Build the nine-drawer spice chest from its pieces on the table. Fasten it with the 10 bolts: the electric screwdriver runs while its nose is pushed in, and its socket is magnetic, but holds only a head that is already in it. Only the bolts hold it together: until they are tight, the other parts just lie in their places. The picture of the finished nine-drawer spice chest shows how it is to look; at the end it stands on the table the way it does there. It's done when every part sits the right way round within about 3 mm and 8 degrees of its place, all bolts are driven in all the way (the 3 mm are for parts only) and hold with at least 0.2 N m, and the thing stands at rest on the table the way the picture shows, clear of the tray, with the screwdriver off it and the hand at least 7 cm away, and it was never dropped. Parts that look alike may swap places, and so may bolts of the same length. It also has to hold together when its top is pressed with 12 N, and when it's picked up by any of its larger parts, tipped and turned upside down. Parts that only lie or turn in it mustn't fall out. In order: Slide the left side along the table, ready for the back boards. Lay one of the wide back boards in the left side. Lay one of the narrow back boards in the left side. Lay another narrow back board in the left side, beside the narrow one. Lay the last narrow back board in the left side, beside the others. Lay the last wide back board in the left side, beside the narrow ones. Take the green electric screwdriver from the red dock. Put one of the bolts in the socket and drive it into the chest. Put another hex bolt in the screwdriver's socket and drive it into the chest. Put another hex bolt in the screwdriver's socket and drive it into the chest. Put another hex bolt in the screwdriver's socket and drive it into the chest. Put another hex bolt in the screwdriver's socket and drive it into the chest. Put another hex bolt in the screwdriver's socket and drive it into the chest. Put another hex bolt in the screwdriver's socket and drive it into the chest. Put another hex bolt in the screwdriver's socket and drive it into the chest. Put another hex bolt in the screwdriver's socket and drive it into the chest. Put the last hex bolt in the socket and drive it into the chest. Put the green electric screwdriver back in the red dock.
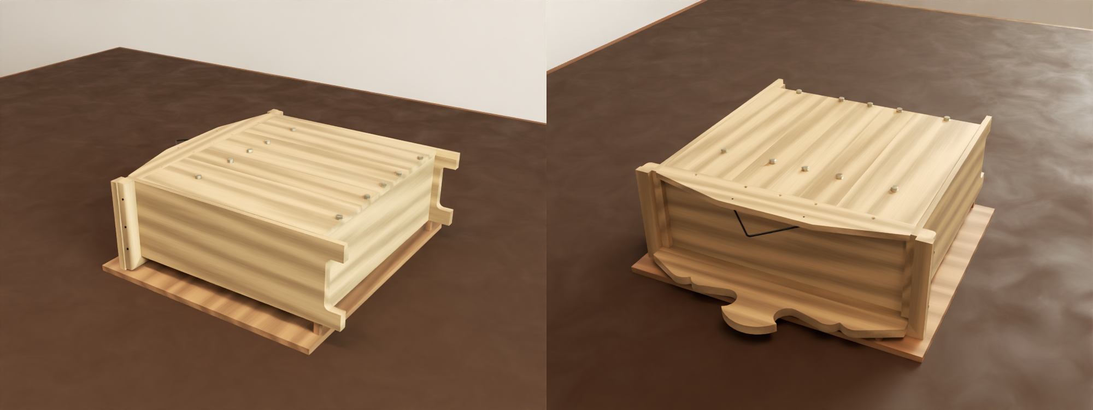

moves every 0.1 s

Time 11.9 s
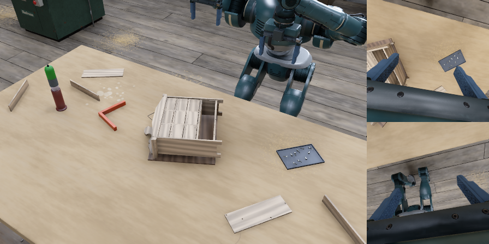C541 R524655592501600500415501553110e493635652 L583655517499600501583501445110e651634524

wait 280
R501500499
R502501497499499499500
R504502493498498497500
R506503490498498496500
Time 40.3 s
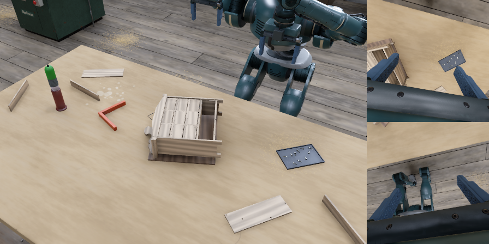C541 R525655590503600498415503552110e493635651 L583655517499600501583501445110e651634524

R508504487497498495500
R510505484496497493500e500501496
R512505481495496492500
R514504478494496491500
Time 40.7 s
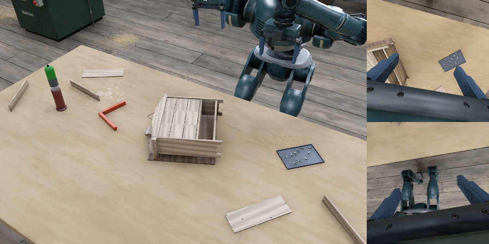C541 R530657583513599493413515548110e493636649 L583655517499600501583501445110e651634524

R516505476493496490500e499503492
R518505473492496489500
R520504470491496488500e500504491
R520503467489496487500
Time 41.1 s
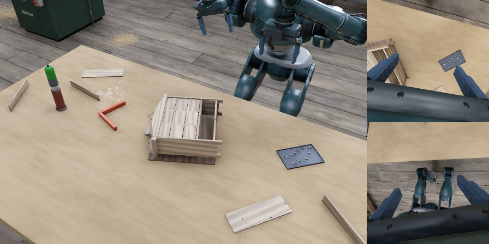C541 R538659572530594484415534539110e493637644 L583655517499600501583501445110e651634524

R520502465488496487500e499507489
R521501463488497486500
R521499461487498485500e500508487
R520498459485499485500
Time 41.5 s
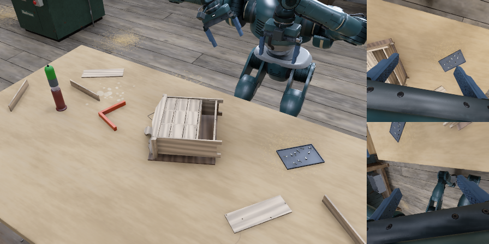C541 R547659555550581470423558527110e493641638 L583655517499600501583501445110e651634524

R518496457484501485500e500510487
R516495456484502484500e500509487
R513493455484504484500
R511491455484506482500e501515486
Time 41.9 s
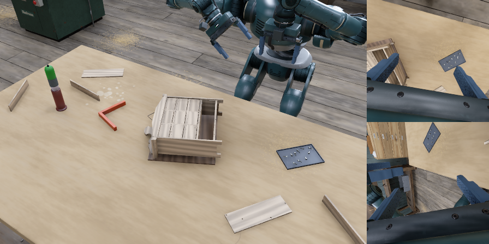C541 R554657536565558452439579512110e493646632 L583655517499600501583501445110e651634524

R509487457484508479500
R506482460486511476500e500518488
R501477463491514470500e500517490
R496475468498516462500e501519491
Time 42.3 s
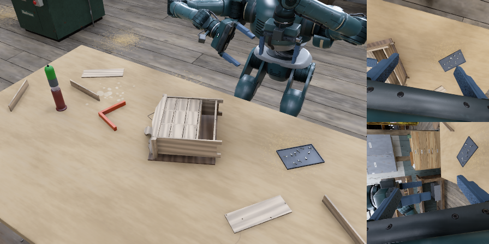C541 R557649519571521433474596503110e493653626 L583655517499600501583501445110e651634524

R491476473508516454500e501518493
R489480480517513449500
R492485487523508448500e500507496
R495491491527503447500 Le501499499
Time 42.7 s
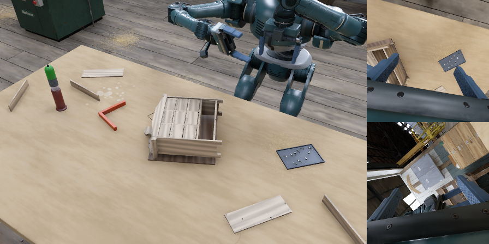C541 R552641509559490420547585524110e494659623 L583655517499600501583501445110e651634524

R496496492529501448500
R495502491531501449500
R494502491531501450500
R494508491531502450500
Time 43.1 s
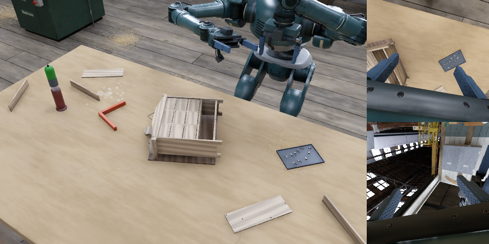C541 R551642506548487413588510547110e495658622 L583655517499600501583501445110e651634524

R494514490531504452500e502495497
R495519491532505454500e502494497
R497523494533505455500
R498527496533507457500
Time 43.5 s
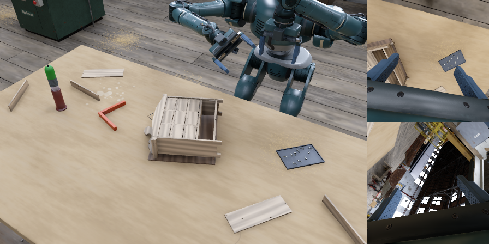C541 R549651503536502407568431525110e495655621 L583655517499600501583501445110e651634524

R497531497533510461500e503496496
R491537497533513468500
R480540495531516482500e505495492
R470537496527515499500e506496490
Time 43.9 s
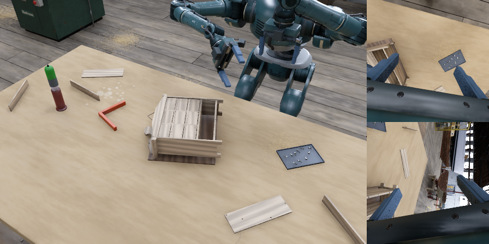C541 R545666501525533409528408474110e497653618 L583655517499600501583501445110e651634524

R466533499524511510500e507497489
R465529504523506514500e507497489
R468526509523503515500e507498489
R473524514523500513500
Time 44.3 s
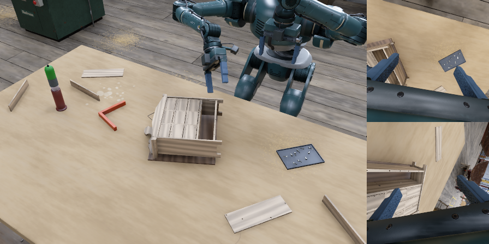C541 R532678502508563422536426444110e500652613 L583655517499600501583501445110e651634524

R479521517523499510500e507499490
R484517520522499507500
R489516521521500503500e508501490
R493512520519503500500
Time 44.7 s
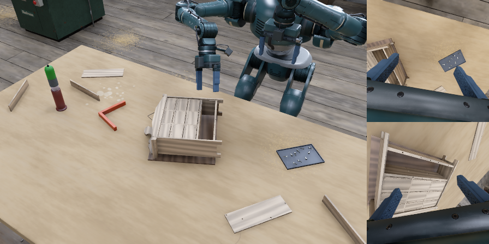C541 R523687512499587451545457422110e503652609 L583655517499600501583501445110e651634524

R497510519518507498500e509503488
R500508518517512496500
R503509516516516495500e509505487
R504506514514517496500
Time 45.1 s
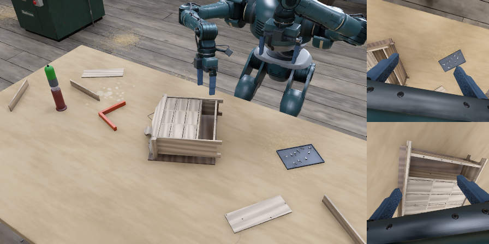C541 R523690520498597476529477407110e507653604 L583655517499600501583501445110e651634524

R504505513512517496500e508505490
R504504511510516497500
R504503508508514498500
R504502507507512499500e506504493
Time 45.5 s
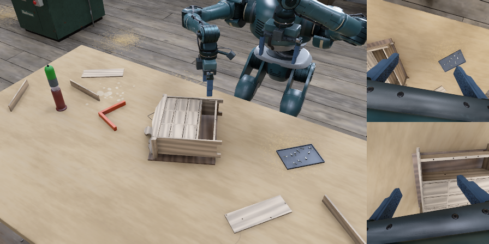C541 R525692524499600492505492400110e510654600 L583655517499600501583501445110e651634524

R503502506506510499500
R503502505505508499500
R502501504504506500500
R501501503503504500500
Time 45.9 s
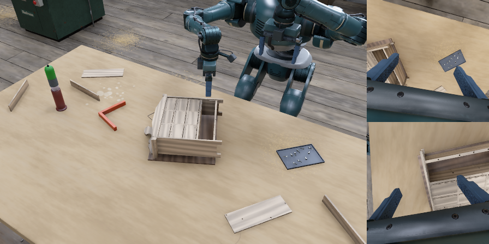C541 R526693526499600500492500400110e512655598 L583655517499600501583501445110e651634524

R501500501501502500500
hold
R500500500500500500500
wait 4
R500500500500500500460
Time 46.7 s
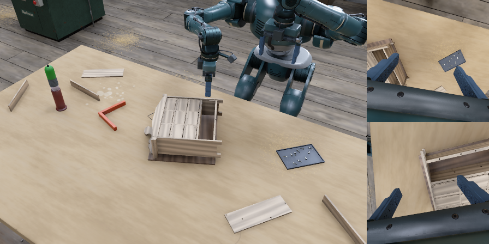C541 R526693527500600501490501401110e512655598 L583655517499600501583501445110e651634524

R500501500500500500460
R500501500500500500460
R500502501500500500460
R500501501500500500460
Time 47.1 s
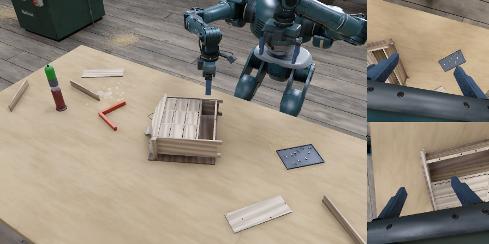C541 R526693527500600501490501401083e512656598 L583655517499600501583501445110e651634524

R500500500500500500460
R500500499500500500460
R500500500500500500461
hold
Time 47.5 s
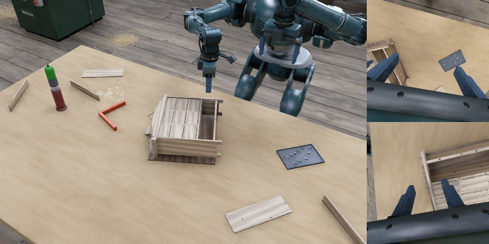C541 R526694527500600501490501401052e512656598 L583655517499600501583501445110e651634524

R500500500
hold
hold
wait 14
R500501500
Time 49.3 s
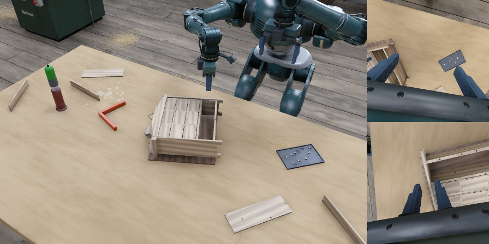C541 R526694527500600501490501401026e512656598 L583655517499600501583501445110e651634524

R500505500
R501512500
R501520500
R500526500
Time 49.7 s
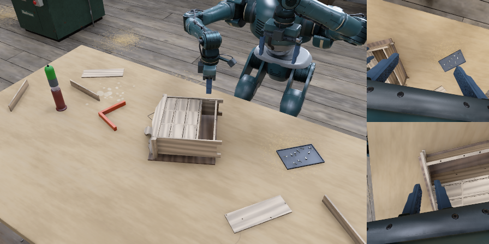C541 R527699527500600501490501401026e511659599 L583655517499600501583501445110e651634524

R500527499500501500500
R501524500
R501517500
R500512500
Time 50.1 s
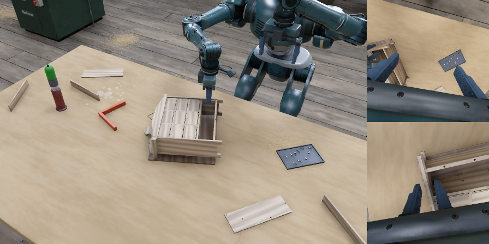C541 R527709527500600501489501401026e511664599 L583655517499600501583501445110e651634524

R500509500
R500507500
R500504500
R500503500
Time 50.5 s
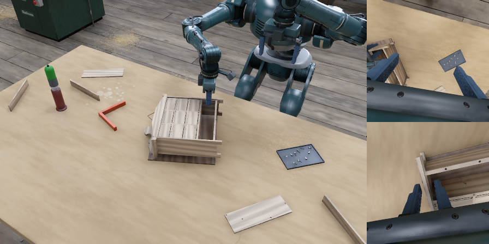C541 R527712527500600501489501401026e510666599 L583655517499600501583501445110e651634524

hold
hold
R500500500500500500474
hold
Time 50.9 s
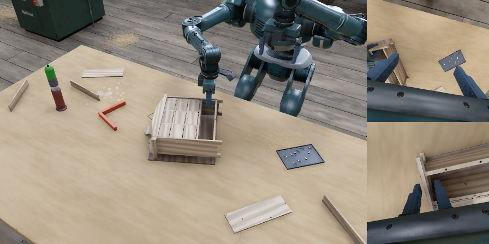C541 R527712527500600501489501401024e510666599 L583655517499600501583501445110e651634524

hold
hold
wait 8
R500500501
R502500503
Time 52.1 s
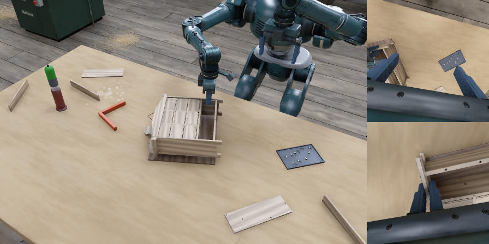C541 R527712527500600501489501401008e510666599 L583655517499600501583501445110e651634524

R504499506
R506500511
R509500514500500500500
R511500517
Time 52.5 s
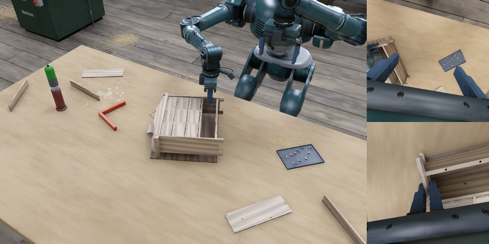C541 R528712530499600501490501401008e508667601 L583655517499600501583501445110e651634524

R513500520500500499500
R515500522501499499500
R516500523
R516500523
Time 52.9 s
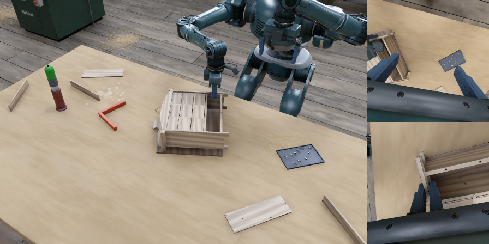C541 R533712537499600501491501400008e504668606 L583655517499600501583501445110e651634524

R515500523
R516500523500500499500
R516500523
R515500522501499499500e494499509
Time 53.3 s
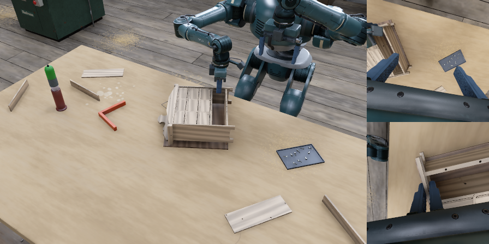C541 R539712546499600500491500400008e501669611 L583655517499600501583501445110e651634524

R513500520
R512499517
R510499514
R507499510
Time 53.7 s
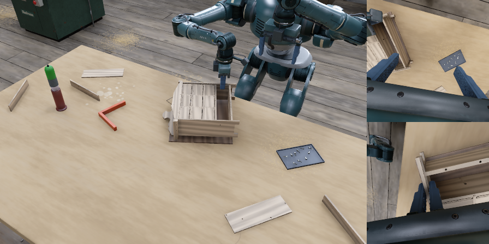C541 R544712554499600501492501400008e499669613 L583655517499600501583501445110e651634523

R505499506
hold
R503499503
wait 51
R503499503500501499515
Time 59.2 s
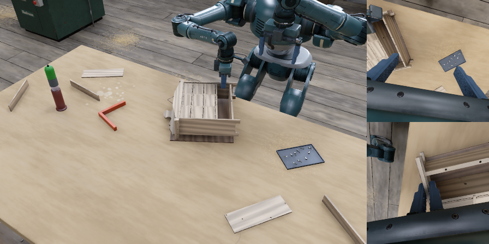C541 R544712555499600501493501400008e499669614 L583655517499600501583501445110e651634523

R503499503500501499514
hold
R500500500500500500500
hold
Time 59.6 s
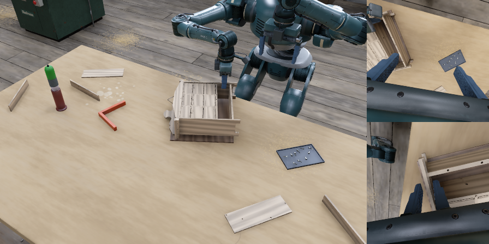C541 R545712556500600501492501400022e499669614 L583655517499600501583501445110e651634523

hold
hold
R500499500
R500495500
R500488500
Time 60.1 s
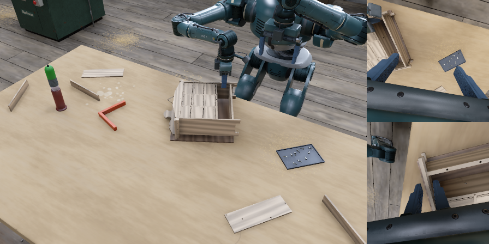C541 R545711555499600501492501400022e499669614 L583655517499600501583501445110e651634523

R500479499
R500472499e501478499
R500472500e501473500 Le499502501
R500479501
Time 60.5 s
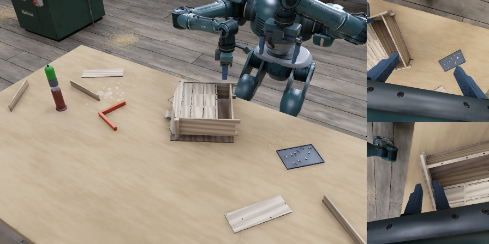C541 R545700555499600501492501400022e499660613 L584655517499600501583501445110e651633523

R500488501
R500493500
hold
hold
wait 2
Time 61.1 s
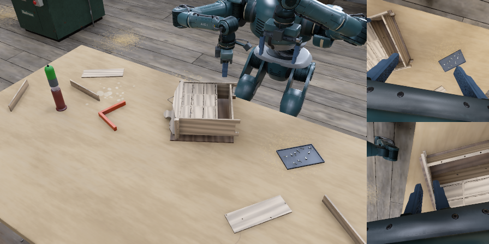C541 R545697556499600501492501400022e499658613 L583655517499600501583501445110e651634523

R500497500 L500497500
R500490500e500489500 L500490500e500490502
R500482500e500479500 L500481500e500481501
R501476500e500474500 L500475501e500475500
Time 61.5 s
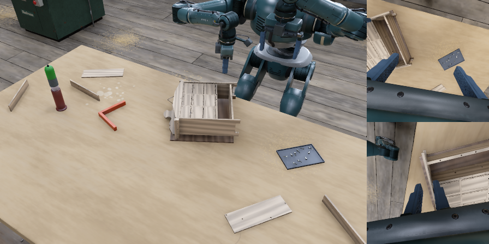C541 R545691555499600501492501400022e499654613 L583648517499600501583501445110e651630524

R500473500e500472500 L500474500e501473499
R500473500e500472500 L500474500e501472499
R500476500e499475500 L500475500e501474498
R500481500 L500480500e500480497
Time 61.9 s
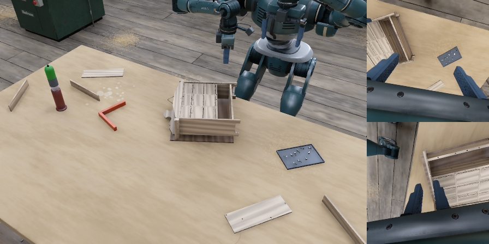C541 R545680555499600501492501400022e499642613 L583637517499600501583501445110e651618525

R500489500 L500489500
hold
hold
hold
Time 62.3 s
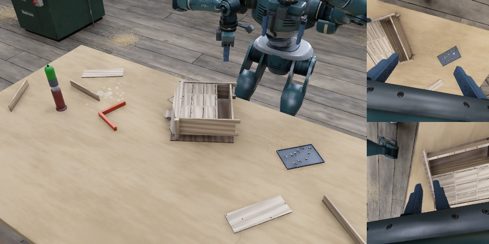C541 R545678555499600501492501400022e499639613 L583636517499600501583501445110e651616524

L500499500
hold
hold
B500502496
B501506487
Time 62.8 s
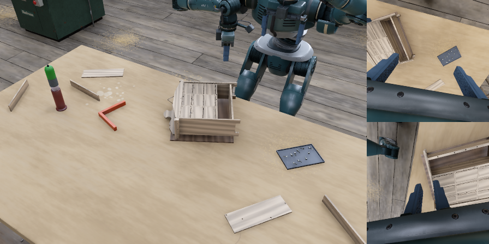C541 R545678556499600501492501400022e500639614 L583636517499600501583501444110e650616524

B502512475
B503517464
B504522454
B505525446
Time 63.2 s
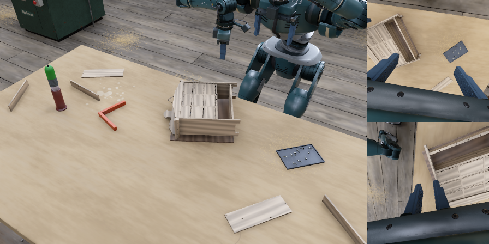C541 R542678560500600501480501402022e503639621 L575636517499600501576501435110e644616516

B506529439
B507532433
B507534428
B508535424
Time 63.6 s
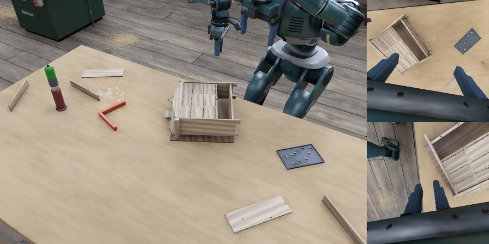C541 R538678567500600501459501409022e513639635 L561636518500600501560501420110e629616504

B508535424
B508534425
B508534427
B507532431
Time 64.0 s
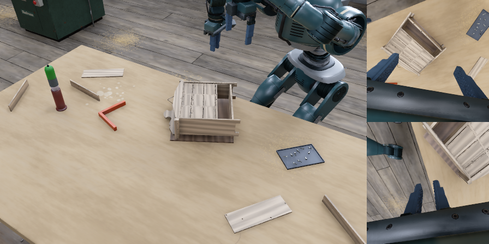C541 R535678576500600501440501420022e526639648 L546636523500600501540501408110e609616494

B506530437
B505527443
B504523451
B504518461
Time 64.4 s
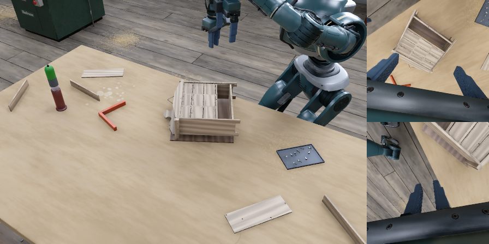C541 R534678583500600501427501431022e539639656 L537636528500600501525501403110e593616489

B503513471
B501508482
B500503493
hold
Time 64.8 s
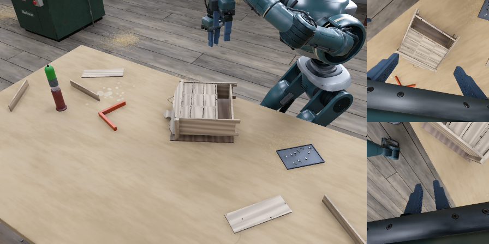C541 R534678585500600501424501435022e543639658 L535636530500600501520501402110e587616488

hold
hold
hold
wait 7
L500501501501500500500
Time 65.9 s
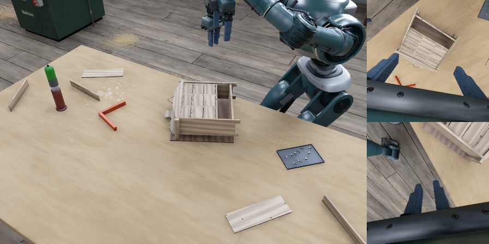C541 R534678585500600501424501435022e543639658 L534636530500600501520501402110e587616488

L500502503502500500500
L500503506505501499500
L501505510508501498500
L501506514510501498500
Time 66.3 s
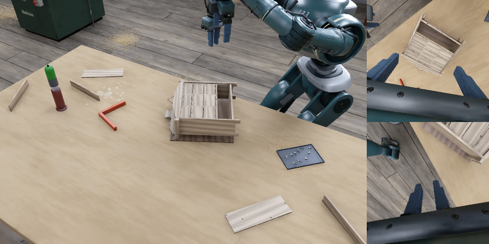C541 R534678585500600501424501435022e543639658 L535637534502599511519510402110e587618487

L501507517513501497500
L502507520516501496500e499511494
L503505523518500496500
L504502525521500495500
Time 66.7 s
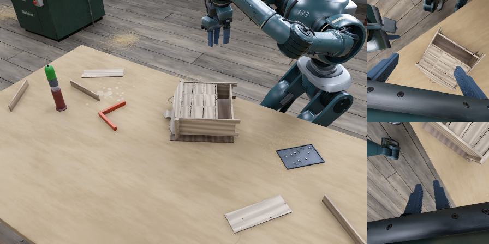C541 R534678585500600501424501435022e543639658 L536640543508593535520533408110e586623485

L505499526524499493500
L505495527526498492500e500520491
L506490527528497491500
L505484525530496489500
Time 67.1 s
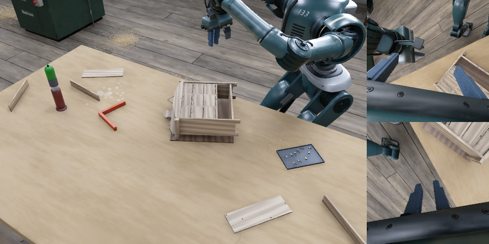C541 R534678585500600501424501435022e543639658 L538636554516570569529564429110e586632481

L503477520532494487500e503525490
L501471514534493484500
L498466506535492482500
L493462497536491480500e508529490
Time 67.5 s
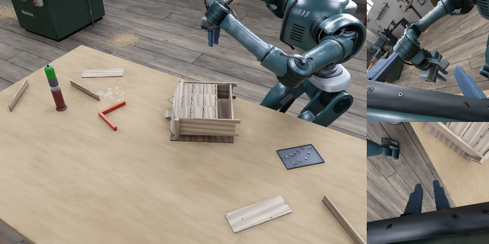C541 R534678585500600501424501435022e543639658 L538625559519529594550580466110e587644477

Re500501500 L488459487536491477500
L483459475537490475500e512530490
L475463462538490472500
L470467449538490470500e517529489
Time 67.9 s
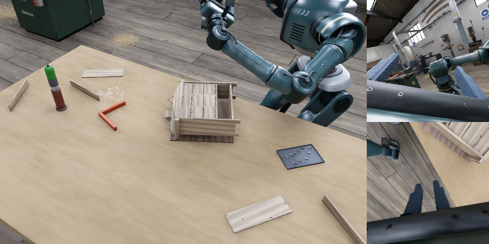C541 R534678585500600501424501435022e543639658 L528607545499462593582553522110e592657473

L465478438538491468500
L462489429538492466500e521529491
L461503422539493464500
L461519418539495463500e526527492
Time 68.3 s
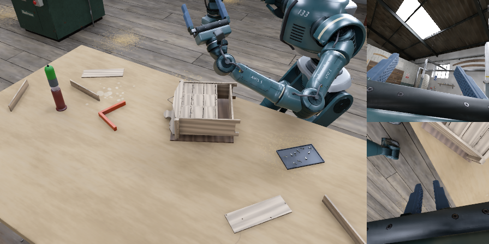C541 R534678585500600501424501435022e543639658 L514604517465430562589495545110e601670469

L463535417538497463500
L468549419538498462500
L475562424538499462500e531521494
L483572433538501463500
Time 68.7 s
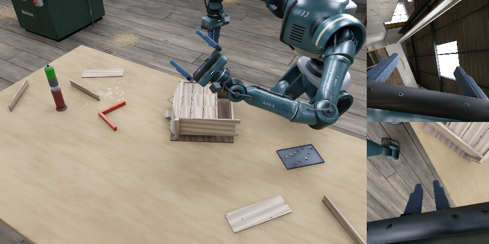C541 R534678585500600501424501435022e543639658 L500629479419443517559421517110e614680466

L491579445538504463500
L500584457538506463500
L508584469538507464500e530508495
L515584482538508464500
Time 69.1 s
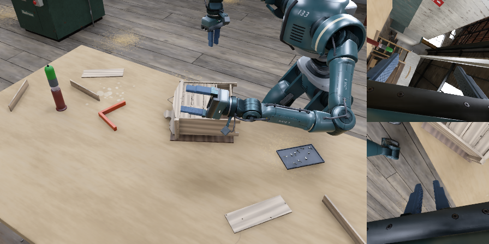C541 R534678585500600501424501435022e543639658 L501661463401483504514406468110e628684463

L519578495537510464500
L519566501533509464500
L516555502526506465500
L512544497520503466500
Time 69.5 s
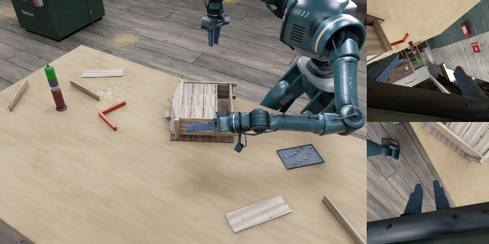C541 R534678585500600501424501435022e543639658 L510692463409536522460445427110e634681460

L511532488514499468500e484481495
L511522481509495472500
L513515475505492474500e486478495
L516512473504490475500e487477494
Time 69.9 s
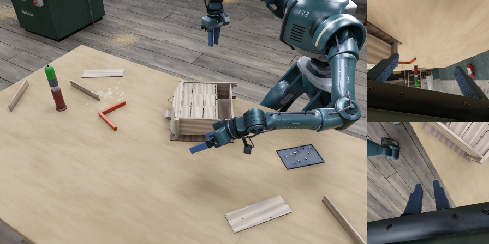C541 R534678585500600501424501435022e543639658 L515701456427564523450472418110e627673458

L520506469504488477500e490477495
L523502469504487478500
L526498468503485479500e492479498
L527497469502484481500
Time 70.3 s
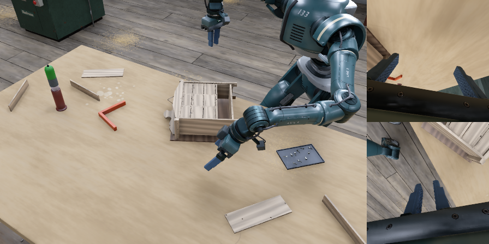C541 R534678585500600501424501435022e543639658 L524701442449585515462493408110e623664457

L529494469501484482500e496480497
L530493471502483483500
L532490471502483484500e498483498
Re500498500 L532491473501483485500
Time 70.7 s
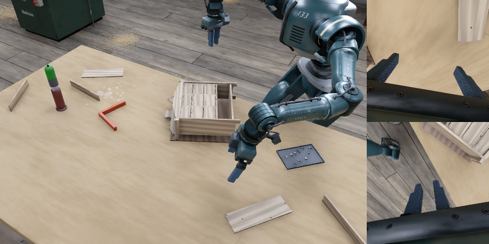C541 R534678585500600501424501435022e543640658 L537698429469595507486503401110e622656456

L532491474501483487500
L531493475501484488500
L530496477501486489500e499490500
L528495480500487490500
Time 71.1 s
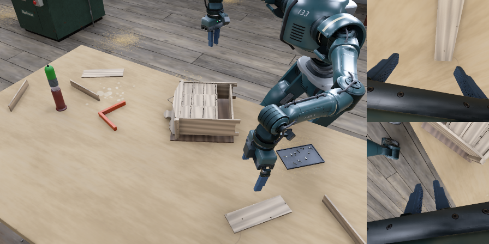C541 R534678585500600501424501435022e543639658 L552694417488599503514505401110e622650455

L526495482500488492500
L522497485500490493500e500493500
Re500502500 L518497488500492494500
L514497491500493496500e501494500
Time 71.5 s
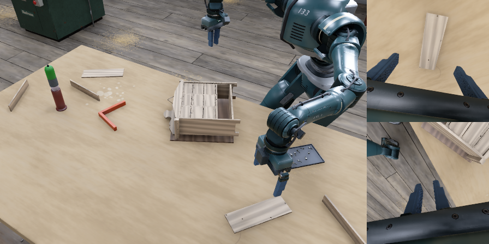C541 R534679585500600501424501435022e543638658 L561693411497600502529503404110e622648455

Re500502499 L511498494500495497500
L507498496500497498500e501495500
Re500502500 L504500497
hold
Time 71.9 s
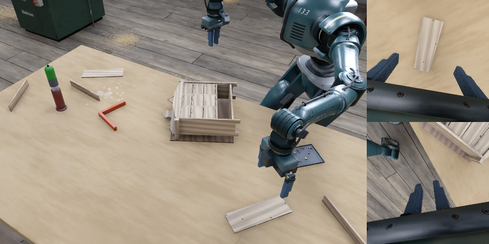C541 R534678585500600501424501435022e543638658 L564692409500600502533502406110e622646455

hold
hold
hold
hold
L500502500500500500475
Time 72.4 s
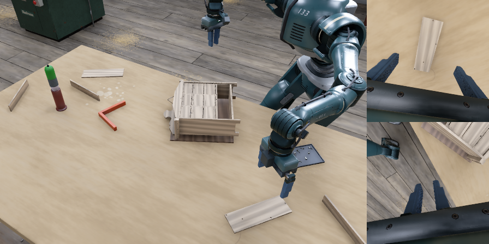C541 R534678585500600501424501435022e543639658 L564692409499600502533502406110e622647455

L500507501
L500514501
L500524500
L501530500
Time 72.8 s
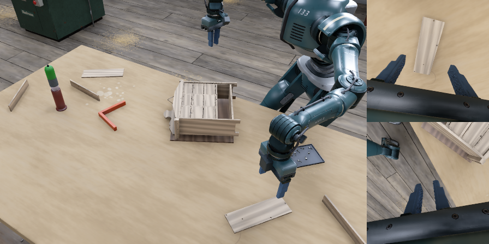C541 R534678585500600501424501435022e543639658 L564696409499600502533502406085e623649455

L501526500
L500518500
L499509500
L500503500
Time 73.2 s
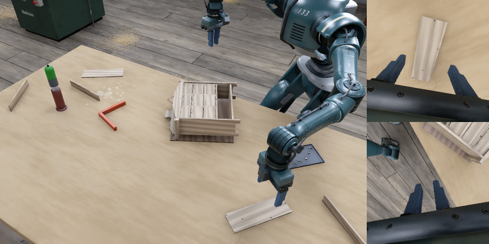C541 R534678585500600501424501435022e543639658 L564707409499600502533503406085e623652455

hold
hold
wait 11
L500501500
L500507500
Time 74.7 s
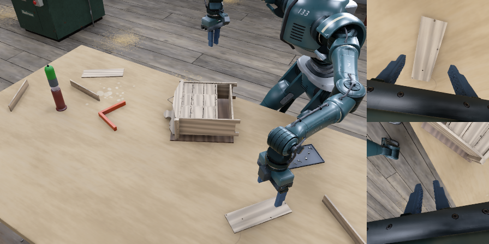C541 R534678585500600501424501435022e543639658 L564707409499600502533502406085e623653455

L500515501
L500525501499500500500
L500532501
L501534501
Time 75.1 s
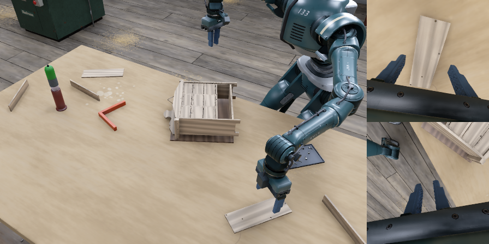C541 R534678585500600501424501435022e543639658 L564717409500600502533502406085e623656456

L501532500500499500500
L500525500
L500518501
L500512500
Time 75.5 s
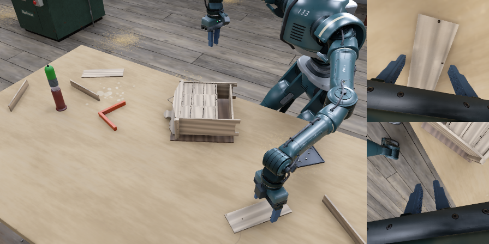C541 R534678585500600501424501435022e543639658 L564729410500600502534502406085e621661457

L500508500
L500505500
L500504500
hold
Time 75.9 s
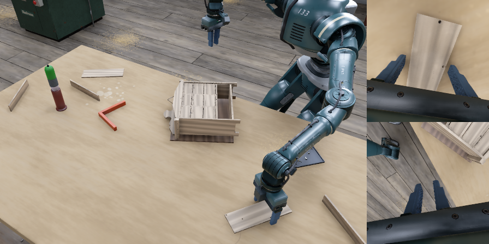C541 R534678585500600501424501435022e543639658 L565731410500600502534502406085e620662458

hold
L501500500500500500476
hold
hold
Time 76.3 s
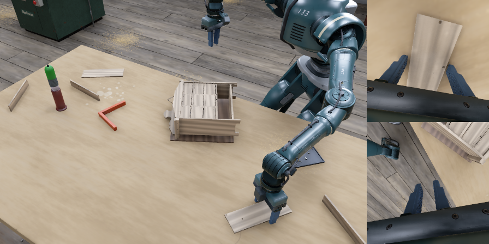C541 R534678585500600501424501435022e543639658 L565732410500600502534502406078e620662457

hold
hold
hold
hold
L500500500500500500490
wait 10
R500499500499499500540 L500498500
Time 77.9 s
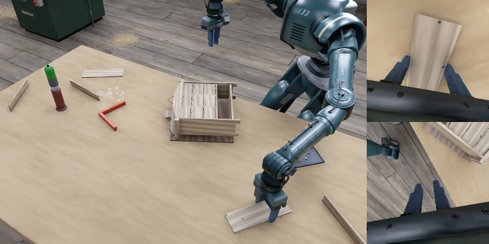C541 R534678585500600501424501435022e543639658 L565732410500600502534502406068e620662457

R501497499496497500540 L500492500
R501495499491494499540 L500484500
R502491498485490498540 L500473502e508486495
R503487497481487498540 L500466507501500500500
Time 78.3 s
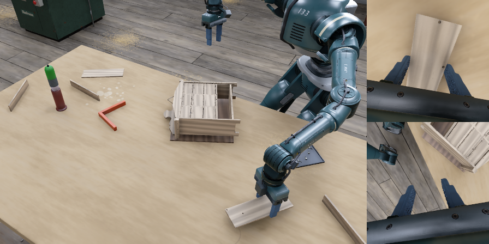C541 R535675584503599484433490427057e544641663 L565723410500600502534502406068e623659456

R505485496477485499533 L499466517504500501500
R505484496475485500500 L497471528508501502500
R504483496475485501500 L496475539511501503500
R504482496475485503500 L496477547513501503500
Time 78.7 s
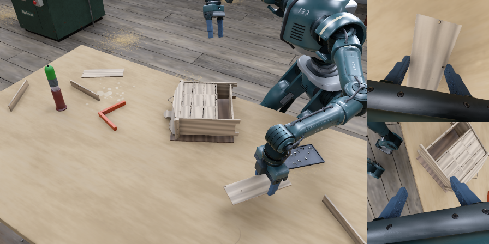C541 R537668583510586451451461422085e549648676 L563710424496599514533514407068e630654454

R505481497474486504500 L497479550514502503500
R504481497474487505500 L497479550514502503500
R503481497474488506500 L496479550515501503500
R503481498474489507500 L496479550515501503500
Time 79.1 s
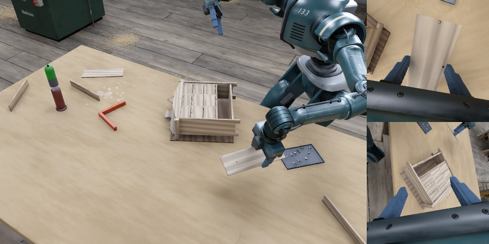C541 R539659582516562423470429436085e555657685 L562701446492594534529535411068e637653453

R503480498474490508500e515519516 L496479551514501504500e510494499
R504480498473492509500 L496478550514501504500
R504479499473493509500 L496478550514501504500
R503480500473494510500 L496478550514501504500
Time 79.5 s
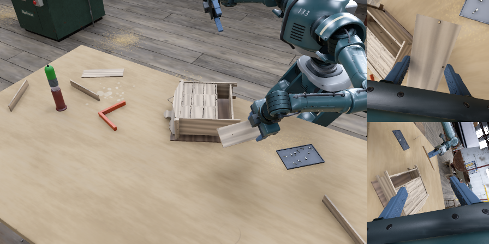C541 R540650581520529407487406468085e561667690 L560691468488585552525553419068e641651452

R503481500474496510500 L496478550514501504500
R503483500478497509500 L496477549515501504500
R502488501484498506500 L496477549515501504500
R501493500490499503500e504511498 L496477548514501504500
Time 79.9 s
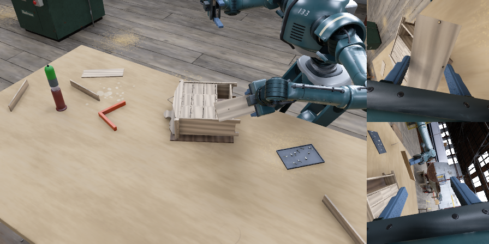C541 R541644581522503402499400496085e565678689 L559681489484571569521570432068e643651452

R501497500495500502500 L496477549514501504500
L496477549514501504500
R500500500 L496477548514500504500
L495476547514500504500e495499500
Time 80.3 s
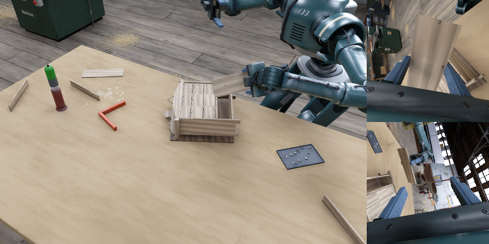C541 R541644581521501402501400499085e566679689 L558672507482557580516582445068e642652452

L496476548514501505500
L497476548514501505500
L497476548514500504500
L497476548513500504500
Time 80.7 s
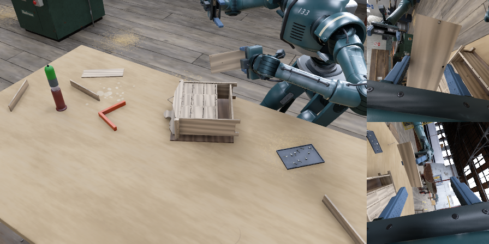C541 R541644581521501402500400499085e566679689 L556660531479536591509593466068e637653453

L497476547513500505500
L497477547514500505500e479507504
L497476547514500504500
L496476546513500504500
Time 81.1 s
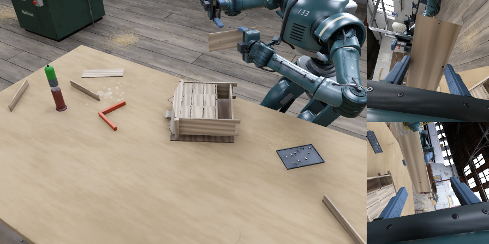C541 R541644581521501402500400499085e566679689 L555650552478515596503599485068e627656455

L496477543513500505500e469517511
L496480538512500504500
L497485528508500503500
L499490518505500502500e486508508
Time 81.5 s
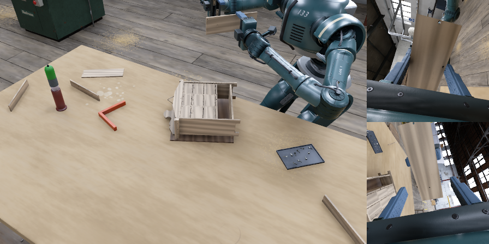C541 R541644581521501402500400499085e566679689 L554642566478500598498600499068e615662459

L500496508
hold
hold
hold
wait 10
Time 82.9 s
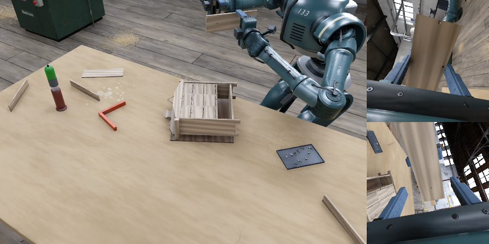C541 R541644581521501402500400499085e566679689 L554642567478499598497600501068e614663460

R501500498
R503500493
R506500487
R509500480
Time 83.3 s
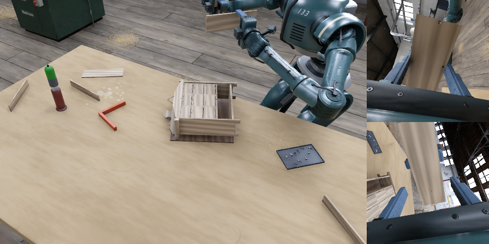C541 R543644577522501402500400499085e565679687 L554642567478499598497600501068e614663460

R509500478
R508501481
R506501486
R503500490e496497496
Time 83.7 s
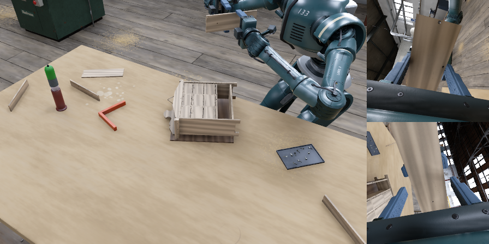C541 R546644570522501402500400499085e561680683 L554642567478499598497600501068e614663460

R501500493500500499500
R501499494
R501500495
R501500496
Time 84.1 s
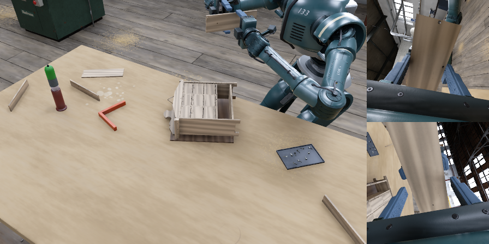C541 R547644567522501402500400499085e560679681 L554642567478499598497600501068e614663460

hold
hold
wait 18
R500500500500500500476
hold
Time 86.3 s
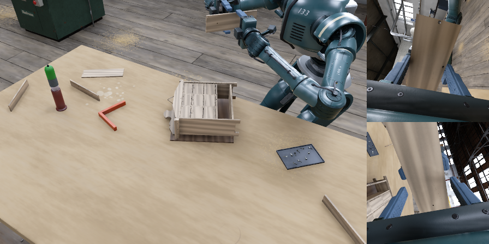C541 R547644567522501402500400499080e560679681 L554642567478499598497600501068e614663460

hold
hold
hold
hold
hold
R500500500500500500490
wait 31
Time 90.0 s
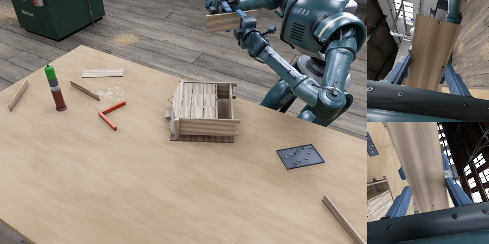C541 R547644567522501402500400499068e560679681 L554642567478499598497600501068e614663460

L500499500500500500518
hold
L500500500
hold
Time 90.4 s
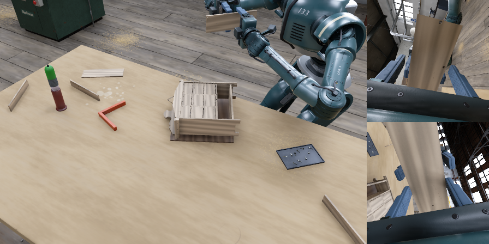C541 R547644567522501402500400499068e560679681 L554642567478499598497600501086e614663460

hold
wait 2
L501500496
L502500491
L504502480e517509495
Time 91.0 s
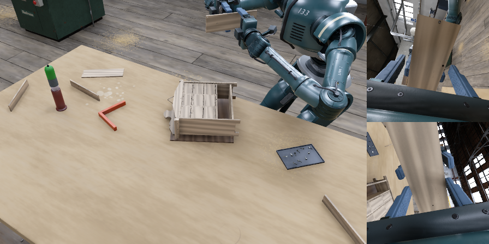C541 R547644567522501402500400499068e560679681 L555642565478499598497600501086e615663460

R500501499501500500500 L506504470499499498460
R497506496505500500500 L505509461496498493460
R493512493510501501500 L504513456492499490460
R489521489518501501500 L503518452490498486464
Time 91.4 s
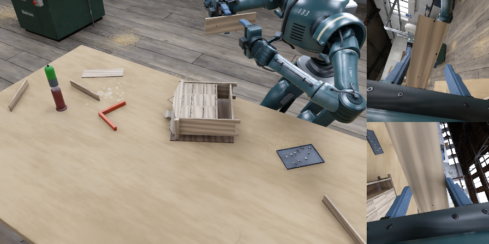C541 R546646566521506403500400494068e558676680 L557645552476505597504600496068e629662455

R484528485524501501500 L502521451489497484500
R482532484528502501500e477465480 L502522450488497483500
R481534484530502502500 L501522451488497483500
R480533485531503502500 L501522451488496483500
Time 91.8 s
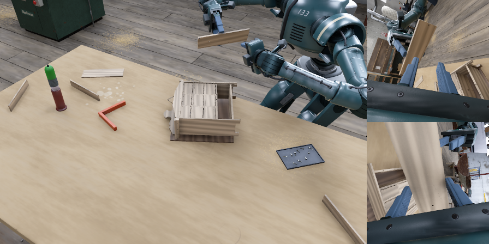C541 R538660559519547414502412453068e548663672 L558655528476529593531593479036e639656453

R479533485531504502500 L501523451487495483500
R479533486530504503500 L502523451487494484500
R479533487530504503500e488471454 L502522451487493485500
R479532488530505504500 L502522450487492485500e502494500
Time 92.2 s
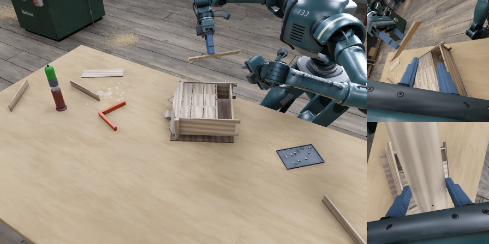C541 R528675552513582444500443418068e541650652 L558665506478552583555577467036e643654452

R480530488529505505500 L501521450487492485500
R481529487529505505500 L502521451487492486500
R481530488528505505500 L502523451487491486500
R484527490523504504500 L502522449487489487500
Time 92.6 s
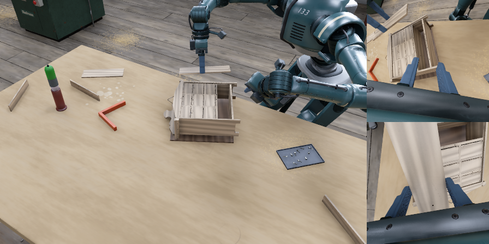C541 R520688547503599484496484401068e542641626 L559674484482571569575555463036e642652452

R488526493517503503500 L502522450486489488500
R494524495510501502500 L501522450486489489500
R497522497504500501500 L501522449486488489500
R499516499 L502521449486488489500
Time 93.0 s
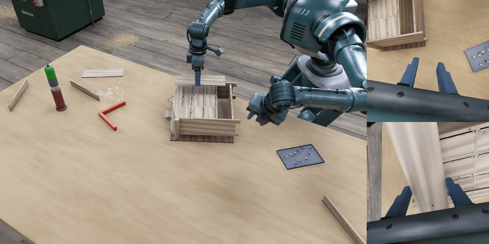C541 R516698545500600502493502400068e546644612 L560684462486585550589533468036e639652453

R500510499500500500500 L502520449486488490500
R501505499 L502520450485487492500e491498501
L502521449485487493500
L501521448485487494500
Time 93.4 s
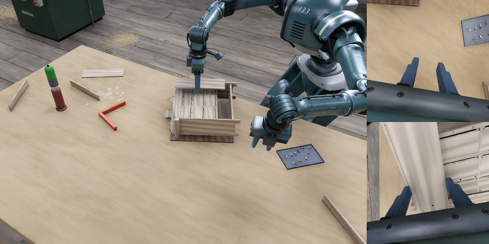C541 R516701545500600502493502400068e546644612 L561692439491595529597515482036e635652453

L501520448484486494500
L501518450485487494500
R500499500 L501516455486488495500
L501512466489491496500
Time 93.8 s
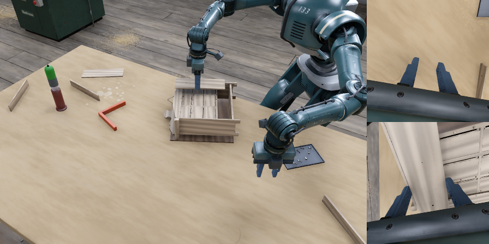C541 R516701545500600502493502400068e546645612 L562700418496600507600504500036e628654454

L500508478492495498500
L499504489496498500500
L499501496498499500500
hold
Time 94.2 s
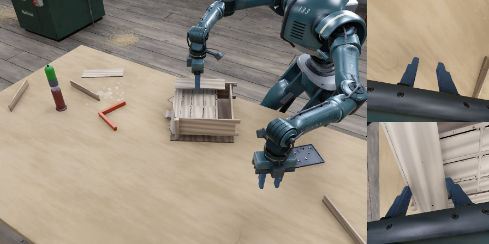C541 R516701545500600502493502400068e546645612 L563703411498600500600502505036e625654455

hold
hold
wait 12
R501500500
R505502501
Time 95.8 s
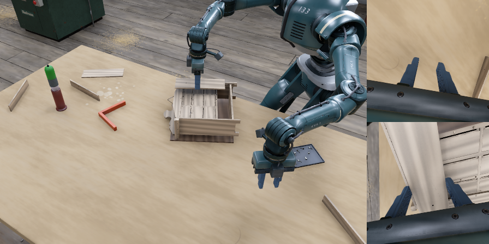C541 R516701545500600502493502400068e546645612 L562703411498600499600502505036e625654455

R511505502
R516507503
R517508504
R514507503
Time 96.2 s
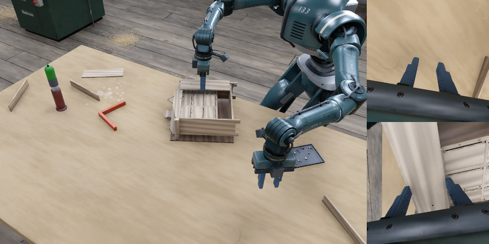C541 R522703546499600502493502400068e545646617 L562703412498600500600502505036e625654455

R509506502
R504505501
R501505500
R500504500
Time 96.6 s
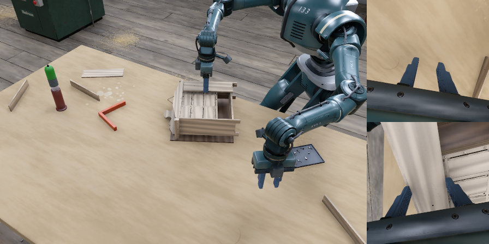C541 R525706546500600502493502400068e544648618 L562703412498600500600502505036e625654455

R500504500
hold
R499501501
hold
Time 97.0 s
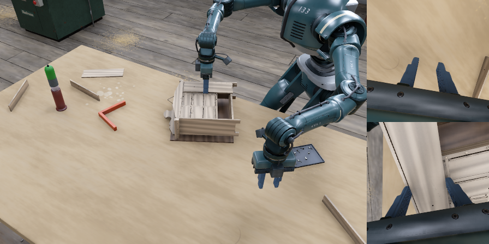C541 R525707547500600502493502400068e544648618 L562703412498600499600502505036e625654455

R499500502
R499500502
R498500501
R499500500
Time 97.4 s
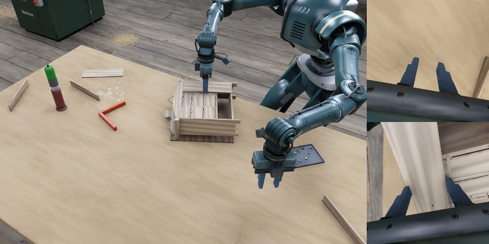C541 R524707547500600502493502400068e544648618 L562703412498600499600502505036e625654455

hold
hold
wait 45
R500500500500500500514
R500500500500500500507
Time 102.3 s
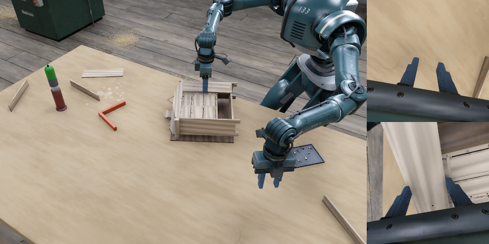C541 R524707547500600502493502400068e544648618 L562703412498600499600502505036e625654455

hold
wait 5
R500499500
R500493500
R500485500
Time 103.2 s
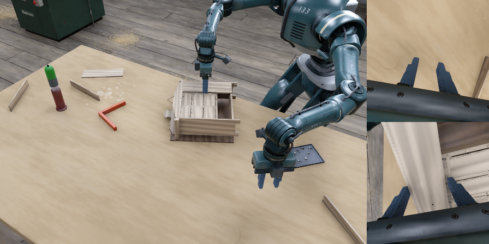C541 R524706547500600502493502400075e544648618 L562703412498600499600502505036e625654455

R500476500
R500469500e500482500
R500472500
R500480500
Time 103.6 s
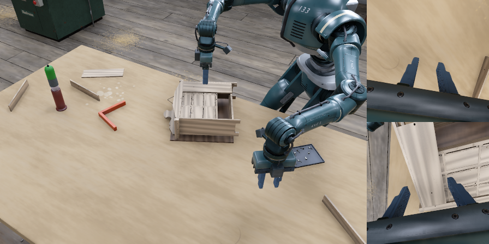C541 R524694547499600502493501400075e544641618 L562702411498600499600502505036e625654455

R500490500
hold
hold
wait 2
B499501502
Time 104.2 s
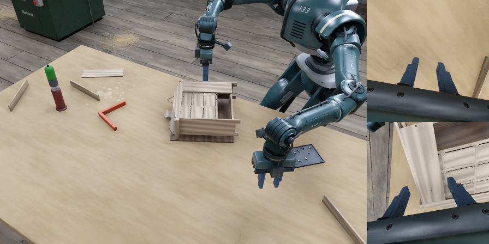C541 R524692547500600502493502400075e544640618 L562703412498600499600502505036e625654455

B497504513
B492510531
B488515547
B485518557
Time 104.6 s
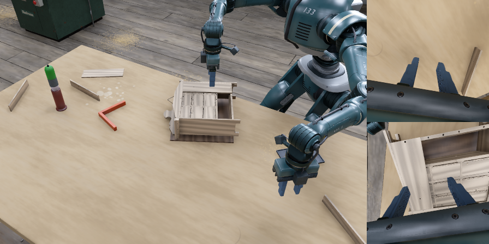C541 R532692534500600501501502400075e546640607 L581703402499600499599501513036e640654451

B484519559
B486517553
B490513541
B494508525
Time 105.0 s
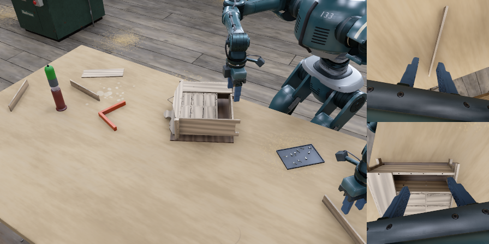C541 R550692511499600502518502402075e552640585 L620703389498600499596502529036e670654447

hold
hold
hold
hold
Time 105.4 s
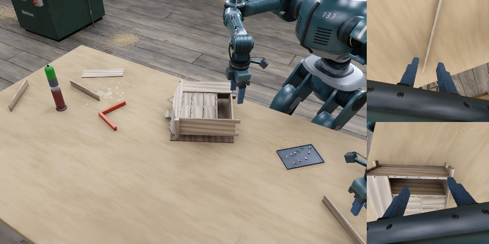C541 R551692510499600502519502402075e553640584 L623702389499600499595502530036e673654447

hold
hold
hold
hold
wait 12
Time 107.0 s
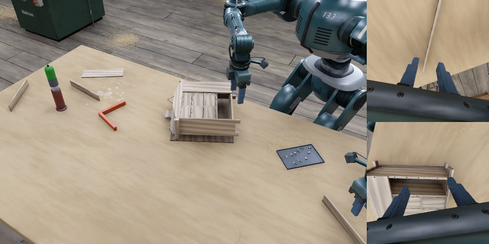C541 R551692510499600502519502402075e553640583 L623703388499600499595502531036e673654447

L500505500
L500511501
L500521501
L500531500
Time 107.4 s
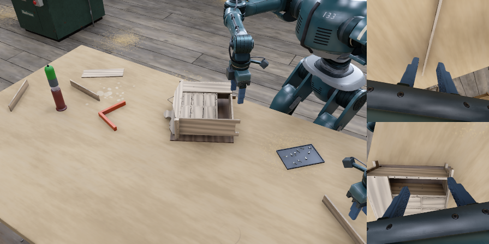C541 R551692510499600501519502402075e553640583 L623708389499600499595502531036e673655447

L501535500
L501534500
L501528500500499500500
L500520500
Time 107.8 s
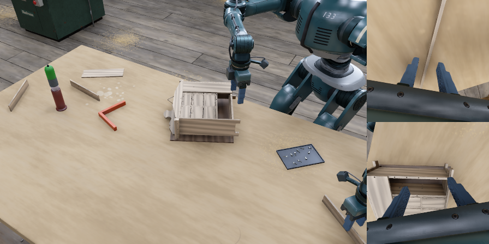C541 R551692510499600502519502402075e553640584 L624723389499600500595501531036e671661448

L500513500
L500510500
L500507500
L499504500
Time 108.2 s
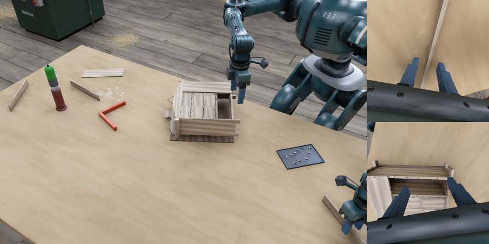C541 R551692510499600502519502402075e553640584 L624727389499600499595501531036e670662448

L499502500
L500501500
hold
L500500500500500500464
hold
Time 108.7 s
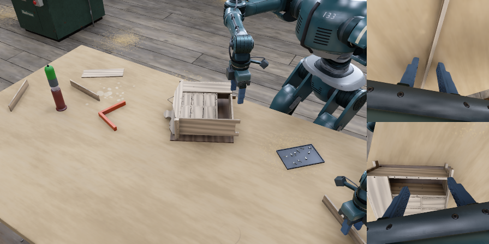C541 R551692510499600502519502402075e553640583 L624728389499600499595501531035e670663448

hold
hold
hold
hold
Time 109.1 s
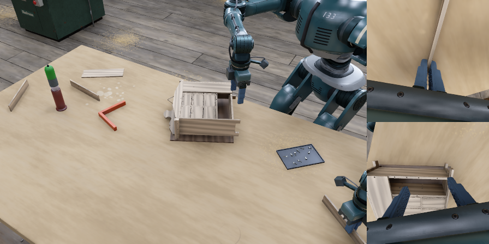C541 R551692510499600502519502402075e553640583 L624728389499600499595501531005e670663448

hold
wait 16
R501498500500502500474 L501497500
R503495501500507500500 L501491500
R505490502500513500500 L500482501500500501500
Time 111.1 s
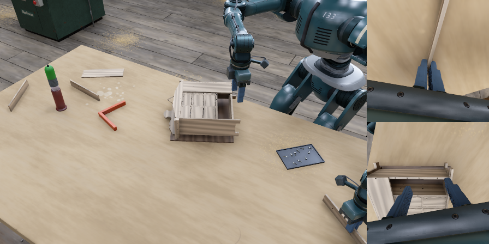C541 R552691510499600502514502401060e553640584 L624726389499600499595501531005e671662448

R507485502500521500500 L499472502
R510480502500528500500 L497466507502502502500
R512478503500530500500 L492468516504504505500
R512478504500531500500e501485502 L487472526505506509500
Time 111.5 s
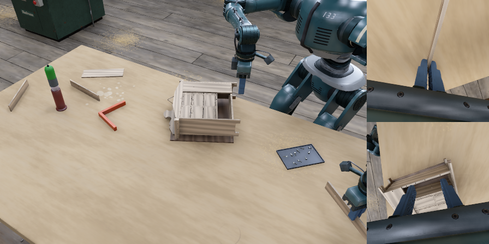C541 R556683510500600501476501403049e553636585 L622713392494600502596505528005e676658447

R513478503500532500500 L483478536506508513500e528490501
R513478503500532500500 L480481543508509515500
R513478503500532500500 L478481546508509516500
R512479503500532500500 L478482546508510516500
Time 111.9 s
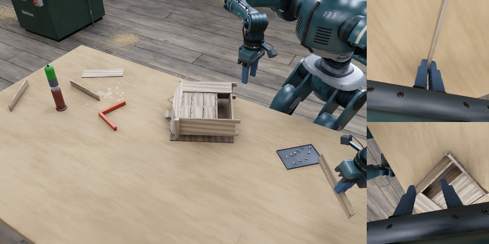C541 R562673511500600501433501426049e553629585 L614703410475596513596523517005e688654448

R512477502500532500500 L478482546508510517500
R512477503501532500500 L478481547507509518500
R512477503500532500500 L477481546506509518500
R513478503500532500500 L477480545505509518500
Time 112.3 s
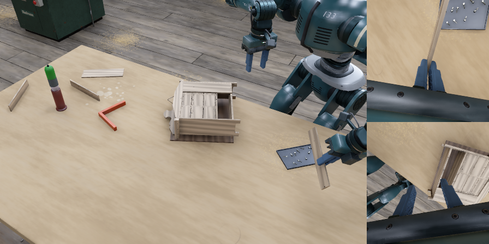C541 R567663512500600501406501466049e555623585 L604695430454585527589546507005e696650450

R512478502500532500500e507484500 L478480545505508518500
R512477502500532500500 L479480546505508519500
R512477503500532500500 L479480546504507519500
R512478503500531499500 L478479545504506519500
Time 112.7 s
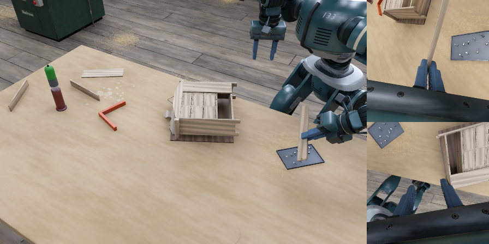C541 R572653513501600500401500514049e558616585 L595686450437568538573568501005e701647452

R511480503500530499500e507484501 L479479545503506519500
R510483502500525500500 L480479544503506520500
R507487502500518500500 L480479545503506520500
R504492501500511500500 L480479544502505520500
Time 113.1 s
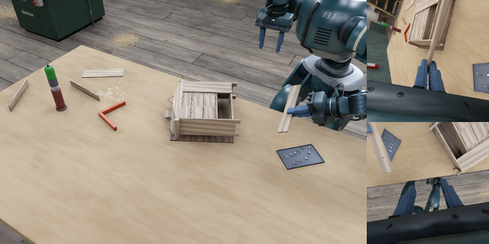C541 R576645514501600500413501550049e561611585 L587676470424546547551586498005e702646452

L480480544502504519500
L481480544502503519500
L481479543501502520500e486514496
R500500500 L481479542501502520500
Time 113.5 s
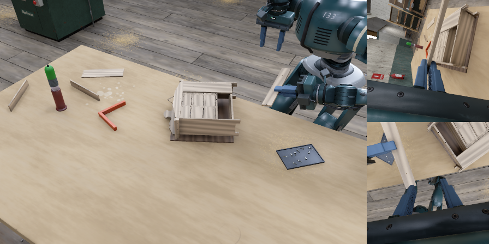C541 R576644514501600500415501553049e561610585 L579668489417521551523597498005e698652451

L482479540501502519500
L486483533501501516500
L490487523501501511500
L494492514500501506500
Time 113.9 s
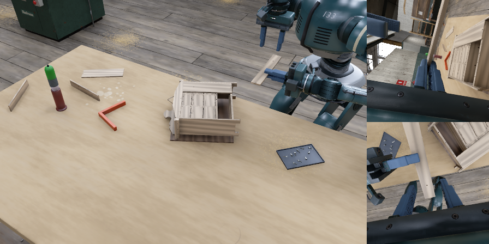C541 R576644514501600500415501553049e561610585 L573660504415500553499600499005e689662450

L498497506
L500499501500500501500
hold
hold
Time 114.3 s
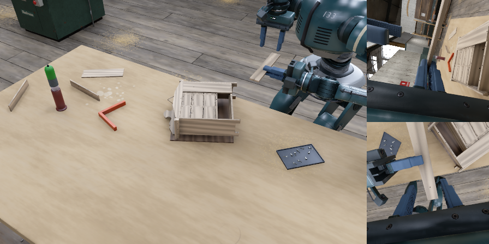C541 R576644514501600500415501553049e561610585 L572659505416498553497600499005e688664450

hold
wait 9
R500503499
R499506499
R499512498500501500500
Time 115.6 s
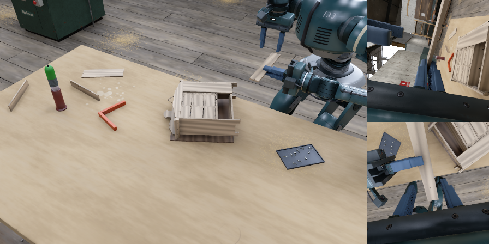C541 R576645513501600500415501553049e560610585 L572659505416498554497600499005e688663450

R498518496
R498521495
R499520496
R499516498
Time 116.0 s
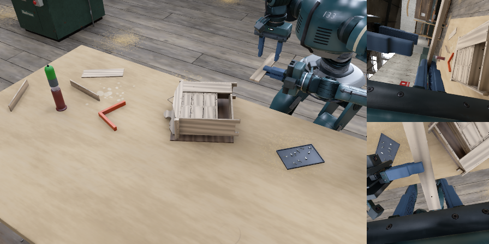C541 R576654512501600500416501554049e559615584 L572659505416498553497600499005e688663450

R499511499
R499508499
R500506500
R500506500
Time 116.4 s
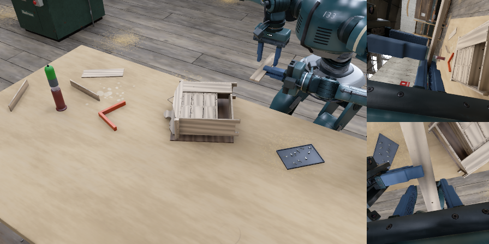C541 R575658511501600500416501554049e558617584 L572659505416498554497600499005e688663450

R500505500
R500504500
R500503500
hold
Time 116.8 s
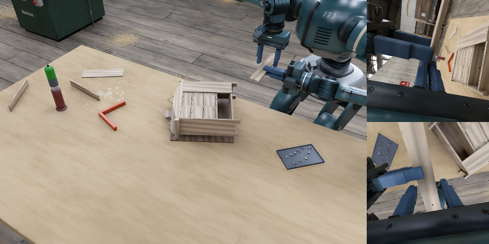C541 R575660511501600500416501554049e557618584 L572659505416498554497600499005e688663450

hold
hold
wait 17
R500500500500500500476
hold
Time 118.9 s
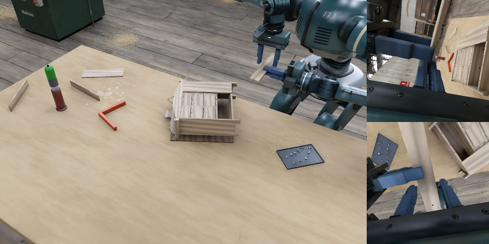C541 R575660511501600500416501554042e557618584 L572659505416498554497600499005e688663450

hold
hold
R500500500
hold
hold
R500500500500500500490
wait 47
L500500500500500500518
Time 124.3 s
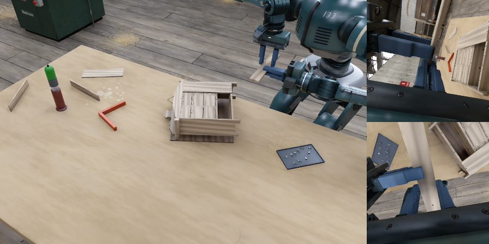C541 R575660511501600500416501554032e557618584 L572659505416498553497600499005e688663450

hold
hold
hold
hold
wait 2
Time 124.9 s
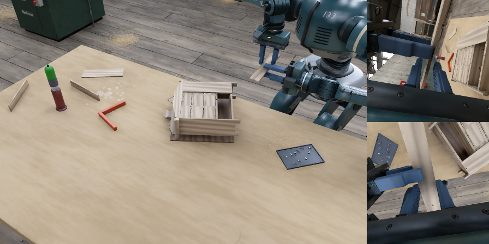C541 R575660511501600500416501554032e557618584 L572659505416498553497600499023e688663450

L503500499
L506500497
L513501492
R499500500 L520501488
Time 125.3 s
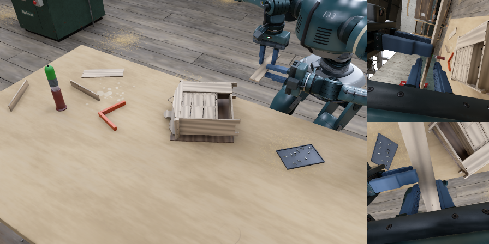C541 R575660511501600500416501554032e557618584 L575659503415498553497600499023e692664451

R496503501500496500500 L520501489e525501508
R490506503500490500500e497502505 L515500492
R481509506500483500500 L507500495
R475512509500476500500
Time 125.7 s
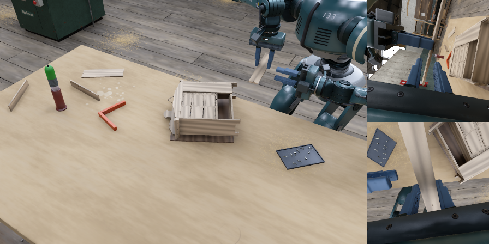C541 R571662513501600500409501541032e556619587 L582660499415498553497600498023e701663454

R471515511500472500500 L500500500
R469516511500470500500
R469516511500470501500
R469516511500470501500e491510513
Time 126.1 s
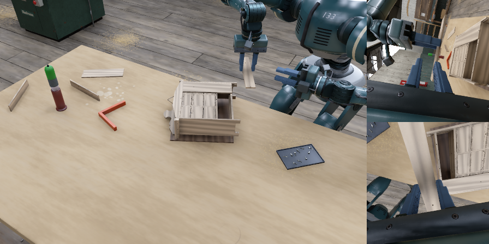C541 R558669518501600500400501497032e550626593 L582660499415498553497600499023e701663454

R469516510500469500500
R468517510500469500500
R469517510500470501500
R470516510500470501500
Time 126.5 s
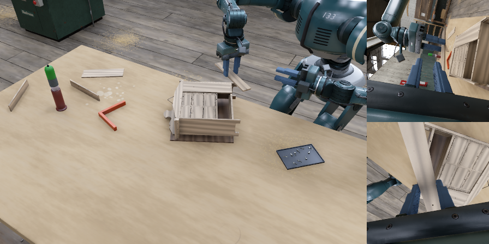C541 R545677523500600501412501453032e547632598 L582660499415498553497600499023e701663454

R469516510500470501500e495508509
R469516511500469500500
R469516511500469500500
R470517511500470500500
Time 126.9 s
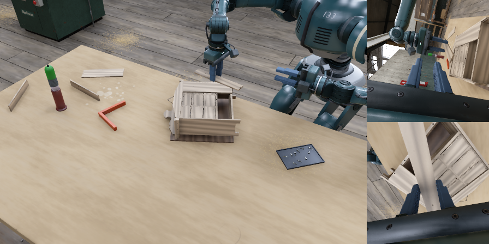C541 R531684528500600501443501418032e545636601 L582660499415498553497600499023e701663454

R470516511500470501500
R471517510500470501500
R475518508500475501500
R480519506500481500500
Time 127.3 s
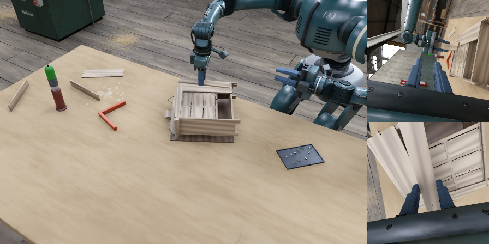C541 R519692533499600501482501402032e544641603 L582660499415498553497600499023e701663454

R488519504500488500500e500506499
R495520501500495501500
R498514500
R500509500500500500500
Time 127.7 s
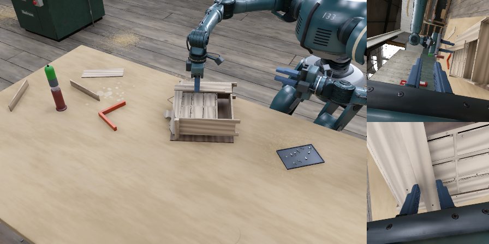C541 R515700534498600501493501400032e544644602 L582660499415498553497600499023e701663454

R500505500
hold
hold
hold
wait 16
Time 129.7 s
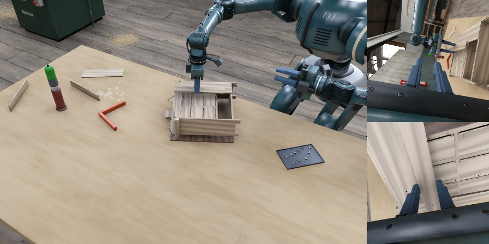C541 R515701534498600501493501400032e544644602 L582660499415498553497600499023e701663454

R502501500
R508503500
R514505500
R518507501
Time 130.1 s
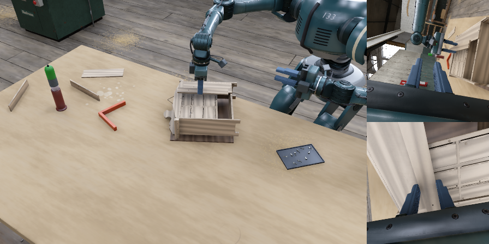C541 R519702534498600501493501400032e544645604 L582660499415498553497600499023e701663454

R518509501
R511508500500499499500
R504506500
R501505500
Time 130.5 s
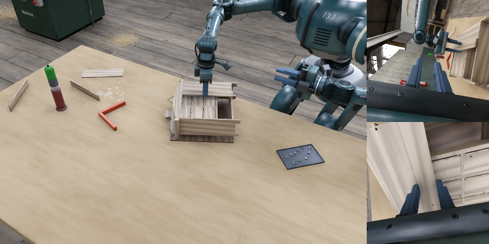C541 R523706534499600501493501400032e543647606 L582660499415498553497600499023e701663454

R501505501
R500504501
hold
R499501500
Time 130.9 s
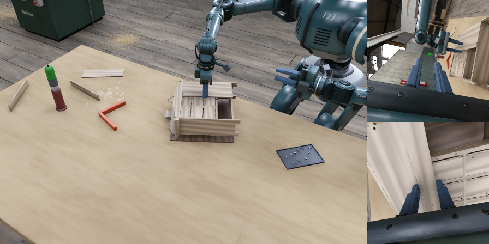C541 R524707534499600501493501400032e543648606 L582660499415498553497600499023e701663454

R499500501
R499500501
R499500501
hold
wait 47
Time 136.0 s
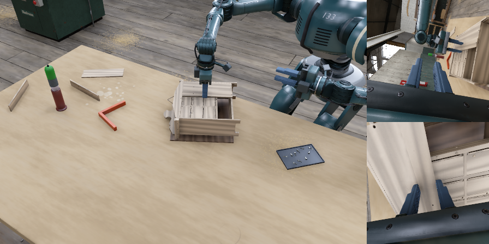C541 R523707534499600501493501400032e543648606 L582660499415498553497600499023e701663454

R500500500500500500514
R500500500500500500507
hold
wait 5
R500499500
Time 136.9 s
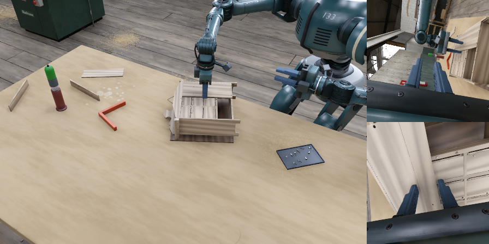C541 R523707534499600501493501400039e543648606 L582660499415498553497600499023e701663454

R500493500
R500485500
R500476500
R500469500e500482500
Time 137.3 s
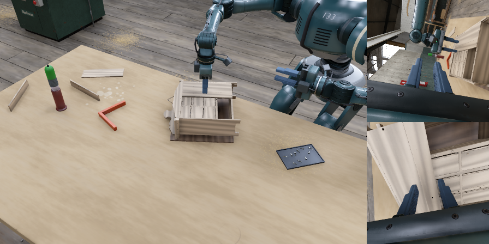C541 R523699534499600501493501400039e543645606 L582660499415498553497600499023e701663454

R500471500
R500481500
R500491500
hold
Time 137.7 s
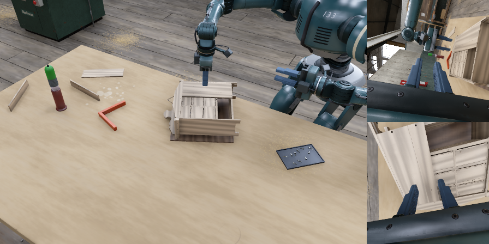C541 R523692535499600501493501400039e543640606 L582660499415498553497600499023e701663454

R501499500
hold
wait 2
B500499501
B500498502
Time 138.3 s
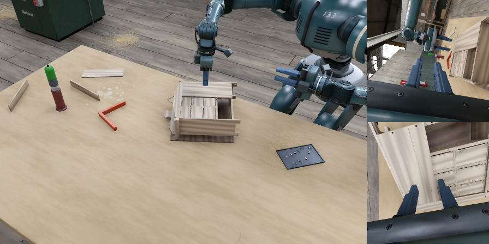C541 R523692534499600501493501400039e543640606 L582660499415498553497600499023e701663454

B499496503
B499494504
B499492506
B499491507
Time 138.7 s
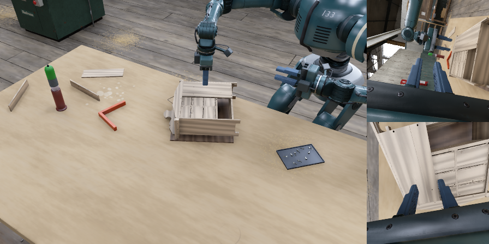C541 R523692535499600501495501400039e542640607 L582660501415498552497600499023e702663457

B499490509
B499489510
B498487511
B498485512
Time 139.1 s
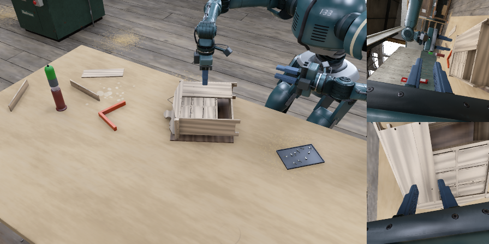C541 R523692536499600501497501400039e539640608 L583660503413498550497600498023e703663463

B498484513
B498482514
B498481516
B498480517
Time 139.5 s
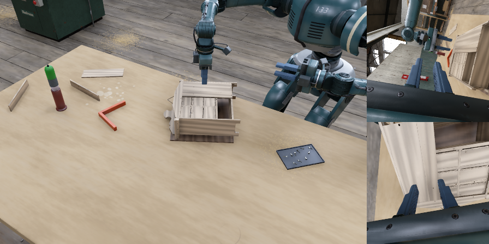C541 R522692537499600501502501400039e535640610 L583660507411498546497600498023e706663473

B497478518
B497477519
B497476520
B497474521
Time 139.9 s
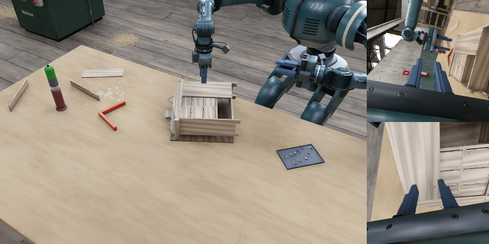C541 R521692539499600501508501400039e530640613 L584660513409498540497600498023e708663485

B497473522
B497472523
B497471524
B497469525
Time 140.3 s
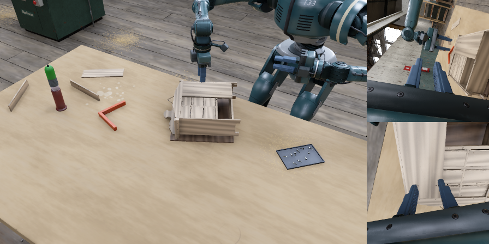C541 R519692541499600501515501401039e523640615 L584660519406498534497600498023e710663501

B497469526
B496468527
B496467527
B496466528
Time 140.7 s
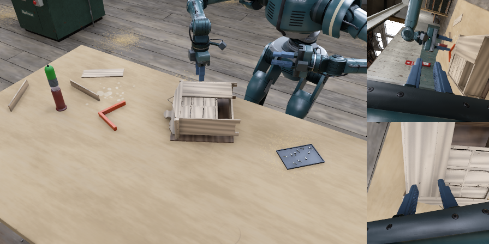C541 R518692543499600501523501403039e515640617 L584660527403498526497600498023e711663519

R499500500 B496465529
B496464529
B496463530
B497463531
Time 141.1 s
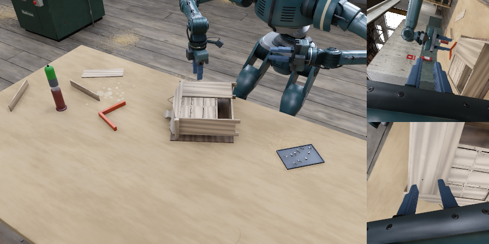C541 R515692545499600500532501405039e506640619 L583660535402498517498600498023e710663539

B497463531
B496462532
B495461532
B496460532
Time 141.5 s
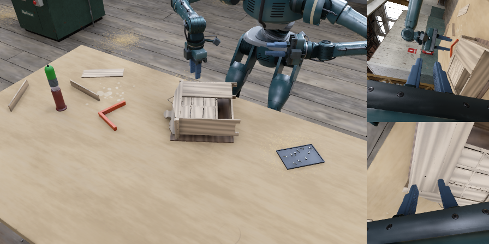C541 R513692547499600500541501409039e497640620 L581660544400498507498600497023e707663560

B496460532
B496460533
B496460533
B496460534
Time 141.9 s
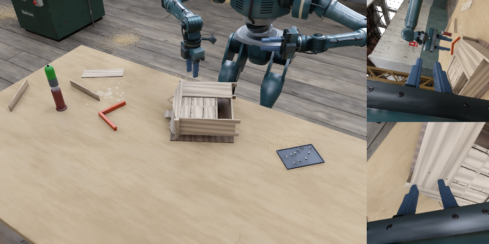C541 R510692549499600500550501413039e486640620 L578660553400498497498600497023e702663581

B496459534
B496459533
B495459533
B495460533
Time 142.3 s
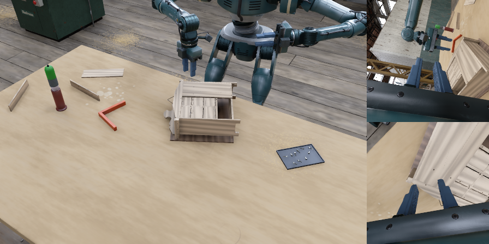C541 R506692551499600500559501419039e476640619 L574660562401498487499600497023e694663603

B496460534
B496459534
B496459533
B496460533
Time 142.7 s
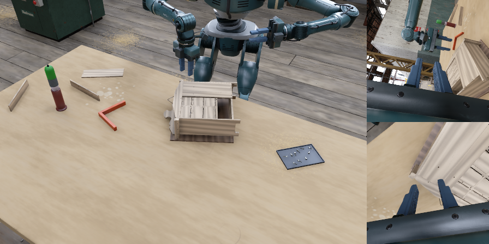C541 R503692552499600500567501426039e466640617 L569660570403498477499600497023e684663623

B496461533
B496461532
B496462531
B496462531
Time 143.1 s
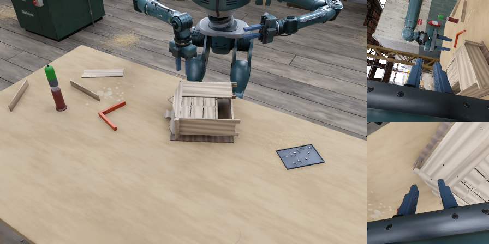C541 R500692553499600500573501432039e456640614 L564660576405498468499600497023e673663642

B496463531
B496463530
B496464529
B496465529
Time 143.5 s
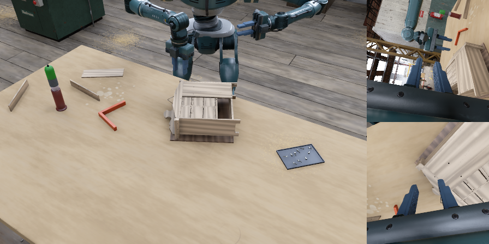C541 R496692554499600500580501440039e447640610 L558660584409498459500600497023e661663658

B496466529
B497466528
B497467527
B496468526
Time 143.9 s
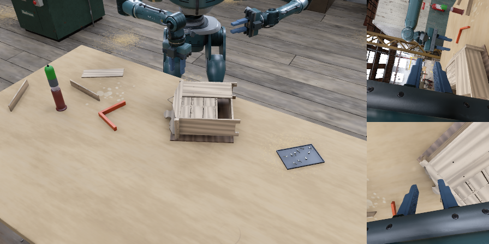C541 R494692554499600500584501446039e440640605 L553660589412498452500600497023e648663672

B496469525
B497470524
B497471524
B497473523
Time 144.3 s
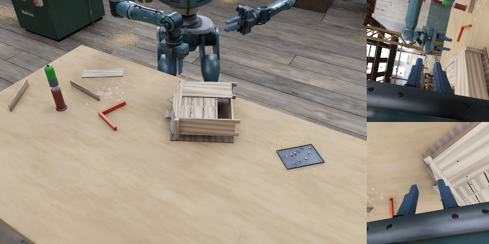C541 R491692554499600500589501453039e433640601 L547660593417498444500600497023e636663684

B497474522
B497475521
B497476519
B497477518
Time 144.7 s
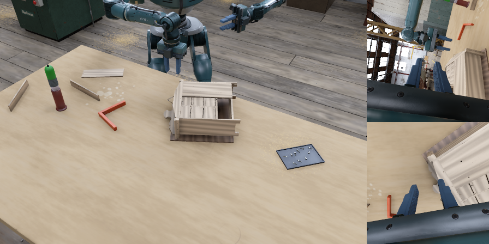C541 R489692554499600499591501459039e428640597 L542660597420498440500600497023e625663693

B498479517
B498481517
B498482516
B498483514
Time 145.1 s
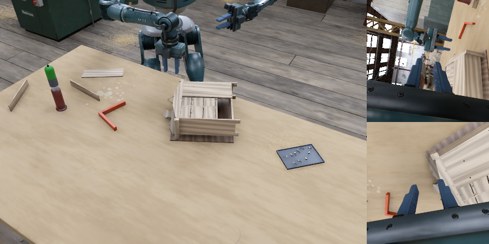C541 R487692554499600499593501464039e424640594 L538660599424498435500600497023e616663700

B498484512
B498486511
B498488510
B499489509
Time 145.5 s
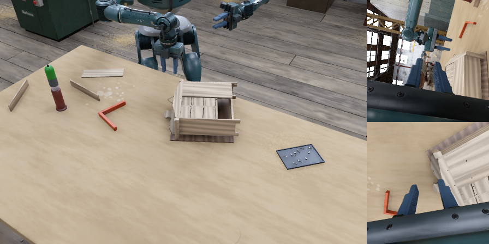C541 R486692554499600499595501467039e422640592 L535660601426498432501600497023e610663704

B499490508
B499492507
B499494505
B499496504
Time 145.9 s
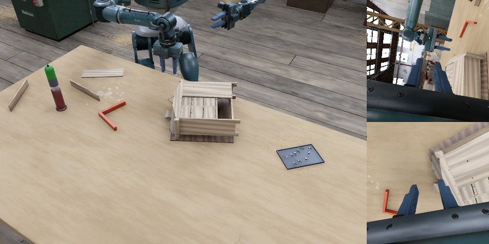C541 R485692553499600499595501469039e420640590 L533660602428498431501600497023e606663706

B500497503
hold
hold
hold
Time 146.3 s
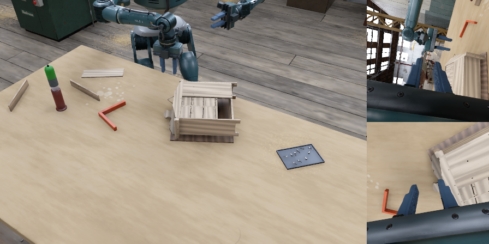C541 R485692553499600499595501470039e420640590 L533660602428498431501600497023e605663707

hold
hold
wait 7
R499500500500500500496
R494499501500503500500
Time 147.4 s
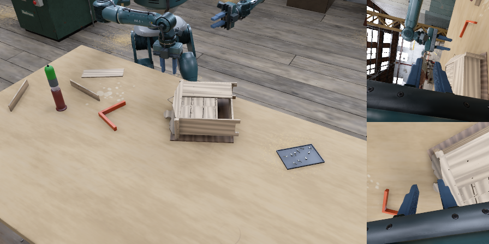C541 R484692553499600499595501469035e420640590 L533660602428498431501600497023e605663707

R486498502500507500500
R473496504500512500500
R462495506500517500500
R455495507500521500500
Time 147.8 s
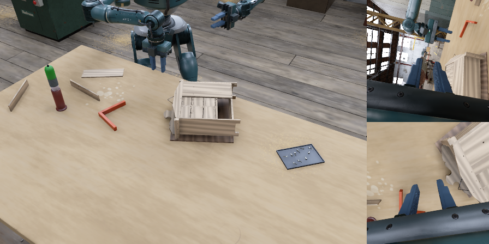C541 R474690555499600499589500453035e408640590 L533660602428498431501600497023e605663707

R452494508501522500500e455496511
R452493508501523500500
R452493508501523500500
R452494507500522500500
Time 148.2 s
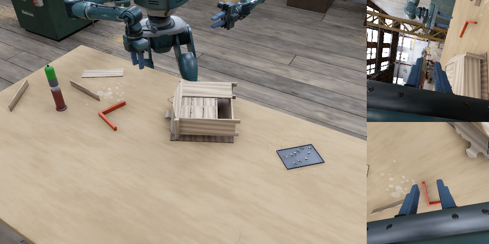C541 R451687559500600500564500423035e389639596 L533659602428498431501600497023e605663707

R452496507500522500500
R452497507501523500500e464498522
R452498507501523500500
R451498507501523501500
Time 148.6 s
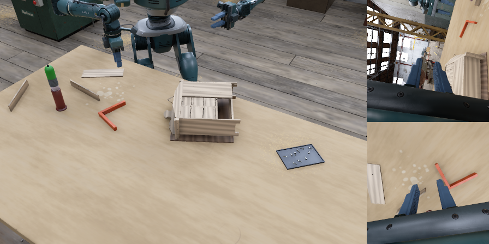C541 R430686562500600500534500406035e372639606 L533660602428498431501600497023e605663707

R451499507501523501500
R452499507500523500500
R451499508500522500500
R450500507500522500500
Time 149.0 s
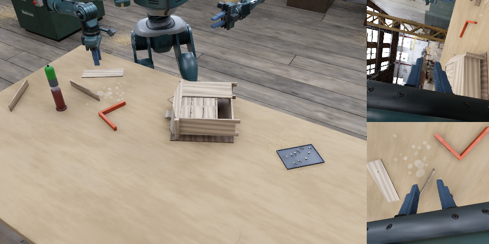C541 R408685564500600500499500400035e359640619 L533660602428498431501600497023e605663707

R451501507500523500500
R452503507501523500500
R451506508501523500500
R451507508500522501500
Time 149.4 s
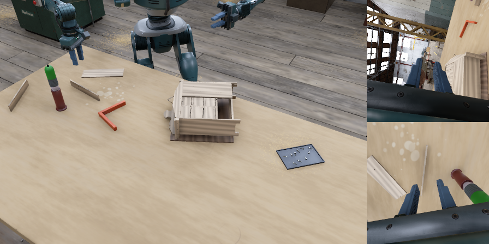C541 R389687567501600501468501405035e351642631 L533660602428498431501600497023e605663707

R452506507500522501500
R452507507500523500500
R452508508500523500500
R453507508500522500500
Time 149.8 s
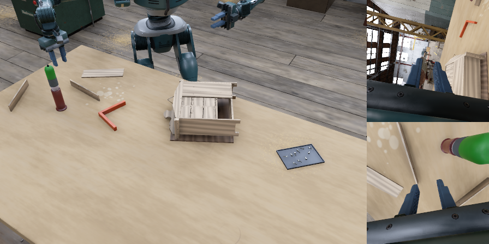C541 R365690570501600501435501424035e346644642 L533660602428498431501600497023e605663707

R453507508500522500500
R453509507500522500500
R453511507500522501500
R453512507500522501500
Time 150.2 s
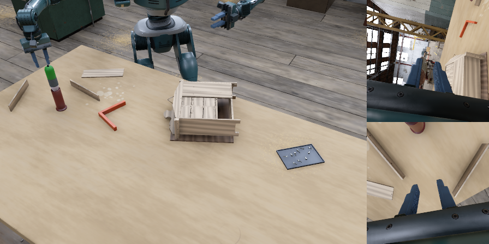C541 R344694573501600500413501451035e344644648 L533660602428498431501600497023e605663707

R453512507500522500500
R453512507500522500500
R453512507500522500500
R455512507500521501500
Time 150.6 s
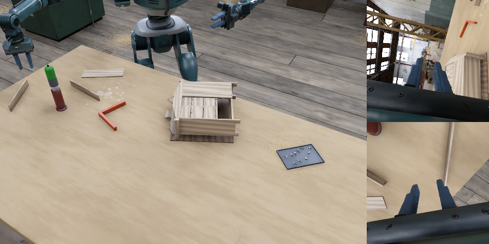C541 R326699575502600500402502478035e344644649 L533660602428498431501600497023e605663707

R459511507500519501500
R469509504500515501500
R480506502500510500500
R490503500
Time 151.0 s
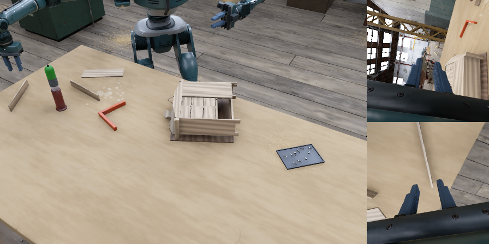C541 R311703577502600500400502502035e345644645 L533660602428498431501600497023e605663707

R497501500500501501500
hold
hold
hold
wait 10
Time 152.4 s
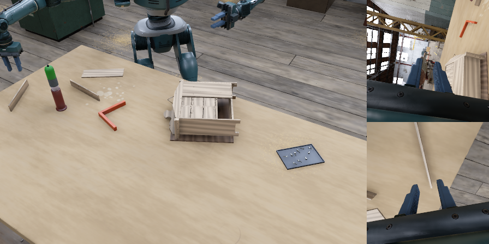C541 R311703577501600500400501503035e345644645 L533660602428498431501600497023e605663707

R500502500
R500507499
R501515499
R501527499
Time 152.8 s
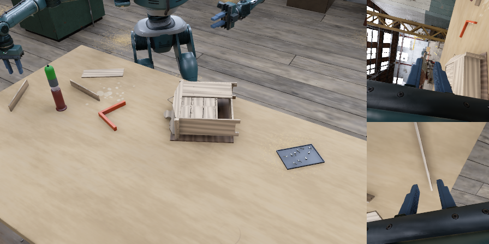C541 R311708577501600500400501503035e345645644 L533660602428498431501600497023e605663707

R500535499
R500536499
R500532499
R500524500
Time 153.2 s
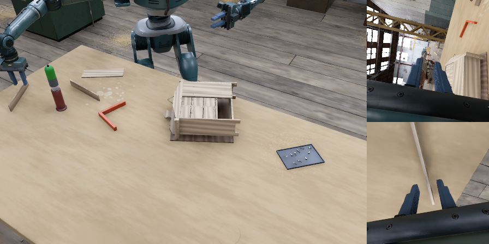C541 R311723577501600500400501503035e347647640 L533660602428498431501600497023e605663707

R500516500
R500511501
R500508500
R500506500
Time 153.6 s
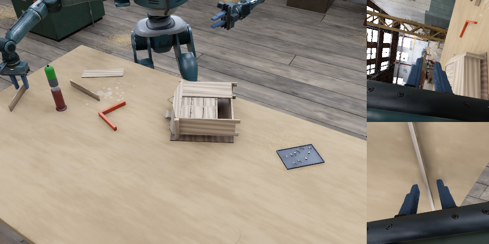C541 R311728577501600500400501503035e348648639 L533660602428498431501600497023e605663707

R500503500
R500501500
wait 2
R500500500500500500465
hold
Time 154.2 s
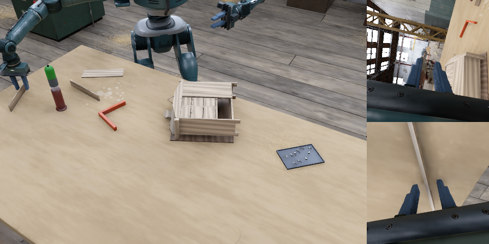C541 R311729577501600500400501503035e348649638 L533660602428498431501600497023e605663707

hold
hold
hold
hold
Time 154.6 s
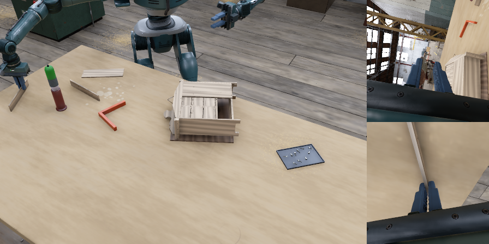C541 R311729577501600500400501503005e348649638 L533660602428498431501600497023e605663707

hold
hold
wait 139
L500500500500500500526
R500495500 L498499500503500497500
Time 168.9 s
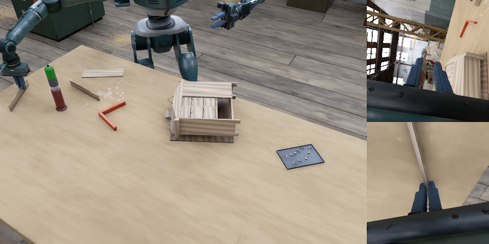C541 R311728577501600500400501503005e348649638 L533660602428499431501600497029e605663707

R500489500 L496497501506500494500
R500486501 L495495501507501493500e505475494
R501485501 L496495501507500493500
R501485501 L496496502507500492500
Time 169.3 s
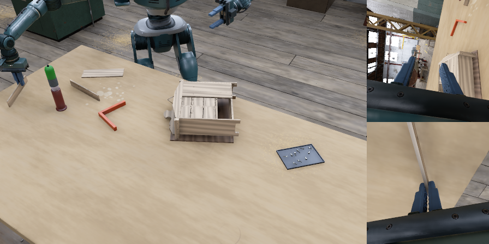C541 R311722577501600500400501503005e347646641 L531657602428514432512599507049e607653704

R501486501 L496496502508500492500
R501485501 L496495501508500493500
R507481506501499499500 L494493502512500489500
R515476514502498498500e493496523 L492489503518500482500
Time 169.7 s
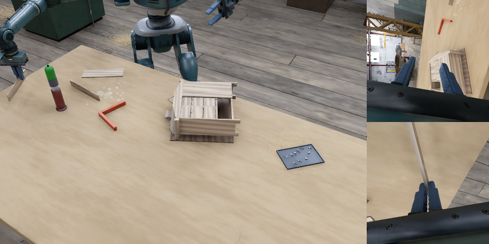C541 R313714579502600501400502502005e345645645 L528654603432536436528593523049e608651699

R525476521503497496500 L492486503520499478500
R532479527504496495500 L492485504521499478500
R537481531504496495500 L492486505521499479500e484478430
R538483532504496495500 L493487506520500479500
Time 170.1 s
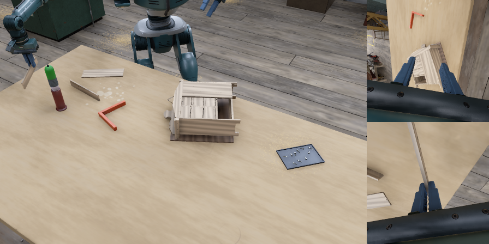C541 R328705591507600506400507496005e342642660 L524648604451573453554568549049e604649670

R538483531504495494500e499497530 L495488506516500483500e481469456
R539483530505495494500 L497492505511500488500
R541483528505495494500 L499496503505500494500
R543483525505495494500e501499518 L500499501502500498500
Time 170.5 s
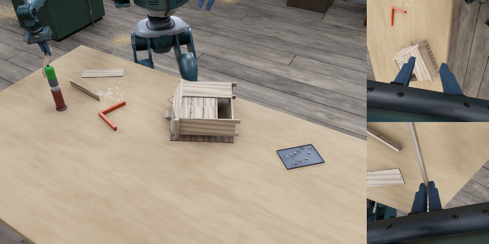C541 R342698603513598512401514490005e342640672 L522645606463585464563552558049e597640656

R544483521504495493500
R545483518504495493500
R546482517505495493500
R547481516505495493500
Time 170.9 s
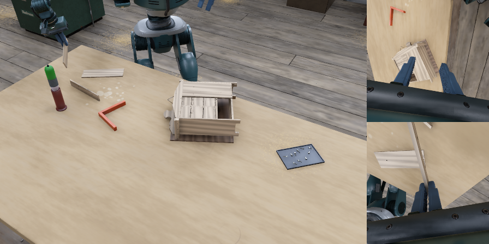C541 R364689612521596520404524483005e343640677 L522645606463586464563551558049e597639656

R547482514504495493500e499504497
R548483512504495492500
R549484510504495492500
R550484508505495492500
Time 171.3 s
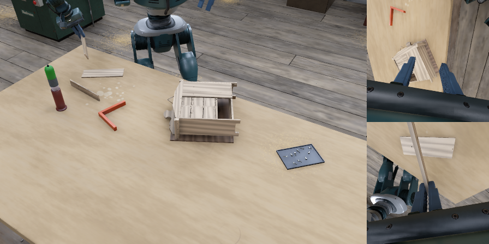C541 R385682617528592527409535478005e342640674 L522645606463586464563551558049e598638656

R551484507504494492500
R551485506504494492500e499505473
R552486506504495492500
R552487506504495491500
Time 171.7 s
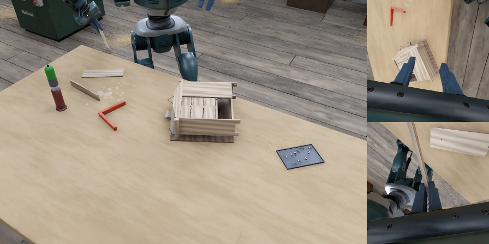C541 R407676620535587535415545473005e342642663 L522645606463586464563551558049e598639656

R552487507503495491500
R553488507503496491500
R552489506504496491500
R552489506504495491500
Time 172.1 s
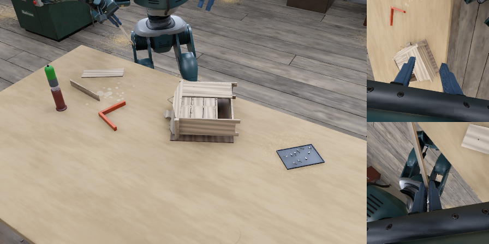C541 R430671624543580542423556469005e345642647 L522645606463586464563551558049e598639656

R553488505503495491500
R553489503503496491500
R553490500503496491500e525501454
R552492496503496491500 Le500501500
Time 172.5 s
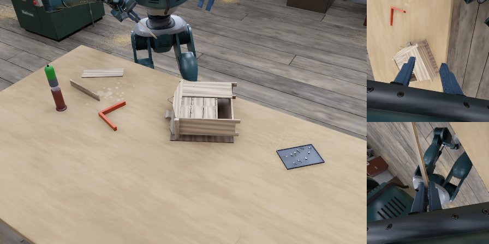C541 R452666625549573548433566466005e354644626 L522645606463586464563551558049e598638656

R552493495503497491500e532502458
R552493495503497491500 Le499502499
R551493493502497491500e536501465
R550494489503497491500 Le499503499
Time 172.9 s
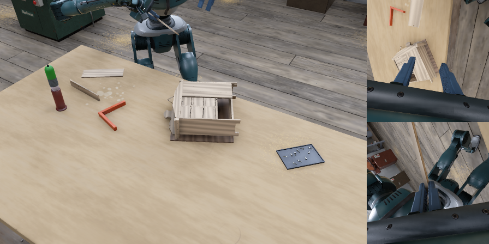C541 R471664623553566553442574466005e370646608 L522645606463586465563551558049e598638656

R549494484502497491500e539502472
R548497480502497491500 Le499503499
R548497477501498491500e541504478
R548498477502498492500
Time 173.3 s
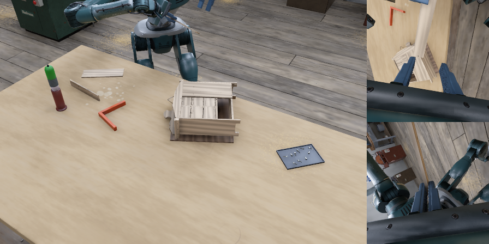C541 R494662613559557558455582465005e387648597 L522645606463586464563551558049e597639656

R546495476502498493500
R543497479502498493500
R534498483501499494500
R523498488501499496500
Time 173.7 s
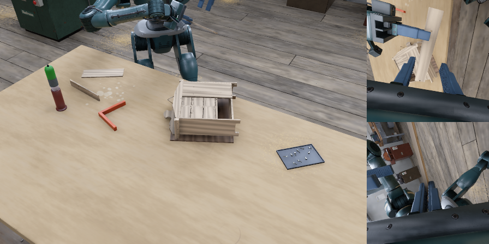C541 R510660605561550561463586466005e404651591 L522645606463586464563551558049e597639656

R512498493500500497500
hold
hold
hold
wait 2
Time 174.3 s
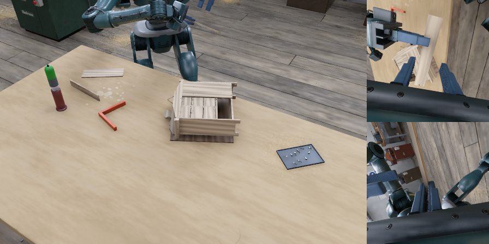C541 R512660604563549561465587466005e407651591 L522645606463586464563551558049e597639656

B500501495
B501503485
B503506474
B504509464
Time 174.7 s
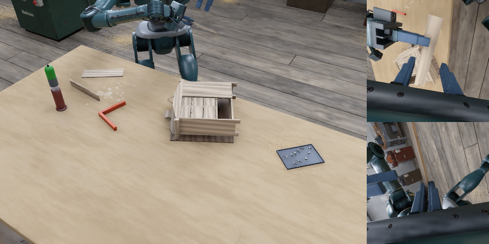C541 R510660603565549558464587467005e404651594 L520645603462586466566551555049e597639650

B504511454
B505513445
R500500500 B506515437
B507516431
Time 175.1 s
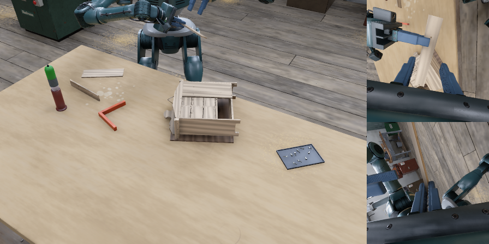C541 R500660597574549546459587474005e394651605 L510645596456586473574551544049e594639629

B507517427
B507518424
B508518422
B508518423
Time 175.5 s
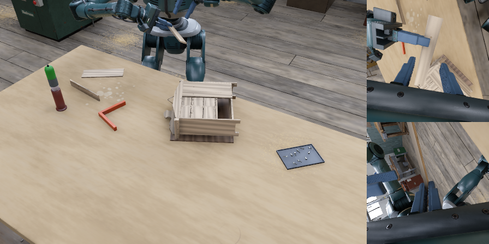C541 R488660591582549531454587483005e384651624 L497645589452586482581551528049e584639601

B507517425
B507516430
B506515435
B506514441
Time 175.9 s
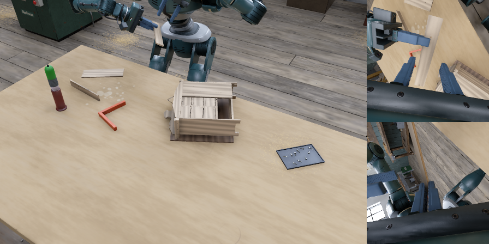C541 R471660589587549509451587494005e379651643 L479645584449586495586551507049e569639577

B505512449
B504509459
B502507469
B502505480
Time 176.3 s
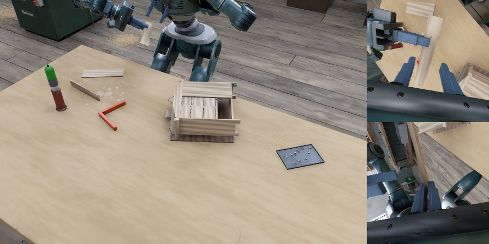C541 R462660589587549498451587501005e378651655 L469645583449586501586551496049e558639565

B501502491
hold
hold
hold
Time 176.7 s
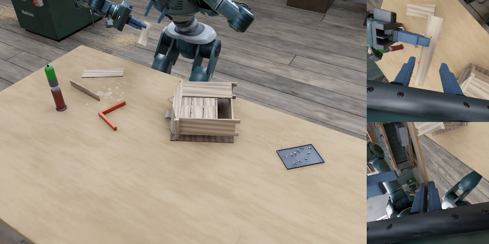C541 R460660589587549497451587502005e378651656 L468645583449586502586551494049e556639564

hold
hold
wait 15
L499502500
L497505499
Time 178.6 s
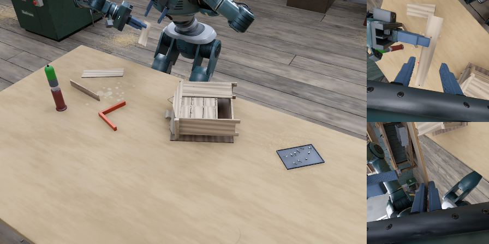C541 R461660589587549497451587502005e378651656 L468646583449586502586551494049e556639563

L494509498
L491514497
L489518497
L489519497500500501500
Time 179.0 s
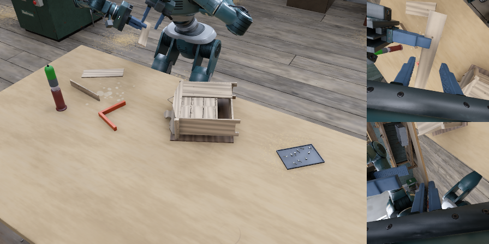C541 R461660589587549497451587502005e378651656 L465651582449586502586551494049e555642563

L491515498
L493511499
L495507500
L497506500
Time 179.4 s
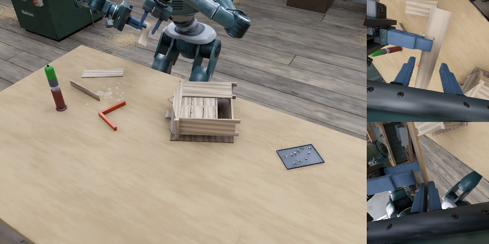C541 R461660589587549497451587502005e378651656 L461657582448585502585552494049e554645563

L497505500
L497504500
L498503500
L499503500
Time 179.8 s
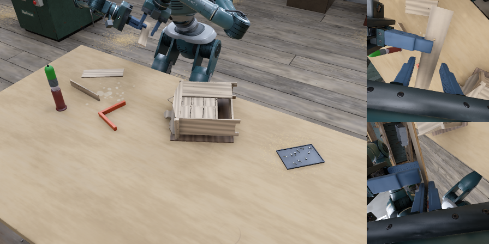C541 R461660589587549497451587502005e378651656 L460659581448585502585552494049e553646563

hold
hold
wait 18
L500500500500500500476
hold
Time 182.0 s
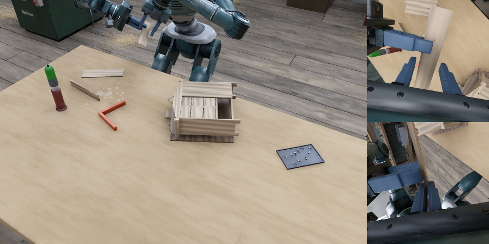C541 R461660589587549497451587502005e378651656 L460659582448585502585552494042e553646563

hold
hold
hold
hold
hold
L500500500500500500490
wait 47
R500500500500500500517
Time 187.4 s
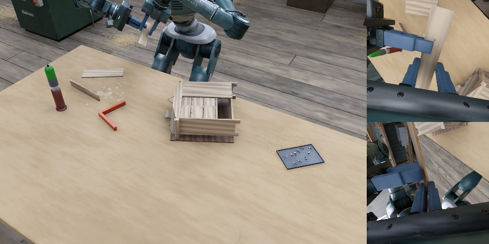C541 R461660589587549497451587502005e378651656 L460659582448585502585552494032e553646563

hold
hold
hold
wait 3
R497498500
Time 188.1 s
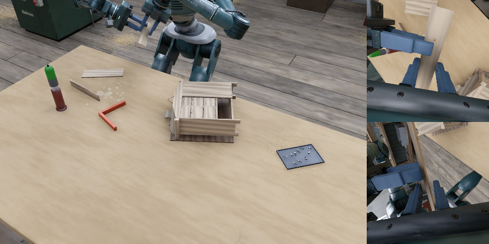C541 R461660589587549497451587502022e378651656 L460659582448585502585552494032e553646563

R494496500
R485494500499500501500
R475493500499499502514 L501501499501499500500
R466500499496496506500 L506504494502496498500
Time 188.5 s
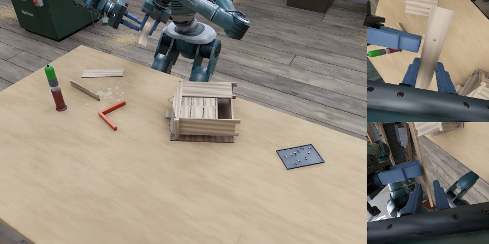C541 R454657589586550497450586501025e377650658 L460659581448585502585552495032e553646563

R460510496493494511500 L512508486504491496500
R457521494491492515500 L521513477507484494500
R456529493489490519500e500491500 L528517470510479491500
R456532492489488520500 L532519467511476490500e523501507
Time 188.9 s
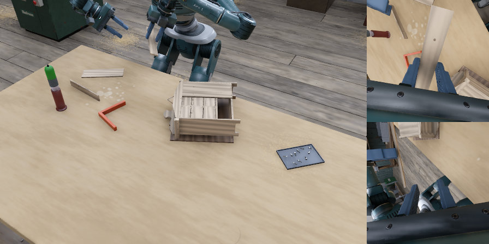C541 R436665587574567498433573483036e376648659 L469664572456590501588543520032e561647564

R456533493489487520500 L533520466510474490500
R455533493490486520500 L533522464509473490500
R454531492492486520500 L533520464508473490500
R455532492493485520500 L534520465507473490500
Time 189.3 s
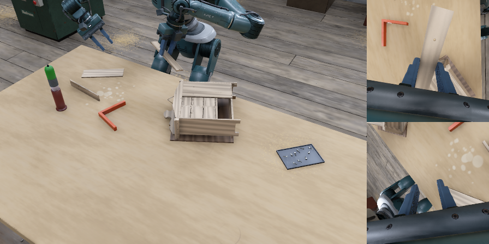C541 R419678585554584500423550461036e377647658 L481673558468595500579527554032e569649567

R455532491493484520500 L534520465506473490500
R455531491494484520500 L534520465505473490500
R454530492496484520500e504496494 L534520464503473490500
R455528492497484519500 L533520465502473490500
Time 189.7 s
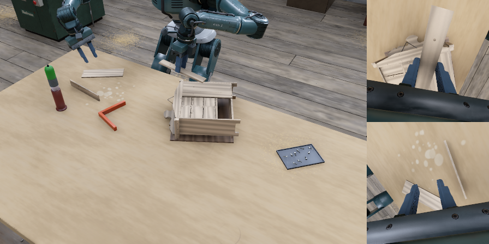C541 R399692581527596501424523439036e378646656 L497682542483598498552511585032e573650569

R458525491497485518500 L533521466502473490500
R468521493498488515500 L529521470501476492500
R479514495499492510500 L524521477500481493500
R489507497499496505500 L515521485500488496500
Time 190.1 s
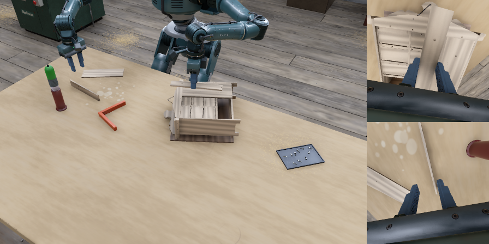C541 R383702578504600502435504424036e380647653 L510691528497600497518503598032e574652570

L506520493500494498500
L501516498
L500511499
R500500500 L500506500
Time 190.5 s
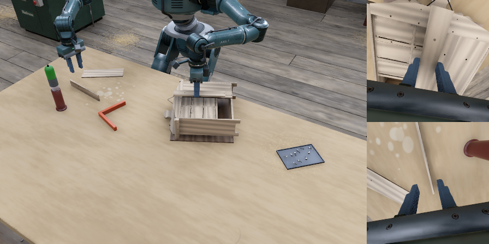C541 R381703578501600501437501422036e380647653 L513700525500600497509502600032e574654570

hold
hold
hold
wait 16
L502500500
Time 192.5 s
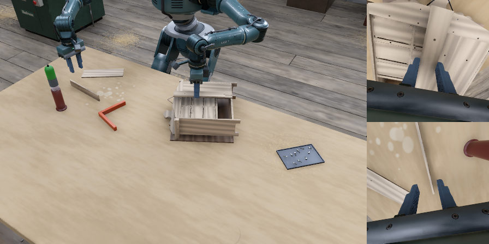C541 R381703578501600501437501422036e380647653 L513700525500600497509503600032e574654570

L507503499
L513506498
L518507498
L518508498
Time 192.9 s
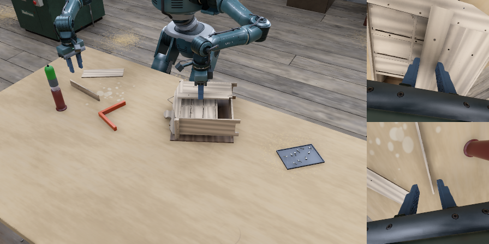C541 R381703578501600501437501422036e380647653 L518702524500600497510503600032e577654572

L513507499500499500500
L506506500
L502505500
L500505500
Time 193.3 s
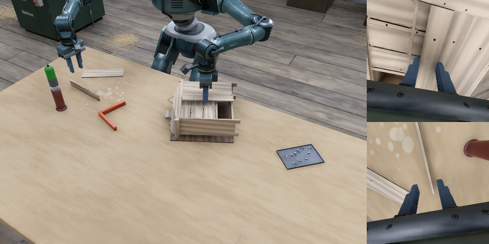C541 R381703578501600501437501422036e380647653 L522705524500600497509502600032e579654573

L500504500
L499503501
hold
L499500501
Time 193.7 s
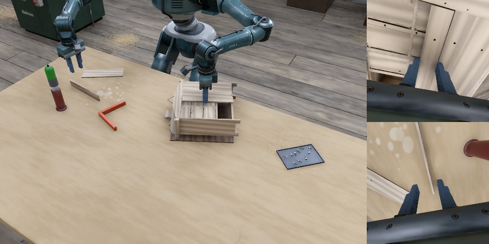C541 R381703578501600501437501422036e380647653 L522706524500600497509503600032e579655573

L499500502
L498500502
hold
L499500501501500500500
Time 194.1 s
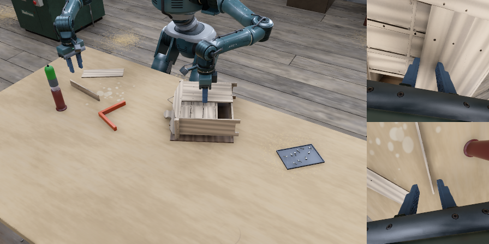C541 R381703578501600501437501422036e380647653 L522706524500600497509503600032e579655573

hold
hold
hold
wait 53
L500500500500500500514
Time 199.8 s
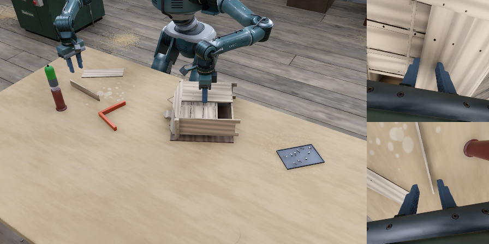C541 R381703578501600501437501422036e380647653 L521706524500600498509502600032e579655573

R500504500 L500500500500500500507
R500511500
R500522500
R499532500
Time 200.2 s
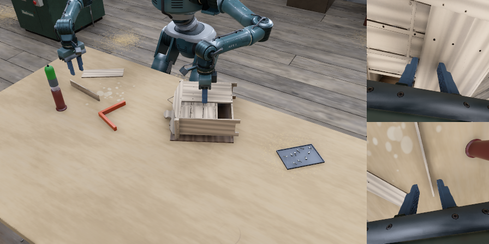C541 R381708578501600501437501422036e380650653 L521706524500600498509502600039e579655573

R499535500500500501500 L500500500
R499535500
R500528500 L500494500
R500520500 L500486500
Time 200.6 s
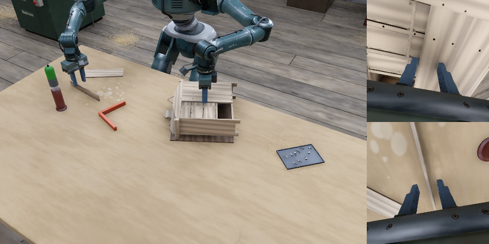C541 R380723578500600501437501422036e382657652 L521705524500600498509502600039e579655573

R500513500 L499477500
R500510500 L499470500
R500507500 L499471500
R500505500 L500479500
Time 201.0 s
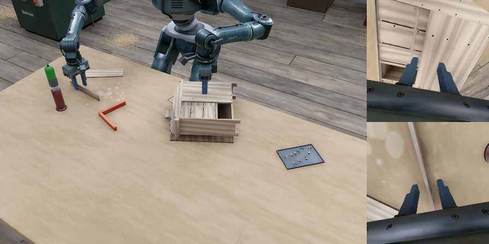C541 R381728578500600501437501422036e383659652 L521694524500600498509502600039e579652572

L500489500
R500501500
hold
R500500500500500500464
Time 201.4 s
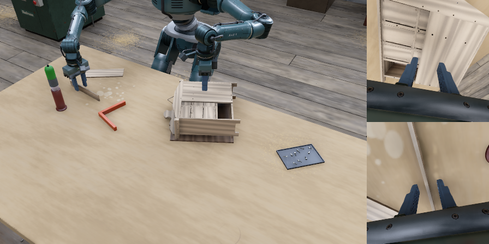C541 R380728578500600501437501422036e383660652 L521691524500600498509502600039e578651572

hold
hold
hold
hold
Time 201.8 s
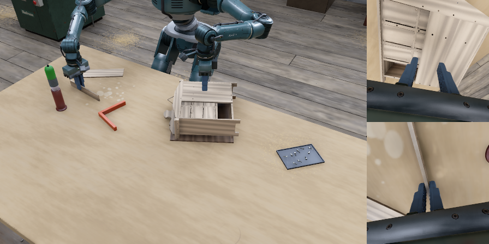C541 R380728578500600501437501423005e383660652 L521691524500600498509502600039e578651572

hold
hold
hold
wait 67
R500498500 L499499501500501501510
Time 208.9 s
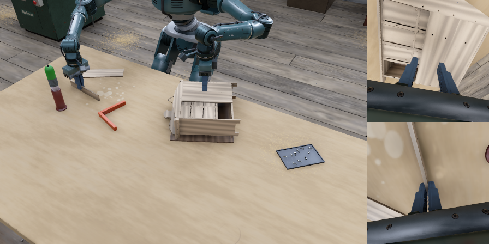C541 R381728578500600501437501422005e383660652 L521691524500600498509502600041e578651572

R500492500 L494495506500505502500
R500483500e496489501 L488490512499510503500
R501472501500500499500 L480483520499517505500e502494501
R506465501501502497500 L474478527499522508500
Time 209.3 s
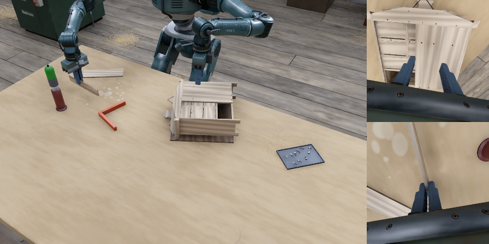C541 R381719578501600501437501423005e381655653 L514685531493600497528505596049e579650572

R517464501501505494500 L470474530498525509500
R528467502501508490500 L469475531498526509500
R537469503501512486500 L467473532497526509500
R543471504502514484500 L467472533496526509500
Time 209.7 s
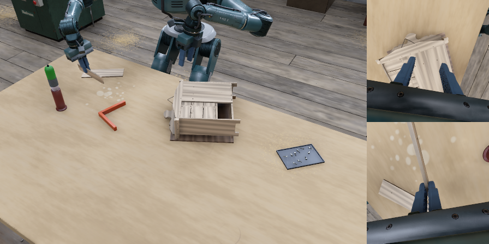C541 R394704579518598501427514433005e380650654 L500673546479598498562515577049e577648571

R547471504503515483500 L468473532495527509500
R548471504504515482500 L469473531494526510500
R547471504505514482500 L469472532493525510500e487493493
R546470504506514482500e499499500 L468472532492525509500
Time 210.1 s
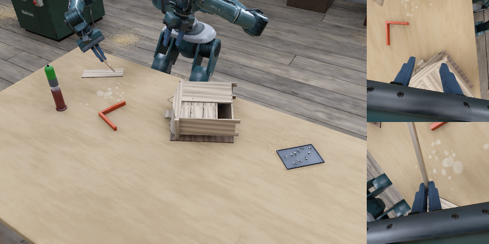C541 R415691581543590501421538452005e379651655 L486661560465594499583532545049e572646568

R547469504507513482500 L468472531491525509500
R546469503507513482500 L469473531491525510500
R546470503508513482500 L470474530491523509500
R546470503509512482500 L473477527491520508500
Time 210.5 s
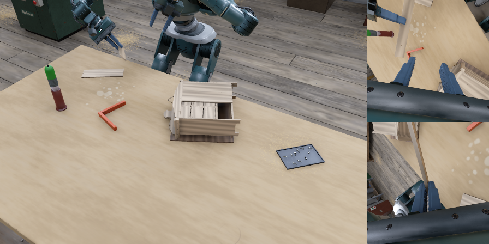C541 R435677582565576499427563474005e379651654 L472649574453588501588547507049e561644564

R546470504509511482500 L480483520493515506500
R546469504510510482500e503503497 L488490512496509504500
R543470503510509483500 L495495506499504502500
R537473502509508485500 L499499501500501501500
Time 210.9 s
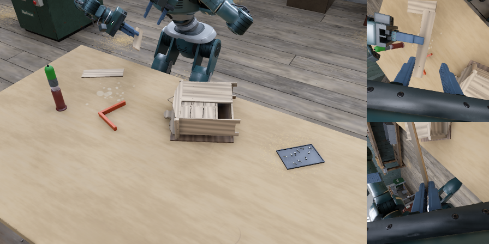C541 R454664583582557498443582494005e381653653 L468645579448586502585552494049e555642563

R527481502507506489500
R517488501504504493500
R507495500502502496500 L500500500
hold
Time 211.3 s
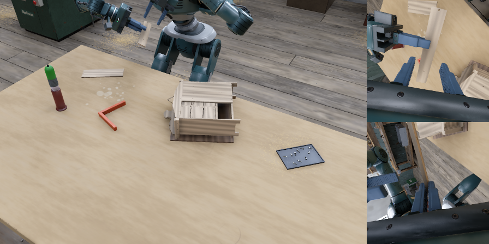C541 R461660584587549497451587502005e382654652 L468645579448585502585552494049e556642563

hold
R500500500
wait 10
L499502500
L497505499
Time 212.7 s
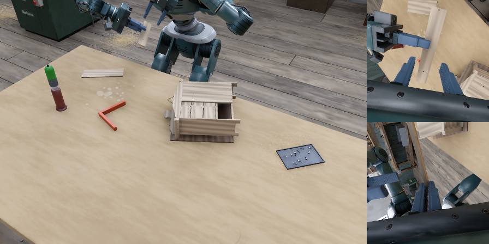C541 R460660584587549497451587502005e382654652 L468646579448585502585552494049e556642563

L495510498
L492516497
L489518496501500500500
L489518496
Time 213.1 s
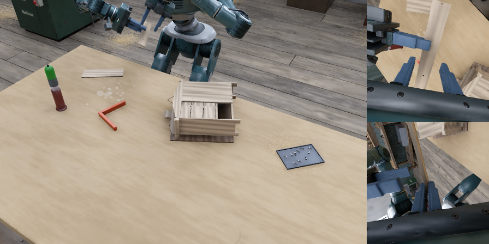C541 R460660584587549497451587502005e382654652 L464652577448586503585552495049e554645563

L492515497
L495510499
L496507500
L496506500
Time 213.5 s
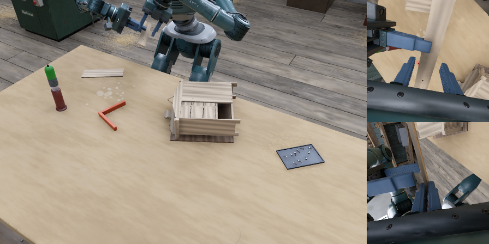C541 R460660584587549497451587502005e382654652 L461657577448586503585552495049e553648563

L497505500
L498504500
L498503500
L499502500
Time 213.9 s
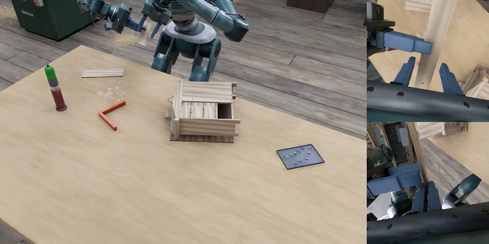C541 R460660584587549497451587502005e382654652 L460658577448586503585552495049e553649563

L499502500
L500501500
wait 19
L499500500
hold
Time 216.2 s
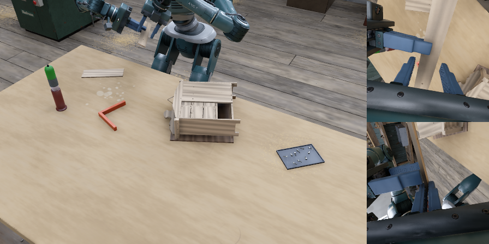C541 R460660584587549497451587502005e382654652 L460659577448586503585552495049e553649563

hold
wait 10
L500500500500500500476
hold
hold
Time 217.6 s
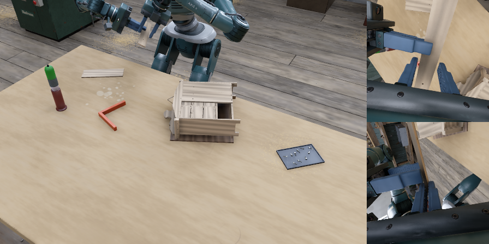C541 R460660584587549497451587502005e382654652 L460659577448586503585552495041e552649563

hold
hold
hold
hold
L500500500500500500490
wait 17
R500500500500500500518
hold
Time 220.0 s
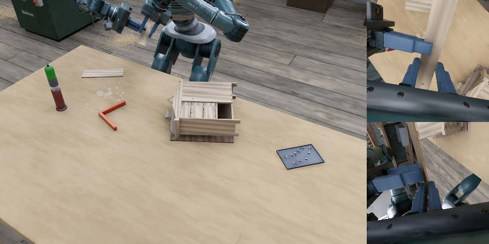C541 R460660584587549497451587502005e382654652 L460659577448586503585552495032e552649563

hold
hold
hold
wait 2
R498499500
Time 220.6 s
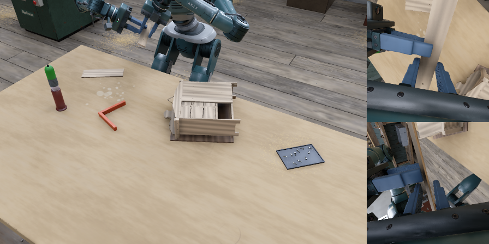C541 R460660584587549497451587502023e382654652 L460659577448586503585552495032e552649563

R495497500
R488494501
R480492502501501501540 L500500500500501500500
R473497505505504505540 L504503494498505498500
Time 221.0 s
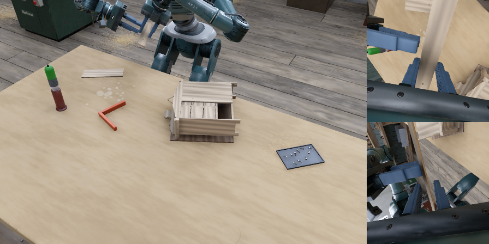C541 R454657584586550497450586504029e380653653 L460659576449586503585552493032e552649563

R470506509510507508540e487486516 L510508487496509497500
R471517513515511511540 L518513478492516495500e515501503
R472526516518514515540 L525517469489522493500
R472529518519516516534 L528519465488525492500
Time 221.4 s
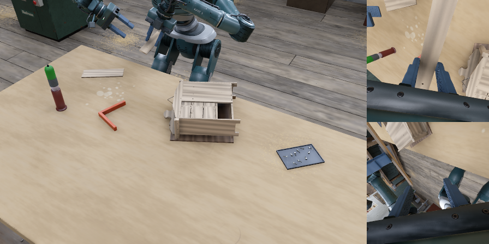C541 R441666590574567496438571533065e375647661 L469665566457590505584541464032e558650564

R472531517519517516500 L530522464488526491500
R471531517517518517500 L530521464489527490500
R471531518516519517500 L530521463490528491500
R471530518514520516500 L530520463491529491500
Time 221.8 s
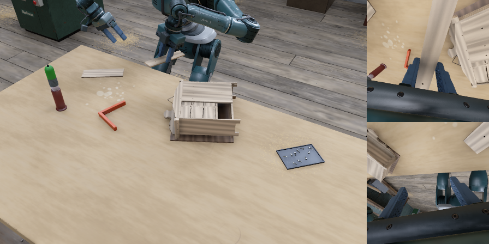C541 R428680598554584496439543567085e371643669 L482675550472596505565522427032e564652566

R471530517513521517500 L530520463492529491500e506498502
R471530517512522517500 L530520463492529491500
R471529517510523517500 L530519463493529491500
R471529518508524517500 L530520464495529490500
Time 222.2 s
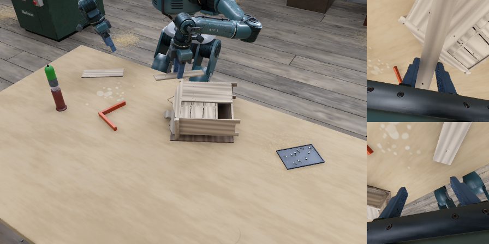C541 R414693606530595497459516590085e368641676 L496684534488599504529507404032e566652566

R471529518507524517500 L529520465496529490500
R472527517506523516500 L525521470497526492500
R474525515504521515500 L520522476497520494500
R479519512503517512500e499498505 L513521484498513496500
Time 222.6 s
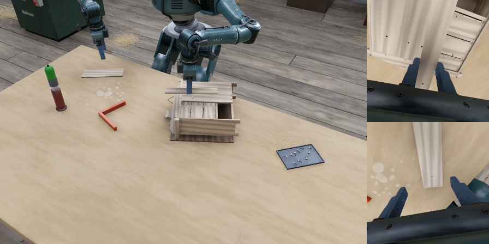C541 R402705613506600498489503599085e367641681 L507693522500600502495502400032e565653566

R486512508502511508500 L506520492499506498500e500503501
R493506504501506504500 L501517497499502499500
L499511499
L499507501
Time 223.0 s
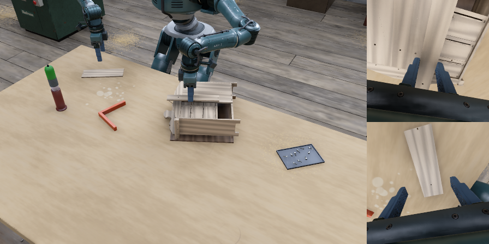C541 R399707615500600499497501600085e367639681 L508700520502600501491501400032e565655566

hold
hold
hold
R500500500
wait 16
L501500499
L506501498
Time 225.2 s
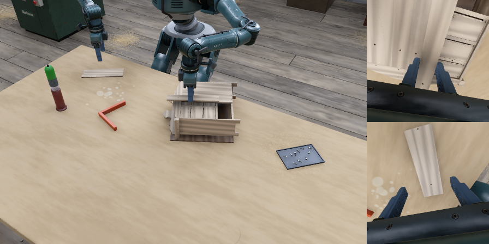C541 R399707615500600499497501600085e367639681 L508700520502600501491501400032e565655567

L513503497
L519505497
L522505496
L523505496
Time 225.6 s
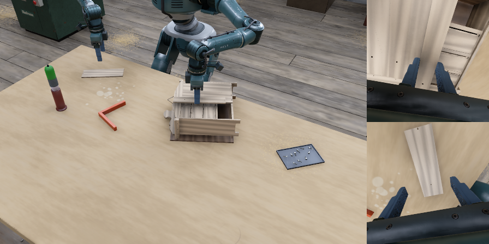C541 R399707615500600499497501600085e367639681 L514702519502600501491501400032e570655568

L522505496
L515505498
L507505499
L502505499
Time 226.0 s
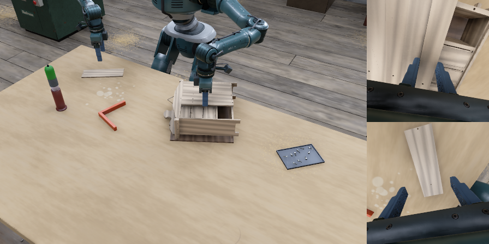C541 R399707615500600499497501600085e367639681 L522704518502600501491501400032e574655570

L501506500
L500505500
L499503500
L498501501
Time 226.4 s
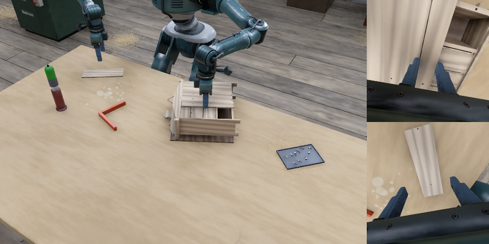C541 R399707615500600499497501600085e367639681 L522706518502600501491501400032e574656570

L498501502
hold
L499501502
hold
hold
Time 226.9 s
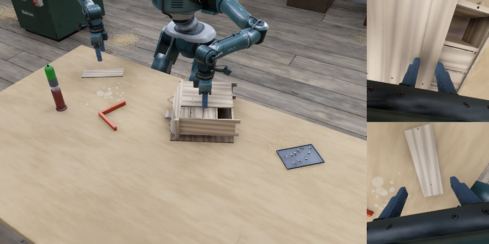C541 R399707615500600499497501600085e367639681 L522706518502600501491501400032e574656571

hold
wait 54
L499501501501500500514
R500505500 L499501501501500500507
R500511500 L500501500
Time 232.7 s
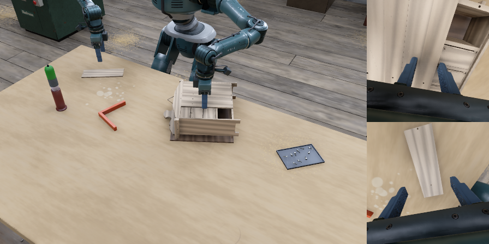C541 R399709615500600499497501600085e367640681 L521706519502600502491502400040e574656570

R500520500
R500529500
R500533500
R500533500 L501500500
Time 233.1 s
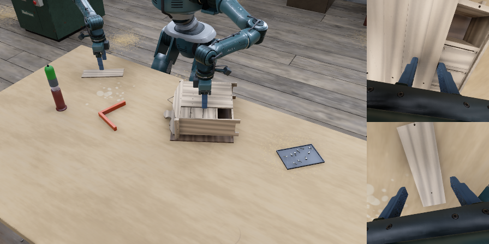C541 R399721615500600499497501600085e367645680 L521706518502600502491502400040e573656570

R500527500499500500500 L501494500
R500520500 L500485500
R500513500 L499475500
R500509500 L499469499
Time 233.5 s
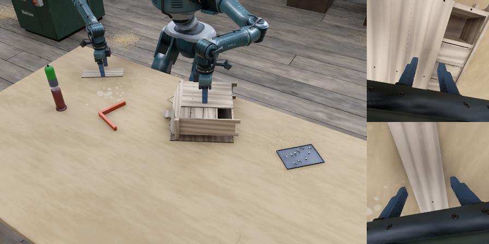C541 R399729615501600499497501600085e368650679 L521698518502600502491502400039e574654570

R500506500 L500472499
R500506500 L500480500
R500505500 L500490500
R500503500
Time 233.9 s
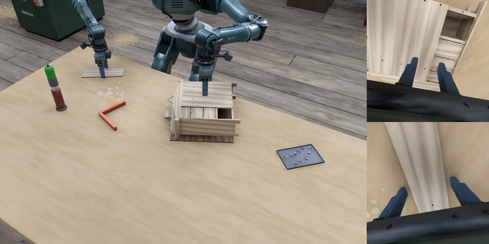C541 R399732615501600499497501600085e368651678 L521691518502600502491502400039e573652569

L500500500
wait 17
R500501499
hold
hold
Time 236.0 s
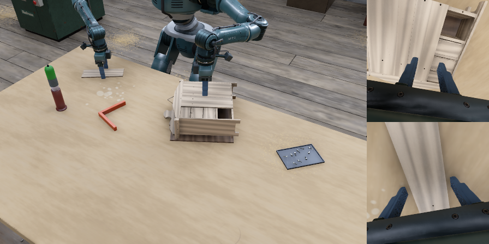C541 R399732614501600499497501600085e368651678 L521691518502600502491502400039e573652569

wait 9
R500500500500500500476
hold
hold
hold
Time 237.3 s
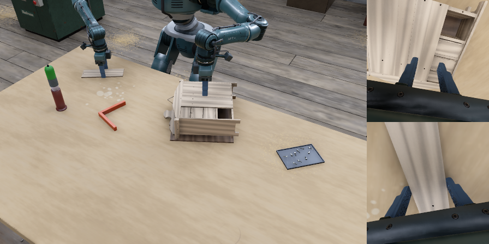C541 R399732614501600499497501600069e368651678 L521691518502600502491502400039e573652569

hold
hold
hold
R500500500500500500490
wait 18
R500496500
R500490501
R500481500
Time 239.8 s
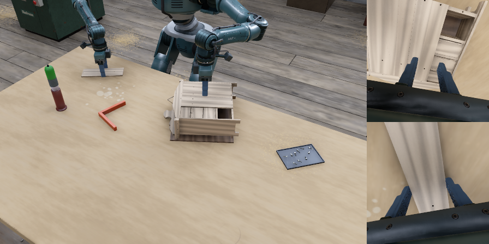C541 R399730615501600498497502600068e368650679 L521691518502600502491502400039e573652569

R500471500500499500500
R499468498500495500500
R497471495500488500500
R494478491501481500500e501487495
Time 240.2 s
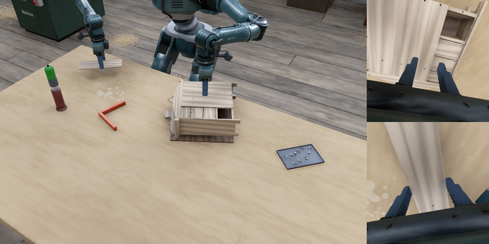C541 R399719614501600498491502600068e367645680 L521691518502600502491502400039e573652569

R491484487501475500500
R490488485500472500500
R490489485499471500500
R490488486500470500500
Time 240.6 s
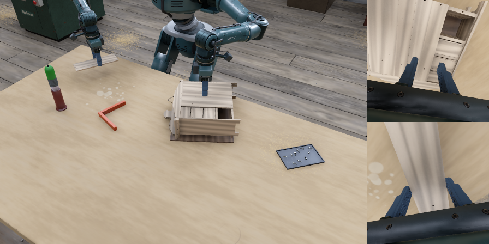C541 R395711607501600499449502586068e368642677 L521691518502600502491502400039e573651569

R490488485500470501500
R490489485500470501500
R490489486500469500500e503494491
R489489486500469500500 Le501500500
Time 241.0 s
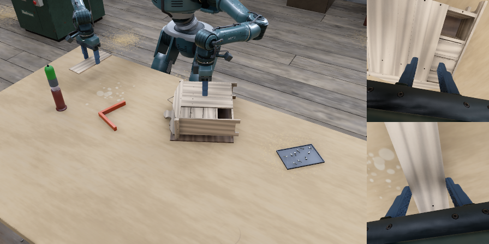C541 R391706601501600500416501554068e369640673 L521691518502600502491502400039e573650570

R489490486500470500500e504496491
R490490486500470500500
R490487485499470500500
R490489486500470500500
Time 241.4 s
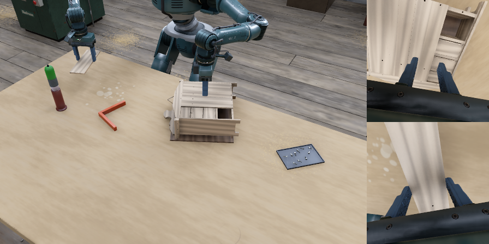C541 R387701594502600500401502511068e371639669 L521691518502600502491502400039e573651569

R490489486500470501500
R491489485500470501500
R490489486500470500500e506494488
R490489486500471500500
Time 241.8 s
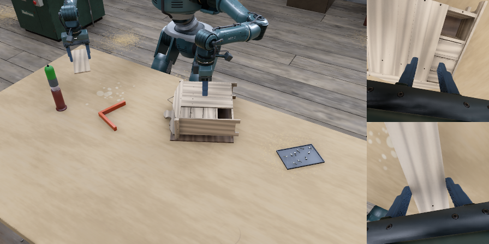C541 R383696589501600501406501466068e373638664 L521691518502600502491502400039e573651569

R491490486499472500500
R493492489500477500500
R494494493500485500500
R496496496499491501500
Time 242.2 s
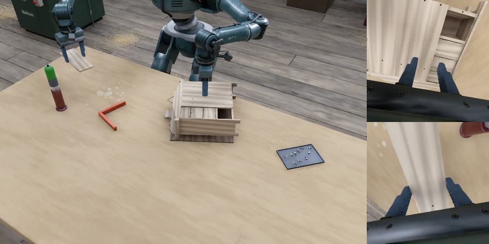C541 R380693584501600501423502436068e376637659 L521691518502600502491502400039e573650569

hold
hold
R500500500
hold
B500500501
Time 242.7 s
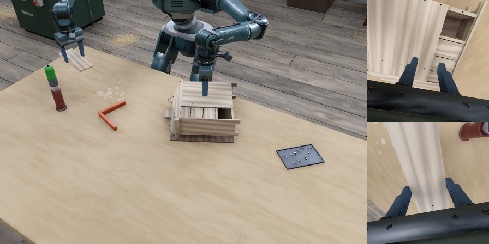C541 R379692584500600501425500434068e376637659 L521691518502600502491502400039e573650569

B500503510
B501509527
R502499499501500500500 B502515544
B502519555
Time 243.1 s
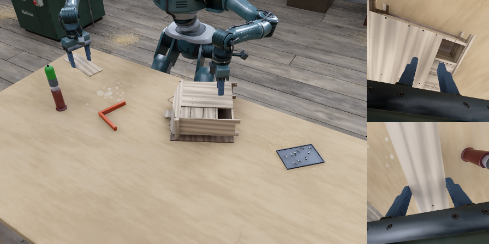C541 R393692570500600501432501427068e381637648 L540691519502600502501502400039e584650573

B501520559
B501519556
B501515545
B501510529
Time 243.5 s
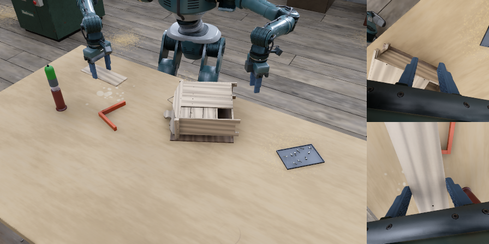C541 R418692551500600502444501417068e395637624 L572691523501600502516502401039e607650585

B501504513
B502503513
B503508527
B505514545
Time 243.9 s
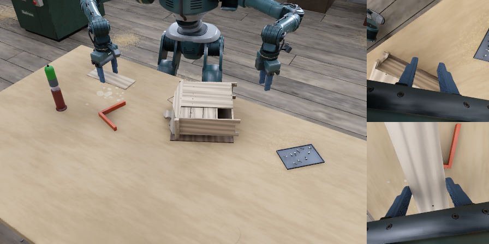C541 R425693546500600501448501415068e400637616 L579691525502600502521502402039e614650589

B506518556
B507519559
B507518554
R499500500 B505514544
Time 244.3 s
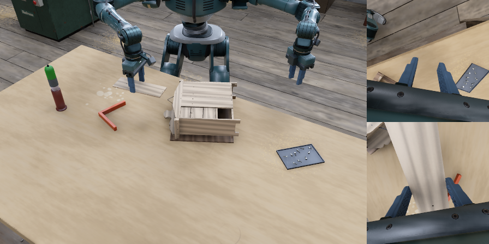C541 R459692527499600501465501406068e418637594 L615691536501600502539502408039e634650604

B503509528
B501504513
B503503513
R499500500500500499500 B506507528
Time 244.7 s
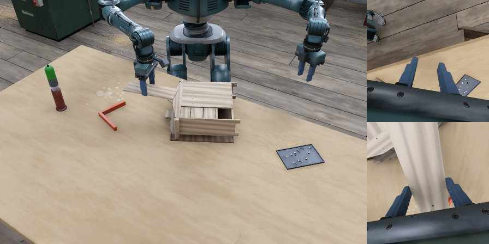C541 R469692522500600501470501405068e426637586 L624691541501600502545502410039e641650610

B509512546
B511516558
B511517560
B510515555
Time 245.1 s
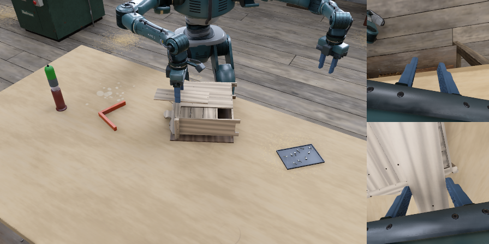C541 R497693512500600502485501401068e446637568 L648691554500600503558502418039e654650626

B508512543
B505507526
hold
hold
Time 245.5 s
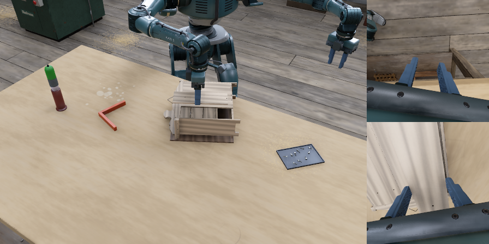C541 R514692509499600501494501400068e459637559 L661691563500600503564502424039e661650636

hold
hold
hold
hold
hold
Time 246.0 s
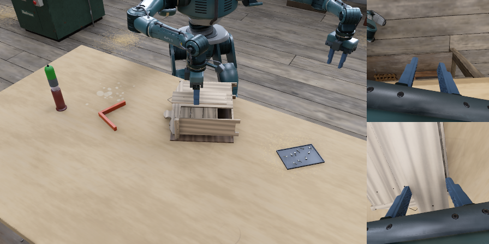C541 R514692509500600501494501400068e458637560 L660691563500600503564502423039e661650636

hold
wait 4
R500502500
R500504500
R500508500
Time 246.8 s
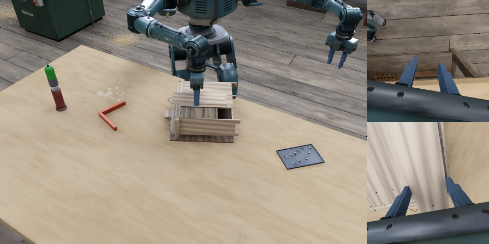C541 R514694509500600501494501400068e458637560 L660691563500600503564502423039e661650636

R500512500
R500514500
R500514500
R500510500
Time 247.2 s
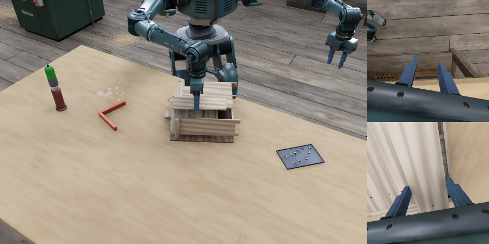C541 R514700509500600501494501400068e458640559 L660691563500600503564502423039e661650636

R500507500
R500504500
hold
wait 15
R501500500
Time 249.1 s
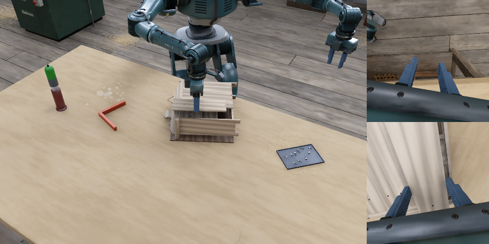C541 R514701509500600501494501400068e458641559 L660691563500600503564502423039e661650636

R506502498499500500500
R511504494498500500500
R515506491498500500500
R517507491498501500500
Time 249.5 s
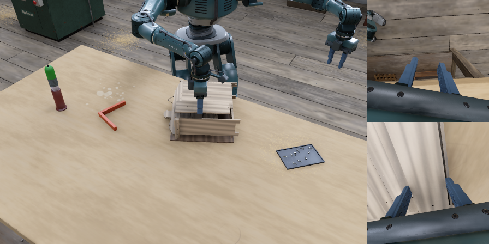C541 R518703506500600499494499400068e463642558 L660691563500600503564502423039e661650636

R513507493
R507506496499500500500
R502505498
R501504500
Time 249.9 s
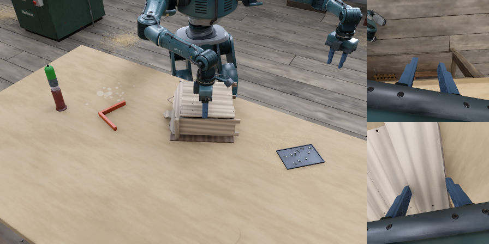C541 R522705504500600498493498400068e467644558 L660691563500600503564502423039e661650636

R500504500
R500503500
R500502501
hold
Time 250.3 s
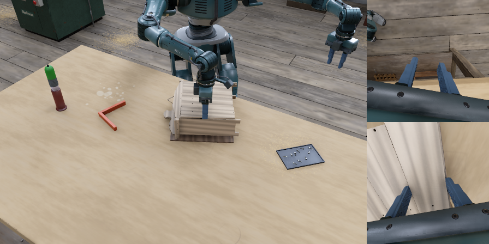C541 R522707504500600498493498400068e467645558 L660691563500600503564502423039e661650636

R499501502
hold
R500501501501500500500
R500501501502500500500
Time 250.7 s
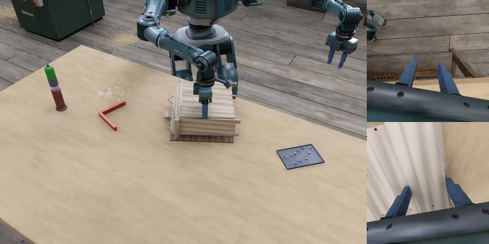C541 R522707505500600498493498400068e467645558 L660691563500600503564502423039e661650636

R500501501503500500500
R499501500
hold
R498500500
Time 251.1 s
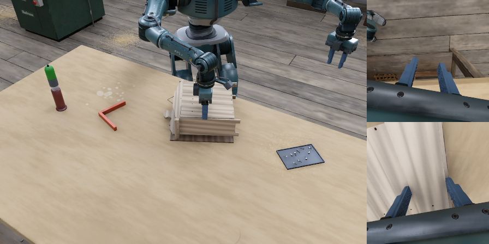C541 R522707505500600501493501400068e468645558 L660691563500600503564502423039e661650636

hold
hold
hold
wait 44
R500501500501500500514
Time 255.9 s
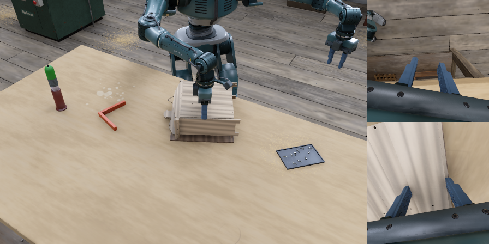C541 R521707505500600501493501400068e468645558 L660691563500600503564502423039e661650636

R500501500501500500507
hold
hold
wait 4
R500498500
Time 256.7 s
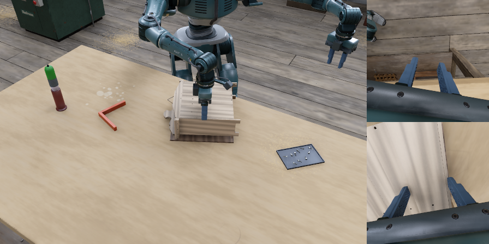C541 R521707505500600502493501400075e468645558 L660691563500600503564502423039e661650636

R499491500
R499482500e498488500
R497473501500501500500
R492468502500503500487
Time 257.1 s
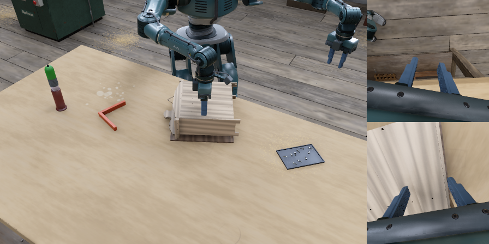C541 R521700505500600502493502400075e467641558 L660691563500600503564502423039e661650636

R483472504500507500500
R472479507500511500500
R461487511500514500500
R455492513500517500500e457493514
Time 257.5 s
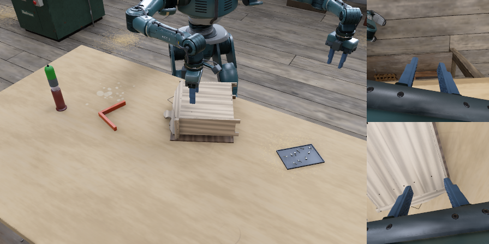C541 R509690508500600501477501403062e454637561 L660691563500600503564502423039e661650636

R453493513500518500500
R453493513501518500500
R453493513501518500500
R453494513501518501500
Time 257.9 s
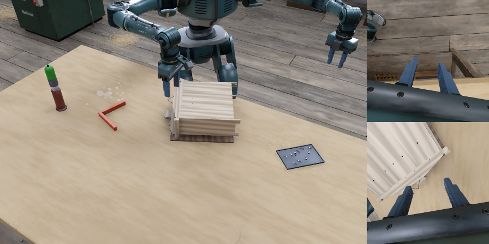C541 R488687513501600501451501413062e436635569 L660691563500600503564502423039e661651635

R453493513500517501500
R453493514500517500500e468498525
R452493514501518500500
R453494513501518500500
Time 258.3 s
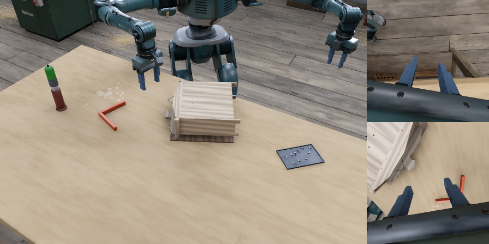C541 R467684519501600501429501429062e422635580 L660691563500600503564502423039e661650636

R453494513500518500500
R453493513500518501500
R453493513500518501500
R452494513500518500500
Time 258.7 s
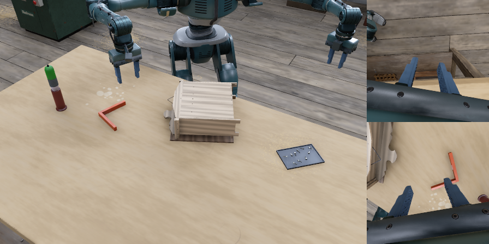C541 R449682524501600501414501448062e412637592 L660691563500600503564502423039e661650636

R453494513500517500500
R453493513501517500500
R453493513501518500500
R453494513500518501500
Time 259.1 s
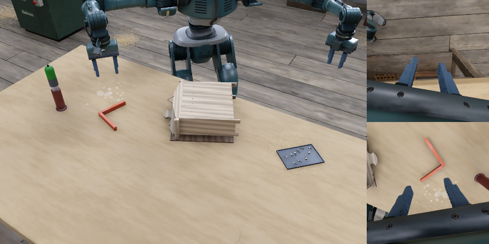C541 R425678530502600501403502477062e406639602 L660691563500600503564502423039e661650636

R453494513500518501500
R453494513500518500500
R453494513500517500500
R453493512500517501500
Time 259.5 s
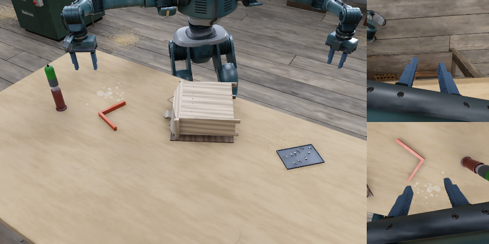C541 R403676535502600500400502504062e403640609 L660691563500600503564502423039e661650636

R453493512500518501500
R453493513500518500500
R453494513500518500500
R454494513500517501500
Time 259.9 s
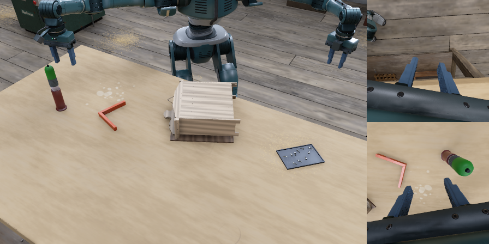C541 R382672541502600500405502531062e402640611 L660691563500600503564502423039e661650636

R456494512500516501500
R461494510500515501500
R472496507500511501500
R483498503500506501500
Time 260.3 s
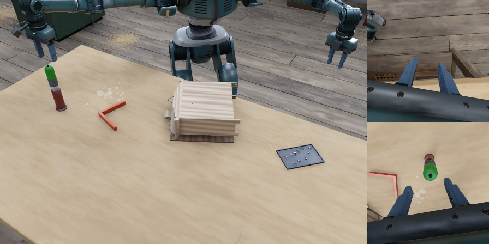C541 R365670546502600500414502551062e404639607 L660691563500600503564502423039e661650636

R492499501
R498499500500501501500
hold
hold
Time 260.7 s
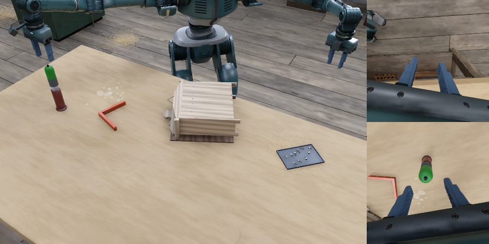C541 R363670546501600500415501553062e404638606 L660691563500600503564502423039e661650636

hold
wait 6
R500502500
R500507499
R500515499
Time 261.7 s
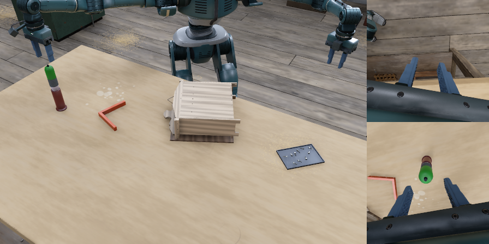C541 R363671546501600500415501553062e404639606 L660691563500600503564502423039e661650636

R501527498
R502536498
R502537498
R501532498
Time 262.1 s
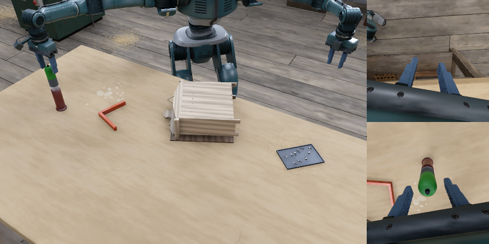C541 R364685545501600500415501553062e403641610 L660691563500600503564502423039e661650636

R500524499
R500518500
R500514500
R500511500
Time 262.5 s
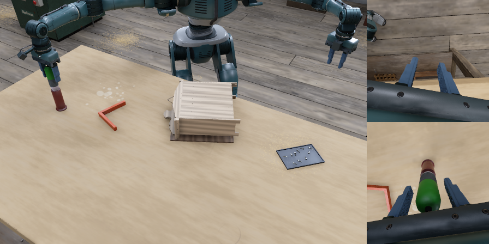C541 R364694545501600500415501553062e402642611 L660691563500600503564502423039e661650636

R499508500
R500505500
R500502500
hold
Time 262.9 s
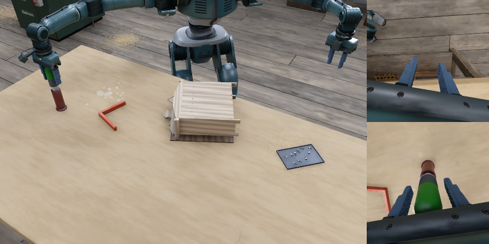C541 R364697545501600500415501553062e402643611 L660691563500600503564502423039e661650636

R500500500500500500460
R500500500500500500460
R500500500500500500460
R500500500500500500460
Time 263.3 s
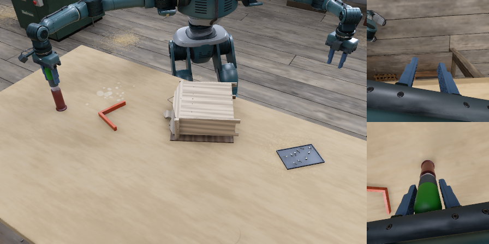C541 R364697545501600500415501553039e402643611 L660691563500600503564502423039e661650636

R500500500500500500460
R500500500500500500463
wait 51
L500500500500500500540
R500499500 L496501500500502500540
R500496500 L491502499500505500540
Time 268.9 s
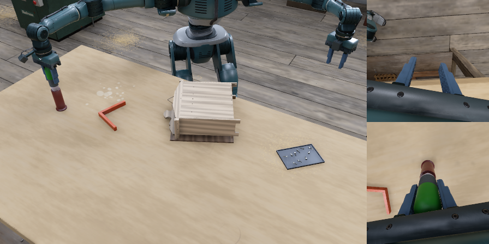C541 R364697545501600500415501553036e402643611 L660691563500600503564502423045e661651636

R500491500 L482504498500509500540
R500485500 L473506498500513500540
R500478499 L466508498500517501540
R500472500 L462508498499519501533
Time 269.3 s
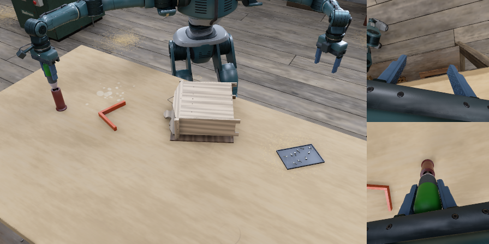C541 R363691545501600500415501553036e402642610 L649693562501600503547502412086e660652634

R501468500 L462508497499518500500
R501465500 L466507497500517500500
R500463500 L474505498500513501500
R501462500 L483504499500509501500
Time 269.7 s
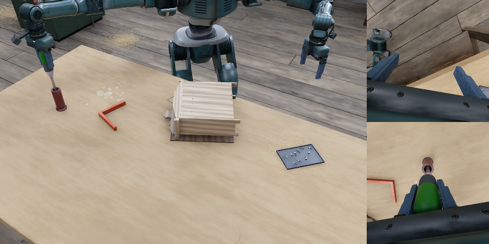C541 R364676545501600500415501553036e404640607 L634696561501600502524501403110e658655630

R506466498500496500500 L491502500
R513472495500492500500 L497501500500502500500
R523481491500485500500
R534490487500477500500 L500500500
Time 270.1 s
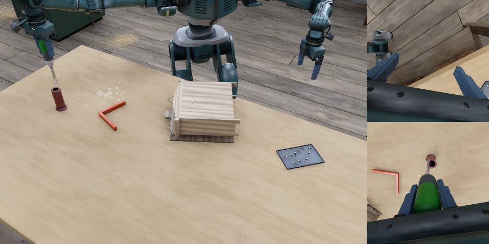C541 R369664543501600500409501542036e405637604 L632697561501600501519501402110e658655629

R541496484500472500500
R545499483500470500500
R547499483500470500500e501498498
R548499483500470500500
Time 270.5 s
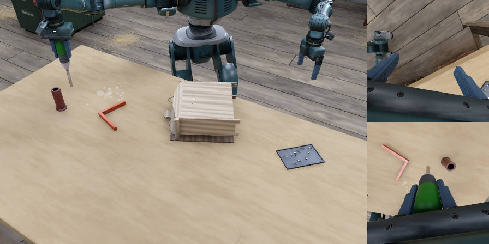C541 R389663536500600500400500499036e405638604 L632697561501600501519501402110e658655629

R548499483500469499500
R548500483500469499500
R547500482500469499500
R547500482500469500500
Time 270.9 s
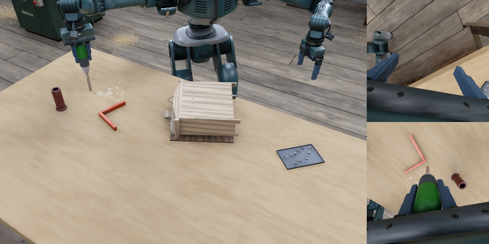C541 R410664529501600501411501454036e407638599 L632697561501600502520501402110e658654630

R546499483500470500500e511494482
R546499484500471500500
R546498488500478500500
R547497494500488500500
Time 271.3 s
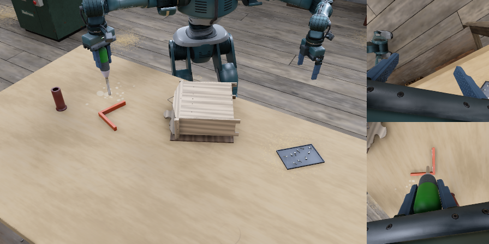C541 R428664523500600501435501424036e413636591 L632697561501600501520501402110e658654630

R547495501500498500500
R548494507500507499500e508496491
R549494509500512499500 Le501499500
R549493509500513500500
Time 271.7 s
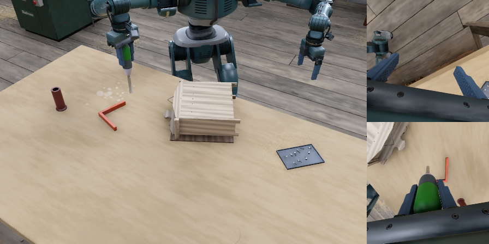C541 R452662524500600501433501426036e417635586 L632697561501600502519501402110e658655629

R550492509500513500500
R549493510500513500500e515488486
R549493510500513499500
R549492510500514499500e519485485
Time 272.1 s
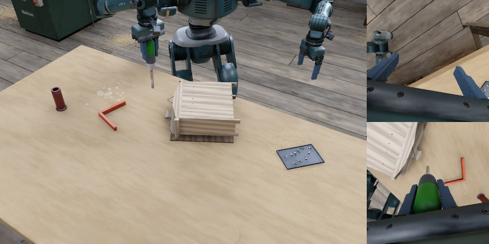C541 R474659528500600501419501441036e423631579 L632697561501600501520501402110e658654629

R549493509500513500500e522481486
R548493508500513500500
R549493509500513500500
R549492509500513499500e529487484
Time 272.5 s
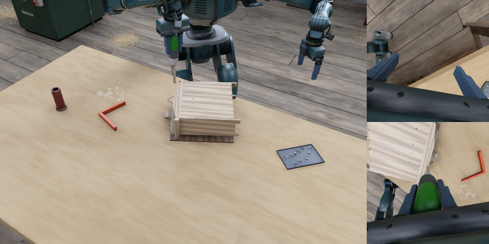C541 R493657532500600501410501456036e435624572 L632697561501600502520501402110e658654629

R547493509500513499500
R544493509500512500500
R534495508500509500500
R523496505500507500500
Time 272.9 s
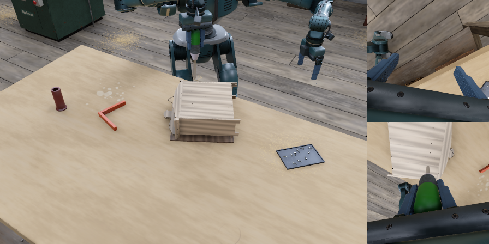C541 R513655536500600501404501473036e447620566 L632697561501600502520501402110e658654630

R512497502
hold
hold
hold
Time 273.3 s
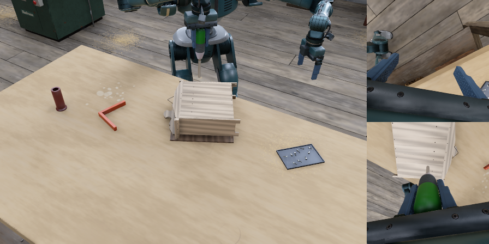C541 R517654536501600501403501478036e450619566 L632697561501600501520501402110e658654630

hold
hold
B501501498
B502504495
B503508492
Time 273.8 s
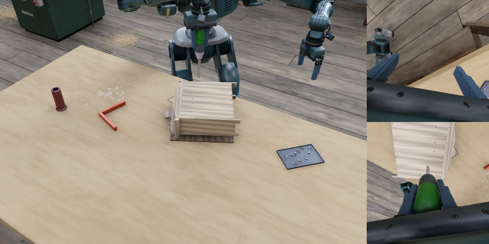C541 R517654536501600501402501478036e450619566 L632697560501600501519501402110e658654628

B504511488
B506514485
B507517481
B508520478
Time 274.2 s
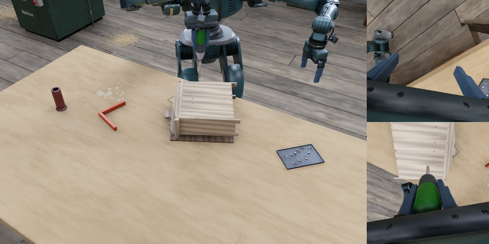C541 R518654536501600501402501483036e452619569 L634697554501600501514501401110e663654622

B510522475
B511524472
B512527470
B513529467
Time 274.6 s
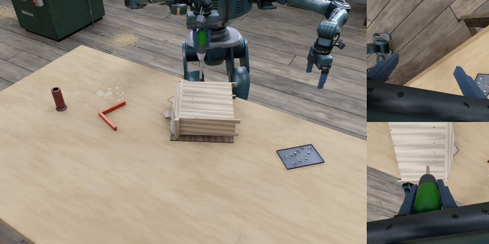C541 R519654535501600501401501490036e456619573 L635697545501600501507501400110e671654608

B514531465
B515533463
B516535461
B516536460
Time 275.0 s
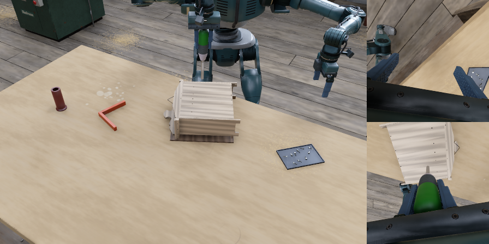C541 R520654533501600501400501502036e462619578 L637697528501600501495501400110e680654588

B517536459
B517537458
B517538457
B517538457
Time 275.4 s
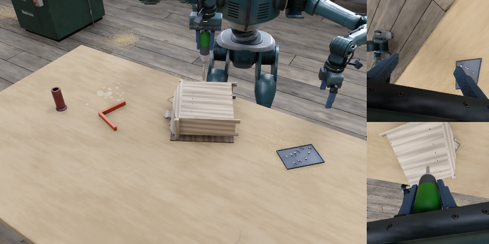C541 R521654532501600501401501514036e470619583 L637697513501600501483501401110e687654566

B518538457
B518538457
B517537458
B516536459
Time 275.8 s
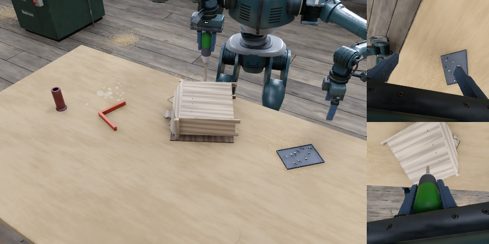C541 R523654529501600501404501528036e478619588 L635697494501600501469501405110e691654541

B516535461
B515534462
B514532464
B513530466
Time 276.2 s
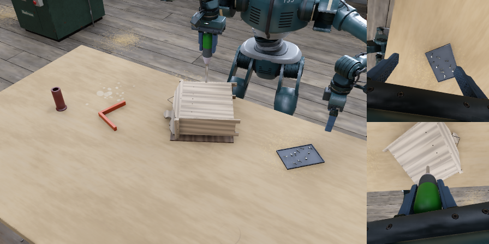C541 R523654527501600500408501538036e486619591 L631697481501600501459501409110e692654519

B513528468
B512526470
B511523473
B509521477
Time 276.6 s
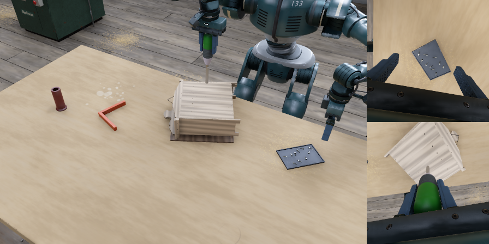C541 R523654526501600500412501548036e492619592 L626697468502600501450501414110e691654502

B508519480
B506516483
B505512486
B504509489
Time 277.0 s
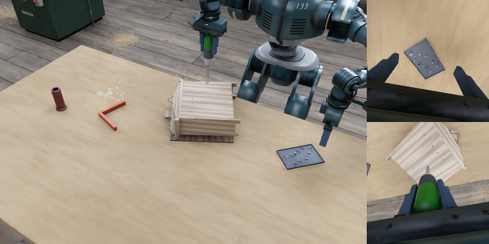C541 R524654525501600500415501552036e496619593 L623697461502600501445501416110e689654492

B503506493
hold
hold
R500499501499500500500
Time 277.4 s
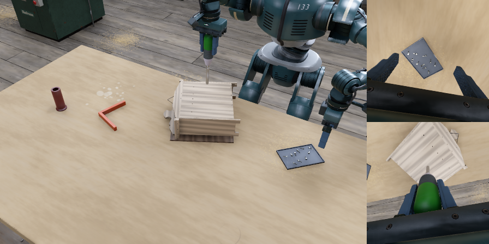C541 R524654524501600500415501553036e497619593 L622697460502600501444501417110e689654490

hold
hold
hold
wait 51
L500500500500500500460
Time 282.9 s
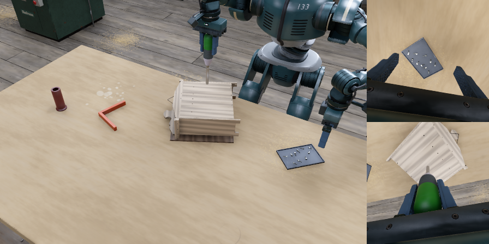C541 R524654524501600500415501553036e497619593 L622697460502600501444501417110e689654490

L499502501500504500460
L498506502500508500460
L496511504500514500460
L494515506500521500460
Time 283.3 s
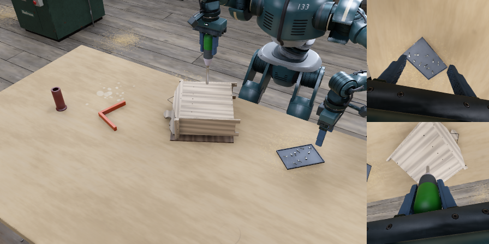C541 R524654524501600500415501553036e497619593 L621700461502600500434501425081e689655490

L493517507500526500460
L492519507500528500460
L492520507500528500460
L492520508500528500460
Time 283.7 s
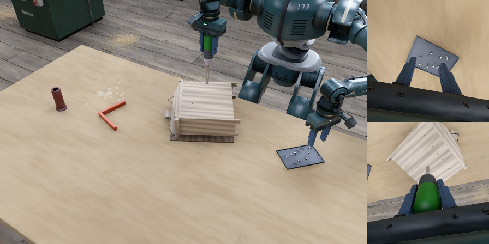C541 R524654524501600500415501553036e497619593 L618708463502600500409502458045e687658490

L493520508500527500464
L493520507500526501500
L495519506500521501500
L496517504500516500500
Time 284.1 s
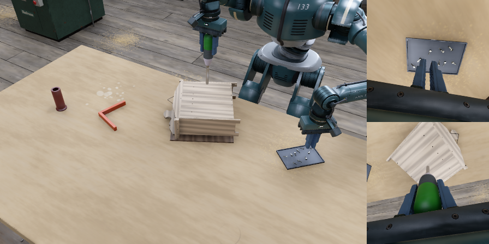C541 R524654524501600500415501553036e497619593 L615718466501600499400501497009e685661490

L498515503500509500500
L499513501500503500500
L500510500
L500506500500500500500
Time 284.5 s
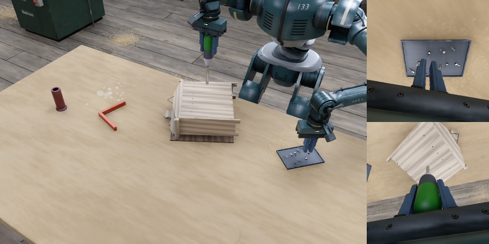C541 R524654524501600500415501553036e497619593 L614723467502600499400502503009e684663490

L500503500
hold
hold
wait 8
L500501500
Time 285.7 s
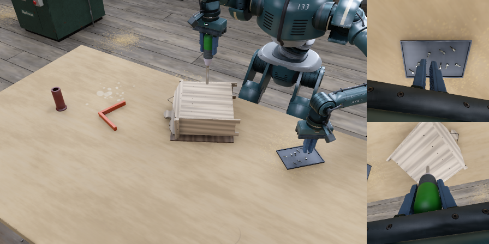C541 R524654524501600500415501553036e497619593 L614723467502600499400502503009e684664491

L500505500500501500500
L500510500500503500500
L500512500500503500500e499500500
L501510500
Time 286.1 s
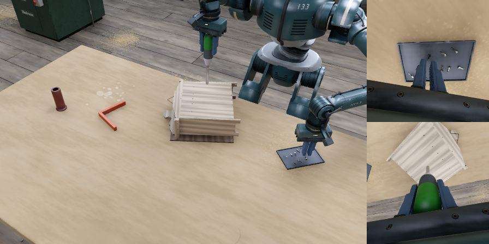C541 R524654524501600499415501553036e497619593 L614728467502600499400502506009e684664491

L500507500
L500507501
L500506500
L500505500500501500503
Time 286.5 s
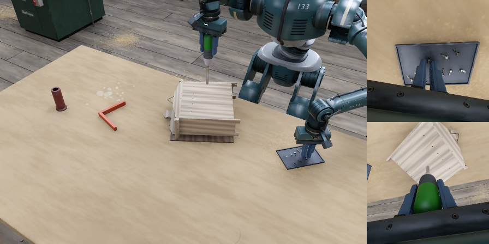C541 R524654524501600500415501553036e497619593 L614730467502600499400502507009e683665491

L500503500500501500503
L500502500500500500503
L501501500500499500496
hold
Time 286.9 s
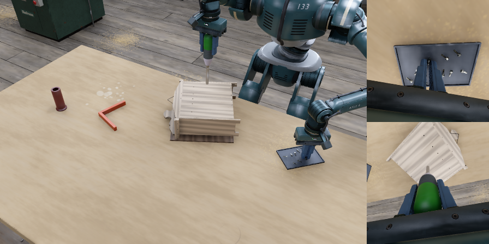C541 R524654524501600500415501553036e497619593 L614731467502600499400502507007e683665491

hold
L500500499
L499500498
L499500498
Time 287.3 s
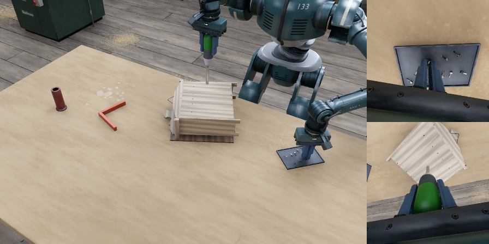C541 R524654524501600500415501553036e497619593 L614731466502600499400502506005e683665491

hold
hold
L500501500
L500501500500500500495
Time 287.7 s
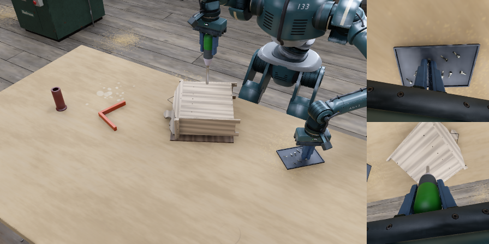C541 R524654525501600499415501553036e497619593 L614731466502600499400502506006e683665491

hold
hold
hold
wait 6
R503499498 L500498500
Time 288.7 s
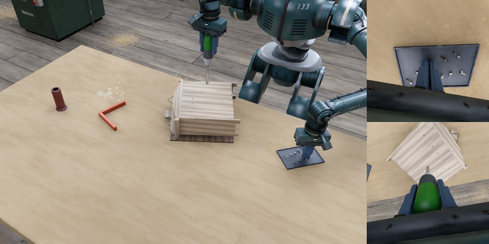C541 R524654524501600499415501553036e497619593 L614731466502600499400502506002e683665491

R508499493 L500492500
R516499486 L499484500499501501500
R526499479 L497477502497502502500
R534499473 L492474504494504505500
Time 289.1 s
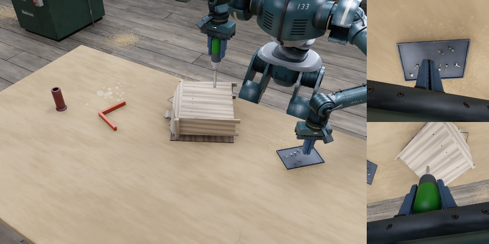C541 R533654517501600500415501553036e501618586 L613723466499600496400500509002e684663491

R538499470 L485477506489508509500
R539499468 L479482509485511513500
R540498467e533493467 L475486511482512515500
R540498468 L474488512480513516500
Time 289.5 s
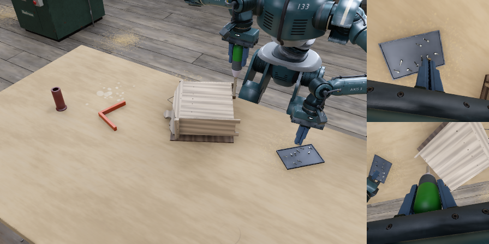C541 R550654503501600500415501553036e514617571 L603716470477594474405485527002e689662492

R539498468 L473488513478513516500
R538499469 L473488513477512515500
R536499471 L473487513477512514500
R530499475 L474486513476511513500
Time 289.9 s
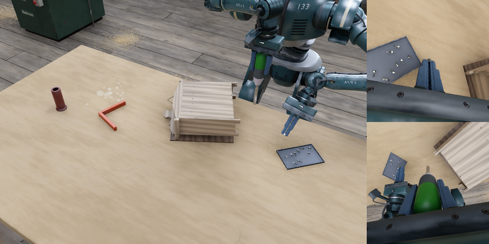C541 R567654490501600500415501553036e532616558 L592710476452573451417479551002e692665494

R521499482 L474486514475510512500
R512498489 L473485514474508512500
R505498496 L474484514473507511500
L475483514472506511500
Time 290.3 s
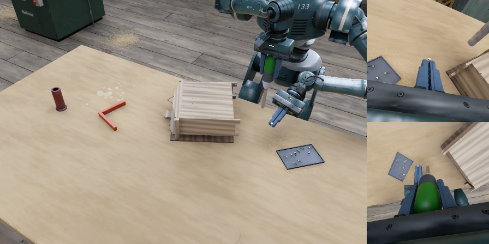C541 R571654486501600500415501553036e541617554 L580704483435540436427489567002e688675496

L477485514474505510500
R499499500 L481487512478504508500
L487491509484503506500e489511502
Re501497501 L493494505491502504500
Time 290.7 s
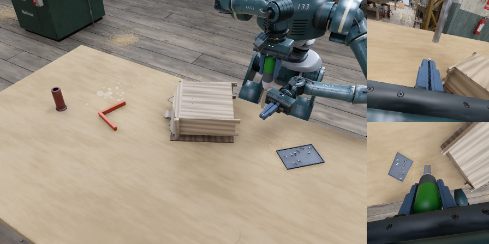C541 R571654486501600500415501553036e541617554 L573700488428513432431502573002e682683499

L497497502
L499499501499500500500
hold
R500499500
hold
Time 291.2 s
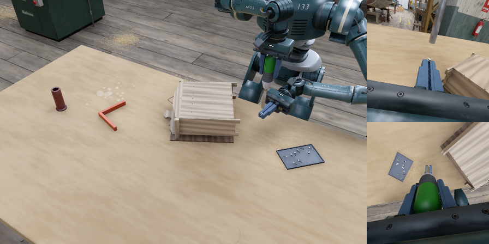C541 R571654486501600499415501553036e541616554 L572699488428511432431502573002e681683499

hold
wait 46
R500501501
R501506503
R502510504
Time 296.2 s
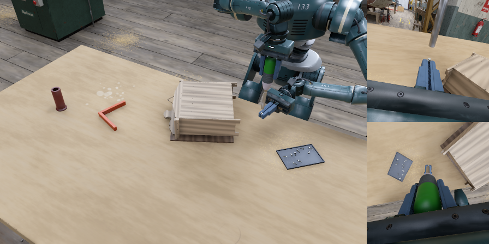C541 R571656487501600500415501553036e540617554 L572699488428512432431502573002e681683499

R501510503
R501508502
R501506502
R500505501
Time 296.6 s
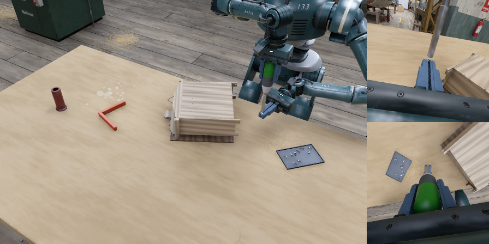C541 R572660487501600499415501553036e538619554 L572699488428512432431502573002e681683499

R499504500
R500503500
R500502500
R500502500
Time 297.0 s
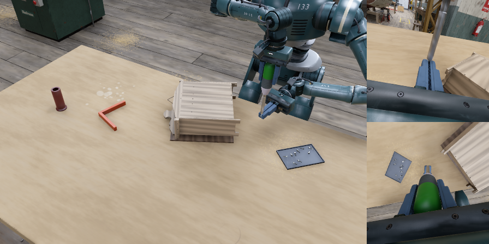C541 R572661487501600499415501553036e537620554 L572699488428512432431502573002e681683499

R500503500
R500504500 L500498500
R500504500
R500504500
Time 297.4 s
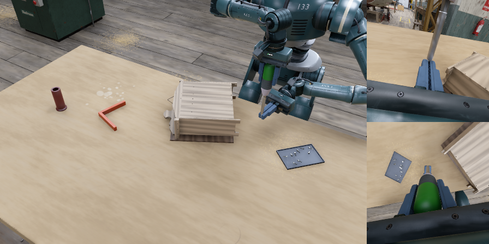C541 R572662487501600500415501553036e537620554 L573700488428513432431502573002e681683499

hold
hold
hold
R500502501
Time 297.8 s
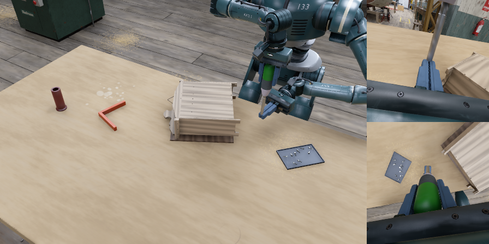C541 R572663487501600499415501553036e537620554 L573699488428512432431502573001e681683499

R500500501
R501498500
R501498500
R501498500
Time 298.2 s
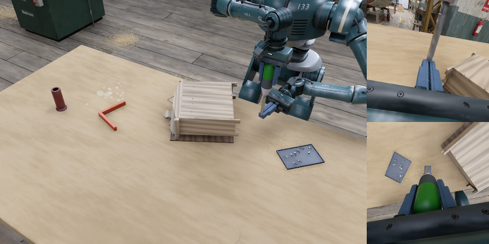C541 R572662487501600499415501553036e537620554 L573699488428512432431502573001e681683499

hold
hold
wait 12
L500500500500500500514
L500500500500500500506
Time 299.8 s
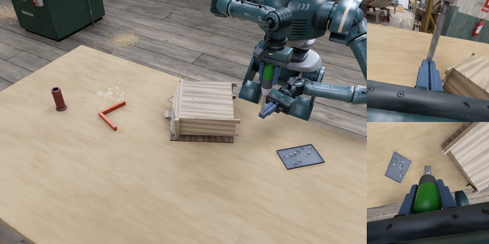C541 R572662487501600500415501553036e537620554 L573699488428511432431502573004e681683499

hold
hold
hold
R500498500 L501500501
R499495501 L504500503
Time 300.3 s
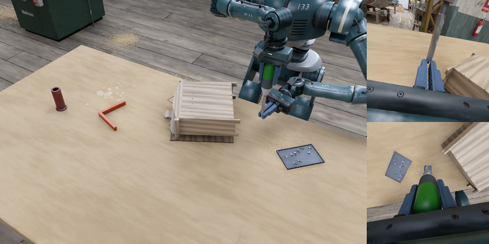C541 R572662487501600500415501553036e537620554 L573699488428511432431502573005e681683499

R497491503 L508500506
R491490509 L513501506503500498505
R482491517e477492514 L518504503509499495500
R473493525 L522507498515498491500
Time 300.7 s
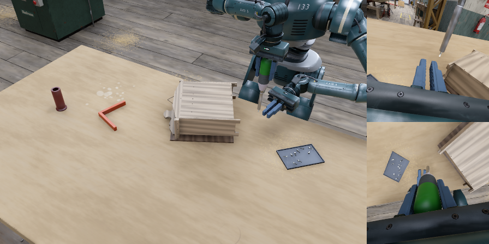C541 R568658491501600499415501553036e532618557 L578700490429518432431500572009e686681499

R467497531 L525512491521497487500
R464499535 L528515487525496485500
R462500536e460501533 L530517486526495484500
R462500536 L531516487526494483500
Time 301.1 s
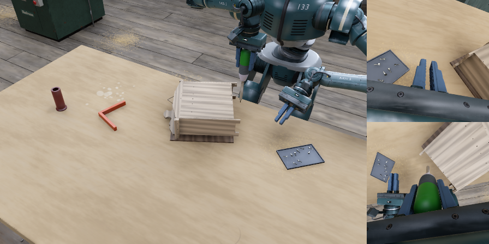C541 R552658506501600499415502553036e513618570 L590706485441555441426491567009e694670497

R463501535 L532515488526493482500
R463501535e471504538 L532515489526493482500
R464501536 L532515488526492482500
R464501536 L532514489525491481500
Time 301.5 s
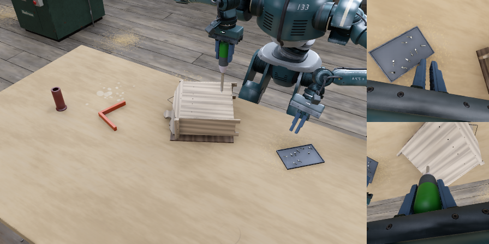C541 R536659521501600499415502553036e500620587 L604712479465587464416489554009e698660495

R462500536 L532512490524491480500
R461500535e482506542 L529511492522492481500
R462499534 L525512493518493484500
R466500530 L519513495513494488500
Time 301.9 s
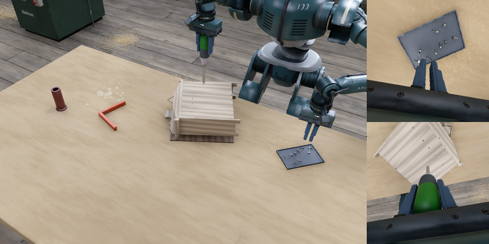C541 R521659535501600499415502553036e492624606 L615716475491599489409496541009e693658493

R473504524 L510514498507497493500
R482507516 L504513499502499497500
R491508508 L502510499
R497508503 L501506500
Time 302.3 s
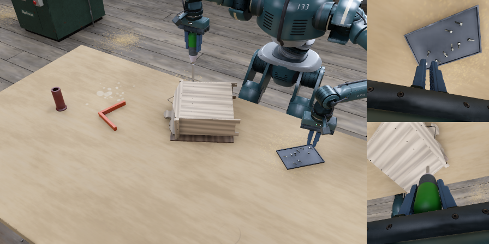C541 R510662544501600499415501553036e489627615 L619722474501600499407501537009e691660492

R500506501 L500503500
R500503500
hold
hold
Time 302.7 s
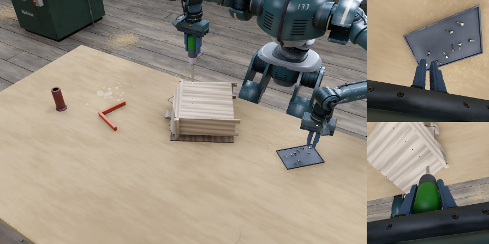C541 R510664544501600500415501553036e489628615 L619723474501600498407501537009e691660492

hold
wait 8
R501501501
R503504504
R503506505
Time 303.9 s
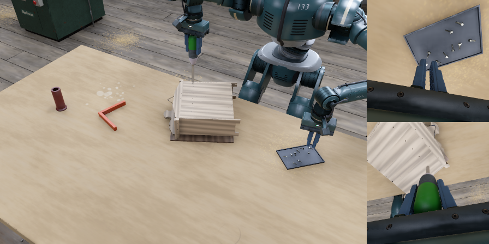C541 R511665545501600500415501553036e489629616 L619723474501600498407501537009e691660492

R502506504
R501505502
R501504501
R501502501
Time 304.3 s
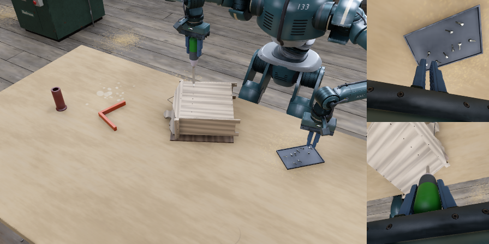C541 R511668546501600499415501553036e488630617 L619723474501600498407501537009e691660492

hold
hold
R500499500
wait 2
R500499500
R500500500
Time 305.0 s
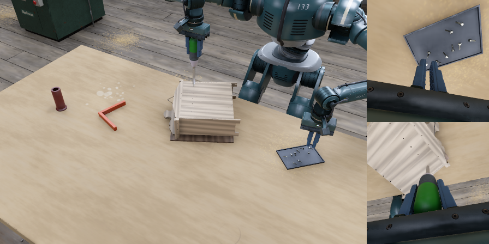C541 R511669546501600499415501553036e488630617 L619723474501600498407501537009e691660492

hold
R500500500
R500501500
hold
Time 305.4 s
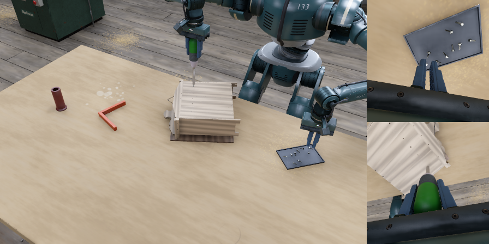C541 R511669546501600500415501553036e488630617 L619723474501600498407501537009e691660492

R501500500
R501500500
R500501500
hold
R500499500
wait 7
R500500500
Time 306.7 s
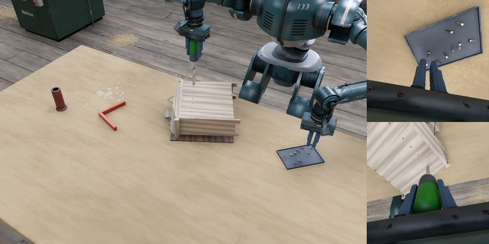C541 R511670546501600499415501553036e488630617 L619723474501600498407501537009e691660492

hold
R500501500
hold
R500500500
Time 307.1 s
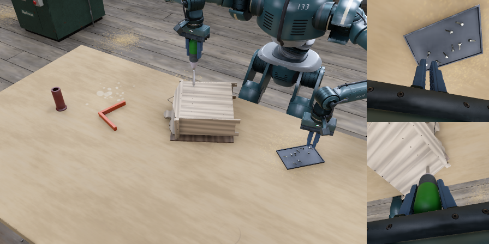C541 R511670546501600500415501553036e488631618 L619723474501600498407501537009e691660492

hold
hold
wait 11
R500500501 L500503500500501500500
R500501500 L500508500500502500500
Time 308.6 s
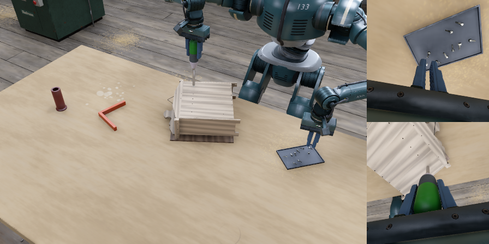C541 R511671546501600499415501553036e488631618 L619724474501600498408501538009e691660492

R500502500 L500511500500502500500
R500503500 L500511500500502500500
R500503501 L500510500
R500505501 L500507500
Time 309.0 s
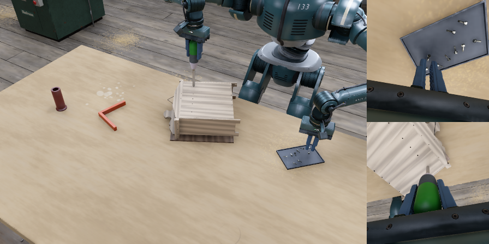C541 R511671546501600499415501553036e488631618 L619728474501600498409501540009e691662493

R500505500 L500505500
R500504500 L500505500
R500504500 L500505500500500500503
L500504500500500500503
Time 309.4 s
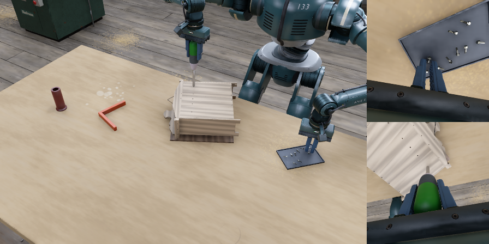C541 R511672546501600499415501553036e488631618 L620731474501600498409501540012e691663493

R500504501 L500502500500500500496
hold
hold
R500504500
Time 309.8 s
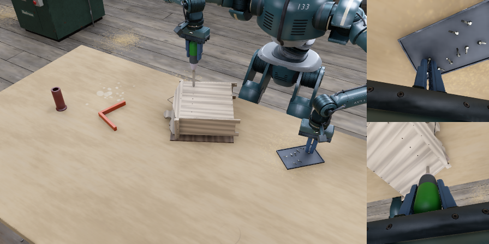C541 R511672546501600499415501553036e488632618 L620731474501600498409501540006e691663493

L499500499
L499500498
L499500498
R500504501
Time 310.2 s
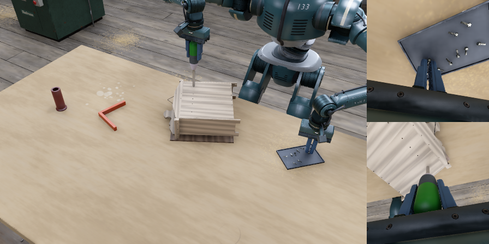C541 R511672546501600499415501553036e488632618 L619731473501600498409501540006e690663493

L500501499
R500504500
R500504500
L500501499500500500494
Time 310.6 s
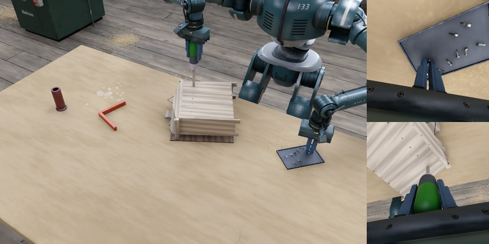C541 R511672546501600499415501553036e488632618 L619731473501600498409501540006e690663493

hold
R500504500
hold
R500504500
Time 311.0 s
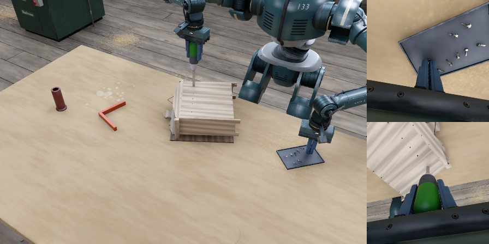C541 R511672546501600499415501553036e488632618 L619731473501600498409501540002e690663493

hold
hold
R500504500
hold
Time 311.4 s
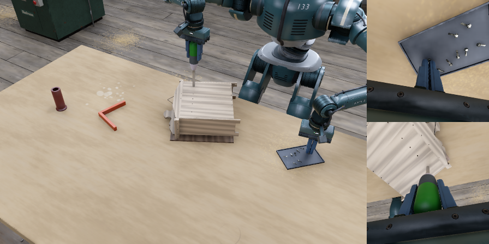C541 R511673546501600499415501553036e488632618 L619731473501600498409501540002e690663493

R500505500
hold
hold
R500504501
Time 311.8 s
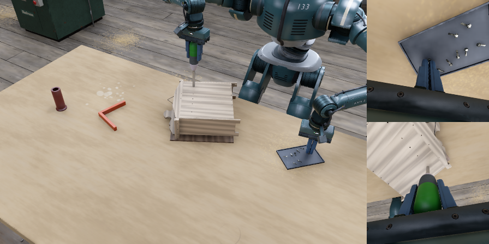C541 R511673546501600499415501553036e488632618 L619731473501600498409501540002e690663493

hold
R500504500
R500505500
hold
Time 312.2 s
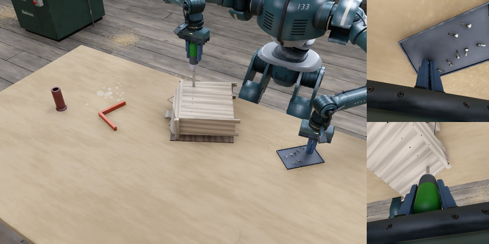C541 R511673546501600499415501553036e488632618 L619731473501600498409501540002e690663493

hold
hold
hold
hold
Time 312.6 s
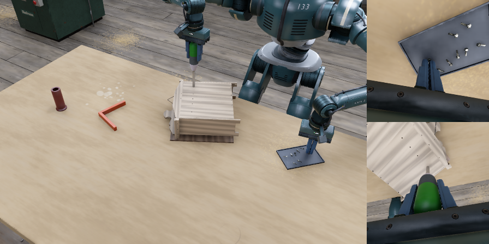C541 R511673546501600499415501552036e488632618 L619731473501600498409501540002e690663493

hold
hold
hold
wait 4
L499498500
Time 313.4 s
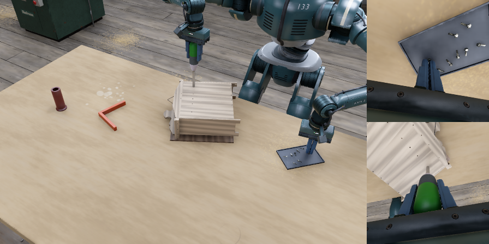C541 R511673546501600499415501553036e488632618 L619731473501600498409501540002e690663493

R500502500 L500492501
R500500500 L498484500499501501500
R500497501 L494476501497501503500
R500494501 L488473502493503506500
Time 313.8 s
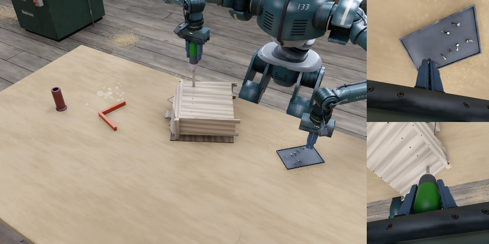C541 R511672546501600499415501553036e488632618 L617723473497600495409500542002e691661493

R501488501 L481477504488505511500
R501484500 L473481507483507516500
R501487499 L468485508480508519500
R500491500 L465486509478508520500
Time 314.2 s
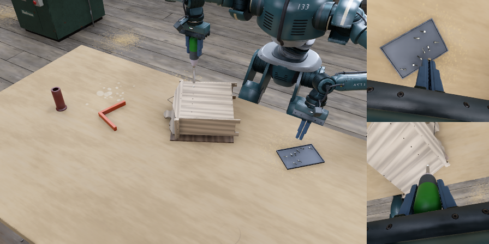C541 R511667546501600500415501553036e488630617 L605715476472591470415491553002e695660494

R500495500 L465486510477508519500
L466485510476507518500
L466484510475507518500
R500499500 L466483510475507518500
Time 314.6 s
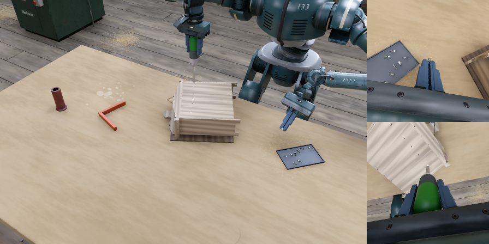C541 R511667546501600500415501553036e488630617 L592709480448568448423490564002e694667495

L466483511474506518500
L467482511474504517500
L469482511475503516500
L474484510478503514500e480523506
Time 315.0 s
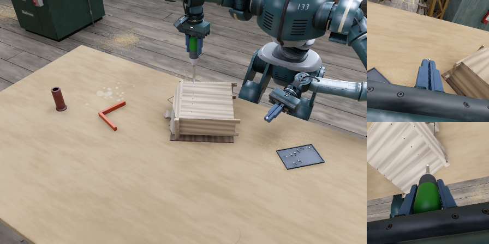C541 R511667546501600500415501553036e488630617 L576701486430526433430499572002e686680498

L482489507483502510500
L489493505490501506500
L496497502496501503500
hold
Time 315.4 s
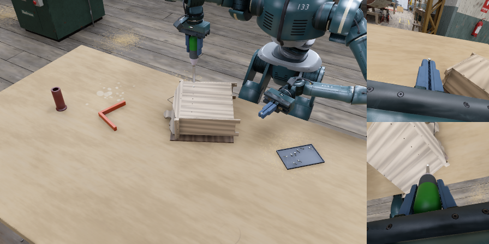C541 R511667546501600500415501553036e488630617 L572699488428511432432502573002e681684500

hold
L500500500
hold
R504498496
R510497491
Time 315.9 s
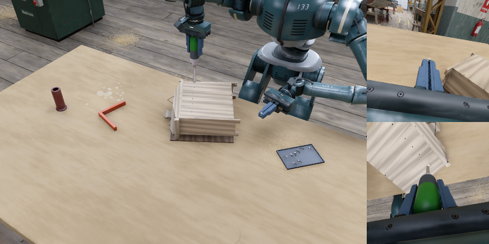C541 R512666545501600500415501553036e489630616 L572699488427511432432502573002e682684499

R519495481
R528492472e508489466
R533491467
R535491465
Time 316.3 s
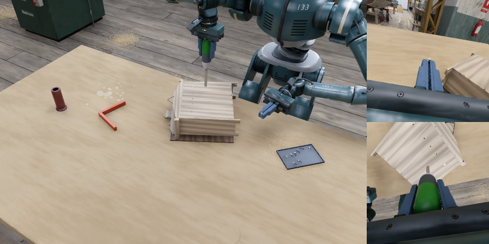C541 R525663533501600500415501553036e492626602 L572699488428511432432502573002e682685499

R536492464
R536492463e522489457
R536491463
R536491464
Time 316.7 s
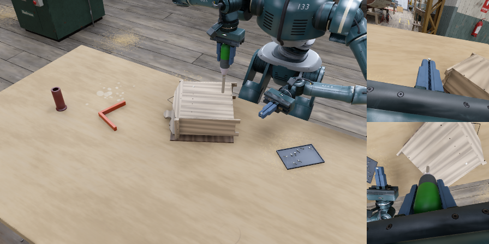C541 R541660516501600500415501553036e502622583 L572699488428511432432502573002e682684500

R536492463
R535491463e535491464
R535491463
R535491464
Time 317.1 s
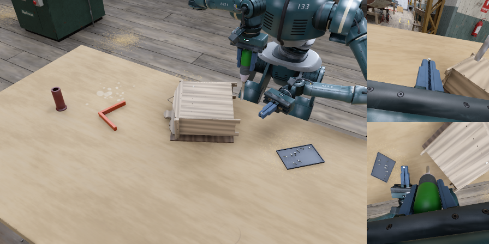C541 R557657500501600500415501553036e517618566 L572699488428511432432502573002e682684500

R534491466
R532491468
R526493474
R517495481
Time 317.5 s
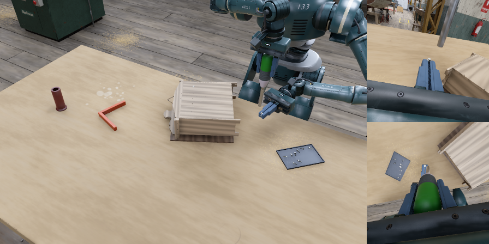C541 R570654488501600500415501553036e536617555 L572699488428511432432502573002e682684500

R508497490
R502498497
hold
hold
R500499500
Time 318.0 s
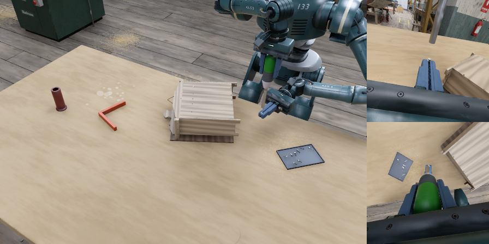C541 R571654486501600499415501553036e541617554 L572699488427511432432502573002e682684500

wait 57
R500500501
R501504502e497499502
R501508503
R501510504
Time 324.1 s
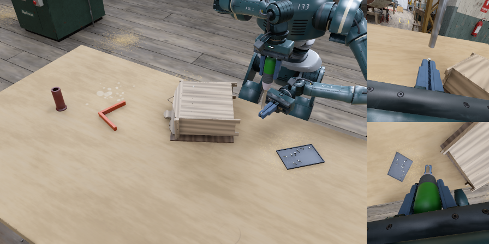C541 R571656487501600499415501553036e539618554 L572699488427511432432502573002e682684500

R500510503
R500507501
R501504500 L500499500
R500503500
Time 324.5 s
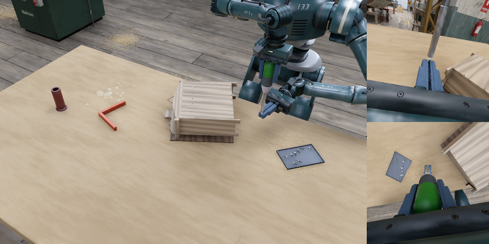C541 R572660487501600500415501553036e537620554 L572699488427511432432502573002e682684499

R500503501
R500503501
R500503500
R500503500
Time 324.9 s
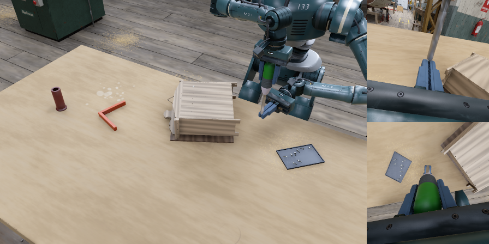C541 R572661487501600499415501553036e537620554 L572699488428512432432502573002e682684499

R500504500
R500505500
R500505500
hold
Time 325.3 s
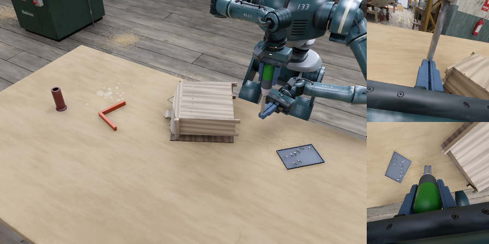C541 R572662487501600499415501553036e537621554 L572700488428512432432502573002e682684499

hold
hold
hold
R500501500
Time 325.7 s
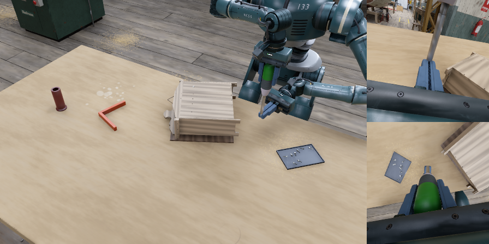C541 R571662487501600499415501553036e537621554 L572699488427512432432502573002e682684499

R500499501
R500498501
R501498501
hold
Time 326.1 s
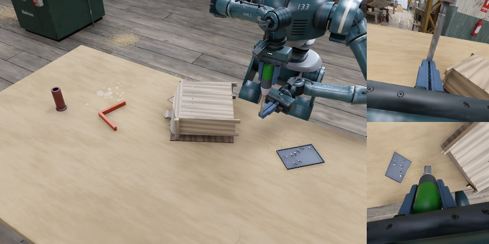C541 R571661487501600499415501553036e537620554 L572699488427511432432502573002e682684499

hold
hold
R500500500
hold
hold
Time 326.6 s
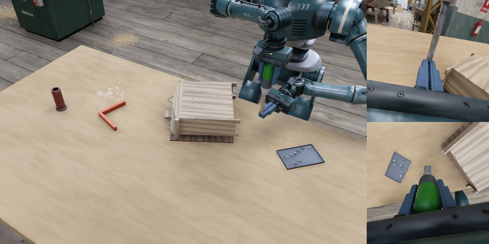C541 R571662487501600499415501553036e537621554 L572699488427511432432502573002e682684499

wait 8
L500500500499500500514
L500500500499500500506
hold
hold
hold
hold
R500498501 L501500501
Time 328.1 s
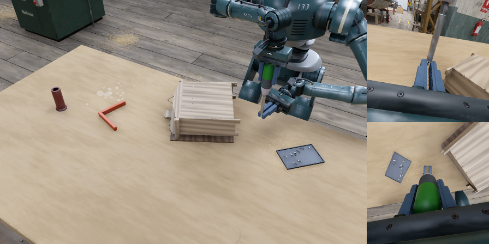C541 R571662487501600499415501553036e537621554 L572699488427511432432503573006e682684500

R500495501 L503500503
R498491502 L507499506501499500504
R492490506 L510500507504499500500
R484490512 L511501505508498501500
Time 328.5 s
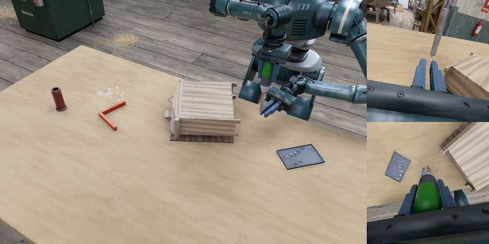C541 R570659489501600500415501553036e535620555 L575699490428512432431501573010e683684500

R475493519e472494517 L510504500515497502500
R467496525 L508507495522495503500
R462499528 L506508491526493504500
R460501529 L505508490528492504500
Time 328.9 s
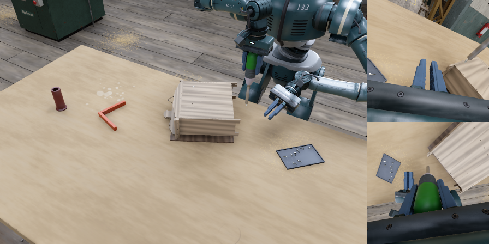C541 R559657497501600499415501553036e520619564 L579701489431527433428481566010e686683500

R460501529e464502531 L506509489528491503500
R460500530 L507510489528489502500
R461500530 L507510490527487502500
R462500529 L506509491527486501500
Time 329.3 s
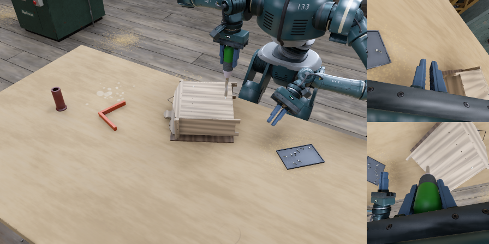C541 R539658512501600499415502553036e505621578 L582706484441554441420451535010e687680499

R462499529e477503534 L506509490527485501500
R462500530 L507508490525484500500
R462500530 L508508490524482499500
R463501529 L507509491524481499500
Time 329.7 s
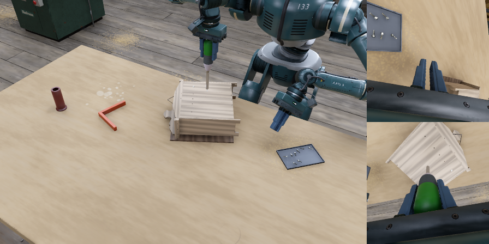C541 R522659525501600499415501553036e495623594 L584709479454575453417445494010e683679497

R468503525 L507509491523480498500
R476505518e492504523 L508508491521479496500
R485507510 L508507491520478495500
R493509504 L508507491519477495500
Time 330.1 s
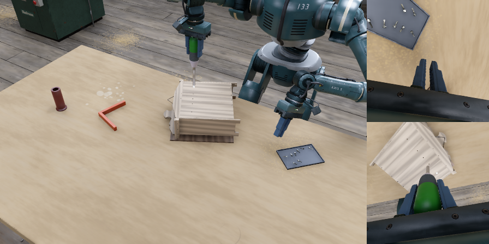C541 R511661533501600499415501553036e491626604 L587713476470590469424458451010e677680495

R498508501 L508508491518477494500
R500505500 L508507490517476493500
R500502500 L508506491516476492500
L508507492515476491500
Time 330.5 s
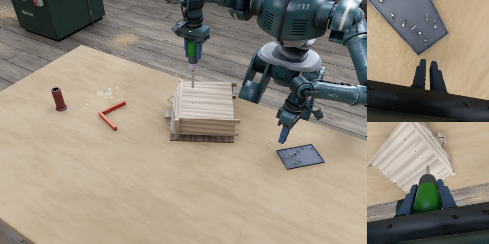C541 R510664533501600500415501553036e491627605 L591716472488598487445483418010e669680494

L507507492512478491500
L506509494509483493500
L504510496506489495500
L502512498503494498500
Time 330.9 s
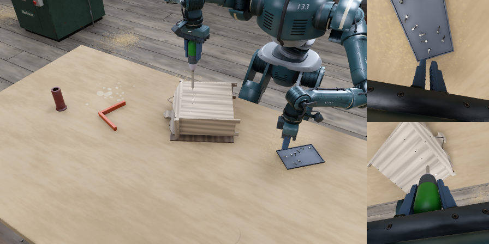C541 R510664533501600500415501553036e491627605 L593719469501600501468501405010e662680494

L500511500
L500508500
L500504500
hold
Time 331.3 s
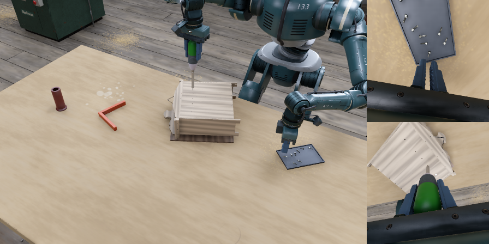C541 R510664533501600500415501553036e491627605 L593723469501600502470502405010e662681495

hold
L500500500
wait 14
R500501500 L500503500
R501504501 L500508500
R501506501 L501511500
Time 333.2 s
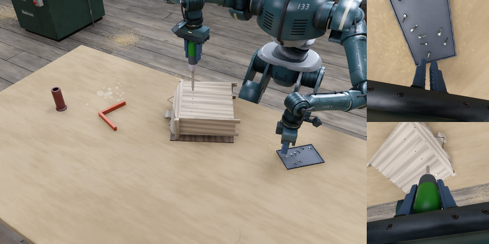C541 R510665533501600499415501553036e491628605 L593725469501600501470502405010e662682495

R501507501 L501511500
R501506501 L501509500
R500504500 L500507500
R500503500 L499506500500500500503
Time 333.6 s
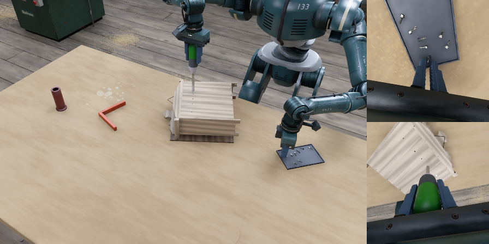C541 R510668533501600500415501553036e490629606 L593729469501600501470502405010e662683496

R500502500 L500505500500500500503
R500501500 L501503500500500500495
hold
hold
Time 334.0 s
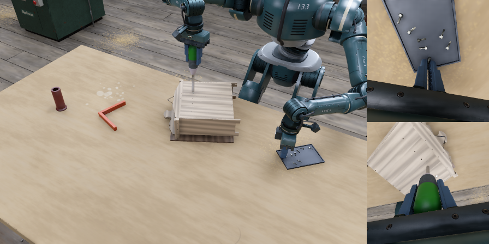C541 R510670533501600500415501553036e490629606 L593730469501600501470502405005e662684496

R501499500
L501500500
R500499501 L503500499
L504500499
R499499499 L504500499
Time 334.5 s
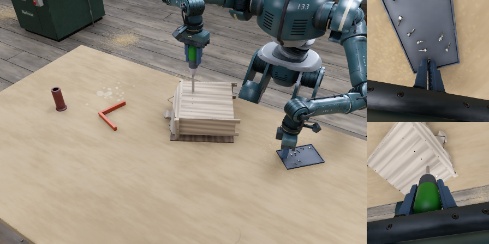C541 R510670534501600499415501553036e490630606 L594730469501600501470502405005e663684496

R500500498 L503501499
R502500500 L502502499
L502502500
R500500501 L501502500
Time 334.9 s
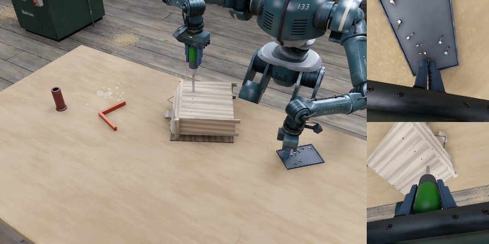C541 R511670533501600500415501553036e490630606 L595731468501600502470502405005e664684496

R499500500
hold
hold
L500500500500500500495
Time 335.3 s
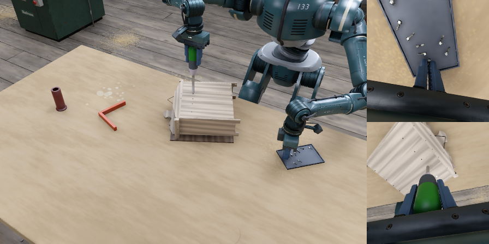C541 R510670533501600500415501553036e490630606 L595731468501600502470502405005e664684496

hold
hold
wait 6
L500499500
R500500500 L500493500
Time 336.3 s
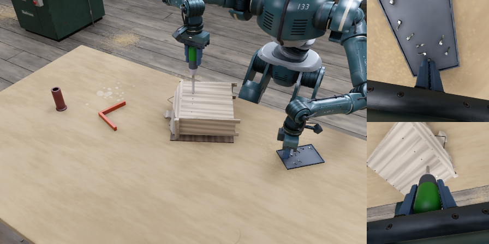C541 R510670533501600500415501553036e490630606 L595731468501600502470502405002e664684496

R500502500 L500486500
R500503500 L499478501498502501500
R500504501 L498475502497506502500e505489494
R500504500 L496478504494512504500
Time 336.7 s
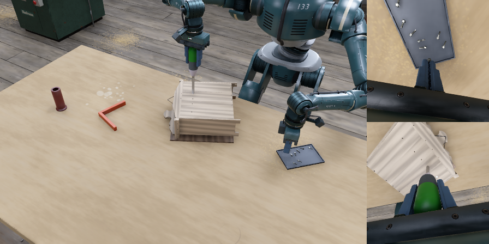C541 R510671533501600500415501553036e490630606 L595724469500600499467499405002e665681494

R500505500 L493484505491517506500
R500505500 L491490506488521508500
R500505500 L489493507486523509500
R500505500 L489494507485524508500
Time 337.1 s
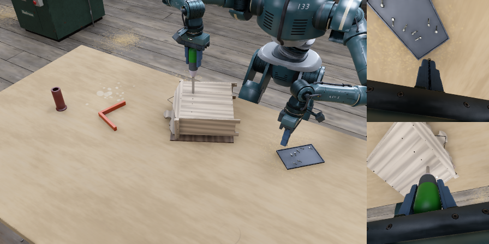C541 R510672533501600499415501553036e490631606 L591717472485597483441478423002e671680494

L489493507484523507500
L489493507482523506500
L489493507481522505500
L490492507480521504500
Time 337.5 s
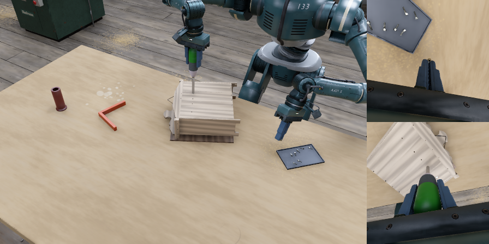C541 R510672533501600499415501553036e490631606 L587714474468588466422455457002e678679496

R500505500 L490491507479521503500
L490491507479520502500
L490491507478519501500
L490492508477518501500
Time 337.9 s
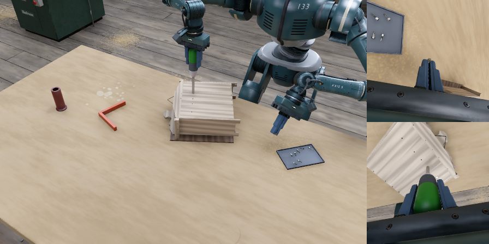C541 R510672533501600499415501553036e490631606 L583710478452573451416445499002e683679497

L490492508476516500500
L490491508475515499500
R500505500 L490490509474514499500
L491490509473513498500
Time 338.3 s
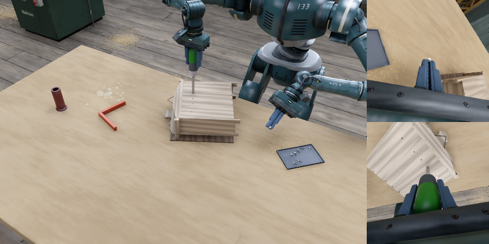C541 R510673533501600499415501553036e490631606 L579707481442556441419452534002e684680498

L491490509473511498500
L491490509473510497500
R500505500 L491490509472508497500
L492490508473507497500
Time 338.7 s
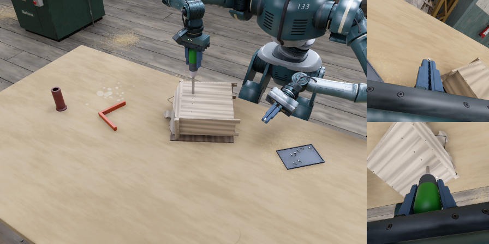C541 R510673533501600499415501553036e490631606 L575702485432528432427480565002e683683499

L493491508476506497500
L494494506482504498500
L496496503489502499500
L498498501495501499500
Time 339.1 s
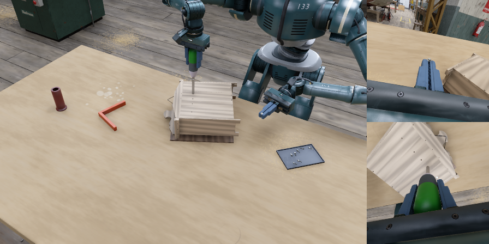C541 R510673533501600499415501553036e490631606 L572699488428511431431502572002e681685500

R500505500
hold
R500505500
hold
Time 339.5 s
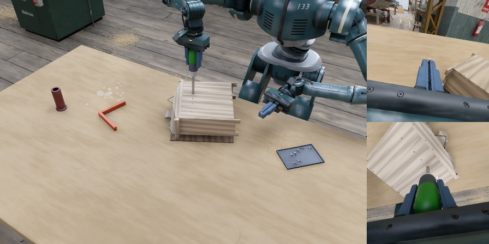C541 R510673533501600499415501553036e490631606 L572699488428511431431503572002e681685500

R500505500
hold
hold
hold
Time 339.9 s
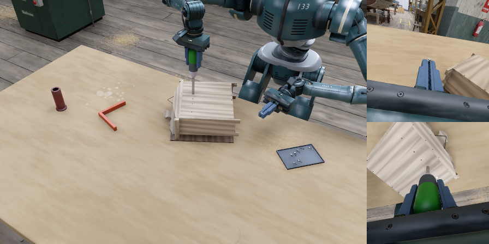C541 R510673533501600499415501553036e490631606 L572699488428511431431503572002e681685500

hold
hold
hold
hold
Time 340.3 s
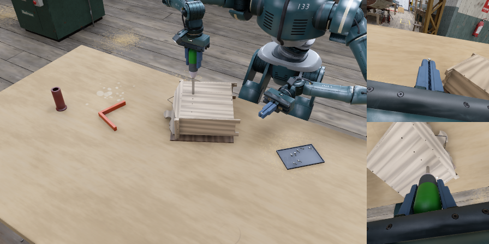C541 R510673533501600499415501553036e490631606 L572699488428511431431503572002e681685500

hold
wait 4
R500503500
R500500500
R500496500
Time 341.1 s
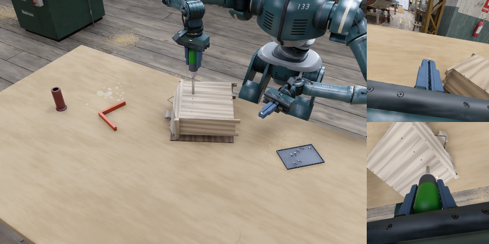C541 R510673533501600499415501553036e490631606 L572699488428511431431503572002e681685500

R501492499
R504486497
R512481492
R521484484e508487480
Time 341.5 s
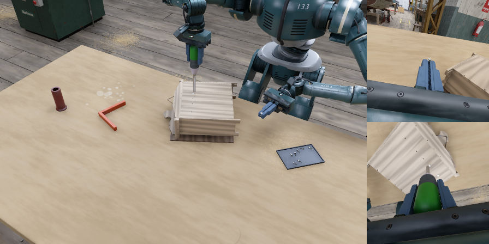C541 R513668532501600499415501553036e491629603 L572699488428511431431503572002e681685500

R529487477
R535489473
R538490471
R538491470
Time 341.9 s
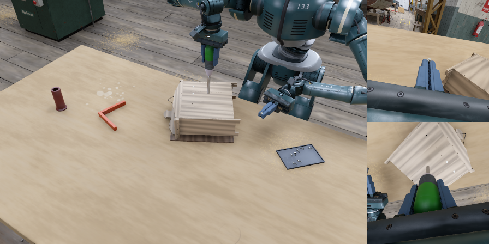C541 R527663520501600500415501553036e497624589 L572699488428511431431503572002e681685500

R538491470e524490465
R539491470
R538491470
R538491470
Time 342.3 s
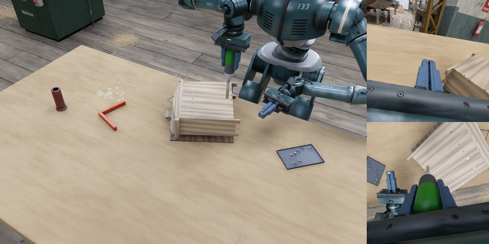C541 R544660507501600500415501553036e510621573 L572699488428511431431503572002e681685500

R539491470e536491470
R539491470
R537491471
R535491473
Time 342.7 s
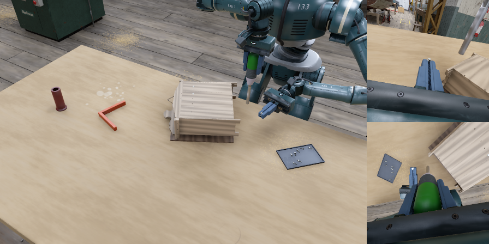C541 R561656494501600500415501553036e527618560 L572699488428511431431503572002e681685500

R530492477
R521495483
R511497490
hold
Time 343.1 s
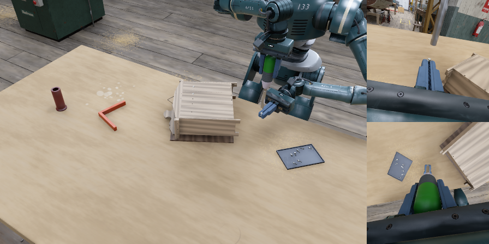C541 R571654486501600500415501553036e541617554 L572699488428511431431503572002e681685500

R500498500
hold
R500499500
hold
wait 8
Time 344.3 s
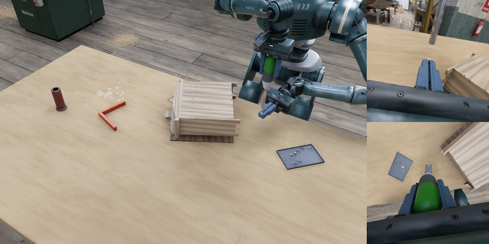C541 R571654486501600500415501553036e541617554 L572699488428511431431503572002e681685500

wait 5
R500502501
R501507503
R501510503
R500509503e495502502
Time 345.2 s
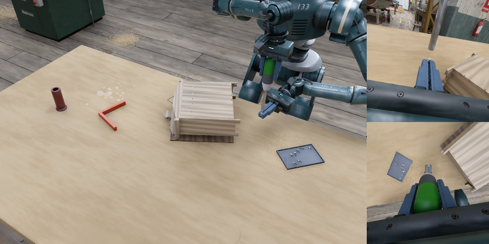C541 R571657487501600499415501553036e539619554 L572699488428511431431503572002e681685500

R500507502
R500505501
R501504500
R500503500
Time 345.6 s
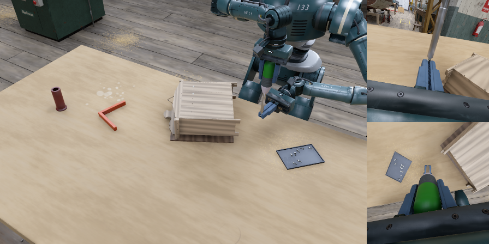C541 R571660487501600499415501553036e538620554 L572699488428511431431503572002e681685500

R500503500
R500502500
R500502500
R500503500
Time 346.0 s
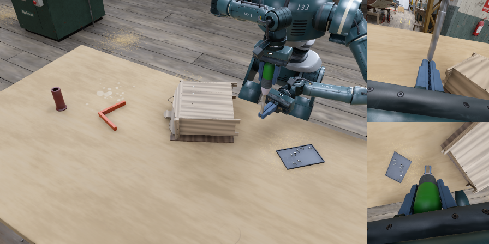C541 R571661487501600500415501553036e537620554 L572699488428512431431503572002e681685500

R500504500
R500504500
R500504500
hold
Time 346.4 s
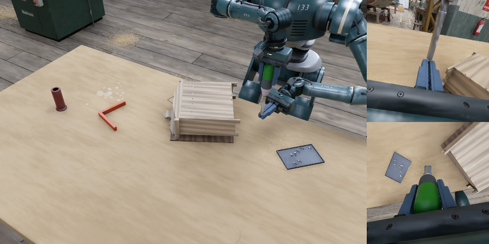C541 R571662487501600500415501553036e537621554 L572700488428512431431503572002e681685500

hold
hold
R500501500
R500499501
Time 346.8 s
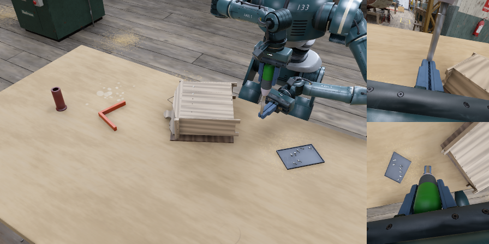C541 R571662487501600500415501553036e537621554 L572699488428512431431503572002e681685500

R500498501
R500498500
R500498500
hold
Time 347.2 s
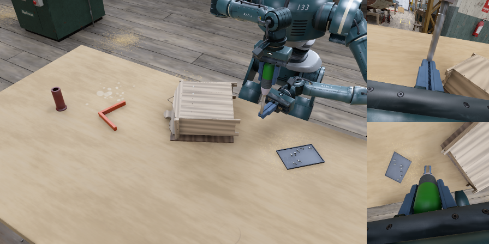C541 R571661487501600499415501553036e537621554 L572699488428511431431503572002e681685500

hold
hold
hold
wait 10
L500500500500500500515
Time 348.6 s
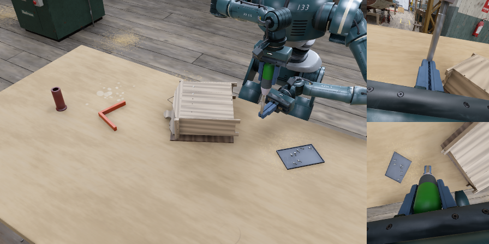C541 R571661487501600500415501553036e537621554 L572699488428511431431503572002e681685500

L500500500500500500506
hold
hold
hold
R500497500 L501500501
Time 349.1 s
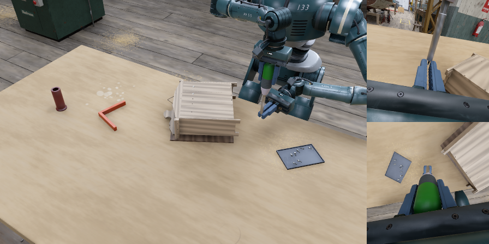C541 R571661487501600500415501553036e537621554 L572699488428511431431503572006e681685500

R499495500 L503500502
R497491502 L506500505
R491489506 L509500507502499500503
R481491512 L512501507506499500500
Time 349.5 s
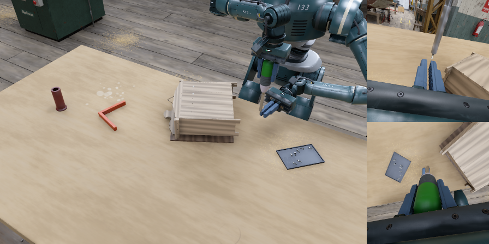C541 R570659488501600500415501553036e536619555 L574699489428511431431503572006e683685500

R471494518e470495516 L513502504511498501500e510493500
R462498523 L514506499519496501500
R458500526 L515509495524494501500
R457501526 L515510494527493501500
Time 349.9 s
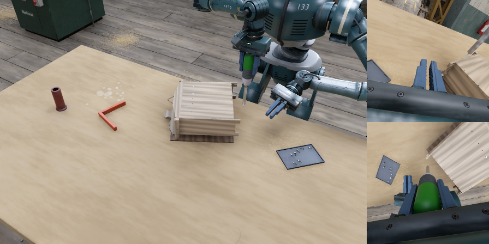C541 R554658498501600499415501553036e520619564 L581701490432529433427482566007e688682500

R457500526e466502530 L515509494528491501500
R456500527 L516510493528489500500
R456501528 L516511494528488499500
R456501527e474504533 L516510494527487499500
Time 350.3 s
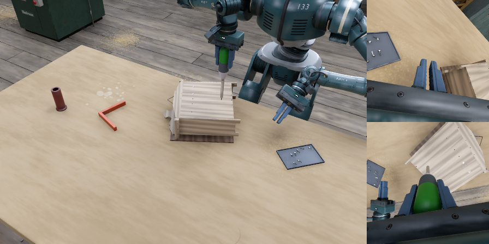C541 R534658510501600499415501553036e505621578 L588706487442556441419458541007e692677499

R457501527 L516510494526486499500
R458500527 L516510494525484498500
R461502524 L516509494524483496500
R468504519 L516508494524482495500
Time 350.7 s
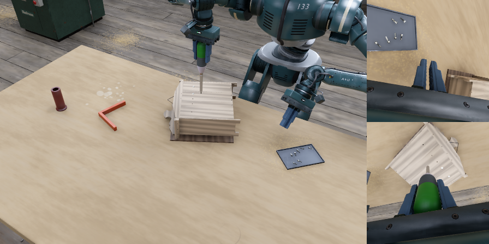C541 R518659520501600499415501553036e496624592 L594710485454575453413452508007e692674498

R478506513 L517509495523481495500
R489508506e496502509 L517509495521480494500
R496509502 L517509495520479493500
R499506500 L518508495519478492500
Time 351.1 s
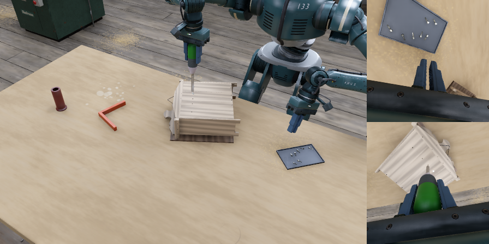C541 R509663524501600500415501553036e493626597 L601713482473592471413463466007e690673496

R500503500 L518507495518478490500
L517507495516478489500
L515508495514479490500
L512509497511483492500
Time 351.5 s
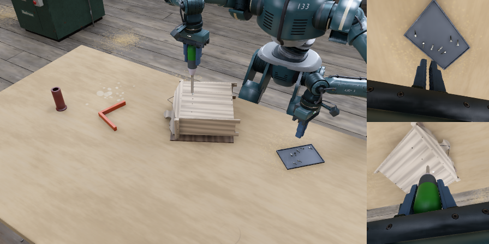C541 R509664524501600499415501553036e493626597 L609717480495600493430492429007e685674495

L509510498508488494500
L505512499504494496500
L502512499501498498500
L501509500
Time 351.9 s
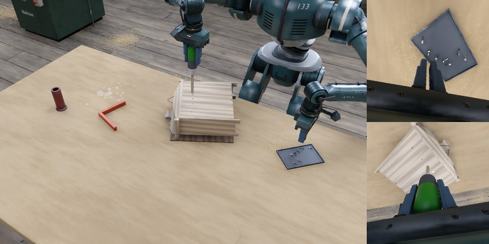C541 R509664524501600500415501553036e493626597 L612721479502600501439502421007e683675495

L501506500
hold
hold
hold
hold
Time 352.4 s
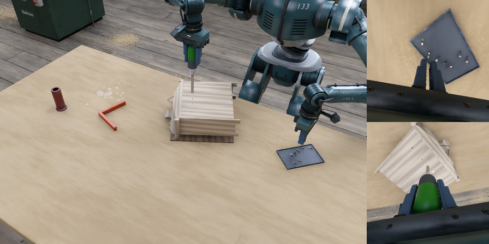C541 R509664524501600500415501553036e493626597 L612723479502600500438502421007e684676495

hold
hold
R500499500
hold
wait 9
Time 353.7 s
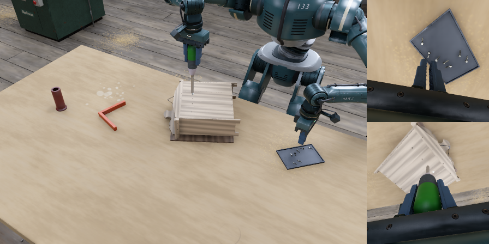C541 R509664524501600500415501553036e493626597 L612723479502600500438502421007e684676495

R501500500 L500503501
R501503501 L500508501500498500500
R501506502 L500511500500497500500
R501507502 L500511499500498500500
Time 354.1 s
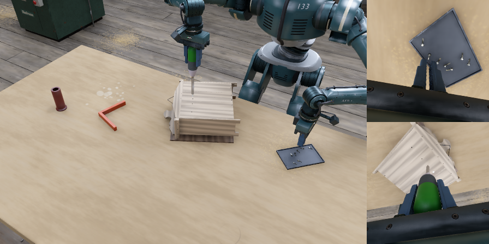C541 R510667525501600500415501553036e493627598 L612726480502600501441502420007e684677496

R501506501 L500510500
R500505500 L500507500
R500503500 L500505500500499500503
R500502500 L500504500500499500503
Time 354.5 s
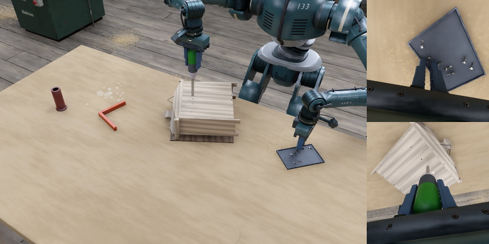C541 R510669525501600499415501553036e492628598 L612729479502600501441502419010e684678497

L500504500500500500497
R500500500
hold
R501500500
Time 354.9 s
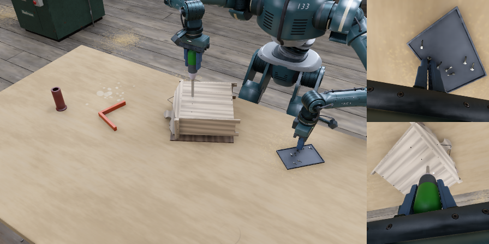C541 R510669525501600499415501553036e492629598 L612730479502600501441502419005e684678497

L501500500
R499499501 L503500499
L504500498
R499499499 L504500497
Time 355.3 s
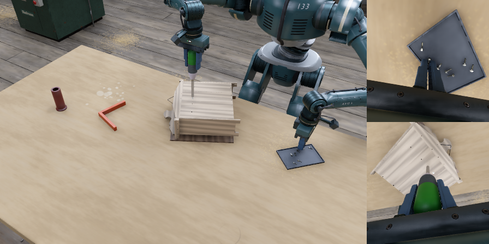C541 R509670525501600499415502553036e492629598 L613730479502600501441502419005e684678497

R500499498 L504500497
R502499500 L504500497
L504501497
R500499501 L504501498
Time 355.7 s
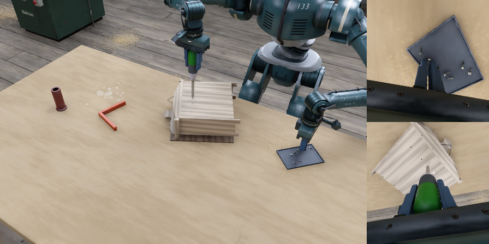C541 R510670525501600499415501553036e492629598 L614730478502600501441502419005e686677497

R499500500 L504501498500500500500
L503502498
L502503498
L501502500
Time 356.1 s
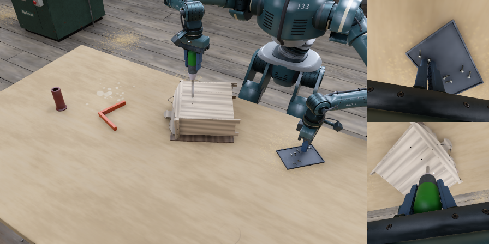C541 R510670525501600500415501553036e492629598 L615731477502600501441502419005e686677497

L500501500
hold
hold
L500500500500500500495
hold
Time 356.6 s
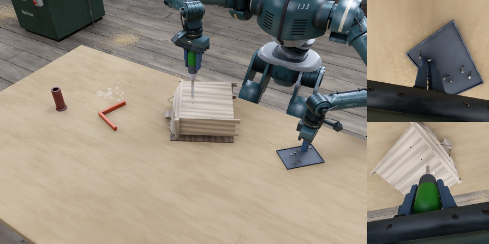C541 R510670525501600500415501553036e492629598 L615731477502600501441502419003e687677497

hold
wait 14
L500499500
R500500500 L500494500
R500502500 L499487500
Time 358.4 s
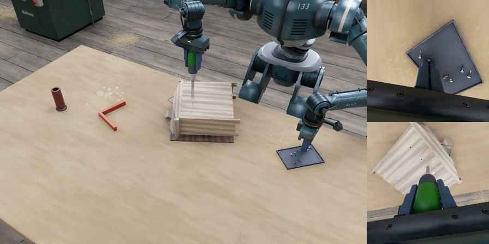C541 R510670525501600500415501553036e492629598 L615730477502600501441502419002e687677497

R500503500 L498480501499502501500
R500504500 L496475502497505503500
R500504500 L492477501493510505500
R500506500 L487483502490515507500
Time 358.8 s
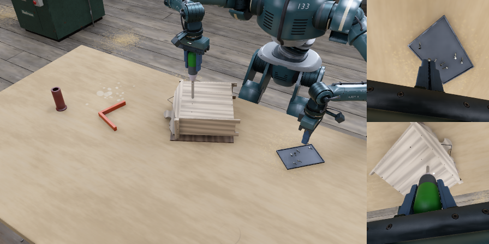C541 R510671525501600500415501553036e492630598 L613720478497600495435495424002e688674496

L483489503487519509500
R499505500 L480491504485522510500
L479492504484522509500
L479492504483521508500
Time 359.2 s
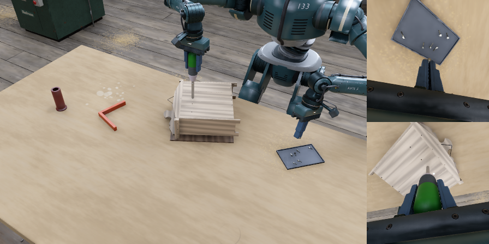C541 R510672525501600499415501553036e492630598 L605716479480595477417471452002e691673497

L479492504481521507500
R500505500 L480491504480521507500
L480491505479520506500
L480491505478518504500
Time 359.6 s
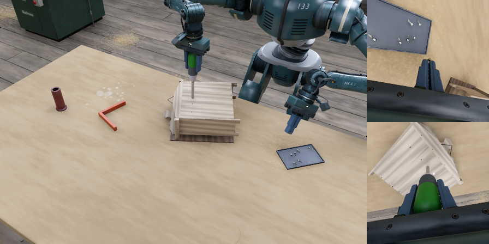C541 R510672525501600499415501553036e492630598 L597713481460582459412453491002e693674498

L480491505477517503500
L480490504476517503500
R499505499 L481490504475516502500
L481490505475514501500
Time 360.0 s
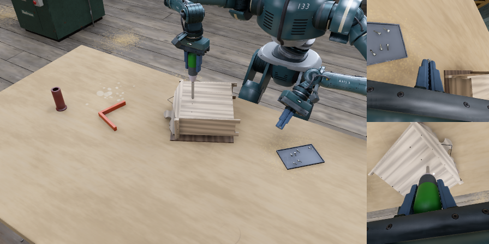C541 R510672525501600500415501553036e492630598 L588708483445562444417455531002e691677499

L480490506474512501500
R500505500 L481490505473511500500
L481489506472510499500e489509500
L482489506472509499500
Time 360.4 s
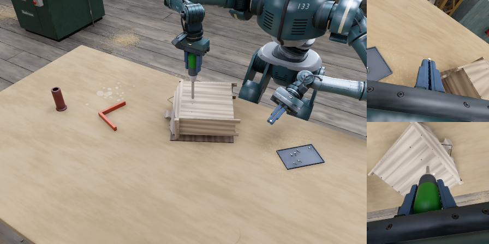C541 R510673525501600500415501553036e492630598 L580704485435537434425474560002e687681500

R499505500 L483489505474507499500
L485491506476505499500
L488493504482504500500
R500505500 L492495502488503500500
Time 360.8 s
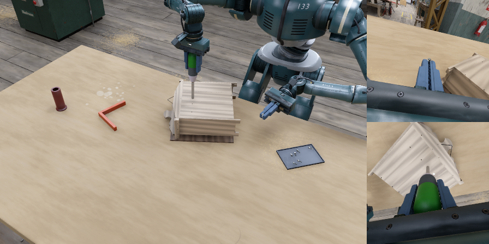C541 R510673525501600500415501553036e492630598 L574700488429516431430497571002e682685500

hold
hold
R499505500 L500500500500500500500
hold
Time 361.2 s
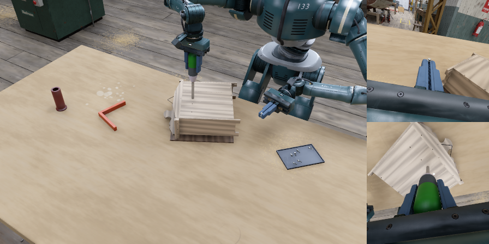C541 R510673525501600499415501553036e492630598 L572699488428511431431503572002e681685500

hold
R500505500
hold
hold
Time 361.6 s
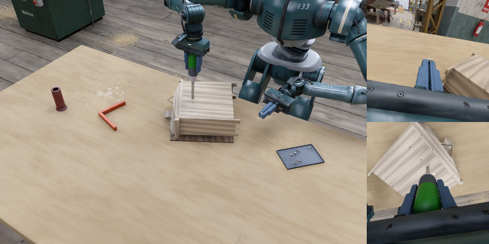C541 R510673525501600499415501553036e492631598 L573699488428511431431503572002e681685500

R499505500
hold
R500505500
hold
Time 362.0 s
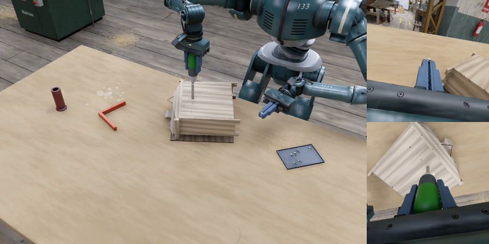C541 R510673525501600499415501553036e492631598 L573699488428511431431503572002e682685500

hold
hold
hold
hold
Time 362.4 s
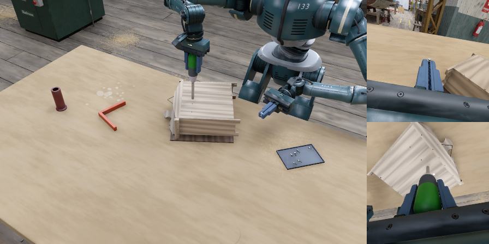C541 R510673525501600499415501552036e492631598 L573699488428511431431503572002e682685500

hold
hold
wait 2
R499503500
R499501500
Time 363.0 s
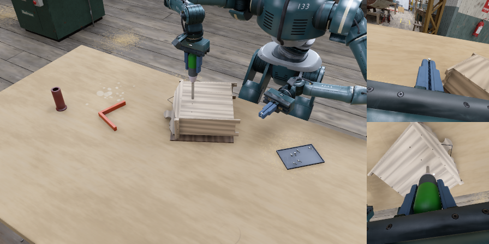C541 R510673525501600499415501553036e492631598 L573699488428511431431503572002e682685500

R499497500
R501494499
R503488498
R509481495e505488493
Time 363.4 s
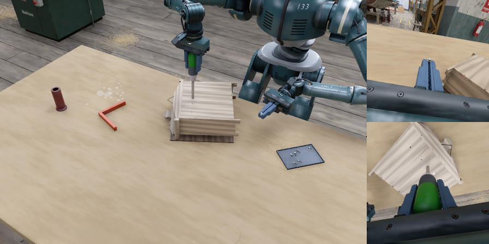C541 R510671525501600500415501553036e492630598 L572699488428511431431503572002e681685500

R518482489
R526485482
R534487478
R538489476 L500500500
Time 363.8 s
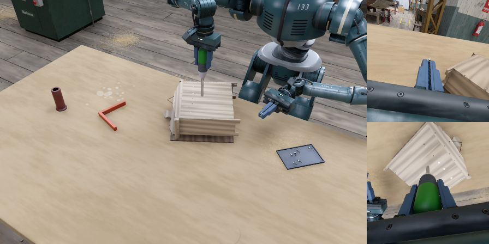C541 R521664518501600500415501553036e497625589 L572699488428511431431503572002e681686500

R540490475e521490469
R539491475
R540491475
R540491474
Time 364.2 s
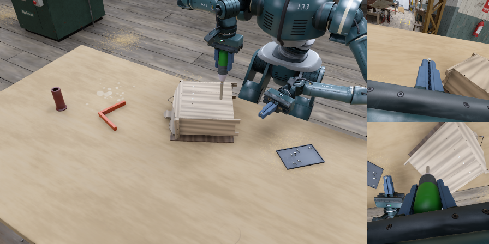C541 R539660507501600500415501553036e508622574 L572699488428511431431503572002e681686500

R540491474e532491472
R539491475
R539491476
R538491476
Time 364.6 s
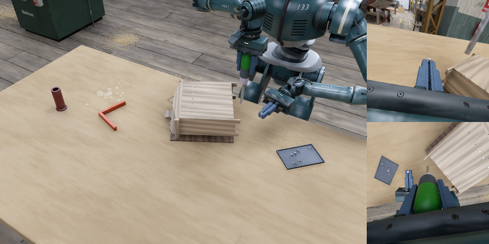C541 R556657495501600500415501553036e523619562 L572699488428511431431503572002e681686500

R536492477
R531494481
R522495486
R513496492
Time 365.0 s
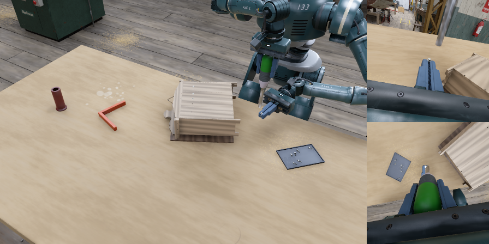C541 R569654488501600500415501553036e539618554 L572699488428511431431503572002e681686500

R505498497
hold
hold
hold
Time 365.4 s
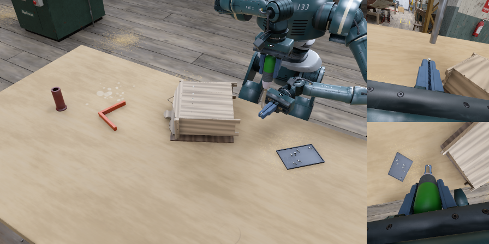C541 R571654486501600500415501553036e540618554 L572699488428511431431503572002e681686500

hold
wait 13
R501501501
R501506502e496500501
R501510502
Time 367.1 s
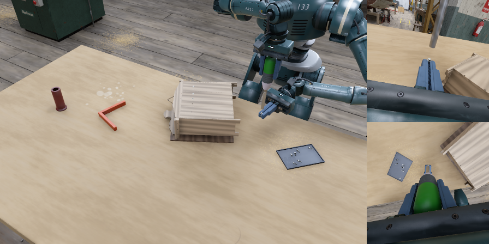C541 R571656487501600499415501553036e540618554 L572699488428511431431503572002e681686500

R501511502
R501509502
R500506501
R500503501
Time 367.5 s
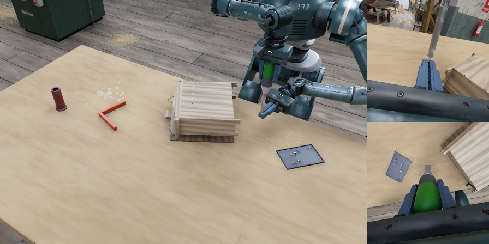C541 R571660487501600499415501553036e538620554 L572699488428511431431503572002e681686500

R500503501
R500503500
R500503500
R500503500
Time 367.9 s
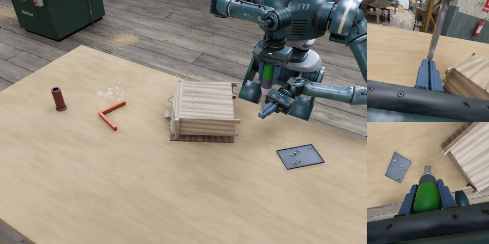C541 R571661487501600499415501553036e537621554 L572699488428512431431503572002e681686500

R500503501
R500503500
R500504500
R501504500 L500497500499500501500
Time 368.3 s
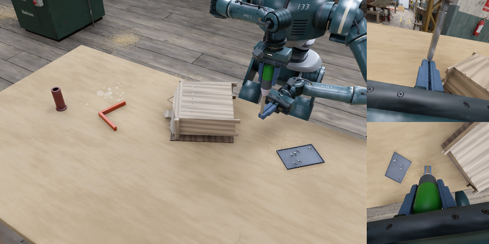C541 R571662487501600499415501553036e537621554 L572700488428512431431503572002e681686500

hold
hold
R500502500
R500501500
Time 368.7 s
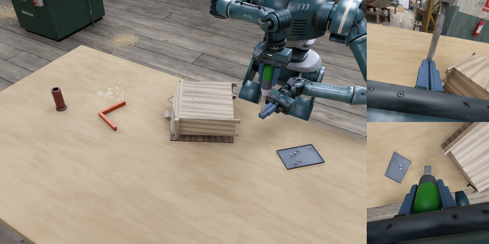C541 R571663487501600500415501553036e537621554 L572699488428512431431503572001e681686500

R500499500
R501498500
R501498500
R500498500
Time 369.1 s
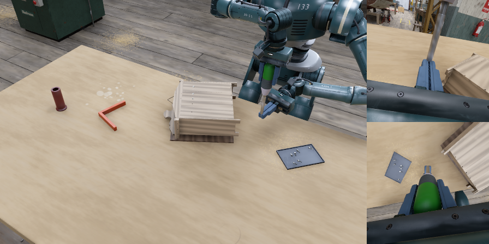C541 R572662487501600500415501553036e537621554 L572699488428511431431503572001e681686500

hold
hold
hold
hold
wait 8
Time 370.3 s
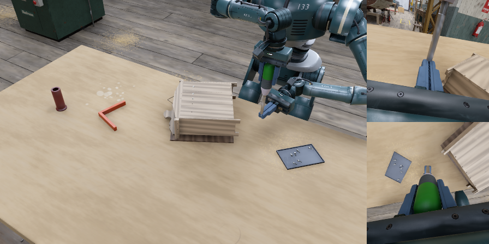C541 R571662487501600500415501553036e537621554 L572699488428511431431503572001e681686500

L500500500500500500515
L500500500500500500506
hold
hold
hold
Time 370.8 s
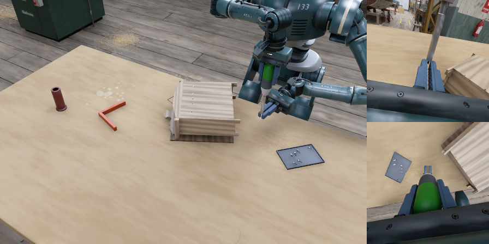C541 R571662487501600499415501553036e537621554 L572699488428511431431503572005e681686500

L500500501
R500497501 L501500501
R499494501 L504499504
R497490502 L508498507
R488490506 L510499507504499502500
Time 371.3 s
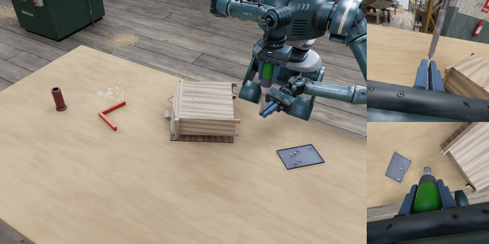C541 R571660487501600500415501553036e537620554 L574699489428511431431503572005e683686501

R477491511e479494512 L511501506510498504500
R466495516 L510502503516496507500
R459498519 L509504499522495511500
R455500520e464501524 L508505495526494512500
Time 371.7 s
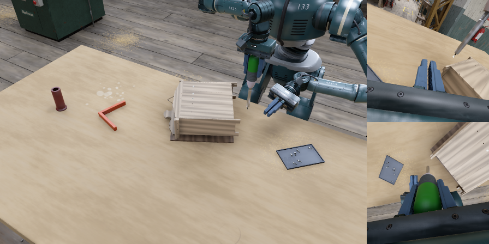C541 R559658493501600499415501553036e524619561 L578699491430518431429483568005e687686503

R455500521 L507505495527493512500
R455500522 L507505495527492513500
R455501522 L507505495526490513500e505499501
R455501521 L507505495526489512500
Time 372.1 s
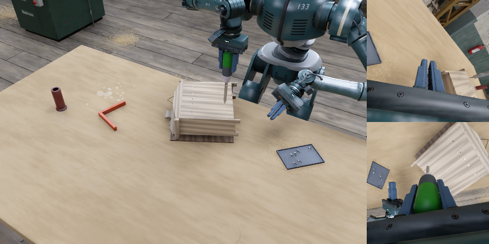C541 R537658503501600499415501553036e510621573 L582702489433534434430441541005e690685504

R455501521e477502527 L507505495526489511500
R455500520 L507505495526488511500
R457500520 L507505496525487511500
R464503517 L508506496525486511500
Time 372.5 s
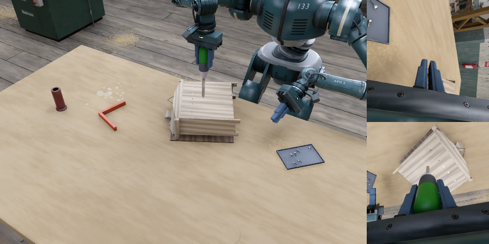C541 R519659511501600499415501553036e500623585 L584704487437547438437423506005e692686505

R473505513 L508505495525485511500
R485507507 L508505494524484510500
R494509503 L507505495523483509500
R498508501 L507505496523482509500
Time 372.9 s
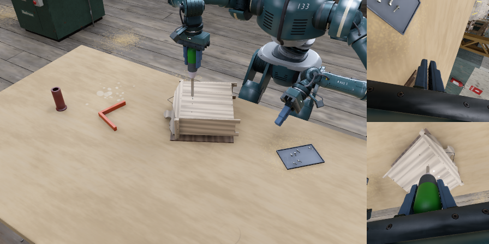C541 R509662516501600499415501553036e497625589 L587707485442559444454420462005e692687506

R499504500 L508505496523482509500
R500501500 L508505495522481509500
L508505495522480508500
L508504495522479507500
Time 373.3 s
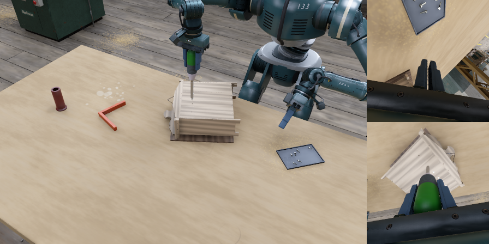C541 R509664516501600500415501553036e496626590 L591709483449572452485438423005e691690508

L508504496521478507500
L508505496520478506500
L508505496519477505500
L507504496518476505500
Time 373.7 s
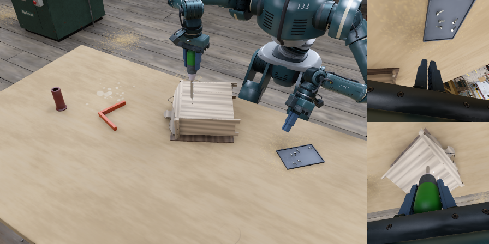C541 R509664516501600500415501553036e496626590 L594711481457581460519465408005e687694510

L507503496518476505500
L508504495518475504500
L508504496517475503500
L508504496516474503500
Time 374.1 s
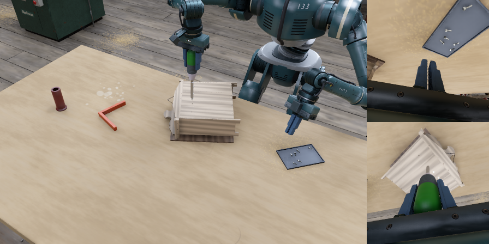C541 R509664516501600500415501553036e496626590 L597712479465588469555492417005e681698511

L508504496515474502500
L508504496514474501500
L508504496514473501500
L508504496513472500500e492499494
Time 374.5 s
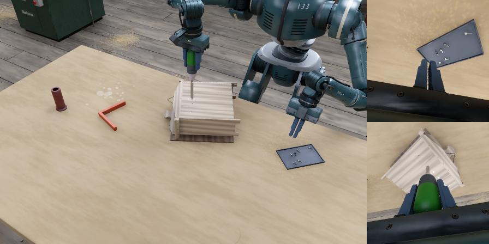C541 R509664516501600500415501553036e497626590 L600714477474594477583510446005e675701513

Re501497501 L508503496513472499500e500489486
L508503496512472499500e504484483
L508503496511471499500e505483484
L508503496510471498500e504483485
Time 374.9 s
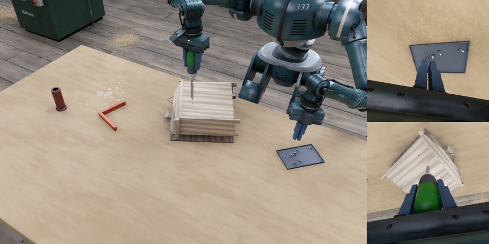C541 R509664516501600499415501553036e497626590 L603715475483597486598515488005e676695506

L509503496510471497500e504481485
L509503496509471496500e503481485
L508503496508471495500e502481486
L507505497507475496500e503483488
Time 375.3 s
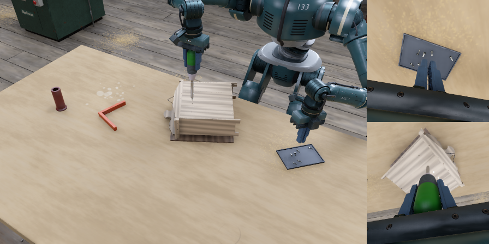C541 R509664516501600500415501553036e497626590 L606717473494600494594508534005e677687500

L506507497506480497500e504485491
L503510498504487498500e503491495
L501512499501494499500
L501511500500498500500e503499500
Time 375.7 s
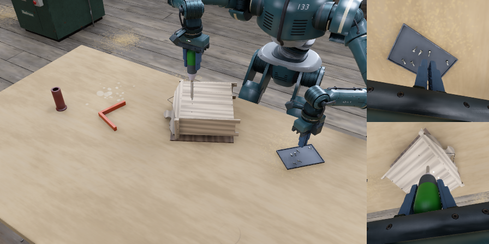C541 R509664516501600500415501553036e497626590 L608721471498600499585502553005e678683498

L500508501
L500503500
hold
hold
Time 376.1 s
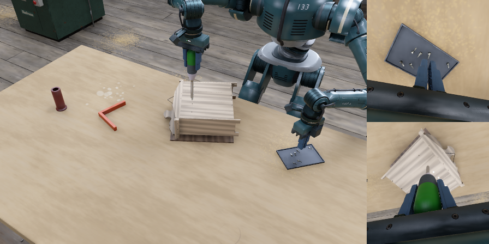C541 R509664516501600500415501553036e497626590 L608723472498600499585502553005e679683498

hold
hold
hold
hold
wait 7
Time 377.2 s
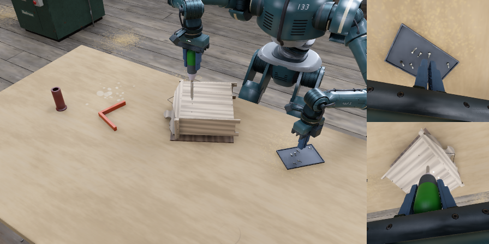C541 R509664516501600500415501553036e497626590 L608723472498600499585503553005e679683498

hold
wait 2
L500501500
R501502501 L500505500
R501505502 L501509500
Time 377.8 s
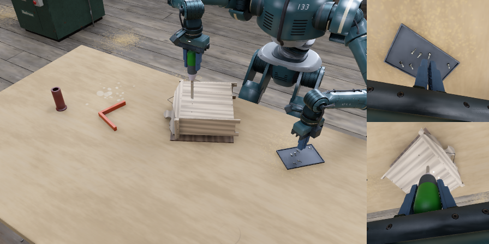C541 R509665516501600500415501553036e497626590 L608725472498600499585503553005e679683498

R501506502 L501510500
R501506501 L501510500
R500505501 L500509501
R500504501 L500506501
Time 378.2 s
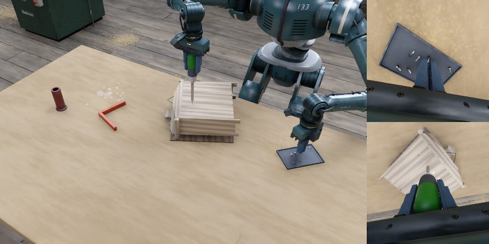C541 R509668517501600499415501553036e496627591 L609729472498600499585502553005e679684499

R500503500 L500505500
R501501500 L500505500
R501500500 L500504500
L500502501
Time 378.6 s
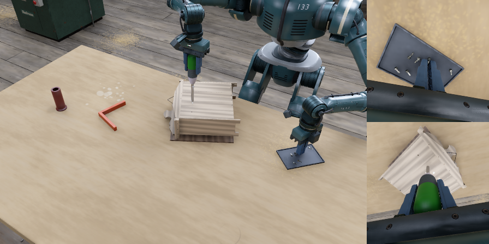C541 R509669517501600500415501553036e496628591 L608731472498600499585503553005e679685499

R500500500 L499502502
hold
L499501501
R500499501
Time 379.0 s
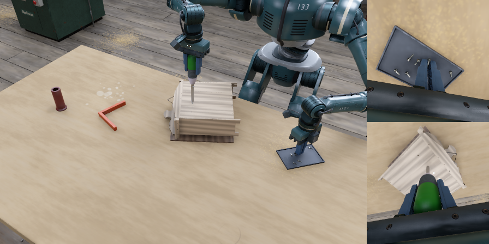C541 R509670517501600500415501553036e496628591 L608731472498600499585503553005e679685499

R500499500
R500499499 L501500500500500500495
R501499499
R502499500 L500500500
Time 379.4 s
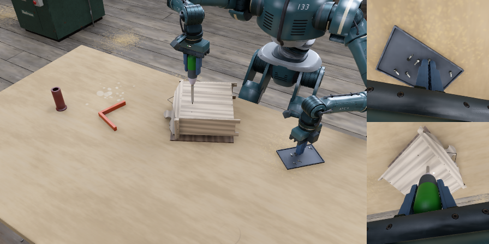C541 R509670516501600500415501553036e496628590 L608731472498600499585503553002e679685500

hold
R499500500
hold
hold
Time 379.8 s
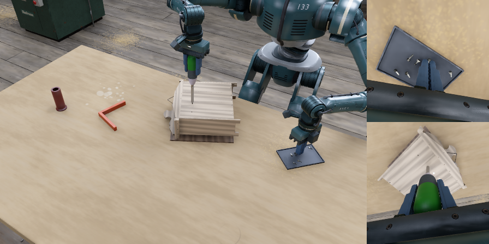C541 R509670516501600500415501553036e496629591 L608731472498600499585503553002e679685500

hold
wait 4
R500500500 L500494500
R500501500 L500487500
R500503501 L499480500499503501500
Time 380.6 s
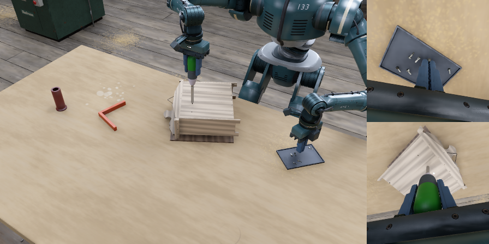C541 R509671516501600500415501553036e496629591 L608727472497600499585503553002e679685499

R500504501 L498475500499506501500
R500504500 L497478501497513502500
R500505500 L494486502494520503500
R500505499 L492492502493525504500
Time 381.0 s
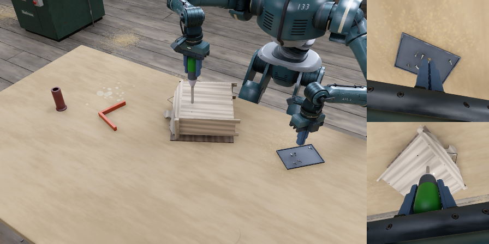C541 R509672517501600499415501553036e495629591 L606719473493600493595509531002e680682497

R500505500 L491495503493528504500
L491496503492529504500
L491496503490529503500
L491497503489528503500
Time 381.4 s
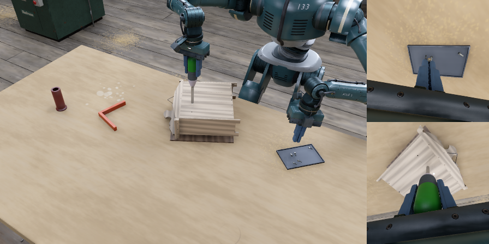C541 R509672517501600499415501553036e495630591 L602717475483597485598515486002e683680497

L491496503489528502500
R499505500 L491496503489528501500e507492499
L490496503488528501500
L491496502487527500500
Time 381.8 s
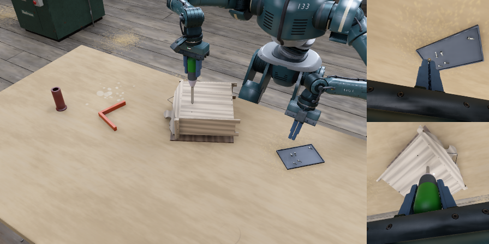C541 R509672517501600499415501553036e495629591 L598715477473593477582510444002e686677497

L491496503486527499500
R500505500 L491495502485526498500
L491496502484526498500
L491496503484526498500
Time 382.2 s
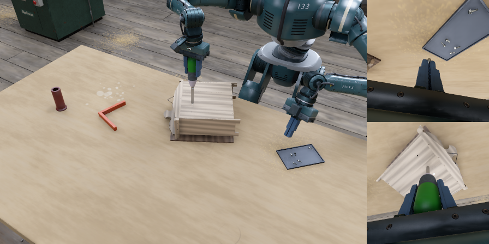C541 R509672517501600499415501553036e495630591 L595714479464588468553491416002e688676497

L491496503484525497500
R499505500 L491495502483524496500
L491495503482524495500
L492495503481523495500
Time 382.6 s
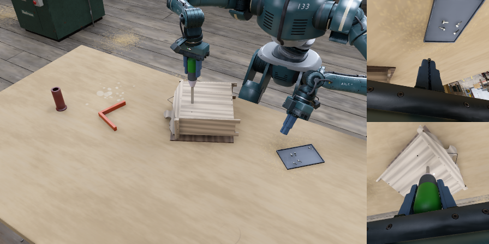C541 R509673517501600499415501553036e495630591 L591712480457581460518464408002e690674497

R500505500 L491496503481523495500
L491496503480522494500
L492495503479521493500
L492495503479520492500e498495496
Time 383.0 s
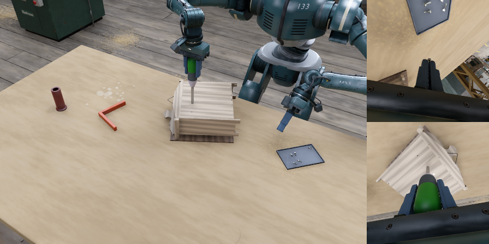C541 R509673517501600499415501553036e495630591 L588710482449571452484437424002e690673496

R500505500 L491495503479520492500
L491495503478519492500
L491495503478518492500
R500505500 L491495503477518491500
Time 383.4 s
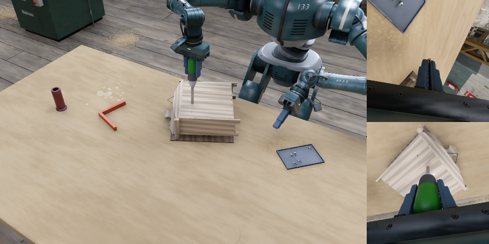C541 R509673517501600499415501553036e495630591 L585708483443561445457420457002e689672495

L491495503476517490500
L491495504476515490500
R500505500 L492495504476515490500
L492495503476514489500
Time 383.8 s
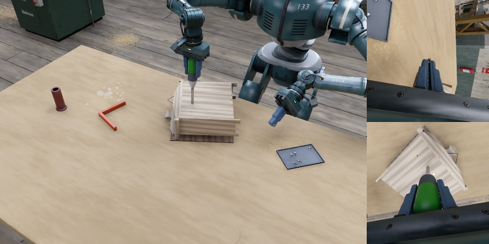C541 R509673517501600499415501553036e495630591 L581706484437548439439421501002e686671494

L492495503475513489500
L492495503475512489500e490497496
L492495504475511489500
L492495504474510488500
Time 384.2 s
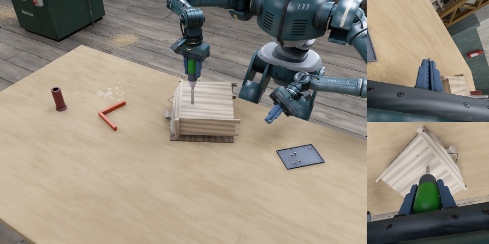C541 R509673517501600499415501553036e495630591 L578704485434536435431437536002e683671492

L492495504474509488500
L492495503474508487500
L492494503473507487500
L492495504474506488500
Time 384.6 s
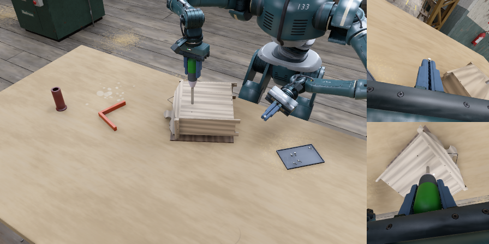C541 R509673517501600499415501553036e495630591 L575701487431522431428473564002e677671491

L493496504477506489500e487496496
L495497503482504492500
L496498502489503494500
L498499501495501497500
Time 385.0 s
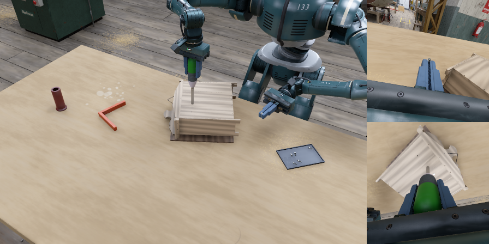C541 R509673517501600499415501553036e495630591 L572699488428511431431502572002e673670490

hold
L500501500500500500500
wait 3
R500503500
R500500500
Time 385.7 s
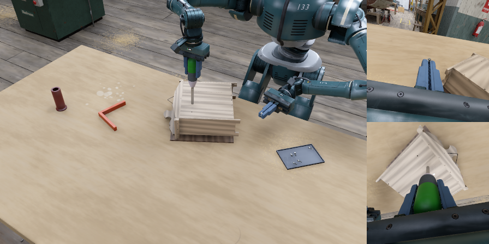C541 R509673517501600499415501553036e495630591 L572699488428511431431503572002e673670490

R499496500
R501492499e502493499
R505485497
R513480494
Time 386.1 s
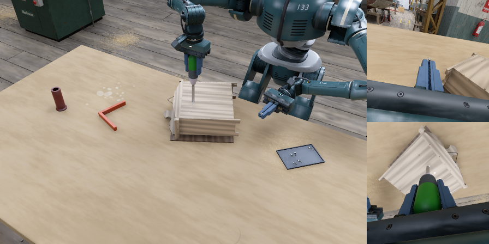C541 R511669516501600500415501553036e496628590 L572699488428511431431503572002e673670490

R523483488
R533486483
R541488480
R544490479e521490472
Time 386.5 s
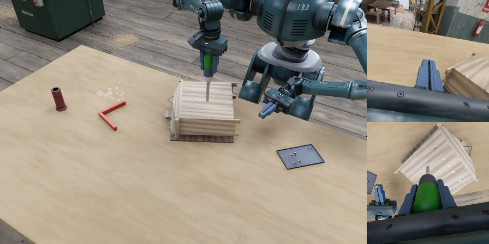C541 R526663508501600500415501553036e502625581 L572699488428511431431502572002e673670490

R544490478 L500500500
R545490478
R546490477
R545489477e534491473
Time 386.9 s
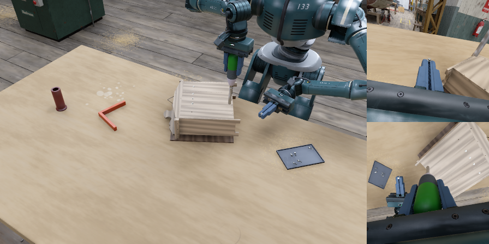C541 R546659498501600500415501553036e514621568 L572699488428511431431502572002e673669490

R544489478
R543489479
R542490480
R538491482
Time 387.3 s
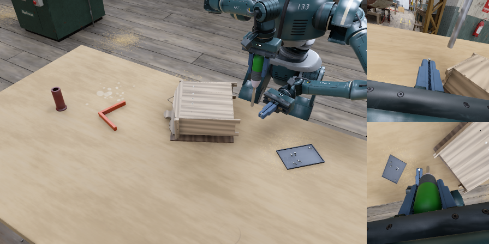C541 R565655489501600500415501553036e531618557 L572699488428511431431502572002e673669490

R528493487
R516496492
R506498497
hold
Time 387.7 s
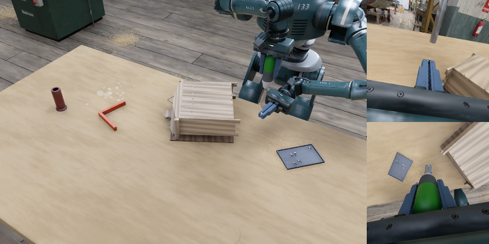C541 R571654486501600500415501553036e541618554 L572699488428511431431502572002e673669490

hold
hold
R500499500
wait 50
R500501501e499498501
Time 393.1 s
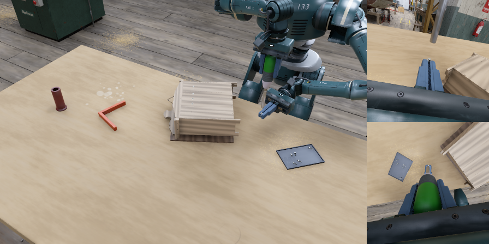C541 R571654486501600500415501553036e540618554 L572699488428511431431502572002e673669490

R501507503
R501510503
R501511503
R501509502
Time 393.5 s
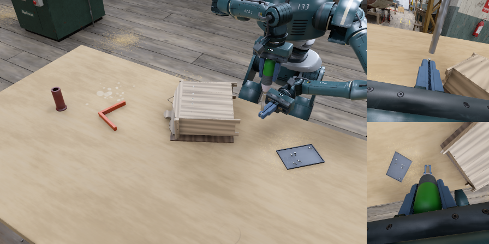C541 R571658487501600499415501553036e538619554 L572699488428511431431502572002e673669490

R501507501
R500504500 L500499500
R500503500
R500503500
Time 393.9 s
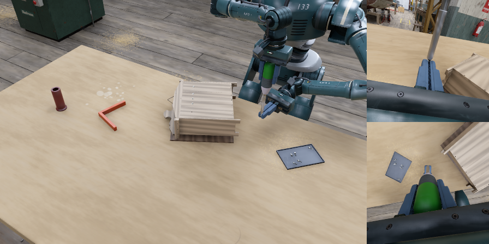C541 R572661487501600499415501553036e537620554 L572699488428511431431502572002e673669490

R500503500
R500503501
R500503501
R499504500
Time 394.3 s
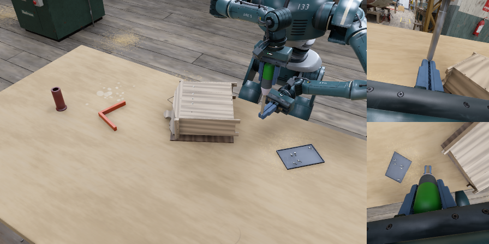C541 R572662487501600499415502553036e536621554 L572700488428512431431503572002e673669490

R499504500
R499504500
L500497500
L500498500499500501500
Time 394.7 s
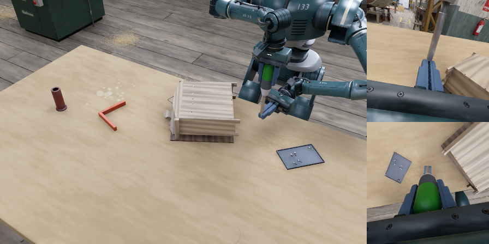C541 R571662487501600499415502553036e536621554 L572699488428512431431503572002e673669490

L500497500
hold
R501500501
R501498501
R501498500
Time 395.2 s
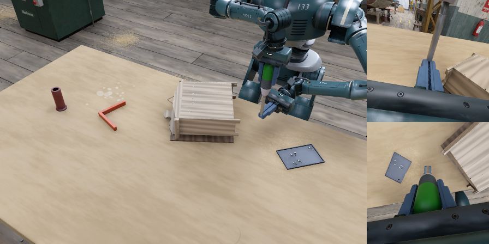C541 R571662487501600499415501553036e536621554 L572699488428511431431503572002e673669490

R500499500
hold
R500499501
hold
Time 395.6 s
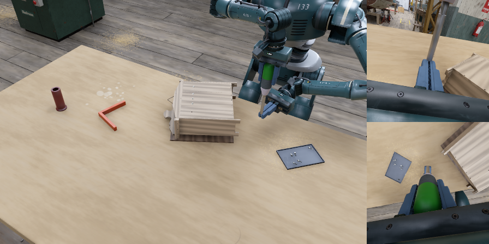C541 R571662487501600499415501553036e536621554 L572699488428511431431503572002e673669490

hold
hold
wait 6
L500501500500500500515
L500501500500500500506
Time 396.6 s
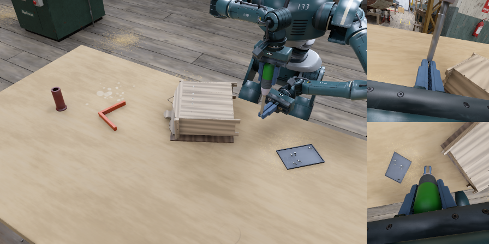C541 R571662487501600499415501553036e536621554 L572699488428511431431503572008e673669490

hold
hold
hold
L501500501
R500497500 L502499502
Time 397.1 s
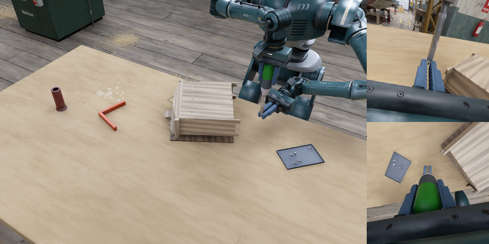C541 R571662487501600500415501553036e537621554 L573699488428511431431503572006e673670490

R499494500 L505499504
R497491501 L508499507501500500504
R488490504e493493505 L510499507506499503500
R477490506 L511500505511497506500
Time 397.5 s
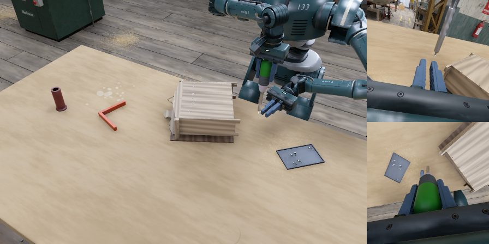C541 R568659488501600500415501553036e535620555 L576699491429513431430496571009e675670490

R466494508 L509502501517496509500
R458498510 L508504496523495512500
R454500512e470501518 L506505493526494513500
R453500512 L506504493527493514500
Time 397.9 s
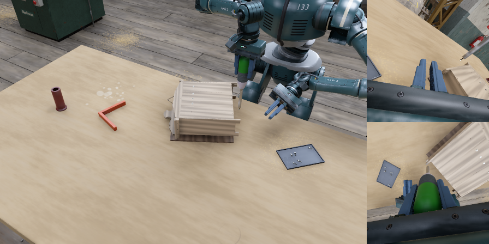C541 R552658492501600499415501553036e523620561 L579701489431523432429465561009e681671492

R453500512 L506504493527492514500e511497503
R453501513 L506505493527491514500
R453501513 L506505493526490513500
R453500512 L507505493526489513500
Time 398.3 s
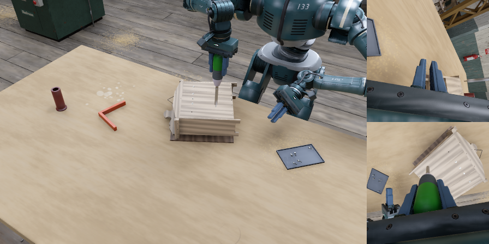C541 R531659498501600499415501553036e512621570 L582703487434536435434431529009e686670494

R454500512e484501517 L506504493526488513500
R456502512 L506504494525487512500
R464503509 L506505494525486512500
R474505507 L507505493525486512500
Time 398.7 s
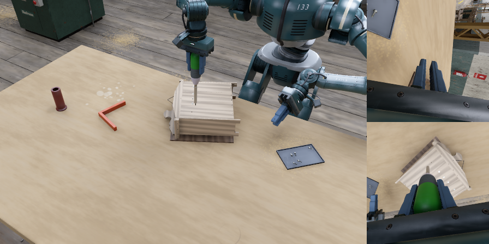C541 R512660502501600499415501553036e506623576 L584705484438549439448416486009e689671495

R486507504 L507504493524485512500e506496501
R495509501 L507504494524484511500
R499507500 L507504493524483511500
R500504500 L507505493524482510500
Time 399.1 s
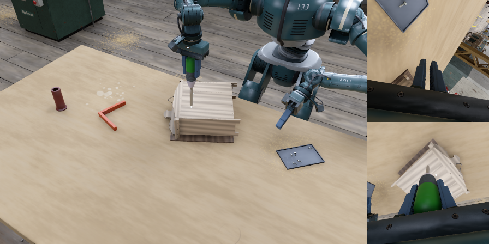C541 R508664503501600500415501553036e504625578 L587707481443562446475424440009e692670496

R501501500 L506504493523481510500
L506504494522481510500
R500499500 L507504494521480509500
L507504493521479508500
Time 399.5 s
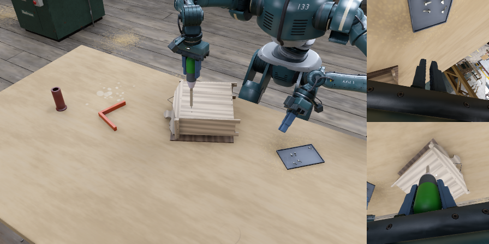C541 R508665503501600500415501553036e504625578 L590709478449571452507448415009e692671497

L506504494521479508500
L507504495520478508500
L507504494520477507500
L507504494519477507500
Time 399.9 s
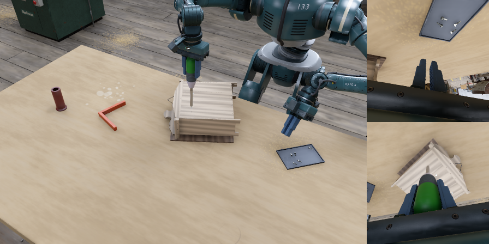C541 R508665503501600500415501553036e504625578 L592710476455580459542478412009e692673497

L507504494518476506500
L507504494518475506500e496502499
L507503494518475505500
L507503493517475505500
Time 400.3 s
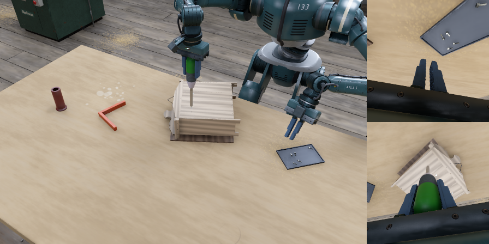C541 R508665503501600500415501553036e504625578 L595711473461586466570503428009e690674497

L507504494516474504500
L507504494515473503500
L507503494515472503500
L507504495514473502500
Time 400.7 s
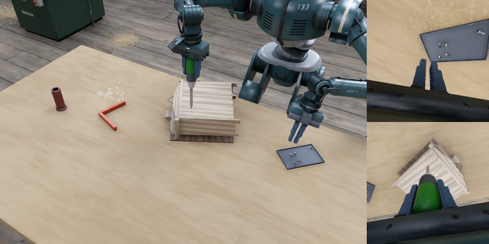C541 R508665503501600500415501553036e504625578 L598713469470592474593522471009e687677497

L507504494514472501500
L507503494513472501500
L507503494512472501500e492501498
L507503495511471500500
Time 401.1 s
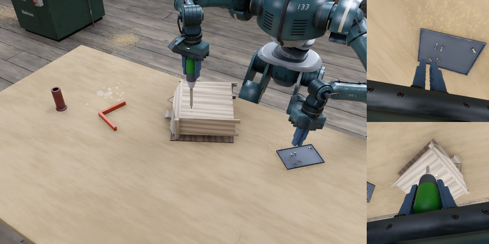C541 R508665503501600500415501553036e504625578 L601714466478596481595525517009e684679497

L507502494511471499500
L507503494510471498500
L507503494509470498500
L508503494509470497500
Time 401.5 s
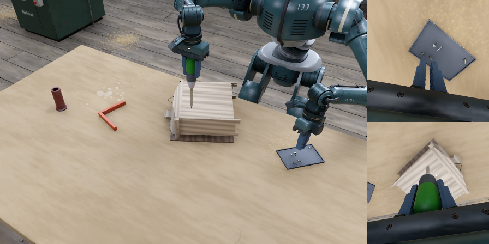C541 R508665503501600500415501553036e504625578 L603716463487598488581518556009e679680496

L508503494508470496500
L507503494507471496500
L506505495506475496500
L504507496504480497500
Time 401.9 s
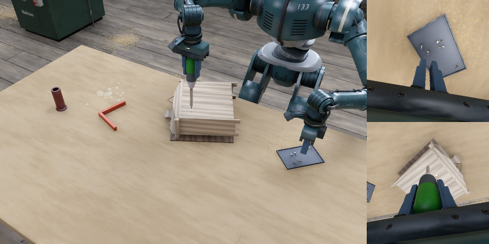C541 R508665503501600500415501553036e504625578 L607718460497600497547505588009e674682496

L503509498502487498500
L502512499501494499500
L501511500
L500507500
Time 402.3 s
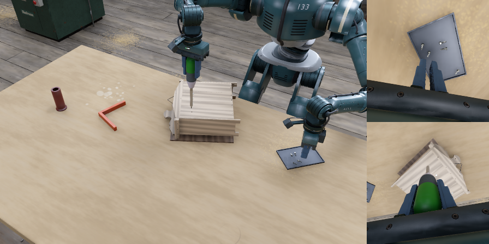C541 R508665503501600500415501553036e504625578 L608722460498600498539503592009e673683497

L500503500
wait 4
L500500500
hold
hold
hold
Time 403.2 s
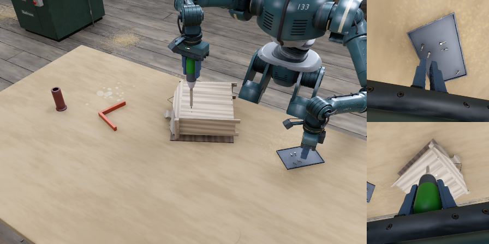C541 R508665503501600500415501553036e504625578 L608723460498600498539503592009e673684497

hold
hold
hold
hold
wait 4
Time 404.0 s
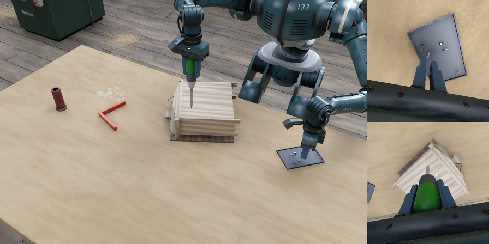C541 R508665503501600500415501553036e504625578 L608723460498600498539503592009e673684497

hold
R501501501 L500504500500501500500
R501505502 L500510500500502500500
R501507502 L500512500500502500500
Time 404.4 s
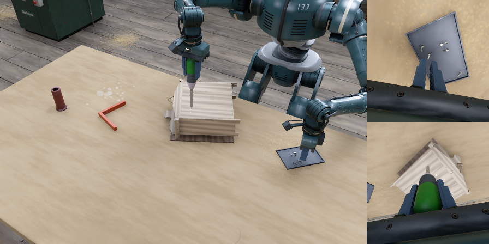C541 R508666504501600499415501553036e503626578 L608725460498600498540503591009e673684497

R501507501 L500510500500502500500e502500500
R501505500 L500508500
R500504500 L500506500500500500503
R500502501 L500506501500500500503
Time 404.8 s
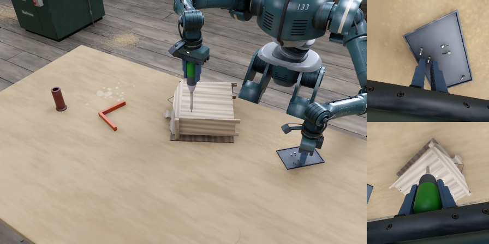C541 R508669504501600500415501553036e503628579 L607729460498600498542503591012e673685497

R500501501 L500505500500500500495
R501500500 L500503500
hold
hold
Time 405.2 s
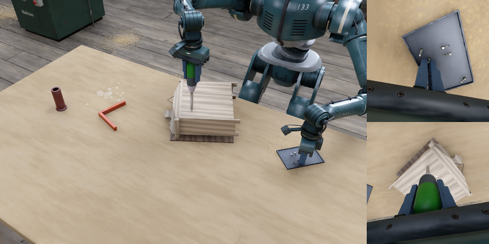C541 R508670504501600500415501553036e503628579 L607730460498600498542503591004e673685498

R501499501
R500499501 L499500501
R499499501 L498500501
R499499500 L498501501
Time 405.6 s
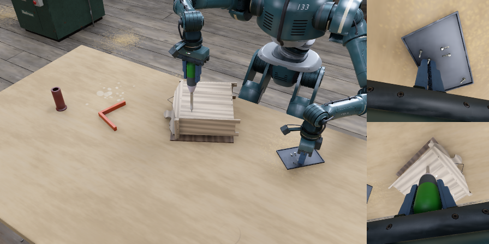C541 R508670504501600500415501553036e502628579 L607730460498600498542503591004e673685498

R499500499 L499501500
R501500499e501496499 L499502500
hold
L500501501
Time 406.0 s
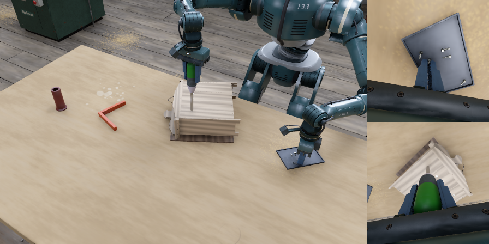C541 R508670504501600500415501553036e503627579 L606731460498600498542503591004e672685498

R500499500
L500500500500500500495
hold
R500499500
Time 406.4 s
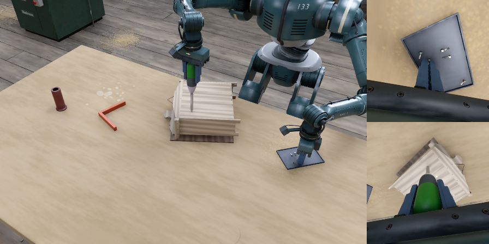C541 R508670504501600500415501553036e503627579 L606731460498600498542503591002e672685498

hold
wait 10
R500500501 L501497500
R500501501 L501490500
R500503500 L500482500500502501500
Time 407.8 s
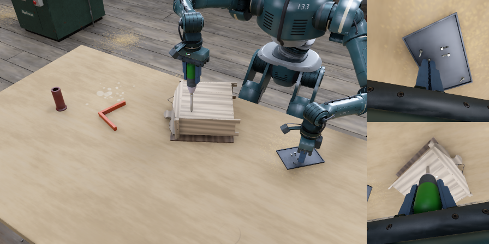C541 R508671504501600499415501553036e502628579 L607728460498600498542503591002e673685498

R500503500 L499476501499505501500
R500504500 L497476502498511501500
R500504500 L495482503496518503500
R500505500 L493490504494524504500
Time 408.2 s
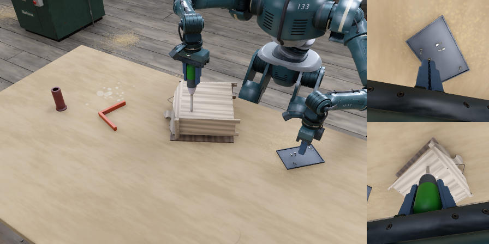C541 R508672504501600499415501553036e502628579 L605720461495600494557507582002e674682496

R500505500 L493495505493528504500
R500505500 L493497505493529503500
L492497505492529503500
R500505500 L492497505491529503500
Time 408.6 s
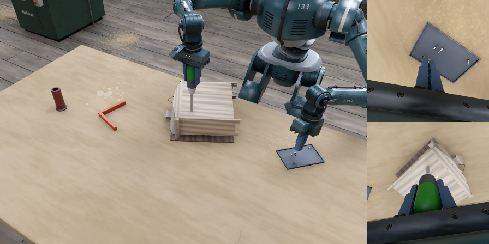C541 R508672504501600499415501553036e502628579 L601717464484598486588520544002e678681496

L492497505490529502500
L492497504489529501500e510493499
R500505500 L492496505489529501500
L492496505488528500500
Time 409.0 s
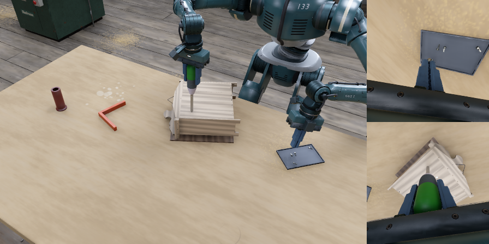C541 R508672504501600499415501553036e502628579 L598716467475594478597525498002e683679496

L492497505488528499500
R500505500 L492497505487528498500
L492496505486527498500
R500505500 L492496504485527498500
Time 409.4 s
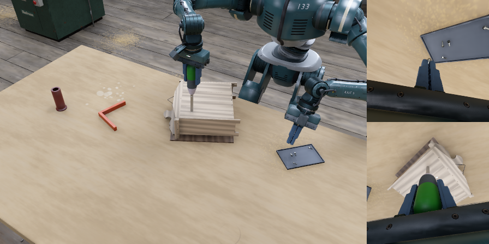C541 R508672504501600499415501553036e502628579 L595714470467590471587517454002e686677497

L492496504485527497500
L492496505484526496500
R500505500 L492497505483525496500
L492496505483525495500
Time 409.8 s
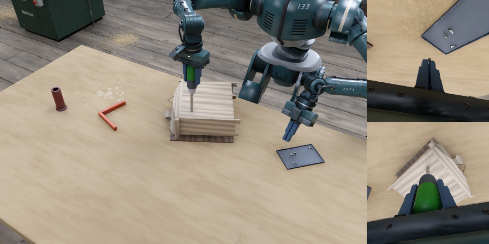C541 R508672504501600499415501553036e502629579 L592713472460584464562496422002e688675497

R500505500 L492496505483525494500
L492496504482524494500
L493496505481523494500e503493498
R500505500 L493495505480523493500
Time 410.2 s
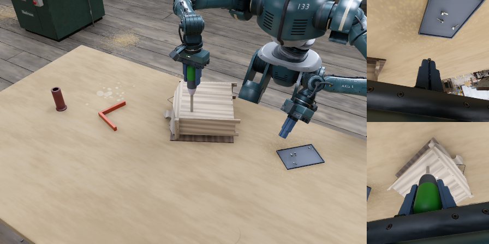C541 R508673504501600499415501553036e502629579 L589711475453577457528467410002e689673496

L492495505480522493500
L492496505480521492500
R500505500 L493496505479521491500
L493496505479520491500
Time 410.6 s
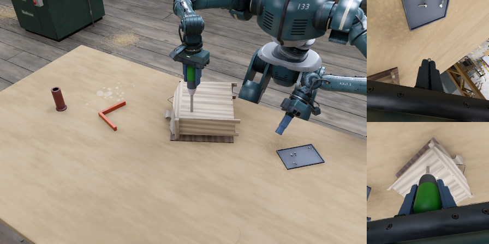C541 R508673504501600499415501553036e502629579 L586710477447568450494438422002e689672495

R500506500 L493496505479519491500
L492495505478519490500
L492495505477518490500
L492496505476517490500
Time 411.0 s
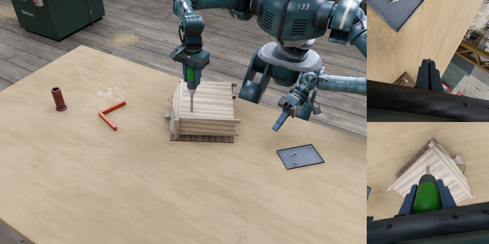C541 R508673504501600499415501553036e502629579 L583708479441558444465419453002e688671495

L493496506476516489500
L493495506476515489500
L492495505476515489500e493496496
L493496505476514488500
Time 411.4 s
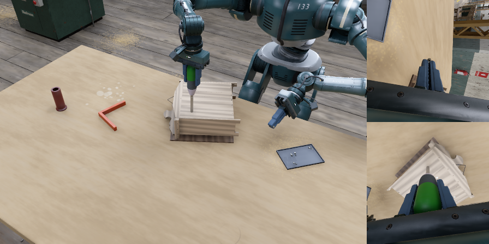C541 R508673504501600499415501553036e502629579 L580706481437546438444417496002e686670494

L493495505475513488500
L493495506475512487500
L493495506474511487500
L493495505474510487500
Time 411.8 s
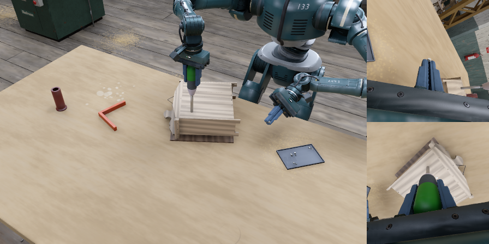C541 R508673504501600499415501553036e502629579 L578703484433534434432437537002e682670492

L493495505474509487500
L493495506474508487500e487496495
L493495506474508487500
L493495505474507487500
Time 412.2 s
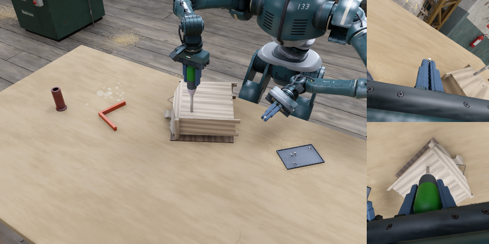C541 R508673504501600499415501553036e502629579 L575701486430520432429472564002e677668490

L493496505475505487500
L495497504480504489500
L496498504486503493500
L498499502492502496500
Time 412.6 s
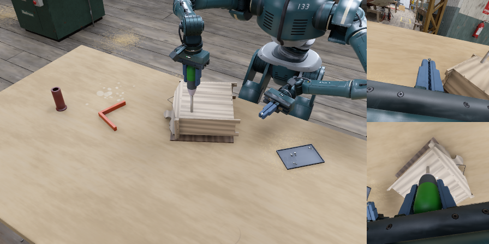C541 R508673504501600499415501553036e502629579 L573699488429512431430499572002e672668489

L499500500497501498500
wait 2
L500500500
hold
R500504500
R500502500
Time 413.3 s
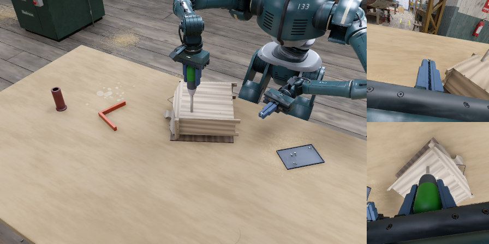C541 R508673504501600499415501553036e502629579 L573699488428511431431503572002e672668489

R500499500
R500496500
R503491499
R507483498
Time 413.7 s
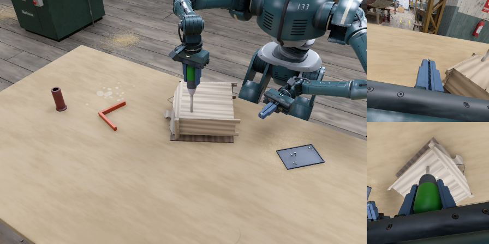C541 R508673504501600500415501553036e502628579 L572699488428511431431503572002e672668489

R518479495
R528483492
R536487489
R543488487e518490482
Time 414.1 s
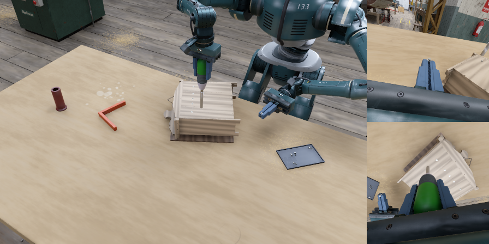C541 R520665500501600500415501553036e507625574 L572699488428511431431503572002e672668489

R546489486
R546489487
R546490487
R547489487e528491481
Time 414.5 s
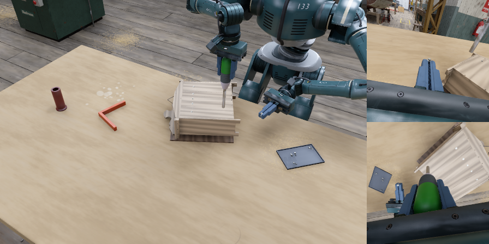C541 R540660494501600500415501553036e517622565 L572699488428511431431503572002e672668489

R546490487
R546490487
R545490488
R542491489
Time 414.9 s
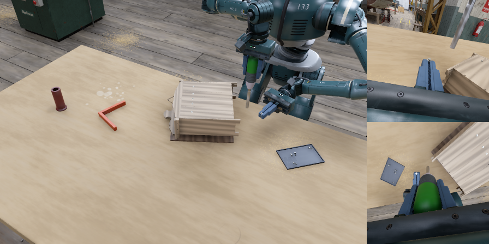C541 R560656489501600500415501553036e531619557 L572699488428511431431503572002e672668489

R533492491
R522494493
R511497496
hold
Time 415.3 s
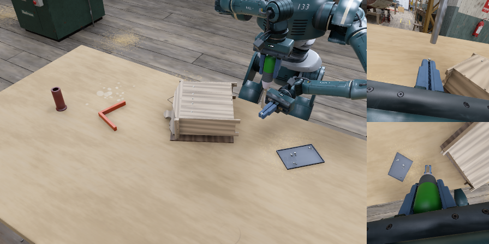C541 R571654486501600500415501553036e541618553 L572699488428511431431503572002e672668489

hold
hold
hold
hold
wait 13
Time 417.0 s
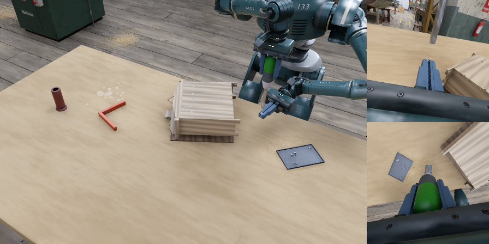C541 R571654486501600500415501553036e541618553 L572699488428511431431503572002e672668489

R501502502e498498501
R501507503
R501510503
R501511502
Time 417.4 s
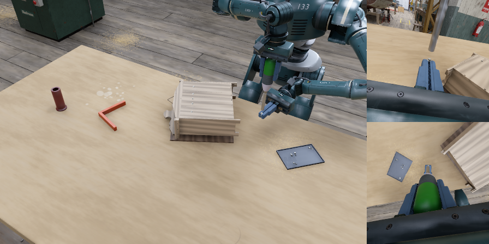C541 R572658487501600499415501553036e539619554 L572699488428511431431503572002e672668489

R500508501
R500505501
R500503501
R500503501
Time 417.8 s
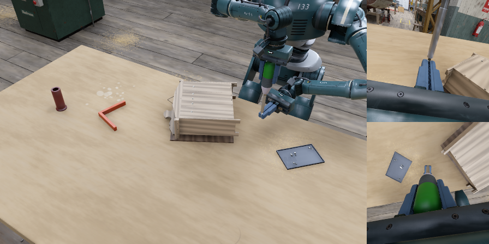C541 R572660487501600499415501553036e537620554 L572699488428511431431503572002e672668489

R500503500
R500503500
R500502500
R500503500
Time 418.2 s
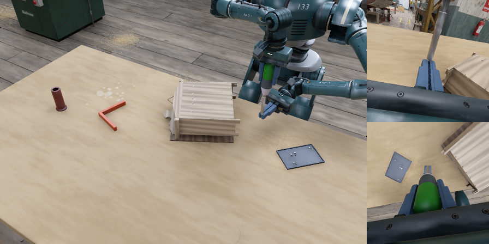C541 R572662487501600500415501553036e537621554 L573699488428512431431503572002e672668489

R500503500
R501504500 L499497500
hold
hold
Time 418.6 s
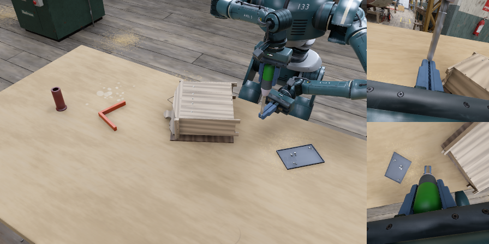C541 R572662487501600500415501553036e537621554 L572700488428512431431503572002e672668489

hold
hold
R500501500
R500499500
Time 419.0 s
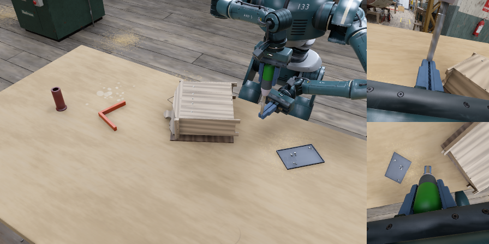C541 R571662487501600500415501553036e537621554 L572699488428512431431503572002e672668489

R500498501
R501498501
hold
hold
hold
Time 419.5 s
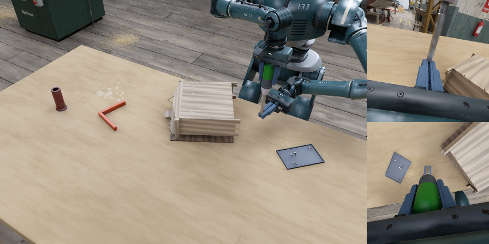C541 R572662487501600499415501553036e537621554 L572699488428511431431502572002e672668489

R500499500
hold
hold
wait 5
L500501500500500500514
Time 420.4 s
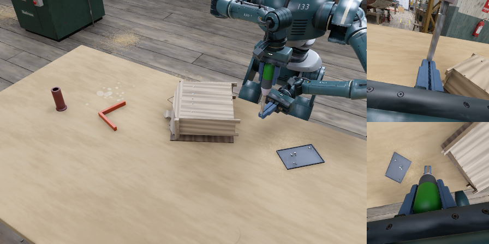C541 R571662487501600499415501553036e537621554 L572699488428511431431503572002e672668489

L500501500500500500506
hold
hold
hold
R500498500 L501499501
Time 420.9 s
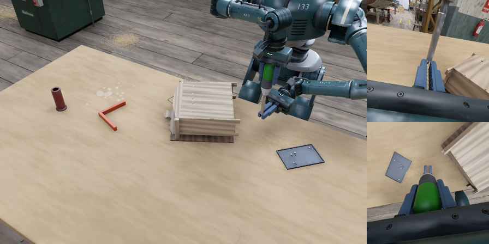C541 R572662487501600500415501553036e537621554 L572699488428511431431503572006e672668489

R500497500 L502499502
R498493502 L504499504
R495490504 L508499507500500500504
R485491508 L510499507504499502500
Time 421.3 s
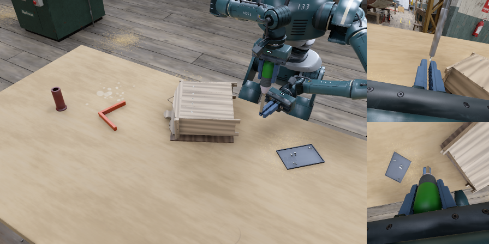C541 R570659488501600499415501553036e536620554 L574699490428511431431502572006e673668490

R474494514e475495514 L511501505510498505500e508500501
R464498520 L509502501516496509500
R459501524 L507503496522495511500
R463505521 L505504493526494513500
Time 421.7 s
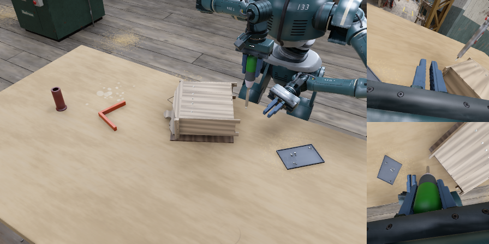C541 R558659494501600499415501553036e522620563 L578699490430517431429482568009e678669491

R472507516 L504504493527493514500
R484509510e485503511 L505505493527492514500
R493509505 L506505493526491513500
R498507501 L506505493526490513500
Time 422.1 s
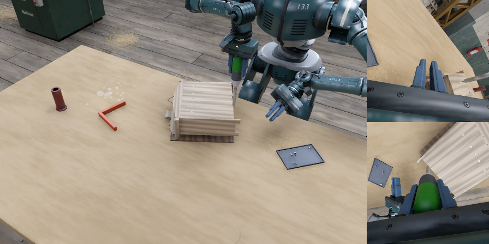C541 R548663501501600499415501553036e514622568 L580702487433533433431440540009e683669492

R499505500 L505505493526490513500
R500502500 L505505492525489513500e508497501
L506505492525488512500
L505504492525486512500
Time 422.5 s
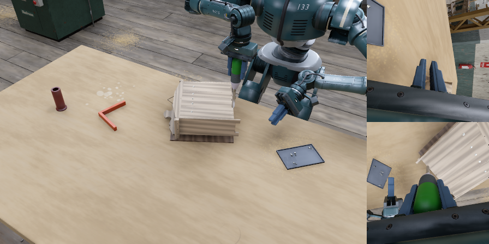C541 R547665501501600500415501553036e514623568 L583704484436545438442419501009e687669493

L505505493525485511500
L505505493524485511500
L506504493524485511500
L506504493524483511500
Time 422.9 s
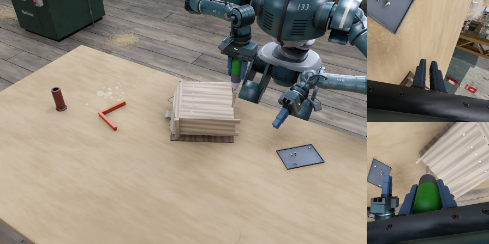C541 R547665501501600499415501553036e514623568 L585706481441557443461418458009e689669494

L506504493523482511500
L505505493522482510500
L506504493522481509500
L506504494522481509500
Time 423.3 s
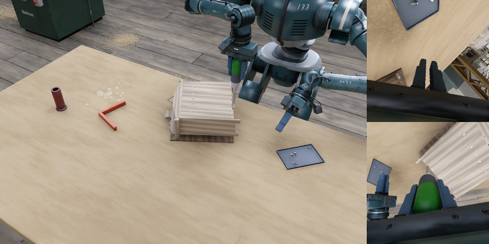C541 R547665501501600500415501553036e514623568 L587708478447567449490435424009e690671495

L505504493522480509500e499499500
L506504492521478508500
L505503493520478507500
L506504494520478507500
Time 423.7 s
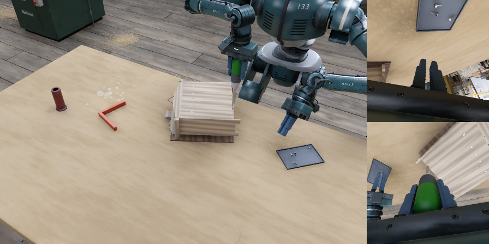C541 R547665501501600500415501553036e514623568 L589709476452575455520460411009e689671495

L506504493519477507500
L506504493518476506500
L506504493518476505500
L506504494517475505500
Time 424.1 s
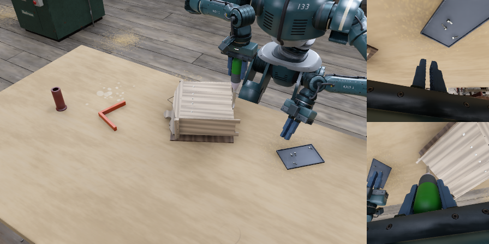C541 R547665501501600500415501553036e514623568 L591711472458583463555490417009e688673496

L506504494517475505500
L506504494516474504500
L506503493515473503500e493502498
L506503493515473503500
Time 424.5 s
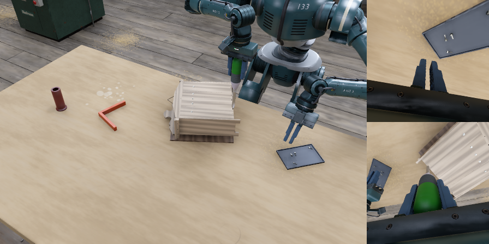C541 R547665501501600500415501553036e514623568 L593712469467590471585515450009e685675495

L506503493514473502500
L506504493514473501500
L506503493513472501500
L506503493512472501500
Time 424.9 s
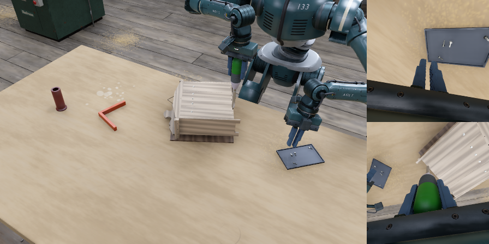C541 R547665501501600499415501553036e514623568 L596714465475595479597524493009e681677495

L506503494511472500500
L507503494511471499500
L506502494510471498500
L506502493509471498500e488500497
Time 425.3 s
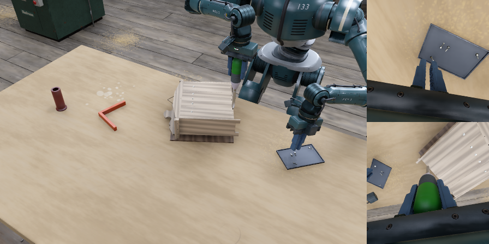C541 R547665501501600499415501553036e514623568 L598715462484598486590520539009e676679495

L506503493509470497500
L506503493508470496500
L506503494507471496500
L505505495506475496500
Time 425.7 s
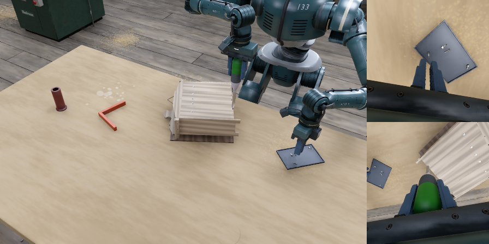C541 R547665501501600500415501553036e514623568 L601717458494600494564509577009e670680494

L504507496505480497500
L502509497503487498500
L502512499501494499500
L501511500
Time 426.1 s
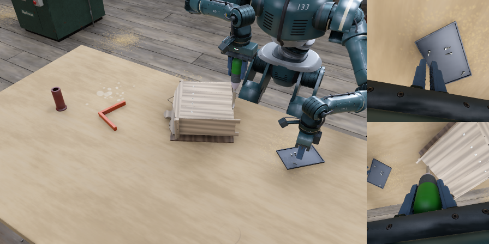C541 R547665501501600499415501553036e514623568 L602720457498600498546502589009e668681495

L500508500
hold
hold
L500500500
hold
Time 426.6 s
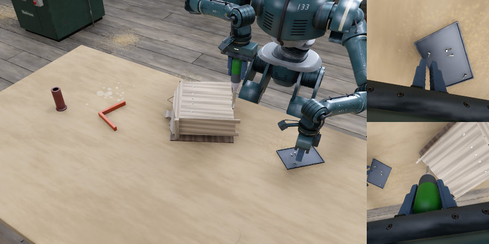C541 R547665501501600500415501553036e514623568 L603723457498600498546503589009e668682495

hold
hold
hold
hold
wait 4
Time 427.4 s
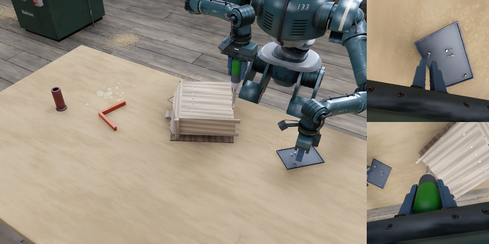C541 R547665501501600500415501553036e514623568 L603723457498600498546503589009e668682495

hold
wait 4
R500500500 L500501500
R501503501 L500506500
R501505501 L500510501
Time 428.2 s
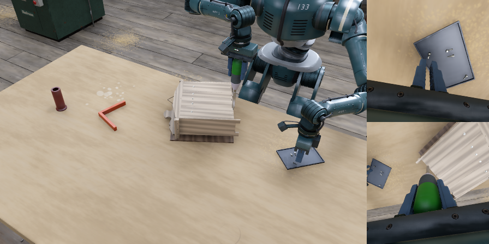C541 R548666501501600499415501553036e513623568 L603725457498600498546502589009e668682495

R501506501 L500511501
R501506501 L500510500
R500505501 L500509500
R500503500 L500507500500500500503
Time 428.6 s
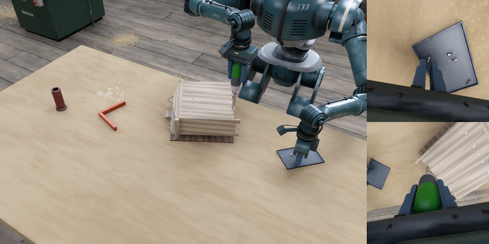C541 R548669501501600499415501553036e513625568 L602729457498600498546502589010e668684496

R500502500 L500505500500500500503
R500501500 L500503500500500500495
R500501500 L500502500
hold
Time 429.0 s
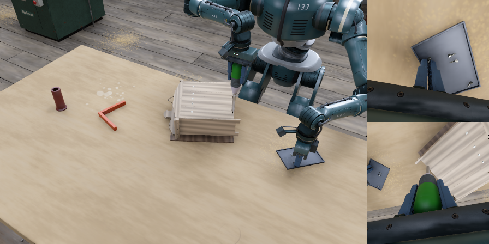C541 R548670501501600499415501553036e513625568 L602730457498600498546502589005e667684496

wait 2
R500499501 L499500501
L498500501
R499499500 L497500502
R499499498 L496500502
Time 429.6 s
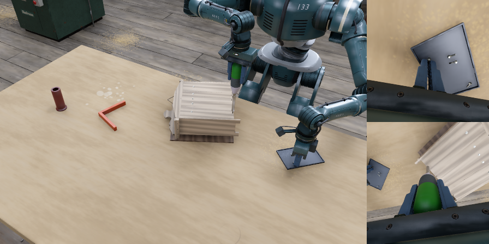C541 R547670501501600499415501553036e512626568 L602730457498600498546502589005e667684496

R501500499 L496500502
R502500501 L496501502
R501500501 L496501502
L496501502
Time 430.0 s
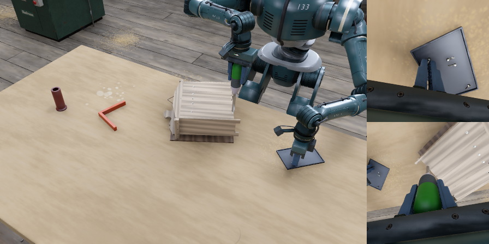C541 R548670501501600499415501553036e513626568 L600730458498600498546502589005e666685497

R499499500 L497502502e499498499
L498502501
R500499500
L500501500
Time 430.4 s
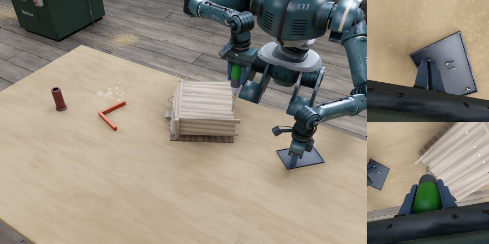C541 R548670501501600499415501553036e512626568 L599731458498600498546502589005e665684496

hold
L501500500500499500495
hold
L500500500
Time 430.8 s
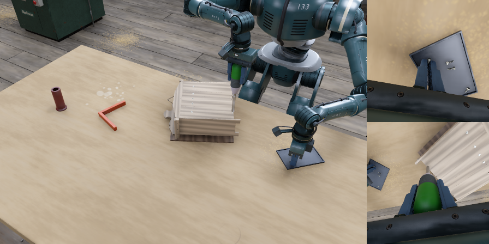C541 R548670501501600500415501553036e512626568 L599731458498600498545502589005e665684496

hold
hold
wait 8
L500498500
R500501500 L500492500
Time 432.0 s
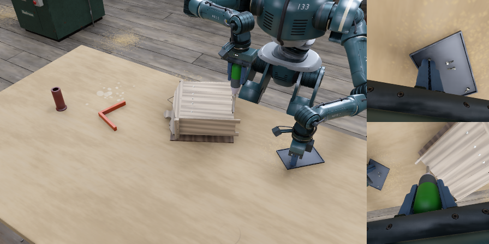C541 R548670501501600500415501553036e512626568 L599731458498600498545502589002e665684496

R500502500 L500484500499502500500
R500503500 L500477501499504501500
R500503500 L498475501498509502500
R500504500 L497481503496517502500
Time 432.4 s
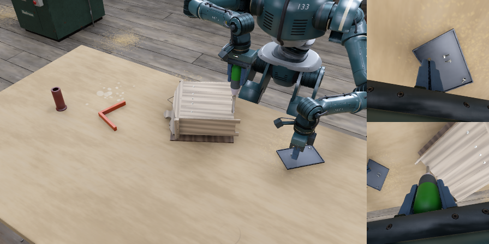C541 R548671501501600500415501553036e512626568 L599722459496600496552505586002e666682495

R500505500 L495489504494523503500
R500505500 L494494505494527504500
L494496505493529503500
L493497505492529503500
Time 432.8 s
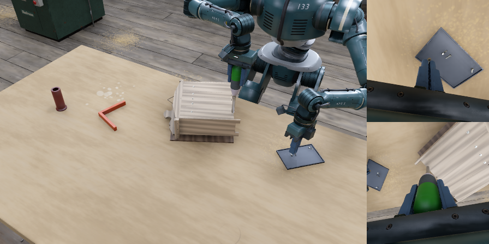C541 R548672501501600499415501553036e512627568 L596718461489599489580515558002e670680495

R500504500 L493497505491529503500e513495499
R500505500 L494497505490529502500
L494496505490528501500
L493497506490528501500
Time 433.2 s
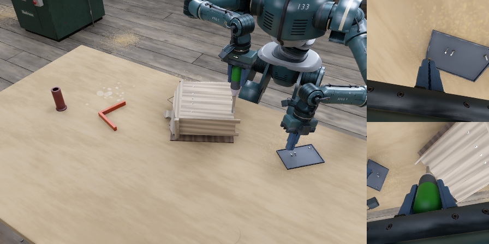C541 R548672501501600499415501553036e512627568 L593716464480596482596523515002e675679494

L493497505489528500500
L493497505487528500500
R500505500 L494496505487528499500
L494496506487527498500
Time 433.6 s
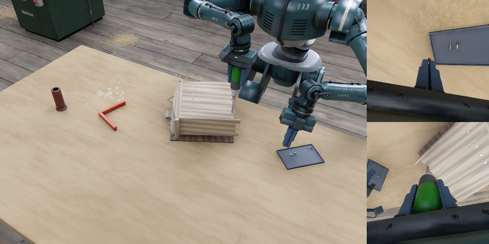C541 R548672501501600499415501553036e512627568 L591715467471592475593521469002e680677495

L494496505485527498500
L494497505485527497500
R500505499 L494497505485526496500
L494495505484525496500e506492498
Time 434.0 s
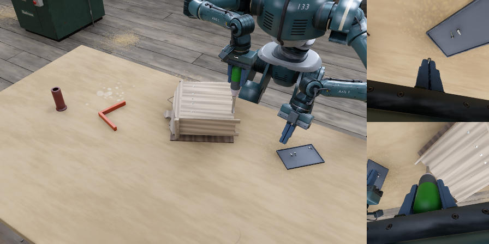C541 R548673501501600500415501553036e512627568 L588713470463587467573505431002e683676495

L494495506483525496500
R500505500 L493495505482525495500
L493497506482524494500
L494497506481523493500
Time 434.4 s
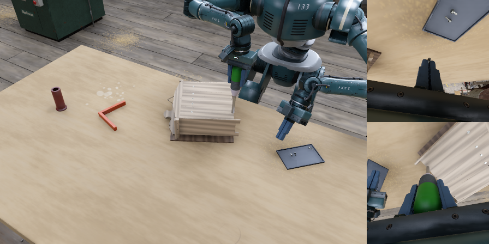C541 R548673501501600500415501553036e512627568 L586712473456581461546482413002e685673494

L494496505481522493500
L494495505481522493500
R500505500 L494495505480522493500
L494496505479521492500
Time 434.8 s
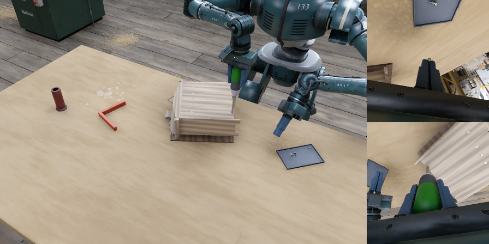C541 R548673501501600499415501553036e512627568 L584710476449572453507449414002e686671494

L494496505479520491500
R499505500 L494495505478519491500
L494496505478518491500e498494497
R500505500 L494496506478518490500
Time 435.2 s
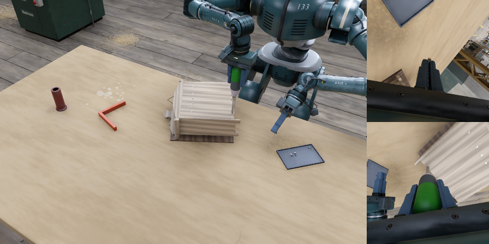C541 R548673501501600499415501553036e512628568 L582709478444562446476425439002e686670493

L494496506477517489500
R500505499 L494496506476516489500
L494495506476516489500
L495495505476515489500
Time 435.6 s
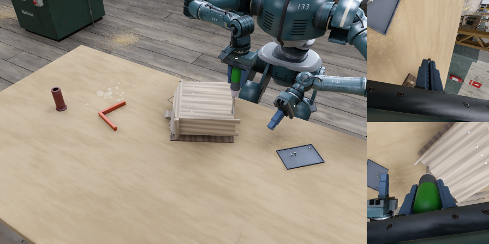C541 R548673501501600500415501553036e512628568 L579707480439552440451416478002e684668492

R500505500 L495496505476514489500
L494496506476513488500
L494495506475512487500
L495495506474511487500
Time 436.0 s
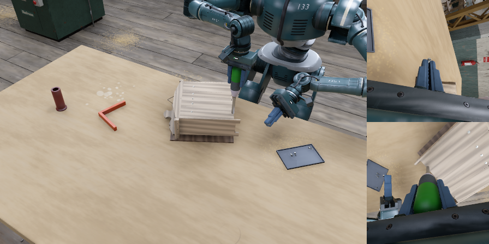C541 R548673501501600500415501553036e512628568 L577704482434540436435427521002e681668491

L495495506475510488500e489496496
L495495506475509488500
L494495505474509487500
L494495505473508486500
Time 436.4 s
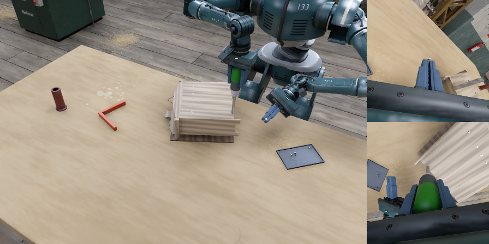C541 R548673501501600499415501553036e512628568 L575702485432528433430451551002e677667489

L495495506474506487500
L495496506475505487500
L495496505478505489500e488495497
L497497503485504492500
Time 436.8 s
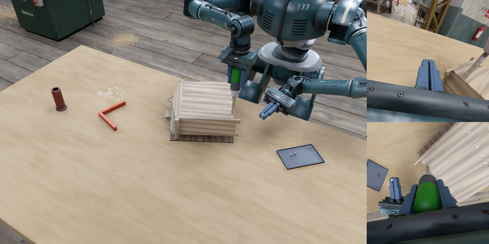C541 R548673501501600499415501553036e512628568 L573700487429515431429490570002e671666488

L498499502491502495500
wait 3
L500500500500500500500
hold
R500504500
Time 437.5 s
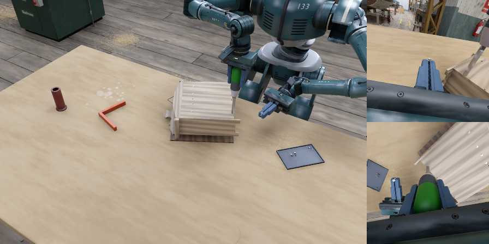C541 R548673501501600500415501553036e512627568 L572699488428511431431503572002e670665488

R500502500
R500500500
R500497500
R501492499
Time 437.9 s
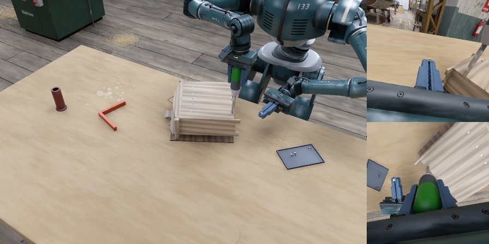C541 R548673501501600499415501553036e512627568 L572699488428511431431503572002e670665488

R503486498
R509479494e511487494 L501500500
R517478489
R525478483
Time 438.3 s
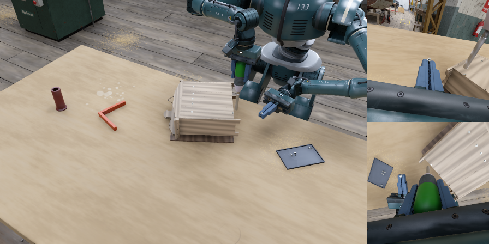C541 R552665498501600500415501553036e517623565 L572699488428511431431503572002e670665488

R532478479
R534480478
R532482480
R526485484
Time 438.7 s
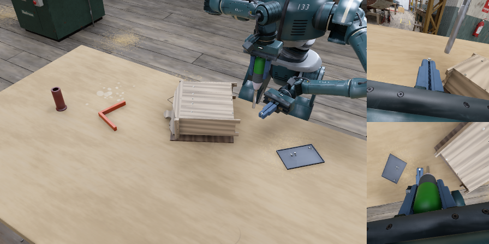C541 R564658490501600500415501553036e533619556 L573699488428511431431503572002e670665488

R518489489
R510494493
R504497497
hold
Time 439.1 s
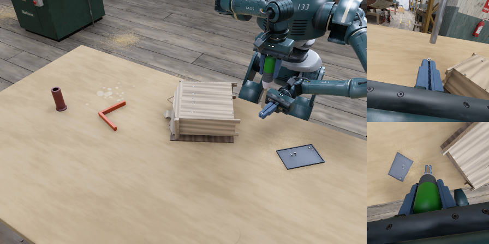C541 R571654486501600500415501553036e541618553 L573699488428511431431503572002e670665488

R500499501
hold
hold
hold
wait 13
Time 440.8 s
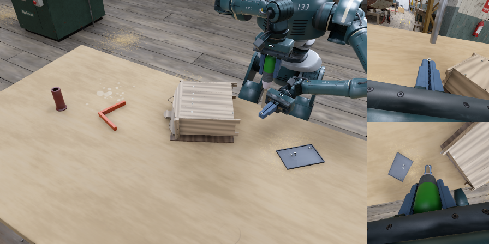C541 R571654486501600500415501553036e541618553 L573699488428511431431503572002e670665488

R500502501
R501507502e495500502
R501510503
R501510503
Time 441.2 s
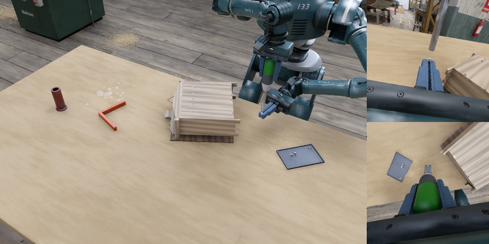C541 R571658487501600499415501553036e539618554 L573699488428511431431503572002e670665488

R501508502
R500506500
R500504500 L500499500
R500503500
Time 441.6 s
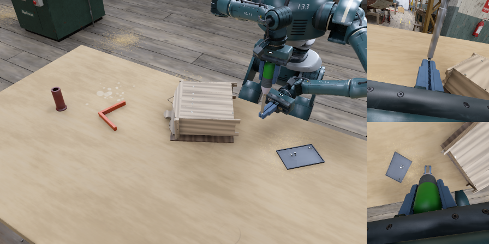C541 R572661487501600499415501553036e537620554 L572699488428511431431503572002e670665488

R500502501
R500502501
R500503500
R500504500
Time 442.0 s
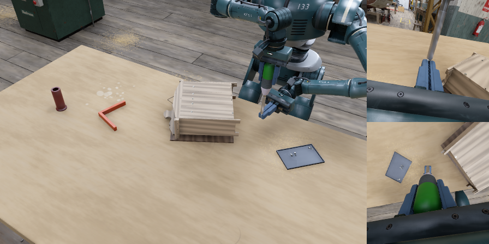C541 R571662487501600499415501553036e537621554 L573700488428512431431503572002e670665488

R500504500
R500504501
R500504501
R500504500
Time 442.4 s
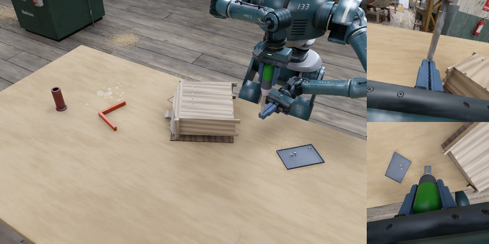C541 R572662487501600499415501553036e537621554 L573700488428512431431503572002e670665488

hold
hold
R501501501
R500499501
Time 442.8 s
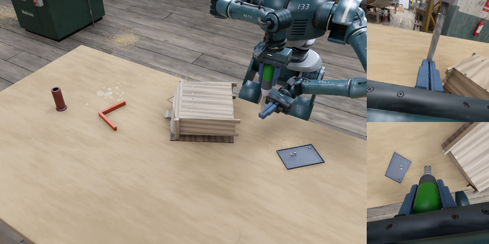C541 R572662487501600499415501553036e537621554 L572699488428512431431503572001e670665488

R500498500
R500498500
R500498500
hold
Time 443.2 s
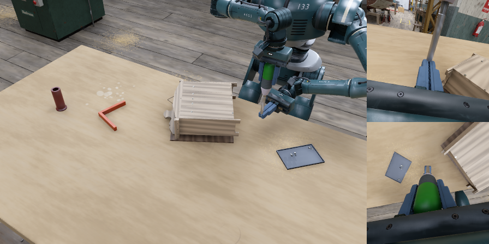C541 R571662487501600499415501553036e537621554 L572699488428511431431503572001e670665488

hold
hold
hold
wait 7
L500500500500500500515
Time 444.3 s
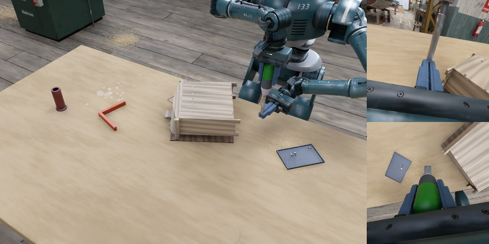C541 R571662487501600500415501553036e537621554 L572699488428511431431503572001e670665488

L500500500500500500506
hold
hold
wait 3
R501498501 L501500501
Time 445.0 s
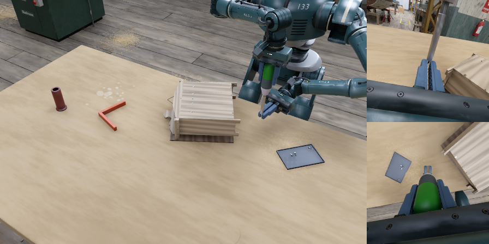C541 R571662487501600500415501553036e537621554 L572699488428511431431503572005e670665488

R500496501 L503500503
R498492502 L507499506
R493490507 L510499508503500501505
R487491516 L511500508507498504500
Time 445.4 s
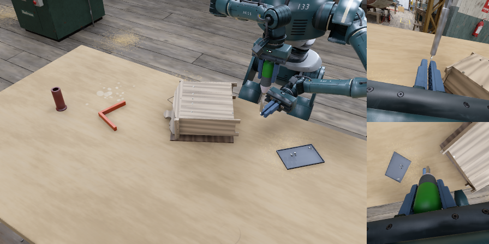C541 R571660488501600500415501553036e535620555 L575699490428511431431502572005e672665488

R480494524e469495518 L511501506513497507500
R473498531 L510503501520496511500
R469500535 L509503498525494513500
R468501537 L509504497526493514500e514499503
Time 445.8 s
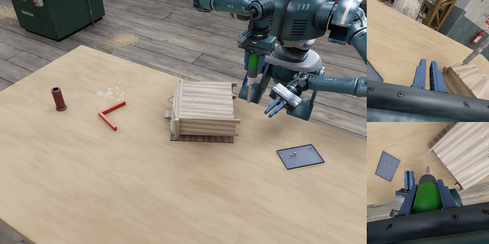C541 R559658501501600499415501553036e519619565 L580700491430521431429471564009e678667490

R471503534 L508504496526493514500
R477505527 L508505497526492514500
R485508517e485503516 L509505497526491513500
R493509507 L509504496526490513500
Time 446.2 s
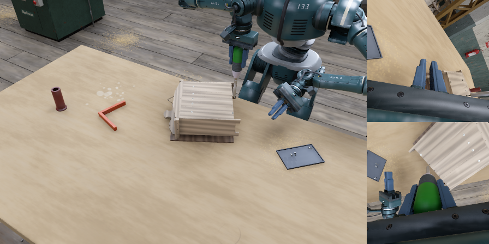C541 R549661513501600499415502553036e507621575 L583702490433534434432435535009e685667492

R498508502 L509504497526489513500
R500507500 L509505497525488513500
R500504500 L509505497525488513500
L509504496525486512500e510496503
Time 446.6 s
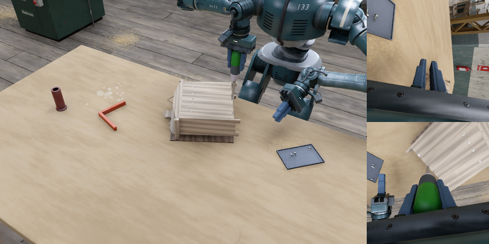C541 R548664513501600500415501553036e506623576 L587704489436544437443418500009e690668494

L509504497524485512500
L509504496524485512500
L509505497524485512500
L509504497523484511500
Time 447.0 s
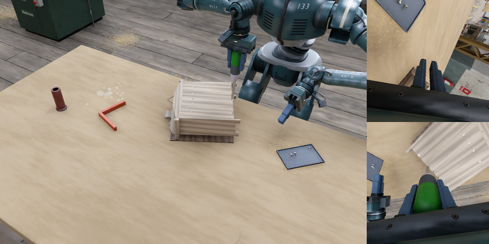C541 R548664513501600500415501553036e506622576 L591706487441557443467418452009e694667496

L510504497523482510500
L510504497523481510500
L509504497522481510500
L509504497521481509500
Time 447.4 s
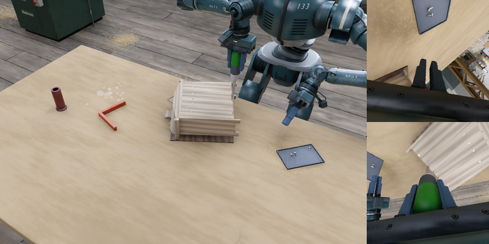C541 R548664513501600500415501553036e506622576 L595708487446567449497438422009e697667497

L509504497521480509500
L510505497521479509500e504497500
L510504497520478508500
L509503497520478508500
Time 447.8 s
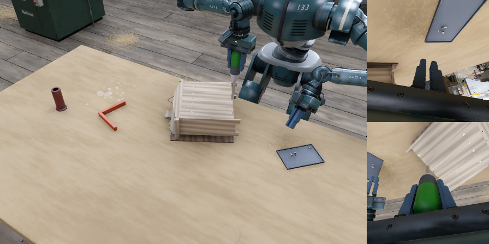C541 R548665513501600500415501553036e506623576 L598709485452575456531467411009e699666498

L509504498520477507500
L509504497519477506500
L509504497518476506500
L510504497517475506500
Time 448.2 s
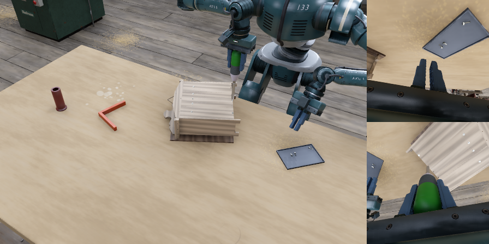C541 R548664513501600499415501553036e506623576 L602711484458583463564498423009e700667499

L510504497516475505500
L509504498516475505500
L509503498516474504500
L510503497516473503500
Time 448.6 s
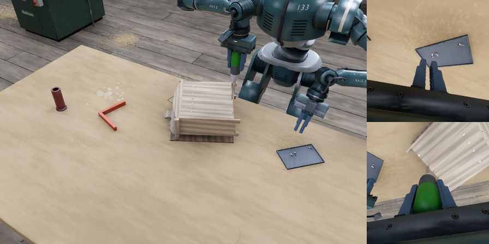C541 R548664513501600500415501553036e506623576 L606712482465588469587519455009e700668499

L510503497515473503500e498499500
L509504498514473502500
R500499500 L509503498513472502500
L509503497513471501500
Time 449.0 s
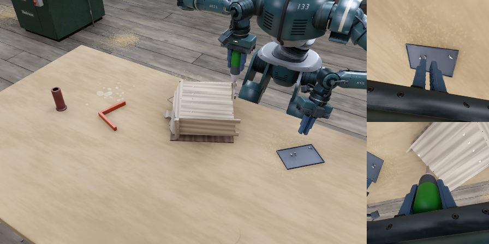C541 R548664513501600499415501553036e506623576 L610713481473593477596528500009e699668499

L510503497512472501500
L510504498511472500500
L510503497510471499500
L509502498510471499500
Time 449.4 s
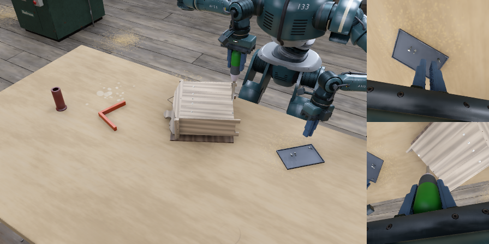C541 R548664513501600500415501553036e506623576 L614715479482597483585524546009e698670499

L509503498510471498500e496500498
L510503498509470497500
L510502497507470497500
L510503498507470496500
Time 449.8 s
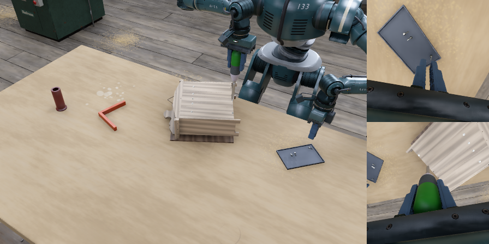C541 R548664513501600499415501553036e506623576 L619716477491599491556513582009e696671499

L509504498507473496500
L507506498505478497500
L505508498503484498500
L503511500502491499500
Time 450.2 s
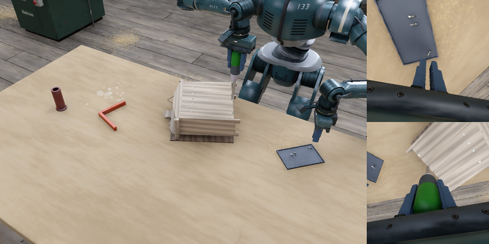C541 R548664513501600500415501553036e506623576 L622719476498600497526504597009e695673499

L502512500
L500509500
L500505500500500500500
hold
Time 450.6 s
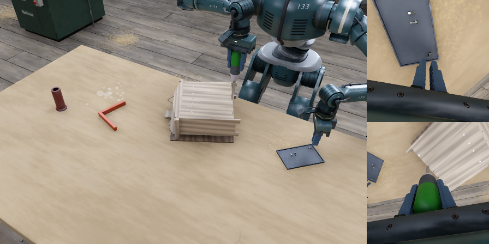C541 R548664513501600500415501553036e506623576 L622723476498600498523502597009e695674499

hold
L500500500
hold
hold
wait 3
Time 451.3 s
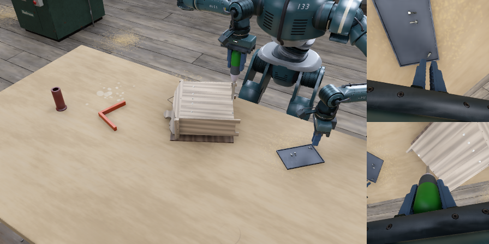C541 R548664513501600500415501553036e506623576 L622723476498600498523502597009e695674499

hold
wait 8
R500500500 L500502500
R501503501 L500507500
R501506501 L500511501
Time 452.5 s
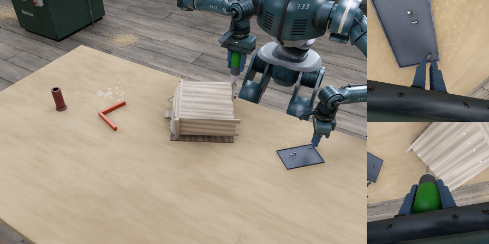C541 R548666514501600499415501553036e506623576 L622725476498600498523502597009e695675500

R500507501 L500511501
R500506501 L500510500
R500505501 L500508500
R500504500 L500505500500500500503
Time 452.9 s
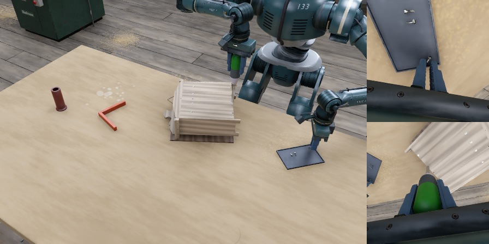C541 R548669514501600500415501553036e506625576 L622729476498600498523502597009e695676500

R500502500 L500504500500500500503
R500501500 L500504500500500500496
hold
R500500500
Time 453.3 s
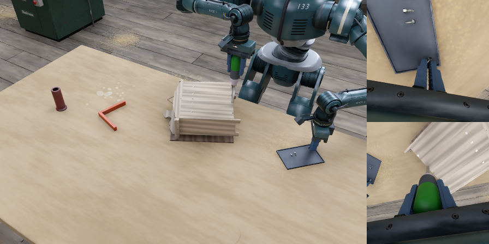C541 R548669514501600499415501553036e505625576 L622730476498600498523502597006e695677501

R501500500
L499500500
R500499501 L497500500
L496500501
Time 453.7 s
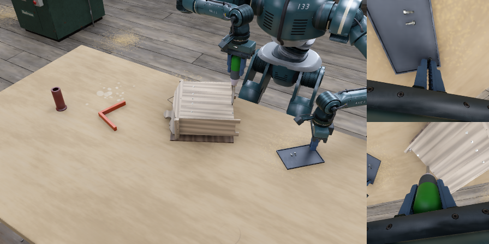C541 R548670514501600499415501553036e505625576 L622730476498600498523502597006e694677500

R499499499 L495500501
L496500501
R501500500 L496501501
R502500501 L497501501
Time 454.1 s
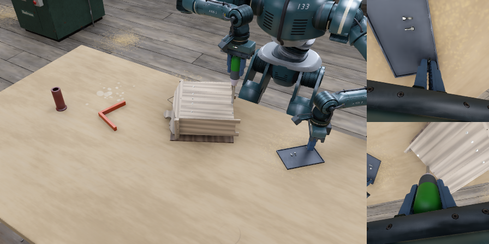C541 R549670514501600500415501553036e505625576 L620730477498600498523502597006e693678500

L498501500
R500499500 L499502500
L499502500
hold
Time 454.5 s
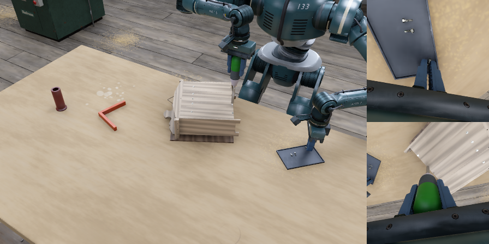C541 R549670514501600500415501553036e505625576 L619731477498600498523502597006e692678500

L500501500
L500501500500500500494
R500499500
L500500500
hold
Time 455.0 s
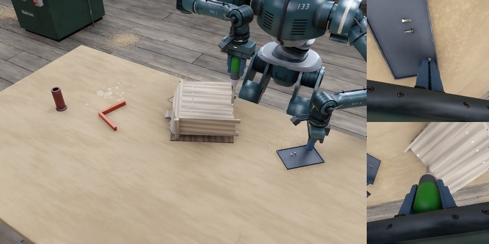C541 R549670514501600500415501553036e505626576 L619731477498600498523502597002e692678500

hold
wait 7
R500500500 L500495500
R500501500 L500488500
R500503500 L499480500499502500500
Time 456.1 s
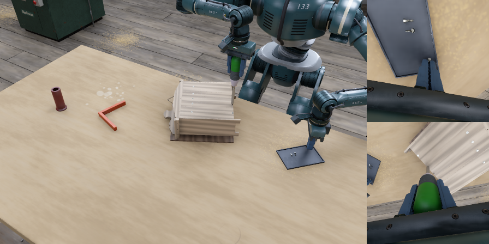C541 R549671514501600500415501553036e505626576 L619729477498600498523502597002e692677500

R500504500 L498475500498506501500e501489494
R500504500 L496478500497513502500
R500505500 L494485501496520503500
R500505500 L492492501494525503500
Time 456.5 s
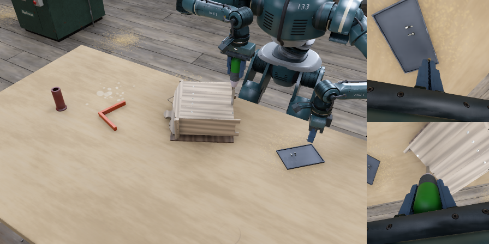C541 R549672514501600500415501553036e505627576 L617720477495600494541508591002e693674498

R500505500 L491495501493528503500
L490497502493529503500
L490497502492530503500
L490497501491530503500
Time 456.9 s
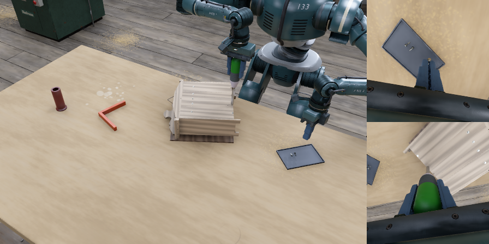C541 R549672514501600500415501553036e505627576 L613718478486598487575519563002e694672498

R500504500 L490497501490529502500
L490497501490529501500
L490497501489528500500
R500505499 L490497501488528500500e502494498
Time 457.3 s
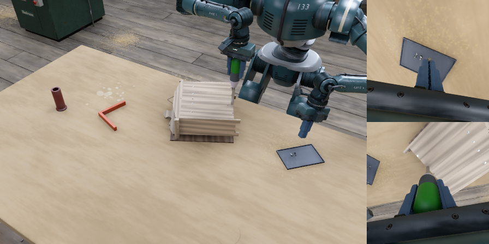C541 R549672514501600500415501553036e505627576 L608716479477595479594528521002e695671498

L490497502488528499500
R500504500 L490496502487528498500
L490496501487527498500
L490496501486527498500
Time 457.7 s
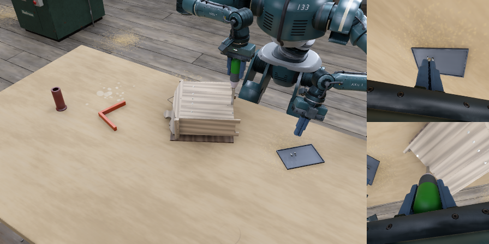C541 R549673514501600499415501553036e505627576 L604715481468591473594525475002e696670498

L490496502485527497500
R500505499 L490496502485526496500
L490496501484525495500
L490496501483525495500
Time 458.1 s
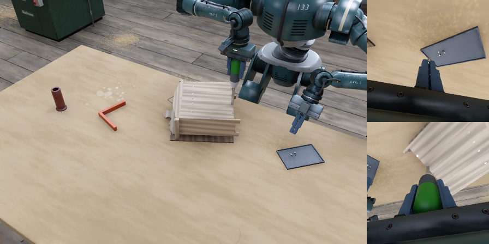C541 R549673514501600500415501553036e505627576 L600713482461586466576509436002e696669497

L490496502483525495500
R500505500 L490496502483524494500e499495498
L491497502482524494500
L491496502481523493500
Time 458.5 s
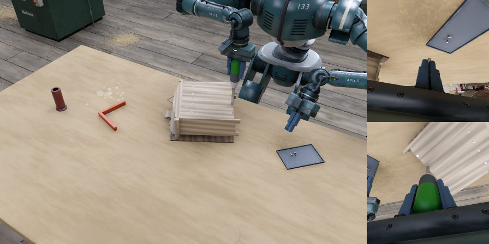C541 R549673514501600500415501553036e505627576 L596712483454579459547482413002e696667497

L491496501480522492500
L490496501480522492500
L490496502480522492500
L490496502480521491500
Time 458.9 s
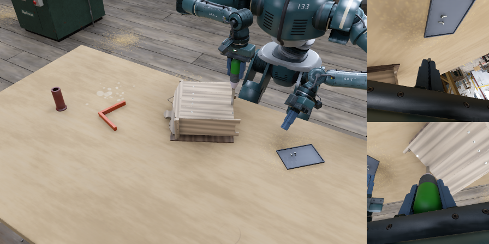C541 R549673514501600500415501553036e505627576 L593710484448571452512451414002e694667496

R500505500 L490496501479519491500
L491496501478519491500
L491496502478519490500
L491496502478518489500e492496495
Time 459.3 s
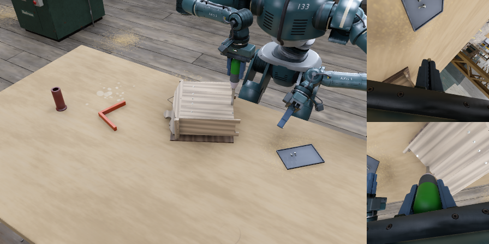C541 R549673514501600500415501553036e505627576 L589708485443562446480426436002e692667495

R500505499 L490496502477517489500
L490495502477516489500
L491495502476515489500
L491496501476514489500
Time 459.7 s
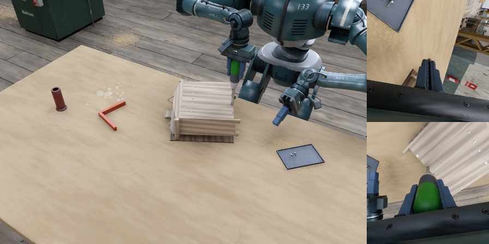C541 R549673514501600500415501553036e505627576 L585707485439552440455415473002e688666493

L491496501476514488500
L491495502476513488500
L491495502475512487500e487496495
L491496502475511487500
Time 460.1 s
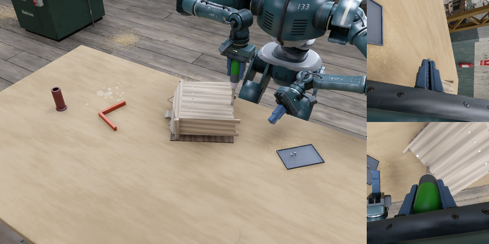C541 R549673514501600500415501553036e505627576 L582705486435541436439421510002e683666491

L490496503475511487500
L491495502474510487500
L491495502474509486500
L491495502474508486500e483495495
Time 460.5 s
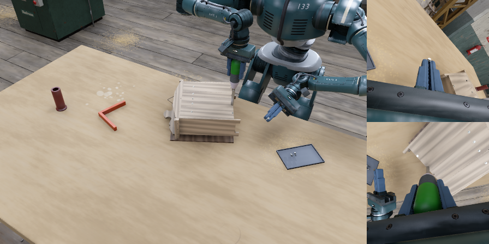C541 R549673514501600500415501553036e505627576 L577702487432527432430451552002e677665489

L491495502474507487500
L492495502475506487500
L492496503477505487500
L493497502481504490500
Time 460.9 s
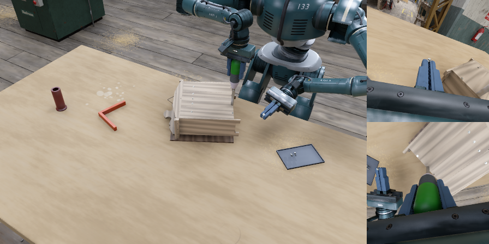C541 R549673514501600500415501553036e505627576 L574700488429516431429485569002e670663487

L496499501487503494500
L498499500494501497500
hold
hold
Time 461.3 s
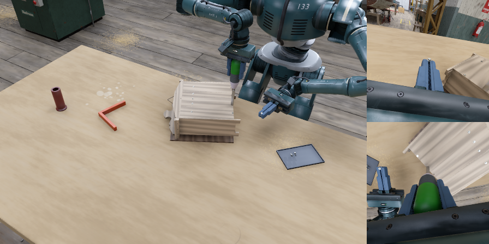C541 R549673514501600500415501553036e505627576 L572699488428511431431503572002e668663487

L500501500
hold
R500504500
R500503500
R500501500
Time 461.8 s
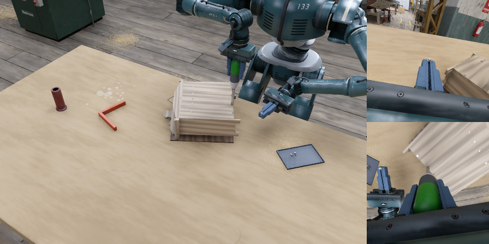C541 R549673514501600500415501553036e505627576 L572699488429511431431502572002e668663487

R500497500
R500492499
R503486495
R508478490
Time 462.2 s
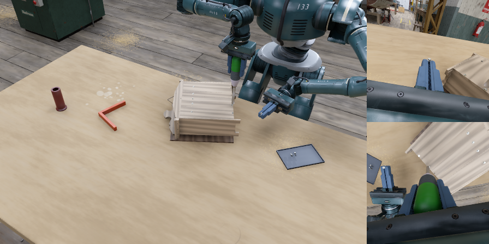C541 R549669512501600500416501553036e506626575 L572699488429511431431502572002e668663487

R516478481
R523479472e529486475
R528480466
R530482465
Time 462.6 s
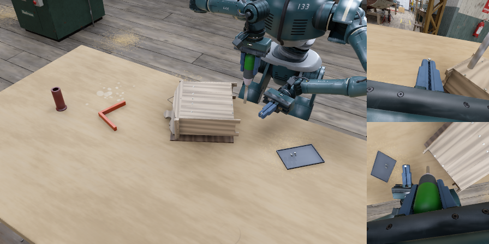C541 R558661502501600500415501553036e518621565 L572699488429511431431502572002e668663487

R529482465
R527484467
R520488475
R513492483
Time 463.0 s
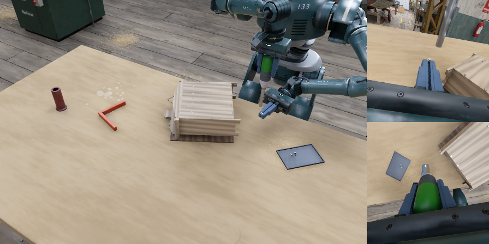C541 R570654487501600500415501553036e537618555 L572699488429511431431502572002e668663487

R505495492
R502498498
R500499500
hold
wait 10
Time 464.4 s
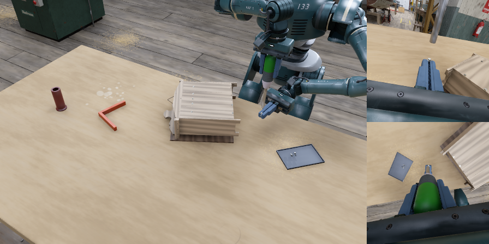C541 R571654486501600500415501553036e540618553 L572699488429511431431502572002e668663487

hold
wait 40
R500503501
R501508503e495501502
R501511504 Le499496499
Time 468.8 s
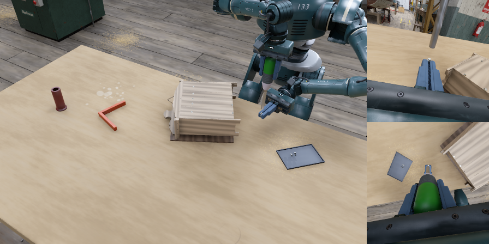C541 R571657487501600499415501553036e539618554 L572699488428511431431502572002e668663487

R501510503
R501508502
R501506500
R500503500 L500499500
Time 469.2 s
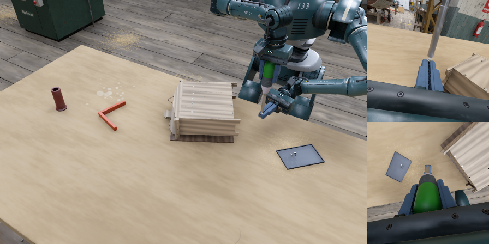C541 R572660487501600499415501553036e537619554 L572699488429511431431502572002e667662487

R500503500
R499503500
R500503500
R500502500
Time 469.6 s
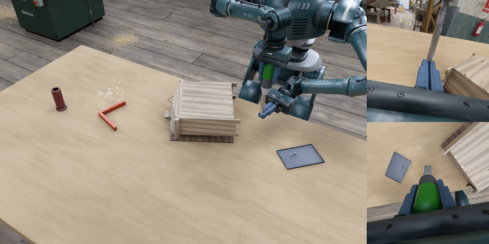C541 R571661487501600500415501553036e537620554 L572699488429511431431502572002e667662487

R500503500
R500504500 L500498500499501500500
R500504501
R500503501 L500497500499500501500
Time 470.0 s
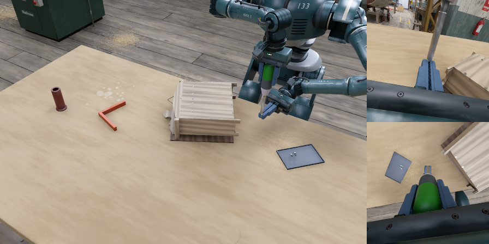C541 R571662487501600499415501553036e536621554 L572700488428512432431503573002e668662487

R500503500
hold
hold
R500500500
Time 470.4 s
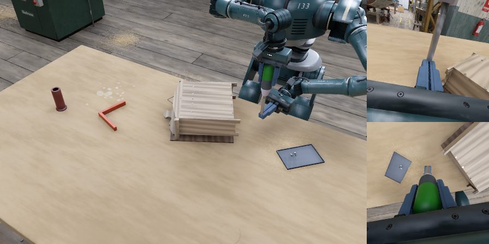C541 R571663487501600499415501553036e536621554 L572699488428512431431503572001e668662487

R500499501
R500498501
R500498500
R500498500
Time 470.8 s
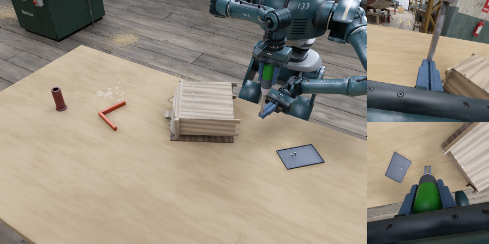C541 R571662487501600499415501553036e536620554 L572699488428511431431503572001e668662487

hold
hold
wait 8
L500500500500500500515
L500500500500500500506
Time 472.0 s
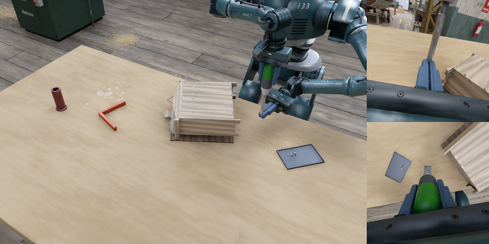C541 R571662487501600499415501553036e536620554 L572699488428511431431503572005e668662487

hold
hold
hold
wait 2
L501500501
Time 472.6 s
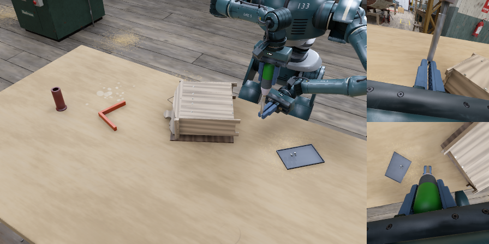C541 R571662487501600500415501553036e536620554 L572699488428511431431503572005e668662487

R500496500 L503500503
R500492501 L507499506
R497490506 L510499508503499501500
R492491513 L511500507508498503500
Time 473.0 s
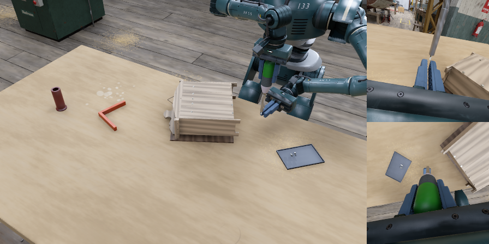C541 R571660488501600499415501553036e536619554 L575699490428511431431502572005e669662487

R485493522 L510502503514497506500
R479496531 L509504498521496509500
R475499537e460499527 L507505495526494511500
R473502540 L507506494527493512500
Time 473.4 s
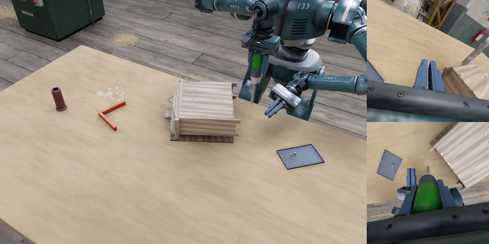C541 R562658501501600499415502553036e521619563 L579700490431523432428472563005e676663488

R473503540 L507506494527492512500e514498502
R475502538 L506505493527490511500
R478503534 L506505493527489511500
R484505526e481503523 L507506494526489511500
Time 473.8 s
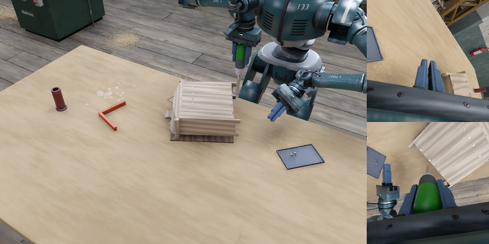C541 R551660517501600499415502553036e506621577 L582703487435539435429438533005e682663490

R490508517 L507506494526488511500
R496509508 L506506494526487510500
R499508502 L507505493525485509500
R500505500 L507505493525484509500
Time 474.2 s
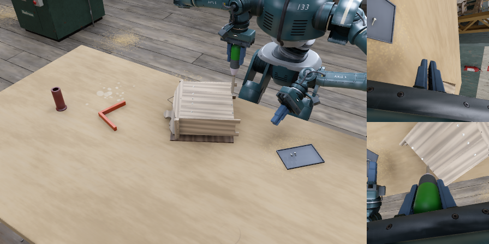C541 R549663522501600499415501553036e503623581 L584705485439552440437423497005e686663491

R500503500 L507506494525483509500e506497502
L508506494524483509500
L508505494523482508500
L507506494523481507500
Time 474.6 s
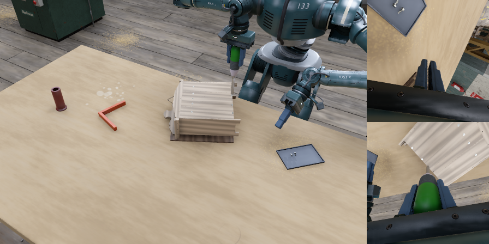C541 R549665522501600499415501553036e502623581 L588708482447567449457426448005e689662492

L507505494522480507500
L508505494521479506500
L508505494521478505500
L507505495520477505500
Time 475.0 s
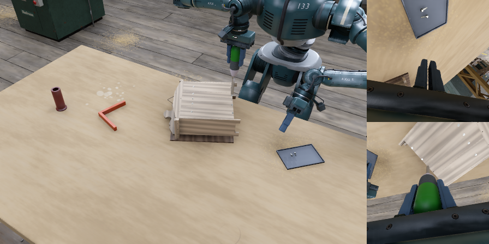C541 R549665522501600500415501553036e502623581 L590710480454577456482443420005e689663492

L507505495519477505500e498500498
L507505494519476504500
L507504494518475503500
L508504494517475502500
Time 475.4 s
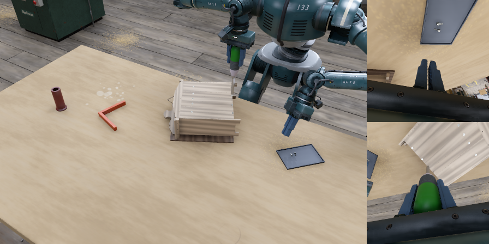C541 R549665522501600500415501553036e503623581 L593712478463586465518470406005e688663492

L508505495517475502500
L507504495516474502500
L508504495515473500500
L508505494515473499500
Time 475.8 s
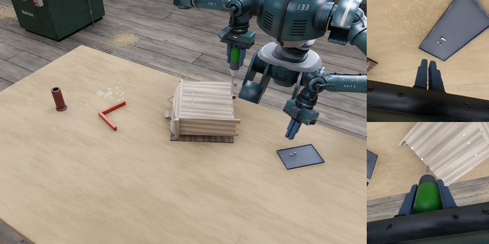C541 R549665522501600499415501553036e503623581 L596714475473593476559496419005e686665491

L507504494513473499500
L508504495512472498500e492499498
L508503495512471498500
L508503495511471497500
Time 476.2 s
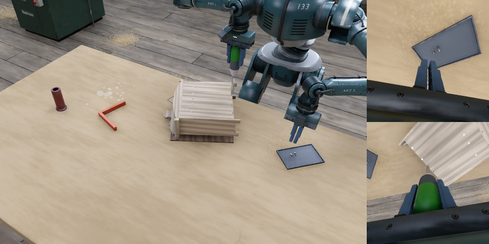C541 R549665522501600499415501553036e502623581 L599715472483598486587508452005e683665491

L508504495510471496500
L507504495509471495500
L507505495508474495500
L506506496507479496500
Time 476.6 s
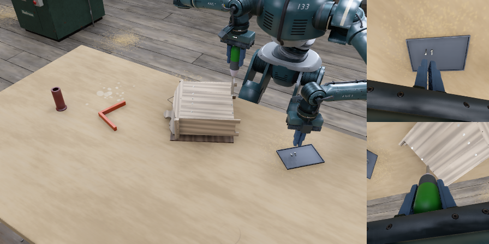C541 R549665522501600500415501553036e502623581 L602717469493600495599506490005e678667490

L505508497505484497500
L502511499502491498500
L501512500501497499500
L501510500
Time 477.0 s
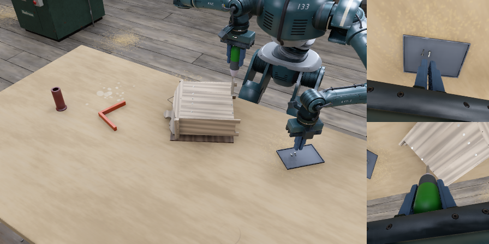C541 R549665522501600499415501553036e502623581 L603722468498600501599502510005e677669490

L500506499
hold
L500500500
hold
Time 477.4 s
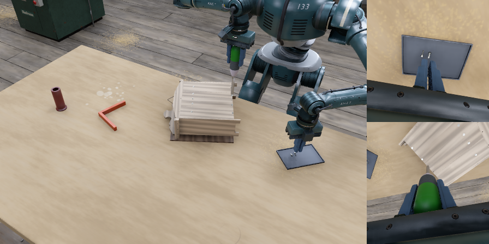C541 R549665522501600499415501553036e502623581 L603723468498600501599502510005e676670491

hold
hold
hold
hold
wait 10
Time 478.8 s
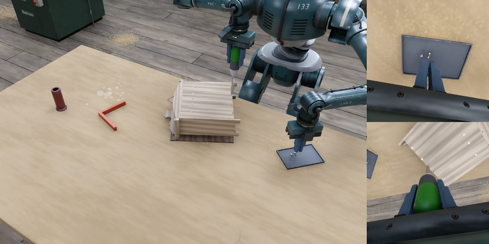C541 R549665522501600500415501553036e502623581 L603723468498600501599502510005e677670491

R500500500 L500502500
R501503501 L500507500
R501506501 L501511500
R501507501 L501511501
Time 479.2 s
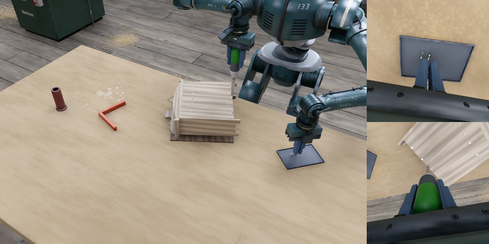C541 R549666522501600499415501553036e502624581 L604726468498600501599502510005e676671491

R501506501 L500509501
R500505501 L500507500
R500503500 L500506500
R500502500 L500505500
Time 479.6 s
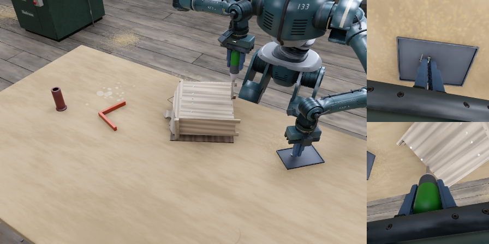C541 R549669522501600500415501553036e502625581 L604730468498600501599502510005e676672492

L500504500
R500500500 L500504501
L500503502
R501499500 L500501502
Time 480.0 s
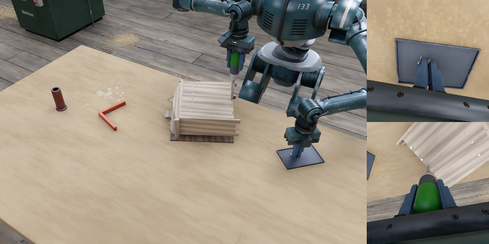C541 R549670522501600500415501553036e502626581 L604731469498600501599502510005e676673492

R501499501 L499500502
R500499501 Le500497498
R499499500 L500501501
R499499499
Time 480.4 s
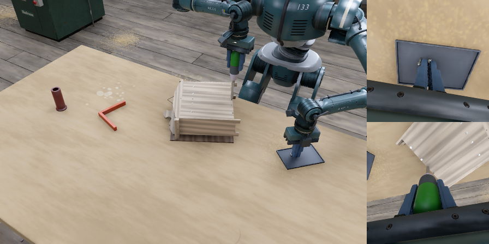C541 R549670522501600500415501553036e502626581 L603731469498600500599502510005e676672491

R500499499 L501501500500500500495
R502500500
hold
hold
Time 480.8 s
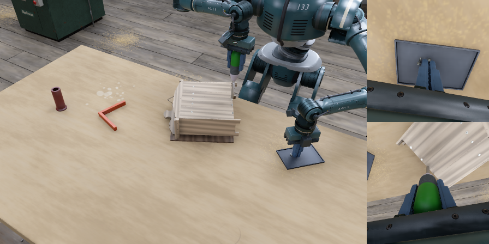C541 R549670522501600500415501553036e502626581 L604731469498600500599502510002e677672491

R500499500
hold
hold
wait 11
R500500500 L499497500
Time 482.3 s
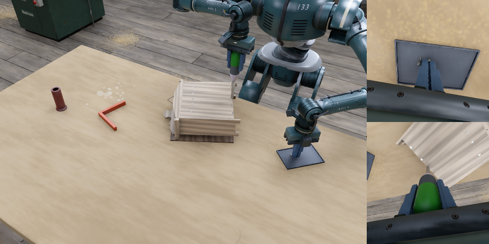C541 R549670522501600500415501553036e502626581 L604731469498600500599502510002e677672491

R500502500 L499491500
R500503500 L499482500499501500500
R500503500 L499475500499504501500
R500504500 L498475501497510502500
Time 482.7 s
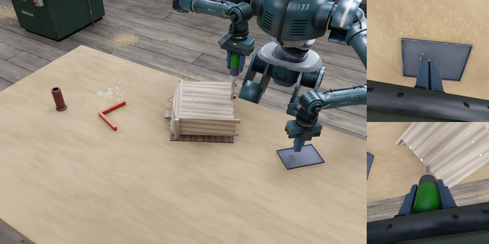C541 R549671522501600500415501553036e502627581 L603724469497600500600503507002e677670491

R500505500 L495482502495518503500
R500506500 L493490503493524504500
L492495504492527505500
R500504500 L491496504491528505500
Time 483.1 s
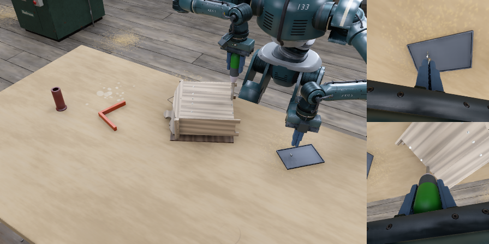C541 R549672522501600500415501553036e502627581 L601718471489599491596508473002e680667491

R500504500 L491496504490528504500
L491496504489528503500e508494501
L491496504488528503500
R500505500 L491496504487528502500
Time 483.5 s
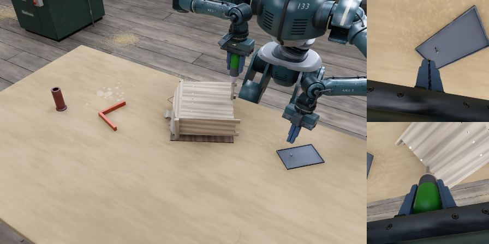C541 R549672522501600500415501553036e501627581 L597716474477595480572503430002e683666491

L492496504486527501500
L491495504486527500500
L491495504485526499500
L491496503484526498500
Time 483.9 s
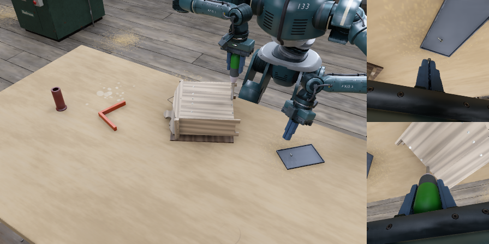C541 R549673522501600500415501553036e501627581 L593714476468590470537484409002e686665492

L491495503483526498500
L491495504483525498500
R500505499 L491495504482524497500
L492495504481523496500e501495498
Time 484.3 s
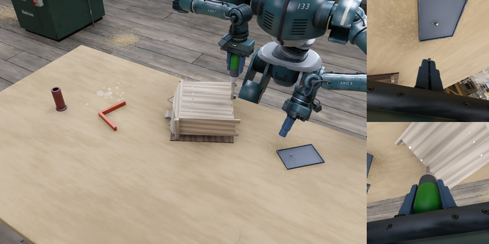C541 R549673522501600500415501553036e501627581 L590713478458582461500457410002e687664492

L492495504481523495500
L491495504480523495500
R500504500 L491495504479521494500
L491495505479520494500
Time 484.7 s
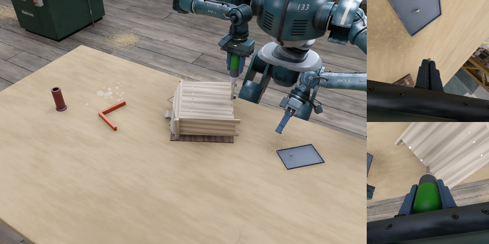C541 R549673522501600500415501553036e502628581 L586711479450572452468433433002e687663491

L491494505478520493500
L492494504477519493500
R499505500 L492494504477518492500
L492495505477517491500
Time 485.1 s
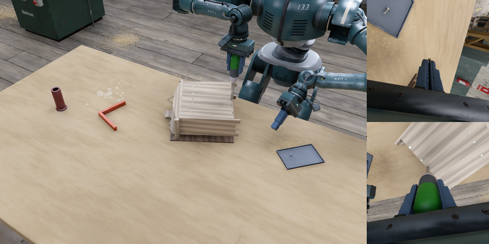C541 R549673522501600500415501553036e501628581 L583708481443560444445421472002e685663491

L492495505476516491500
L492494504475516491500
L492494504475515491500e491496497
R500505500 L492494505475513490500
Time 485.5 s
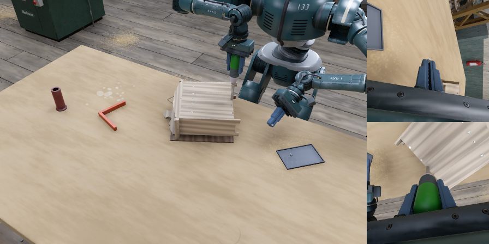C541 R549673522501600500415501553036e501628581 L580706483437548438433426511002e682662489

L492494505474512489500
L492495505474511489500
L492495505474510489500
L492495505474509489500
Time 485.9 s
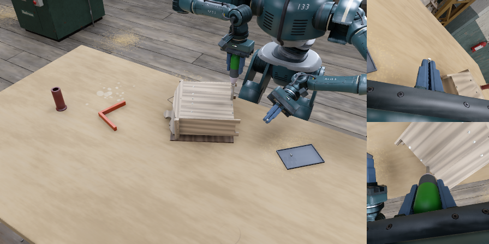C541 R549673522501600499415501553036e501628581 L576703485432531433428454552002e676662488

L492494505473508489500
L493494505473507489500
L493495505475506489500e483496497
L494496504479505490500
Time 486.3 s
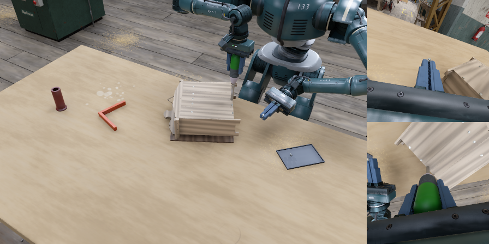C541 R549673522501600499415501553036e501628581 L573700487429515431430491570002e670662487

L495497502485503493500
L498499502492502497500
L499499500497501499500
hold
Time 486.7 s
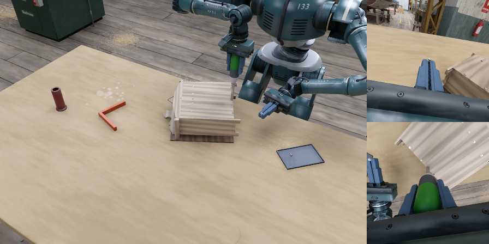C541 R549673522501600499415501553036e501628581 L572699488428511431431503573002e667661487

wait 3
R500503499
R500502500
R500499500
R500495500
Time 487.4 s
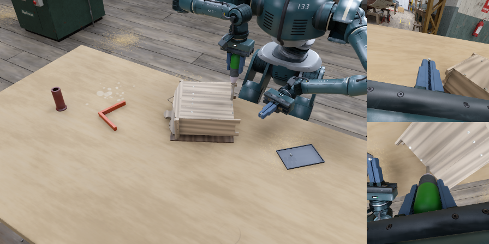C541 R549673522501600500415501553036e501627581 L572699488428511431431503573002e667661487

R502490497
R504483494
R510478485
R515480476e520486480
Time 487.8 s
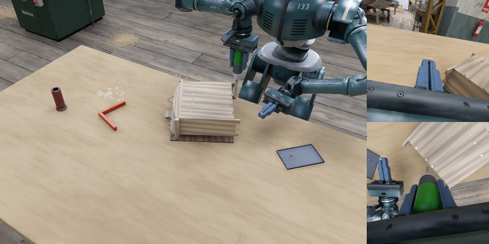C541 R552666517501600500415501553036e504625578 L572699488428511431431503572002e667661487

R519482468
R523484463
R524484461
R524485460
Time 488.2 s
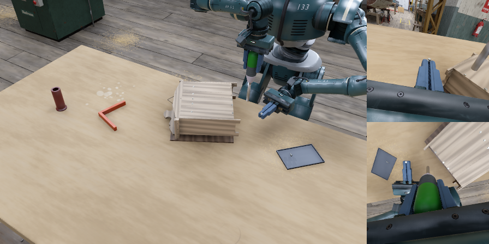C541 R562659501501600500415501553036e519620565 L572699488428511431431503572002e667661487

R522486462
R521487465
R516489472
R511493481
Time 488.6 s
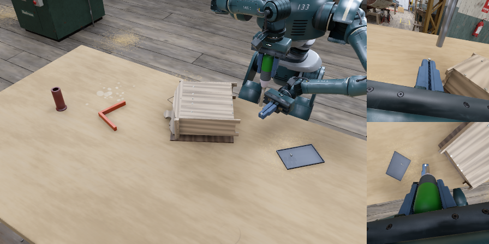C541 R570654487501600500415501553036e537618555 L572699488428511431431502572002e667661487

R505496491
R501498497
hold
hold
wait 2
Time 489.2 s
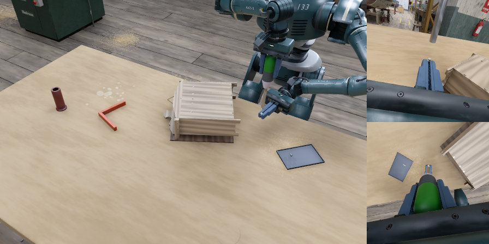C541 R571654486501600500415501553036e541618553 L572699488428511431431503573002e667661487

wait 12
R500500501
R501505502
R501510503e494502501
R501511502
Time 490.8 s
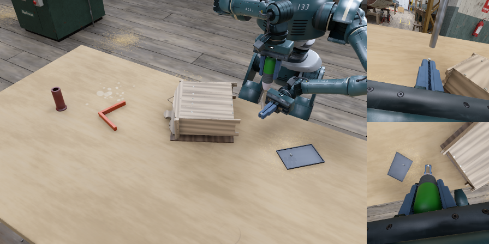C541 R571656487501600500415501553036e539619554 L572699488428511431431503573002e667661487

R500509502
R500507501
R500505500
R501503500
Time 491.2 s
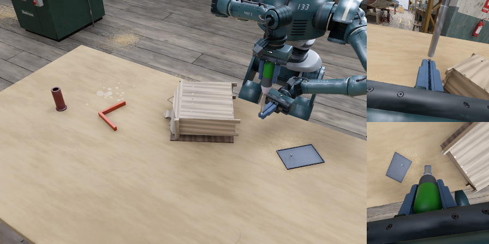C541 R571660487501600499415501553036e538620554 L572699488428511431431503573002e667661487

R500503500
R500503500
R500503500
R500502501
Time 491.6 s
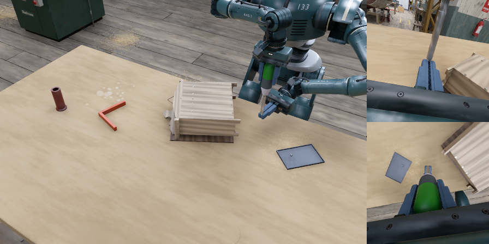C541 R571662487501600500415501553036e537621554 L572699488428511431431503573002e667661487

R500503501
R500504500
R500504500 L500497500
hold
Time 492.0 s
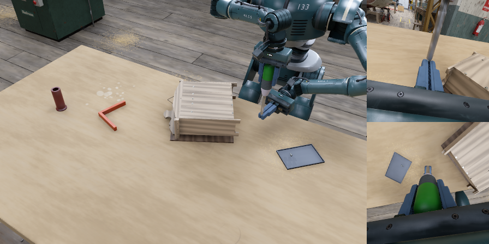C541 R571662487501600499415501553036e537622554 L572700488428512431431503573002e667661487

R500503501
hold
R500502500
R500500500
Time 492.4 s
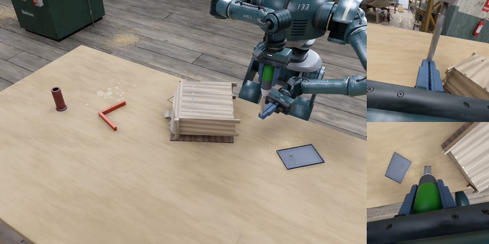C541 R571663487501600500415501553036e537622554 L572699488428512431431503573002e667661487

R500498500
R500498500
R500498500
hold
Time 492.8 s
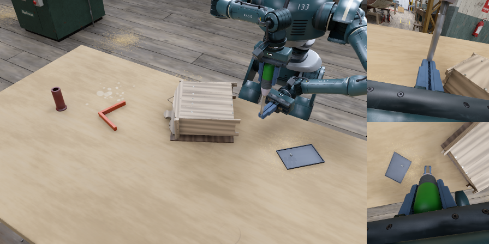C541 R571662487501600500415501553036e537621554 L572699488428511431431503572002e667661487

hold
hold
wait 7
L500501500500500500514
L500501500500500500506
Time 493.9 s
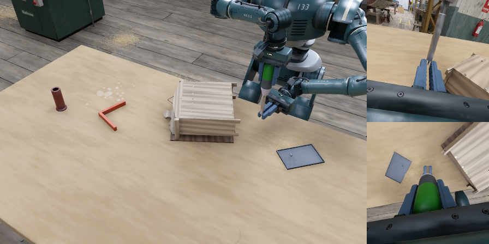C541 R571662487501600500415501553036e537621554 L572699488428511431431503573007e667661487

L500500501
hold
hold
R500498500 L501500500
R500496501 L503499502
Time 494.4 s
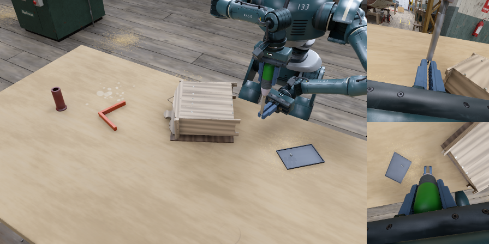C541 R571662487501600499415501553036e537621554 L572699488428511431431503573006e667661487

R499492503 L506499505
R496489508 L509499507502499499504
R491490518 L512501505506498498500
R486493528e469493518 L514505501512498496500
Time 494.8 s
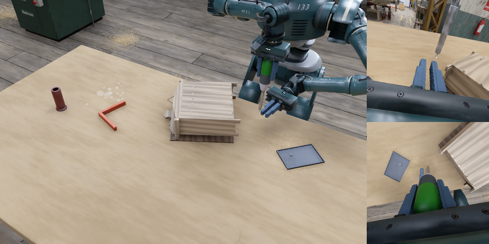C541 R569658491501600499415501553036e533620556 L576699490429515431430501572009e670661487

R481497538 L514510494520497493500
R478500544 L514513489525495491500
R477501547 L514514487527493490500e517476499
R476501547 L515514486528492490500
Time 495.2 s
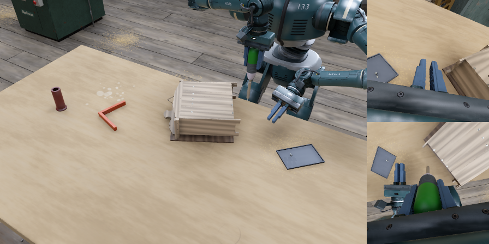C541 R561658506501600499415502553036e515619568 L582704487436542436426488566009e678653487

R477502545 L516514486528491490500
R479503541 L516514487527490488500
R483504534e479503530 L516513487526488487500
R488506525 L517513488526487487500
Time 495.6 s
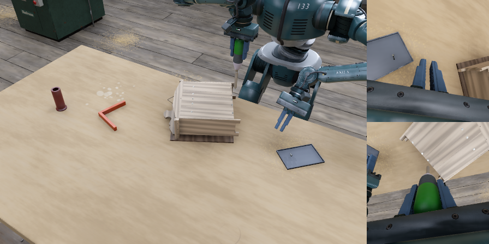C541 R551660527501600499415502553036e502621583 L589710480457578455413477543009e681644487

R494508513 L518512489525486486500e492485498
R497509504e496504504 L518511490523486485500
R499508501 L518513490522486484500e483494497
R500505500 L517512490521486484500
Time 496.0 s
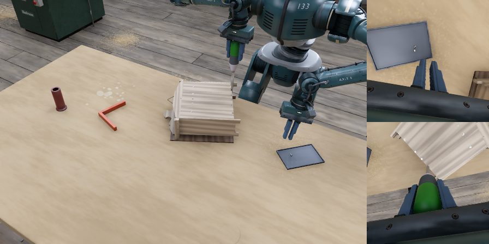C541 R549664530501600500415501553036e499623586 L597715475484597480402487516009e677641486

L513509492517488486500
L510513496512491490500
L506513498507495494500
L503513499503497497500
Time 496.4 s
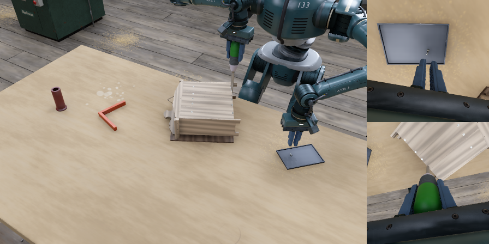C541 R549665530501600500415501553036e499622586 L601720472501600498400501501009e671642485

R500499500 L501510500
L500506500
hold
hold
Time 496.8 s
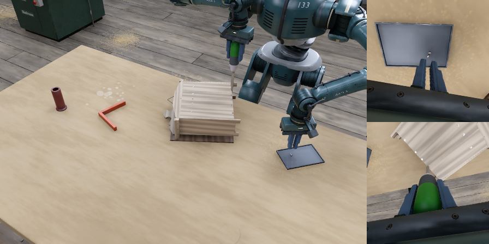C541 R549665530501600499415501553036e499622586 L601723472502600499400502500009e670644485

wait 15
L500501500
R501502501 L500506500500502500500
R501505501 L501510500500503500500
R501507501 L500511500500502500500
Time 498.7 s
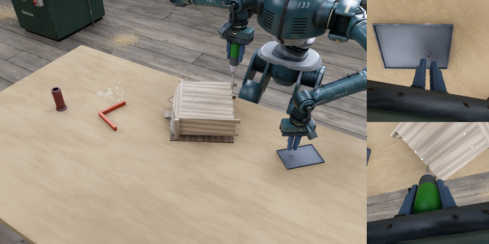C541 R549666530501600499415501553036e499623586 L602726472502600499400502502009e669645485

R502507501 L500510500500502500500
R501505501 L500509500
R500503500 L500507500
R500502500 L500505500
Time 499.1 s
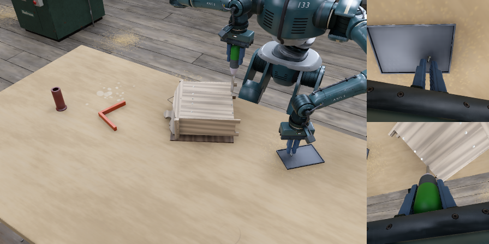C541 R550668531501600500415501553036e498624586 L601729472502600499400502504009e668647485

R500502500 L500504500500500500503
L500504500500500500503
R500500500 L500502500500500500497
hold
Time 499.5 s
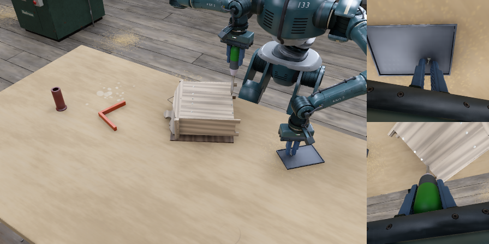C541 R550669530501600499415501553036e498625586 L601731472502600499400502504012e668648485

R501499500 L500500500
R500499501 L500500499
hold
R499499499 L500500499
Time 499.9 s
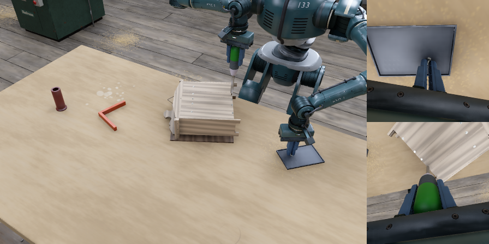C541 R550670531501600499415501553036e498625586 L601731471502600499400502504006e668648485

R500499498 L500501498
R501500500
R502500501
hold
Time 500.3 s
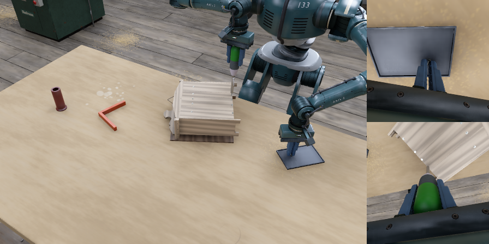C541 R550670530501600499415501553036e498625586 L601731471502600499400502504006e668648485

R500501500
R499501500 L501501500500500500495
hold
hold
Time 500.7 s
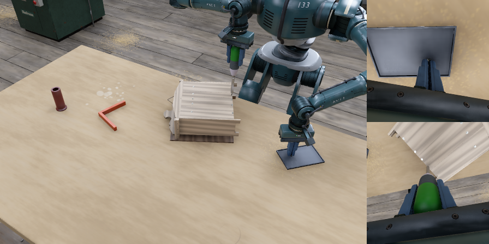C541 R550670530501600499415502553036e498625586 L601731471502600499400502504002e668648485

hold
hold
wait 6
R499501500 L500498499
R498501501 L500492500
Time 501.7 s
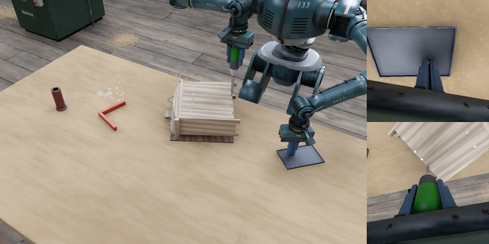C541 R550670530501600499415502553036e498625586 L602731471502600499400502504002e668648485

R497501502 L498484500499500501500
R497500502 L497476501497501503500
R497498501 L494473503494504505500
R498498501 L489478505489508509500e512486501
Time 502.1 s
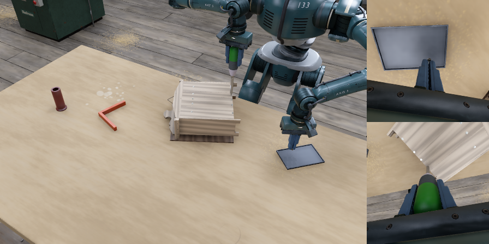C541 R549670531502600499415503553036e497626587 L600722471498600494400498507002e672644485

R498498501 L485483507484511512500
L483486509481513515500
R499499501 L481488509480514516500
R501499500 L480488509479514515500
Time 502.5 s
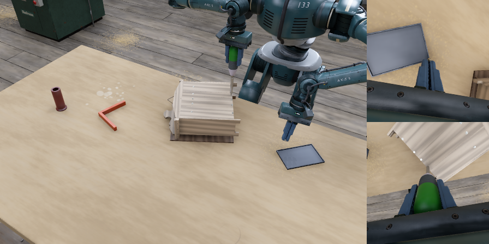C541 R549670531503600499415503553036e497626588 L593715475474592470406482528002e678641486

R502499499 L480488510477513514500
R503499498 L481487510476512513500
L481486509475511513500
R501499499 L481485510474510512500
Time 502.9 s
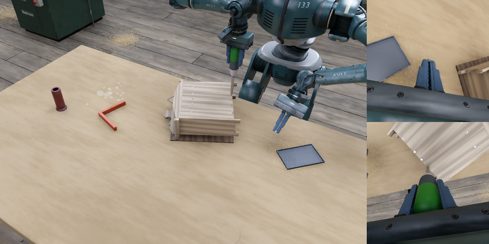C541 R549670531501600500415501553036e498625586 L585710479450569448417479552002e679647486

L481485511473509512500
L482484511473508511500
L483484511473507510500
L484485511474505510500
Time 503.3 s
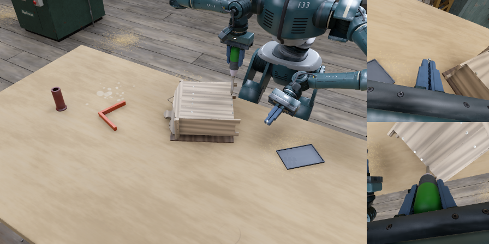C541 R550670530501600500415501553036e498625586 L577703484434536434427491568002e674656487

L486487510478504508500e481515501
L491490507484503506500
L495494504490502504500
L498498502
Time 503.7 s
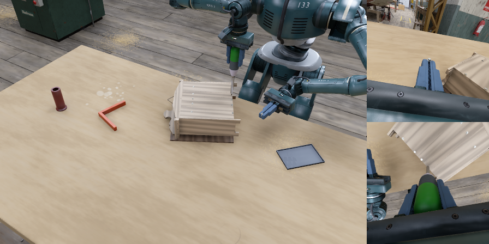C541 R550670530501600500415501553036e498625586 L573699488428512431431502572002e668662487

hold
L500500500
hold
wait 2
R500500500
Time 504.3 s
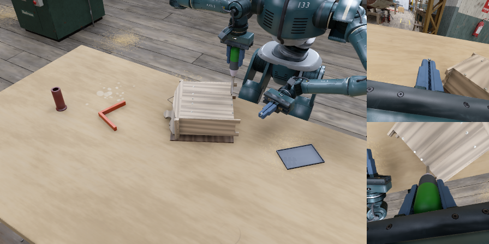C541 R550670530501600500415501553036e498625586 L572699488428511431431502572002e668662487

R500502500
R500503500
R500503500
R501504500
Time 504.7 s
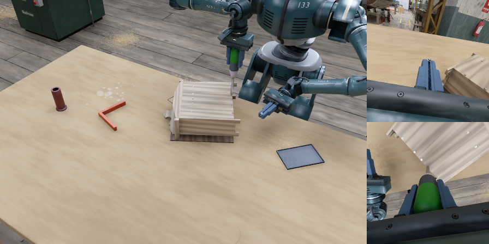C541 R550671530501600500415501553036e498626586 L572699488428511431431502572002e668662487

R501505500
R500505500
R500504500
R500504500
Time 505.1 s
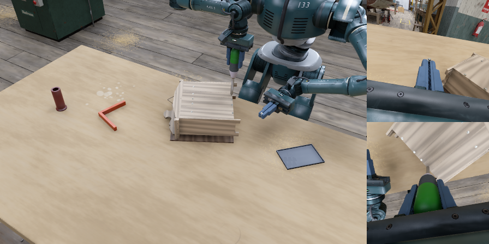C541 R550672530501600500415501553036e498626586 L572699488428511431431502572002e668662487

hold
R500504500
hold
R500504500
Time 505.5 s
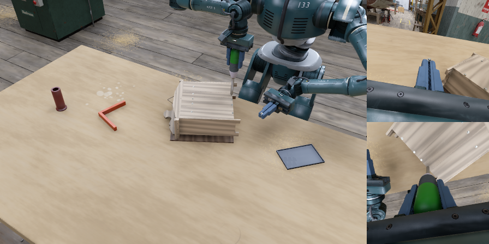C541 R550672530501600500415501553036e498626586 L572699488428511431431502572002e668662487

hold
R500504500
hold
R500504500
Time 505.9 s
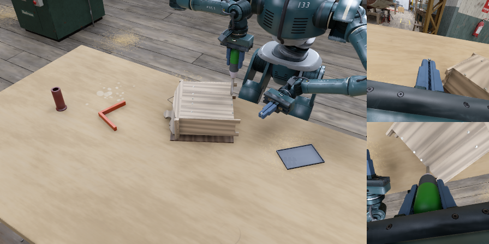C541 R550672531501600500415501553036e498626586 L572699488428511431431502572002e668662487

hold
R500504500
R500505500
hold
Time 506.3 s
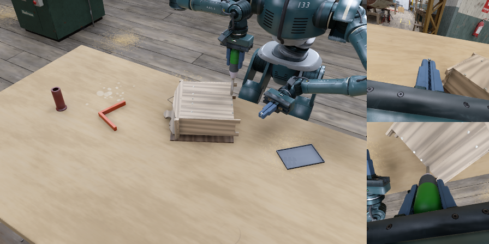C541 R550673531501600500415501553036e498627586 L572699488428511431431502572002e668662487

hold
hold
hold
R500505500
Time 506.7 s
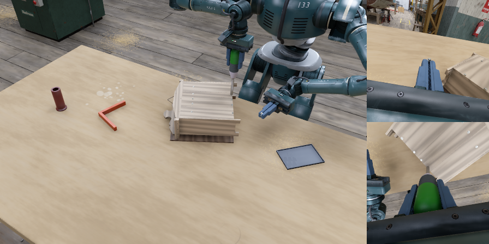C541 R550673531501600500415501553036e498627586 L572699488428511431431502572002e668662487

hold
hold
hold
hold
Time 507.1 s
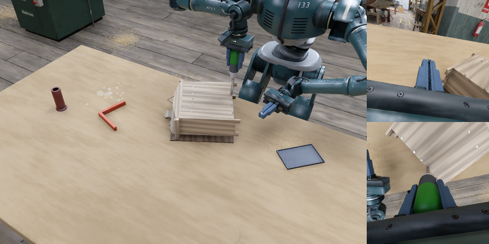C541 R550673531501600500415501553036e498627586 L572699488428511431431502572002e668662487

hold
R500505500
hold
hold
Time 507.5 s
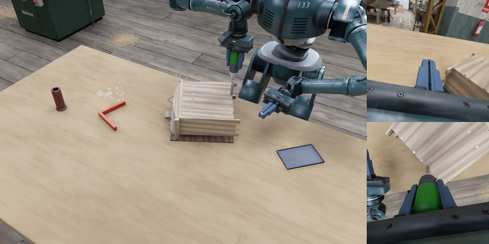C541 R550673531501600500415501553036e498627586 L572699488428511431431502572002e668662487

hold
hold
hold
hold
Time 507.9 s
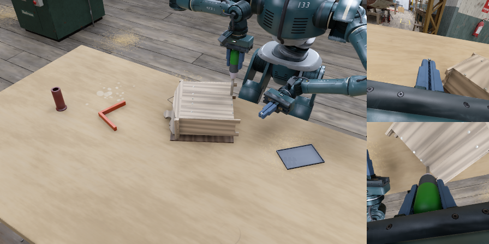C541 R550673531501600500415501553036e498627586 L572699488428511431431502572002e668662487

hold
hold
hold
hold
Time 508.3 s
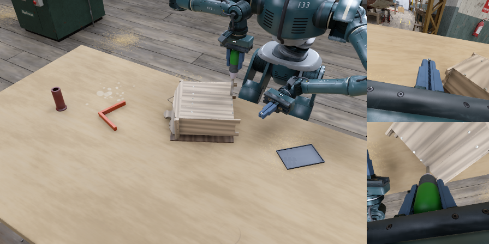C541 R550673531501600500415501553036e498627586 L572699488428511431431502572002e668662487

hold
hold
hold
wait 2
R500503500
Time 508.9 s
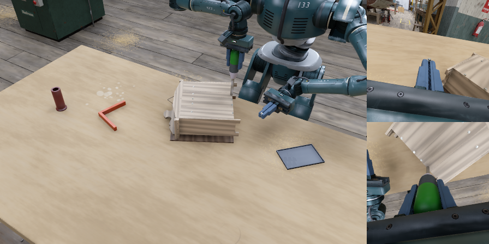C541 R550673531501600499415501553036e498627586 L572699488428511431431502572002e668662487

R500501500
R500498499
R500495499
R501490498
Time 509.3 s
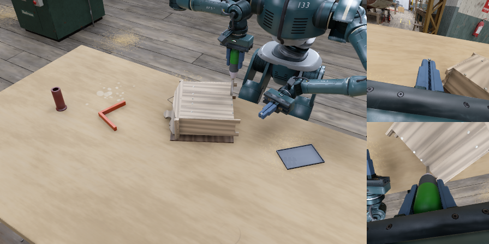C541 R550672530501600500415501553036e498627586 L572699488428511431431502572002e668662487

R503483494
R508481486
R512483477
R515484468e522488474
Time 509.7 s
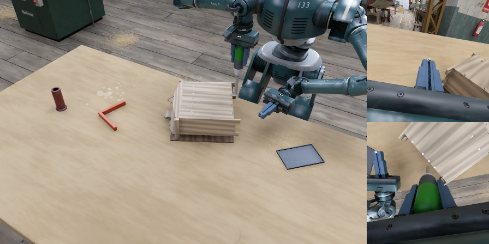C541 R553665522501600500415501553036e502623580 L572699488428511431431502572002e668662487

R518486462
R520487460
R520487459
R520487459
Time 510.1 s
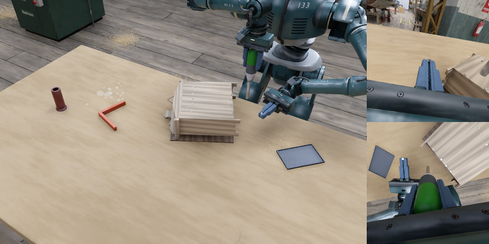C541 R562659505501600500415501553036e516619567 L572699488428511431431502572002e668662487

R520488460
R518489462
R516489465
R512491474
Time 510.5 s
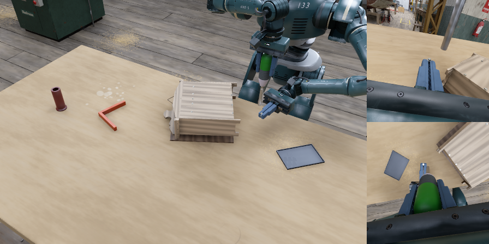C541 R570654489501600500415501553036e534617556 L572699488428511431431502572002e668662487

R508494484
R503497492
hold
hold
hold
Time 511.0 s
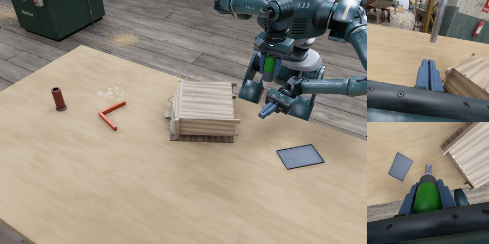C541 R571654486501600500415501553036e540617553 L572699488428511431431502572002e668662487

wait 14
R500500501
R501505502e497499501
R501510502
R501511502
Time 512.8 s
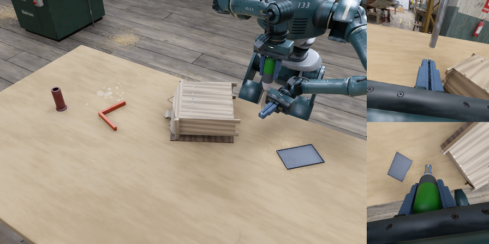C541 R571656486501600499415501553036e539617554 L572699488428511431431502572002e668662487

R501510502
R501506501
R500504501
R500504500
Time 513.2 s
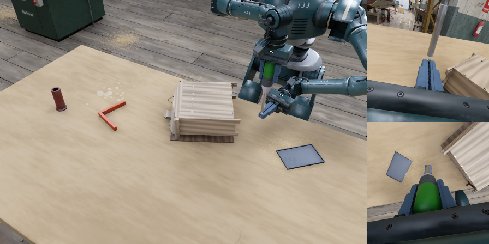C541 R572660487501600499415501553036e537619554 L572699488428511431431502572002e668662487

R500503500
R500502500
R500502500
R500503501
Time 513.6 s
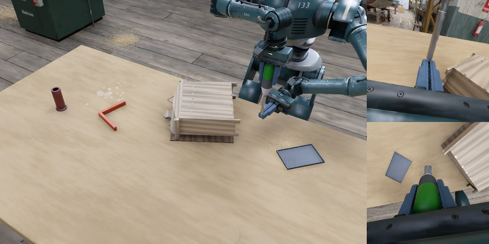C541 R572661487501600500415501553036e537620554 L572699488428511431431502572002e668662487

R500503501
R500504500
R500504500
hold
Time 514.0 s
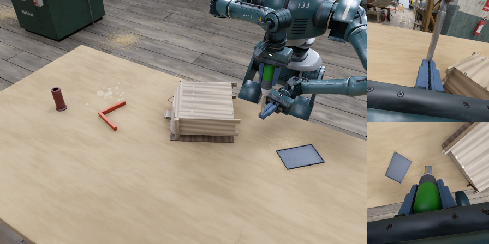C541 R572662487501600499415501553036e536621554 L573700488428512431431503572002e668662487

hold
hold
hold
R500500501 L500497500
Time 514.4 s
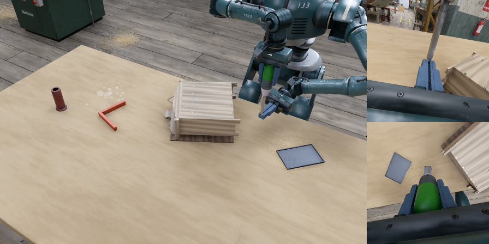C541 R571662487501600499415501553036e536621554 L572700488428512431431503572002e668662487

R501499500
R500498500
hold
R500500500
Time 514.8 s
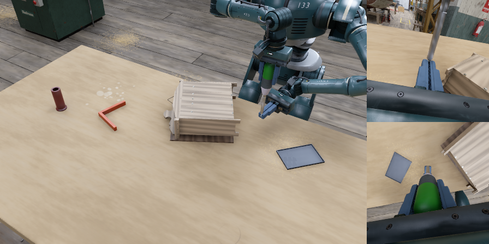C541 R571661487501600499415501553036e537620554 L572699488428511431431502572002e668662487

hold
hold
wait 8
R501501500
R501502500
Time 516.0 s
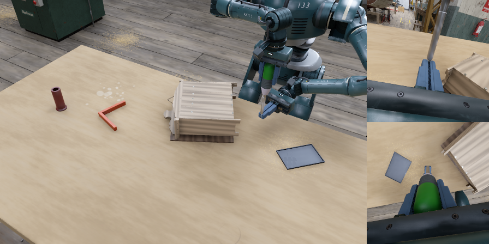C541 R572662487501600500415501553036e537620554 L573699488428512431431502572002e668662487

R500503500
R500504500
R500504500
R500504500
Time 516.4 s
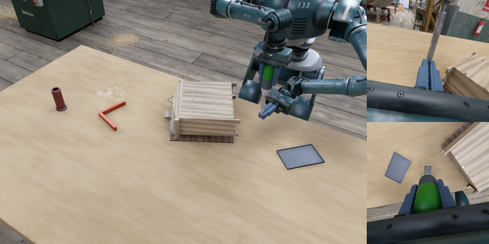C541 R572662487501600500415501553036e537621553 L573700488428512431431502572002e668662487

hold
hold
hold
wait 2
R501502500
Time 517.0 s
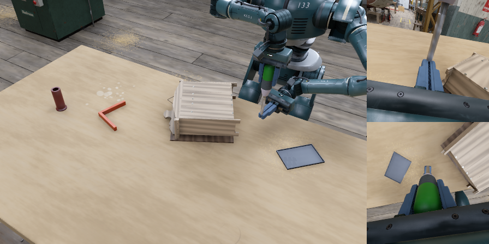C541 R572663487501600500415501553036e537621553 L572699488428512431431502572002e668662487

hold
hold
R499502501
hold
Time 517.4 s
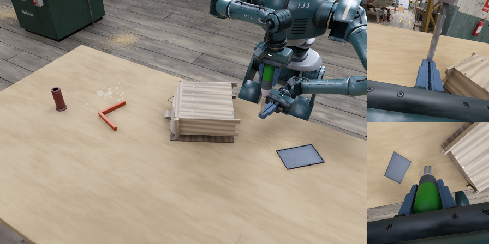C541 R572663487501600499415501553036e536621554 L572699488428512431431502572002e668662487

R499502499
hold
L500498500
R500502499
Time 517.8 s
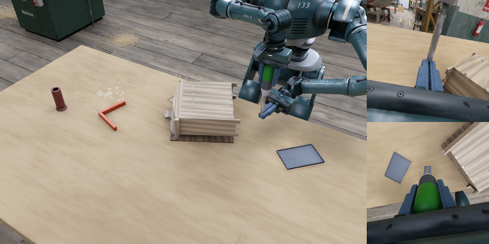C541 R571663487501600500415501553036e536621553 L572699488428512431431502572002e668662487

hold
R501501500
R501499501
R500497501
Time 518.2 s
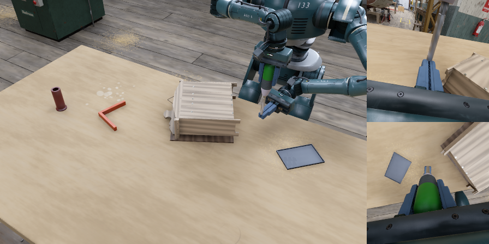C541 R572662487500600500415501553036e537621553 L572699488428512431431502572001e668662487

R500498500
R500498500
L500500500499500500500
hold
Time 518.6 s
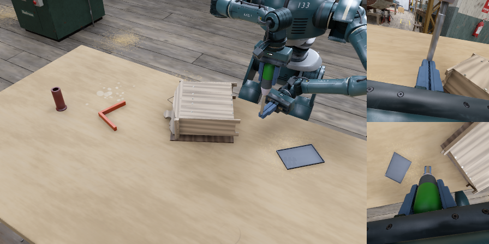C541 R571662487501600499415501553036e537621553 L572699488428511431431503572001e668662487

hold
hold
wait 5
L500500500500500500514
L500501500500500500506
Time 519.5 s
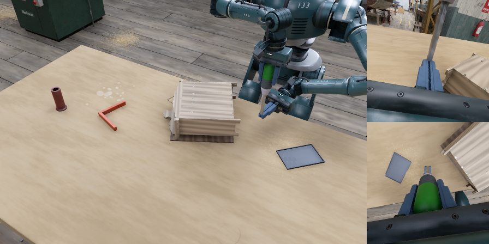C541 R571662487501600500415501553036e537621554 L572699488428511431431503572004e668662487

hold
hold
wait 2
R500498500 L501500501
R500494502 L504499503
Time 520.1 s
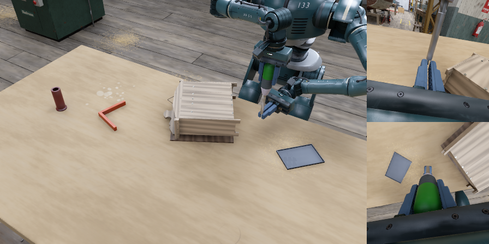C541 R571662487501600500415501553036e537621554 L573699488428511431431503572005e668662487

R499490504 L507498506
R496489512 L509498508
R491491523e476492514 L509499509
R486494534 L507497506
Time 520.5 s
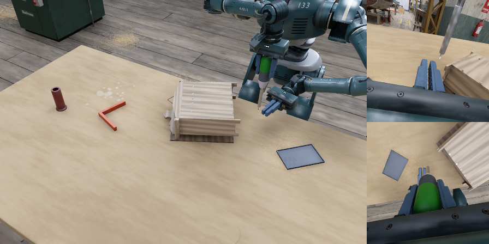C541 R569658492501600499415501553036e531618557 L576699491428511431431503572005e670662488

R483498543 L504496502
R482500547 L504490493
R482502548e463500531 L506481485
R483502548 L508472478
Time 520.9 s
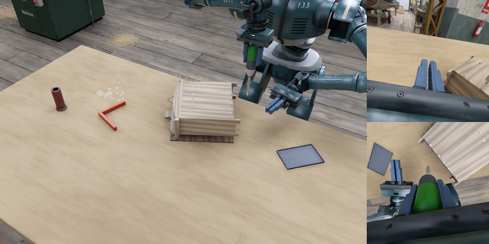C541 R561658514501600499415502553036e513618569 L579692487428511431431503572005e674659487

R483501548 L510466472e528468500
R483501548 L511464470
R482501548 L510466471
R484503542 L509472477
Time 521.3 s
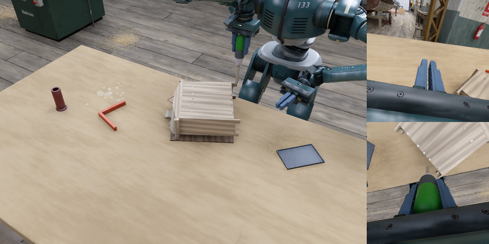C541 R553659535501600499415502553036e500620585 L583677475428511431431503572005e687646489

R488505532 L506480484
R493507520 L503489491
R496509510 L501496496
R499509503
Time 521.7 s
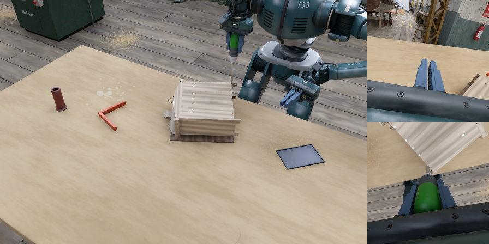C541 R550663543501600499415501553036e495622593 L584673471428511431431503572005e692643490

R500506500
R500502500
hold
hold
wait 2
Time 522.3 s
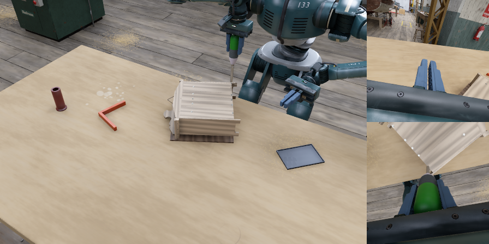C541 R550664543501600500415501553036e495623593 L584673471428511431431503572005e691643490

hold
hold
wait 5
R501502501
R501505501
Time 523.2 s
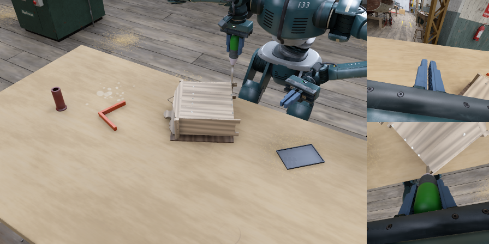C541 R550665543501600499415501553036e495624593 L584673471428511431431503572005e691643490

R501507502
R501507502
R500505501
R500504500
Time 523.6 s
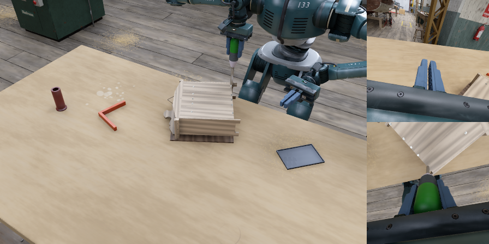C541 R550668543501600499415501553036e495625594 L584673471428511431431503572005e691643490

R500503500
hold
R500500500
R500500500
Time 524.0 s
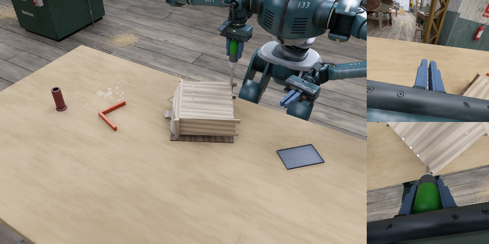C541 R550669543501600499415501553036e494626594 L584673471428511431431503572005e691643490

hold
R501500501
hold
R499499501
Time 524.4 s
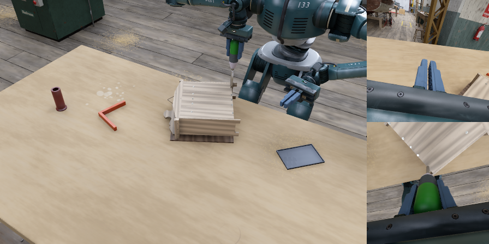C541 R550670544501600499415501553036e494626594 L584673471428511431431503572005e691643490

R499499500
R499499498
R501499499e501496499
R502499500
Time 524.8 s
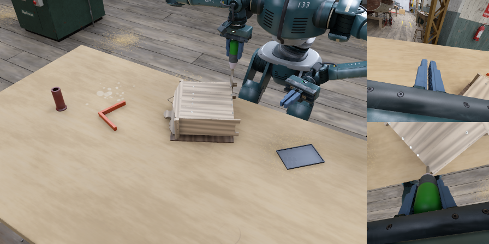C541 R550670543501600500415501553036e494626594 L584673471428511431431503572005e691643490

R501500501
hold
hold
R500499500
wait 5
R500500500
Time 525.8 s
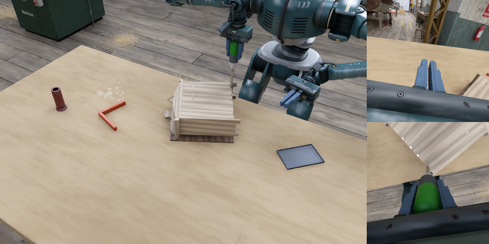C541 R550670543501600500415501553036e494625594 L584673471428511431431503572005e691643490

R500502500
R500503500
R500504500
R500504500
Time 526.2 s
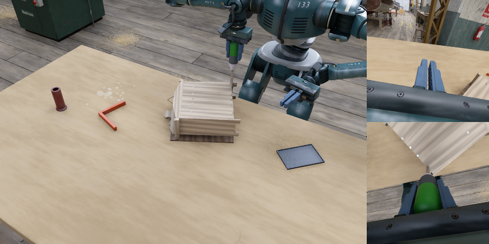C541 R550672543501600499415501553036e494626594 L584673471428511431431503572005e691643490

R500505500
R500505500
hold
R500504500
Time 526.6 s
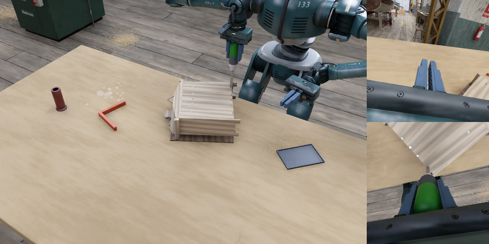C541 R550672543501600499415501553036e494627594 L585673471428511431431503572005e691643490

hold
hold
hold
R500504500
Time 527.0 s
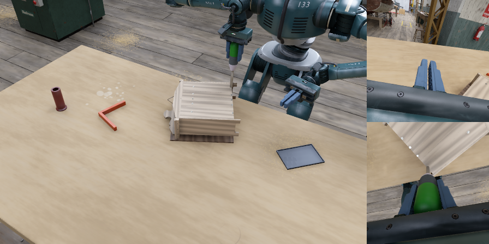C541 R551672543501600499415501553036e494627594 L585673471428511431431503572005e691643490

hold
hold
R500504500
hold
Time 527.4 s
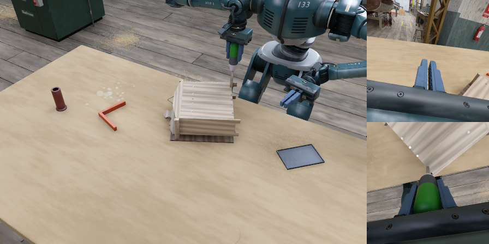C541 R551673543501600499415501553036e494627594 L585673471428511431431503572005e691643490

hold
R500504500
hold
R500504500
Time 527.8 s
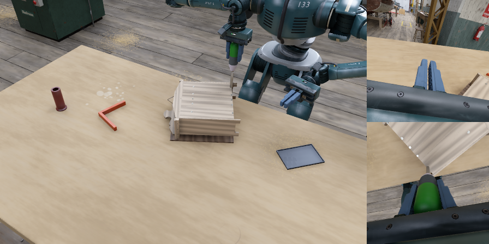C541 R551673543501600499415501553036e494627594 L585673471428511431431503572005e691643490

hold
R500504500
hold
R500504500
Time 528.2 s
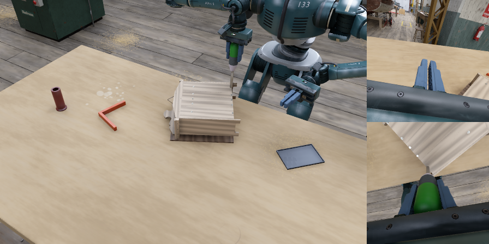C541 R551673543501600499415501553036e494627594 L585673471428511431431503572005e691643490

hold
R500505500
hold
hold
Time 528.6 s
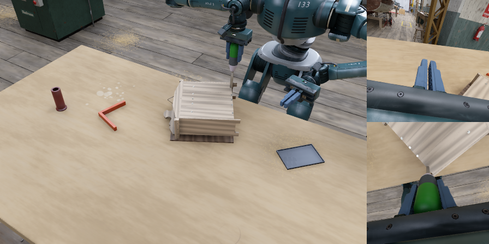C541 R551673543501600499415501553036e494627594 L585673471428511431431503572005e691643490

hold
hold
hold
R500505500
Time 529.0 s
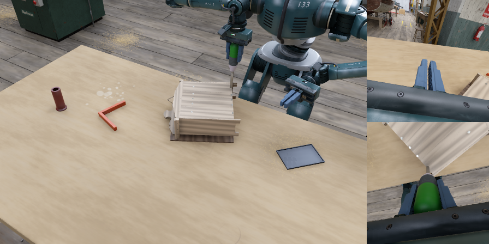C541 R551673543501600499415501553036e494627594 L585673471428511431431503572005e691643490

hold
hold
hold
hold
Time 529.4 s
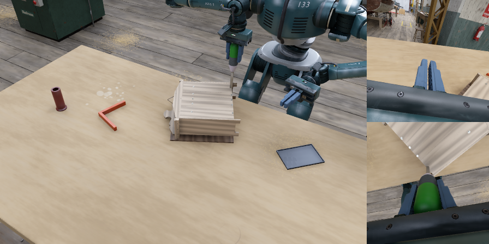C541 R551673543501600499415501553036e494627594 L585673471428511431431503572005e691643490

hold
hold
hold
hold
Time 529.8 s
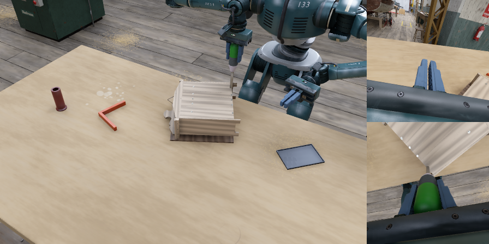C541 R551674543501600499415501553035e494627594 L585673471428511431431503572005e691643490

hold
hold
hold
hold
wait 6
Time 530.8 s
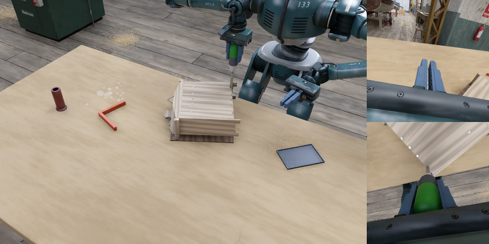C541 R550674543501600499415501553036e494627594 L585673471428511431431503572005e691643490

R500502500
R500501500
R500498500
R499494500
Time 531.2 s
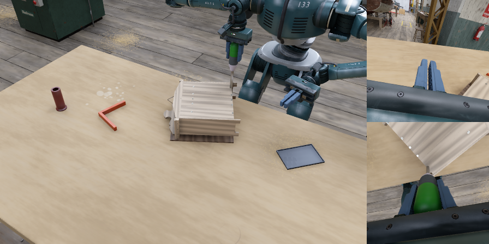C541 R550673543501600499415501553036e494627594 L584673471428511431431503572005e691643490

R496489501
R491483502500502500500
R481485505500504500500
R470490508500506500500
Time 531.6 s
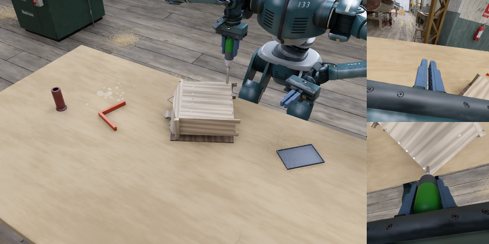C541 R544667545502600500418502557036e493626598 L585673471428511431431503572005e691643490

R461493510500508500500
R455495511500509500500
R453497512500509501500
R453497513500509501500e495504535
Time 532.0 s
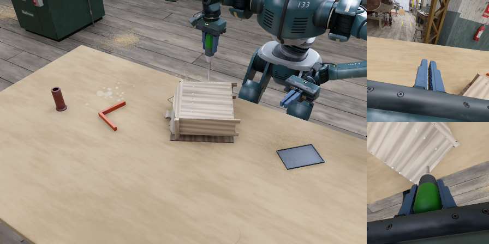C541 R524666550501600499426502567036e489628613 L584673471428511431431503572005e691643490

R453497513500509500500
R453497511500509500500
R453497511501509501500
R453497512501509501500
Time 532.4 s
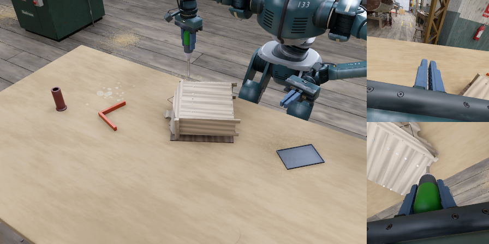C541 R503665555501600500436501577036e488631626 L584673471428511431431503572005e691643490

R453497512500509500500
R453498512499509500500
R454498512500509501500
R453497512500510501500e501499508
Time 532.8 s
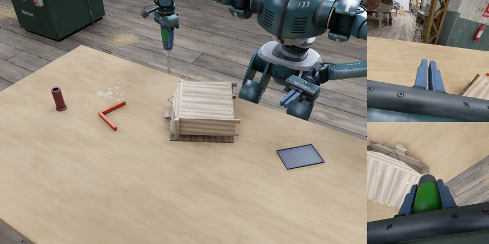C541 R484664560501600499446501584036e488633632 L584673471428511431431503572005e691643490

R453496511500510501500
R454496511500509501500
R454497511500509500500
R454497511500509500500
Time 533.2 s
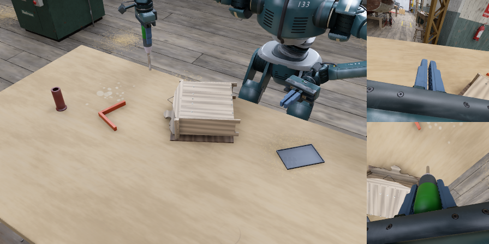C541 R461663566502600499461502592036e488632633 L584673471428511431431503572005e691642490

R454497511500509501500
R454497511500509501500e500493487
R456497510500509501500
R460496509500508501500
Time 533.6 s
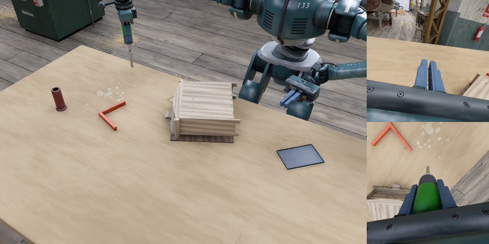C541 R441662571501600499474501596036e488630628 L584673471428511431431503572005e692643490

R470496506500505501500
R481497503500503501500
R491498500500502501500
R498498499
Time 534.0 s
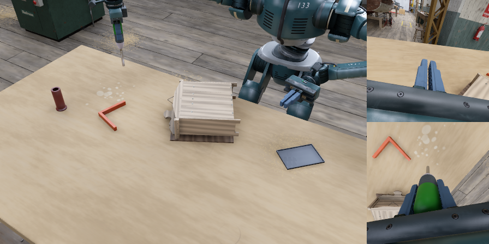C541 R433662573501600499478501598036e488629621 L584673471428511431431503572005e692643490

hold
hold
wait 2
B499498501
B498496503
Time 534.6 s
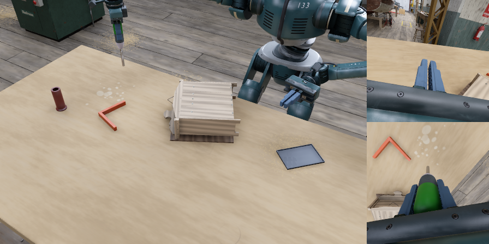C541 R433662573501600499478501598036e488629622 L584673471428511431431503572005e692643490

B498494504
B497492506
R500499500 B496490507
B495487509
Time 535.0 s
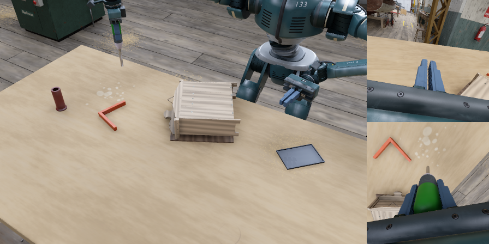C541 R432662572501600499476501597036e485629622 L585673474430511430430503571005e691643495

B494485510
B493484511
B493482512
L501500500 B492480514
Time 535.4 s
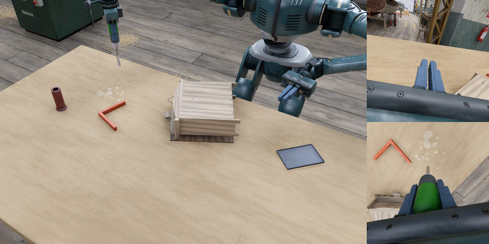C541 R428662573501600499473501596036e480629624 L584673479432511427427503569005e690643503

B491478516
B491476517
B490474517
B490473518
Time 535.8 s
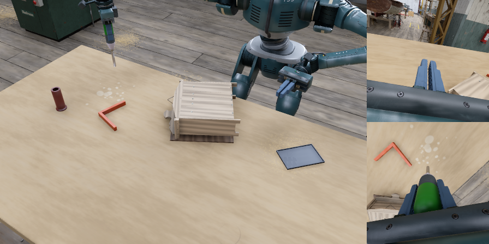C541 R423662572501600499468501595036e473629626 L584673486436511424424503565005e689643516

B489471520
B488470521
B488469522
B488467523
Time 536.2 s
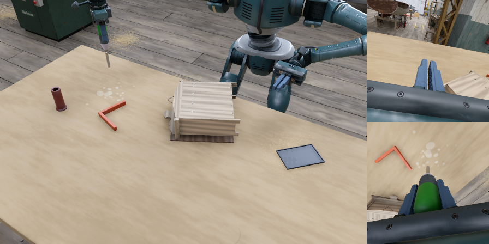C541 R417662571501600499462501593036e463629628 L583673496441511420420503560005e686643532

B487466523
B486465524
B486464525
B486463526
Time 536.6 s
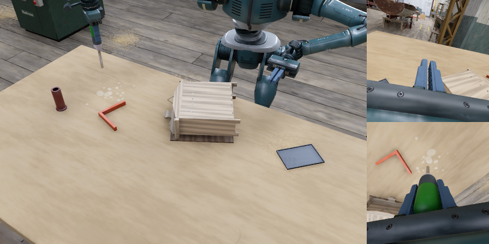C541 R410662569501600499456501590036e452629629 L581673506447511416416503554005e681643550

B486462526
B485461526
B485461527
B485461527
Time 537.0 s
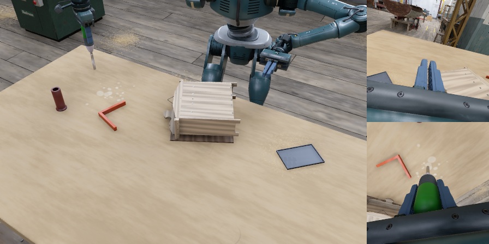C541 R402662566501600499448501586036e439629630 L578673518454511412412503547005e673643570

B485460527
B485459528
B485459528
B485460528
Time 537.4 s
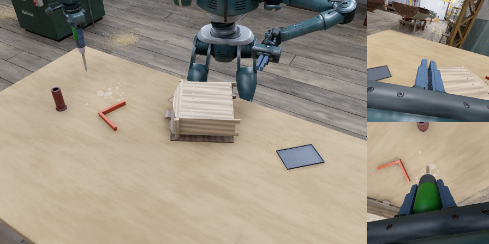C541 R394662563501600499441501581036e425629629 L573673530462511408408503539005e664643589

B485460528
B485460528
B485460527
B485461527
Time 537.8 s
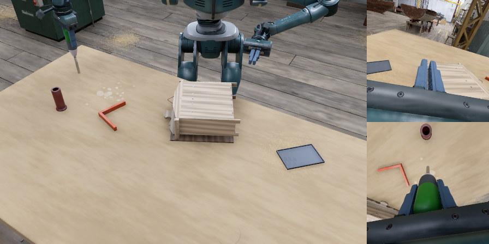C541 R387662558501600500435501576036e412629627 L568673541470511405405503531005e654643608

B485462526
B485462526
B486463526
B486464525
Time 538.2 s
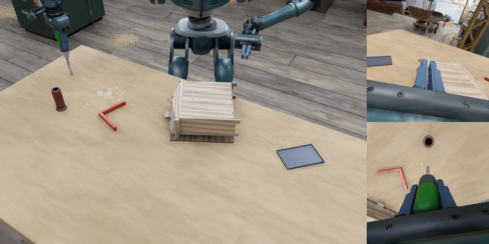C541 R380662554501600500429501570036e400629625 L562673551477511403403503523005e642643625

B487465524
B487466523
B487467522
B488468522
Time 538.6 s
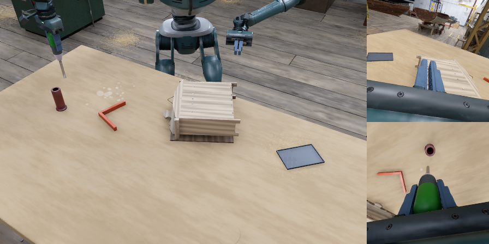C541 R375662550501600500424501565036e389629622 L557673559484511402401503517005e630643640

B489470521
B489472520
B489473519
B490475518
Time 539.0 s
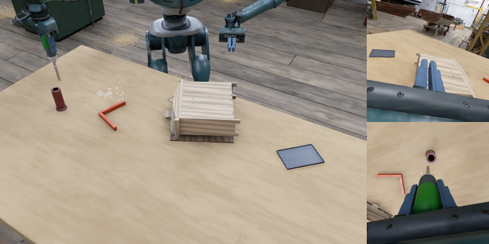C541 R370662545501600500420501560036e380629618 L551673567491511401401503510005e620643651

B491476516
B491478515
B492480514
B493482512
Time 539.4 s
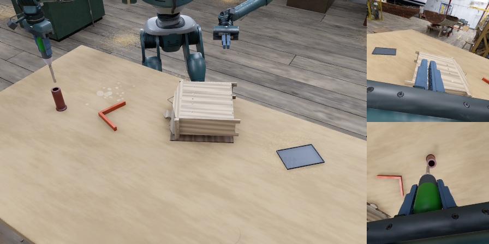C541 R366662542501600500417501556036e373629615 L546673572495511401400503505005e611643660

B494484511
B494486510
B495488509
B496490507
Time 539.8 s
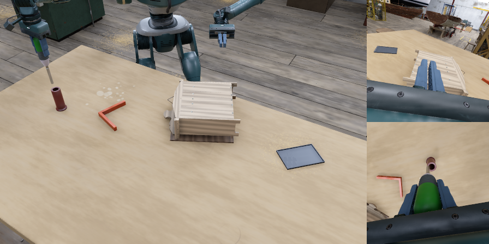C541 R364662540501600500415501553036e369629613 L543673576498511401400503502005e605643665

B497492505
B497494504
B498496503
hold
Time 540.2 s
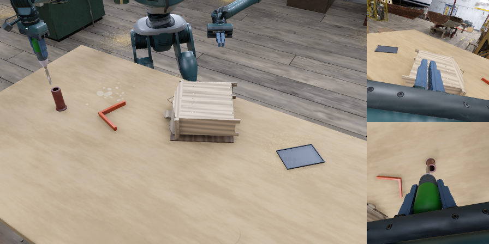C541 R364662539501600500415501552036e367629612 L542673577500511401400503501005e603643667

hold
hold
hold
hold
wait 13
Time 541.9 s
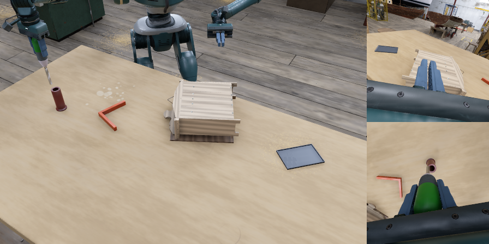C541 R364662539501600500415501552036e367629612 L542673577500511401400503501005e603643667

R500501502
R500506505
R500512509500501500500
R500518513
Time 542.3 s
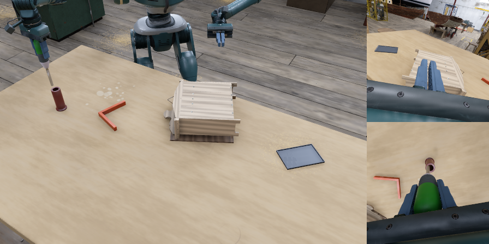C541 R364666542501600500415501553036e364631615 L542673577500511401400503501005e603643667

R500521513
R500518508
R501514503
R501513502500501500500
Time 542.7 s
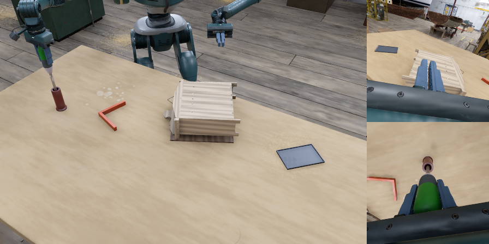C541 R364674545501600500415501553036e359635619 L542673577500511401400503501005e603643667

R500516501
R500521501
R500524500
R500526500
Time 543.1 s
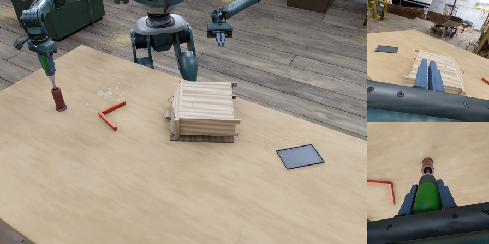C541 R364685545501600500416501554036e358638621 L542673577500511401400503501005e603643667

R500525500
R500522500
R500517501
R500510501
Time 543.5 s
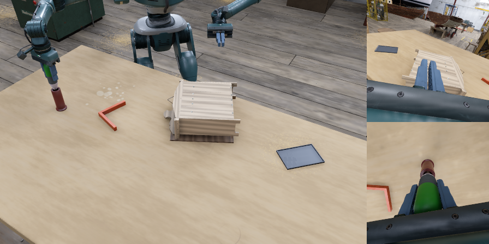C541 R364694545501600500416501554036e357641621 L542673577500511401400503501005e603643667

R500506500
R501504499
R501504500
R500502500
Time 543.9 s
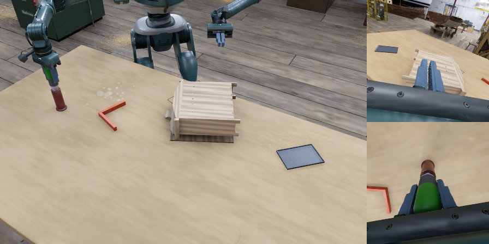C541 R364697545501600500416501554036e357642621 L542673577500511401400503501005e603643667

R499501500
hold
hold
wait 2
R500498500500500500526
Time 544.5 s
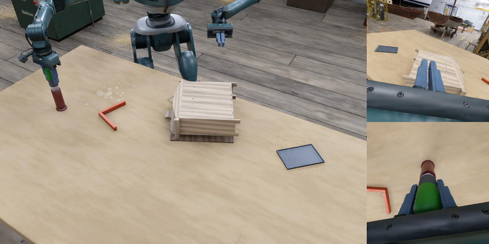C541 R364697545501600500416501554036e357642621 L542673577500511401400503501005e603643667

R500499500
hold
hold
R500501500
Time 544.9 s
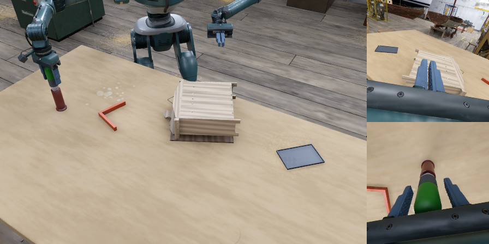C541 R364697545501600500416501554062e357642621 L542673577500511401400503501005e603643667

hold
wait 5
R500499500
R500496500
R500489500e499493501
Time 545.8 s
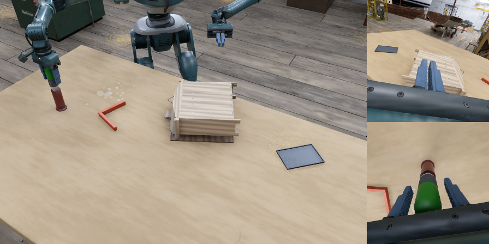C541 R364696545501600500416501553062e358642621 L542673577500511401400503501005e603643667

R500480500
R500471501
R500464501
R500462500
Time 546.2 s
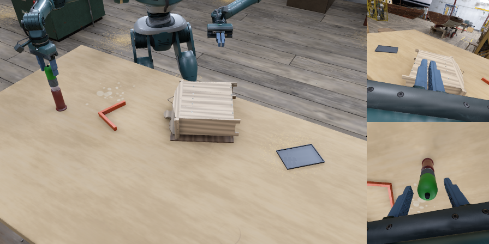C541 R364684545501600500416501554062e358638621 L542673577500511401400503500005e603642667

R501465500
R501473500
R500481500
R500489500
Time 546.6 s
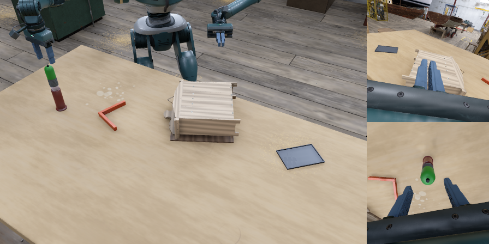C541 R364671545501600500416501554062e359634619 L542673577500511401400503501005e603642667

R500496500
hold
hold
hold
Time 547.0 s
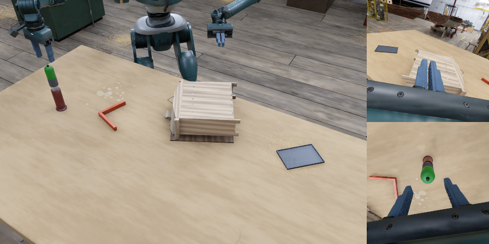C541 R364670545501600500416501554062e359634619 L542673577500511401400503501005e603642667

hold
hold
hold
hold
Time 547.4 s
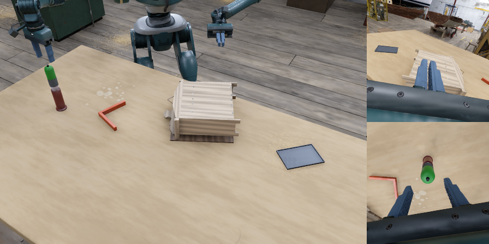C541 R364670545501600500416501554062e359634619 L542673577500511401400503501005e603642667

done
